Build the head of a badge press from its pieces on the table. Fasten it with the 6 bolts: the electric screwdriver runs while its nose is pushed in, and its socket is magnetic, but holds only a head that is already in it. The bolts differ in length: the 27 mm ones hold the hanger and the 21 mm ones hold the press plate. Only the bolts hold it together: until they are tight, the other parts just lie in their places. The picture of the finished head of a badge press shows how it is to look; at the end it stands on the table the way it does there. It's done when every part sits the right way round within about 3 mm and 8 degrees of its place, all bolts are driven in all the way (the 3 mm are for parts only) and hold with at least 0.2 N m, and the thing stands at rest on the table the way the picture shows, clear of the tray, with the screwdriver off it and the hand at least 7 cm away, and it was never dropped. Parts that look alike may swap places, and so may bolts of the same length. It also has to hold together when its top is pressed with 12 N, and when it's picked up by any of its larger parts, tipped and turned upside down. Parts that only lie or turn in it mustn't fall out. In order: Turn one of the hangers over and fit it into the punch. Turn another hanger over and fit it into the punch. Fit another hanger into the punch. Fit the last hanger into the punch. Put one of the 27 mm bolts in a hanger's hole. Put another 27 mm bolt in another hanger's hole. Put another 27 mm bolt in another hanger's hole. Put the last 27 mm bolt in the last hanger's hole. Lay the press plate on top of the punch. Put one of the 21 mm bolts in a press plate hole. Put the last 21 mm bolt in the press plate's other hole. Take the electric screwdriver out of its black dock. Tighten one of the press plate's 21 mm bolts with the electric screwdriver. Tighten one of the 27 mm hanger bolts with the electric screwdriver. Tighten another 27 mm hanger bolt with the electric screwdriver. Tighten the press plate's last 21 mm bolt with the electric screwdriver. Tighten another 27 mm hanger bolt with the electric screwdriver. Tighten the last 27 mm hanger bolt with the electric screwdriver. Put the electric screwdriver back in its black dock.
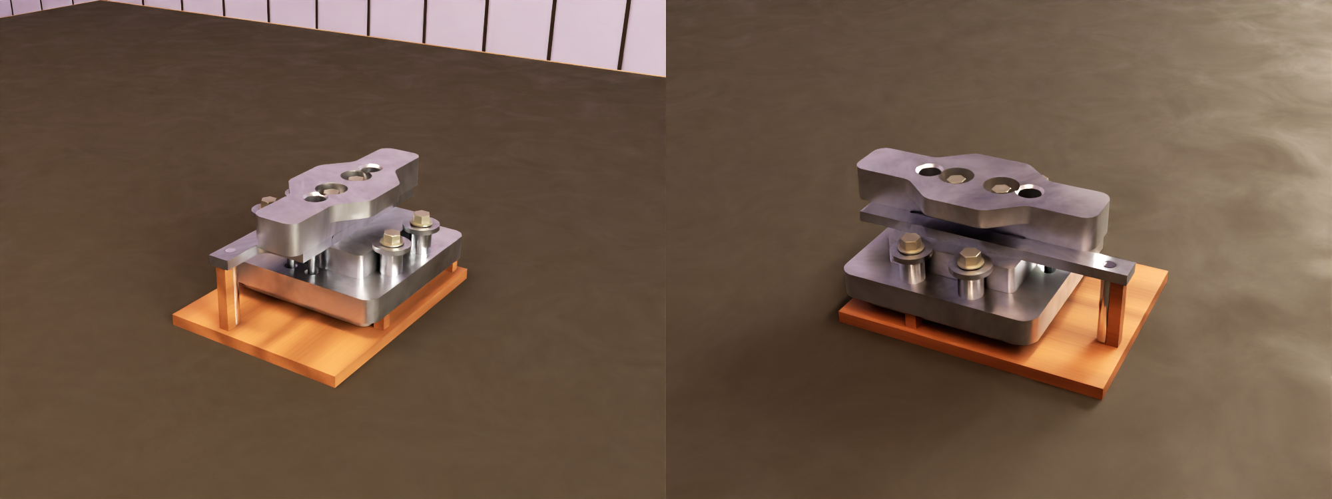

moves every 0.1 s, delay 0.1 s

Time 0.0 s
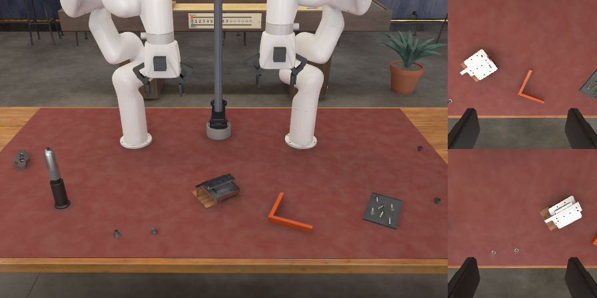C530 R457620531500600500600500500089e389566613 L538615534500600500600500500089e600567620

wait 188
R500500500500501500500 L501500500
R500502497500506500500 L509501499500495500500
R500504494500513500500 L520503497500490500500
R498509486500520500500 L534506496500487500500
R497513478500525500460 L543510495500488500500
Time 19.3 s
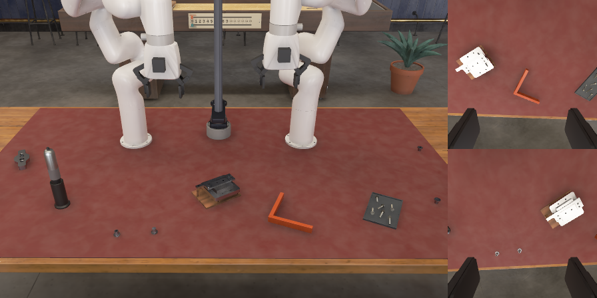C530 R457621530500600500600500494089e390565613 L541615534500600500600500505089e600567621

R495521469500528500460 L551512494500488500500
R496525462500527500460 L550514495500489500500
R494530457500527500500 L550516494500489500500
R494533455499526500460 L550519493500489500500
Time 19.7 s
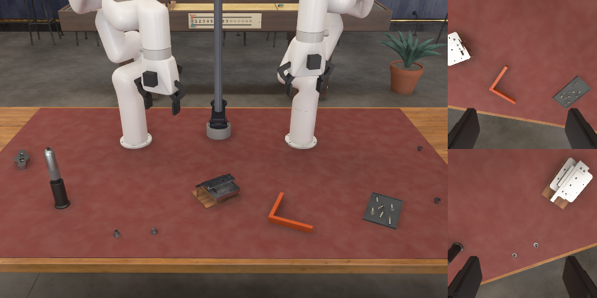C530 R455629518500600500589500454081e400563608 L562620531500600500597500524089e604571628

R493535457499523500460 L545521494500490499500
R494537459499522499460 L542524495500490499500
R494539461499522499468 L533525496500490500500
R494539461499521500500 L524524497500491500500
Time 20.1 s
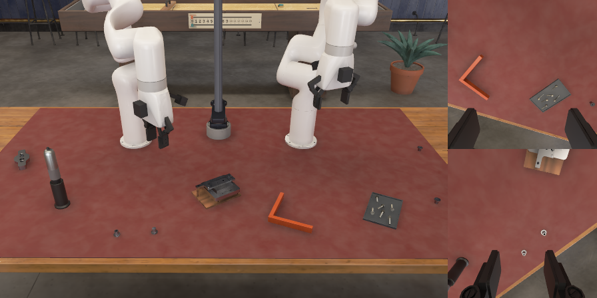C530 R453644499500600501567501425044e414563596 L582629529500600501592500539089e605573633

R495542464499521500500 L514521499499493499500
R495542466499521500500 L507516500499495499500
R495542470499520500500 L503508500500497500500
R498540476499518500500e523517475 L500503500500499500500
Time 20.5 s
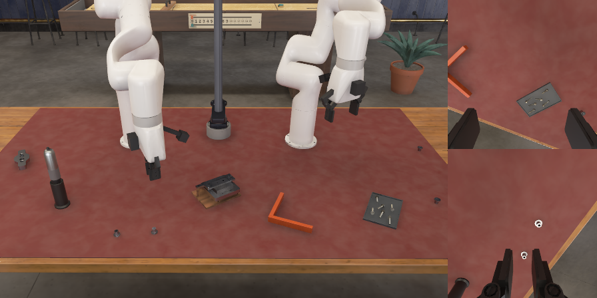C530 R451661484500600501540501408021e428568582 L589638529500600500587500549089e604573634

R499537482498517500500
R499534487499516499500
R499530491499514499500
R499527494499512500500
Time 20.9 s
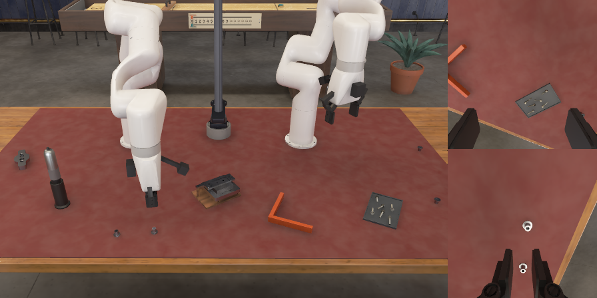C530 R450677475500600501515501401021e436575572 L589639529500600500587500550089e604573634

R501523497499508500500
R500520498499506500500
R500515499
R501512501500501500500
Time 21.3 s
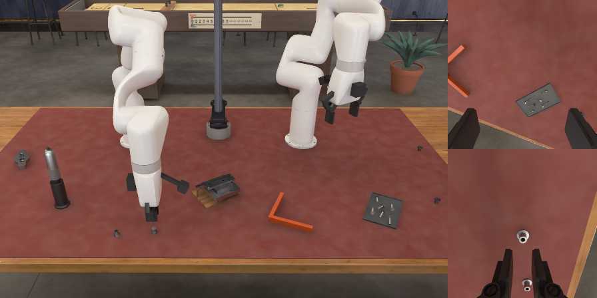C530 R450687474500600500501500400021e439579568 L589639529500600500587500550089e604573634

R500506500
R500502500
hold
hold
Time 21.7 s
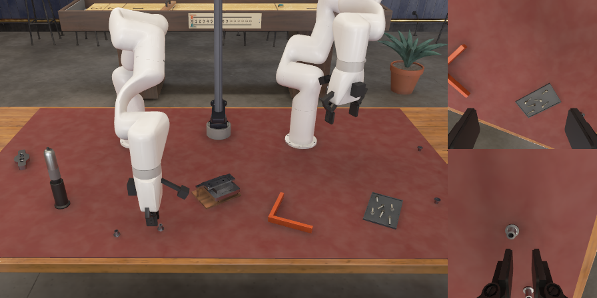C530 R450690474500600500500500400021e440580567 L589639529500600500587500550089e604573634

hold
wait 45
R501497501
R502492501e502498505
R507487505
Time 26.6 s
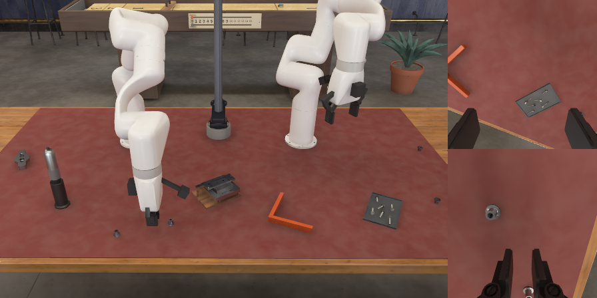C530 R450690474500600500500500400021e440580567 L589639529500600500587500550089e604573634

R514485511
R521490517
R523500520
R519507517
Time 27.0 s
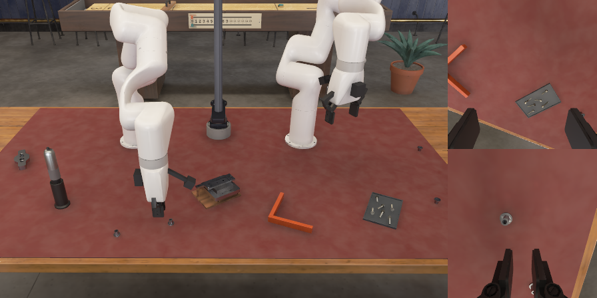C530 R455685478500600499500499400021e440577572 L589639529500600500587500550089e604573634

R511510510
R504511504
R502511502
R501506500
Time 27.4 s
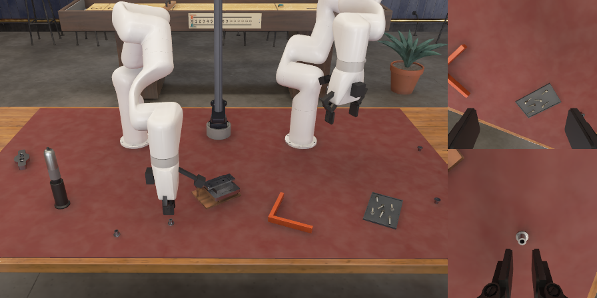C530 R461689483500600500500500400021e441576574 L589639529500600500587500550089e604573634

hold
hold
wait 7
R500501500
R500504500
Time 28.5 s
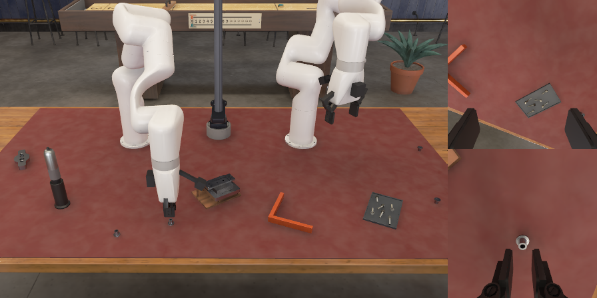C530 R461690483500600500500500400021e442577573 L589639529500600500587500550089e604573634

R500508500
R500511500
R500512500
R500511500
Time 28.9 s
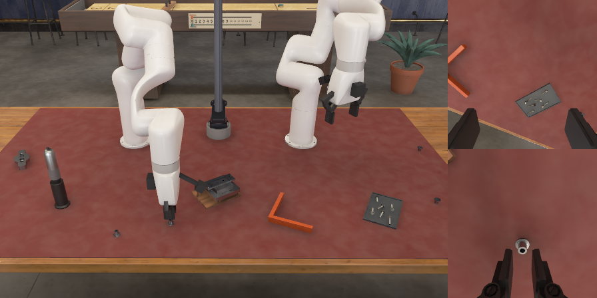C530 R461693483500600500500500400021e443578572 L589639529500600500587500550089e604573634

R500510500
R500506499
R500504500
R501502500
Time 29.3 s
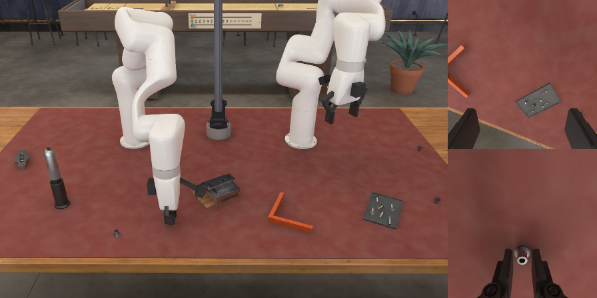C530 R461697483500600500500500400021e444580570 L589639529500600500587500550089e604573634

hold
hold
R500500500500500499479
hold
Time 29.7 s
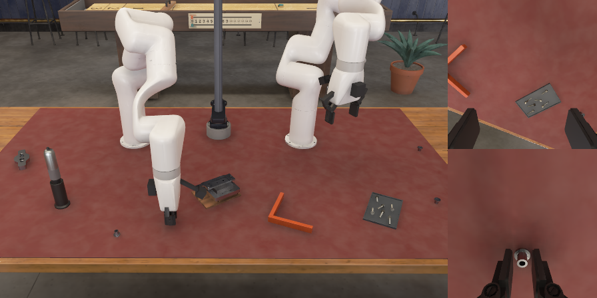C530 R461698483500600500500500400021e444580570 L589639529500600500587500550089e604573634

hold
hold
R500500500
hold
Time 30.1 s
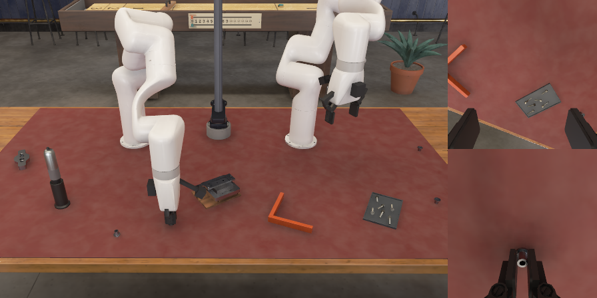C530 R461698483501600500500500400011e443580570 L589639529500600500587500550089e604573634

hold
hold
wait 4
R500498500 L500499500500498501500
R500492500 L498497499500493504500
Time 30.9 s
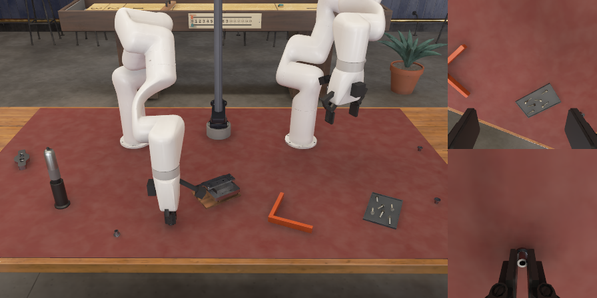C530 R461698483501600500500500400010e443580570 L589639529500600500587500550089e604573634

R500484500500501499500 L495495499501487508500
R501476501500502496500 L491493499502481511500
R501470502500503492500e486486512 L487492498503478513460
R501463503500505486500 L482492496504478514460
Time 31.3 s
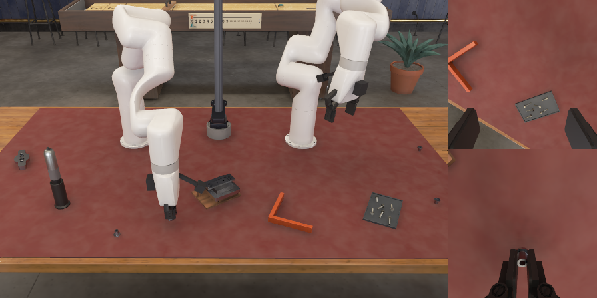C530 R461692483503600500499500400010e441577572 L587637528490599500576507564089e603573634

R502457506501506480500 L477492496505477514460
R501453510502508476500 L472492495506477514460
R503452515503508473500 L469492494507478515460
R503455518504508472500 L466493494508479515462
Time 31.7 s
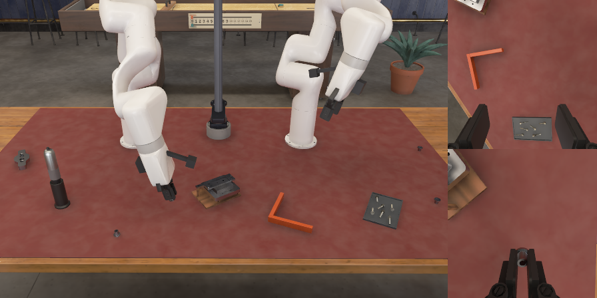C530 R462674486529596499490502401010e429569580 L578633526470595500548515587067e602571633

R503457521505508471500 L463494494510479514500
R504461523506507471500 L459494494511479514500
R505465524506506472500 L458495493512480514500
R505470525507506472500 L456496492512481514500
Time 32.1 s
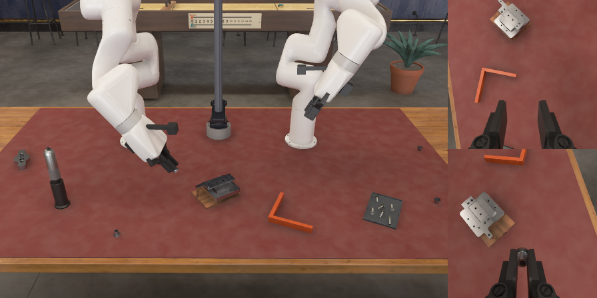C530 R463656494564577499482515403010e416564591 L562631523451587500515508598030e600570630

R506472525507506471500 L454496492513481515500
R507478523508504471500 L454496492514482515500
R508480520508503471500 L452497492516483515500
R509485517509503471500 L452498492517484514500
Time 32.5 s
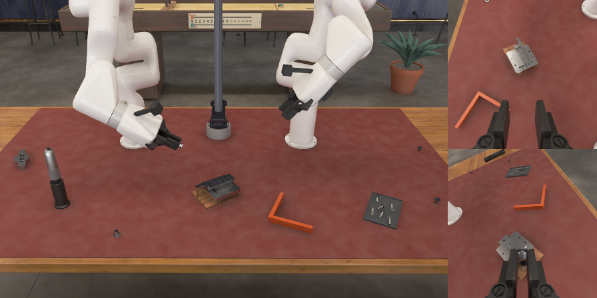C530 R466644505589545499483532407010e410563597 L543628520434575500487489599029e598567625

R511488513509502472500 L453499491517484514500
R511493508507501476500 L454501491517485514500
R511496504505501482500 L454503492519486514500
R510500502503500490500 L456503492519487514500
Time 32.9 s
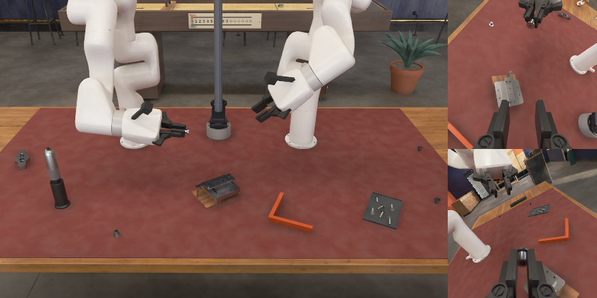C530 R470639510600509500495547412010e412564591 L523628515420560501471460587029e594565616

R508500501502500496500 L459503492519488514500
R504500500 L461505493520489515500
R502501500500500499500 L463506494521490515500
L466507494522491514500
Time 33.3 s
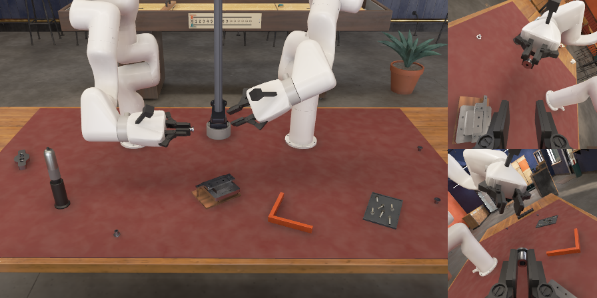C530 R473638511600500499499550414010e414564588 L506629512409542501468431565029e586563606

R500500500 L470508494522493514500
L474510496522494515500
L478511497523495515500
L483511498523496514500
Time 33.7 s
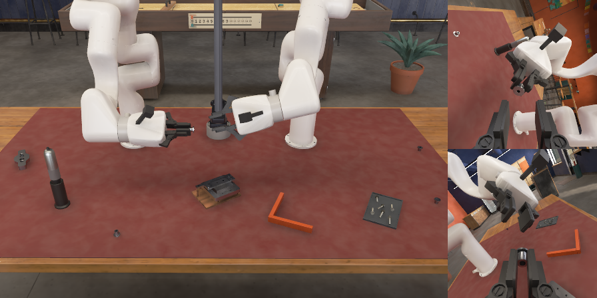C530 R473638511600499499500550413010e415565587 L493633509403523501479409535029e576563596

L488513498521497513500
L493511499517498511500
L496509499513499509500
L499504499506500505500
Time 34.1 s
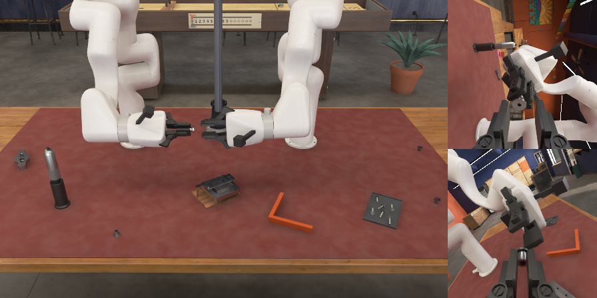C530 R473638511600499499500550413010e415565587 L487637508400504500496400505029e566565587

hold
hold
hold
L500500501
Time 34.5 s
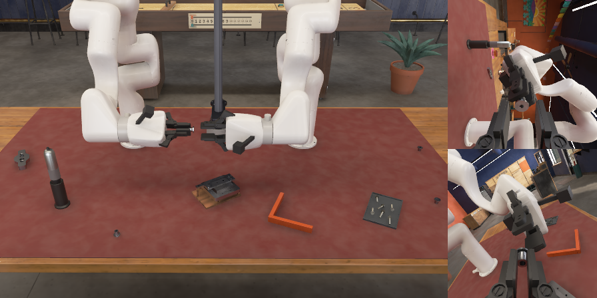C530 R473638511600499499500550413010e415565587 L487638508400500500500400500029e564566585

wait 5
L498500500
L496500500500499500500
L493501500
L491501500501499500500
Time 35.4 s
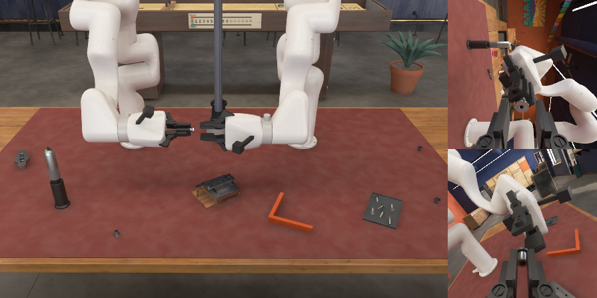C530 R473638511600499499500550413010e415565587 L487638508400500500500400500029e564566585

L490500500
L491500500
L494500499
L495500500
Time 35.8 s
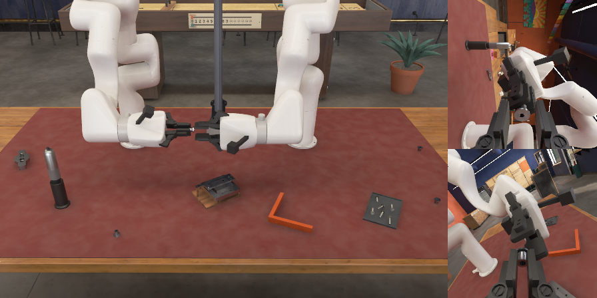C530 R473638511600499499500550413010e415565587 L483639508400500499500400499029e563566585

L496499500
hold
hold
L500500500500499500471
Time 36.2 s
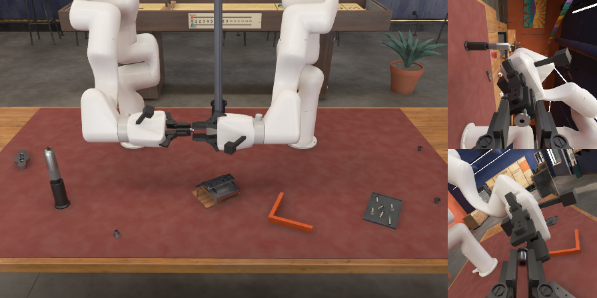C530 R473638511600499499500550413010e415565587 L481639508400500499500400499029e563567585

hold
hold
hold
hold
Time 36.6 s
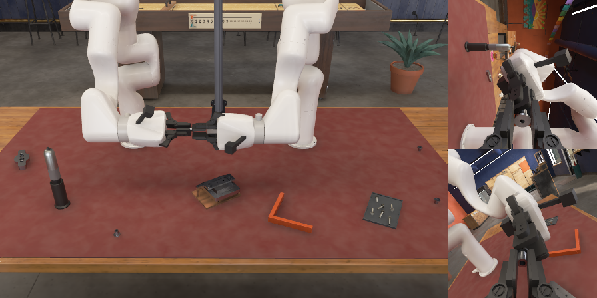C530 R473638511600499499500550413010e415565587 L481639508400500498500400499019e563566585

hold
hold
hold
hold
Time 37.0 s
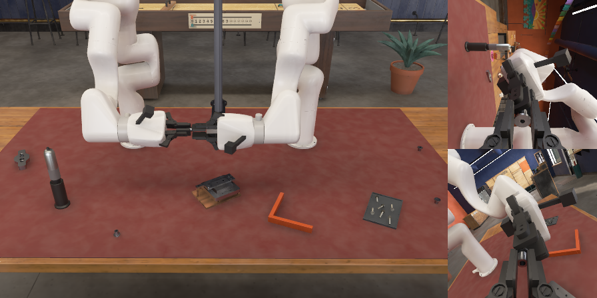C530 R473638511600499499500550413010e415565587 L481639508400500498500400499018e563566585

hold
hold
R500500500500500501514
R500500500500500501511
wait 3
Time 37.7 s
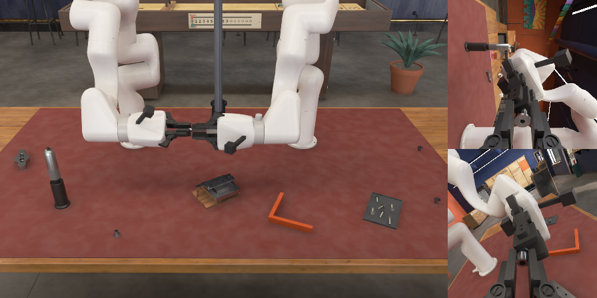C530 R473638511600500499499550413017e415564588 L481639508400500498500400499018e563566585

R500500500
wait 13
R496500500 L504500500
R491500500 L509500500500500499500
R484500500500500502500 L515501499501500497500
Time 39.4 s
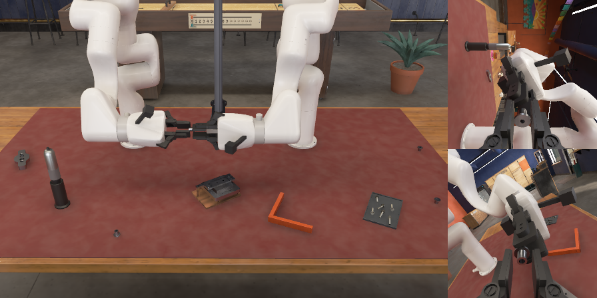C530 R473638511600500500500550413021e415564587 L481639508400500498500400499018e563566585

R480501500500500506500 L516503500502501493500
R477501497500500513500 L515506500505500487500
R476502495501499521500 L510509501507500480500
R472500491501499525500 L507513500508499476500
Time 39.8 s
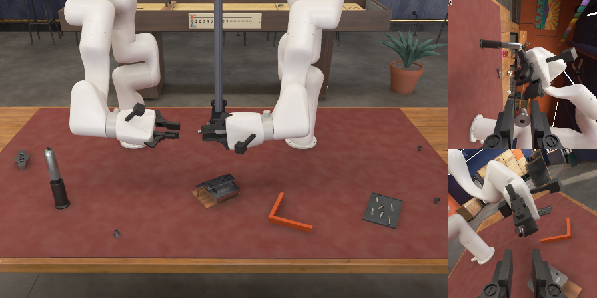C530 R464639510599513500493550414021e412564591 L488641508401513499487401494018e567565588

R466500487500500527500 L508516499508497474500
R463500484500500528500 L508519499508496473500
R459499481500500528500 L508520499507496473500
R458499480500500528500 L508522499507495473500
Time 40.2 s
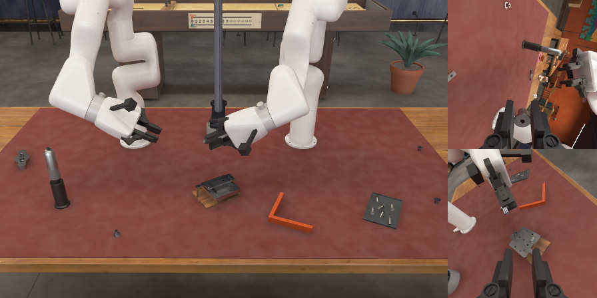C530 R449639504587550499475543414021e407562600 L492648508413549499453414481018e572563594

R456499479501500528500 L508525500507494473500
R457501479501499528500 L508527500507494473500
R458503481501499528500 L508529500506493473500
R461504482501500528500 L508530500505493473500
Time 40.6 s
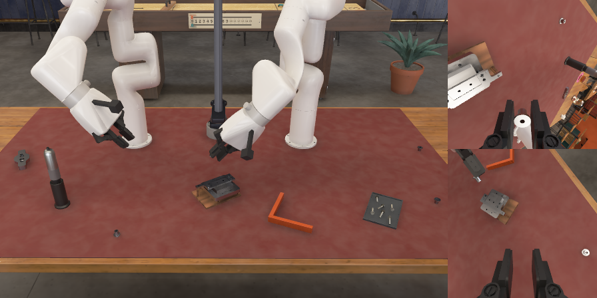C530 R430639495561580499460530414021e408563598 L496658507437578499426441467018e570563594

R464505484501500528500 L508532499504492473500
R470507486501499528500 L507533500504492473500e473507490
R477509490501499527500 L504532501503492475500
R483510492501500525500 L505531501502492475500
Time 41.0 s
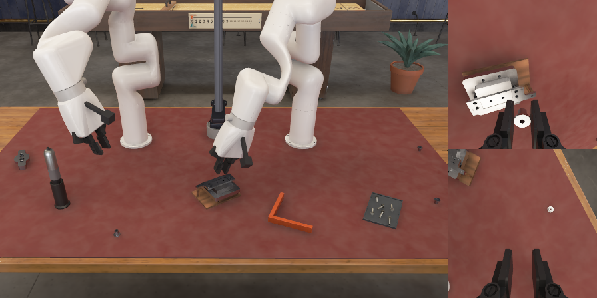C530 R417641489531595499452515414021e410563594 L498670507466594500415469457018e562565591

R491509495501500521500 L505529501501493478500
R496506498500499514500 L503523500500495484500
R500504500500499507500 L502519500500497490500
L501512500500498496500
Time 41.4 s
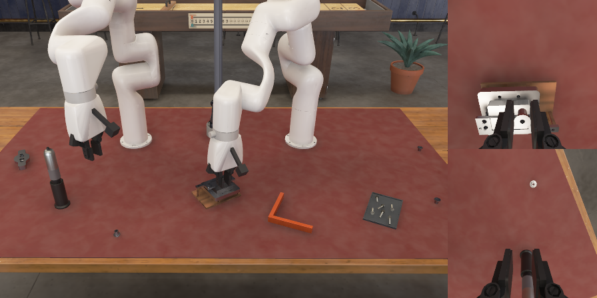C530 R412643486501600499450500414021e412563592 L500683507498600500415498447018e550570587

L500509500
L500506501
L500503501
hold
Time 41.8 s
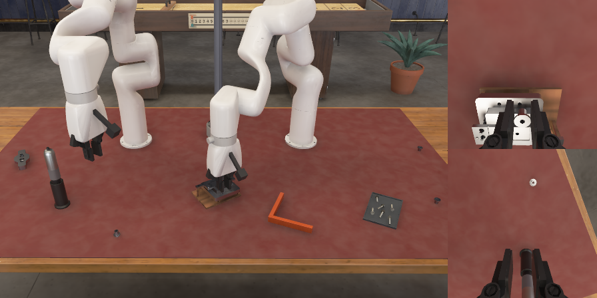C530 R412644487500600499450500414021e412563592 L500686507500600500416500446018e547571586

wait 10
L500502500
L500504500
L500505500
L500505500
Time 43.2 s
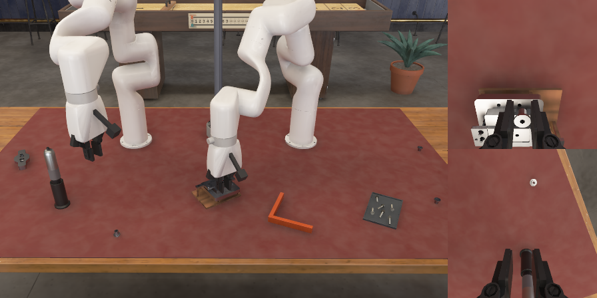C530 R412644487500600500450500414021e412563592 L500686507500600500416500446018e546572586

L500505500
L500505501
L500504501
L500504501
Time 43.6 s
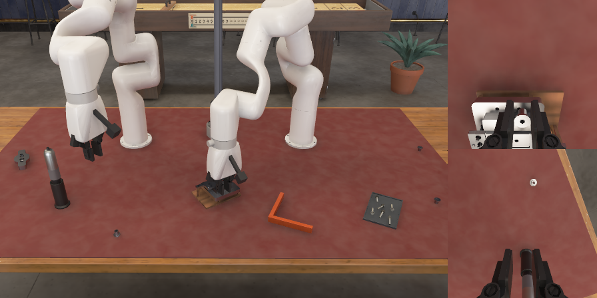C530 R412644487500600499450500414021e412563592 L500689507500600500416500446018e546572585

L500503500
L500503500
hold
hold
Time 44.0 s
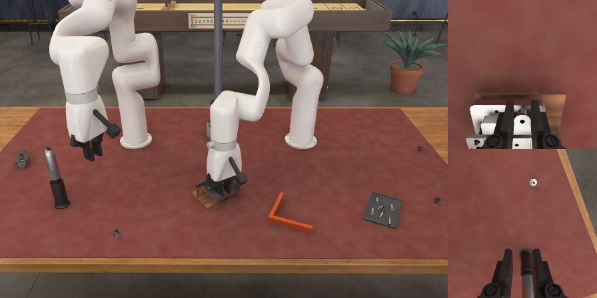C530 R412644487500600499450500414021e412563592 L500690508500600500416500446018e545573585

L500500500
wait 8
L500500500500500500515
L500500500500500500504
hold
hold
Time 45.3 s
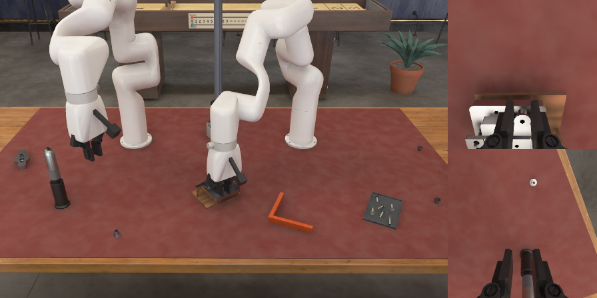C530 R412644487500600500450500414021e412563592 L500690508500600500416500446018e545573585

hold
hold
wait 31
R503505496 L500497500
R507515490 L500492500
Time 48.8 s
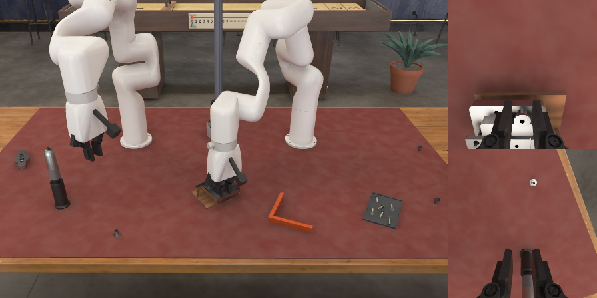C530 R412644487500600500450500414021e412563592 L500690508500600500416500446022e545573585

R512527485 L499485500500500502500
R515536479e519509472 L499479500500500505500
R516543478 L498476500501500511500
R515547480 L496475500501501518500
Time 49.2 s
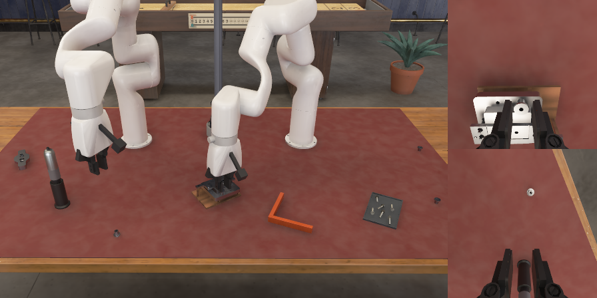C530 R416654480500600500449500414021e417566584 L500685508497600500416497446022e549570586

R512547482 L494475501501501524507
R511546486 L493477501500501526500
R507540489 L492479501500501527500
R504535494 L490479501500501527500
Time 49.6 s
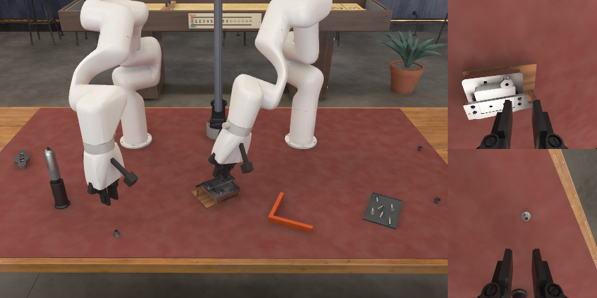C530 R422674473500600500450500414021e425572571 L498674508466594500420471447023e560566589

R502528496 L489481500501500527500
R500524498 L488482501501500528500
R500518499 L489484501500500529500
R501512499 L489485501499501529500
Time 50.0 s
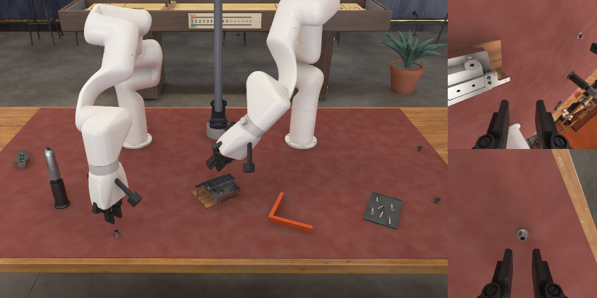C530 R423687471500600500450500414021e428577565 L493666508432574501437443448029e565565590

R499508500 L490488500500501528500
L491490500500500528500
L493490500500500529500e486509479
L495493501500500528500
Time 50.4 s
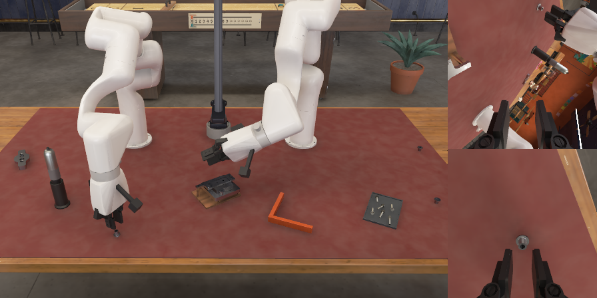C530 R423691471500600500450500414021e428578564 L488660508409541500465421449029e564566586

R500500500 L496495501500501525500
L498498500500501522500
L500498500500500515500
L500500501501500507500
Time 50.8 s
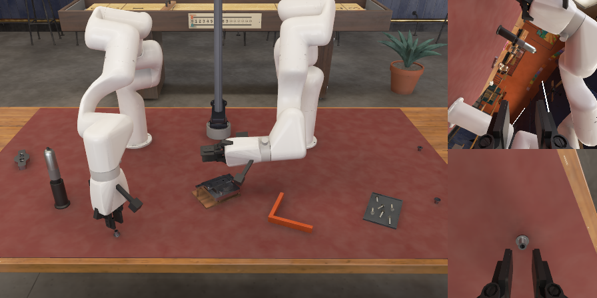C530 R423690471500600500450500414021e428578564 L487657508400506500494413451029e558571575

hold
hold
hold
hold
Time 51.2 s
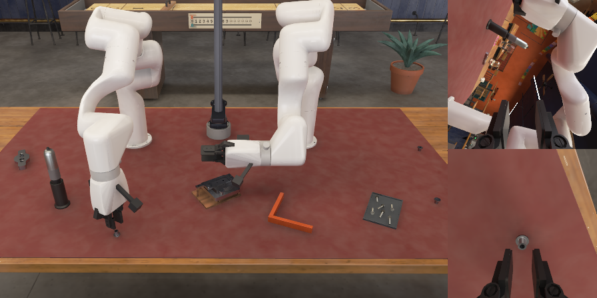C530 R423690471500600500450500414021e428578564 L487657508400500500500413450029e557573573

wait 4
R500501500
R500504500
R501508500
R500511500
R500512500
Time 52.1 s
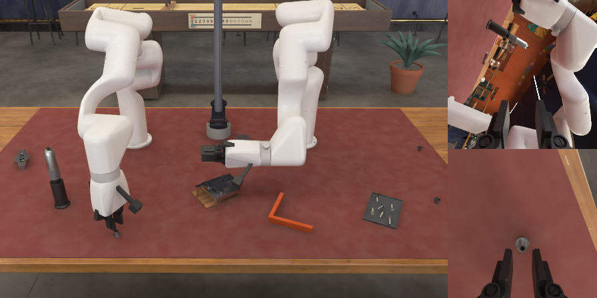C530 R423692471500600500450500414021e428578563 L487657508400500500500413450029e557573573

R499511500
R501509500
R500507500
R500505500
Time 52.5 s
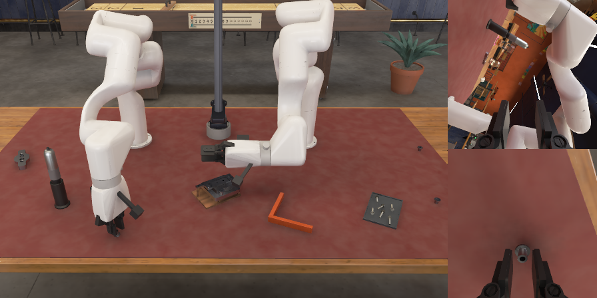C530 R423696471500600500450500414021e429580561 L487657508400500500500413450029e557573573

hold
R501500500
R500499500500500500478
hold
R500500500
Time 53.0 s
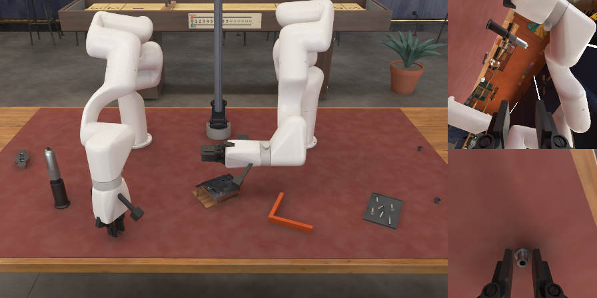C530 R423698471500600500450500414021e429581560 L487657508400500500500413450029e557573573

hold
hold
hold
hold
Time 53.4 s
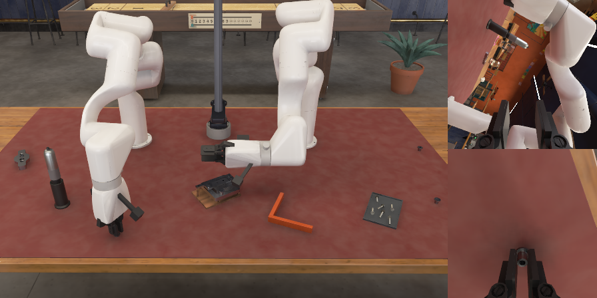C530 R423698471500600500450500414011e429581560 L487657508400500500500413450029e557573573

hold
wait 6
R500499500
R500493500
R500486500500500499500
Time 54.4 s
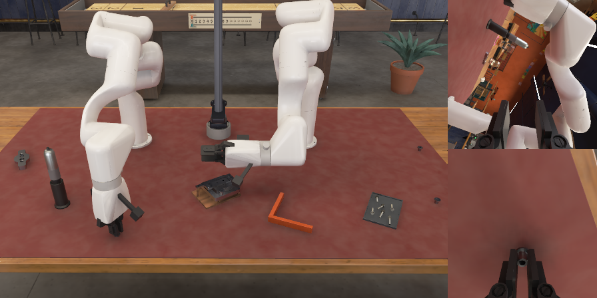C530 R423698471500600500450500414010e429581560 L487657508400500500500413450029e557573573

R501477500500500496500e496491510
R503473503500500491500
R508467506500500483500
R512466511500500478500
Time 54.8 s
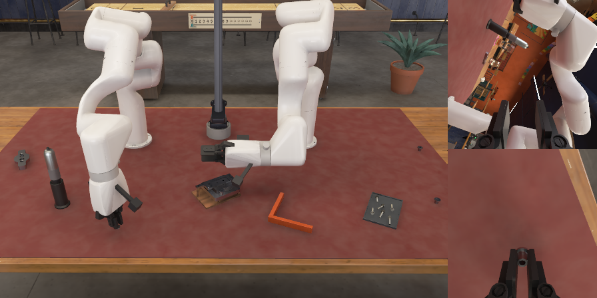C530 R424691472504600500450502414010e427577564 L487657508400500500500413450029e557573573

R518466517500500474500
R525467522500500472500
R528469527500500472500
R533472530500499472500
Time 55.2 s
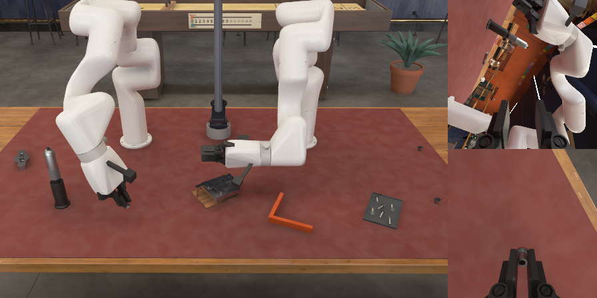C530 R431675478540592499453520414010e418570573 L487657508400500500500413450029e557573573

R536476533500499472500
R537479534500500471500
R538482535500500471500
R536484533500500472500
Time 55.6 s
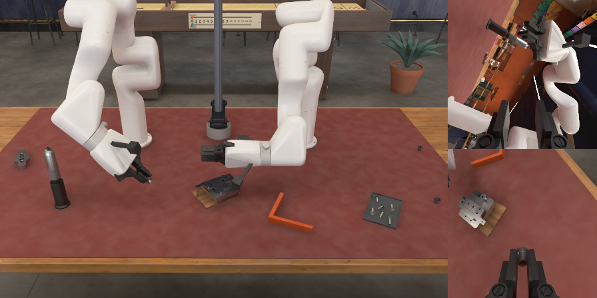C530 R446664492572569500465536413010e413566582 L487657508400500500500413450029e557573573

R537486532500499471500
R535489528500499471500
R531491523500500471500
R527493518500500473500
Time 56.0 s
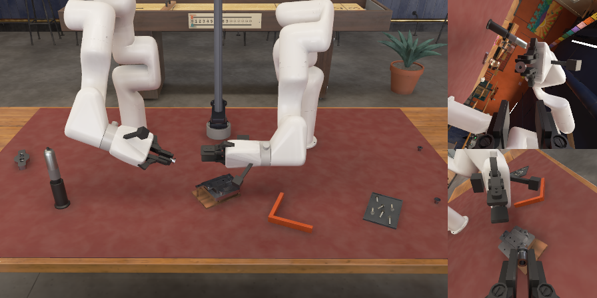C530 R459659504592540500480546413010e412565584 L487657508400500500500413450029e557573573

R522495512500500477500
R518498507500500482500
R513499502500501490500
R509500501500500495500
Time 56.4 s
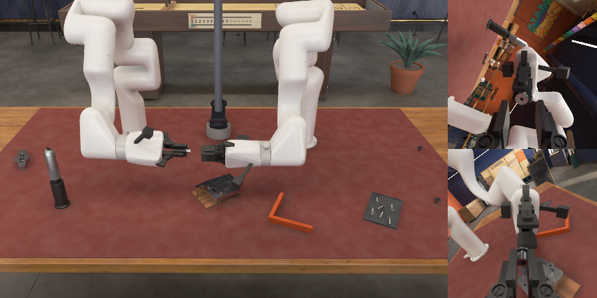C530 R470656511600504500498550413010e413569575 L487657508400500500500413450029e557573573

hold
hold
R500500500
hold
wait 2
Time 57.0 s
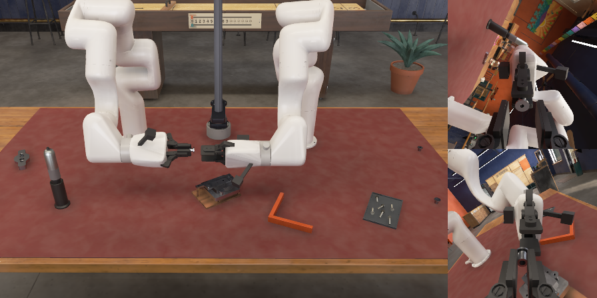C530 R473656511600500500500550413010e413570573 L487657508400500500500413450029e557573573

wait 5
L497500500
L494500500
L491501501
L490501500500499500500
L490501500
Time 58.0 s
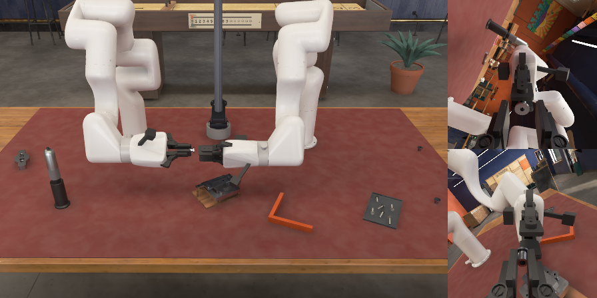C530 R473656511600500500500550413010e413570573 L485657508400500500500413450029e557573573

L492500500
L496500500
L496499501
hold
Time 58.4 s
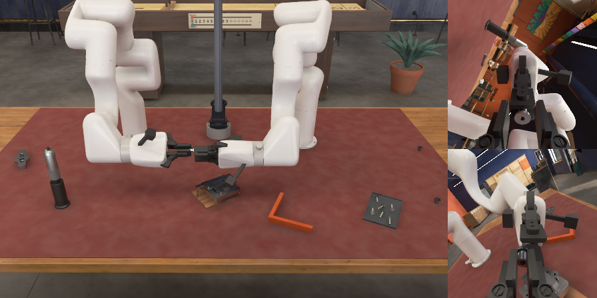C530 R473656511600500500500550413010e413570573 L482658508400500499500413450029e556573573

L499500500
L500500500500500500471
hold
L500500500
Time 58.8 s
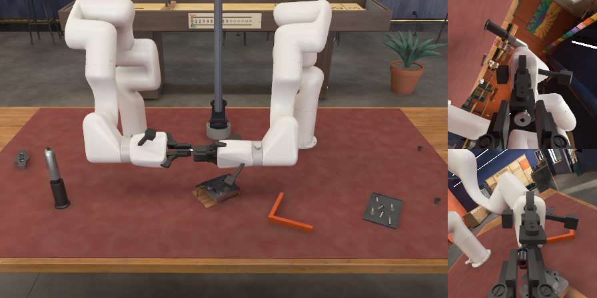C530 R473656511600500500500550413010e413570573 L481658508400500499500413450029e556573573

hold
hold
hold
hold
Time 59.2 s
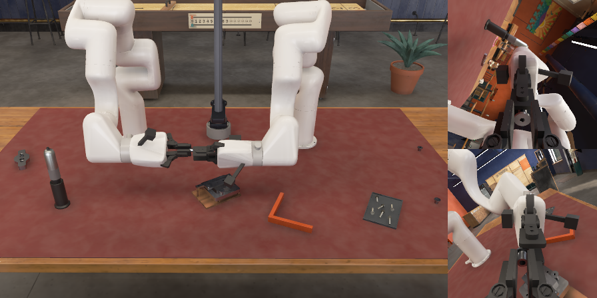C530 R473656511600500500500550413010e413570573 L481657508400500499500413450018e556573573

hold
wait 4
R500500500500500500514
R500500500500500500511
hold
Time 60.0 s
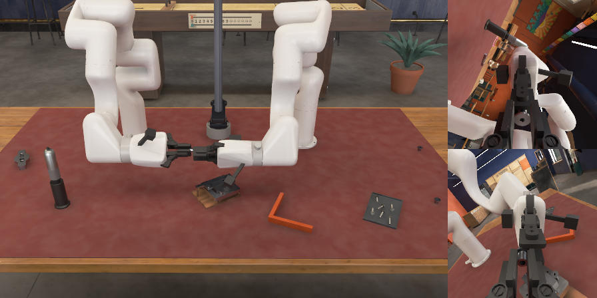C530 R473656511600500500500550413010e413570573 L481658508400500499500413450018e556573573

hold
hold
hold
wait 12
R498500500 L503500500
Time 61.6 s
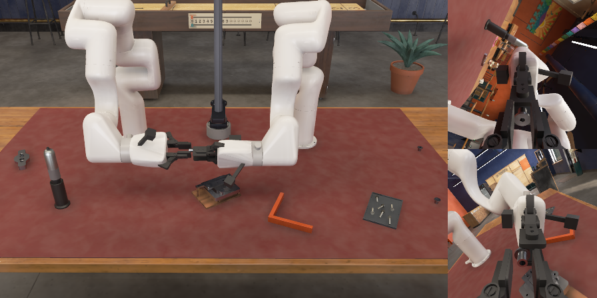C530 R473656511600500500500550413022e413570573 L481658508400500499500413450018e556573573

R493500500 L509500500500500499500
R486499500500501503500 L515501499500500497500
R481497499500501507500 L518503499500500493500
R479494497500500513500 L517507501500500486500
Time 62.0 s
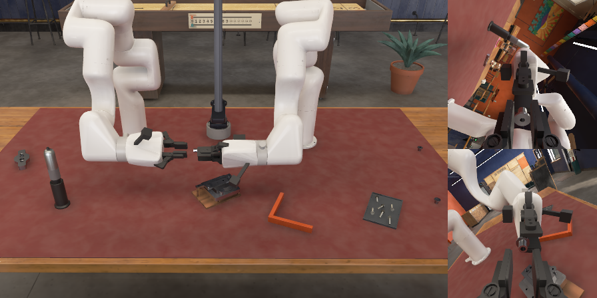C530 R469656511600503499498550413022e413570574 L485658508400503499498414450018e557573574

R476492495501499519500 L516510502500500478500
R472489492501499524500 L514510502500500473500
R467488489500500527500 L516511501500500471500
R462488485500500528500 L516512502501500470500
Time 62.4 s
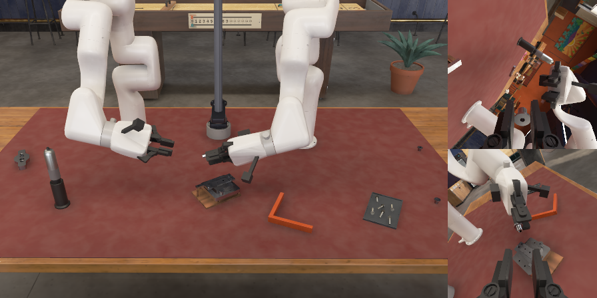C530 R458652508595530500485548414022e411565586 L492662509406533499472419449018e563567582

R458488481500500529500 L517512503501500470500
R456489479500500529500 L516512504500500470500
R456491479500499528500 L516513504500500470500
R455491478501499528500 L515514504500500470500
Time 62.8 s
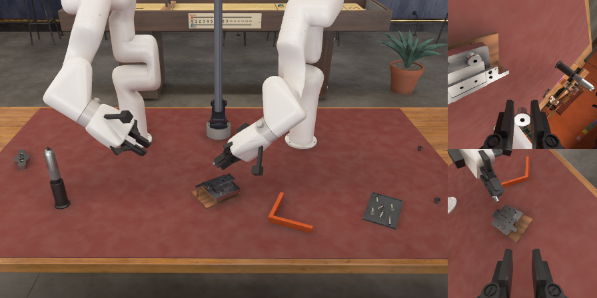C530 R440648501576565499467538414022e410563596 L499667511427569500441438448018e568564591

R457492479501500528500 L514514503500499470500
R461495482501500528500 L512516503500499471500
R463496482501499529500 L510518503500500470500
R470498485501499528500 L510520502500500471500
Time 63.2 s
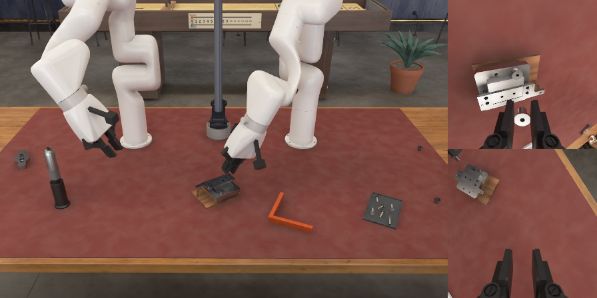C530 R422644492545589499454522414022e410563595 L505673512462592500422468447018e568564593

R476499488501499528500 L507520503500500473500
R483499491500500526500 L506520502500500478500
R490501495501500521500 L504518501500500485500
R495501497501499514500 L502514500500500492500
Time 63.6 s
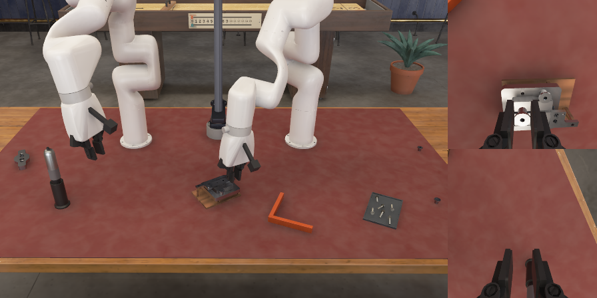C530 R412643487509600499449504414022e411563593 L508682513496600500415497447018e560566589

R498501499500499507500 L500510500e489503499
L499507501
R501501501
hold
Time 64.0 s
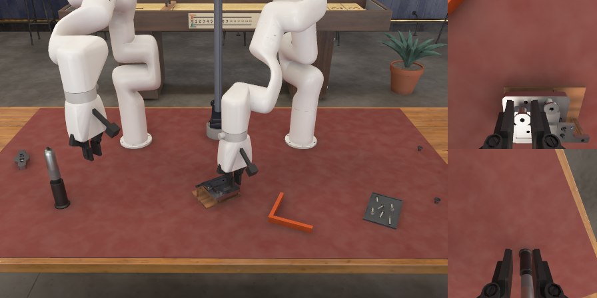C530 R411643486500600499450499413022e412563592 L508686513500600500415501447018e555568588

hold
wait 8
L500501500
L500502500
L500504500
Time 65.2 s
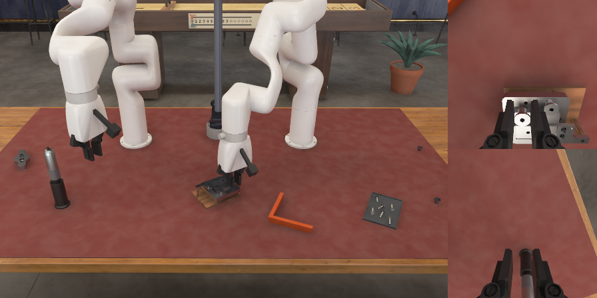C530 R412644487500600499450499413022e412563592 L508686513500600500415500447018e555568588

L499505500
L499505500
L499505500
L500505500
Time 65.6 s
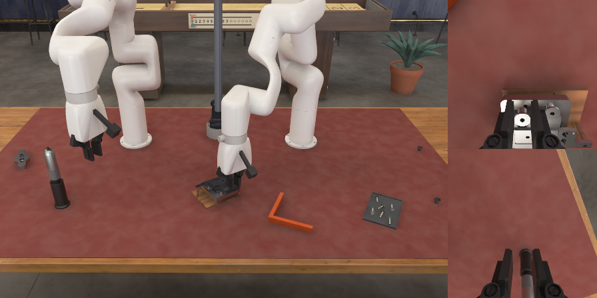C530 R412644487500600499450499413022e412563592 L508688512500600500415500447018e554568587

L500505501
L500504501
L499503501
L499503500
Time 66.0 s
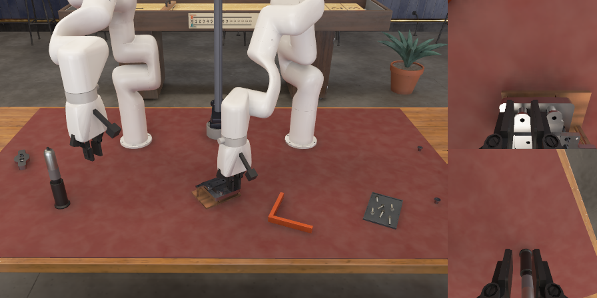C530 R412644487500600499450499413022e412563592 L508690513500600500415500447018e553569586

L500502500
hold
hold
hold
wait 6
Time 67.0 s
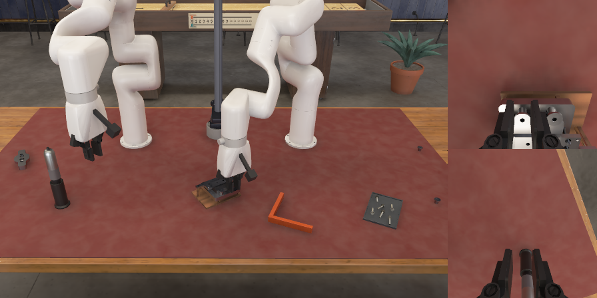C530 R412644487500600499450499413022e412563592 L508690513500600500415500447018e553569586

hold
L500501500500499500515
L500501500500499500504
hold
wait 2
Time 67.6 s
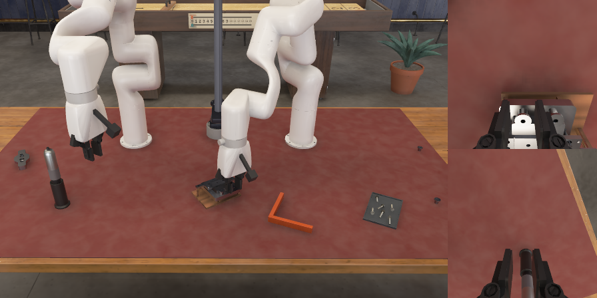C530 R412644487500600499450499413022e412563592 L508690513500600501416500446032e552569586

hold
hold
hold
hold
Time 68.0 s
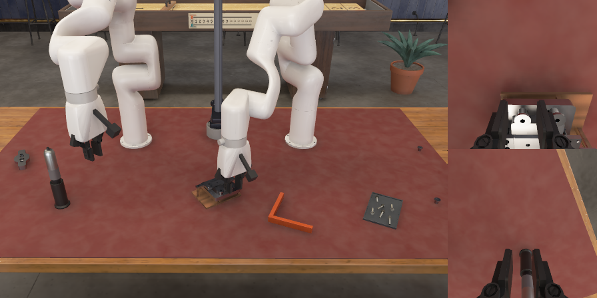C530 R412644487500600499450499413022e412563592 L508690513500600500416500446028e552569586

hold
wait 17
L500497500
L500491500
L502484499500502500500
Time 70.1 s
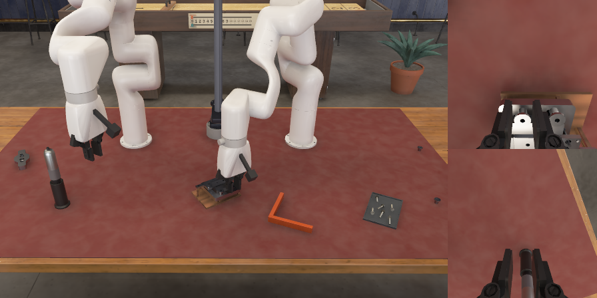C530 R412644487500600499450499413022e412563592 L508690513500600500416500446022e553569586

L504478497500506500500
L511477492500510500507
L521478486500515500500
L533482480500517500500
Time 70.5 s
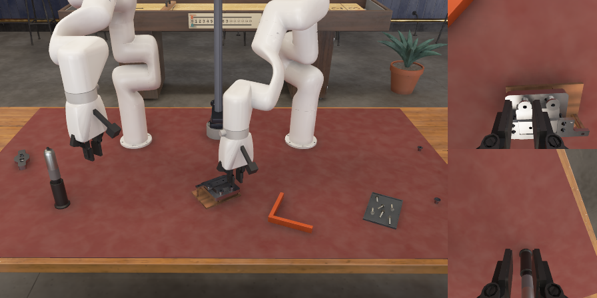C530 R412644487500600499450499413022e412563592 L510682511500600500412500453022e558567589

L539484476500517500500
L545488474500515500500
L545492474500514500500
L547494474500513500500
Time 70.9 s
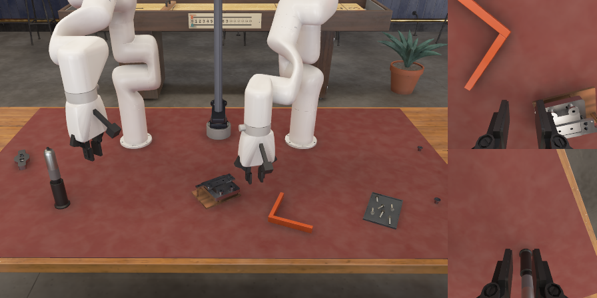C530 R412644487500600499450499413022e412563592 L526675502500600500403500476029e564565589

L549495475500512499500
L549496477500511499500
L549496478500511500500
L551496481500510500500
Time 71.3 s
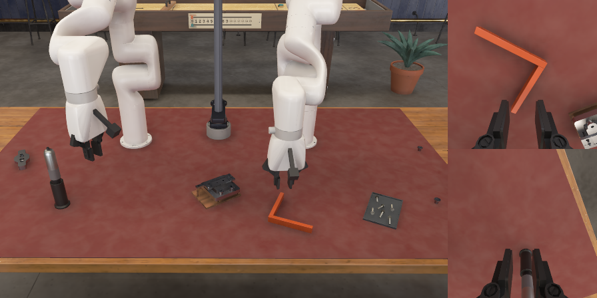C530 R412644487500600499450499413022e412563592 L546673492500600500400500494029e566566586

L551496484500510500500
L552497487500510500500
L553499489500510500500
L554499491500510500500
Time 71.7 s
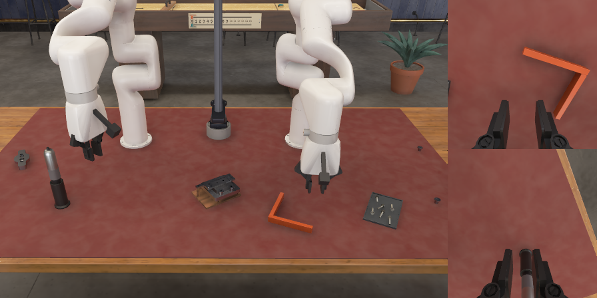C530 R412644487500600499450499413022e412563592 L568671485500600500400500510029e568566582

L554500494500511500500
L555500497500511500500e504503491
L555501500500510500500
L554501502500510500500
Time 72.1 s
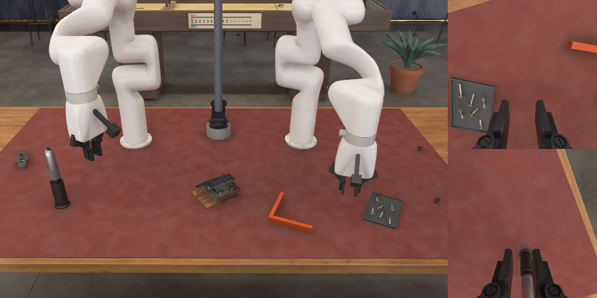C530 R412644487500600499450499413022e412563592 L592671483500600500403500525029e571568578

L554503506500510500500
L554503509500511500500
L554504511500511499500
L553504513499511500500
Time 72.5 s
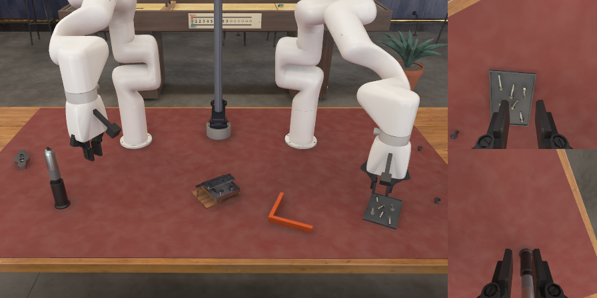C530 R412644487500600499450499413022e412563592 L614672485500600501408499540029e575569574

L551505516499511500500
L552505519500511500500
L549507519500512500500
L545508519500511500500
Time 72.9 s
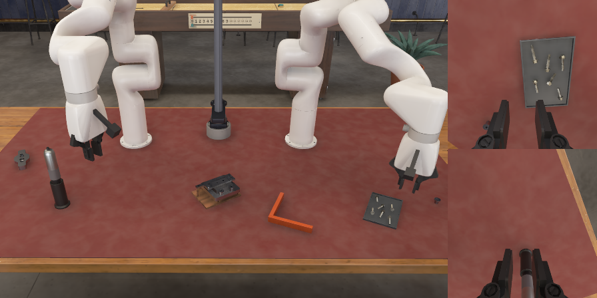C530 R412644487500600499450499413022e412563592 L637674492500600500416500555029e581570572

L543510520500511499500
L539511518499512499500
L535512517500513500500e511507491
L531513516500513500500
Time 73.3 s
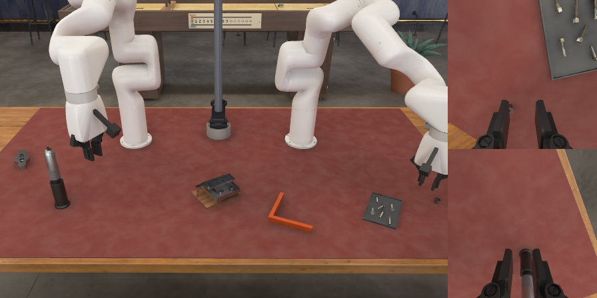C530 R412644487500600499450499413022e412563592 L653677499500600500425500566029e587573569

L524515512500513500500
L518517509500512500500
L510516504499510500500
L505515503500507500500
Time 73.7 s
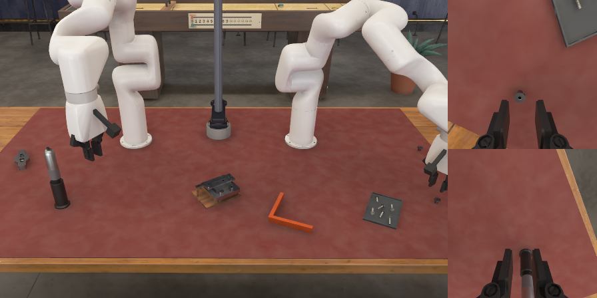C530 R412644487500600499450499413022e412563592 L665684506500600500441499581029e592576565

L502512502500503499500
L500508499
hold
hold
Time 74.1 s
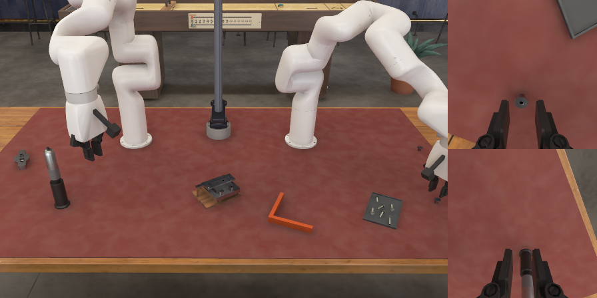C530 R412644487500600499450499413022e412563592 L667690506500600500446500584029e593578563

hold
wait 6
L500501500
L500504500
L500508500
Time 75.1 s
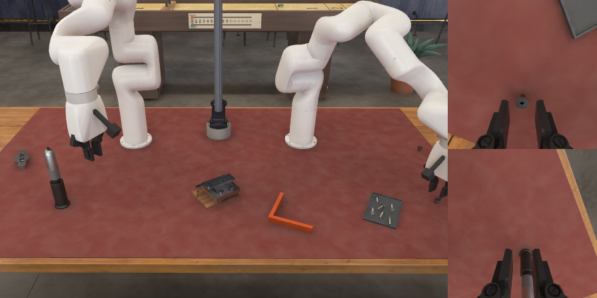C530 R412644487500600499450499413022e412563592 L667690506500600500446500584029e593578563

L500512501
L500513501
L500512500
L500509499
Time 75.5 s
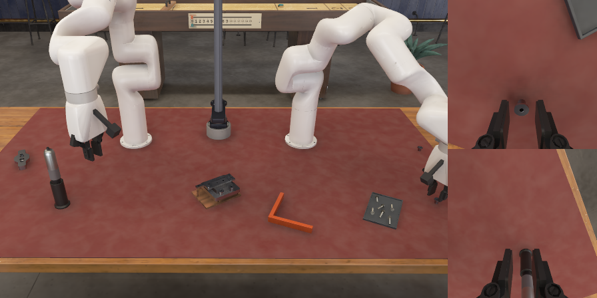C530 R412644487500600499450499413022e412563592 L667694507500600500446500584029e594579562

L500507500
L500505500
hold
hold
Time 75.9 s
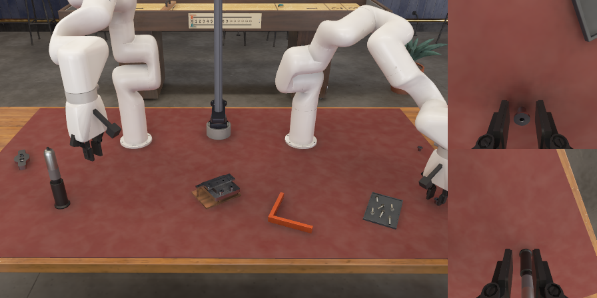C530 R412644487500600499450499413022e412563592 L667697506500600500446500584029e595581560

L500499500500500500471
hold
hold
hold
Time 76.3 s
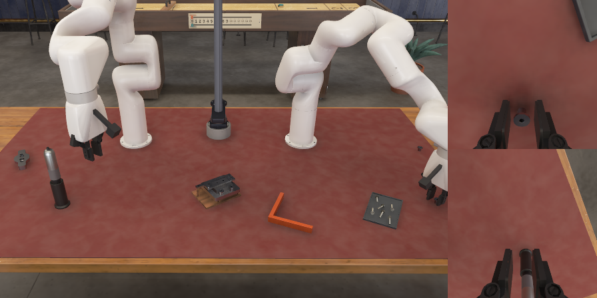C530 R412644487500600499450499413022e412563592 L667697506500600500446500584023e595581560

hold
hold
hold
hold
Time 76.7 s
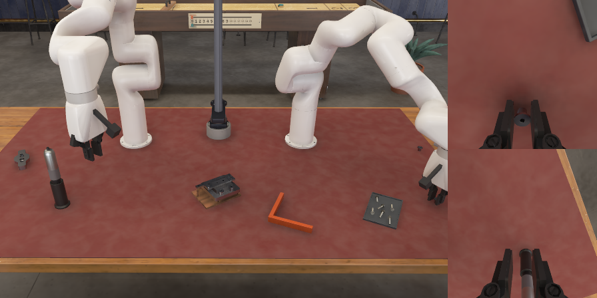C530 R412644487500600499450499413022e412563592 L667697506500600500446500584018e595581560

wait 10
L500498500
L500492500
L498485500500502500500
L494480501500506500500
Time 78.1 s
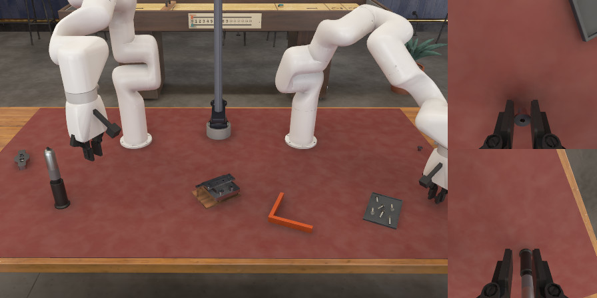C530 R412644487500600499450499413022e412563592 L667695506500600500446500584018e595580561

L485480503500511500500
L473481504500516500500
L461485505500518501500
L454489506501517500500
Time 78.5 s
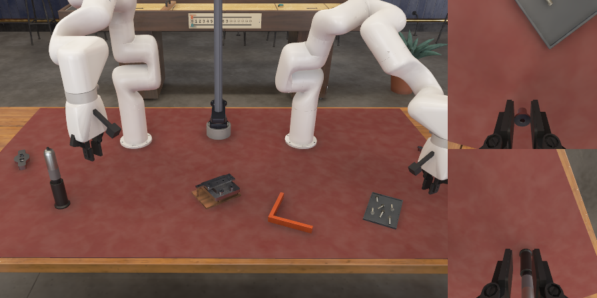C530 R412644487500600499450500413022e412563592 L658687508500600499463501593018e591574568

L450491508501515500500
L448492507500513500500
L448493508500512501500
L447494508501511501500
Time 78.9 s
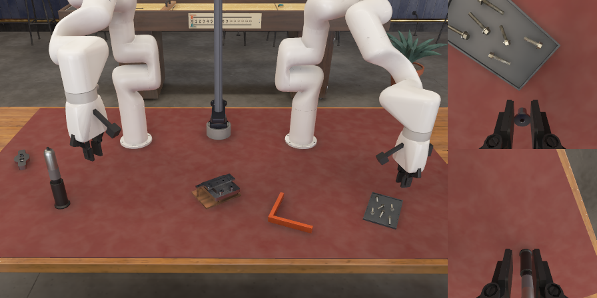C530 R412644487500600499450500413022e412563592 L637683510500600500483500599018e585567581

L446494507501511500500
L447496508500510500500
L446496507500510500500
L447496508500510501500
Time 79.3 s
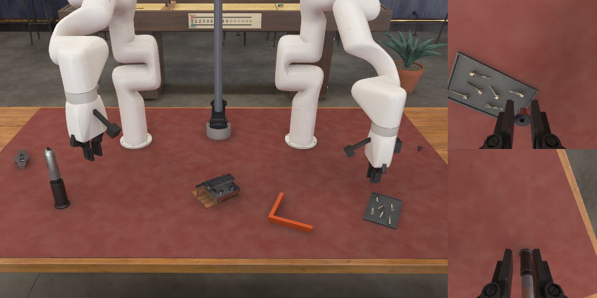C530 R412644487500600499450500413022e412563592 L614681513500600500499500600018e582563595

L446496507500510501500
L447497508501509500500
L448498507501509500500
L448498507500509501500
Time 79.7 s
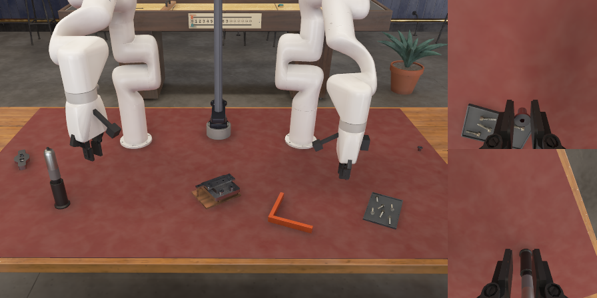C530 R412644487500600499450500413022e412563592 L592679516501600500513500599018e581562604

L446498508500509501500
L447498508500508500500
L446498508500509500500
L446499508500509501500
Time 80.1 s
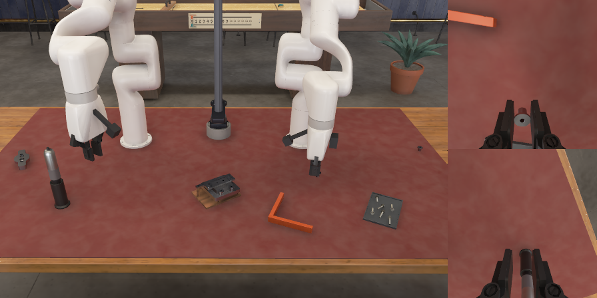C530 R412644487500600499450500413022e412563592 L569679519501600500526500597018e580562608

L446499507500509501500
L446499507500509500500
L447499507500510500500
L446500508500510501500
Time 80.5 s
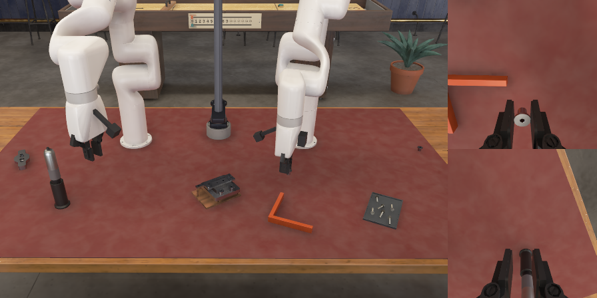C530 R412644487500600499450499413022e412563592 L549678522501600500537500593018e578562607

L448500506500510501500
L447500507500510500500
L447500507500511500500
L448501507500511501500
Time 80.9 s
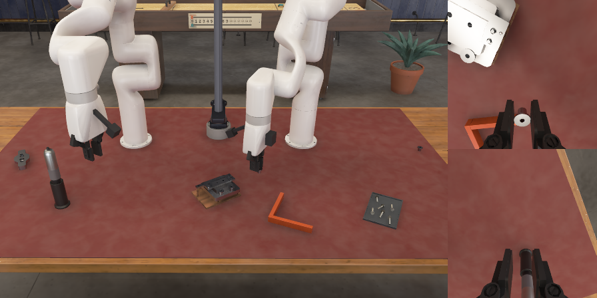C530 R412644487500600499450499413022e412563592 L523678525501600500552500585018e573562601

L450501507500511501500
L453501507500511500500
L455502506500513500500
L459504506500513500500
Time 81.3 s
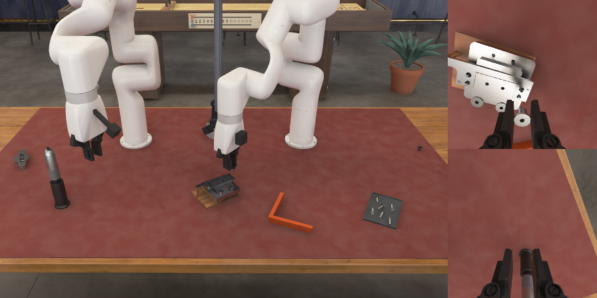C530 R412644487500600499450499413022e412563592 L505679527500600500564500577018e566564594

L466505505500513501500
L471506504500515501500
L479508502500514500500
L487510502500511500500e488505494
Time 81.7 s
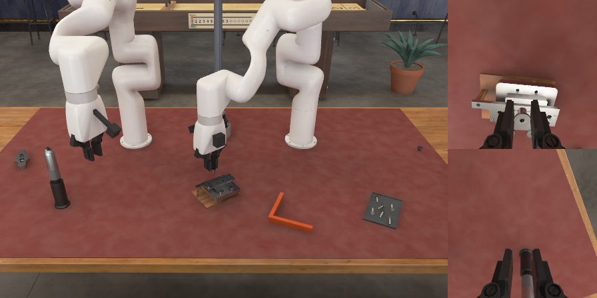C530 R412644487500600499450499413022e412563592 L488681529500600501580500560018e560566588

L495509500499506501500
L498509500
L500506500500500500500
L500503500
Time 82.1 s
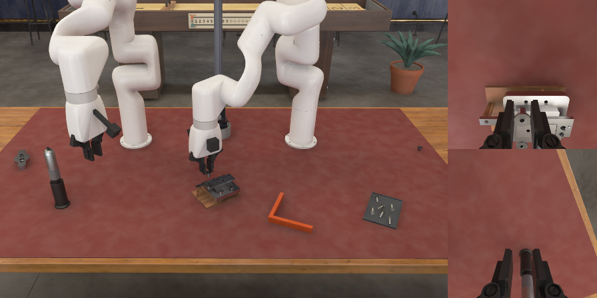C530 R412644487500600499450499413022e412563592 L486685529500600500585500553018e556568586

hold
hold
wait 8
L500501500
L501502500
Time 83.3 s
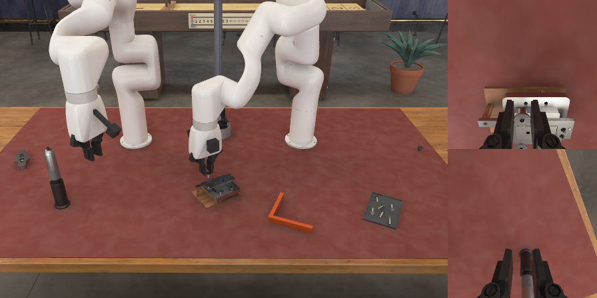C530 R412644487500600499450499413022e412563592 L486685529500600500584500554018e556568585

L501504501
L501505500
L501505500
L501505500
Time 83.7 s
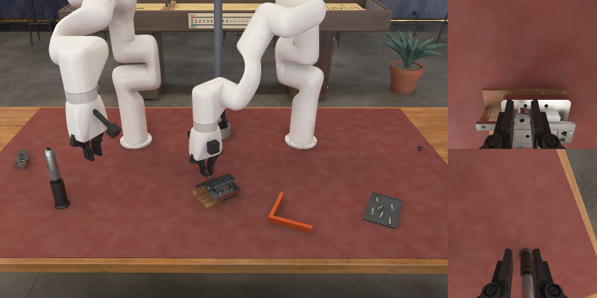C530 R412644487500600499450499413022e412563592 L486687529500600500584500554018e555569585

L500505500
L501505500
L500504499
L500504499
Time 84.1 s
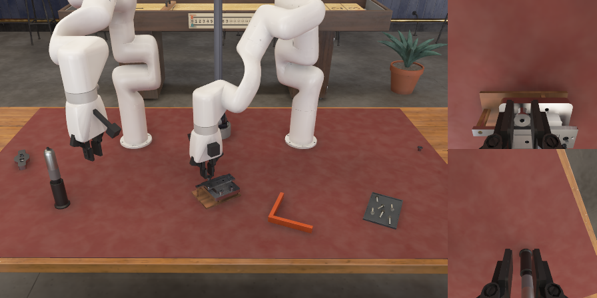C530 R412644487500600499450499413022e412563592 L486689529500600500584500554018e555569584

L500503499
L500502500
hold
hold
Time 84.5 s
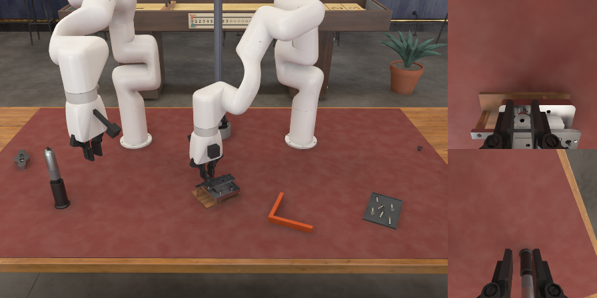C530 R412644487500600499450499413022e412563592 L486690529500600500584500554018e554569583

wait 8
L500500500500500500515
L500500500500500500504
hold
hold
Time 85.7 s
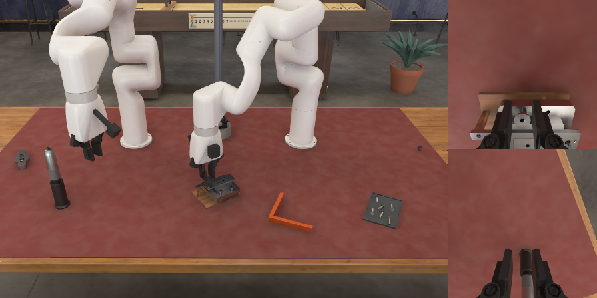C530 R412644487500600499450499413022e412563592 L486690529500600500584500554027e554569583

hold
hold
hold
hold
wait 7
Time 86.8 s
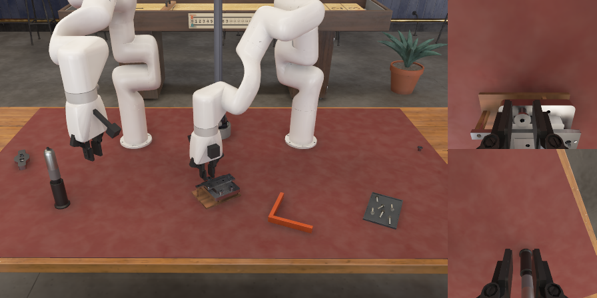C530 R412644487500600499450499413022e412563592 L486690529500600500584500554022e554569583

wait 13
L501496500
L501490500
L502483498500497500500
L505479497500493500507
L514479492500488500500
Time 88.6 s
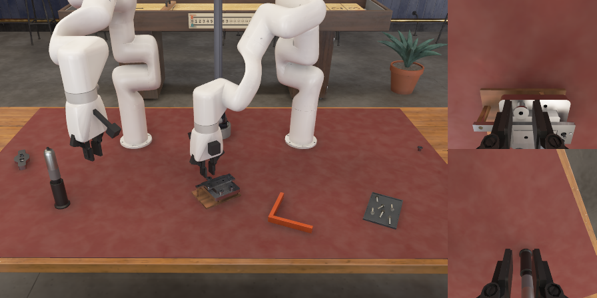C530 R412644487500600499450499413022e412563592 L487687529500600500584500555022e556568585

L525481488500483500500
L536486483500482500500
L541488479500483500500
L548491476501484499500
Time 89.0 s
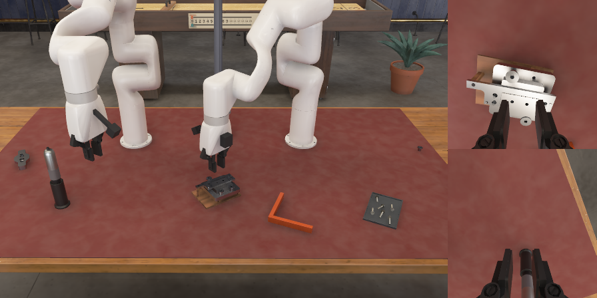C530 R412644487500600499450500413022e412563592 L494679525500600500572501570029e562565590

L550491475501485500500
L551492477500487500500
L552494479500487500500
L551495480500488500500
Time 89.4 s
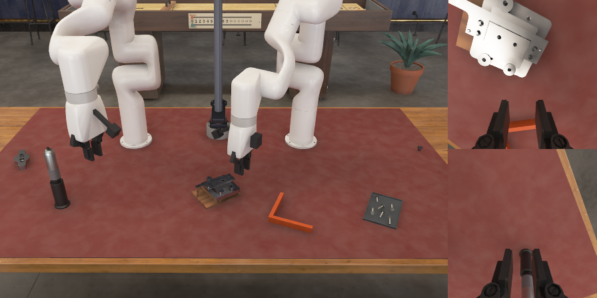C530 R412644487500600499450499413022e412563592 L517675515500600500552500585029e568564593

L552496480500489499500
L552496483500489499500
L555496483500488500500
L553497487500489500500
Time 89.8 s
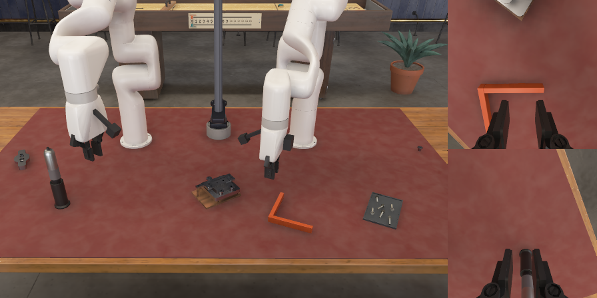C530 R412644487500600499450499413022e412563592 L540673507500600500537500593029e573563595

L554497489500490500500
L554497491500490500500
L555498494500489499500
L554499497500489499500
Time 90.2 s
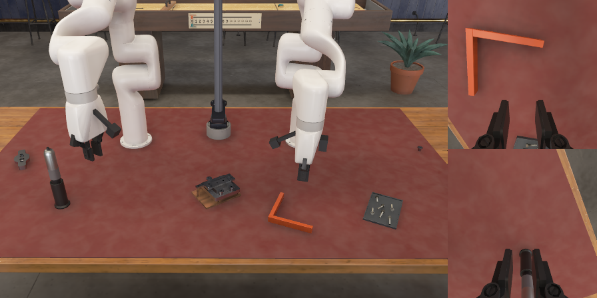C530 R412644487500600499450499413022e412563592 L563671502499600500522500598029e576563596

L556499499500489500500
L556499503500490500500
L554499505500490500500
L555500509500489500500
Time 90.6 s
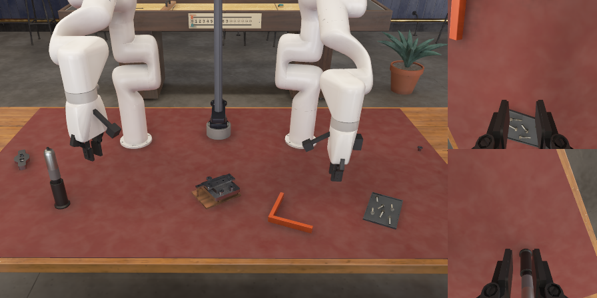C530 R412644487500600499450499413022e412563592 L586671502500600500506500600029e579563597

L555501513500489500500
L553501516500489499500
L551501519500489499500
L550500522500489500500
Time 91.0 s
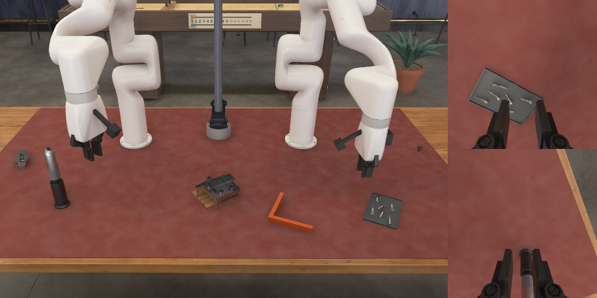C530 R412644487500600499450499413022e412563592 L609671508500600500490500600029e581562599

L551501526500489500500
L548502529500490500500
L547503532500490499500
L543503533500490499500
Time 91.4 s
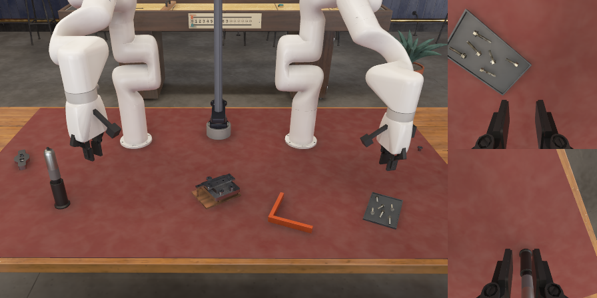C530 R412644487500600499450499413022e412563592 L627671517500600500477500597029e584562601

L543503536501489500500
L541503537500489500500
L541504539500489500500
L538505541500489500500
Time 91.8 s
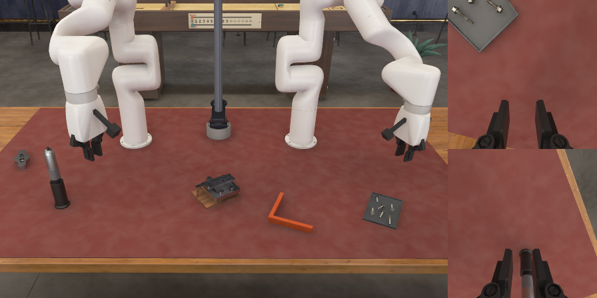C530 R412644487500600499450499413022e412563592 L646673532500600500462500592029e585562603

L536504541500489499500
L535505542500489499500
L532506540500489500500
L530506539500489500500
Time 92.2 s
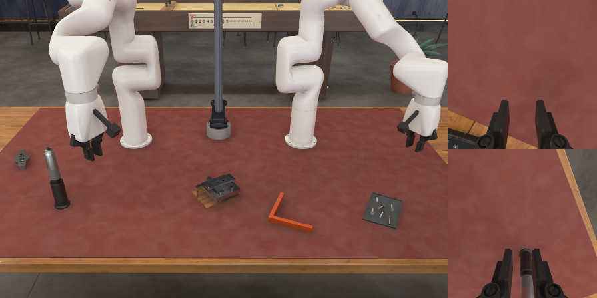C530 R412644487500600499450499413022e412563592 L662675550500600500447500585029e587563604

L529506538500489500500
L525507535501489500500
L524508535501488500500
L522508531500488499500
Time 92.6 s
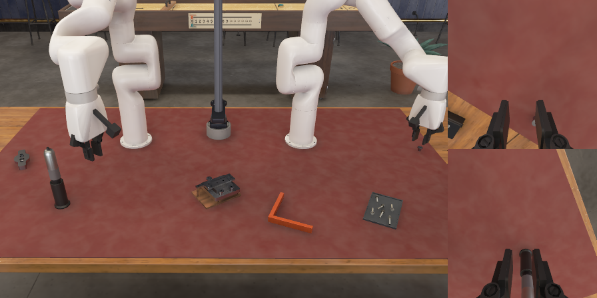C530 R412644487500600499450499413022e412563592 L674677566499600500434500575029e590563600

L520510531500488499500
L517511526500487499500e511506480
L514512522500486500500
L510514516500487500500
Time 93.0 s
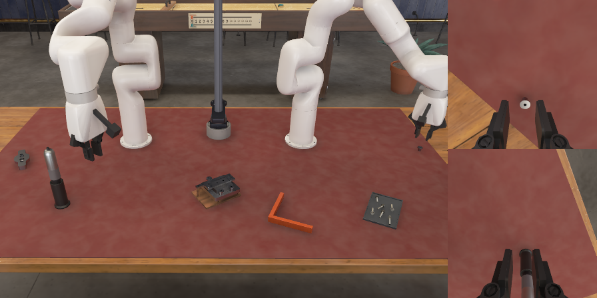C530 R412644487500600499450499413022e412563592 L684682581500600500420500560029e594565593

L507515510500489500500
L503515504500493500500
L502512502
L500507501
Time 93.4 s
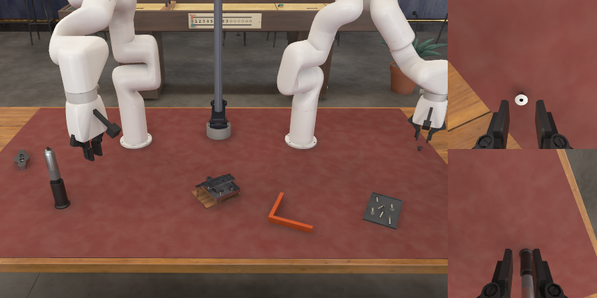C530 R412644487500600499450499413022e412563592 L687687586499600500412499548029e599569586

L499503500
hold
hold
hold
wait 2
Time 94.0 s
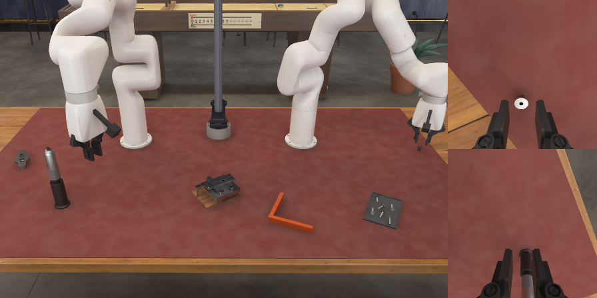C530 R412644487500600499450499413022e412563592 L687690586500600500412500547029e600569585

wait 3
L500502500
L501505500
L501509499
L501511499
L500512500
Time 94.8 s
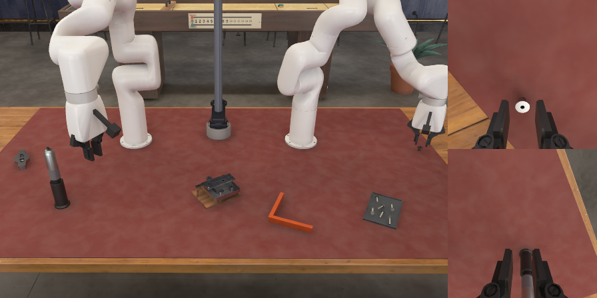C530 R412644487500600499450499413022e412563592 L687692586500600500412500547029e602570583

L500510501
L500509499
L500506500
L500504500
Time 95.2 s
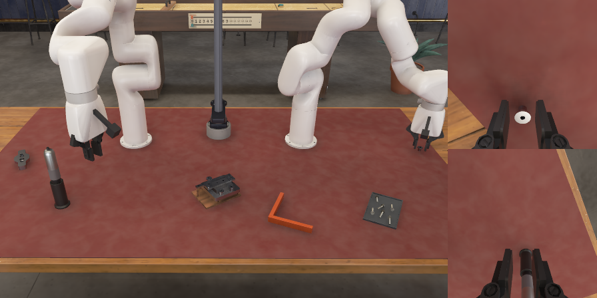C530 R412644487500600499450499413022e412563592 L687696586500600500412500547029e604572581

hold
hold
hold
L500500500500499500471
hold
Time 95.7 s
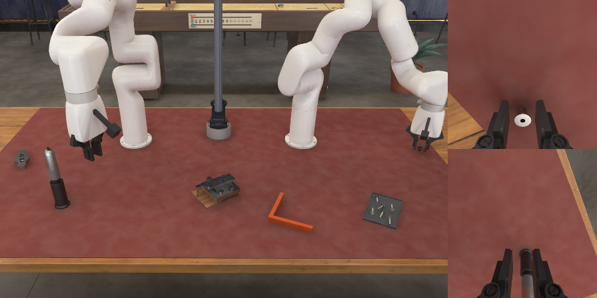C530 R412644487500600499450499413022e412563592 L687697586500600500411500547029e605572581

hold
hold
hold
L500500500
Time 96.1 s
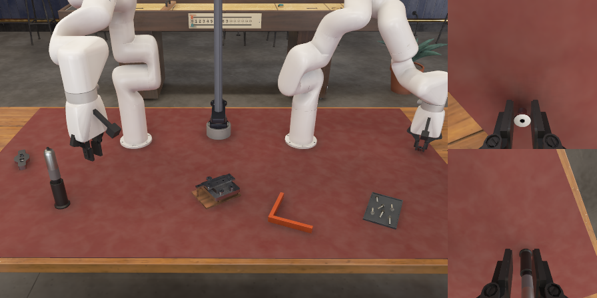C530 R412644487500600499450499413022e412563592 L687697586500600500411500546019e605572581

hold
hold
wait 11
L500499500
L500494500
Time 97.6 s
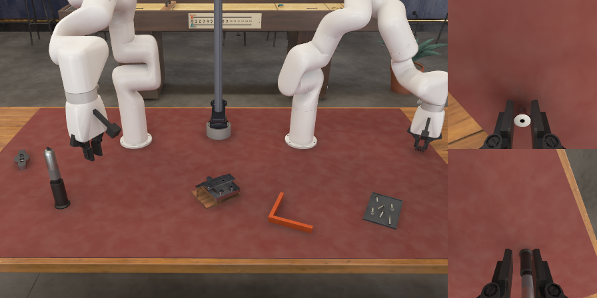C530 R412644487500600499450499413022e412563592 L687697586500600500411500546018e605572581

L500487499500501500500
L498481496500505500500
L495477492500509500500
L489476484500514500500
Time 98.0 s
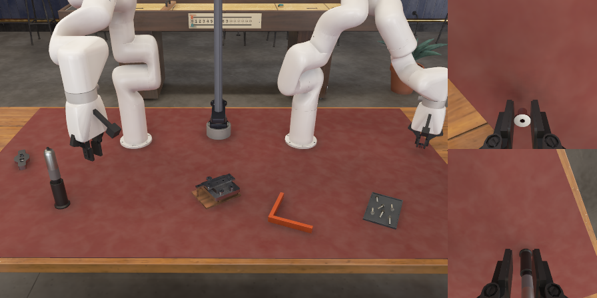C530 R412644487500600499450499413022e412563592 L687694585500600500412500547018e602570583

L483478475501518500500
L477483466501518500500
L474485460500516500500
L471487457500515501500
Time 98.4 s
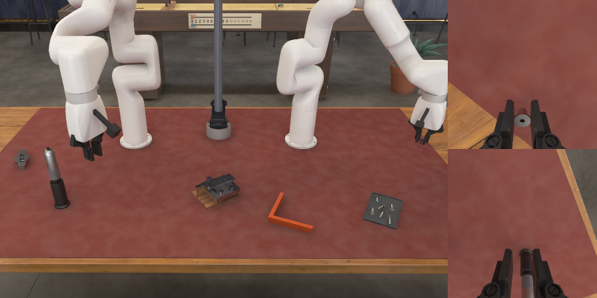C530 R412644487500600499450500413022e412563592 L680683575501600500426500567018e593565593

L470488455500515501500
L469490456500513501500
L468492458500512500500
L466492458500512500500
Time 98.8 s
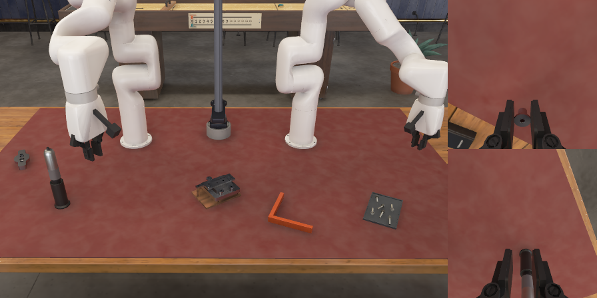C530 R412644487500600499450500413022e412563592 L668678557500600500442500581018e588563600

L466493459500511500500
L463494459500511501500
L462495461500511501500
L462494462499511500500
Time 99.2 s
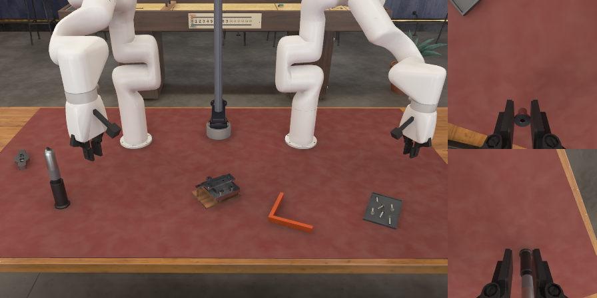C530 R412644487500600499450500413022e412563592 L653676539500600501456499590018e586563602

L460496464500511500500
L458496466500511500500
L456496468500511500500
L453496470499511500500
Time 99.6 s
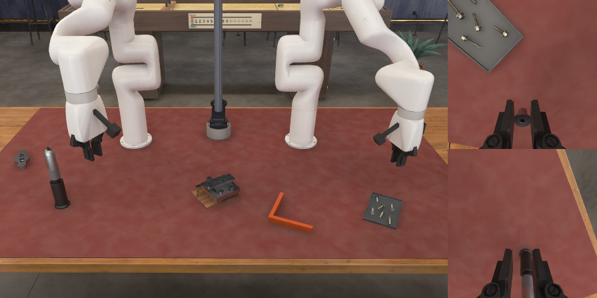C530 R412644487500600499450499413022e412563592 L637674524500600501471499596018e584563601

L452498474500511501500
L451498477500510501500
L449498479500511500500
L450499484500511500500
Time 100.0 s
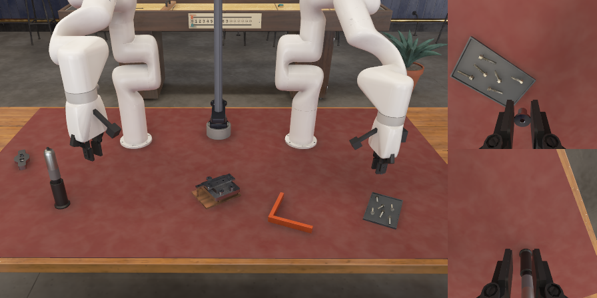C530 R412644487500600499450499413022e412563592 L616672511500600500487500599018e582562599

L447499487500511500500
L447498491500511500500
L445499494500511501500
L448500499500510501500
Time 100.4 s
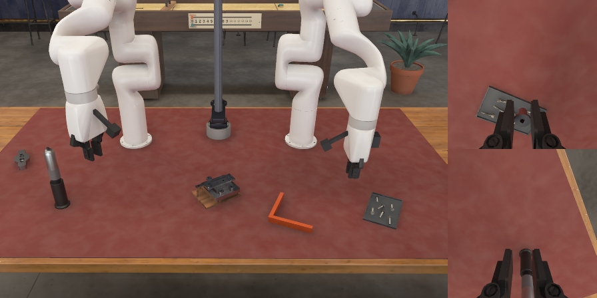C530 R412644487500600499450499413022e412563592 L594672505500600500504500600018e580562599

L445501502500511500500
L447500505500511500500
L446500507500511501500
L448501510500510500500
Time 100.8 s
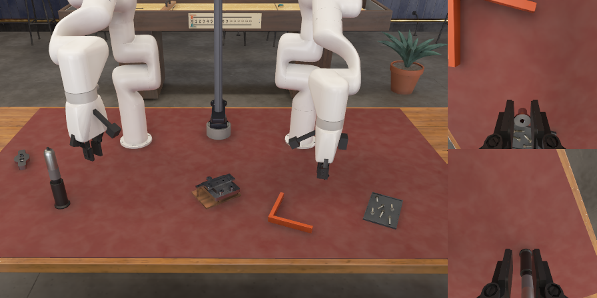C530 R412644487500600499450500413022e412563592 L571672505500600500519500598018e578562600

L447503512500511500500
L446503514500511500500
L448503516500511501500
L449503518500511501500
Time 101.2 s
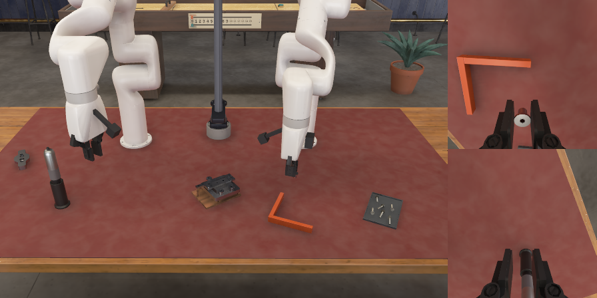C530 R412644487500600499450500413022e412563592 L549673510501600500534500594018e576562600

L452504519500511500500
L452504521500511500500
L456504520500511500500
L458505520500511501500
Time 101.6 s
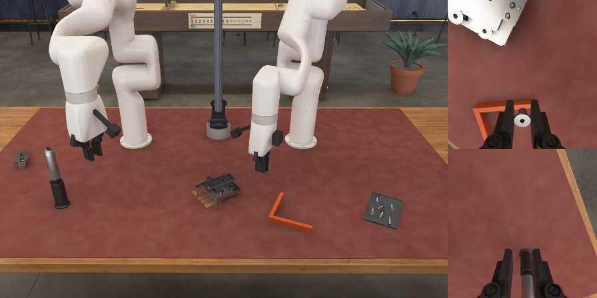C530 R412644487500600499450499413022e412563592 L528674518500600500549500587018e573562599

L459504520500512501500
L463505519500511500500
L465505518500511500500
L467507518500513500500
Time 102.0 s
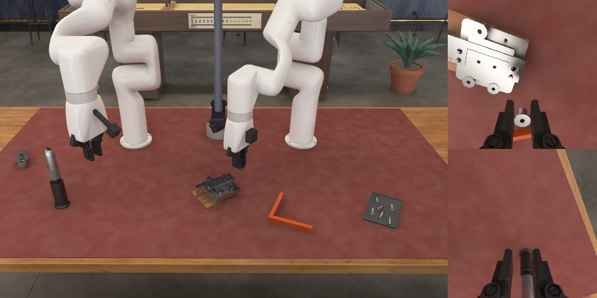C530 R412644487500600499450499413022e412563592 L510676526500600500563500578018e569563597

L470507516500514501500
L477509513500514500500
L481511511500514500500
L488513507500511500500
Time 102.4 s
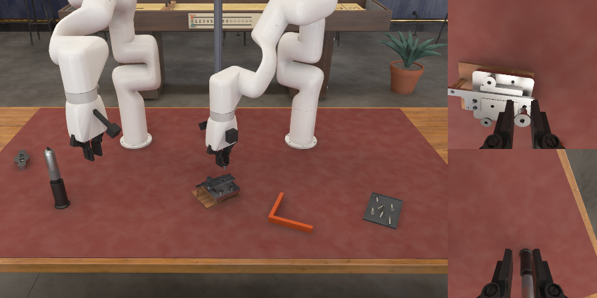C530 R412644487500600499450499413022e412563592 L498679533500600500577500564018e565564594

L495513503500507501500
L498511501500504501500
L499508500
hold
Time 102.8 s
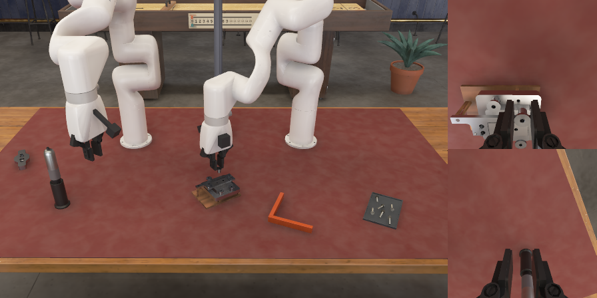C530 R412644487500600499450499413022e412563592 L494684535500600500584500554018e562565591

L500501500
hold
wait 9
L500501500
L500502500
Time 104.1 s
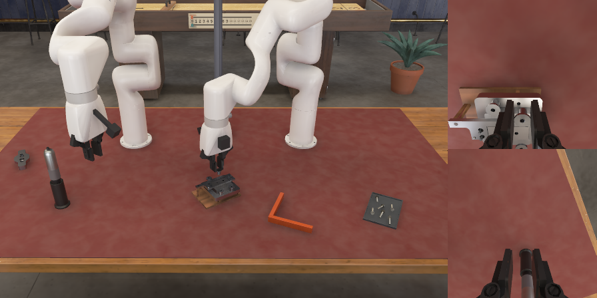C530 R412644487500600499450499413022e412563592 L494686535500600500584500554018e561565590

L500504500
L500505499
L500506499
L500506499
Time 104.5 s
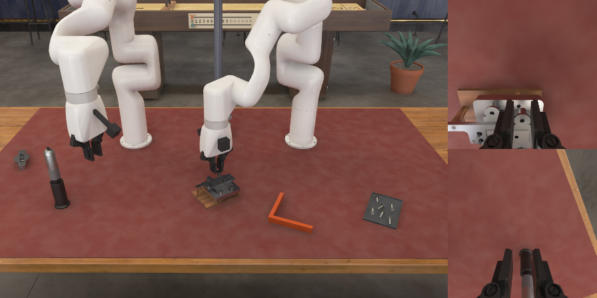C530 R412644487500600499450499413022e412563592 L494687534500600500584500554018e561566589

L500505500
L500504500
L500503500
L500503499
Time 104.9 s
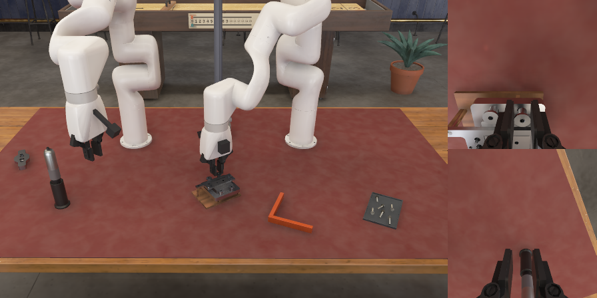C530 R412644487500600499450499413022e412563592 L494690534500600500584500554018e560566588

L500503499
hold
L500500500
hold
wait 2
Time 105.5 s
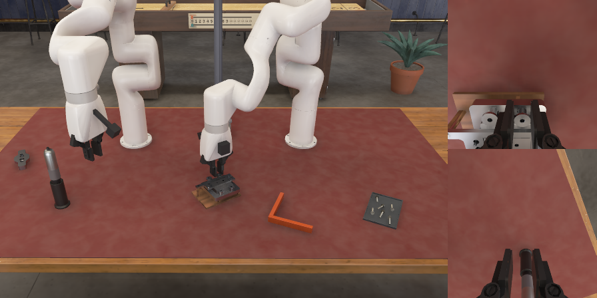C530 R412644487500600499450499413022e412563592 L494690534500600500584500554018e559567587

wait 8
L500500500500500500514
L500500500500500500504
hold
hold
hold
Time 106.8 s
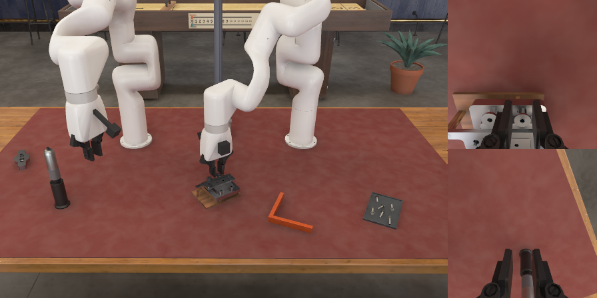C530 R412644487500600499450499413022e412563592 L494690534500600500584500554022e559567587

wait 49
L500497500
L500491500
L500485500499498500500
L502482499498495501500
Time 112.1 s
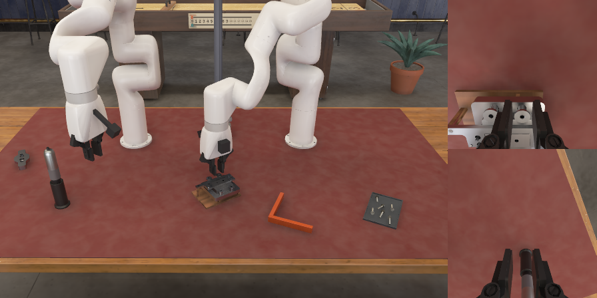C530 R412644487500600499450499413022e412563592 L494688534500600500584500554022e560566588

L508483497497490502494
L516485494496483504500
L527488491496478505500
L538490488497475505504
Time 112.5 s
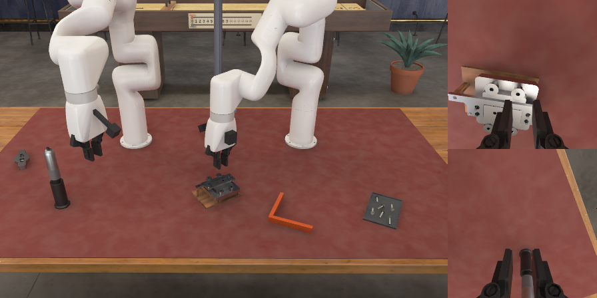C530 R412644487500600499450500413022e412563592 L497682533497600496575505565022e565564595

L546493485499476504500
L550495485500478503500
L552496484501480502500
L551497486502483500500
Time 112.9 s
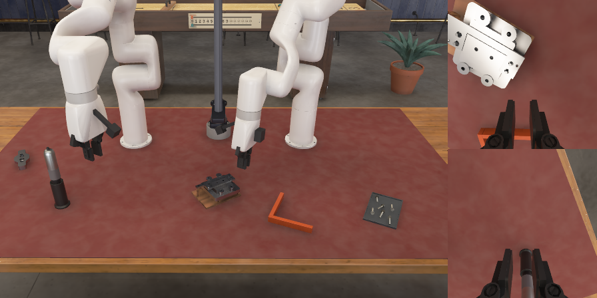C530 R412644487500600499450500413022e412563592 L519678527493599491544511589016e574562604

L553498484503483500500
L551498484503484500500
L552499484502484500500
L552499484501485500500
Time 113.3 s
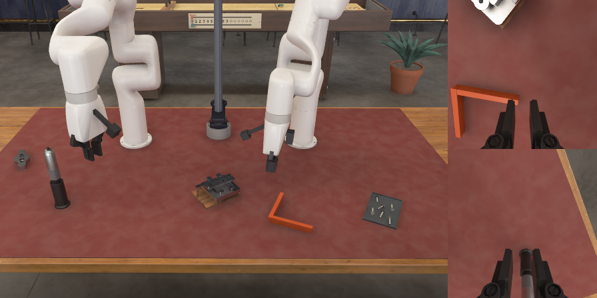C530 R412644487500600499450500413022e412563592 L541677520494600493522508597016e578562608

L552501485502485500500
L552501484501485501500
L552502484499485502500
L551504484498485503500
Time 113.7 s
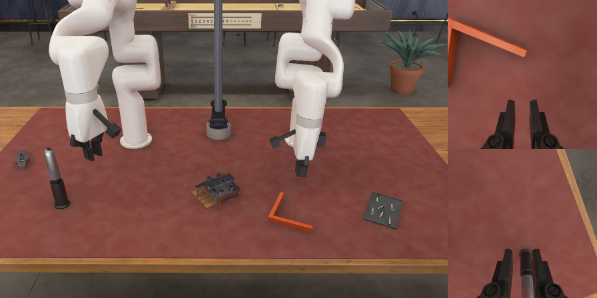C530 R412644487500600499450499413022e412563592 L563677514494600493500507600016e579562607

L553504483496484504500
L550504484495485506500
L552505483494484508500
L549505483492484510500
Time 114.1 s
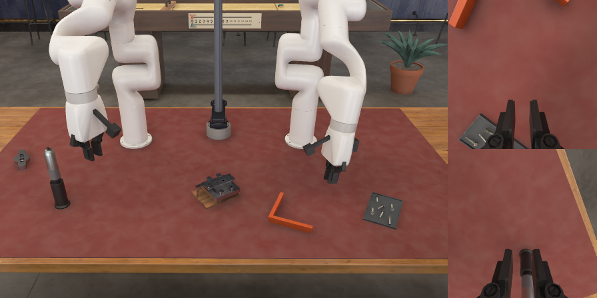C530 R412644487500600499450499413022e412563592 L585679507489598486476511596016e580562603

L549505484491483512500
L548506484490483514500
L542507485489483516500
L541510486489482519500
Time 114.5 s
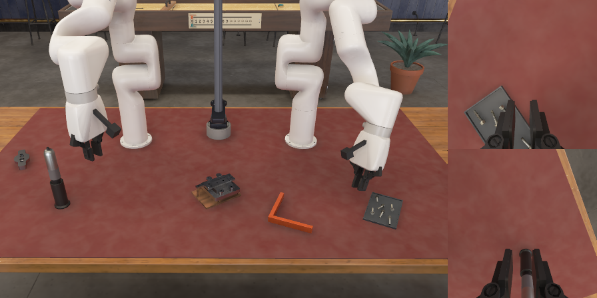C530 R412644487500600499450499413022e412563592 L605682501476592469451516586016e581563594

L533510487490483520500
L529511489491483520500
L522512491493485519500
L514514494495487517500
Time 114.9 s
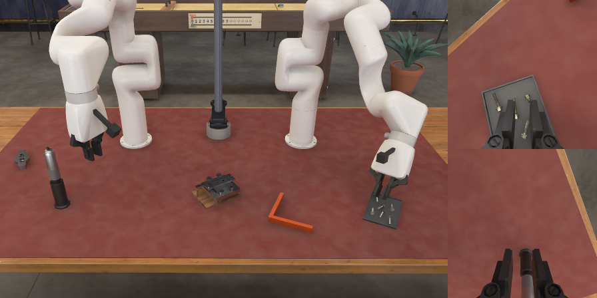C530 R412644487500600499450499413022e412563592 L619686496462578450428509568016e584567580

L507514497497490513500
L501511499
L499507499500499502500
hold
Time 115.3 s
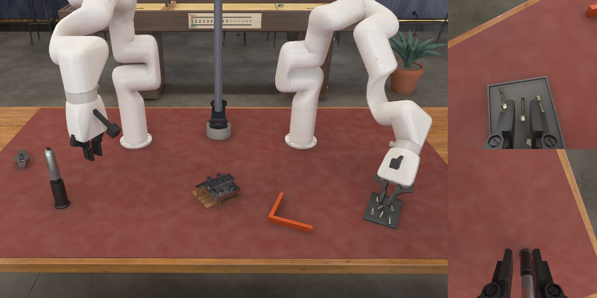C530 R412644487500600499450499413022e412563592 L622691495458570442420501560016e588572571

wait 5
L500500500
hold
hold
hold
hold
L500502500
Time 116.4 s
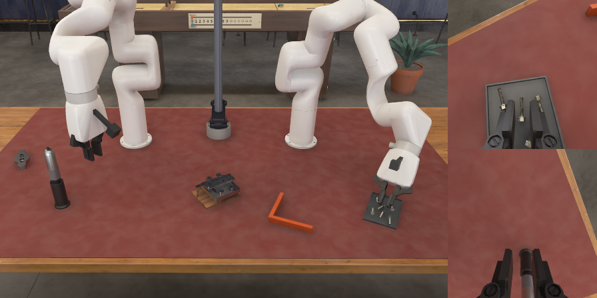C530 R412644487500600499450499413022e412563592 L622692495457570442420500560016e589572570

L500504500500499500500
L500507500
L500509500500499500500
L500509500
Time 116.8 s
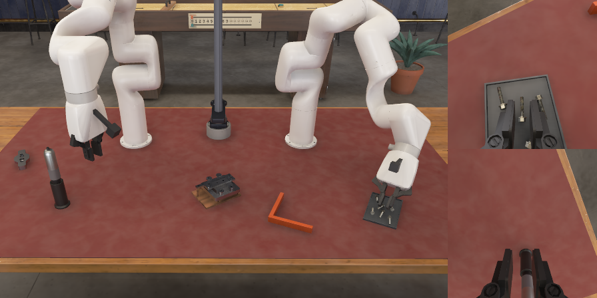C530 R412644487500600499450499413022e412563592 L622694495458570442419500559016e589573569

L500508499
L501506499
L500505500
L501503501
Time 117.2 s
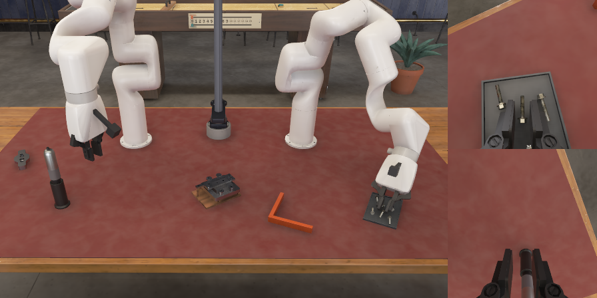C530 R412644487500600499450499413022e412563592 L622697495458570442419500558016e589575567

L500501500
hold
L500500500500500500484
hold
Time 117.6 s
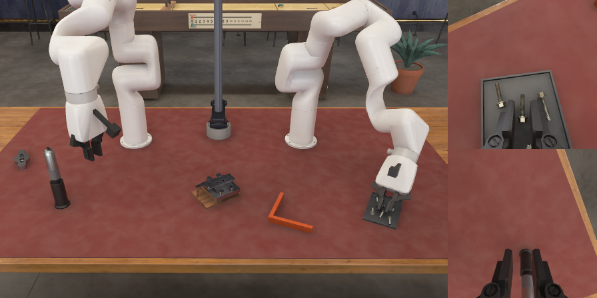C530 R412644487500600499450499413022e412563592 L622698495458570442419500558016e590575566

L500500500
hold
hold
hold
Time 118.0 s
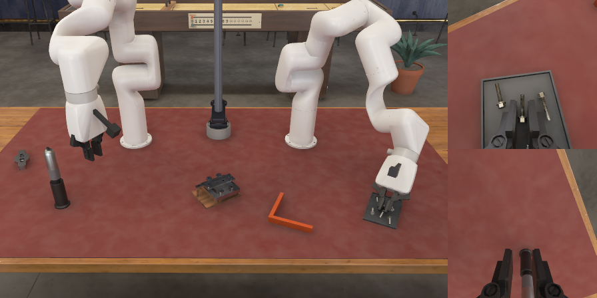C530 R412644487500600499450499413022e412563592 L622698495458570442419500558011e590575566

hold
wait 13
L500496500
L500490500500499500500
L499484500503497502500
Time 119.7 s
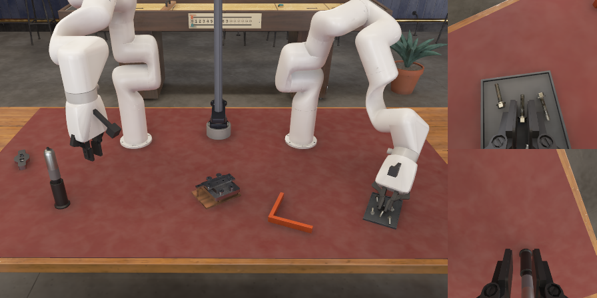C530 R412644487500600499450499413022e412563592 L622697495458570442419500558011e590575567

L495482501507495505500
L489481502512492509500
L483483503516489511500
L473485505519487512500
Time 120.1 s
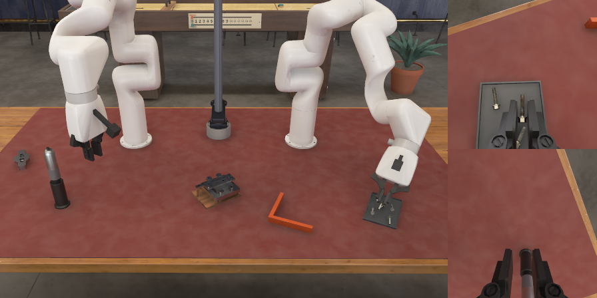C530 R412644487500600499450500413022e412563592 L619689495457573447414485549011e587571573

L464485506520486512500
L457487508520486512500
L453488509520486511500
L449490511519486510500
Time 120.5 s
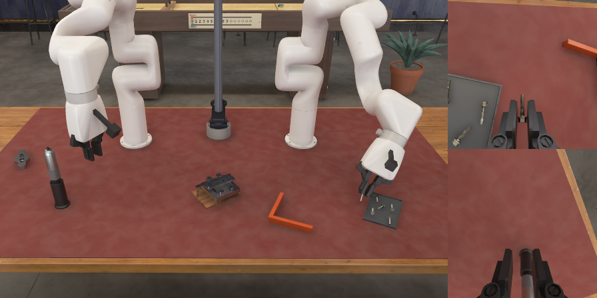C530 R412644487500600499450500413022e412563592 L603683498453578459412459523011e583566583

L449491510518486508500
L447492510517487507500
L446493509517488507500
L449494510516488506500
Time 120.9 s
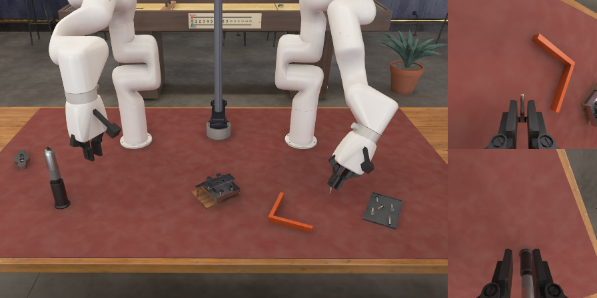C530 R412644487500600499450500413022e412563592 L584680502451581469415447497011e581563594

L448494510516488506500
L447495510516488505500
L447497510516488505500
L447497510516487505500
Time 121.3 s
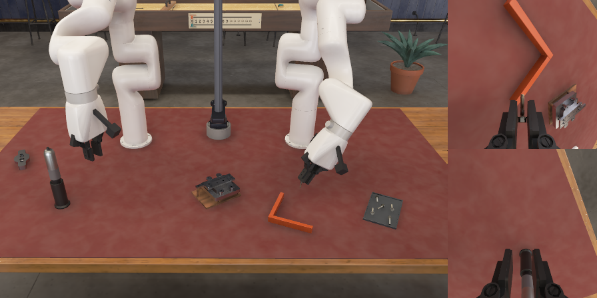C530 R412644487500600499450500413022e412563592 L559677506448583480424445466011e579562599

L448497509517487504500
L449498508518487504500
L447499509519486504500
L450500510520485503500
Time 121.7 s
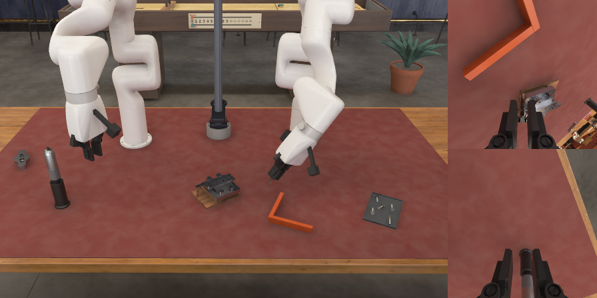C530 R412644487500600499450499413022e412563592 L537676510446584492437453439011e577562598

L453500509520484502500
L456503509522484501500
L463505507522484501500
L472506505521484501500
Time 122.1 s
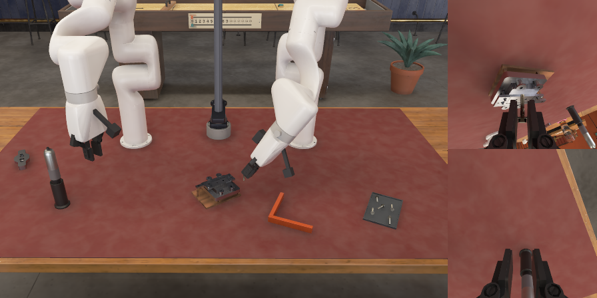C530 R412644487500600499450499413022e412563592 L517677513444583504455474414011e572563593

L481507504519486500500
L490508502515489500500
L495509501510494500500
L499509500504497500500
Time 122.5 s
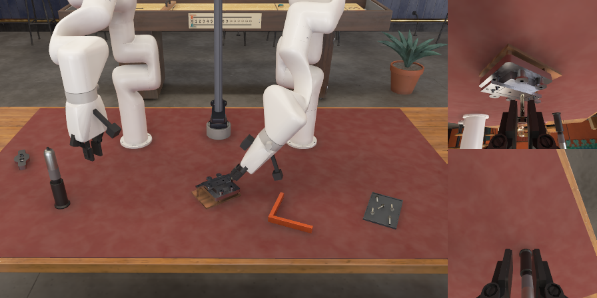C530 R412644487500600499450499413022e412563592 L510680515442580515472498404011e568565586

L500507500
L501505501500499500500
hold
hold
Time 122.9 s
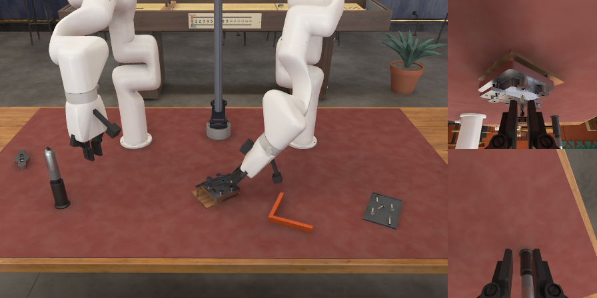C530 R412644487500600499450499413022e412563592 L510683515442580515474500404011e567566583

hold
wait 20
L499502499
L499503499
L499504500
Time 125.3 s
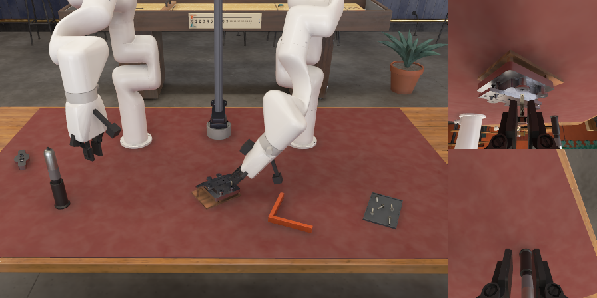C530 R412644487500600499450499413022e412563592 L510683514442580515474499403011e566566583

L500503500
L500503500
L500502500
L500503500
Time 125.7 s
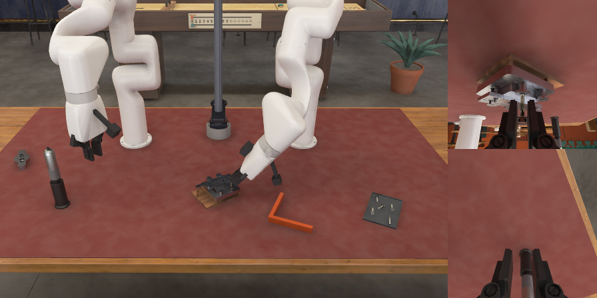C530 R412644487500600499450499413022e412563592 L509685515442580515474500403011e566567582

L500503500
L500504500
L500503499
L499505499
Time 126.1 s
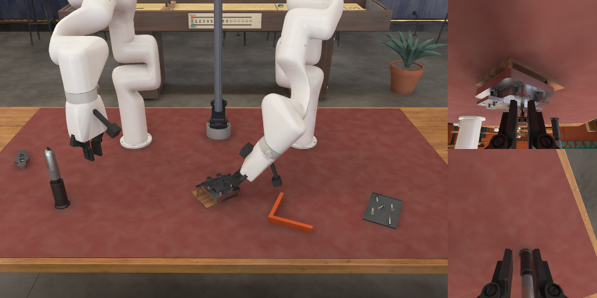C530 R412644487500600499450499413022e412563592 L509686514442580515474500403011e566567581

L499505499
L498505500
L498503499
L499503500
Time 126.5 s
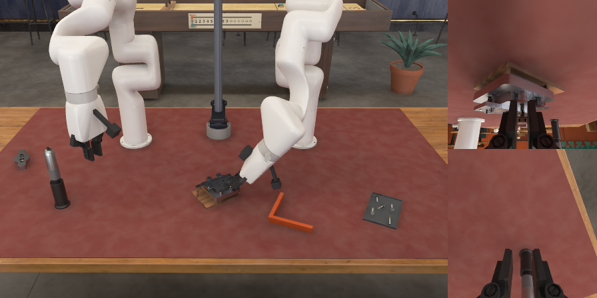C530 R412644487500600499450499413022e412563592 L509688514442580515474499403011e565568579

L500503500
hold
hold
hold
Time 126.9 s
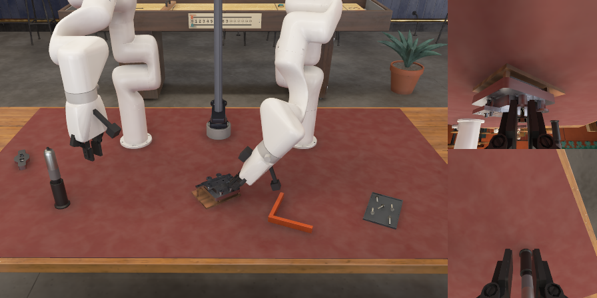C530 R412644487500600499450499413022e412563592 L509689514442580515474500403011e564568579

hold
L500500500500500500514
L500500500500500500505
hold
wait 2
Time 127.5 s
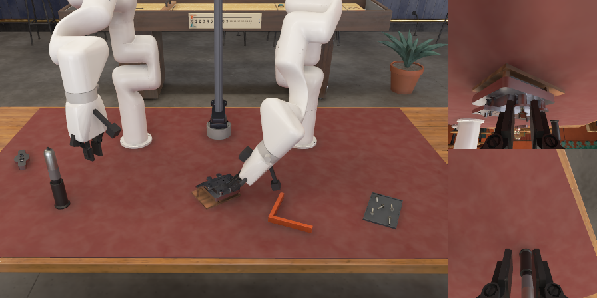C530 R412644487500600499450499413022e412563592 L509689514442580515474499403022e564568579

hold
hold
hold
hold
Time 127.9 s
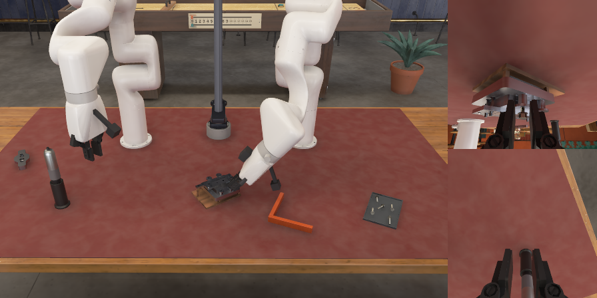C530 R412644487500600499450499413022e412563592 L509689514442580515474499403016e564568579

hold
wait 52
L500495500
L500489500
L501484499499502499500
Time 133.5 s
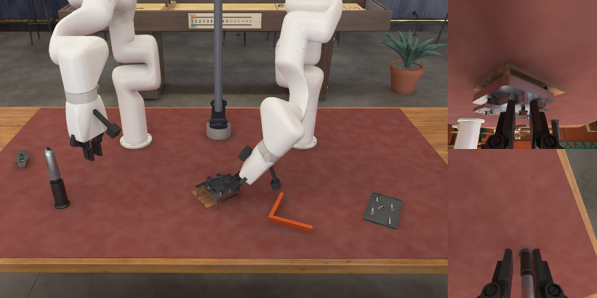C530 R412644487500600499450499413022e412563592 L509688514442580515474499403016e564568579

L503483499497504499500
L509485497493509498500
L518490495489515496500
L530496493487519494500
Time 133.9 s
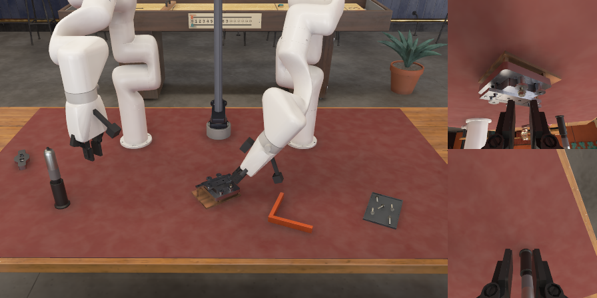C530 R412644487500600499450500413022e412563592 L511681513445583515464493407016e567566584

L541497490486521494500
L549498489487520494500
L551498488489519495500
L551500489491518495500
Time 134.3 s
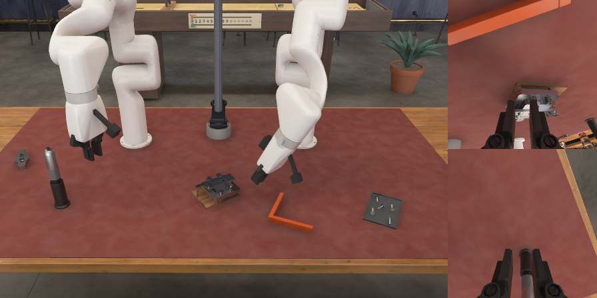C530 R412644487500600499450499413022e412563592 L530680509457589512438480424016e571565587

L553500486492516495500
L553500486493516495500
L553501487493516495500
L552502488493516495500
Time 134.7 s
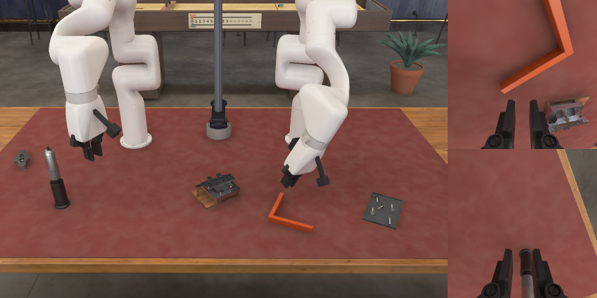C530 R412644487500600499450499413022e412563592 L552680504466593511420477444016e574565587

L554502487494515495500
L553503487495515495500
L553504488495516494500
L553505488494517494500e501504487
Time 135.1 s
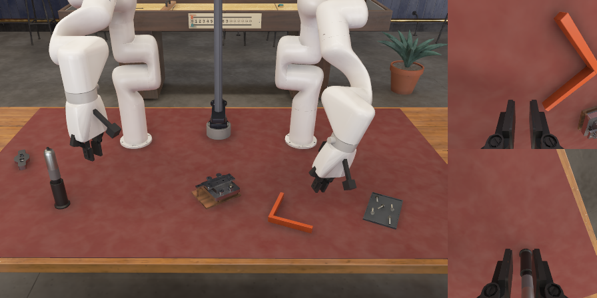C530 R412644487500600499450499413022e412563592 L575681499475596509408479466016e576566583

L553506487494518494500
L549506487495519494500
L548507488495519493500
L544510490496521492500
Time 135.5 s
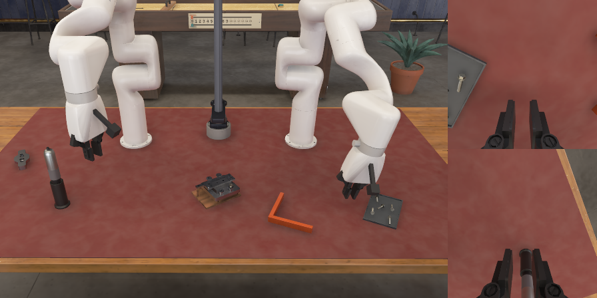C530 R412644487500600499450499413022e412563592 L597684494486599507401486494016e577568577

L536512491496522492500
L526513492497521493500
L517514494498518494500
L508513497498512495500
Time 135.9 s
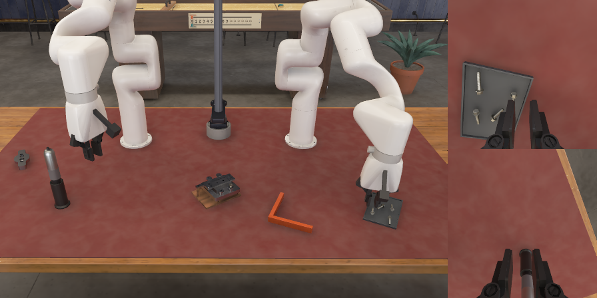C530 R412644487500600499450499413022e412563592 L611689491498600505403496525016e579571571

L503511499499505497500
L501507500499502499500
L499503500
hold
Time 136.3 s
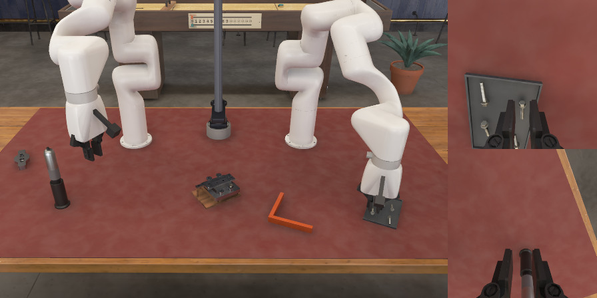C530 R412644487500600499450499413022e412563592 L613693490501600504406500533016e579572569

hold
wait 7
L500501500
L500503500
L500506500
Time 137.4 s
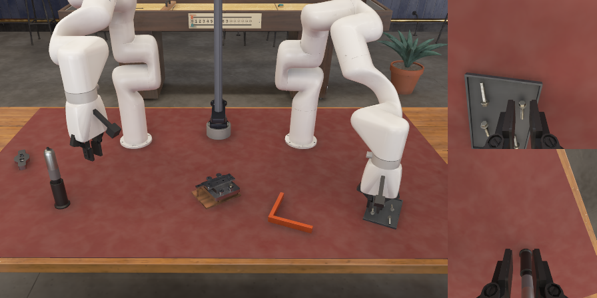C530 R412644487500600499450499413022e412563592 L613693490501600503406500533016e579572569

L500508500
L500509500
L500509500
L500509501
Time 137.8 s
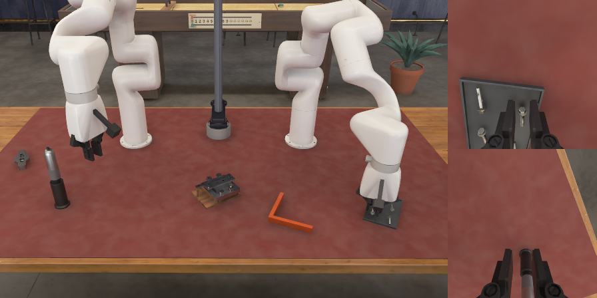C530 R412644487500600499450499413022e412563592 L613696490501600503406500533016e579573567

L500507501
L500504500
hold
L500501499500500500484
hold
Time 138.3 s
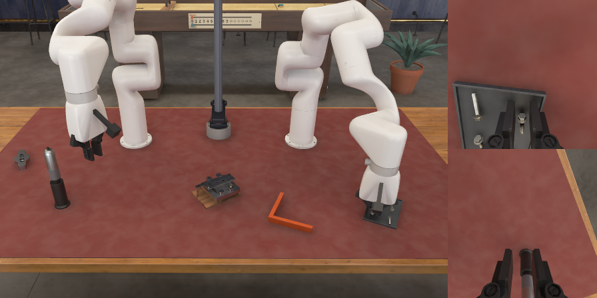C530 R412644487500600499450499413022e412563592 L613699490501600503406500533016e579574565

hold
hold
hold
hold
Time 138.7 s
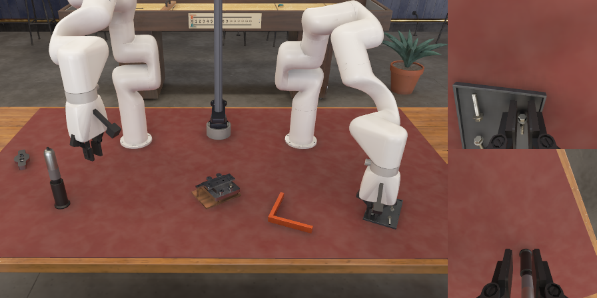C530 R412644487500600499450499413022e412563592 L613699490501600503406500533011e579574565

hold
hold
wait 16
L500496501
L499490501501501500500
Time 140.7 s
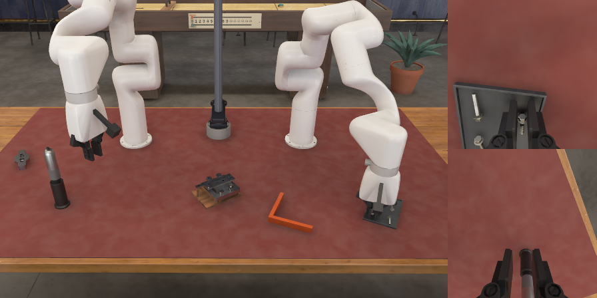C530 R412644487500600499450499413022e412563592 L613699490501600503406500533011e579574565

L498483499502505502500
L495480500504509505500
L490481503507514509500
L482482502508519512500
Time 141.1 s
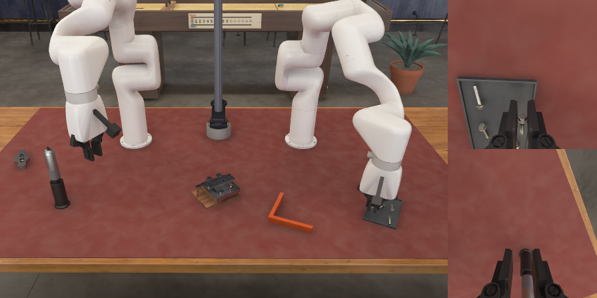C530 R412644487500600499450500413022e412563592 L612693491498600506408496540011e579573568

L473483504509522515500
L466485506509522516500
L458486507508522517500
L452487507507521518500
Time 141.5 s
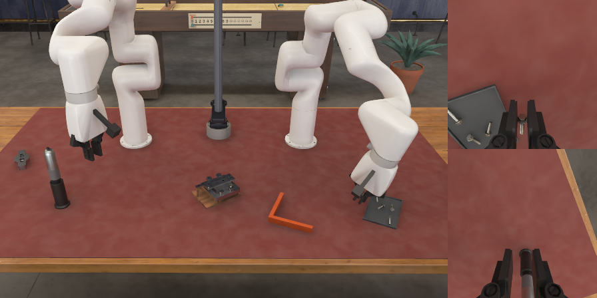C530 R412644487500600499450499413022e412563592 L599685493481596522430471565011e581573568

L448488508506520518500
L445490509505519518500
L443491509504518519500
L445491509503517519500
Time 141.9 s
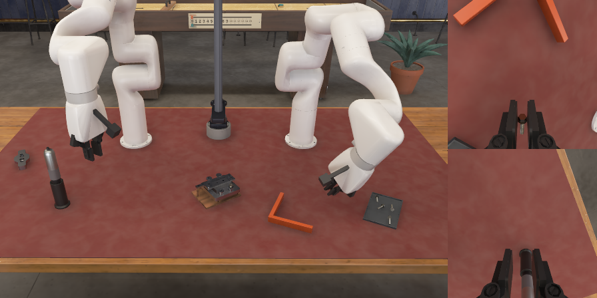C530 R412644487500600499450499413022e412563592 L577680496466587537461452579011e581574566

L447492509502516518500e493506491
L444493509502515519500
L445495509502514519500
L445495509501513520500
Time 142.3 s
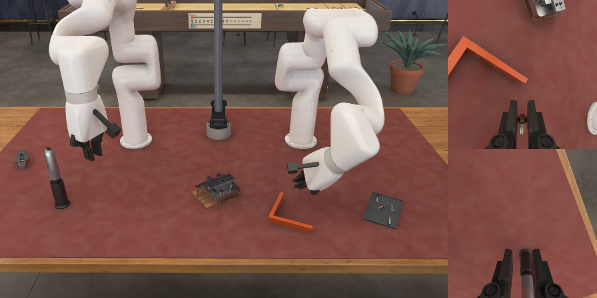C530 R412644487500600499450499413022e412563592 L554677500454575548494444583011e578576562

L445495509500513520500
L446496509499513521500
L448497509499512522500
L447499510499511524500
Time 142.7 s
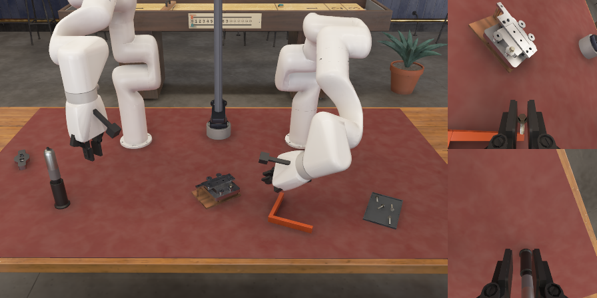C530 R412644487500600499450499413022e412563592 L531675503445561557527448581011e576580557

L449499509498511525500
L454501509498510526500
L461501507497508527500
L467503506497507527500
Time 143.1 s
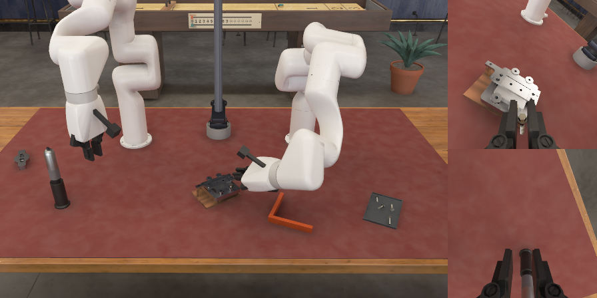C530 R412644487500600499450499413022e412563592 L510675507436540566556466575011e575588550

L474504503496506526500
L482506503497505525500
L491508501497503519500e501522487
L497510501499501511500
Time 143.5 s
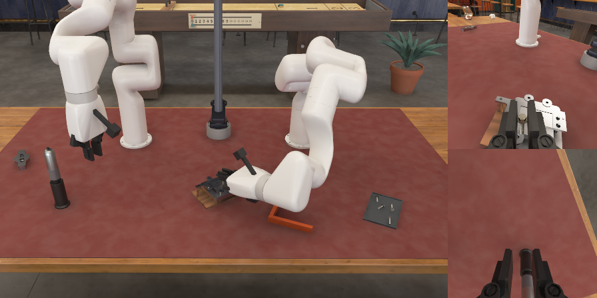C530 R412644487500600499450499413022e412563592 L500676508431522569570492571011e577599542

L497508500499500505500
L500508500500500501500
L500504500
hold
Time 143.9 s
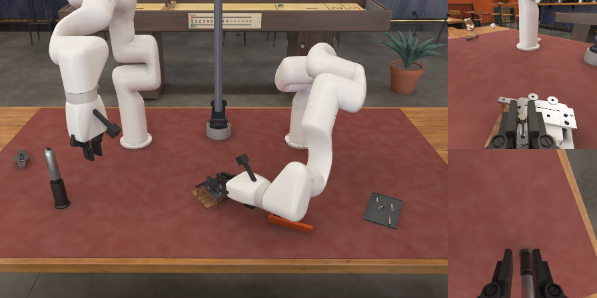C530 R412644487500600499450499413022e412563592 L499680508430515570571500571011e577603540

hold
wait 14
L500501500
L500503500
L500504500
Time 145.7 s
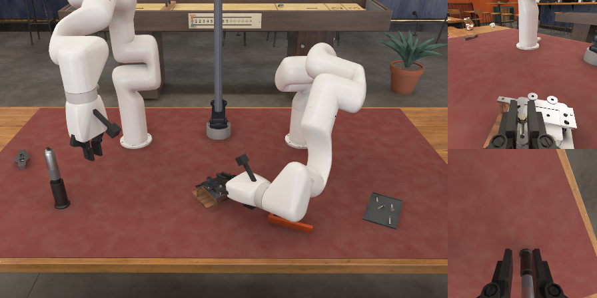C530 R412644487500600499450499413022e412563592 L499680508430516570571500571011e576604539

L500504500
L501503500
L501503500
L500503500
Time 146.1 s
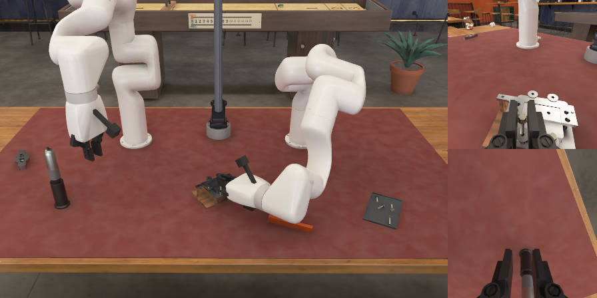C530 R412644487500600499450499413022e412563592 L499682508430516570571500571011e576605539

hold
L500502500
L500503500
L501504500
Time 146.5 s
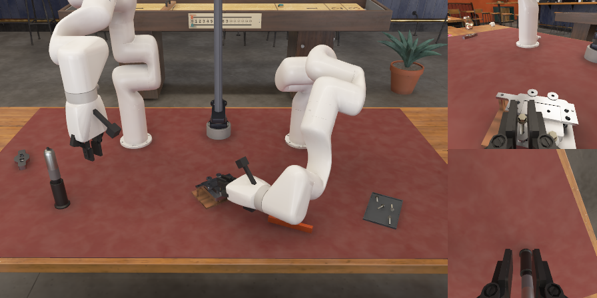C530 R412644487500600499450499413022e412563592 L500683508430516570571500571011e576605539

L501504501
L502504501
L502504502
L503504502
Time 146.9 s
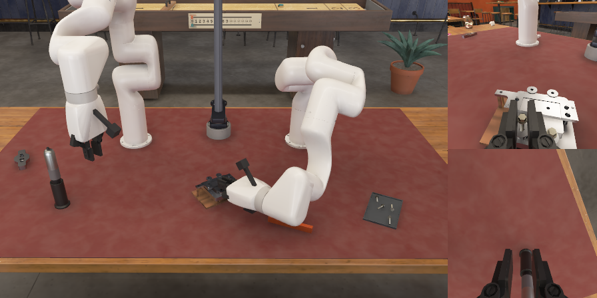C530 R412644487500600499450499413022e412563592 L500685509430516570571500571011e576606538

L502504502
L501504501
L500503501
L499501500
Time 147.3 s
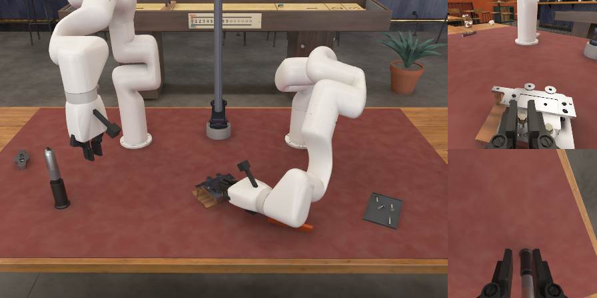C530 R412644487500600499450499413022e412563592 L501686509430516570571500571011e577606538

hold
hold
L500500500
hold
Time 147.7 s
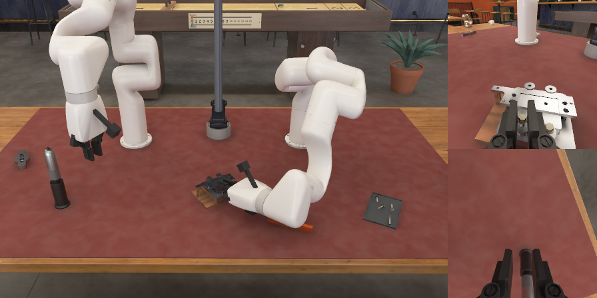C530 R412644487500600499450499413022e412563592 L501687509430516570571500571011e577607538

L500500500500500500514
L500500500500500500505
hold
hold
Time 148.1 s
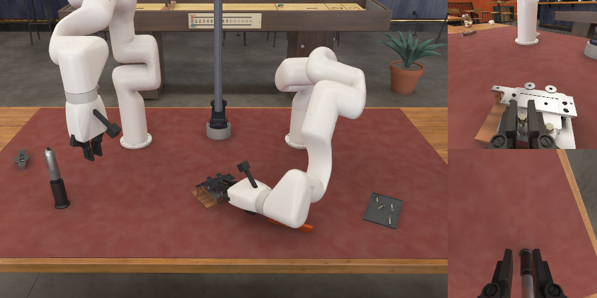C530 R412644487500600499450499413022e412563592 L501687509430516570571500571011e577607538

hold
hold
hold
hold
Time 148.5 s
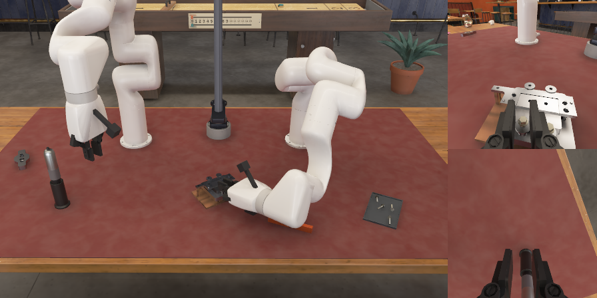C530 R412644487500600499450499413022e412563592 L501687509430516570571500571016e577607538

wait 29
L500495500
L500489500
L501484499499499497500
L503483500499498494500
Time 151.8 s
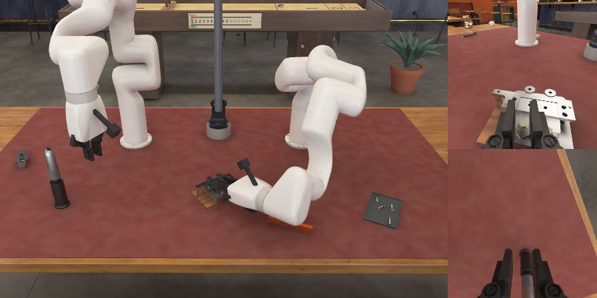C530 R412644487500600499450499413022e412563592 L501684509430516570571500571016e577605539

L508487498497494488500
L515494497497490481500
L524496494496486477500
L532499494495484477500
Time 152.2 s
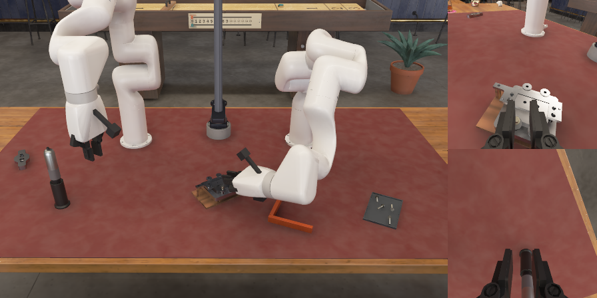C530 R412644487500600499450500413022e412563592 L504679509428530563564490576016e577593546

L541500493495482478500
L547500492495481480500
L552500491495481482500
L556501490495480484500
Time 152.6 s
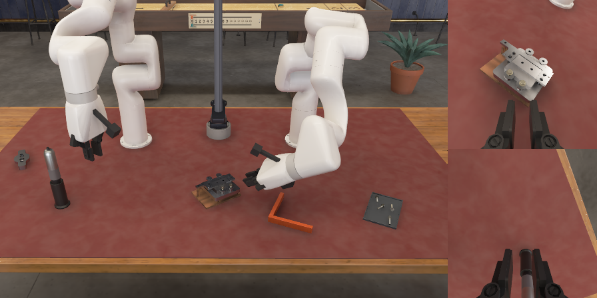C530 R412644487500600499450500413022e412563592 L520679506429556542537479590016e578577561

L555501490495481486500
L555502491496481488500
L557501490495480490500
L558503491495480492500
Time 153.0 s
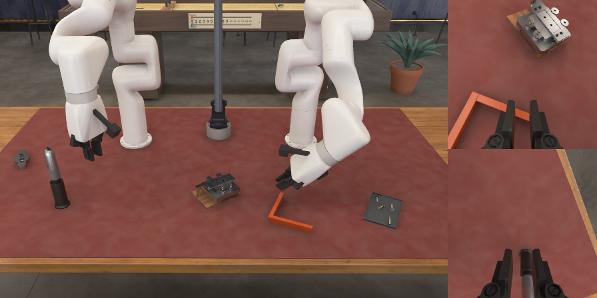C530 R412644487500600499450500413022e412563592 L547680501434574514500481598016e580569575

L555502491495481493500
L555503490495481494500
L556502490494480495500
L557503491493479497500
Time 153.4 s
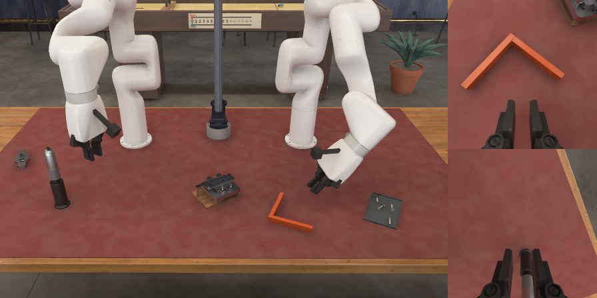C530 R412644487500600499450500413022e412563592 L571681498440580491471489595016e582566582

L557503490492479498500
L555505491492479499500
L555506491492477501500
L554506491491476503500
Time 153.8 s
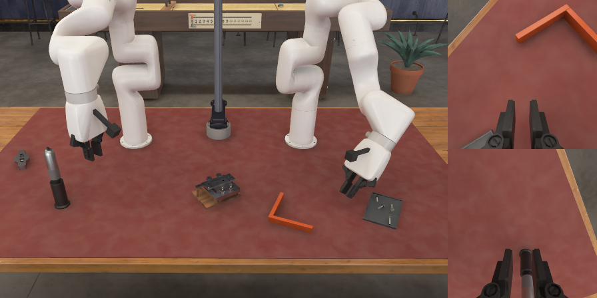C530 R412644487500600499450499413022e412563592 L595682494449579465443500582016e585566585

L551507490489476505500
L548507490487476506500
L541508492487476509500
L532508493486477511500
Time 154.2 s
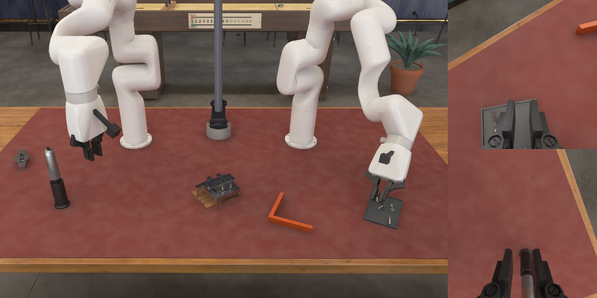C530 R412644487500600499450499413022e412563592 L616685491461567437418506557016e590568581

L521510494487481510500
L512512497488485509500
L505510497491490506500
L503510499496495503500
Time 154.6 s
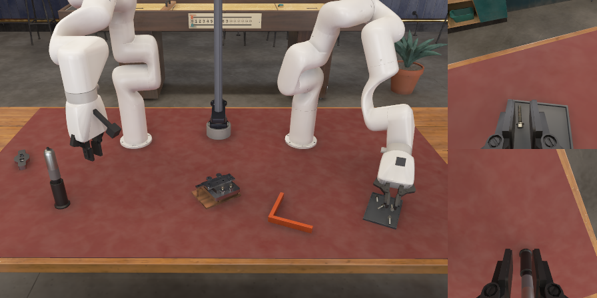C530 R412644487500600499450499413022e412563592 L625690489472550418406501533016e597571576

L500505499
L500503501
hold
hold
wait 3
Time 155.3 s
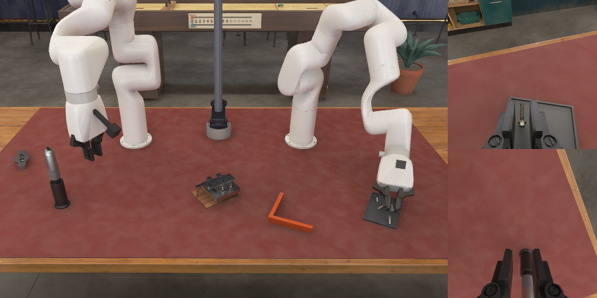C530 R412644487500600499450499413022e412563592 L625692489473547416405500531016e599573574

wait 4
L500501499
L500503499
L500506500
L500508500500499501500
L501509499
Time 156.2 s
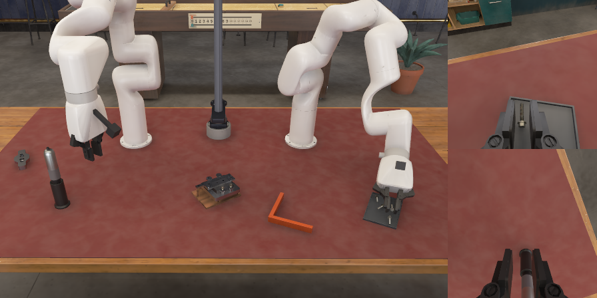C530 R412644487500600499450499413022e412563592 L625693489473547416405500531016e600574573

L500508499
L500507500
L500507501
L501504500
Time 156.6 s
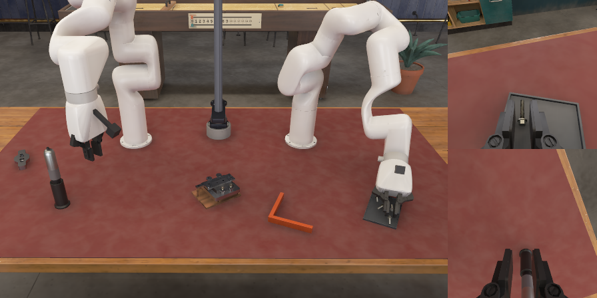C530 R412644487500600499450499413022e412563592 L625696488473547416405499530016e601576571

hold
L500501500
L500500500500500500484
hold
L500500500
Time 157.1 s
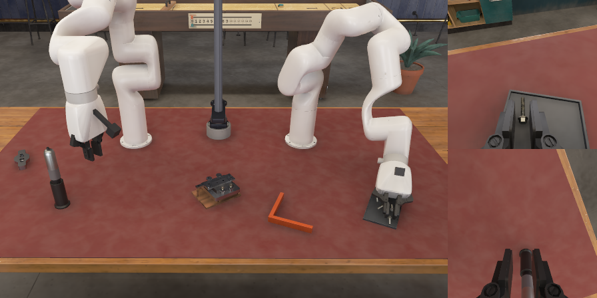C530 R412644487500600499450499413022e412563592 L625698489473547416405499530016e602577570

hold
hold
hold
hold
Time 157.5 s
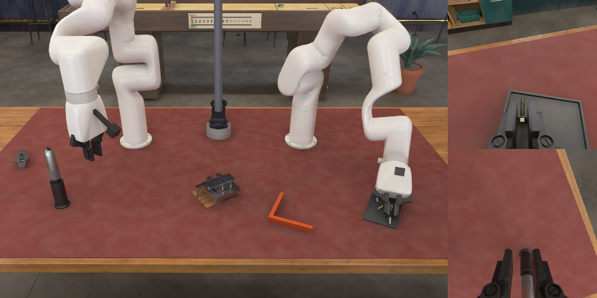C530 R412644487500600499450499413022e412563592 L625698488473547416405500530011e602576570

hold
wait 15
L500499500
L500493500
L499486499501499501500
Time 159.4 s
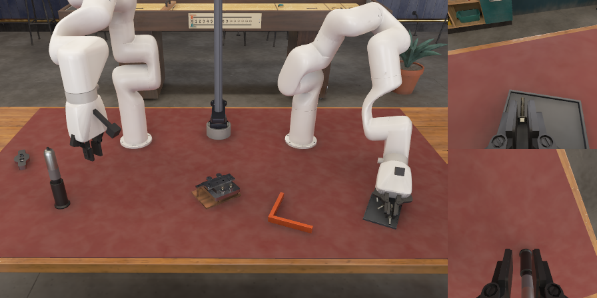C530 R412644487500600499450499413022e412563592 L625697489473547416405499530011e602576570

L496478498505498504500
L489474497510496508500
L479472493514494511500
L468474491517493513500
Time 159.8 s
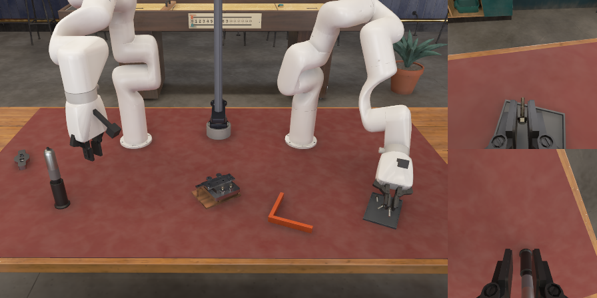C530 R412644487500600499450500413022e412563592 L622688488473553420404489525011e596571576

L460477489518492512500
L455479488517491511500
L448483488516491510500
L448487491515492509500
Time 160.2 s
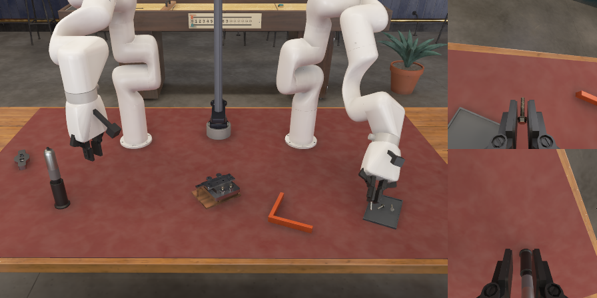C530 R412644487500600499450500413022e412563592 L605679483471566431406467508011e586566584

L446489492514492509500
L448490494514492508500
L445491496513492507500
L445492500513491507500
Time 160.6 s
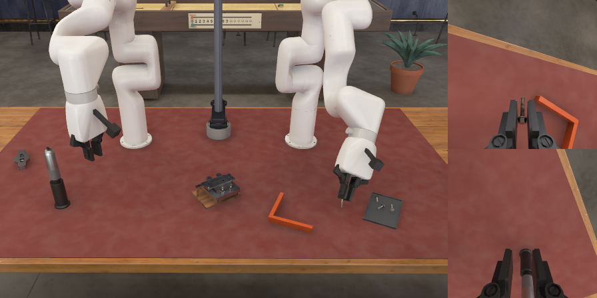C530 R412644487500600499450500413022e412563592 L583674480469576442411455489011e580564588

L445494505513491507500
L447495508512491506500
L447497513513491506500
L447496516513491506500
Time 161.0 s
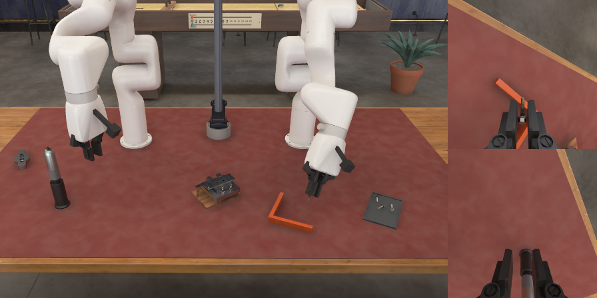C530 R412644487500600499450500413022e412563592 L560672482469582453418451469011e576564591

L449495520513491506500
L452499525513490505500
L454498526513490505500
L454500531514490505500
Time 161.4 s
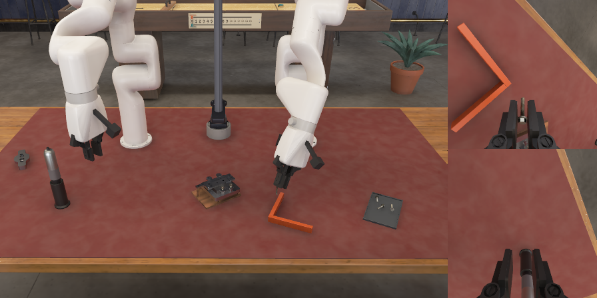C530 R412644487500600499450500413022e412563592 L541670489468587463427452452011e573563595

L457501534514489505500
L458503536514490504500
L462504537514490503500
L463505538514489503500
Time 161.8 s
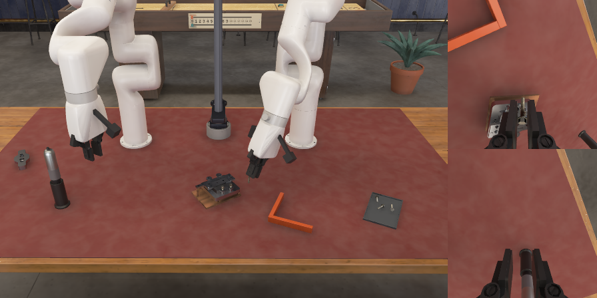C530 R412644487500600499450500413022e412563592 L522671503467591475438459433011e571562600

L466506538515488502500
L471507536515488502500
L475507533515488502500
L479509530516488501500
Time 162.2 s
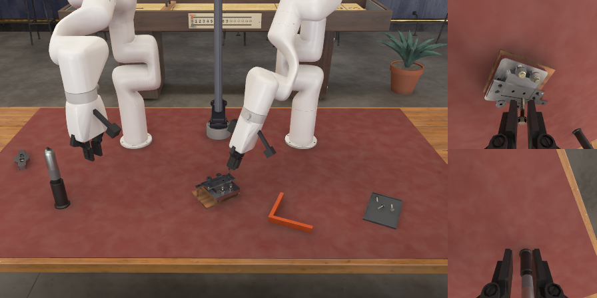C530 R412644487500600499450500413022e412563592 L508673519467594489453473416011e570562603

L482511524517487501500
L487512517516488500500
L493512510512491500500
L497511505507495500500
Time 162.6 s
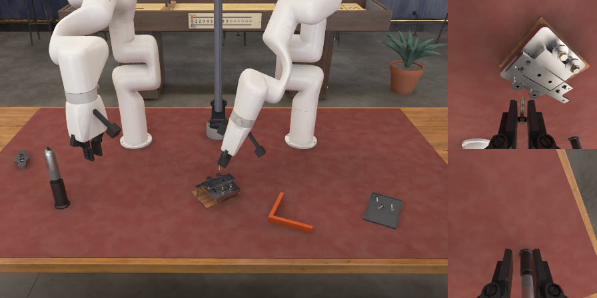C530 R412644487500600499450499413022e412563592 L500678530466594506471496404011e569563598

L500510502
L500506499
hold
L500501500
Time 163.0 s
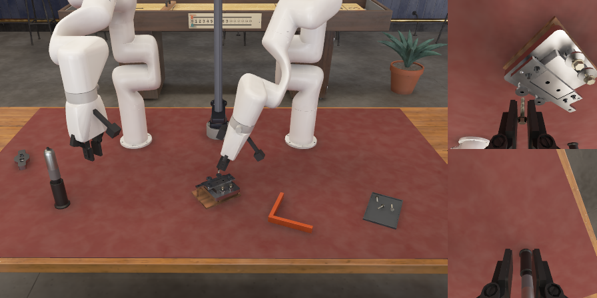C530 R412644487500600499450499413022e412563592 L499682531466593509474500404011e568563594

hold
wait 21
L500501500
L500502500
L500503501
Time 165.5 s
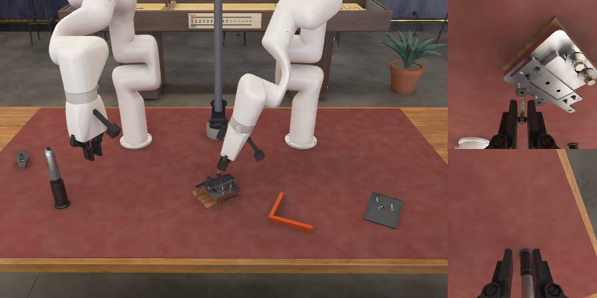C530 R412644487500600499450499413022e412563592 L499682531466594509474500404011e568564594

L500503501
L500504501
L500504500
L501503500
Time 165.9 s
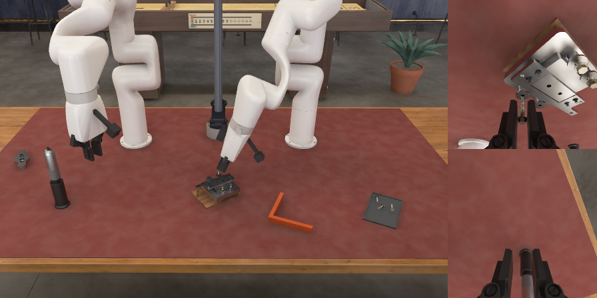C530 R412644487500600499450499413022e412563592 L499683531466594509474500404011e568564593

L501502500
L500503500
L500503500
L499503500
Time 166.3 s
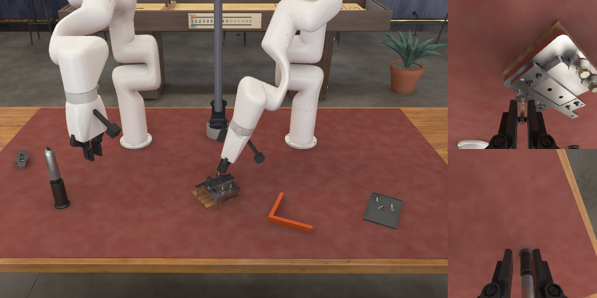C530 R412644487500600499450499413022e412563592 L499685531466594509474500404011e568564592

L499503499
L498504499
L498503498
L498502499
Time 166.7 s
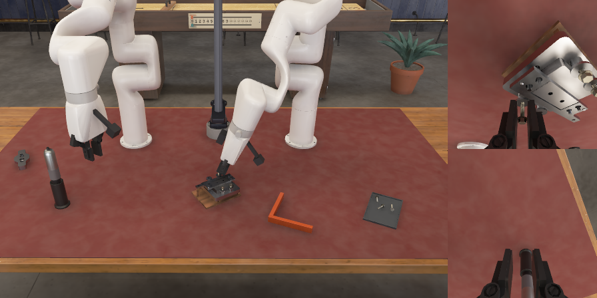C530 R412644487500600499450499413022e412563592 L499686531466594509474500404011e567564590

hold
hold
hold
hold
L500500500500500500515
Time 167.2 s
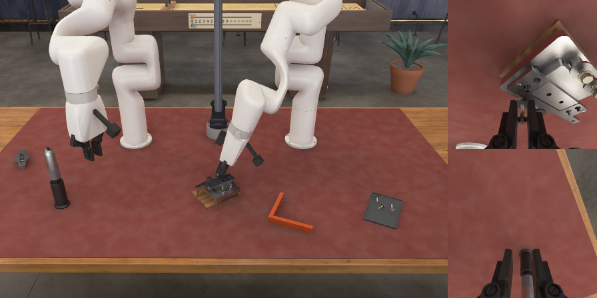C530 R412644487500600499450499413022e412563592 L498687530466594509474500404011e567565589

L500500500500500500505
hold
hold
hold
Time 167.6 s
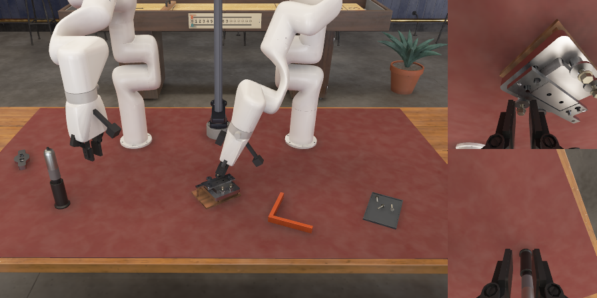C530 R412644487500600499450499413022e412563592 L498687530466594509474500404016e567565589

hold
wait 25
L500495500
L500490500
L501485499501498499500
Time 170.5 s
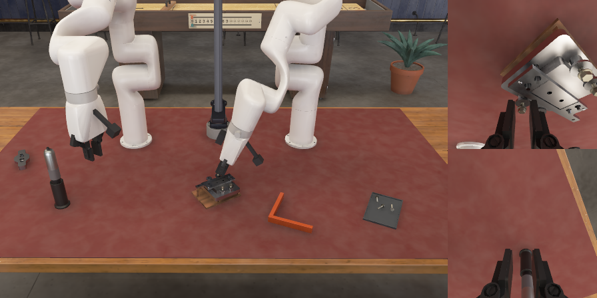C530 R412644487500600499450499413022e412563592 L499686530466594509474500404016e567564590

L504483499504496498500
L510485497508492495500
L519492496512489491500
L530497492514486489500
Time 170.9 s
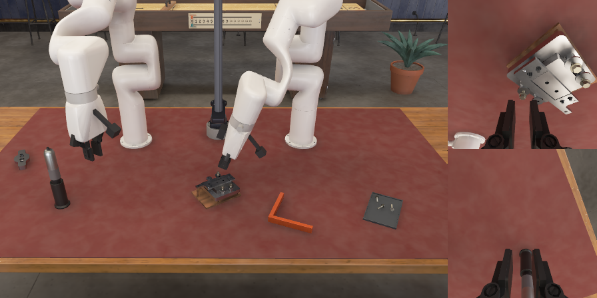C530 R412644487500600499450500413022e412563592 L500680530468594512480506402016e568563594

L540499489515484487500
L548500487514485487500
L551500486513487488500
L553500486511488489500
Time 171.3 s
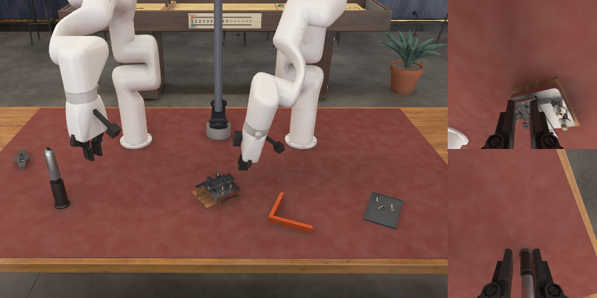C530 R412644487500600499450499413022e412563592 L519678525482594527507529404016e570564590

L551500486510489489500
L551501486509489489500
L552502486508490489500
L552502486508491490500
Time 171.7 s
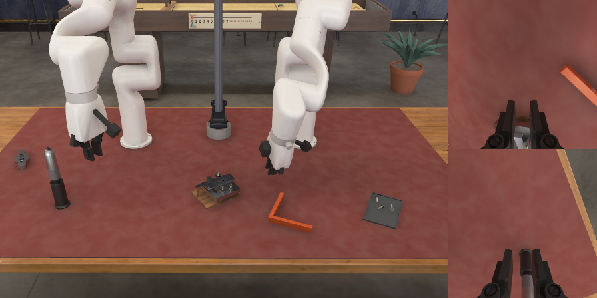C530 R412644487500600499450499413022e412563592 L540679520490592538528539412016e573565584

L554502486507491490500
L552502487507491490500
L551501486507492489500
L552502485507492489500
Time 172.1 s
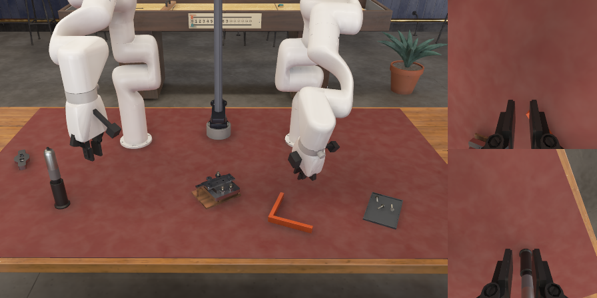C530 R412644487500600499450499413022e412563592 L563679514498589546545542421016e576568577

L551502485506492489500
L552503485505492488500
L553504485506492488500
L552504485506491488500
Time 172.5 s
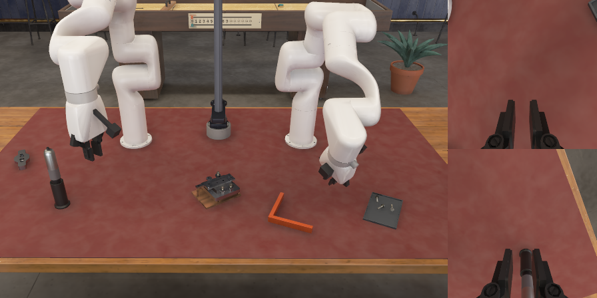C530 R412644487500600499450499413022e412563592 L585680508506584554561540431016e579573568

L550505487506491487500e511520475
L550505486505492486500
L550507486506491485500
L547506486505491484500
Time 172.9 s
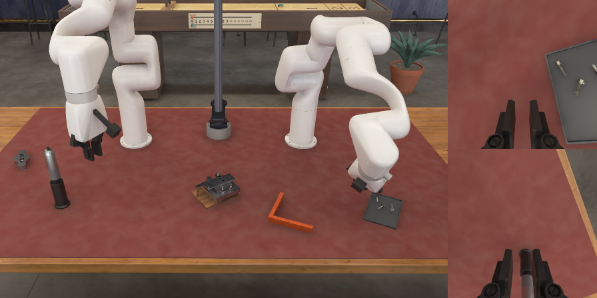C530 R412644487500600499450499413022e412563592 L604682503512578561574534442016e584581557

L543507489506491483500
L538508490506491482500
L530511492506492481500
L522512493504493482500
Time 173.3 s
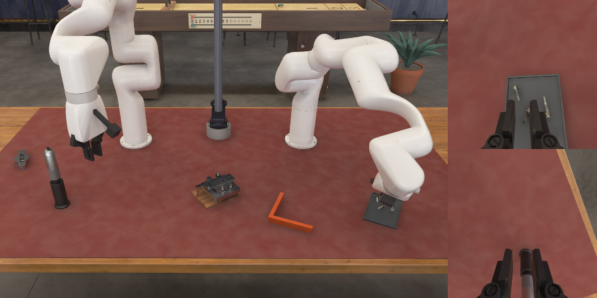C530 R412644487500600499450499413022e412563592 L625685498521567571589516458016e586594546

L514514496503494485500
L508512499502496490500
L502511499502498495500
L500506499
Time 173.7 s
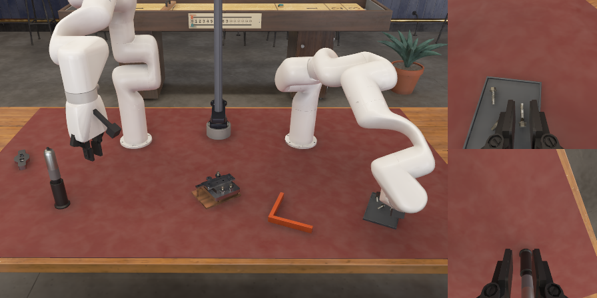C530 R412644487500600499450499413022e412563592 L630691497527559576594501466016e586606539

hold
hold
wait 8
L500501500
L500504500500499500500
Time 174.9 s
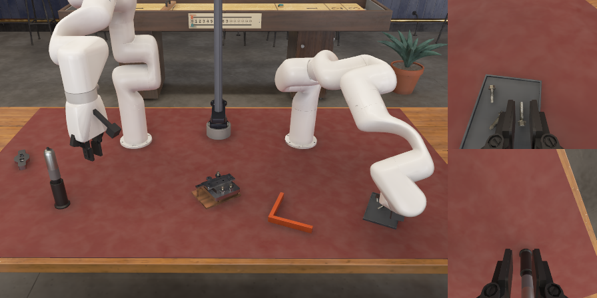C530 R412644487500600499450499413022e412563592 L630692497527559576594500466016e585607538

L500507500500498500500
L500509500500497500500
L500509499
L499509500500498500500
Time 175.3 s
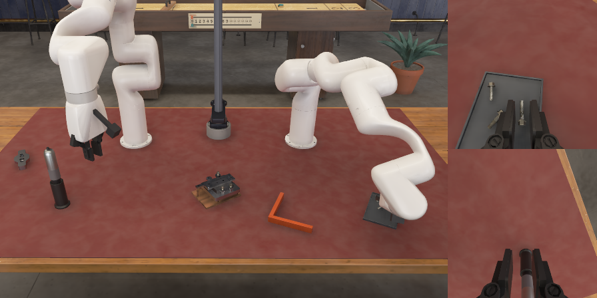C530 R412644487500600499450499413022e412563592 L630694497526559577595500468016e586610537

L499507500
L500505499
L500505500
hold
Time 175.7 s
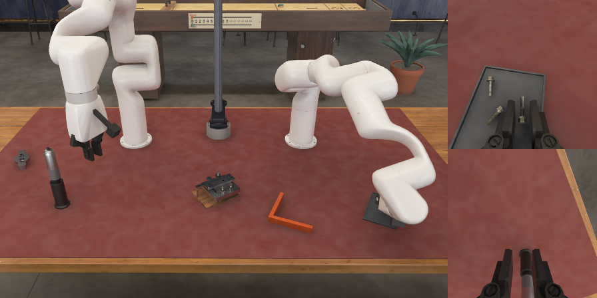C530 R412644487500600499450499413022e412563592 L630697496524559577595500470016e587612537

hold
L500500500500500500484
hold
hold
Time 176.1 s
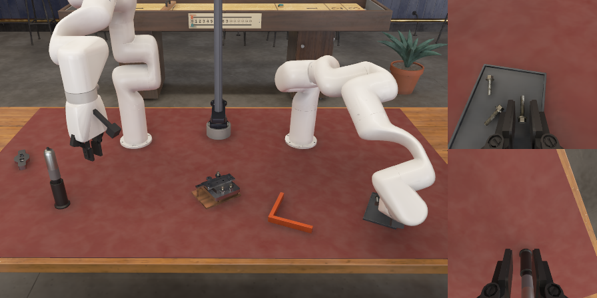C530 R412644487500600499450499413022e412563592 L630698496524559577595500470016e587612537

hold
hold
hold
hold
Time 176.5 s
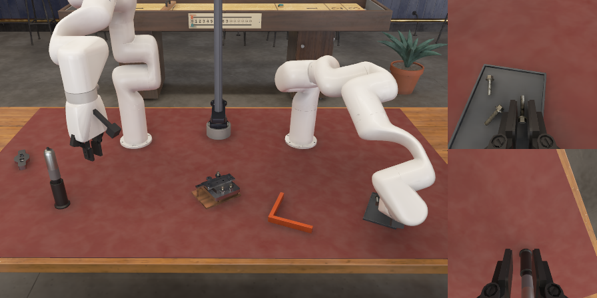C530 R412644487500600499450499413022e412563592 L630698496524558577595500470011e587612536

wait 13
L500495500
L500489500500501501500
L499482499500504505500
L497480499501508510500
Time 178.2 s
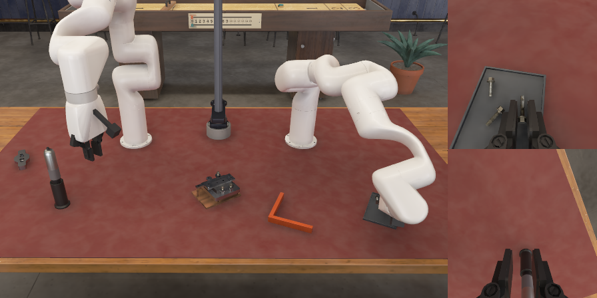C530 R412644487500600499450499413022e412563592 L630696496524559577595500470011e586611537

L493479497502513515500
L488481496502517518500e502479510
L483484494502519520500
L479484493503520520500
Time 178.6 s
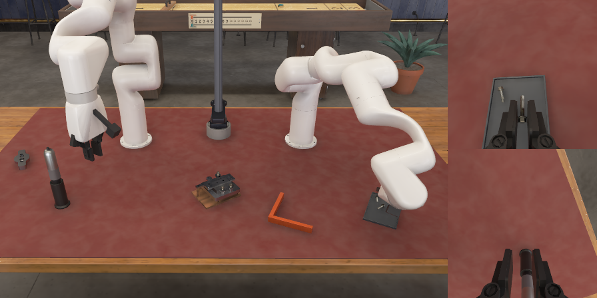C530 R412644487500600499450500413022e412563592 L627687495526562574586520454011e586603540

L473485491503521519500
L467486489503522519500
L463487488503522519500
L460488489504521519500
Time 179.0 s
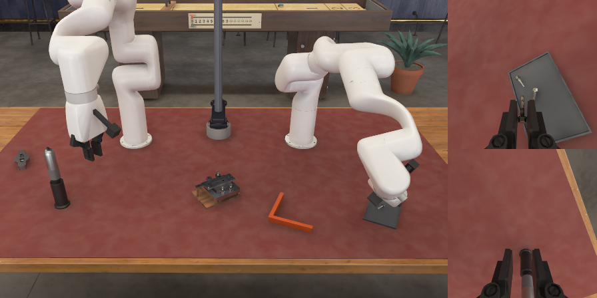C530 R412644487500600499450500413022e412563592 L618682492528567569563541434011e584596544

L457489488504522519500
L454490488504522518500
L449491489504523517500
L448492491505523517500
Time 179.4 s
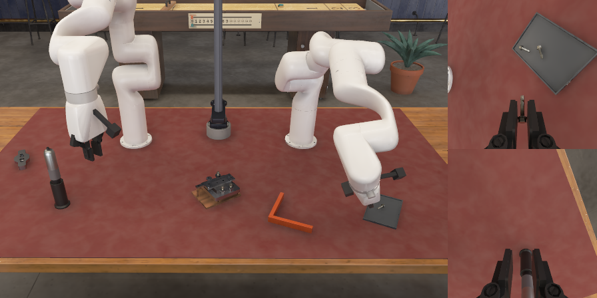C530 R412644487500600499450500413022e412563592 L598676486531572562520558421011e580594545

L446492493505524516500
L447493495505524516500
L445494499504524515500e489498502
L446494502505524515500
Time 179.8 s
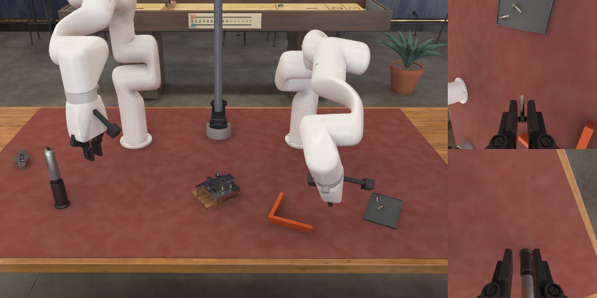C530 R412644487500600499450499413022e412563592 L575673483533576555478564426011e574593546

L445496506505525514500
L445497508505525514500
L446498513505525513500
L448498516506525512500
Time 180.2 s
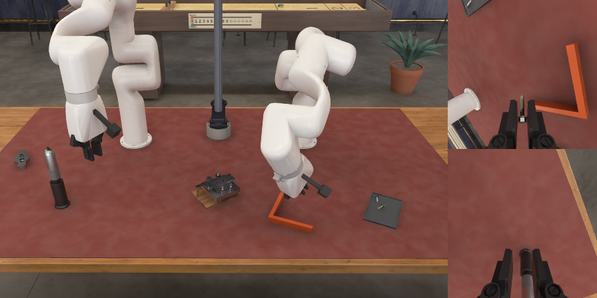C530 R412644487500600499450499413022e412563592 L552671485536580548440559446011e568592547

L447498519506525512500
L448500522506526512500
L453501523506526511500
L454502526506526510500e492497505
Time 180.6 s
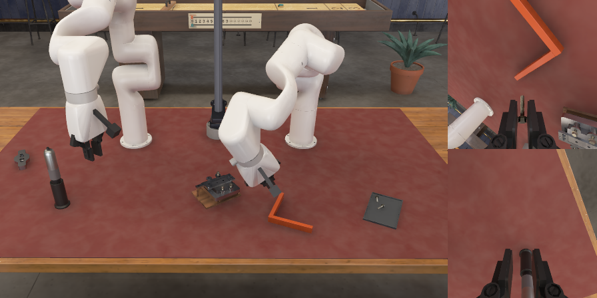C530 R412644487500600499450500413022e412563592 L530670492538583541416549478011e562590550

L455502529506526510500
L459503529506526509500
L461504530507527509500
L463504530507527508500
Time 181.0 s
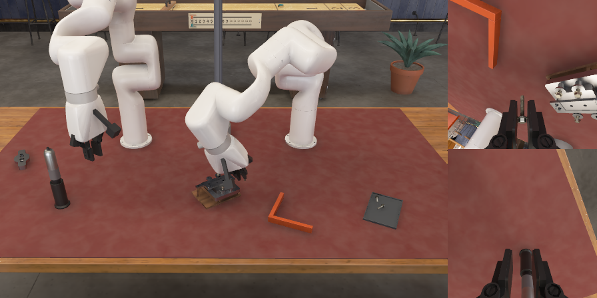C530 R412644487500600499450500413022e412563592 L511671504541585533409537517011e558588552

L467504528507527507500
L470505526508527507500
L473506523508527507500
L475508523508527506500
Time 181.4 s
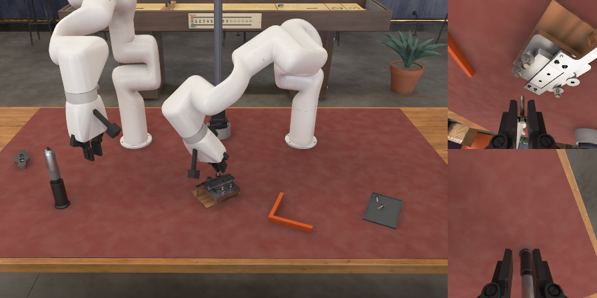C530 R412644487500600499450499413022e412563592 L496673515543587526420523556011e554588554

L480508520507527505500
L484508516508528504500e495505498
L488508510508526504500
L491510508507524503500
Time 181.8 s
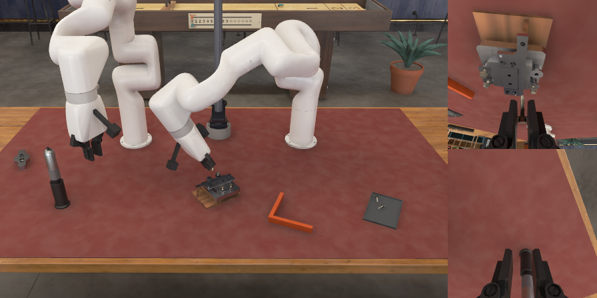C530 R412644487500600499450499413022e412563592 L487676523545587518448509585011e551590555

L495509504505518502500
L497510504503512501500
L500509501
L500508501501501500500
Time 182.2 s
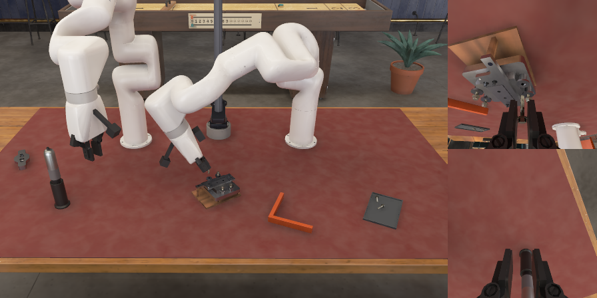C530 R412644487500600499450499413022e412563592 L485680526546588512473501596011e549592554

L500504499
hold
hold
hold
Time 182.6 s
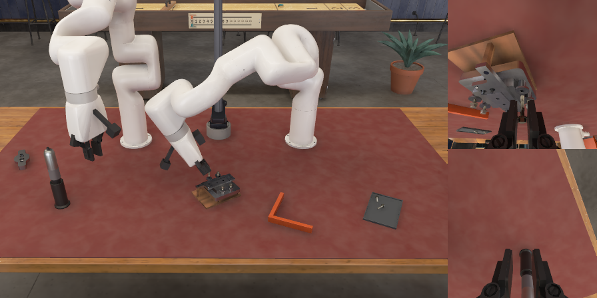C530 R412644487500600499450499413022e412563592 L485683526547587513474500597011e549593553

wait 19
L500501500
L500502500
L501503500
L500503500
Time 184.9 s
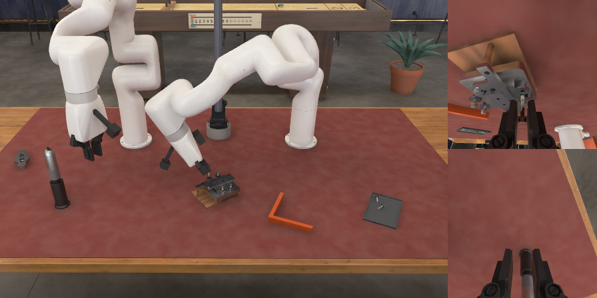C530 R412644487500600499450499413022e412563592 L485683526547588513474500597011e549593553

L500503500
L500503500
L500503501
L500503501
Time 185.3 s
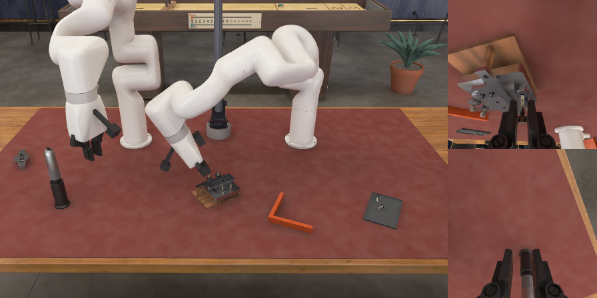C530 R412644487500600499450499413022e412563592 L485684526547588513474500597011e549593553

L500503500
L500502500
L500503500
L500503500
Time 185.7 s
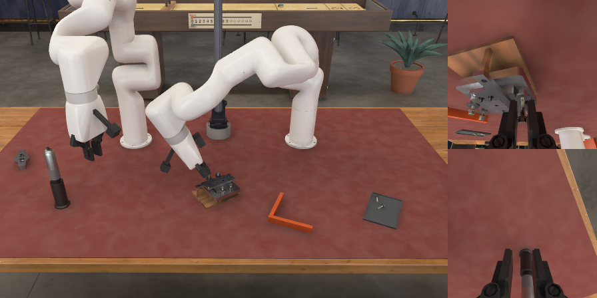C530 R412644487500600499450499413022e412563592 L485685526547588513474500597011e549593553

L501505500
L502505500
L503505500
L502504500
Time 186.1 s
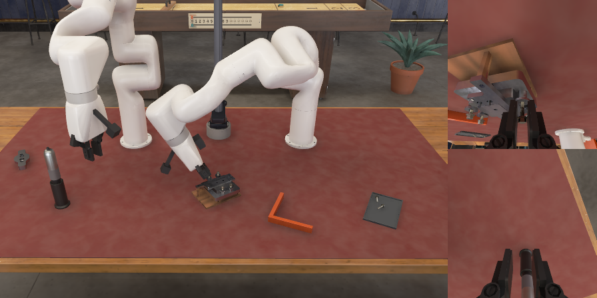C530 R412644487500600499450499413022e412563592 L485687526547588513474500597011e549594552

L501503500
L501503500
hold
L500501500
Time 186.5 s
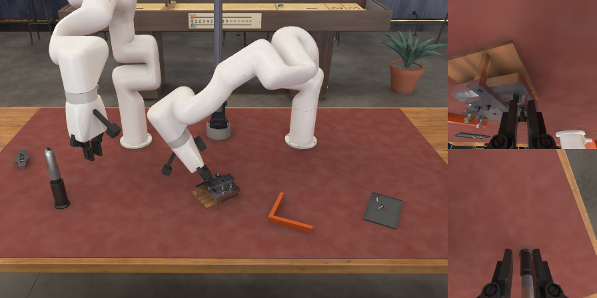C530 R412644487500600499450499413022e412563592 L486689526547588513474500597011e549594552

hold
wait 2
L500500500500500500514
L500500500500500500505
hold
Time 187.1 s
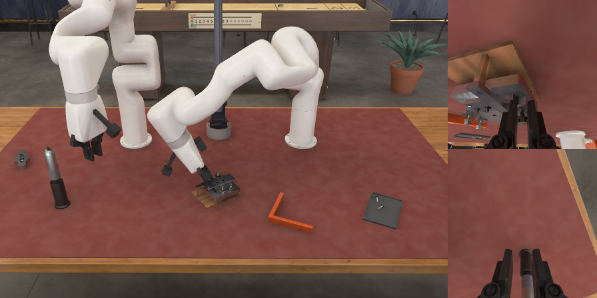C530 R412644487500600499450499413022e412563592 L486689526547588513474500597011e549594552

hold
hold
hold
hold
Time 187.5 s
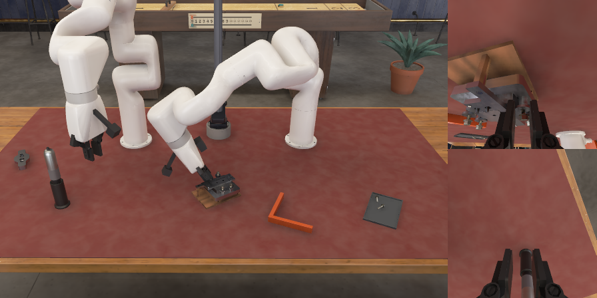C530 R412644487500600499450499413022e412563592 L486689526547588513474500597016e549594552

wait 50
R496497504500502500500 L500496500
R489492510500506500500 L500491500
R478489518500509500500 L500483499499500501500
R469489526500509500540 L501478499499499501500
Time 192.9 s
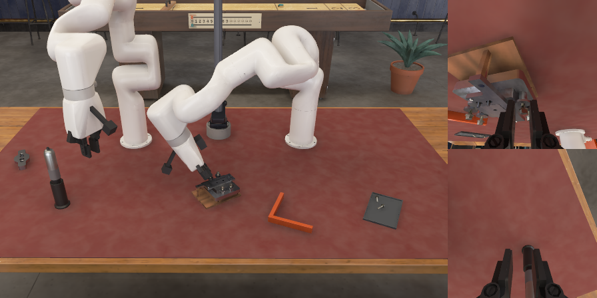C530 R410642489500600499447499415022e412563594 L486687526547588513474500597016e549593552

R461492533500509500540 L505471498498498502500e513486506
R458493535500508500540 L510468496497496504500
R460497536501507500535 L519467490496494505500
R457499537500507500500 L528467487496493506500
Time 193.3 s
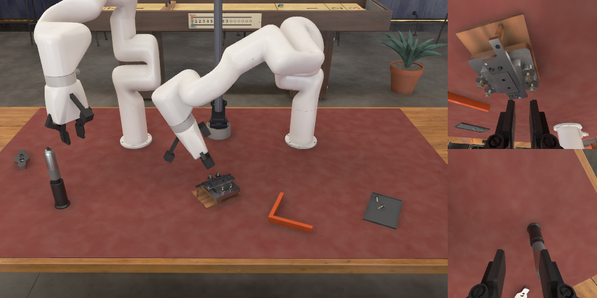C530 R393639503500600499436500424042e409562606 L489674525542590511470503595016e555587555

R457500536500506500500 L536470484497493506500
R459502536501505500500 L541473481497494505500
R458503536500505500500 L544476480497494505500
R458505536500506500500 L545480481497494505500
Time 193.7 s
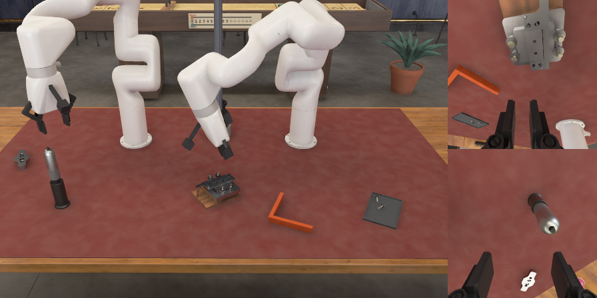C530 R374639518500600499429500430064e408563618 L504662518534594508461506592016e568575566

R458507536501506500500 L547483480498494505500
R459508535501505500500 L546484479498495505500
R458510536500505501500 L548485478497495504500
R460512534500505501500 L547487479498495504500
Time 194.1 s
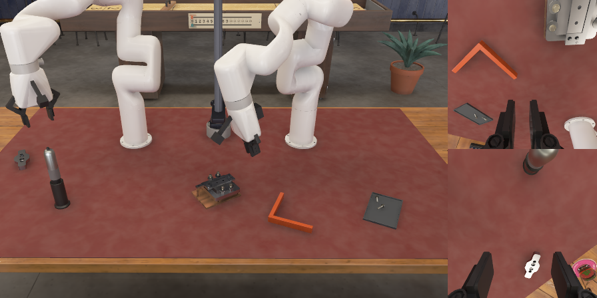C530 R356642533501600499423500436064e409564624 L524654509526596507454506588016e574566582

R461516534500505500500 L547487478498494505500
R461518534500506500500 L549488478498494505500
R462520533500506501500 L548489479497495505500
R463522532500506501500 L548490479497494505500
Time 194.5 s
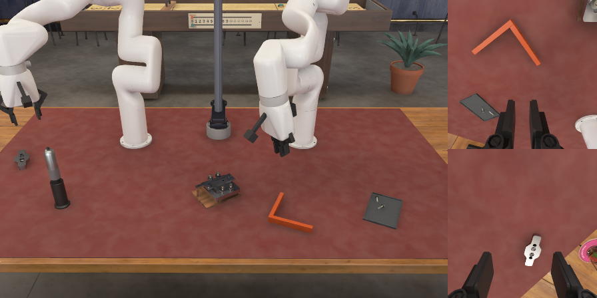C530 R339649547501600499419500442064e409565626 L544649501519598505447506584016e573563593

R465526531500506500500 L549491479498493505500
R468528528500506500500 L547492479498494505500
R473529523500505501500 L542494481497494506500
R476530521500505501500 L539495482497492507500
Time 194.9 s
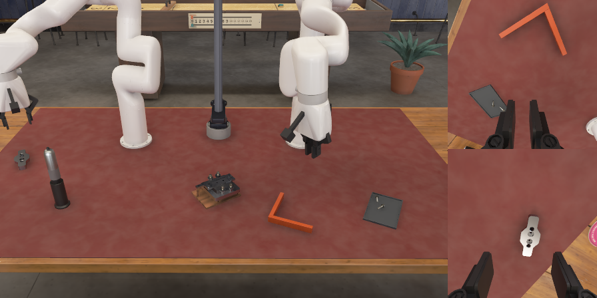C530 R324660560501600499414500449064e406563620 L564645492511599503439504579016e574563594

R481531517500505501500 L531496486498492507500
R484530512500504501500 L520498490498493507500
R488530509500504501500 L511498493498495505500
R491528506500503501500
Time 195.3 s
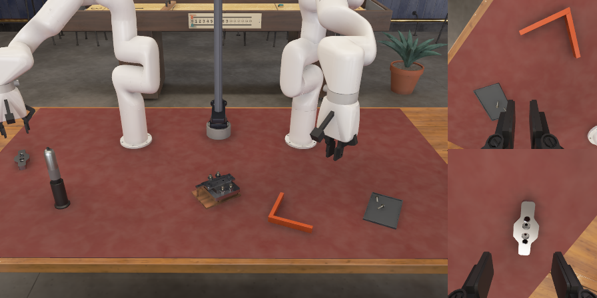C530 R316673566501600500411500455064e402563609 L576644487501600500430500572016e577563592

R494527505500503501500
R496525503500503501500
R497523503
R498520500500502501500
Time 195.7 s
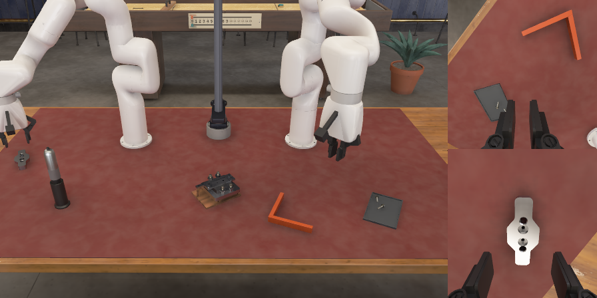C530 R314682569500600500409500458064e398564596 L577644486500600500430500571016e578563592

R499516500
R500512500
R500508500499500500500
hold
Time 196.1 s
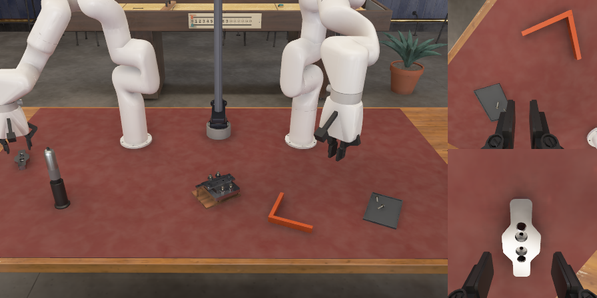C530 R314690569500600500408500460064e395566589 L577644486500600500430500571016e578563592

hold
hold
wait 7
R500503500
R500507500
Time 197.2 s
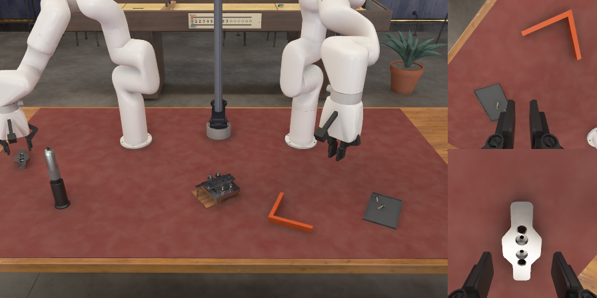C530 R314690569500600499408499460064e395566588 L577644486500600500430500571016e578563592

R501511500
R501512500
R501512500
R500510501
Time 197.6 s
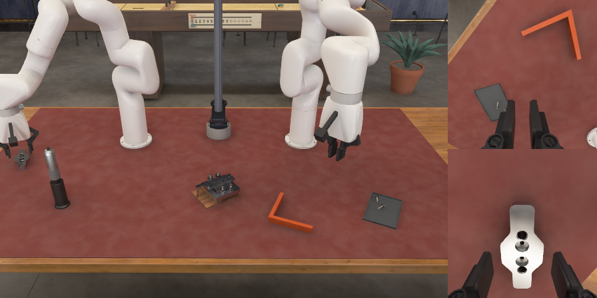C530 R314694569500600499408500460064e393568585 L577644486500600500430500571016e578563592

R500508501
R500505500
hold
hold
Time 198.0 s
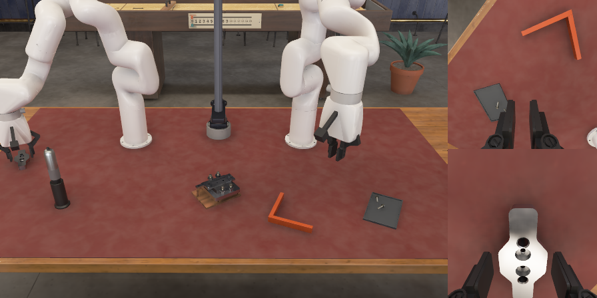C530 R314698569500600499408500460064e392569583 L577644486500600500430500571016e578563592

R500500501500500500460
R500500500500500500460
R500500500500500500460
R500500500500500500460
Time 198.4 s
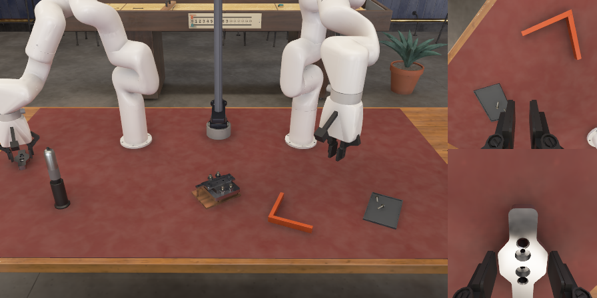C530 R314698569500600499408500460052e392569583 L577644486500600500430500571016e578563592

R500500500500500500490
R500500500500500500490
R500500500500500500490
hold
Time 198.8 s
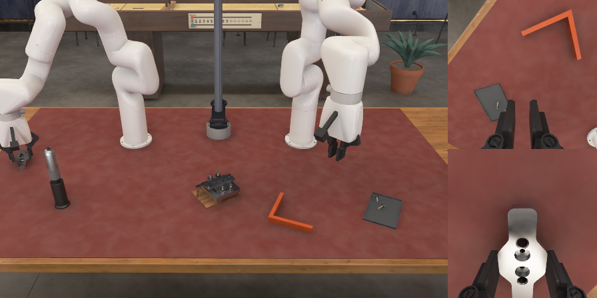C530 R314698569500600499408500460050e392569583 L577644486500600500430500571016e578563592

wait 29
R500498500
R500492500
R500484500500501500500
R500476500499503500500
R502472499497506498500
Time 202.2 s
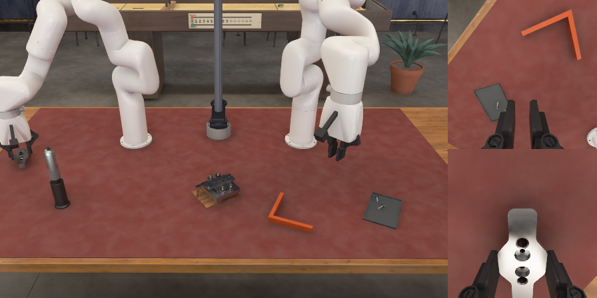C530 R314695569500600499408499460050e393568585 L577644486500600500430500571016e578563592

R503467499494512496500
R508461498492517495500
R514458497490522493500
R520459495490523491500
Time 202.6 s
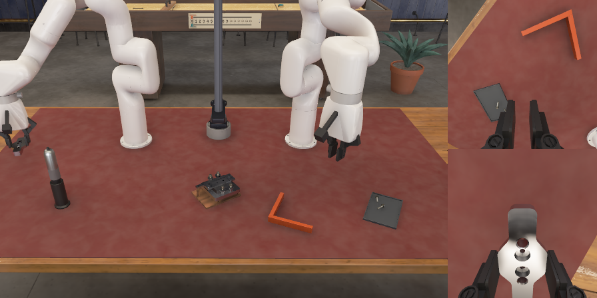C530 R316681568503600491403501476050e399563600 L577644486500600500430500571016e578563592

R525460495490524489500
R529462494490524488500
R533466493490524486500
R535469493490524485500
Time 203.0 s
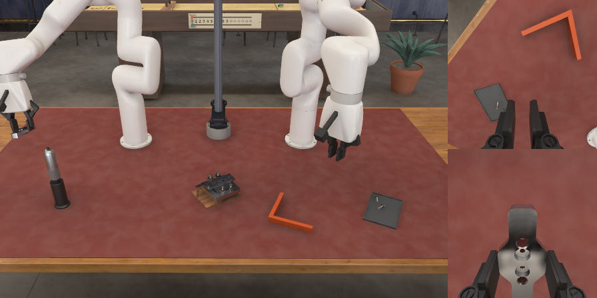C530 R326665567511596475401513510050e408564623 L577644486500600500430500571016e578563592

R536472493491524484500
R536475493492523484500
R535478493492522483500
R532483493492521482500
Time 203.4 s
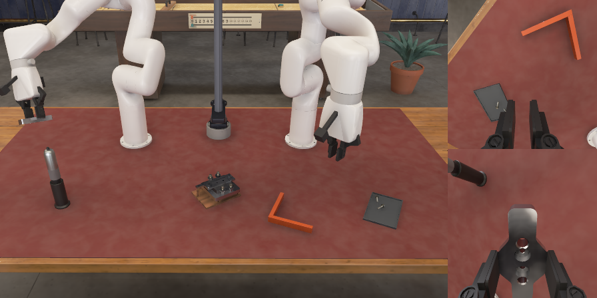C530 R341653564519589457416537539050e420569637 L577644486500600500430500571016e578563592

R530485494492521480500
R526488495494519480500
R521490496494519479500
R516493496494517480500
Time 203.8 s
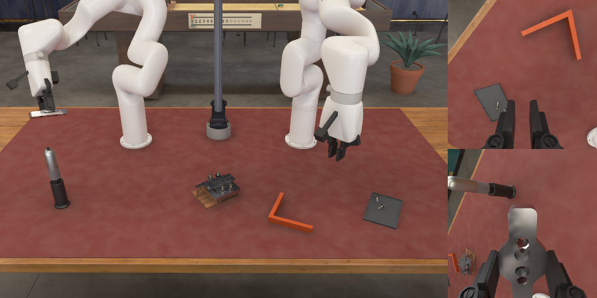C530 R352647562525579444440558555050e430575644 L577644486500600500430500571016e578563592

R509496498495513483500
R505498499497509488500
R502499500499504494500
hold
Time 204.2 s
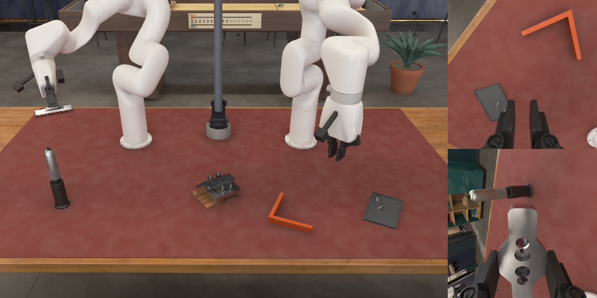C530 R358645561531567432473575561050e433576644 L577644486500600500430500571016e578563592

hold
hold
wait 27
R501497499499498502500
R502491497499494507500
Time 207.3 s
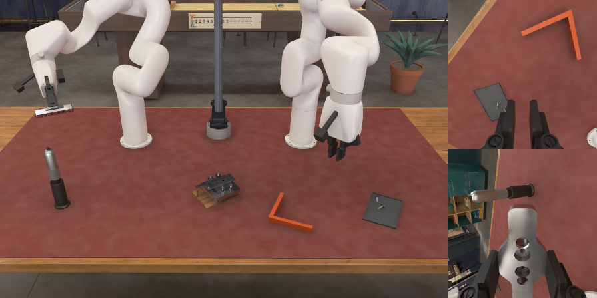C530 R358645561531566432474575561050e433576644 L577644486500600500430500571016e578563592

R505484494499489513500
R508479490499484518500
R514478485498481520500
R519477479498479521500
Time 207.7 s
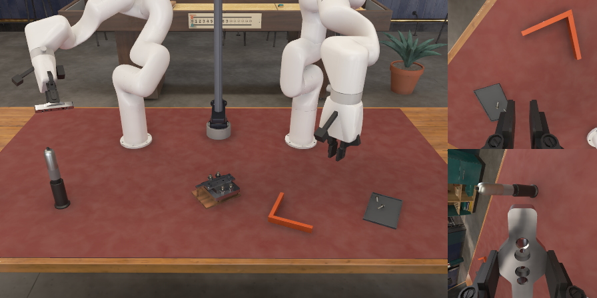C530 R360639558530570435453570554050e435579647 L577644486500600500430500571016e578563592

R524479474499479520500
R528480469499479520500
R531483466499479519500
R535485464499478518500
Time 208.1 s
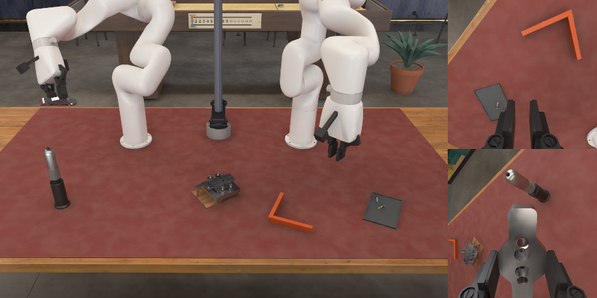C530 R370630548526577442421551533050e435583653 L577644486500600500430500571016e578563592

R539488463499477517500
R540491464499478516500
R543493466500479515500
R544494468500479514500
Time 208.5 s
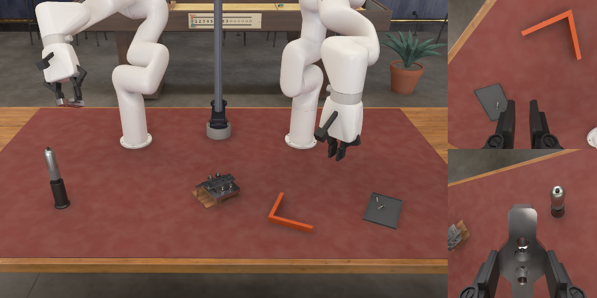C530 R386625533523584450404528503050e427581654 L577644486500600500430500571016e578563592

R547496470500479514500
R549498473500478513500
R550499476500478513500
R551502480501478512500
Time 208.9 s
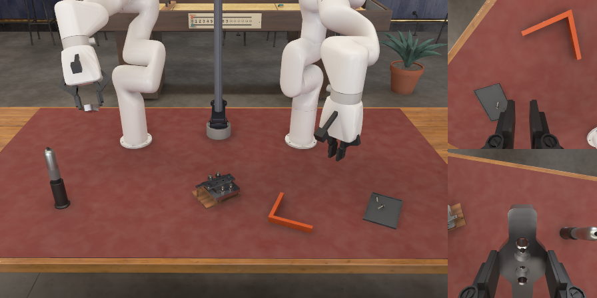C530 R406623520520588457404508473050e420576650 L577644486500600500430500571016e578563592

R552504484501478512500
R552506487501478511500
R552509490502479510500
R552511493502479510500
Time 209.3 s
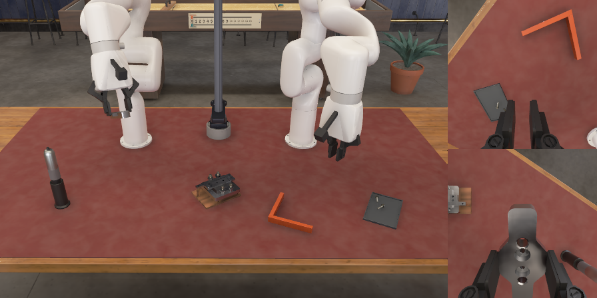C530 R428625513516592465418492443050e415571641 L577644486500600500430500571016e578563592

R555513496502477510500
R553515499502477509500
R553518501503477508500
R550520503503477508500
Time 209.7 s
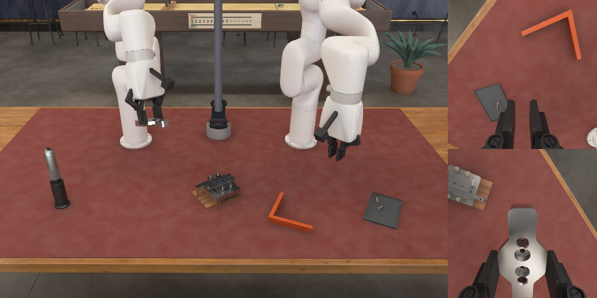C530 R451631511512595473443484419050e414566630 L577644486500600500430500571016e578563592

R548523505503477507500
R547526507503477507500
R543527508503477507500
R539527509503478506500
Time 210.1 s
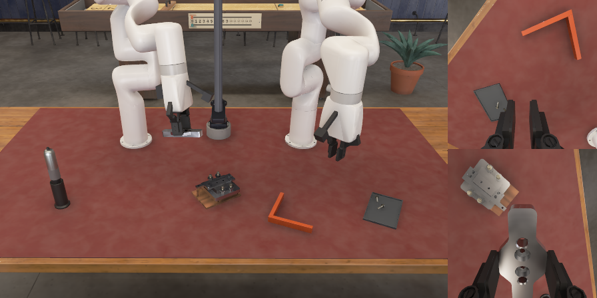C530 R472641514509598481475484404050e415563617 L577644486500600500430500571016e578563592

R534529509503479505500
R529529508503480504500
R525530508504481503500
R521529506503483503500
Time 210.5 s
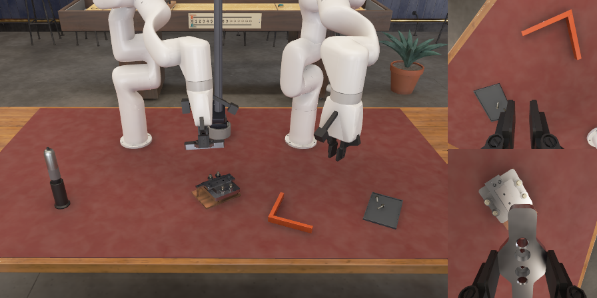C530 R487653518505599488508488401050e419562604 L577644486500600500430500571016e578563592

R516528505503484503500
R513528505503484503500
R509527502503486502500
R508526503503487501500
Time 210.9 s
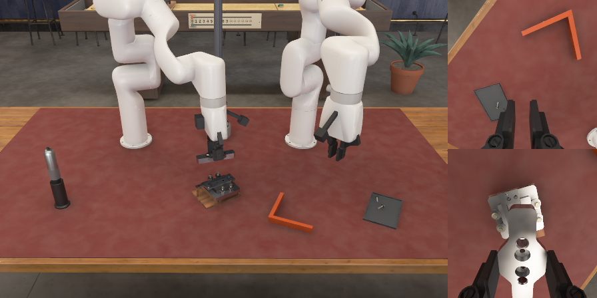C530 R494665520503600494533494406050e422564592 L577644486500600500430500571016e578563592

R505523502502488501500
R503521501502490501500
R502520501502492501500
R501519501501495501500
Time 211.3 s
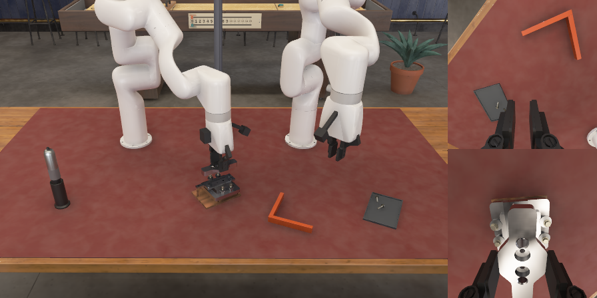C530 R497676521501600499549498413050e425567584 L577644486500600500430500571016e578563592

R501514500500497500500
R500510501
R500505499
R500502500
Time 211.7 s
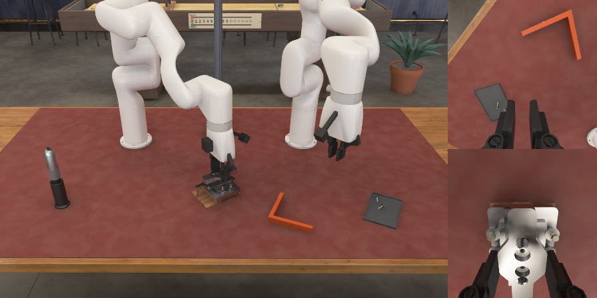C530 R497682521500600500554500416050e426568580 L577644486500600500430500571016e578563592

hold
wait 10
R500500500
R500501500
R500503500
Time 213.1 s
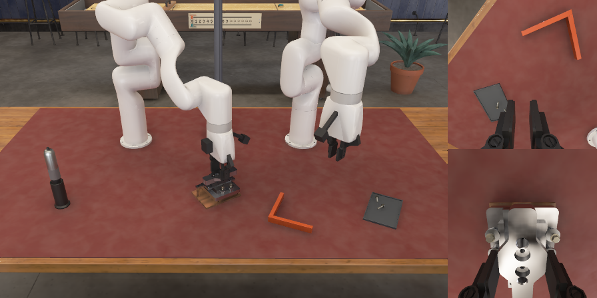C530 R497683521501600500554499416050e427569580 L577644486500600500430500571016e578563592

R500504500
R500505500
R500504500
R500504500
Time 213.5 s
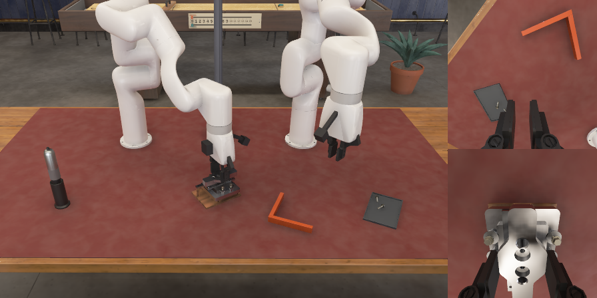C530 R497684521501600500554499416050e427569579 L577644486500600500430500571016e578563592

R500503500
R500503500
R500502500
R500502501
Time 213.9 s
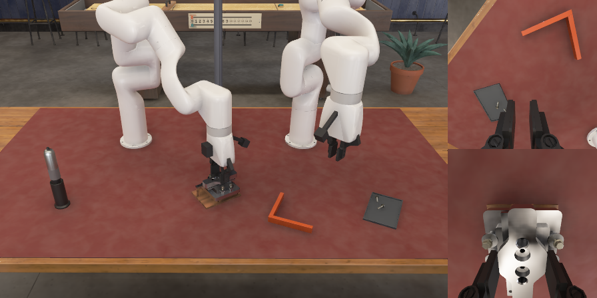C530 R497686521501600500554499416050e427569578 L577644486500600500430500571016e578563592

hold
R500501501
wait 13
R501500500501500500515
R501500500501500500508
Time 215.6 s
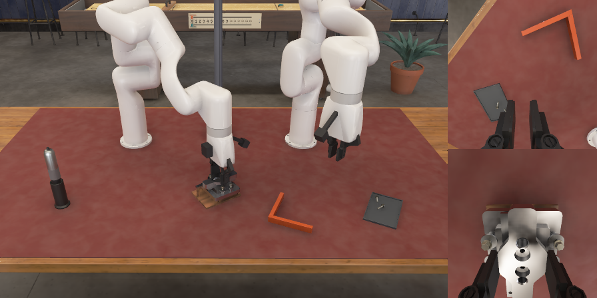C530 R497686521501600500553499415050e427570578 L577644486500600500430500571016e578563592

hold
hold
R499499499
hold
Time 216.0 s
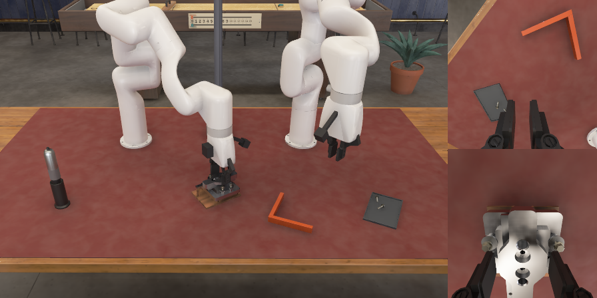C530 R497687521501600501554500416058e427570577 L577644486500600500430500571016e578563592

hold
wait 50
R500499500 L501501500500500501500
R500494500 L504502501497501506500
R500487500 L509505502494503511500
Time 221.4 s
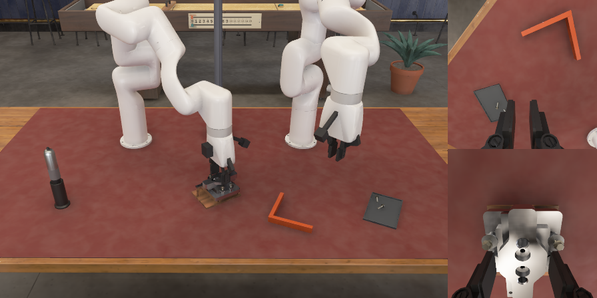C530 R497686521501600501553500415058e427570577 L577644486499600499430499571016e578563592

R500480499 L520508505490504517500
R497475498 L528514509488505520500
R491470496 L540518512486505520500
R485466494 L541522513487505519500
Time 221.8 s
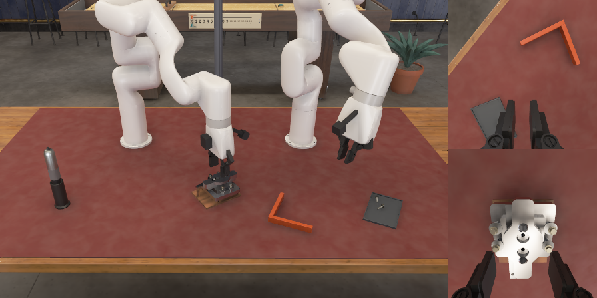C530 R496677521501600500553500415058e426568582 L586649489474596486435494576016e575563597

R474465490 L545525513487504518500
R465467486 L543527513488504517500
R457472482 L542529513489503516500
R456477483 L540530512489503515500
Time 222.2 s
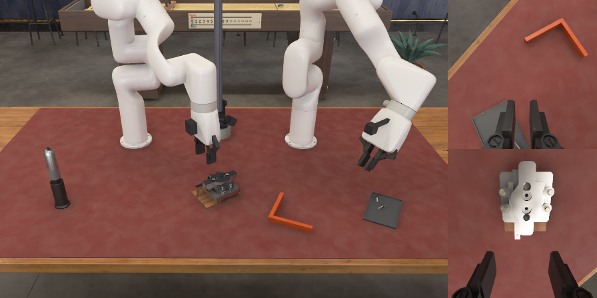C530 R484663516501600500553499415058e421564592 L604659495451582472442493581016e582563595

R452479481 L538534513488503515500e548513484
R453482481 L534533511488503514500
R451484481 L527534509489503513500
R451485481500500500500 L522533508490502512500
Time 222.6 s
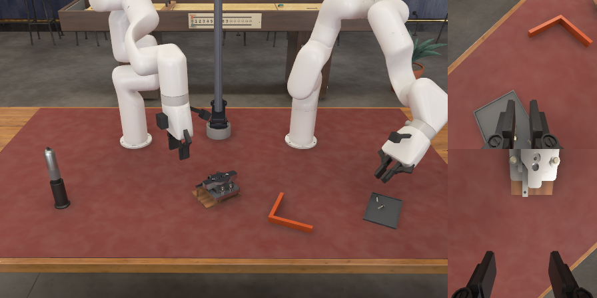C530 R465655508501600500553500415058e418563598 L619673500433565462447495585016e601568589

R450486481 L516532506491501512500
R449488480 L512528504492501510500
R451490481 L506523501493501507500
R450491481 L504521501495501505500
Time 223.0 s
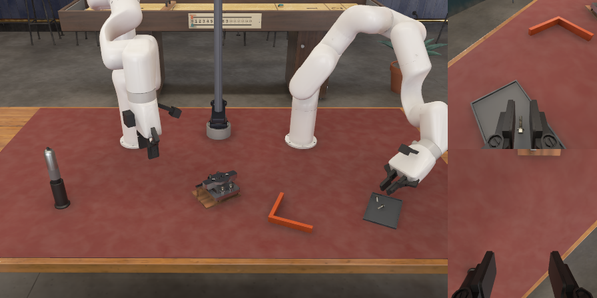C530 R444649499501600500554499416058e416562600 L625685502424548457450499587016e619579585

R452492482 L501516500498500503500
R452493481 L500510499
R456493483 L500505500500500500500
R462494485500500501500
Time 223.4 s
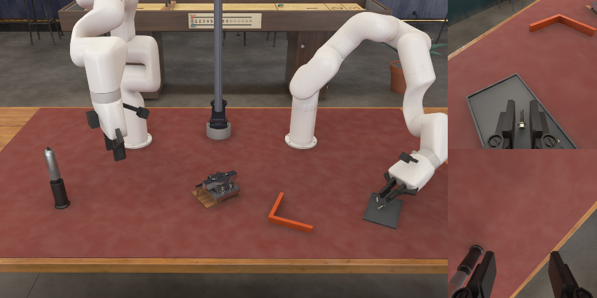C530 R423645491501600500554500416058e414563596 L625691502422544455450500587016e626585583

R470495487
R479498492
R491499496
hold
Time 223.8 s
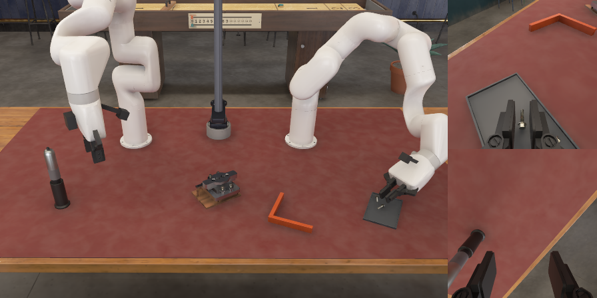C530 R412644487500600500554500416058e412563592 L625692502422544456451500587016e626585583

R501501500
hold
hold
hold
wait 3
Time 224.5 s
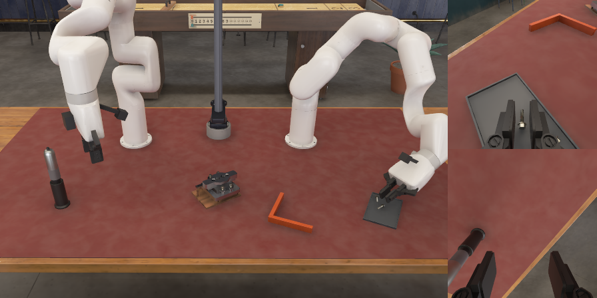C530 R412644487500600500554500416058e412563592 L625692502422544456450500587016e626585583

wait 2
L500501500
L500504500
L500506500
L500508500
L501509500500499500500
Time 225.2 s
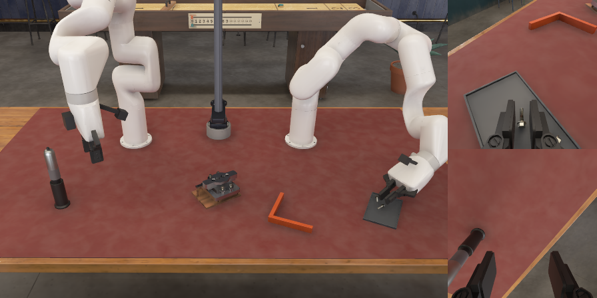C530 R412644487500600500554500416058e412563592 L625693502422544456451500587016e627586583

L500509500
L500508500
L500506499
L500504500
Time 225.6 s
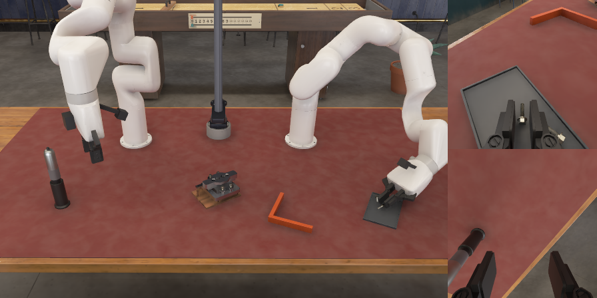C530 R412644487500600500554500416058e412563592 L625697502422544455450500586016e628588582

hold
hold
L500501500500500500484
hold
L500500500
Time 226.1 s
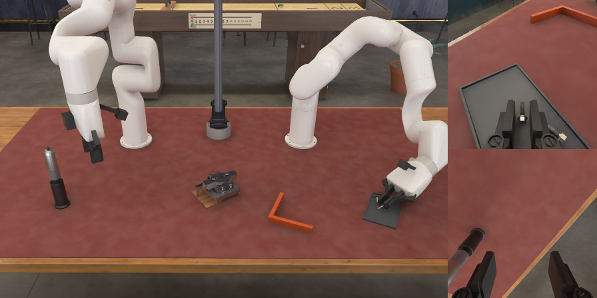C530 R412644487500600500554500416058e412563592 L625698502422544455450500586016e629589582

hold
hold
hold
hold
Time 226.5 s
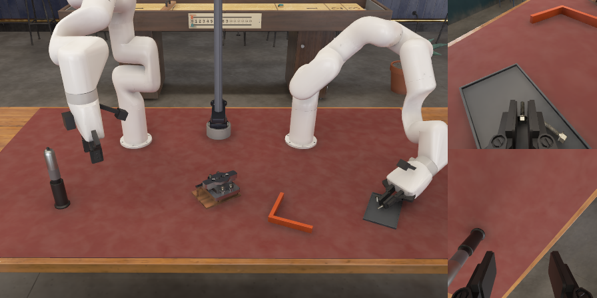C530 R412644487500600500554500416058e412563592 L625698502422544455450500586011e629589582

hold
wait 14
L500496500
L500490500
L499483499504498500500
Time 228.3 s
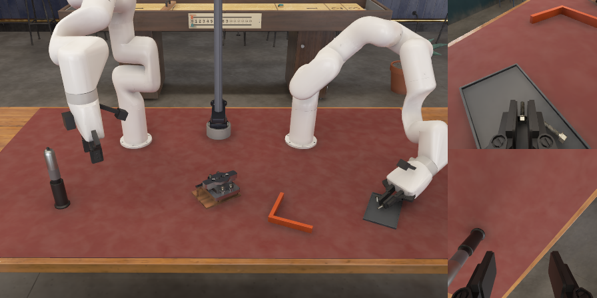C530 R412644487500600500554500416058e412563592 L625697502422544455450500586011e628589582

L496477498510496501500
L489473494516494502500
L482473491521491503500
L472475486524489503500
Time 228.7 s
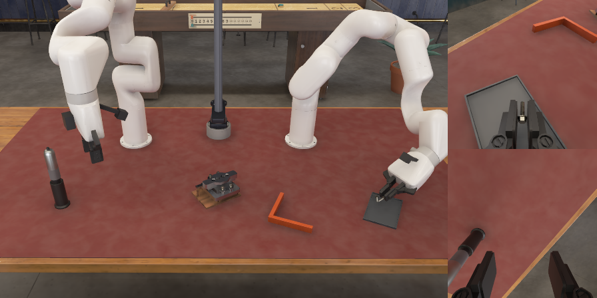C530 R412644487500600500554500416058e412563592 L624688501424548457445488583011e621581583

L466478482525488502500
L457479479524487502500
L453482479522487501500
L450486481521487501500
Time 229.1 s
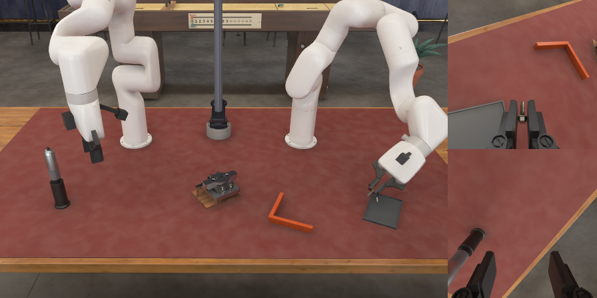C530 R412644486500600500554500416058e412563592 L610678494429560463433459562011e606572582

L448487482520488500500
L450489485518488499500
L448490488518487499500
L445491491517487499500
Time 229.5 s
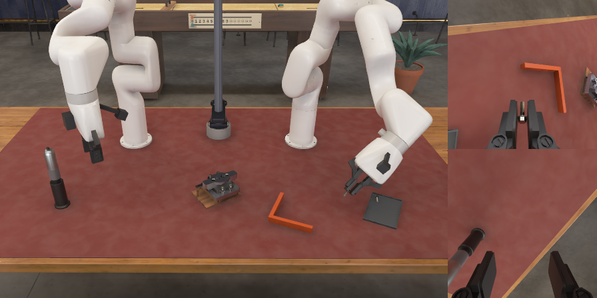C530 R412644487500600500554500416058e412563592 L589673486434569470425444535011e594568583

L446492493517486499500
L446494498517486499500
L446495502516486499500
L446496507515486498500
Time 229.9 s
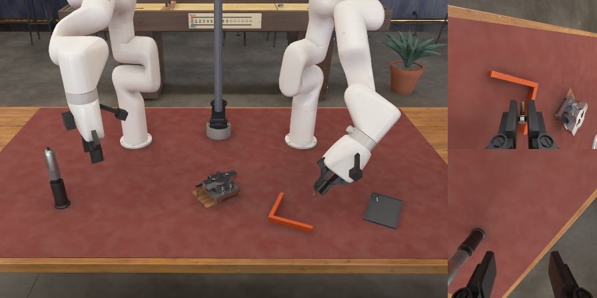C530 R412644487500600500554500416058e412563592 L566670483440577476421439504011e585566584

L445498512516486498500
L446498516516485498500
L448499519515484497500
L451500523514484497500
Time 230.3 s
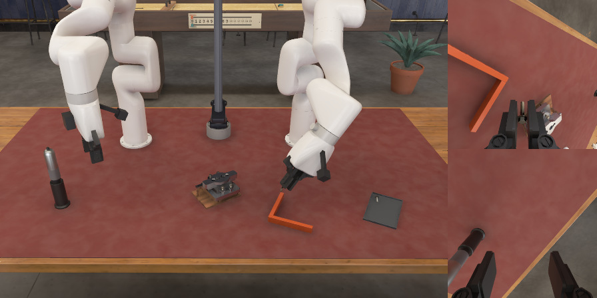C530 R412644486500600500554500416058e412563592 L543669487446583483422444473011e578564587

L451502528515484497500
L456502529515483496500
L457504531515483496500
L459504531514482496500
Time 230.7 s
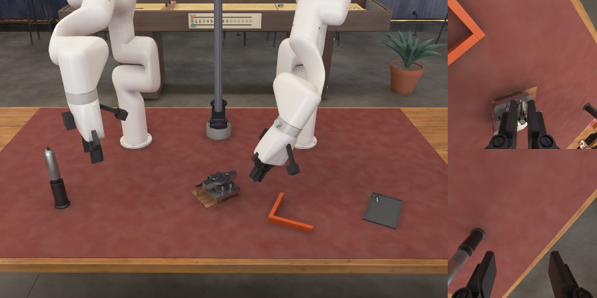C530 R412644486500600500554500416058e412563592 L522669498454588490429457444011e573563592

L463506531514482495500
L467507529515481494500
L471508526515480494500
L478509521514479493500
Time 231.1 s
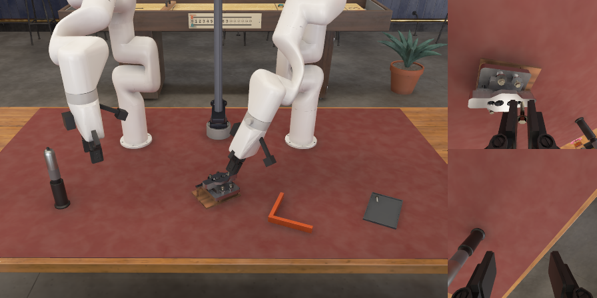C530 R412644486500600500554500416058e412563592 L506672511463593497445476420011e570563593

L483510517513480493500
L490511511511483494500
L495511505507489496500e503504484
L498510502504495498500
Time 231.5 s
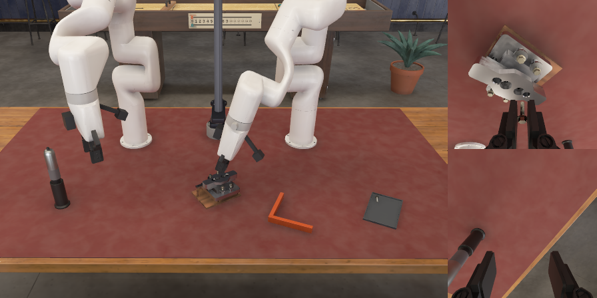C530 R412644487500600500554500416058e412563592 L498676518471596506469496405011e570565587

L499507500
L500505500
hold
hold
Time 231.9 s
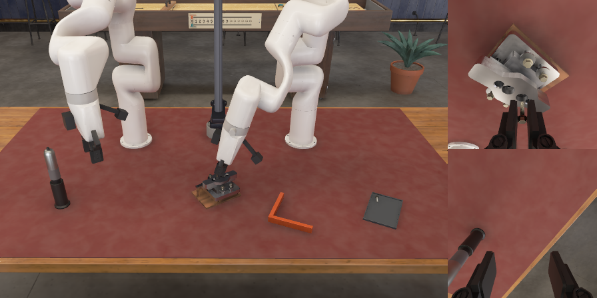C530 R412644487500600500554500416058e412563592 L498679519473596508473500404011e571566583

hold
L500499500500499500500
hold
L500500500
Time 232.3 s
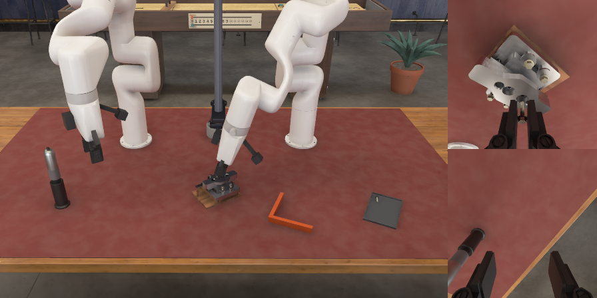C530 R412644486500600500554500416058e412563592 L498679519472596508474500403011e571566583

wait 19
L500501500
L500503500
L501505500
L501505500
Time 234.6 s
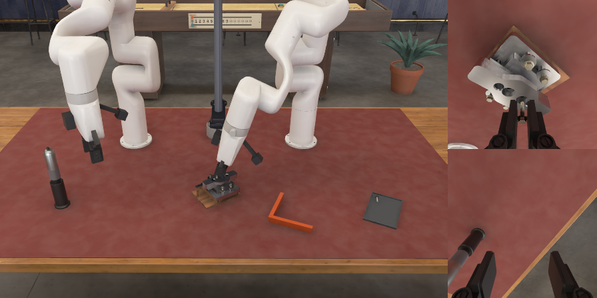C530 R412644487500600500554500416058e412563592 L498680519472596508474500403011e571566583

L500504500
L500503501
L500503500
L500503500
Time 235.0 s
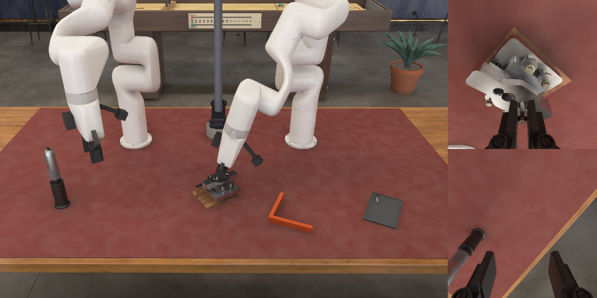C530 R412644487500600500554500416058e412563592 L498682519473596508474500403011e571566582

L500502500
L500502500
L500503500
L500503500
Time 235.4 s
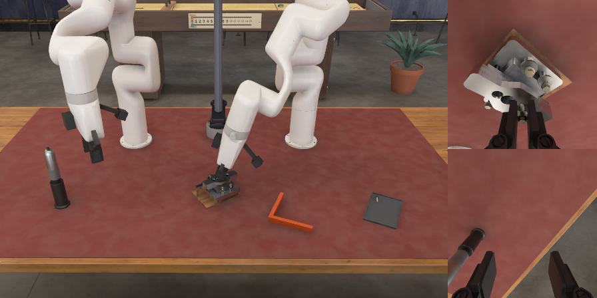C530 R412644487500600500554500416058e412563592 L498683519472596508474500403011e571567581

L500502500
L500501500
L500501500
hold
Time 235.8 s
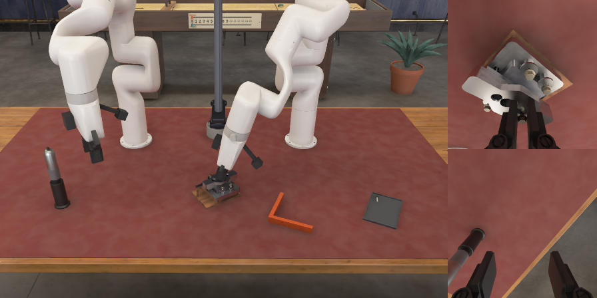C530 R412644487500600500554500416058e412563592 L498684519472596508474500403011e571567580

hold
hold
L500500500500500500514
L500500500500500500505
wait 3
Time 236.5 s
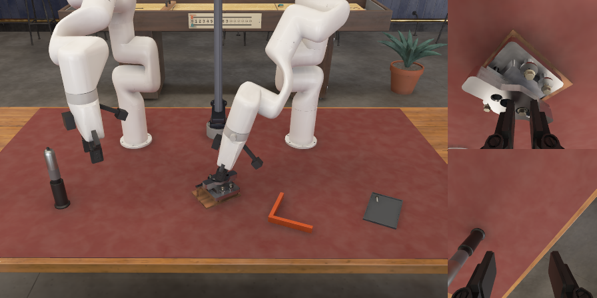C530 R412644487500600500554500416058e412563592 L498684519472596508474500403016e571567580

hold
hold
hold
hold
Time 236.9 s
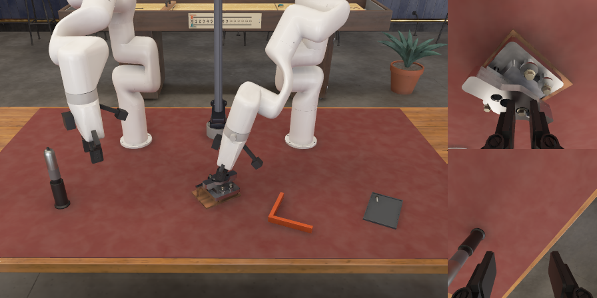C530 R412644487500600500554500416058e412563592 L498684519472596508474500403016e571567580

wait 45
L500496500
L500490500
L501484499500498500500
L504482499501496499500
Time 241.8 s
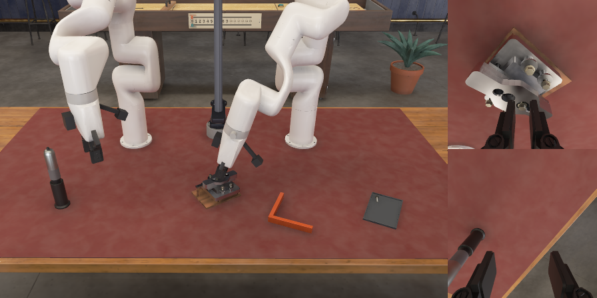C530 R412644487500600500554500416058e412563592 L498681519472596508474500403016e571566582

L512486499503490497500
L523492499505483495500
L536499499506479494500
L544500498505479494500
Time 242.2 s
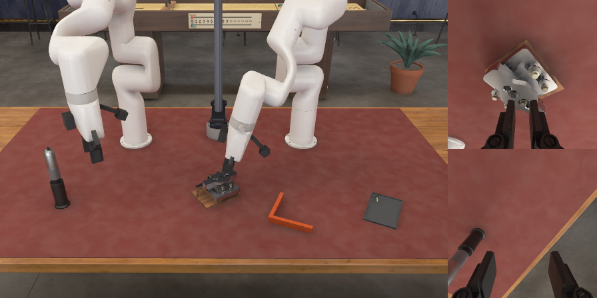C530 R412644486500600500554500416058e412563592 L505676518476597507493506400016e570564589

L552501498505481494500
L552501498504483495500
L553501498503485496500
L554502498503486496500
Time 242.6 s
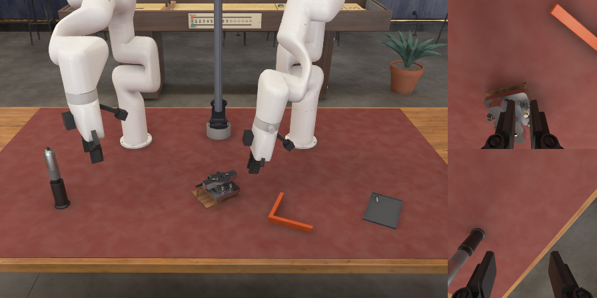C530 R412644487500600500554500416058e412563592 L526676518481598508521512403016e571563597

L552502497503487496500
L554503497503487496500
L553502496502487496500
L553504497502487496500
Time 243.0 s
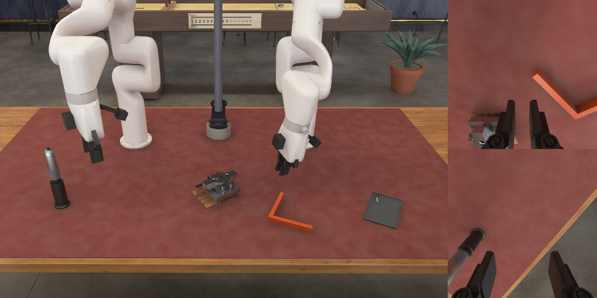C530 R412644487500600500554500416058e412563592 L549677517485598508540514409016e571562602

L552503498502488496500
L553503498502488496500
L554503499502487496500
L553504498501487496500
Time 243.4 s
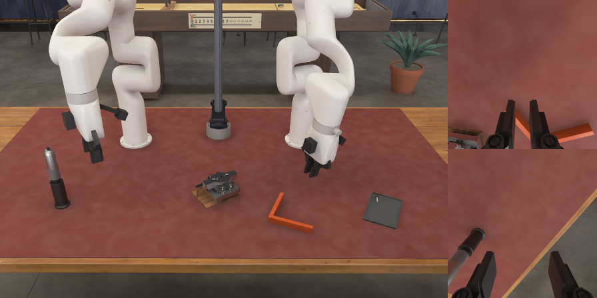C530 R412644487500600500554500416058e412563592 L569678516488599508555514418016e573562602

L553505498501486495500
L551506498501487495500
L552506498501486495500
L550506497501485496500
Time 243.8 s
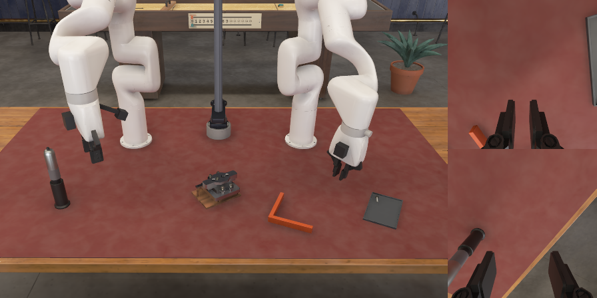C530 R412644487500600500554500416058e412563592 L594681516493599508573511432016e577562598

L549508498501484496500
L546509498501484495500
L540510499501483494500
L534512499500482494500
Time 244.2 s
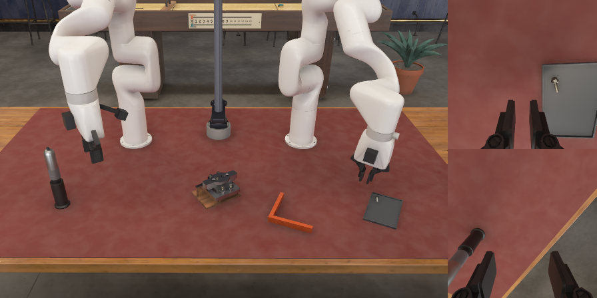C530 R412644487500600500554500416058e412563592 L614684515497600509587507451016e583564592

L524514498499483495500
L514515499500486496500
L507513500500491497500
L503510500500496498500
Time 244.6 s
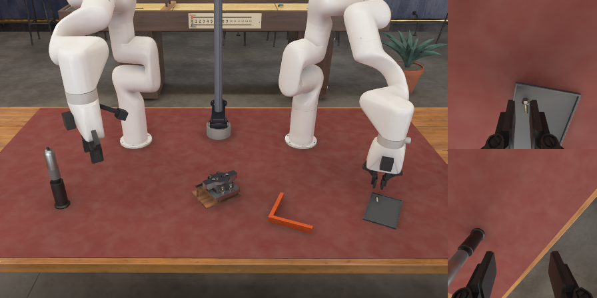C530 R412644486500600500554500416058e412563592 L623690515501600509596501473016e588565587

L501506500
hold
hold
hold
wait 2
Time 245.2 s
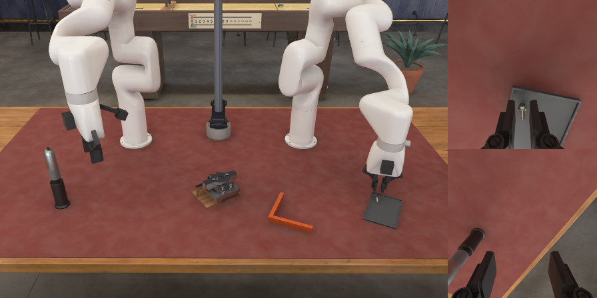C530 R412644487500600500554500416058e412563592 L624692515502600509597500474016e589566585

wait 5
L500501500500499500500
L500503500
L500506500500499500500
L500508500
L499509500500499500500e507503496
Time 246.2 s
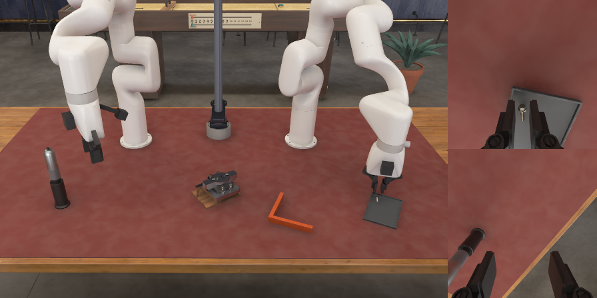C530 R412644487500600500554500416058e412563592 L624693515502600509597500476016e590566585

L500509500
L500508500
L500507500
L500505500
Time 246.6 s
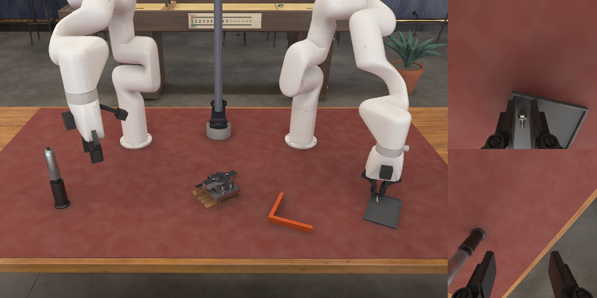C530 R412644487500600500554500416058e412563592 L624697515502600509597500476016e592567583

hold
hold
L500501500500499500484
hold
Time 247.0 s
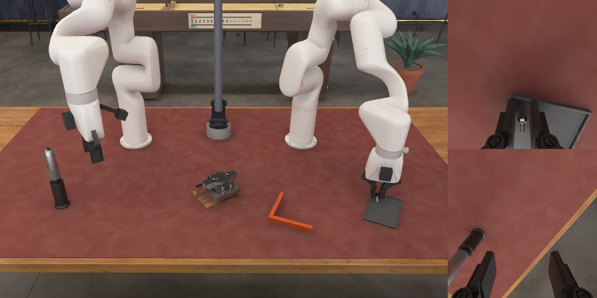C530 R412644487500600500554500416058e412563592 L624698515502600509597500476016e593568582

hold
hold
hold
hold
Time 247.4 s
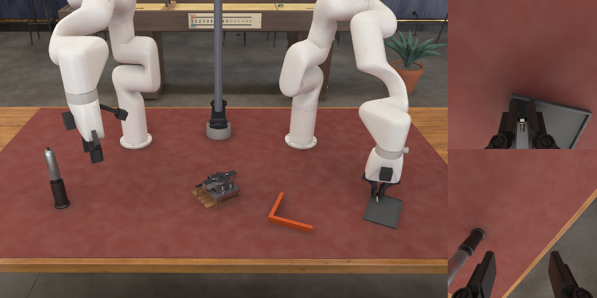C530 R412644487500600500554500416058e412563592 L624698515502600509597500477011e593568582

hold
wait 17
L500500501
L500495501
L500489500
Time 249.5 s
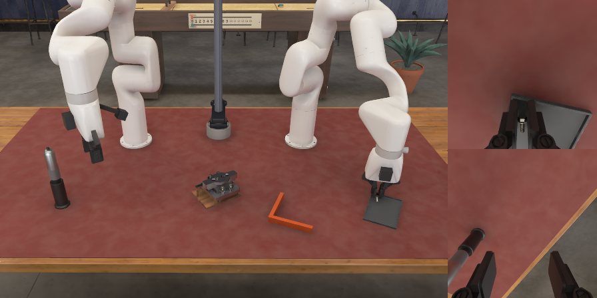C530 R412644487500600500554500416058e412563592 L624698515502600509597500477011e593568582

L501483498
L500481499
L500482500
L499486500
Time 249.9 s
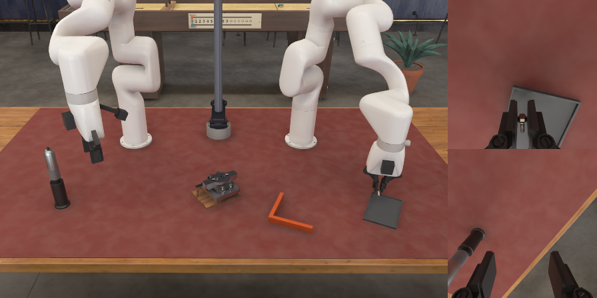C530 R412644487500600500554500416058e412563592 L624691515502600509597500477011e590566586

L500493500
hold
L500499499
hold
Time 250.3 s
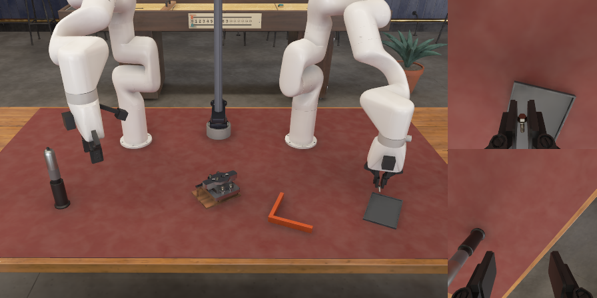C530 R412644487500600500554500416058e412563592 L624688515502600509597500477011e588565588

hold
L497500499500502500500
L485499497502508498500
L465497494505518495500
L446494492509529490500
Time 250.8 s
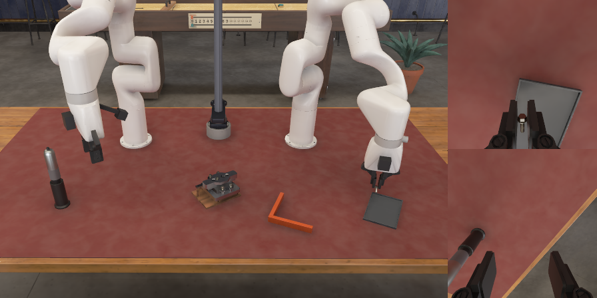C530 R412644487500600500554500416058e412563592 L619688514504599510595499469011e588565588

R500500500 L432491493511539485500
L424486495510546480500
L418481497508551474500
L416476499504554469500
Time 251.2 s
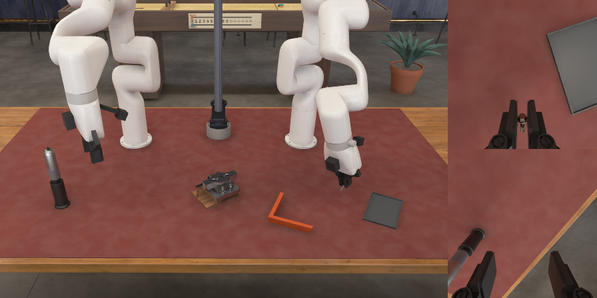C530 R412644487500600500554500416058e412563592 L590683511535593513560488421011e580564588

L413469500497556467500
L406461502490557467500
L400454507483557469500
L395450515478555475500
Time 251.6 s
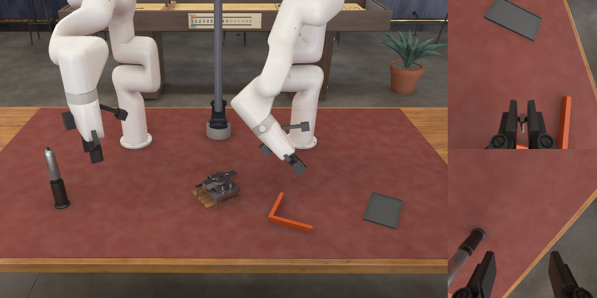C530 R412644487500600500554500416058e412563592 L553670511565566464476473407011e570563595

L397449524478551483500e500498535
L413456530482541490500
L437467528487529495500
L460479521492518497500
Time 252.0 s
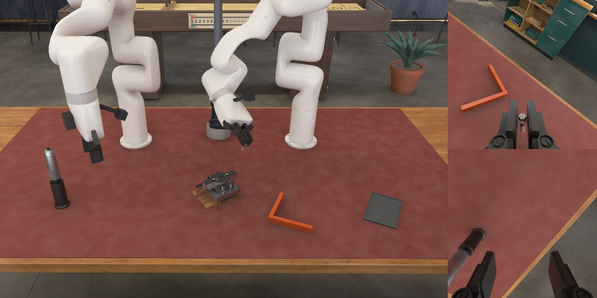C530 R412644487500600500554500416058e412563592 L514650520535536413419464453011e568562608

L482490511496509499500
L497498502
hold
hold
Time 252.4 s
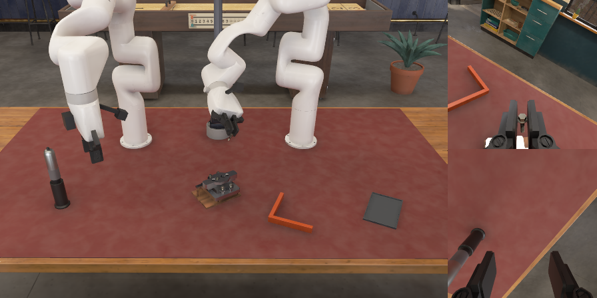C530 R412644487500600500554500416058e412563592 L507646524525531408414463465011e570563613

hold
L499504500499500498500
L495510500498501495500
L492518500497502491500
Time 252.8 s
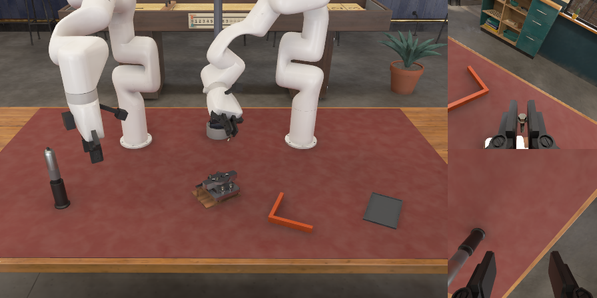C530 R412644487500600500554500416058e412563592 L506647524525530408414464465011e569563612

L490523501496503489500
L489527502496503488500
L489526502496503488500
L492526501496502488500
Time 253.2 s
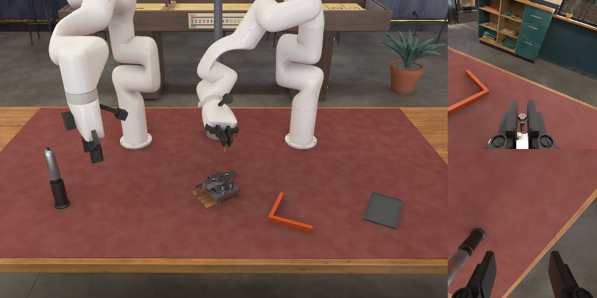C530 R412644487500600500554500416058e412563592 L502657525525522406407478470011e560565595

L495525501496502489500
L496523501496502491500
L497522501497502491500
L498521500497501492500
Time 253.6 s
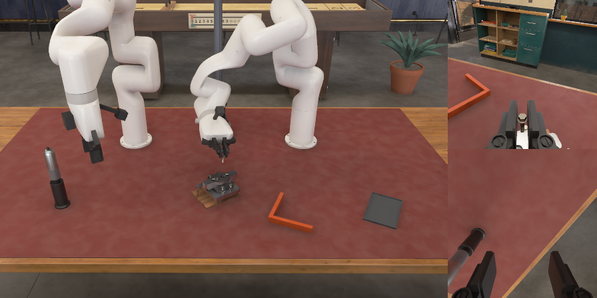C530 R412644487500600500554500416058e412563592 L500666525526514404404489473011e548573580

L499520501498501493500
L499518500498501495500
L499514501499501497500
L500511500499500498500
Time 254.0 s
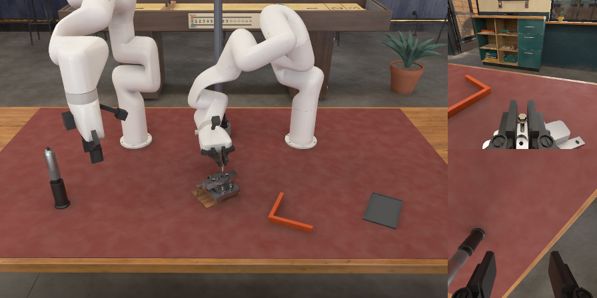C530 R412644487500600500554500416058e412563592 L499675525525508404403499474011e540581574

L499508500
L501506499
hold
hold
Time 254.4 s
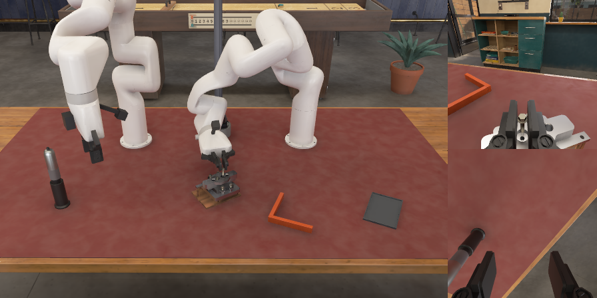C530 R412644487500600500554500416058e412563592 L499678525525507404403500474011e537584572

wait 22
L500501500
L500503500
L500504500
L500504501
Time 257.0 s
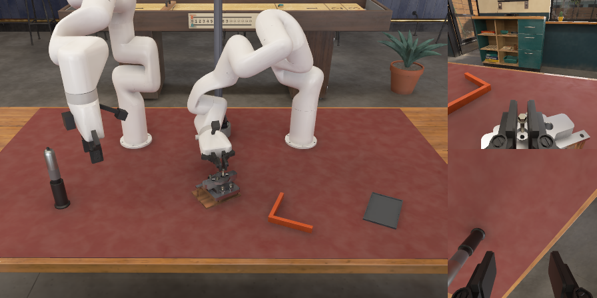C530 R412644487500600500554500416058e412563592 L499679525525507404403500474011e536584572

L500504501
L500504500
L500504499
L500503500
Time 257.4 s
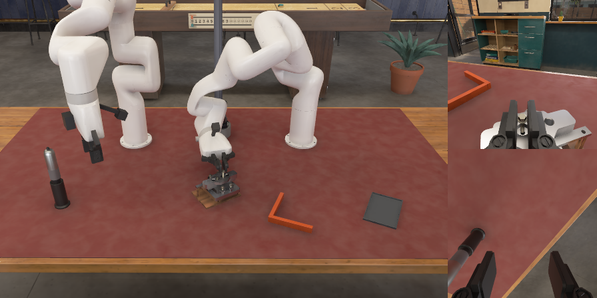C530 R412644487500600500554500416058e412563592 L499680525525507404403500474011e535586571

L500502500
L500502500
L500503500
L500503500
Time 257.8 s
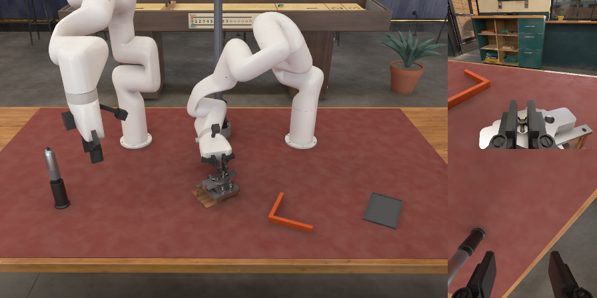C530 R412644487500600500554500416058e412563592 L499682525525507404403500474011e535586571

L500503500
L500503499
L500503499
L500502500
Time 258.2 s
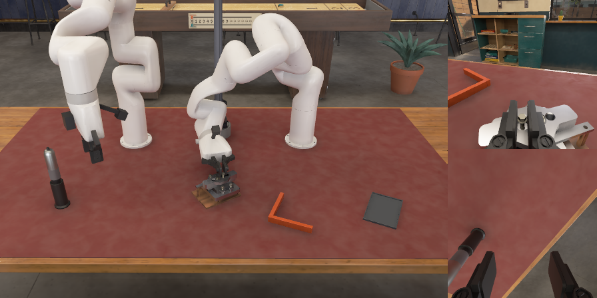C530 R412644487500600500554500416058e412563592 L499683525525507404403500475011e534587570

hold
L500501500
hold
hold
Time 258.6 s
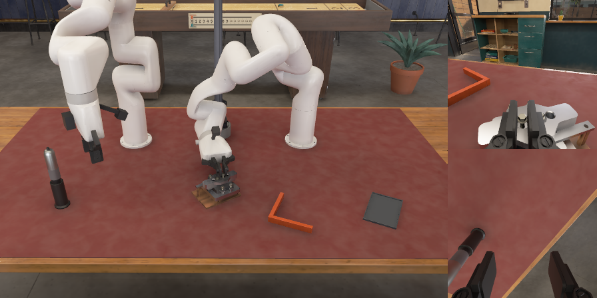C530 R412644487500600500554500416058e412563592 L499683525525507404403500474011e534588570

L500500500500500500514
L500500500500500500505
hold
hold
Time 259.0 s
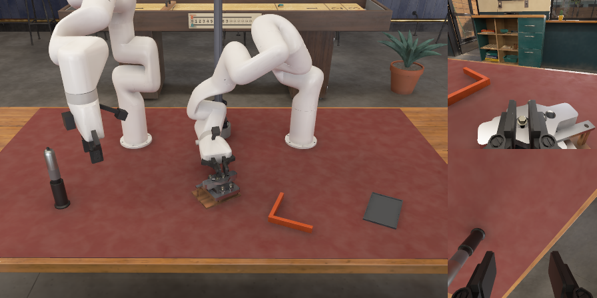C530 R412644487500600500554500416058e412563592 L499684525525507404403500474017e534588570

hold
hold
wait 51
R498499501500502500500 L500497500
R493497504500507500500 L500492500
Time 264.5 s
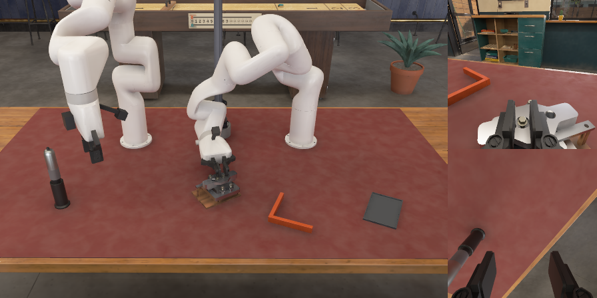C530 R412644487500600500553500415058e412563592 L499684525525507404403500474016e534588570

R484494508500513500500 L500488501501500500500
R474491512500517500500 L502485501503502500500
R465490517500518500492 L505485502506505501500
R460490520500517500500 L511491505511510501500
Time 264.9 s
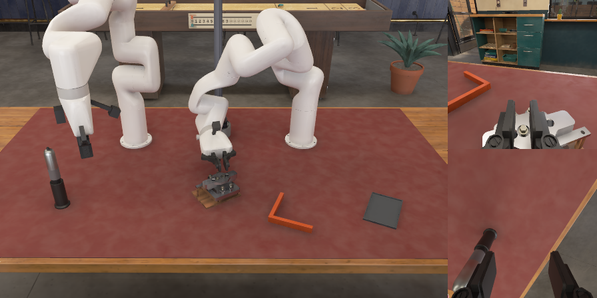C530 R404641490500600500536500407058e411563595 L500678525523510403403500477016e537583572

R460493521500516500500 L516499508513513501490
R458493521500516500500 L517506508513515502500
R457495521500517500500 L515511507511513502500
R460499520500517500500 L509511504507508501500
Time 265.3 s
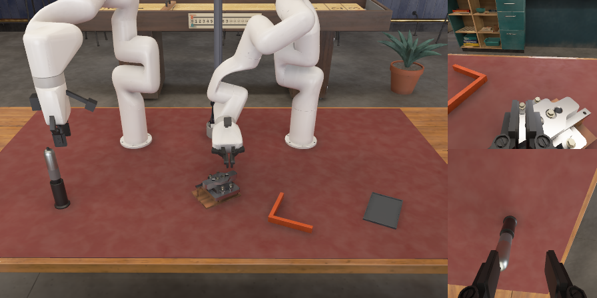C530 R386638499500600500512500401050e411562602 L506678528505527404400500495002e553570583

R466502517500517500500 L503508502504504500500
R476508512500516500500
R486511507500512500500
R493511503500507500500 L500500500
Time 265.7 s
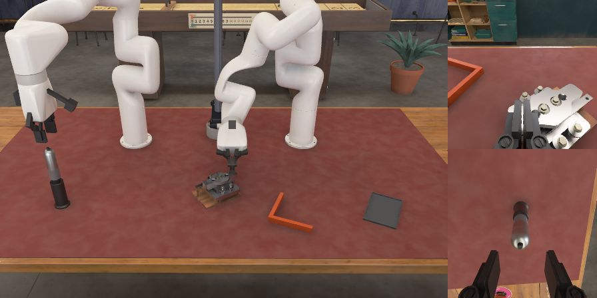C530 R374639505500600499491499400050e411562604 L507681529500531405400500500002e557568586

R497508501
hold
hold
hold
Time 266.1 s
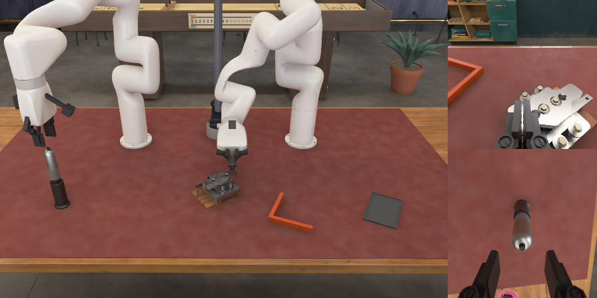C530 R372642506500600499484499401050e410562604 L507681529500531405400500500002e557568586

R500500500
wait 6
R500502500
R500508500
R500515500
R500521500
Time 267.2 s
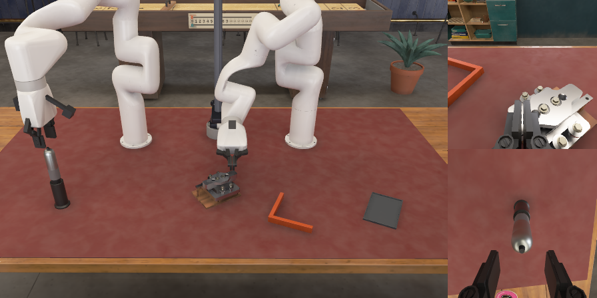C530 R372645506500600499485499401050e410562604 L507681529500531405400500500002e557568586

R500523500
R500526501
R500526500
R500524500
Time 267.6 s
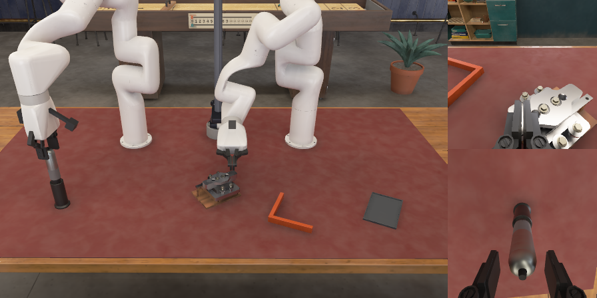C530 R372655506500600500485500401050e409562601 L507681529500531405400500500002e557568586

R500521500
R500516500
R500510500
R500506500
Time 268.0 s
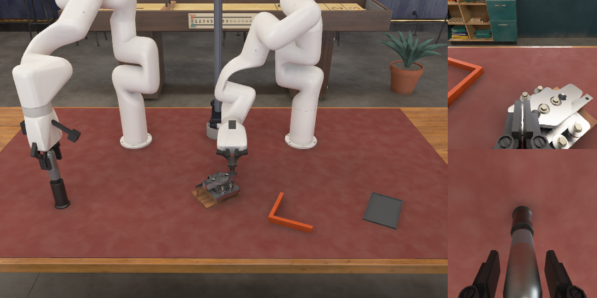C530 R372663505500600499485499401050e408562598 L507681529500531405400500500002e557568586

R500504500
hold
R500500500
R500500500500500500460
R500500500500500500460
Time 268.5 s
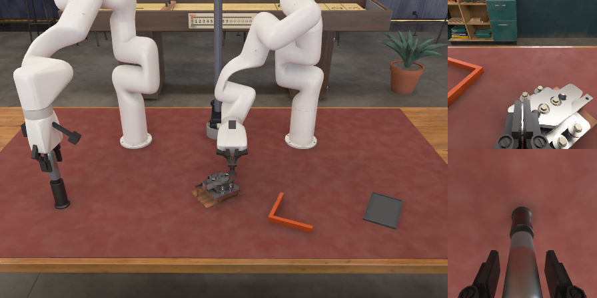C530 R372664505500600499485499401050e408563598 L507681529500531405400500500002e557568586

R500500500500500500460
R500500500500500500460
R500500500500500500465
hold
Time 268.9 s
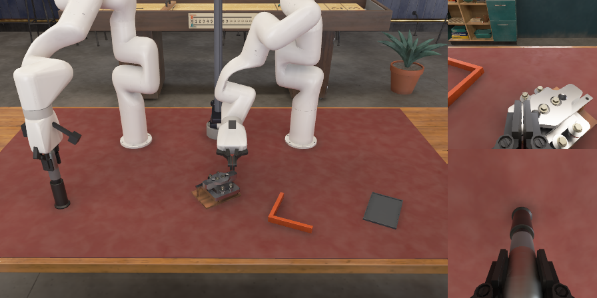C530 R372664506500600499485499401031e408563598 L507681529500531405400500500002e557568586

hold
hold
hold
hold
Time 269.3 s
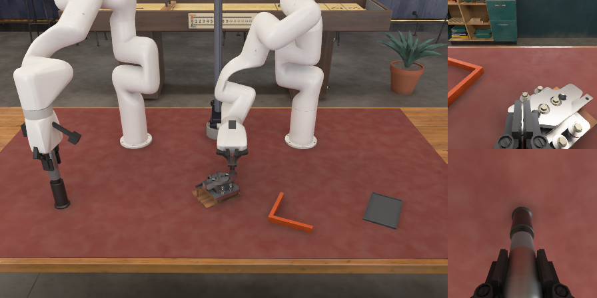C530 R372664506500600499485499401031e408563598 L507681529500531405400500500002e557568586

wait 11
R500495500 L500501500
R501486500 L500502499
R501474500 L500503499
R500465499 L500504499
R500461499 L500504500
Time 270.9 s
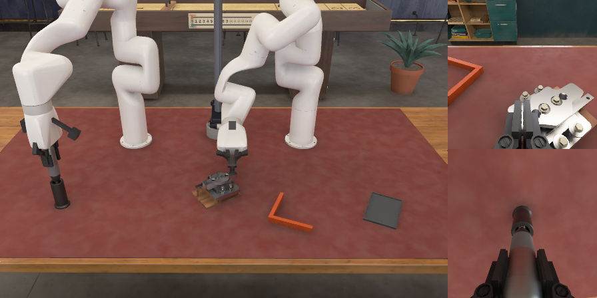C530 R372659506500600499485499401031e409562600 L507682529500532405400500500002e556568585

R501461499 L501503500
R508467500 L500502500
R518474501 L500503500
R532483503 L500503500
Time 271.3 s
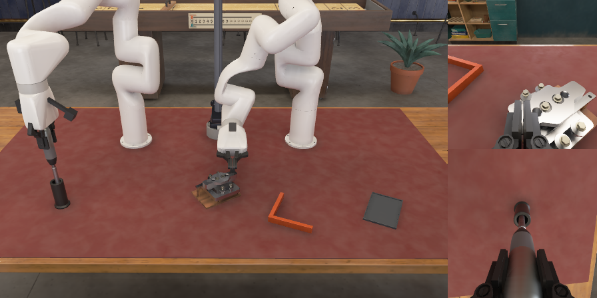C530 R374644506500600499484499401031e410562605 L507683529500531405400500500002e555569584

R544491505501500500500e512500515
R549495505 L500504500
R551497505 L500505500
R552498505
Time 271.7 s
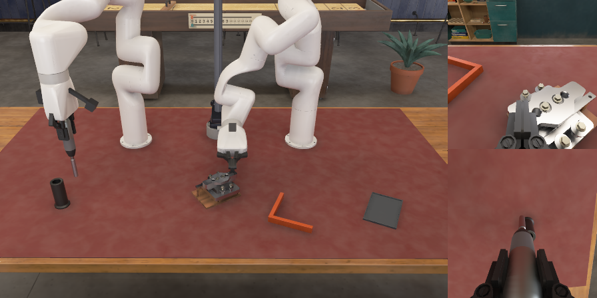C530 R388639507500600499484499401031e415562611 L507683529500531405400500500000e555569583

R552498506
R551499506
R552498505
R553499505
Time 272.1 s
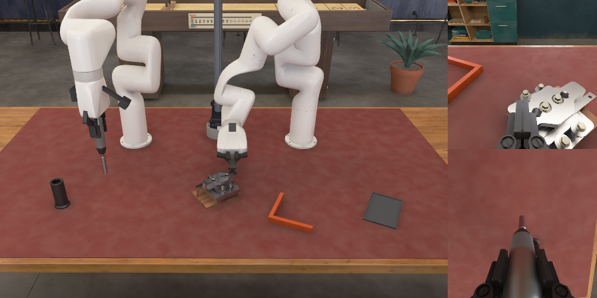C530 R413639510500600499484499401031e417563616 L507683529500530405400500500000e555569583

R553499505
R555499505
R552499504
R552499505
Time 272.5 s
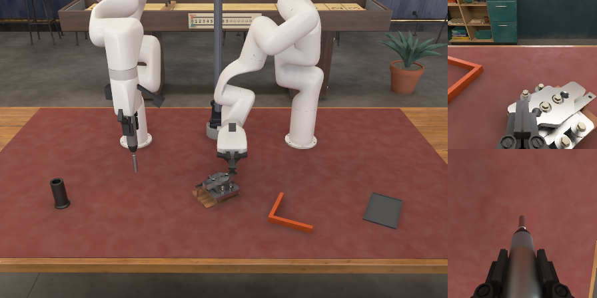C530 R435639513500600500484499401031e418563618 L507683529500530405400500500000e555569583

R553499505
R554500505
R553501506
R552501506
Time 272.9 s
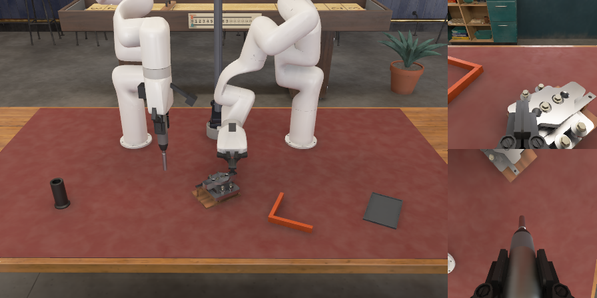C530 R455639515500600500484500401031e418563613 L507683529500530405400500500000e555569583

R551502505
R548503504
R545502504
R539503503
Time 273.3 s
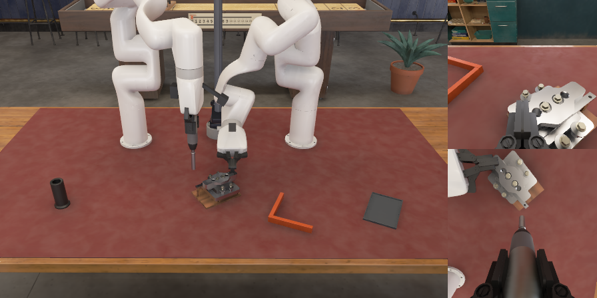C530 R479640518500600500484500401031e419562605 L507683529500530405400500500000e555569583

R532504502
R523507502
R514508502
R506510501
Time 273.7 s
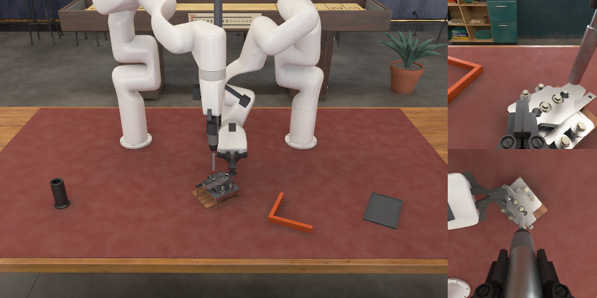C530 R493642519500600500484500401031e421563596 L507683529500530405400500500000e555569583

R501508500
R499505500
hold
R500499499
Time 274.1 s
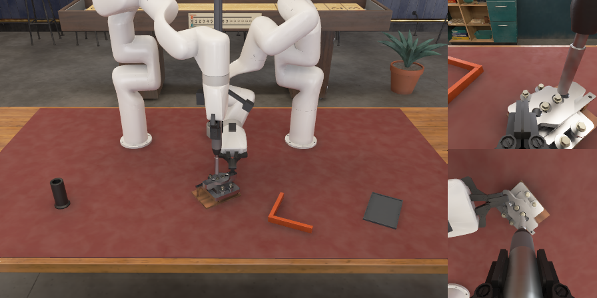C530 R495646520500600500484500401031e421564595 L507683529500530405400500500000e555569583

hold
hold
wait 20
R501501500
R501503499
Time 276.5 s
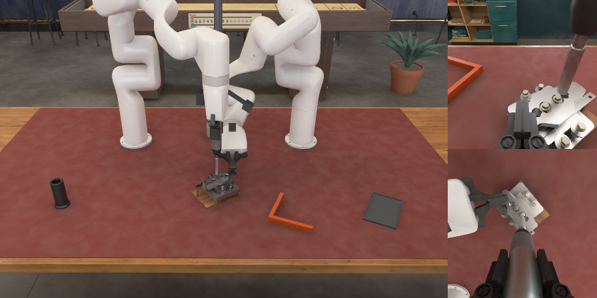C530 R495646519500600500484500401031e421564595 L507683529500530405400500500000e555569583

R501504499
R501504499
R500503500
R500503500
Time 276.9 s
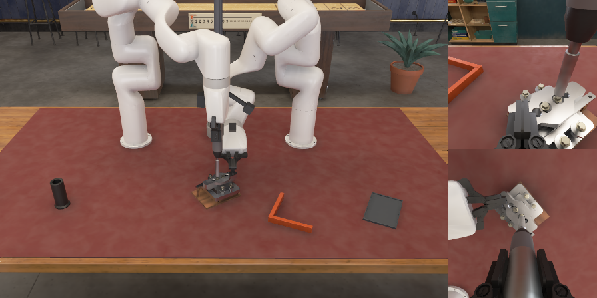C530 R495648519500600500484500401031e421564593 L507683529500530405400500500000e555569583

R500502500
R500503500
R499503501
R499503501
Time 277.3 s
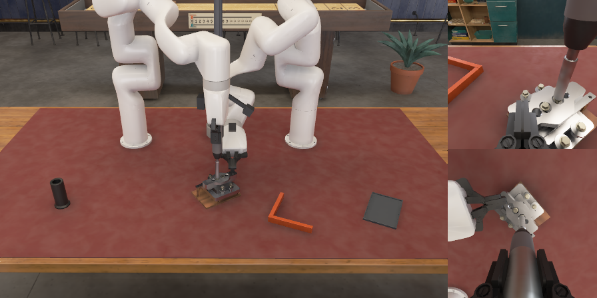C530 R495649519500600500484500401031e421564593 L507683529500530405400500500000e555569583

R499503501
R500503500
R500503500
hold
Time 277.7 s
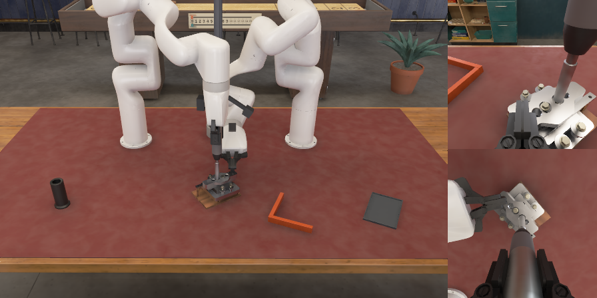C530 R495650519500600499484499401031e421564593 L507683529500530405400500500000e555569583

hold
R499502501
hold
R499501501
hold
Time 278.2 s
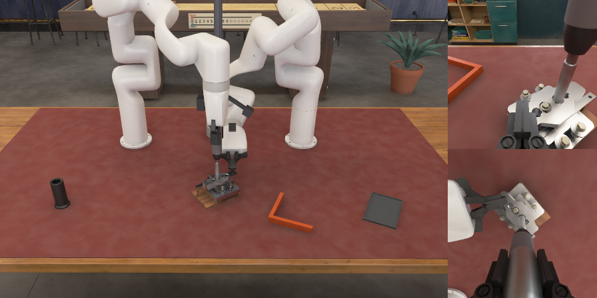C530 R495650519500600499484499401031e421564593 L507683529500530405400500500000e555569583

hold
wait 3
R500502500
R500503501
R500504501
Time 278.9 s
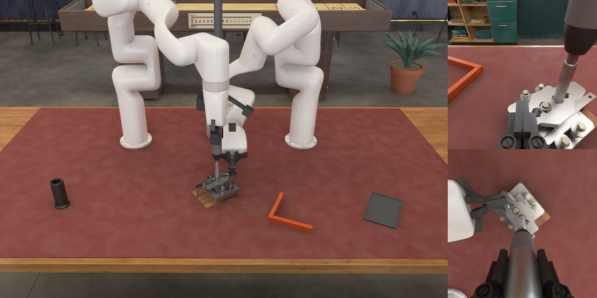C530 R495650519501600499484499401031e421564594 L507683529500530405400500500000e555569583

hold
R499504501
R499504501
hold
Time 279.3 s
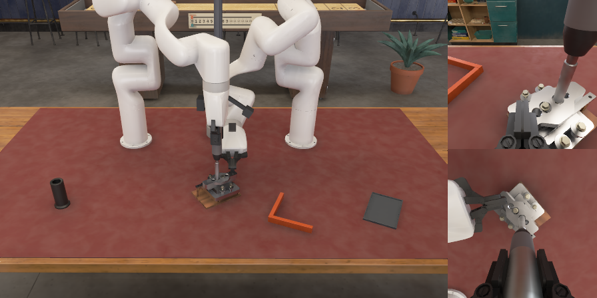C530 R495650519500600499484499401031e421564594 L507683529500530405400500500000e555569583

R499505501
hold
hold
hold
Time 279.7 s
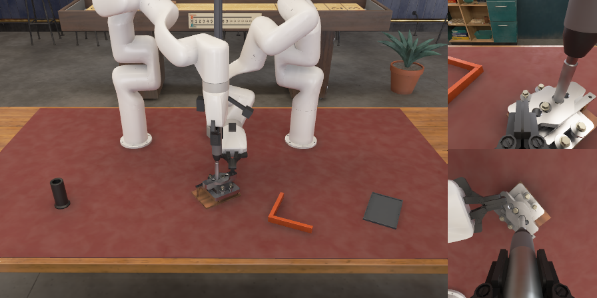C530 R495651520501600499484499401031e421564594 L507683529500530405400500500000e555569583

R500505501
hold
R499505501
hold
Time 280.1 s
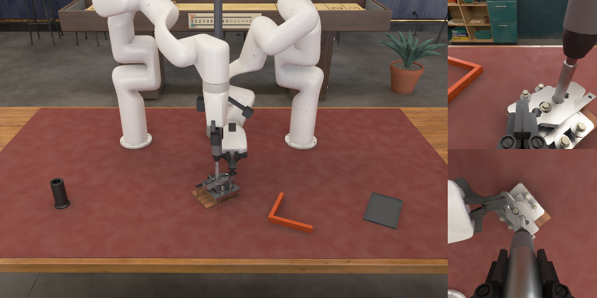C530 R495651519500600499484499401031e421564593 L507683529500530405400500500000e555569583

R499505501
hold
hold
hold
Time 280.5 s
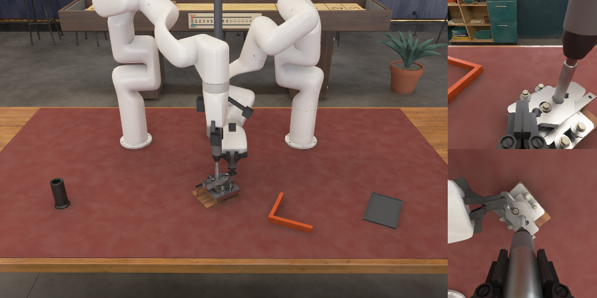C530 R495651520501600499484499401031e421564593 L507683529500530405400500500000e555569583

R499505501
hold
hold
R499505501
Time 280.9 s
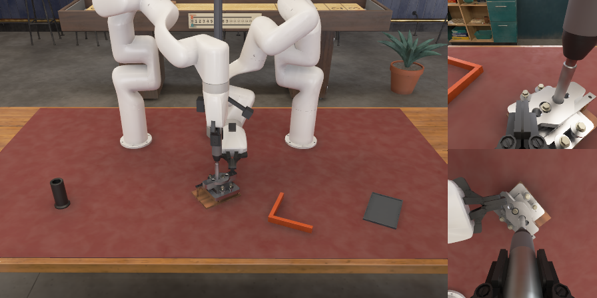C530 R495651520501600499484499401031e421564593 L507683529500530405400500500000e555569583

hold
hold
R499505501
hold
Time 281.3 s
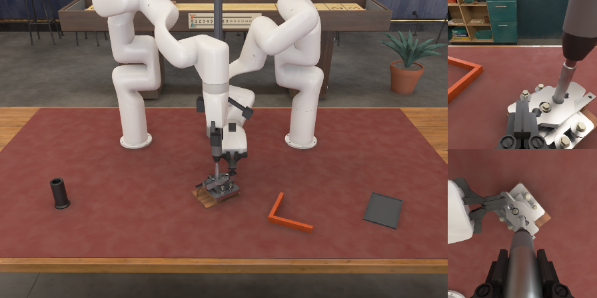C530 R495651519501600499484499401031e421564593 L507683529500530405400500500000e555569583

hold
R500505501
hold
R499505501
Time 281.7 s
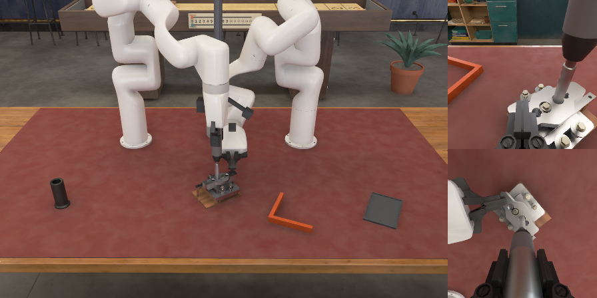C530 R495652519500600499484499401031e421564593 L507683529500530405400500500000e555569583

hold
hold
hold
hold
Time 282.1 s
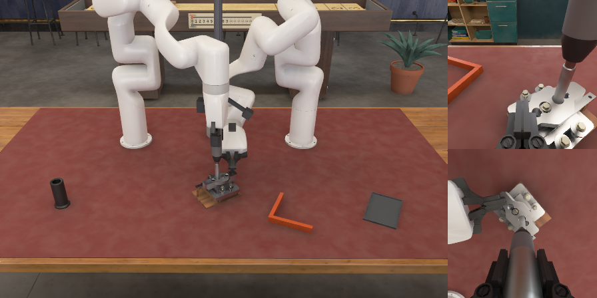C530 R495652519501600499484499401031e421564593 L507683529500530405400500500000e555569583

R499505501
hold
hold
hold
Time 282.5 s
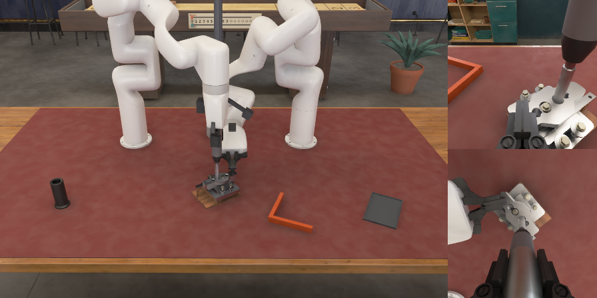C530 R495652519501600499484499401031e421564593 L507683529500530405400500500000e555569583

R500505501
hold
hold
R499504501
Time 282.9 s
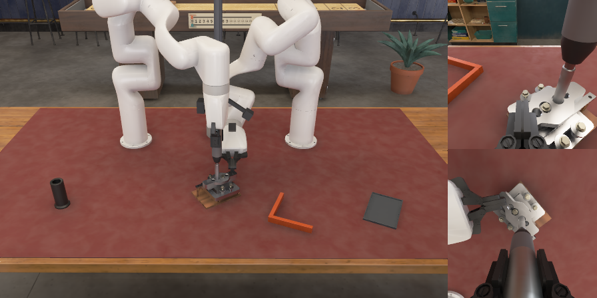C530 R495652519500600499485499401031e422564593 L507683529500530405400500500000e555569583

hold
hold
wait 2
R499503501
R500500501
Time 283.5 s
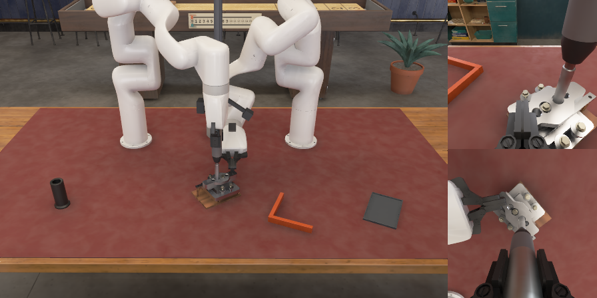C530 R495652519500600499484499401031e421564593 L507683529500530405400500500000e555569583

R500495501
R500491500
R502487497
R505485491
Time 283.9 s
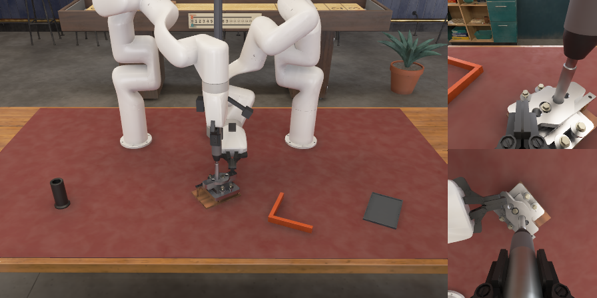C530 R495650520501600499484499401031e421564594 L507683529500530405400500500000e555569583

R507490486
R509495483
R509500484499500500500
R507505489
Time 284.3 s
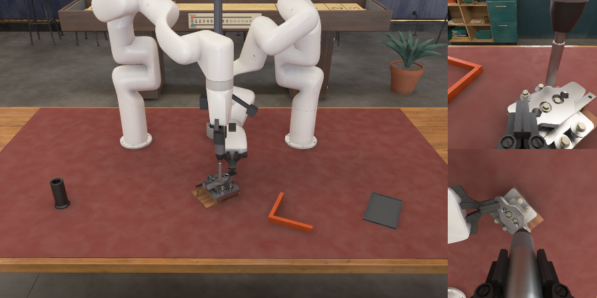C530 R498647514500600500484500401031e422565588 L507683529500530405400500500000e555569583

R504507493
R502506497
R500504499
hold
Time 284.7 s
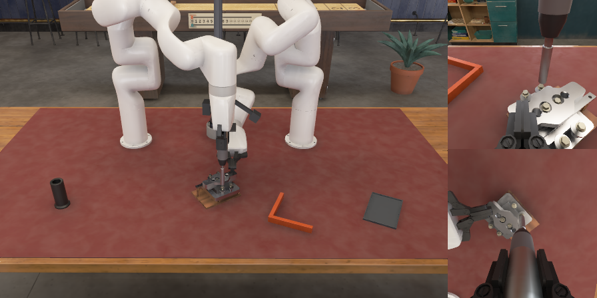C530 R500650511500600499484499401031e423567583 L507683529500530405400500500000e555569583

hold
hold
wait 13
R501500500
R501502500
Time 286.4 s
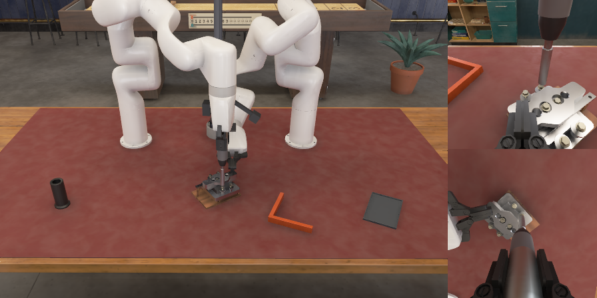C530 R499650511500600499484499401031e423567583 L507683529500530405400500500000e555569583

R501503500
R500503500
R500502500
R500502500
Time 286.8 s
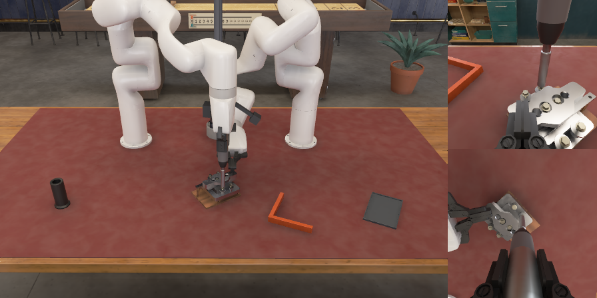C530 R500652511500600499484499401031e423567583 L507683529500530405400500500000e555569583

R499502500
R499503501
R499505501
R499506501500500500500
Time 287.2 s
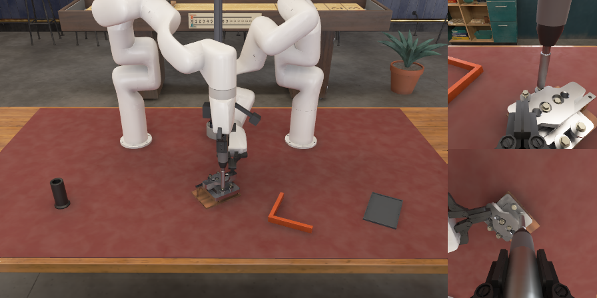C530 R500652511500600499484499401031e423567583 L507683529500530405400500500000e555569583

hold
R499503501
hold
R500503500
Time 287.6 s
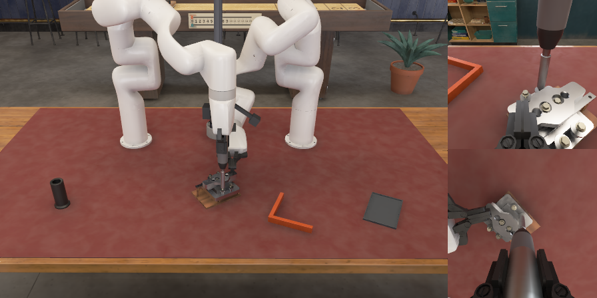C530 R499653511500600498484498401031e423567583 L507683529500530405400500500000e555569583

hold
R500502500
R499502500
hold
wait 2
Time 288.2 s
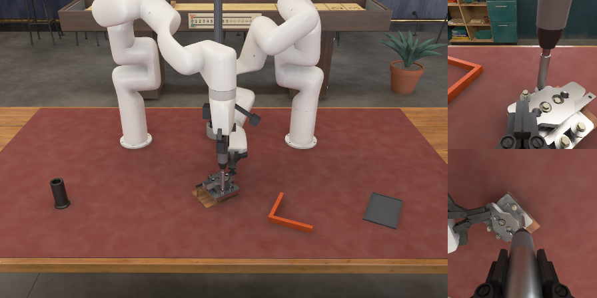C530 R500653511500600499485499401031e423567583 L507683529500530405400500500000e555569583

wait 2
R499504500
hold
R499505501
hold
R499505501
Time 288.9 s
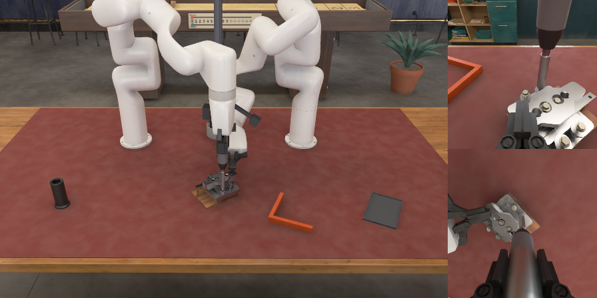C530 R499653511500600499484499401031e423567583 L507683529500530405400500500000e555569583

hold
R499505501
hold
R499505501
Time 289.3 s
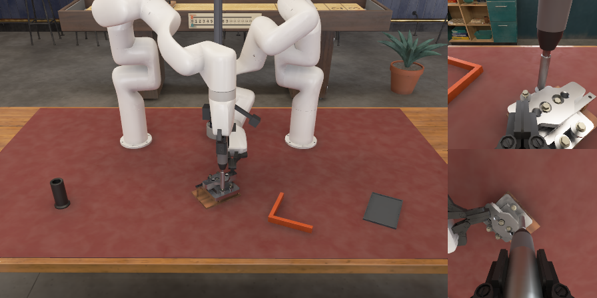C530 R499654511500600498485499401031e423567583 L507683529500530405400500500000e555569583

hold
hold
R500505501
R499506501
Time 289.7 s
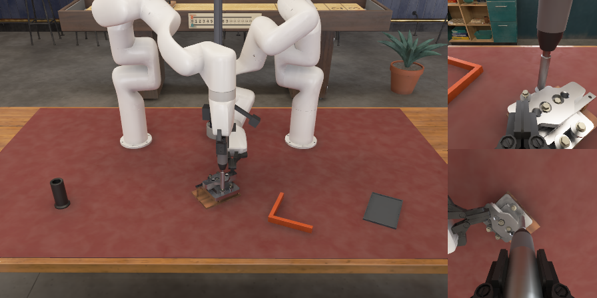C530 R499654511500600498484498401031e423567583 L507683529500530405400500500000e555569583

hold
R499505501
hold
hold
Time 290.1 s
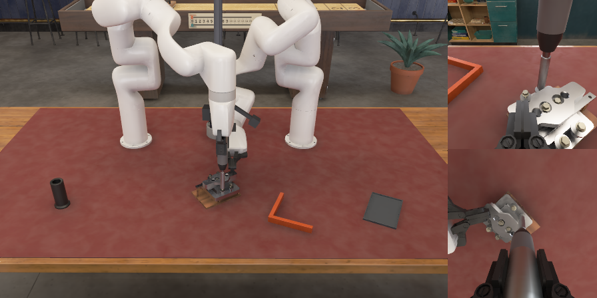C530 R499654511500600498485498401031e423567583 L507683529500530405400500500000e555569583

R499505501
R499506501
hold
hold
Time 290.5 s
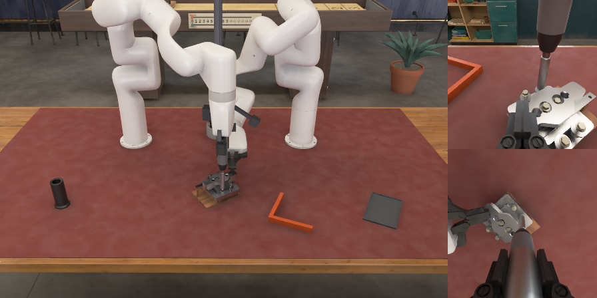C530 R499654511500600498485498401031e423567583 L507683529500530405400500500000e555569583

hold
hold
R500505501
hold
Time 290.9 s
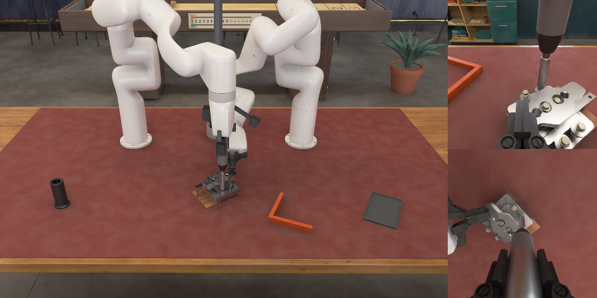C530 R499654511500600498485498401031e423567583 L507683529500530405400500500000e555569583

R499506501
hold
R499505501
hold
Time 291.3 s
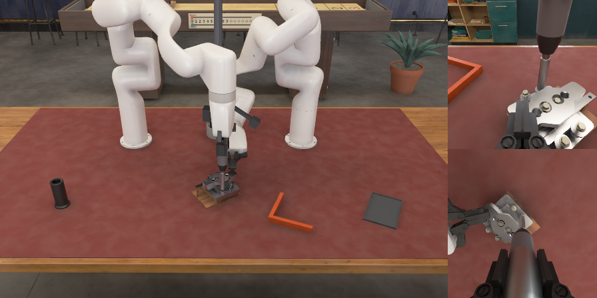C530 R499655511500600498485498401031e423567583 L507683529500530405400500500000e555569583

hold
hold
R499505501
R499506501
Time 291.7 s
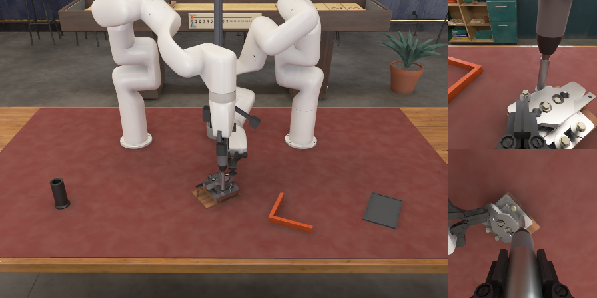C530 R499655511500600498485498401031e423567582 L507683529500530405400500500000e555569583

hold
hold
hold
hold
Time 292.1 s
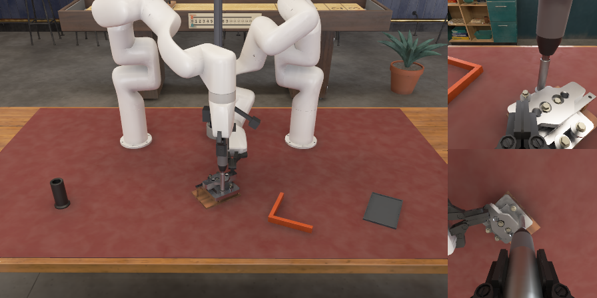C530 R499655511500600498485498401031e423567582 L507683529500530405400500500000e555569583

hold
R499505501
hold
hold
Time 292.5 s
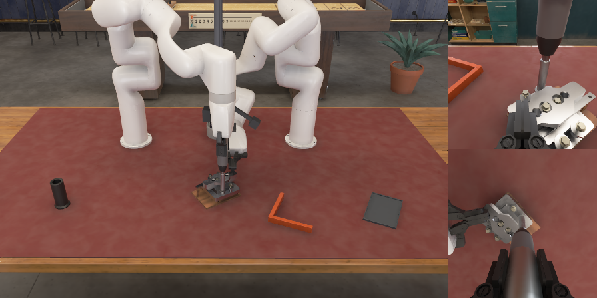C530 R499655511501600499485499401031e423567582 L507683529500530405400500500000e555569583

R500505501
hold
R499505501
hold
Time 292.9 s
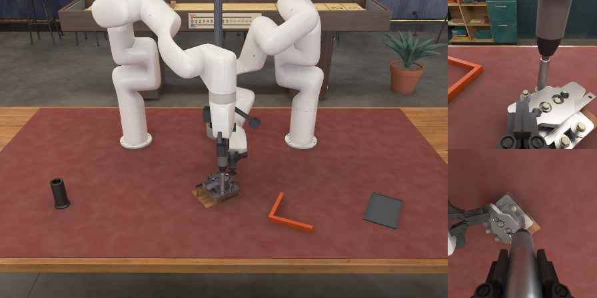C530 R500655511500600499485499401031e423567582 L507683529500530405400500500000e555569583

hold
R499503501
R499500501
R500496501
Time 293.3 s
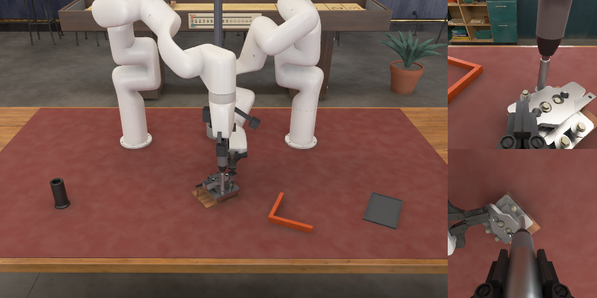C530 R499655511500600498485499401031e423567582 L507683529500530405400500500000e555569583

R501491502
R504486504
R511484506
R514490507
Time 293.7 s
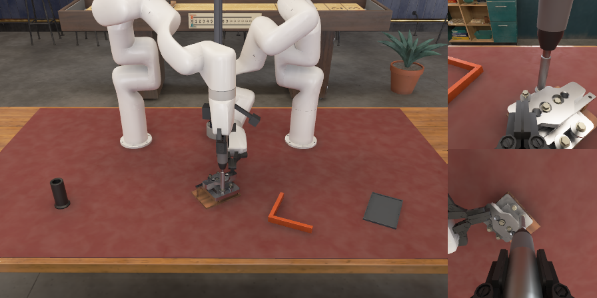C530 R500652512501600498484498401031e423566584 L507683529500530405400500500000e555569583

R514497507
R511500506
hold
hold
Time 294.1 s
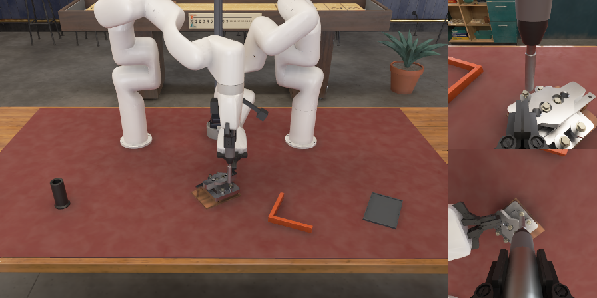C530 R505650515500600499485499401031e425567582 L507683529500530405400500500000e555569583

R500499500
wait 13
R501500500
hold
R502501499
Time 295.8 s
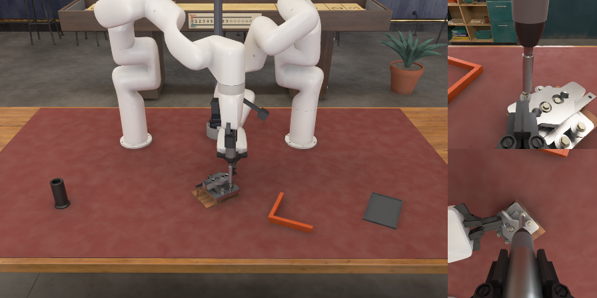C530 R506650515500600499484499401031e425567582 L507683529500530405400500500000e555569583

hold
R501502499
R500502500
R499503500
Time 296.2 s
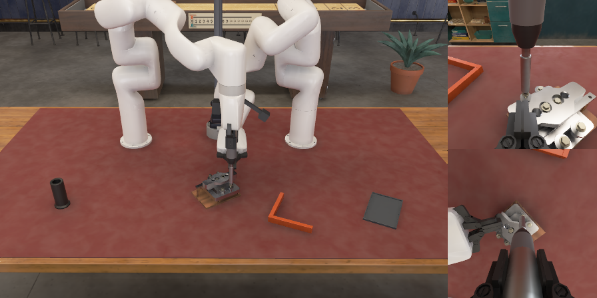C530 R506651515500600499484499401031e425567582 L507683529500530405400500500000e555569583

R500502500
R499502500
R499503501
R499503501
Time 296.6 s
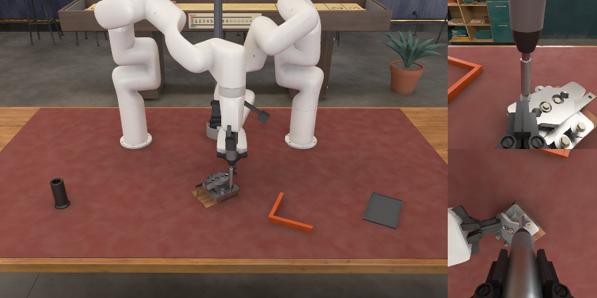C530 R506652515500600499484499401031e425568581 L507683529500530405400500500000e555569583

R500503501
hold
hold
hold
R499503501
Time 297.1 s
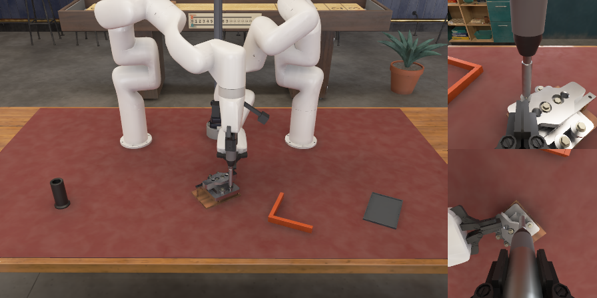C530 R506653515500600499484499401031e425568581 L507683529500530405400500500000e555569583

R499502501
hold
R499502500
hold
hold
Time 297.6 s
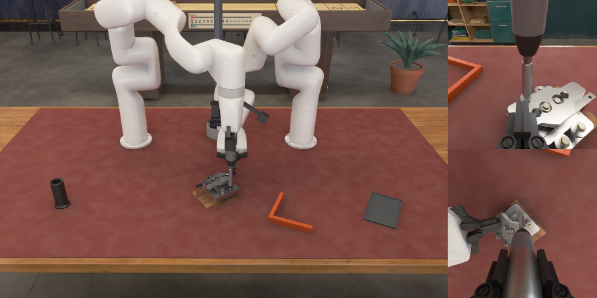C530 R506653515500600498484498401031e425567582 L507683529500530405400500500000e555569583

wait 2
R499503501
R499504501
hold
R499504501
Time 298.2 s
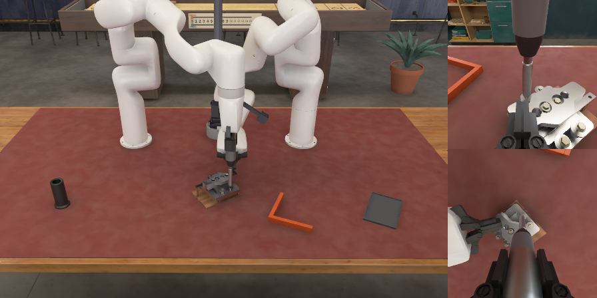C530 R506653515501600498484499401031e425567582 L507683529500530405400500500000e555569583

R499505501
hold
R499505501
hold
R499505501
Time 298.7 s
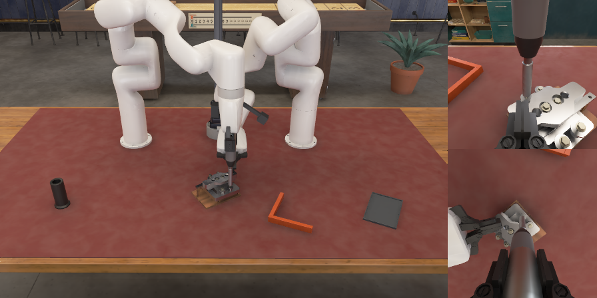C530 R506654515501600498484498401031e425567582 L507683529500530405400500500000e555569583

R499505501
hold
R499506501
hold
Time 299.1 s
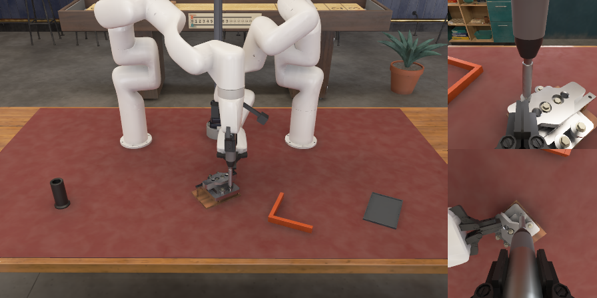C530 R506654515501600498484498401031e425567582 L507683529500530405400500500000e555569583

hold
hold
hold
R499505501
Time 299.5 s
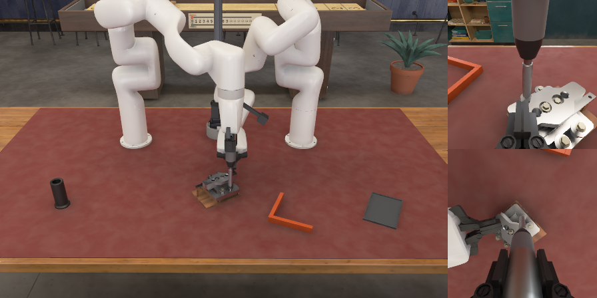C530 R506654515501600498484498401031e425567582 L507683529500530405400500500000e555569583

hold
R499506501
hold
hold
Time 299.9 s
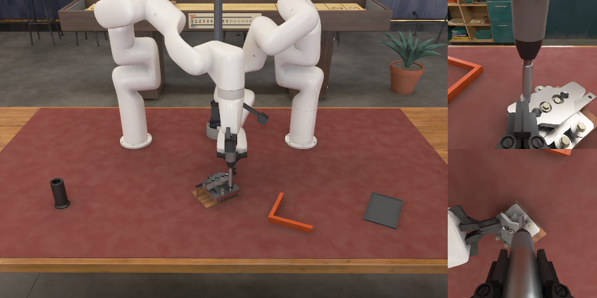C530 R506654515501600498484498401031e425567582 L507683529500530405400500500000e555569583

hold
hold
hold
R499506501
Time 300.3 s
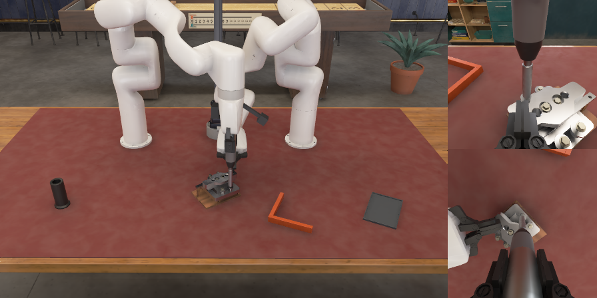C530 R506654515501600498484498401031e425567582 L507683529500530405400500500000e555569583

hold
hold
hold
hold
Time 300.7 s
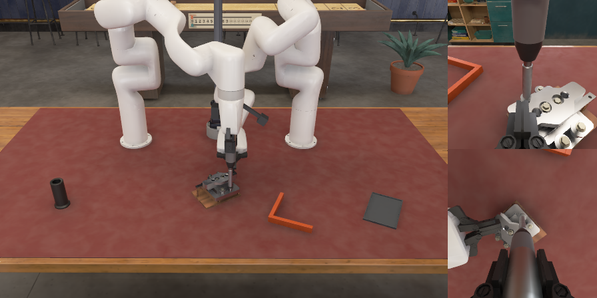C530 R506655515501600498484498401031e425567582 L507683529500530405400500500000e555569583

hold
R499506501
hold
hold
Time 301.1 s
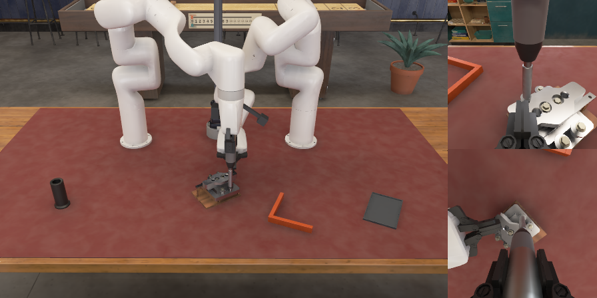C530 R506655515501600498484498401031e425567582 L507683529500530405400500500000e555569583

hold
hold
R499506501
hold
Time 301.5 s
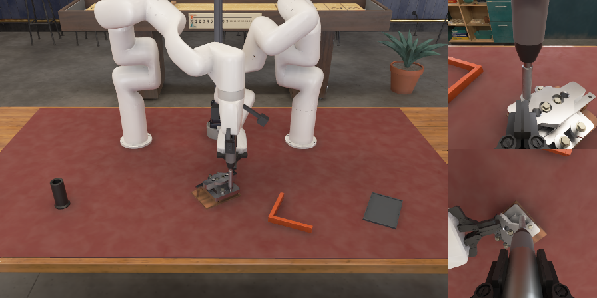C530 R506655515501600498484498401031e425567582 L507683529500530405400500500000e555569583

hold
hold
hold
hold
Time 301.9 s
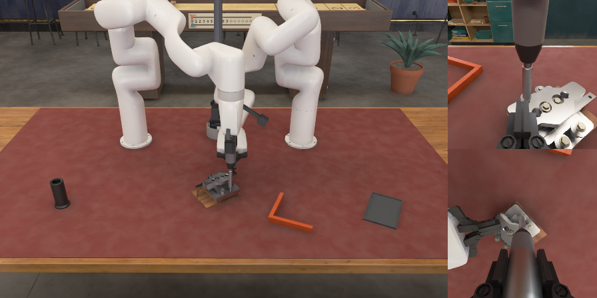C530 R505655515501600498485498401031e425568581 L507683529500530405400500500000e555569583

hold
R499506502
hold
hold
hold
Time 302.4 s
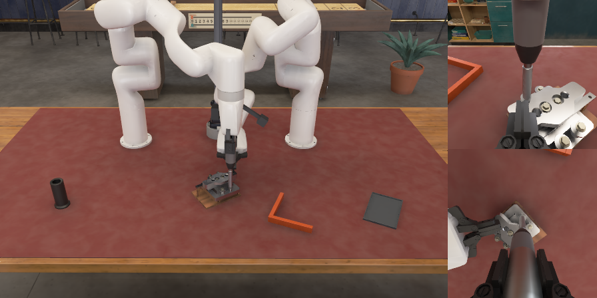C530 R505655515501600498484498401031e425567582 L507683529500530405400500500000e555569583

Re506500504
R499503501
R499499502
R499495502
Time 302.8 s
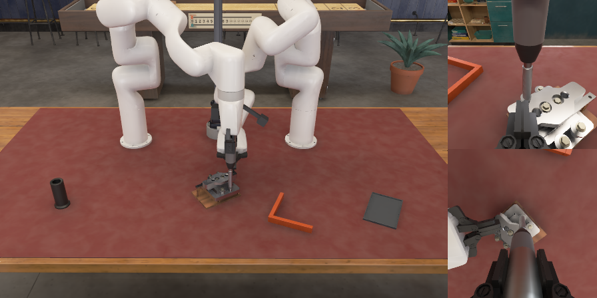C530 R506655515500600498485498401031e426567583 L507683529500530405400500500000e554569583

R499490502
R499484502
R498480504
R494484507
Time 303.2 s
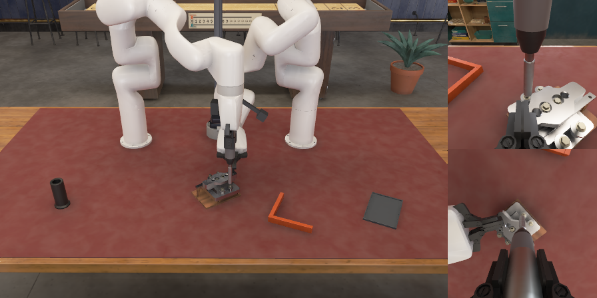C530 R505651516500600499485499401031e425567585 L507683529500530405400500500000e554569583

R490488513
R489496515
R491500513
R493501508
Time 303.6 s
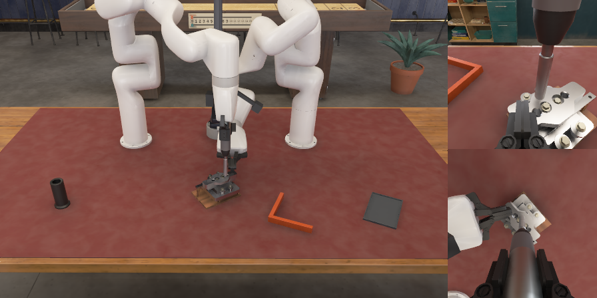C530 R501647521500600498485499401031e423564591 L507683529500530405400500500000e555569583

R496500503
hold
hold
hold
hold
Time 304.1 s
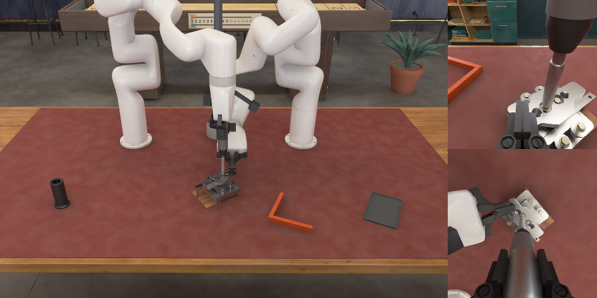C530 R500648523500600499484499401031e422564594 L507683529500530405400500500000e555569583

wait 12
R500500500
R500501500
R500503500
R500503500
R500502501
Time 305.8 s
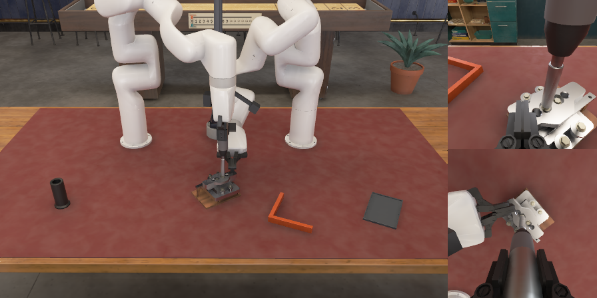C530 R500649523500600499484499401031e422564594 L507683529500530405400500500000e555569583

R500502501
R499503501
R499504501
R499503501
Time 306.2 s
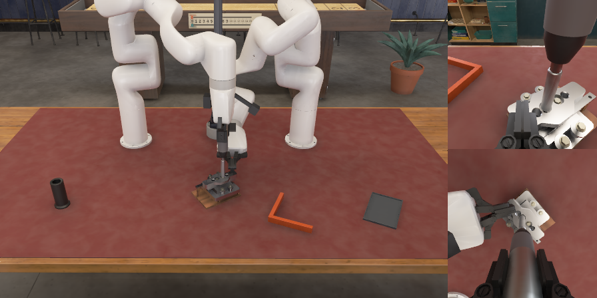C530 R500650523501600498485498401031e422564594 L507683529500530405400500500000e555569583

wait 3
R500503500
R500502500
hold
R500501500
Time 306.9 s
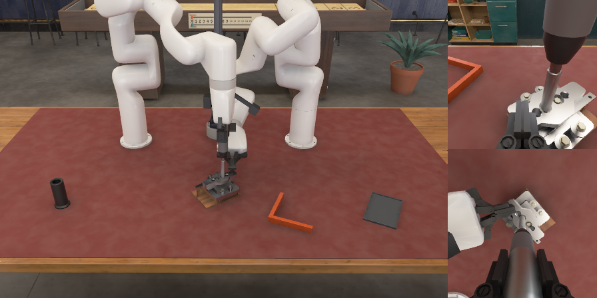C530 R500650523500600498484499401031e423564594 L507683529500530405400500500000e555569583

hold
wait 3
R500503501
hold
R499504501
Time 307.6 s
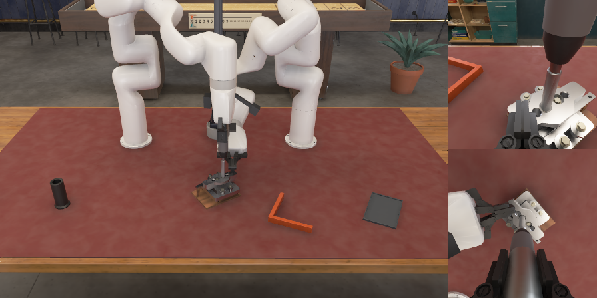C530 R500650523500600499484499401031e423564593 L507683529500530405400500500000e555569583

hold
R499504501
hold
R499505501
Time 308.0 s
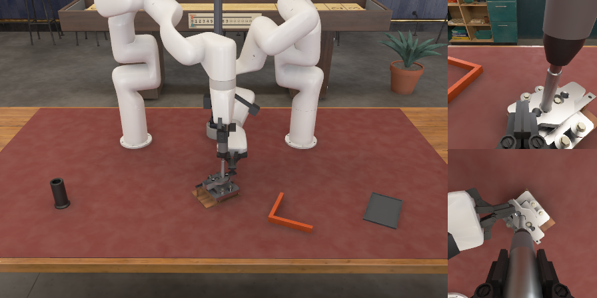C530 R500650523500600498485498401031e423564594 L507683529500530405400500500000e555569583

hold
hold
hold
R499505501
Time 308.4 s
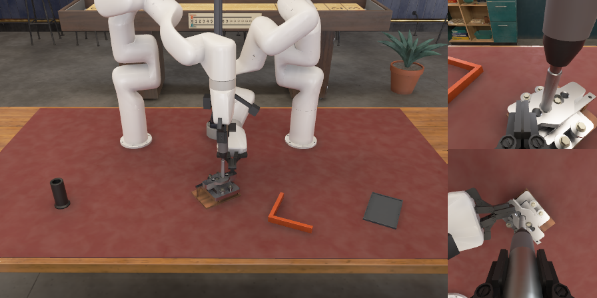C530 R500651523501600498484498401031e423564594 L507683529500530405400500500000e554569583

R500505501
hold
R499505501
R499505501
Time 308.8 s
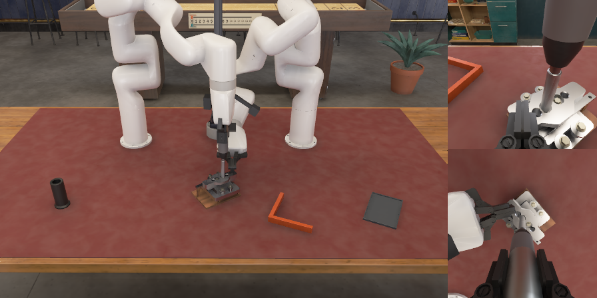C530 R500651523500600498484498401031e423564594 L507683529500530405400500500000e554569583

hold
hold
R499505501
hold
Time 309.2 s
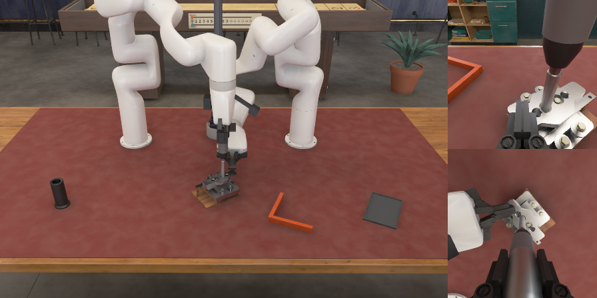C530 R500651523500600498484498401031e423564594 L507683529500530405400500500000e554569583

hold
R499505501
hold
hold
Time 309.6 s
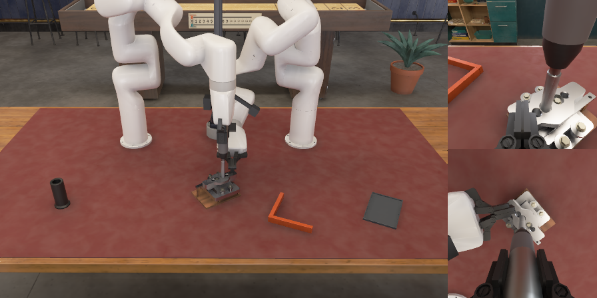C530 R500651523501600498484498401031e423564594 L507683529500530405400500500000e554569583

R499505501
hold
R499505501
R499505501
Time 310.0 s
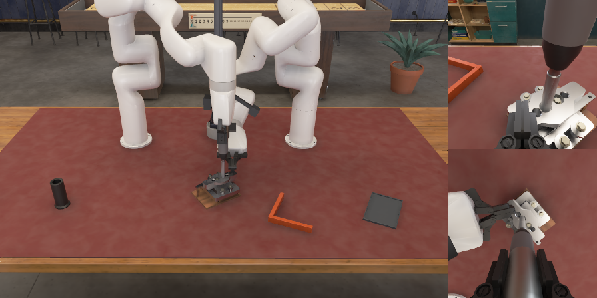C530 R500651523501600498484498401031e423564594 L507683529500530405400500500000e554569583

hold
R499505501
hold
R499506501
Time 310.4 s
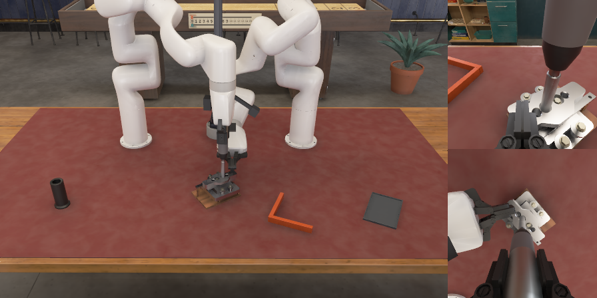C530 R500652523501600498485498401031e423564593 L507683529500530405400500500000e554569583

hold
hold
hold
hold
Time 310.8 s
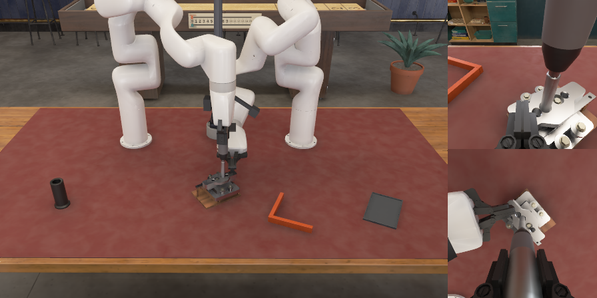C530 R500652523501600498484498401031e423564593 L507683529500530405400500500000e554569583

hold
R499505501
hold
hold
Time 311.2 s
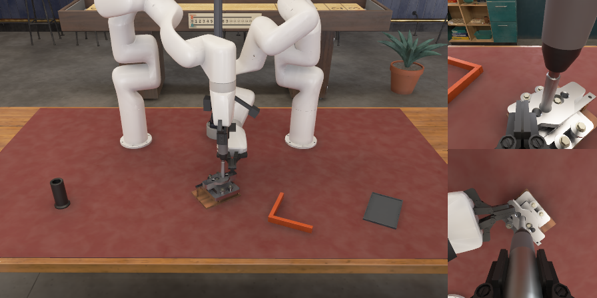C530 R500652523501600498484498401031e423564593 L507683529500530405400500500000e554569583

R499505501
hold
R499505501
hold
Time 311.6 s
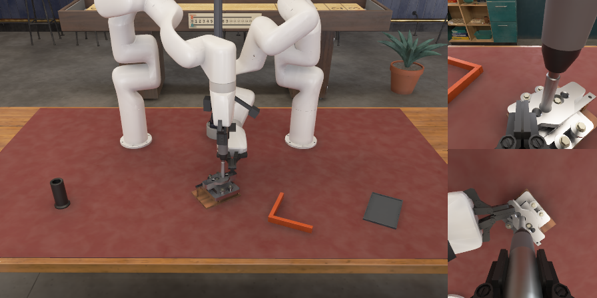C530 R500652523501600498485499401031e423564593 L507683529500530405400500500000e555569583

hold
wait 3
R499503501
R499498501
R499493502
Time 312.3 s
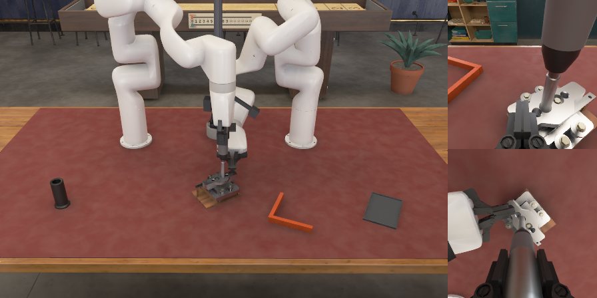C530 R500652523501600498485498401031e423564593 L507683529500530405400500500000e554569583

R498489505
R496485509
R493487515
R491495517
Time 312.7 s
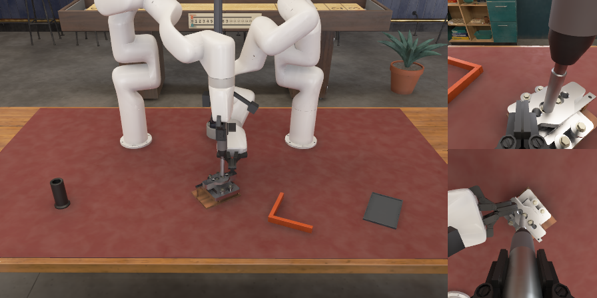C530 R499649524501600498484498401031e422563596 L507683529500530405400500500000e554569583

R493503514
R495507509
R498506504
R500503501
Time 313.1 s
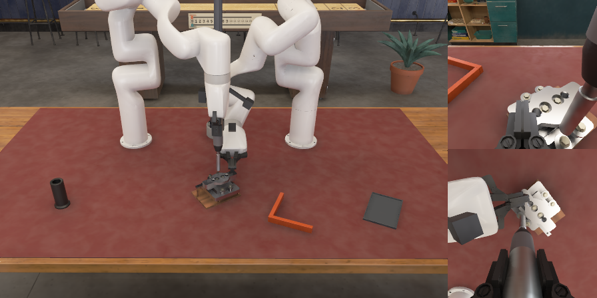C530 R495649531500600499484499401031e420562603 L507683529500530405400500500000e555569583

R500502501
hold
hold
hold
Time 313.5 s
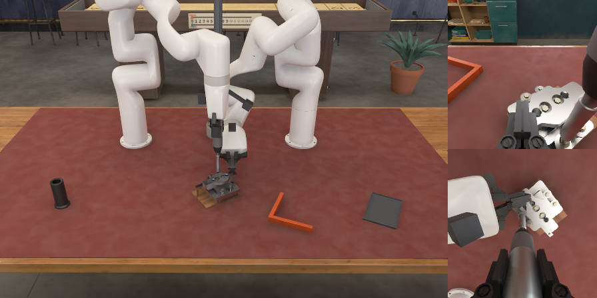C530 R495650531500600499484499401031e420562603 L507683529500530405400500500000e554569583

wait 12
R500500500
R500500501
R500501502
R500500502
R499501502
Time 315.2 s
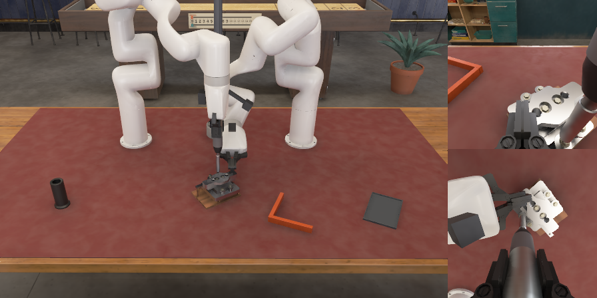C530 R495651532500600499484499401031e420562603 L507683529500530405400500500000e554569583

R499502501
R500503501
R500502500
R500502501
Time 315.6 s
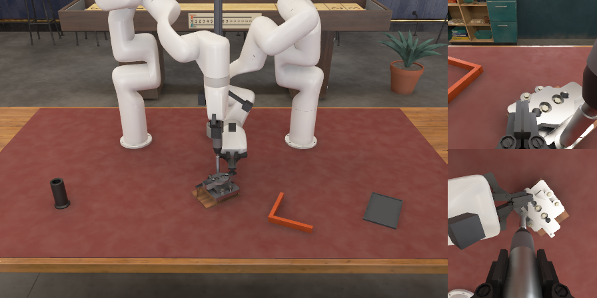C530 R495652532500600499484499401031e420562604 L507683529500530405400500500000e555569583

R499503501
R499504501
R500503500
R499506500
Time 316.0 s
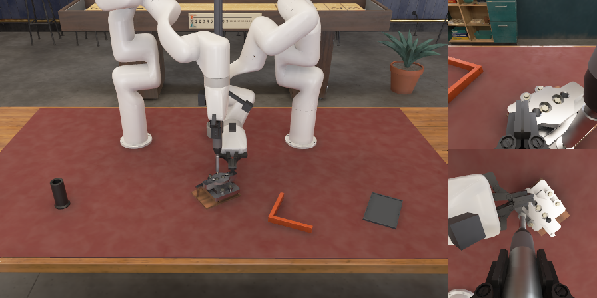C530 R495652532500600499485499401031e420562603 L507683529500530405400500500000e554569583

hold
hold
R499505500
R499504500
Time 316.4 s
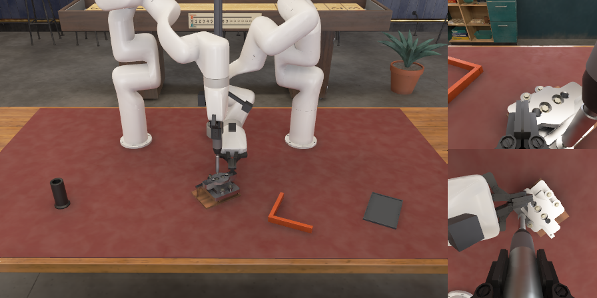C530 R495653532500600498485498401031e420562604 L507683529500530405400500500000e555569583

R500501499
R499504499
hold
hold
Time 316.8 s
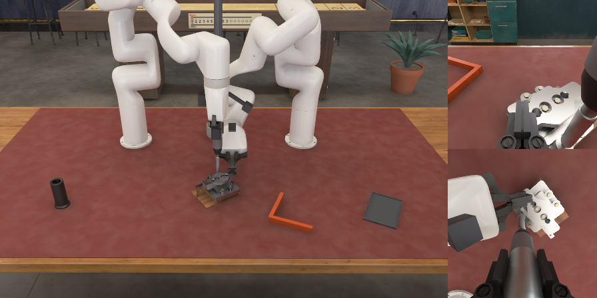C530 R495653532500600499485499401031e420562603 L507683529500530405400500500000e555569583

hold
hold
hold
hold
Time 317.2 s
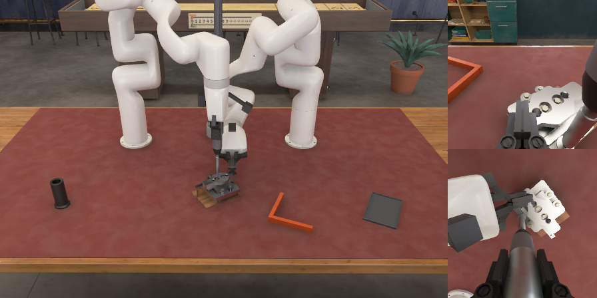C530 R495653532500600499485499401031e420563603 L507683529500530405400500500000e555569583

R499501500
R500501501
R500500500
R499502499
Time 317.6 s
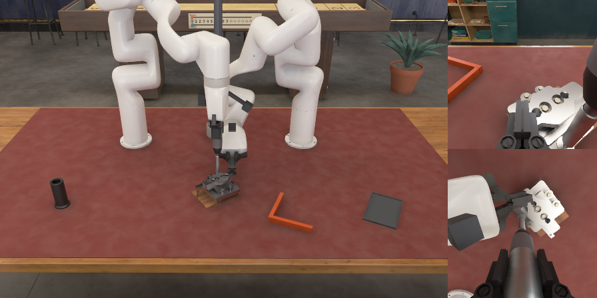C530 R495652532500600499485499401031e420562603 L507683529500530405400500500000e554569583

R499503498
hold
R499503499
R499504500
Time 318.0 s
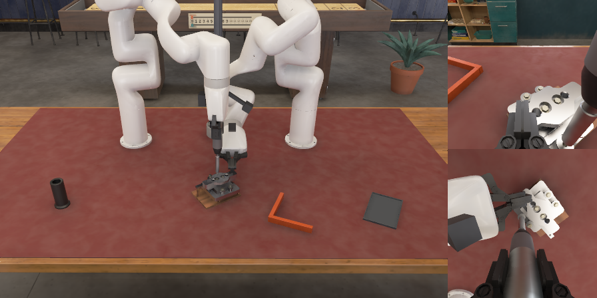C530 R495652531500600499485499401031e420563602 L507683529500530405400500500000e555569583

R500503500
hold
hold
hold
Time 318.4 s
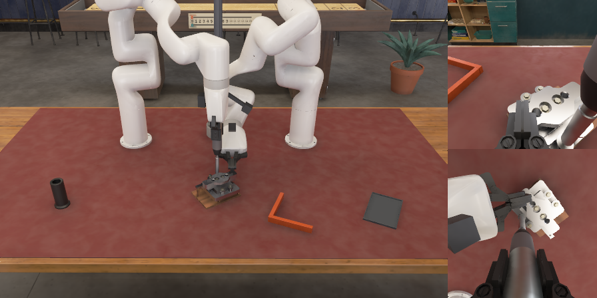C530 R495653531500600499484499401031e420563603 L507683529500530405400500500000e554569583

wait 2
R499502500
R499503501
hold
R499503501
R499504501
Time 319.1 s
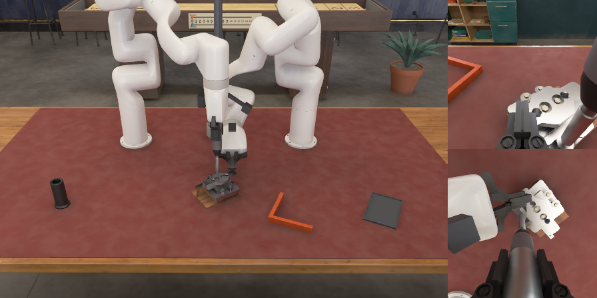C530 R495653531500600498484499401031e420562603 L507683529500530405400500500000e554569583

hold
hold
hold
R499504501
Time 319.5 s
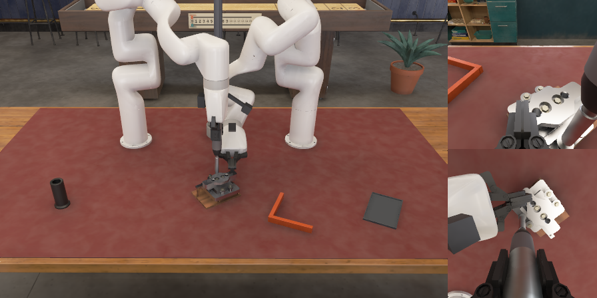C530 R495654531500600498485498401031e420562603 L507683529500530405400500500000e554569583

hold
R500504500
hold
R500504501
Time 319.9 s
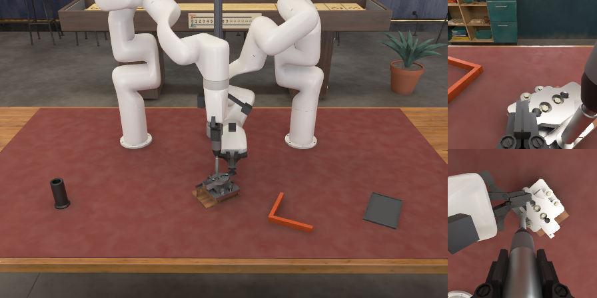C530 R495654531500600498484498401031e420563603 L507683529500530405400500500000e554569583

hold
hold
hold
hold
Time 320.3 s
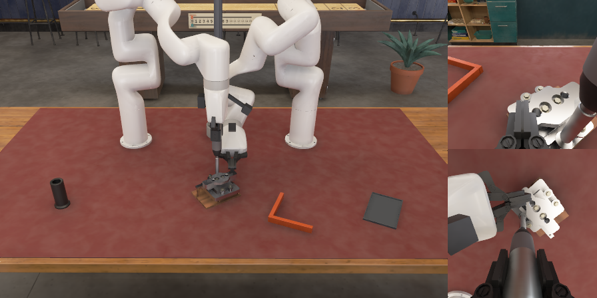C530 R495654531500600498484498401031e420563602 L507683529500530405400500500000e554569583

R500504501
hold
hold
hold
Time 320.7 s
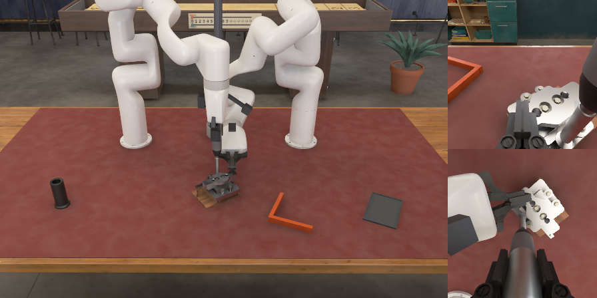C530 R495654531500600498484498401031e420563602 L507683529500530405400500500000e554569583

hold
hold
hold
hold
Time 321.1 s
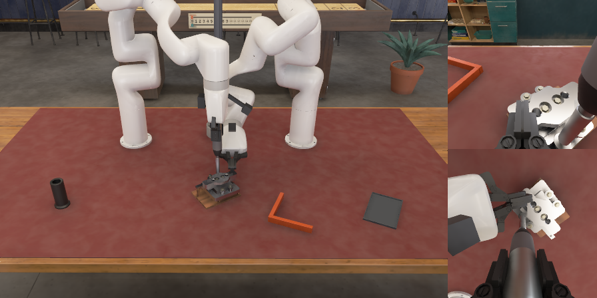C530 R495654531500600499485499401031e420563603 L507683529500530405400500500000e554569583

hold
R499504500
hold
hold
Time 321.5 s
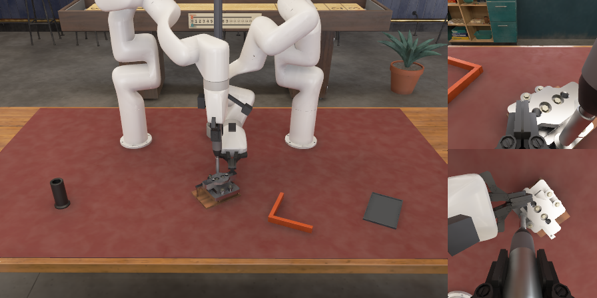C530 R495654531500600499485499401031e420563602 L507683529500530405400500500000e554569583

hold
hold
R500504500
hold
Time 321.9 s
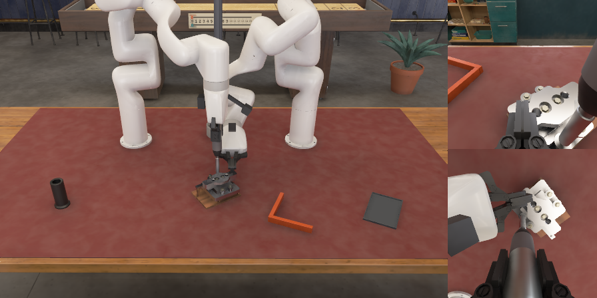C530 R495654531500600499485499401031e420563602 L507683529500530405400500500000e554569583

L501505501
hold
hold
hold
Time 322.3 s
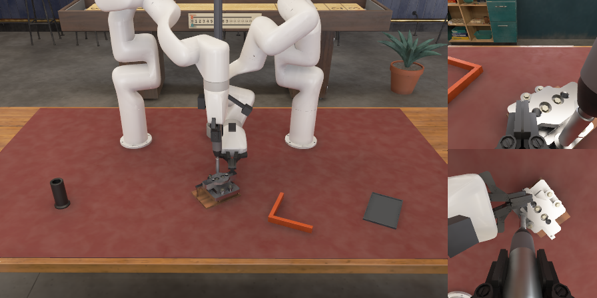C530 R495655531500600499485499401031e420563602 L507683529500530405400500500000e554569583

R499504500
hold
hold
hold
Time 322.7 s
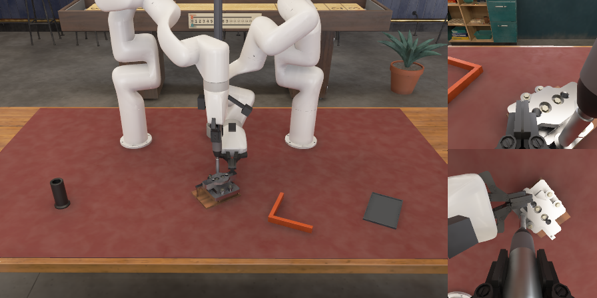C530 R495655531500600499485499401031e420563602 L507683529500530405400500500000e554569583

hold
hold
hold
hold
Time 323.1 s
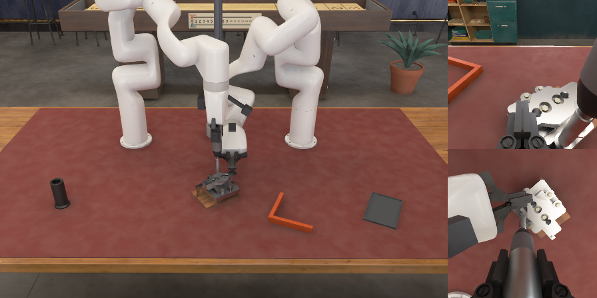C530 R495655531500600499485499401031e420563602 L507683529500530405400500500000e554569583

hold
hold
hold
hold
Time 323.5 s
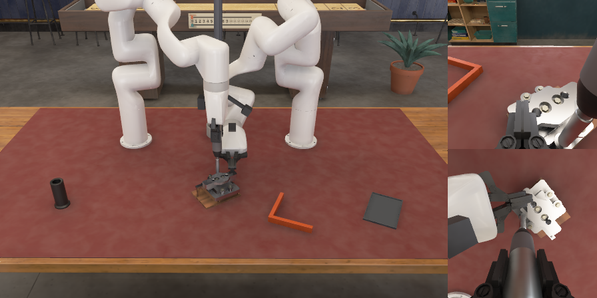C530 R495655531500600499485499401031e420563602 L507683529500530405400500500000e554569583

hold
hold
hold
hold
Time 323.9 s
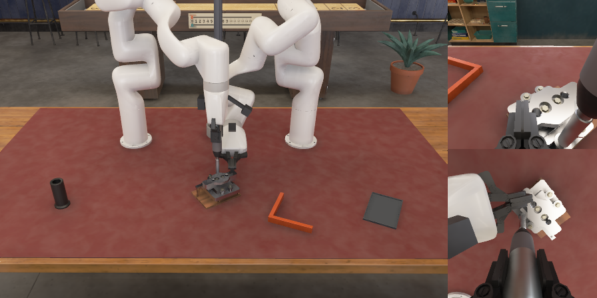C530 R495655531500600499485499401031e420563602 L507683529500530405400500500000e554569583

hold
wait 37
R500503500
hold
R500504500
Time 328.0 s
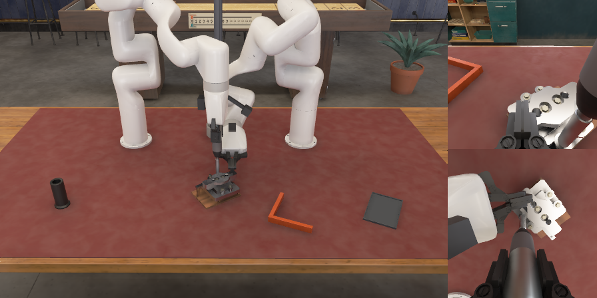C530 R495655531500600499485499401031e420563602 L507683529500530405400500500000e554569583

hold
hold
R499504501
hold
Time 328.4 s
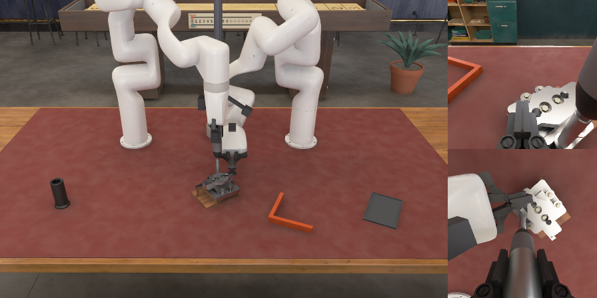C530 R495656531500600499485499401031e420563602 L507683529500530405400500500000e554569583

hold
R499504500
hold
R500504500
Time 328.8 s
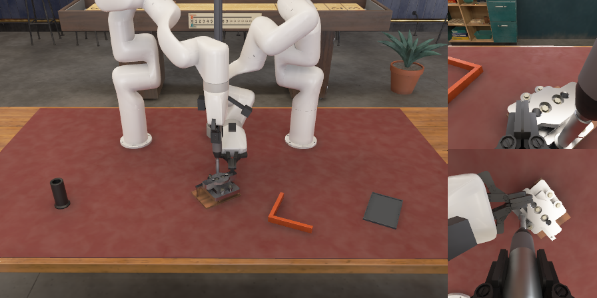C530 R495656531500600499485499401031e420563602 L507683529500530405400500500000e554569583

hold
hold
R499504501
hold
R499503501
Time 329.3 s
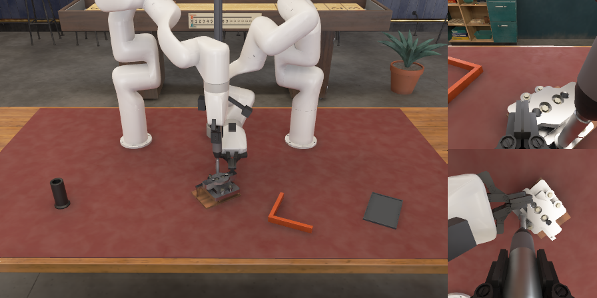C530 R495656531500600499485499401031e420563602 L507683529500530405400500500000e554569583

R499499500
R499494500
R499489500
R497485498
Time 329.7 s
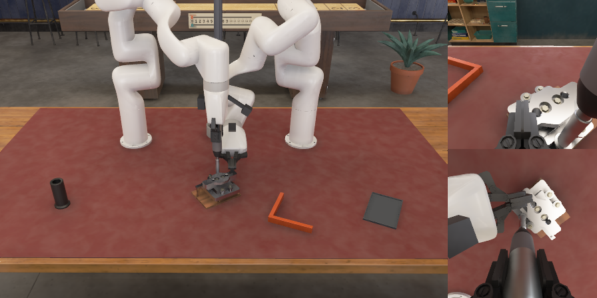C530 R495655531500600499485499401031e420563603 L507683529500530405400500500000e554569583

R492484493
R487489489
R488495489
R492499493
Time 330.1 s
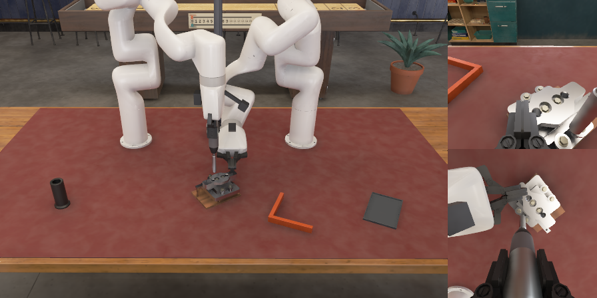C530 R491650529500600499484499401031e419562604 L507683529500530405400500500000e554569583

R495500497500500501500
hold
R501499500500500500500
hold
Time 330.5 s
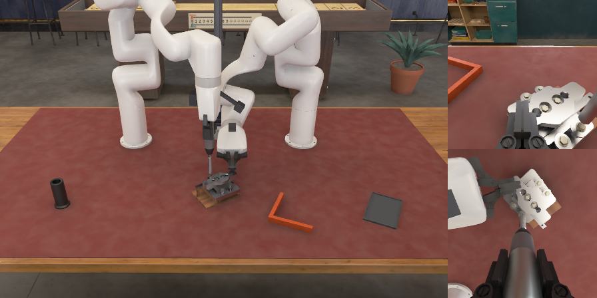C530 R489650527500600499484499401031e419562604 L507683529500530405400500500000e554569583

hold
R500499500
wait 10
R500500500
R500501501
R499502501
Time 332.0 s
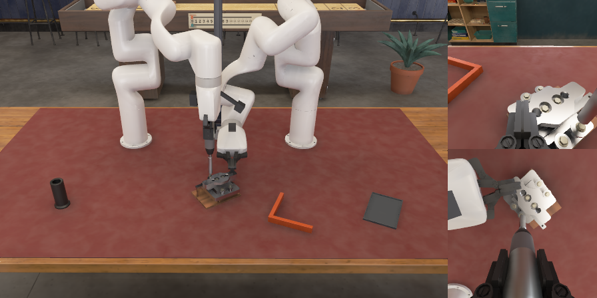C530 R489650527500600499484499401031e419562604 L507683529500530405400500500000e554569583

R500502502
R500501501
R500502501
R500502500
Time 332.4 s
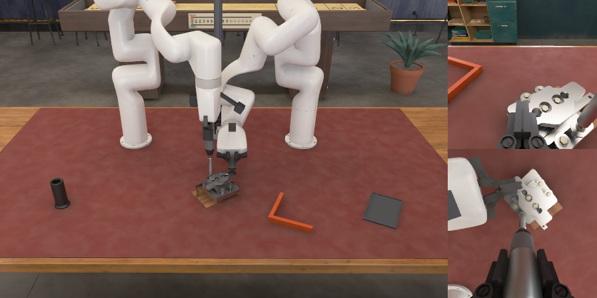C530 R489651528500600499484499401031e419562604 L507683529500530405400500500000e554569583

R500502500
R500502501
R499503501
R499504501
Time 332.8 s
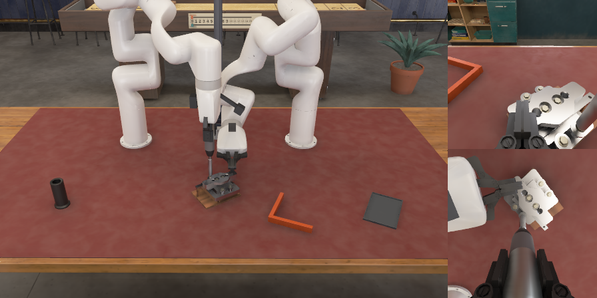C530 R489652528500600499484499401031e419562604 L507683529500530405400500500000e554569583

R499506501
R499506501
R499506501
hold
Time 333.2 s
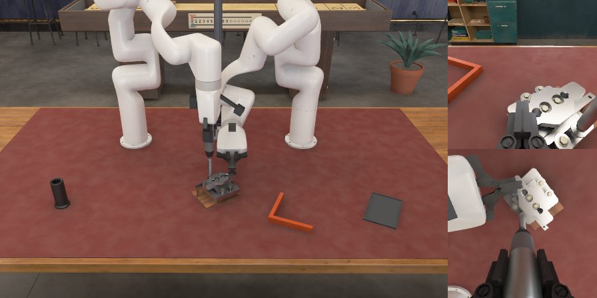C530 R489653528500600498484498401031e419562604 L507683529500530405400500500000e554569583

R499505502
R500504501
hold
R498504500
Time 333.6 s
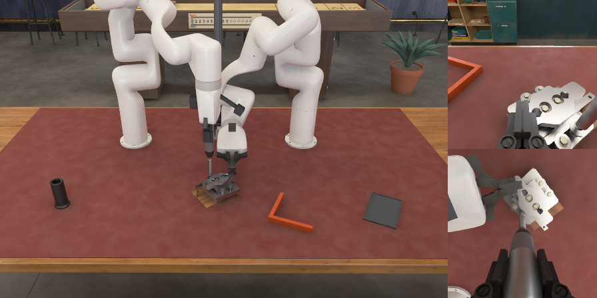C530 R489653528500600498485498401031e419562604 L507683529500530405400500500000e554569583

hold
hold
hold
hold
hold
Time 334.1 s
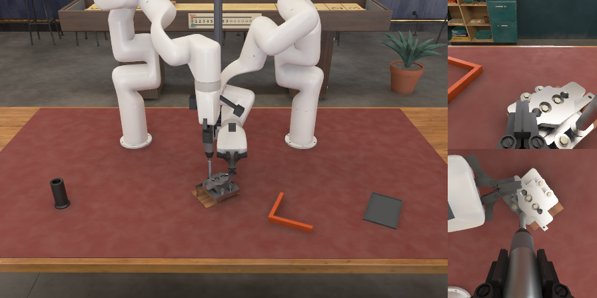C530 R489653528500600499484499401031e419562604 L507683529500530405400500500000e554569583

R499503500
R499504500
R499504501
R499504501
hold
R499505501
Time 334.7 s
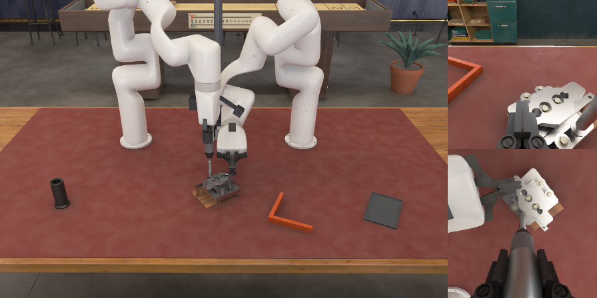C530 R489654528500600499484499401031e419562604 L507683529500530405400500500000e554569583

hold
hold
hold
R499505501
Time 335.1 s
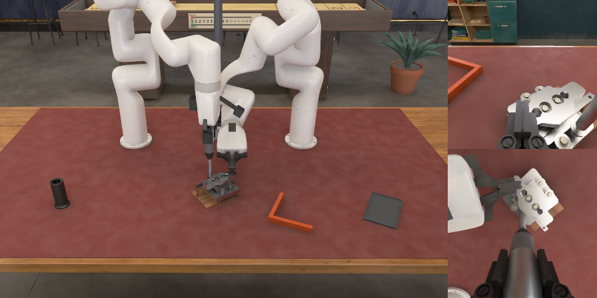C530 R489654528500600499484499401031e419562604 L507683529500530405400500500000e554569583

hold
hold
hold
R499505501
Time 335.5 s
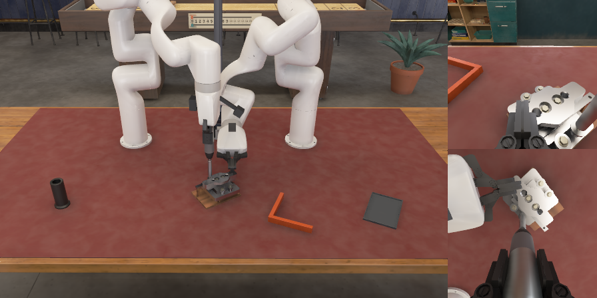C530 R489654528500600499484499401031e419562604 L507683529500530405400500500000e554569583

hold
hold
hold
R499505501
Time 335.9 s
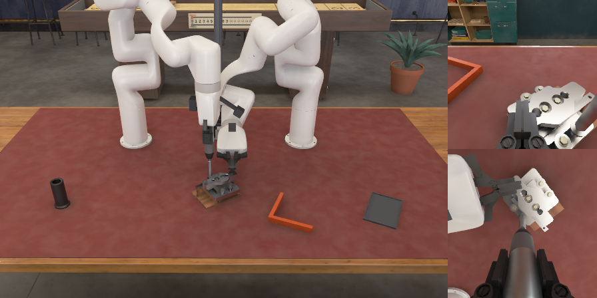C530 R489654528500600499484499401031e419562604 L507683529500530405400500500000e554569583

hold
R499505501
hold
R499505501
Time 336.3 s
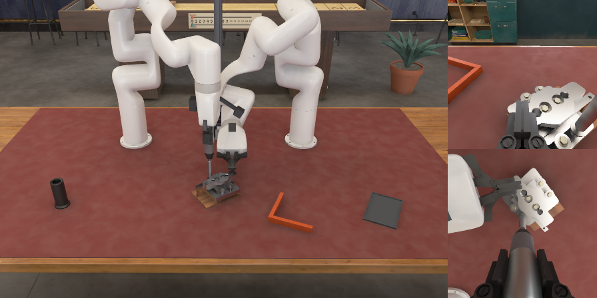C530 R489655528500600499484499401031e419562603 L507683529500530405400500500000e554569583

hold
R499505501
hold
R499505501
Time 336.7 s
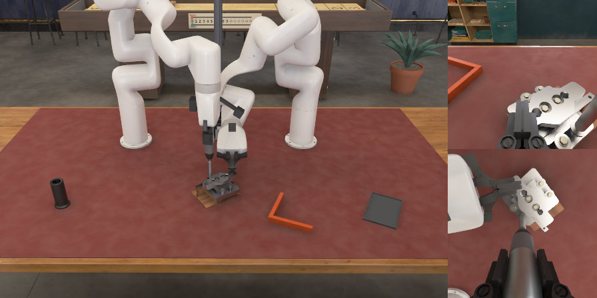C530 R489655528500600499484499401031e419562603 L507683529500530405400500500000e554569583

hold
R499505501
hold
R499505501
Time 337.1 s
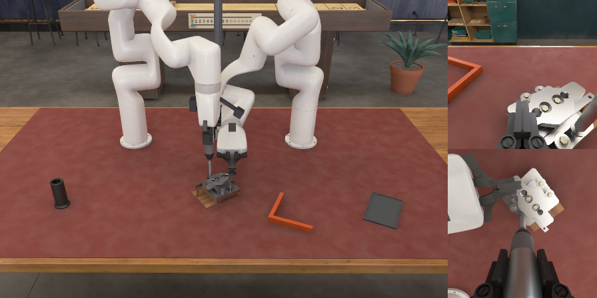C530 R489655528500600499484499401031e419562603 L507683529500530405400500500000e554569583

hold
R499505501
hold
R499506501
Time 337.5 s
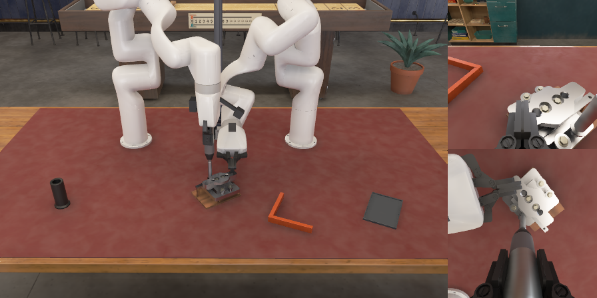C530 R489655528500600499484499401031e419562603 L507683529500530405400500500000e554569583

hold
hold
hold
hold
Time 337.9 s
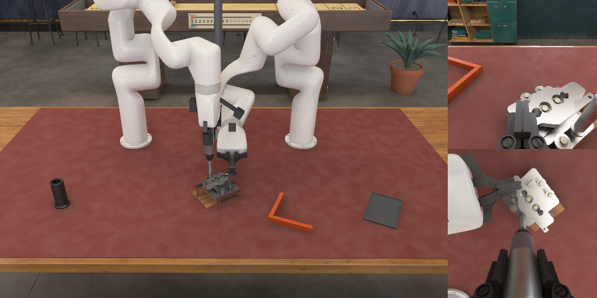C530 R489655528500600499484499401031e420562603 L507683529500530405400500500000e554569583

hold
hold
R499505501
hold
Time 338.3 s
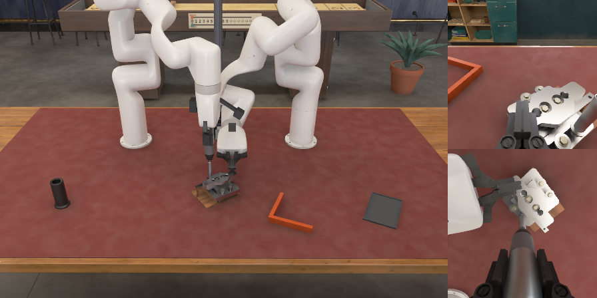C530 R489656528500600499485499401031e420562603 L507683529500530405400500500000e554569583

hold
hold
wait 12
R498503501
R498497501
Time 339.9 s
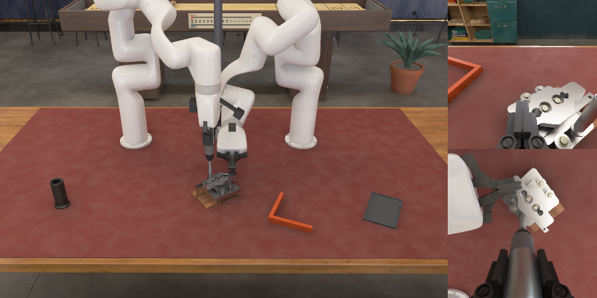C530 R489656528500600499484499401031e420562603 L507683529500530405400500500000e554569583

R498490502
R499483501
R497474500e495500503
R491472498
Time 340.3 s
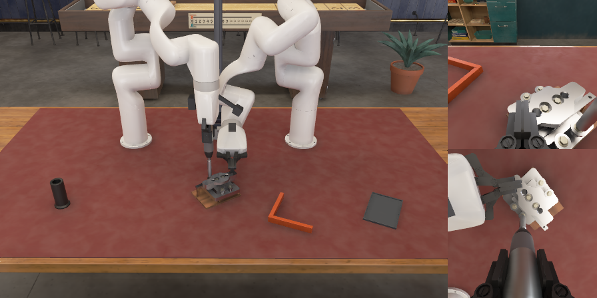C530 R488652528501600498484498401031e419562605 L507683529500530405400500500000e554569583

R481474496 L501503501501500500514
R468477493 L501497501
R456481492 L501489500503500500500
R450486491 L500477497505500500500
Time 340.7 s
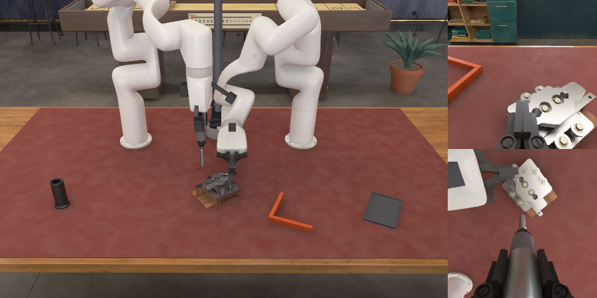C530 R480642526500600499485499401031e415562610 L507683529500531405400500500001e555569583

R449489491 L501470492508500500500
R445491490 L503466486511500499500
R446492491 L504465479513500499500
R446494491 L504464469515500500500
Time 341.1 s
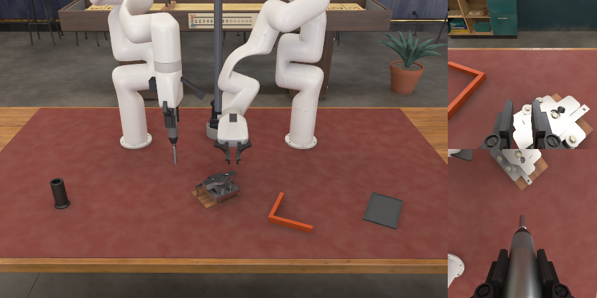C530 R462637523500600499484499401031e412563618 L508674527500538407400500500020e566563604

R447495490 L507466462516500501500
R446495490 L510468456515500501500
R446495490 L513472454515501500500
R446496491 L517475452515501500500
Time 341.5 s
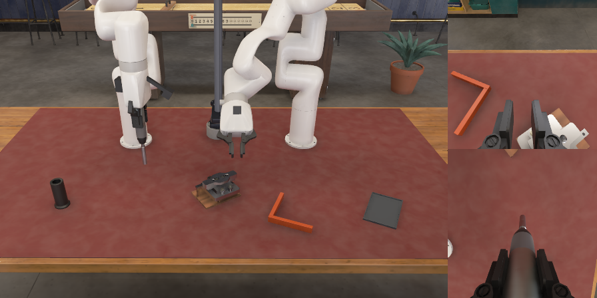C530 R436635518500600499484499401031e410564622 L511658512501558419400501500020e572563615

R446497491 L521478451514500501500
R445497490 L527482453514500501500
R447498490 L533486460515500500500
R444499490 L542486465515500500500
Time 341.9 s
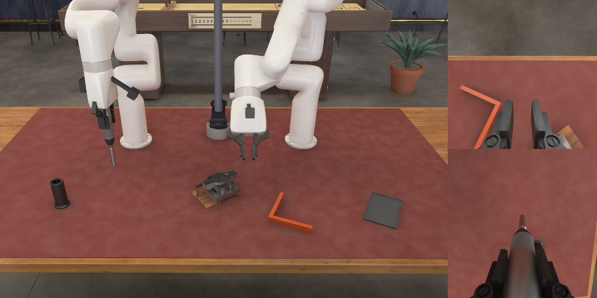C530 R413634514500600499485499401031e409563621 L519649493500574433400501500020e573562607

R447500490500500501500 L545489474515501500500
R448501491 L550491481516500500500
R451502491 L551493490516500500500
R457504492 L550494498515500500500
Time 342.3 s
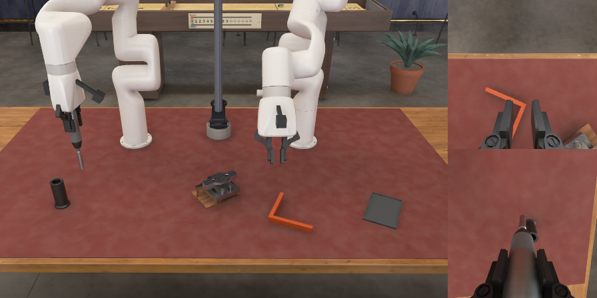C530 R393634510499600499485499401031e409562614 L536645481501586449400501500020e575562603

R464506493 L554495502515500500500
R474509495 L552497507515500500500
R484510496 L547500510516500500500
R492511499 L542501510516500500500
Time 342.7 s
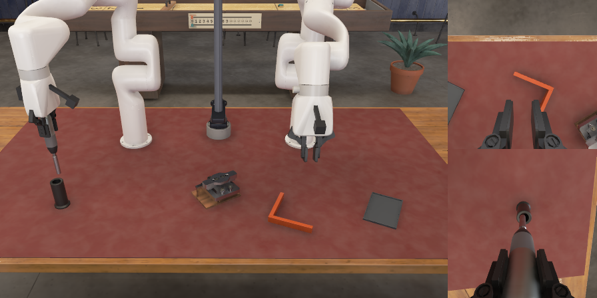C530 R374637506499600499485499401031e408562607 L560642482500596472400500500020e577562601

R498508500 L535503509517500499500
R500504500 L525504508516500499500
L515504505513500499500
L508501502
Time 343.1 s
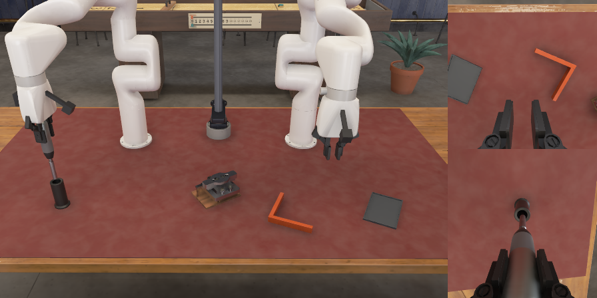C530 R372641506499600499484499401031e407562606 L575643486500600494400500501020e577563595

hold
hold
hold
hold
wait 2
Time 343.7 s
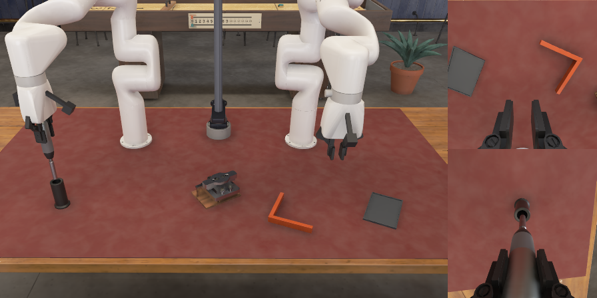C530 R372641506499600499484499401031e408562606 L577644486500600500400500500020e577563592

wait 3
R500501500
R500505500
R501511500
R501515500
R500520500
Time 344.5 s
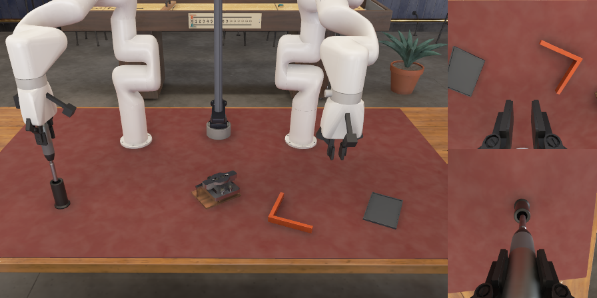C530 R372643506499600499484499401031e407562606 L577644486500600500400500500020e577563592

R500524500
R500526501
R500524500500500500500
R499520500
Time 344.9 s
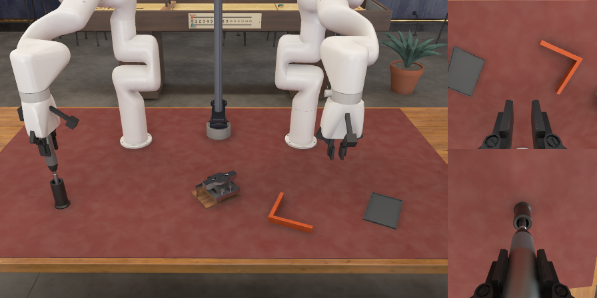C530 R373653506499600499484499401031e407562603 L577644486500600500400500500020e577563592

R500515500
R500508500
R500507500
R500506500
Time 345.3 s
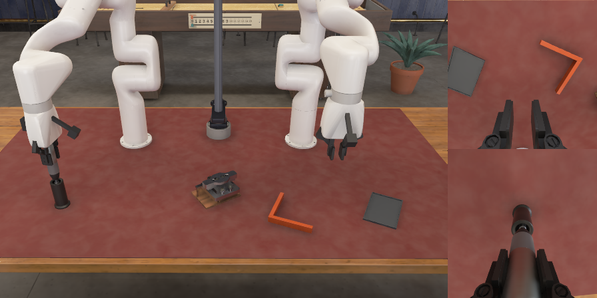C530 R372659506499600499484499401031e407562600 L577644486500600500400500500020e577563592

R500505500
R500505500
R500506500
R500504500
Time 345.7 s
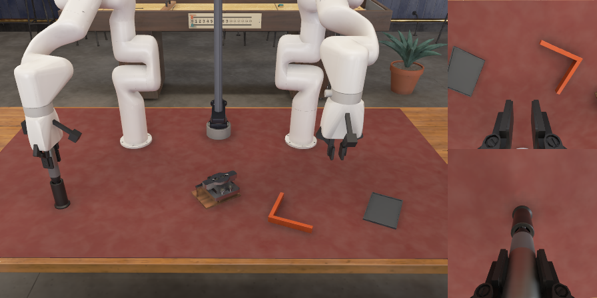C530 R372663506499600500484499401031e407562599 L577644486500600500400500500020e577563592

R500502500
R500501500
hold
hold
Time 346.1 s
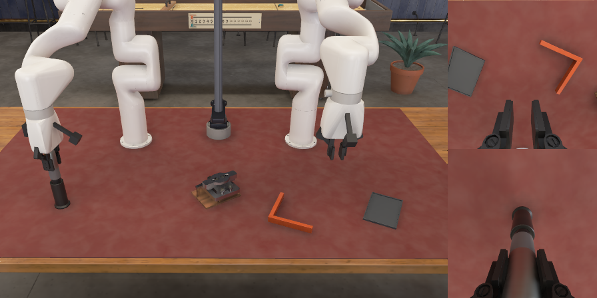C530 R372664506499600499484499401031e407563598 L577644486500600500400500500020e577563592

hold
R501500500500500500517
hold
hold
hold
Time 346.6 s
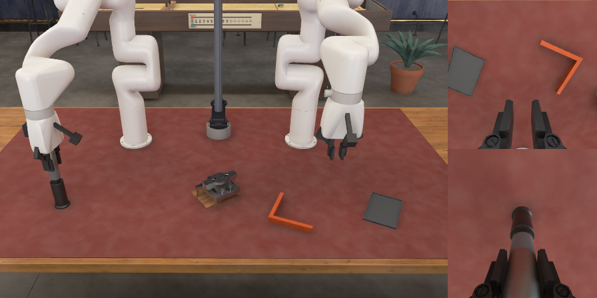C530 R372665506499600499484499401033e407563599 L577644486500600500400500500020e577563592

hold
R499498501
R499494501
R499487500
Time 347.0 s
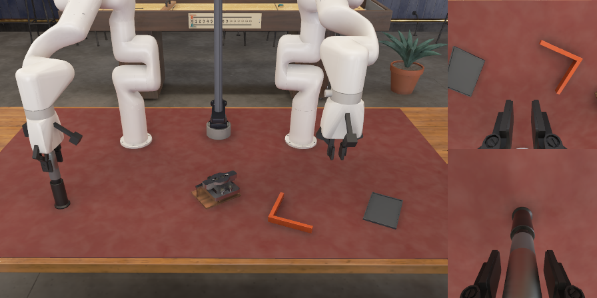C530 R373664506499600499484499401048e407563599 L577644486500600500400500500020e577563592

R500482500
R500478500
R500477500
R500475499
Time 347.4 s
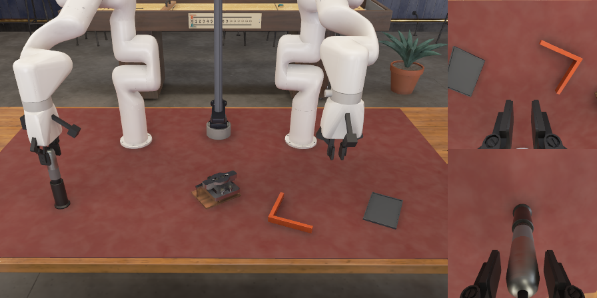C530 R372658506499600499484499401048e407562602 L577644486500600500400500500020e577563592

R500476500
R500478500
R501482500
R501491500
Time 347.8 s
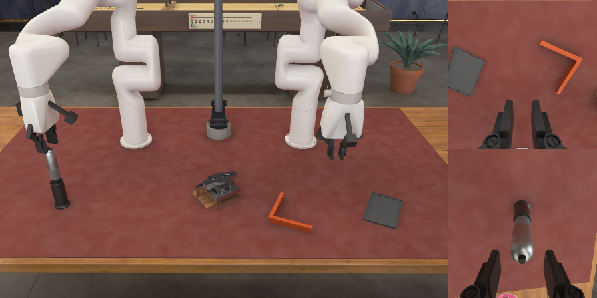C530 R372647506499600499484498401048e407562605 L577644486500600500400500500020e577563592

R500496499
hold
R500500500
hold
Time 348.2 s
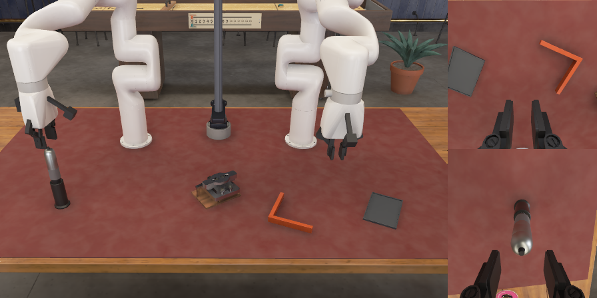C530 R372645506499600499484499401048e408562605 L577644486500600500400500500020e577563592

hold
hold
hold
hold
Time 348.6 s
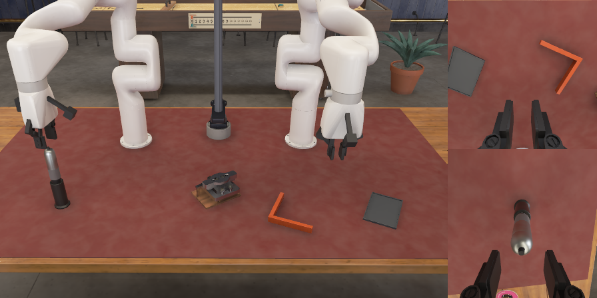C530 R372645506499600499484499401048e408562605 L577644486500600500400500500020e577563592

hold
hold
hold
hold
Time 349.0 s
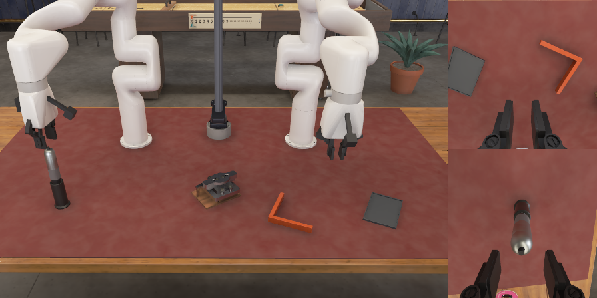C530 R372645506499600499484499401048e408562605 L577644486500600500400500500020e577563592

done
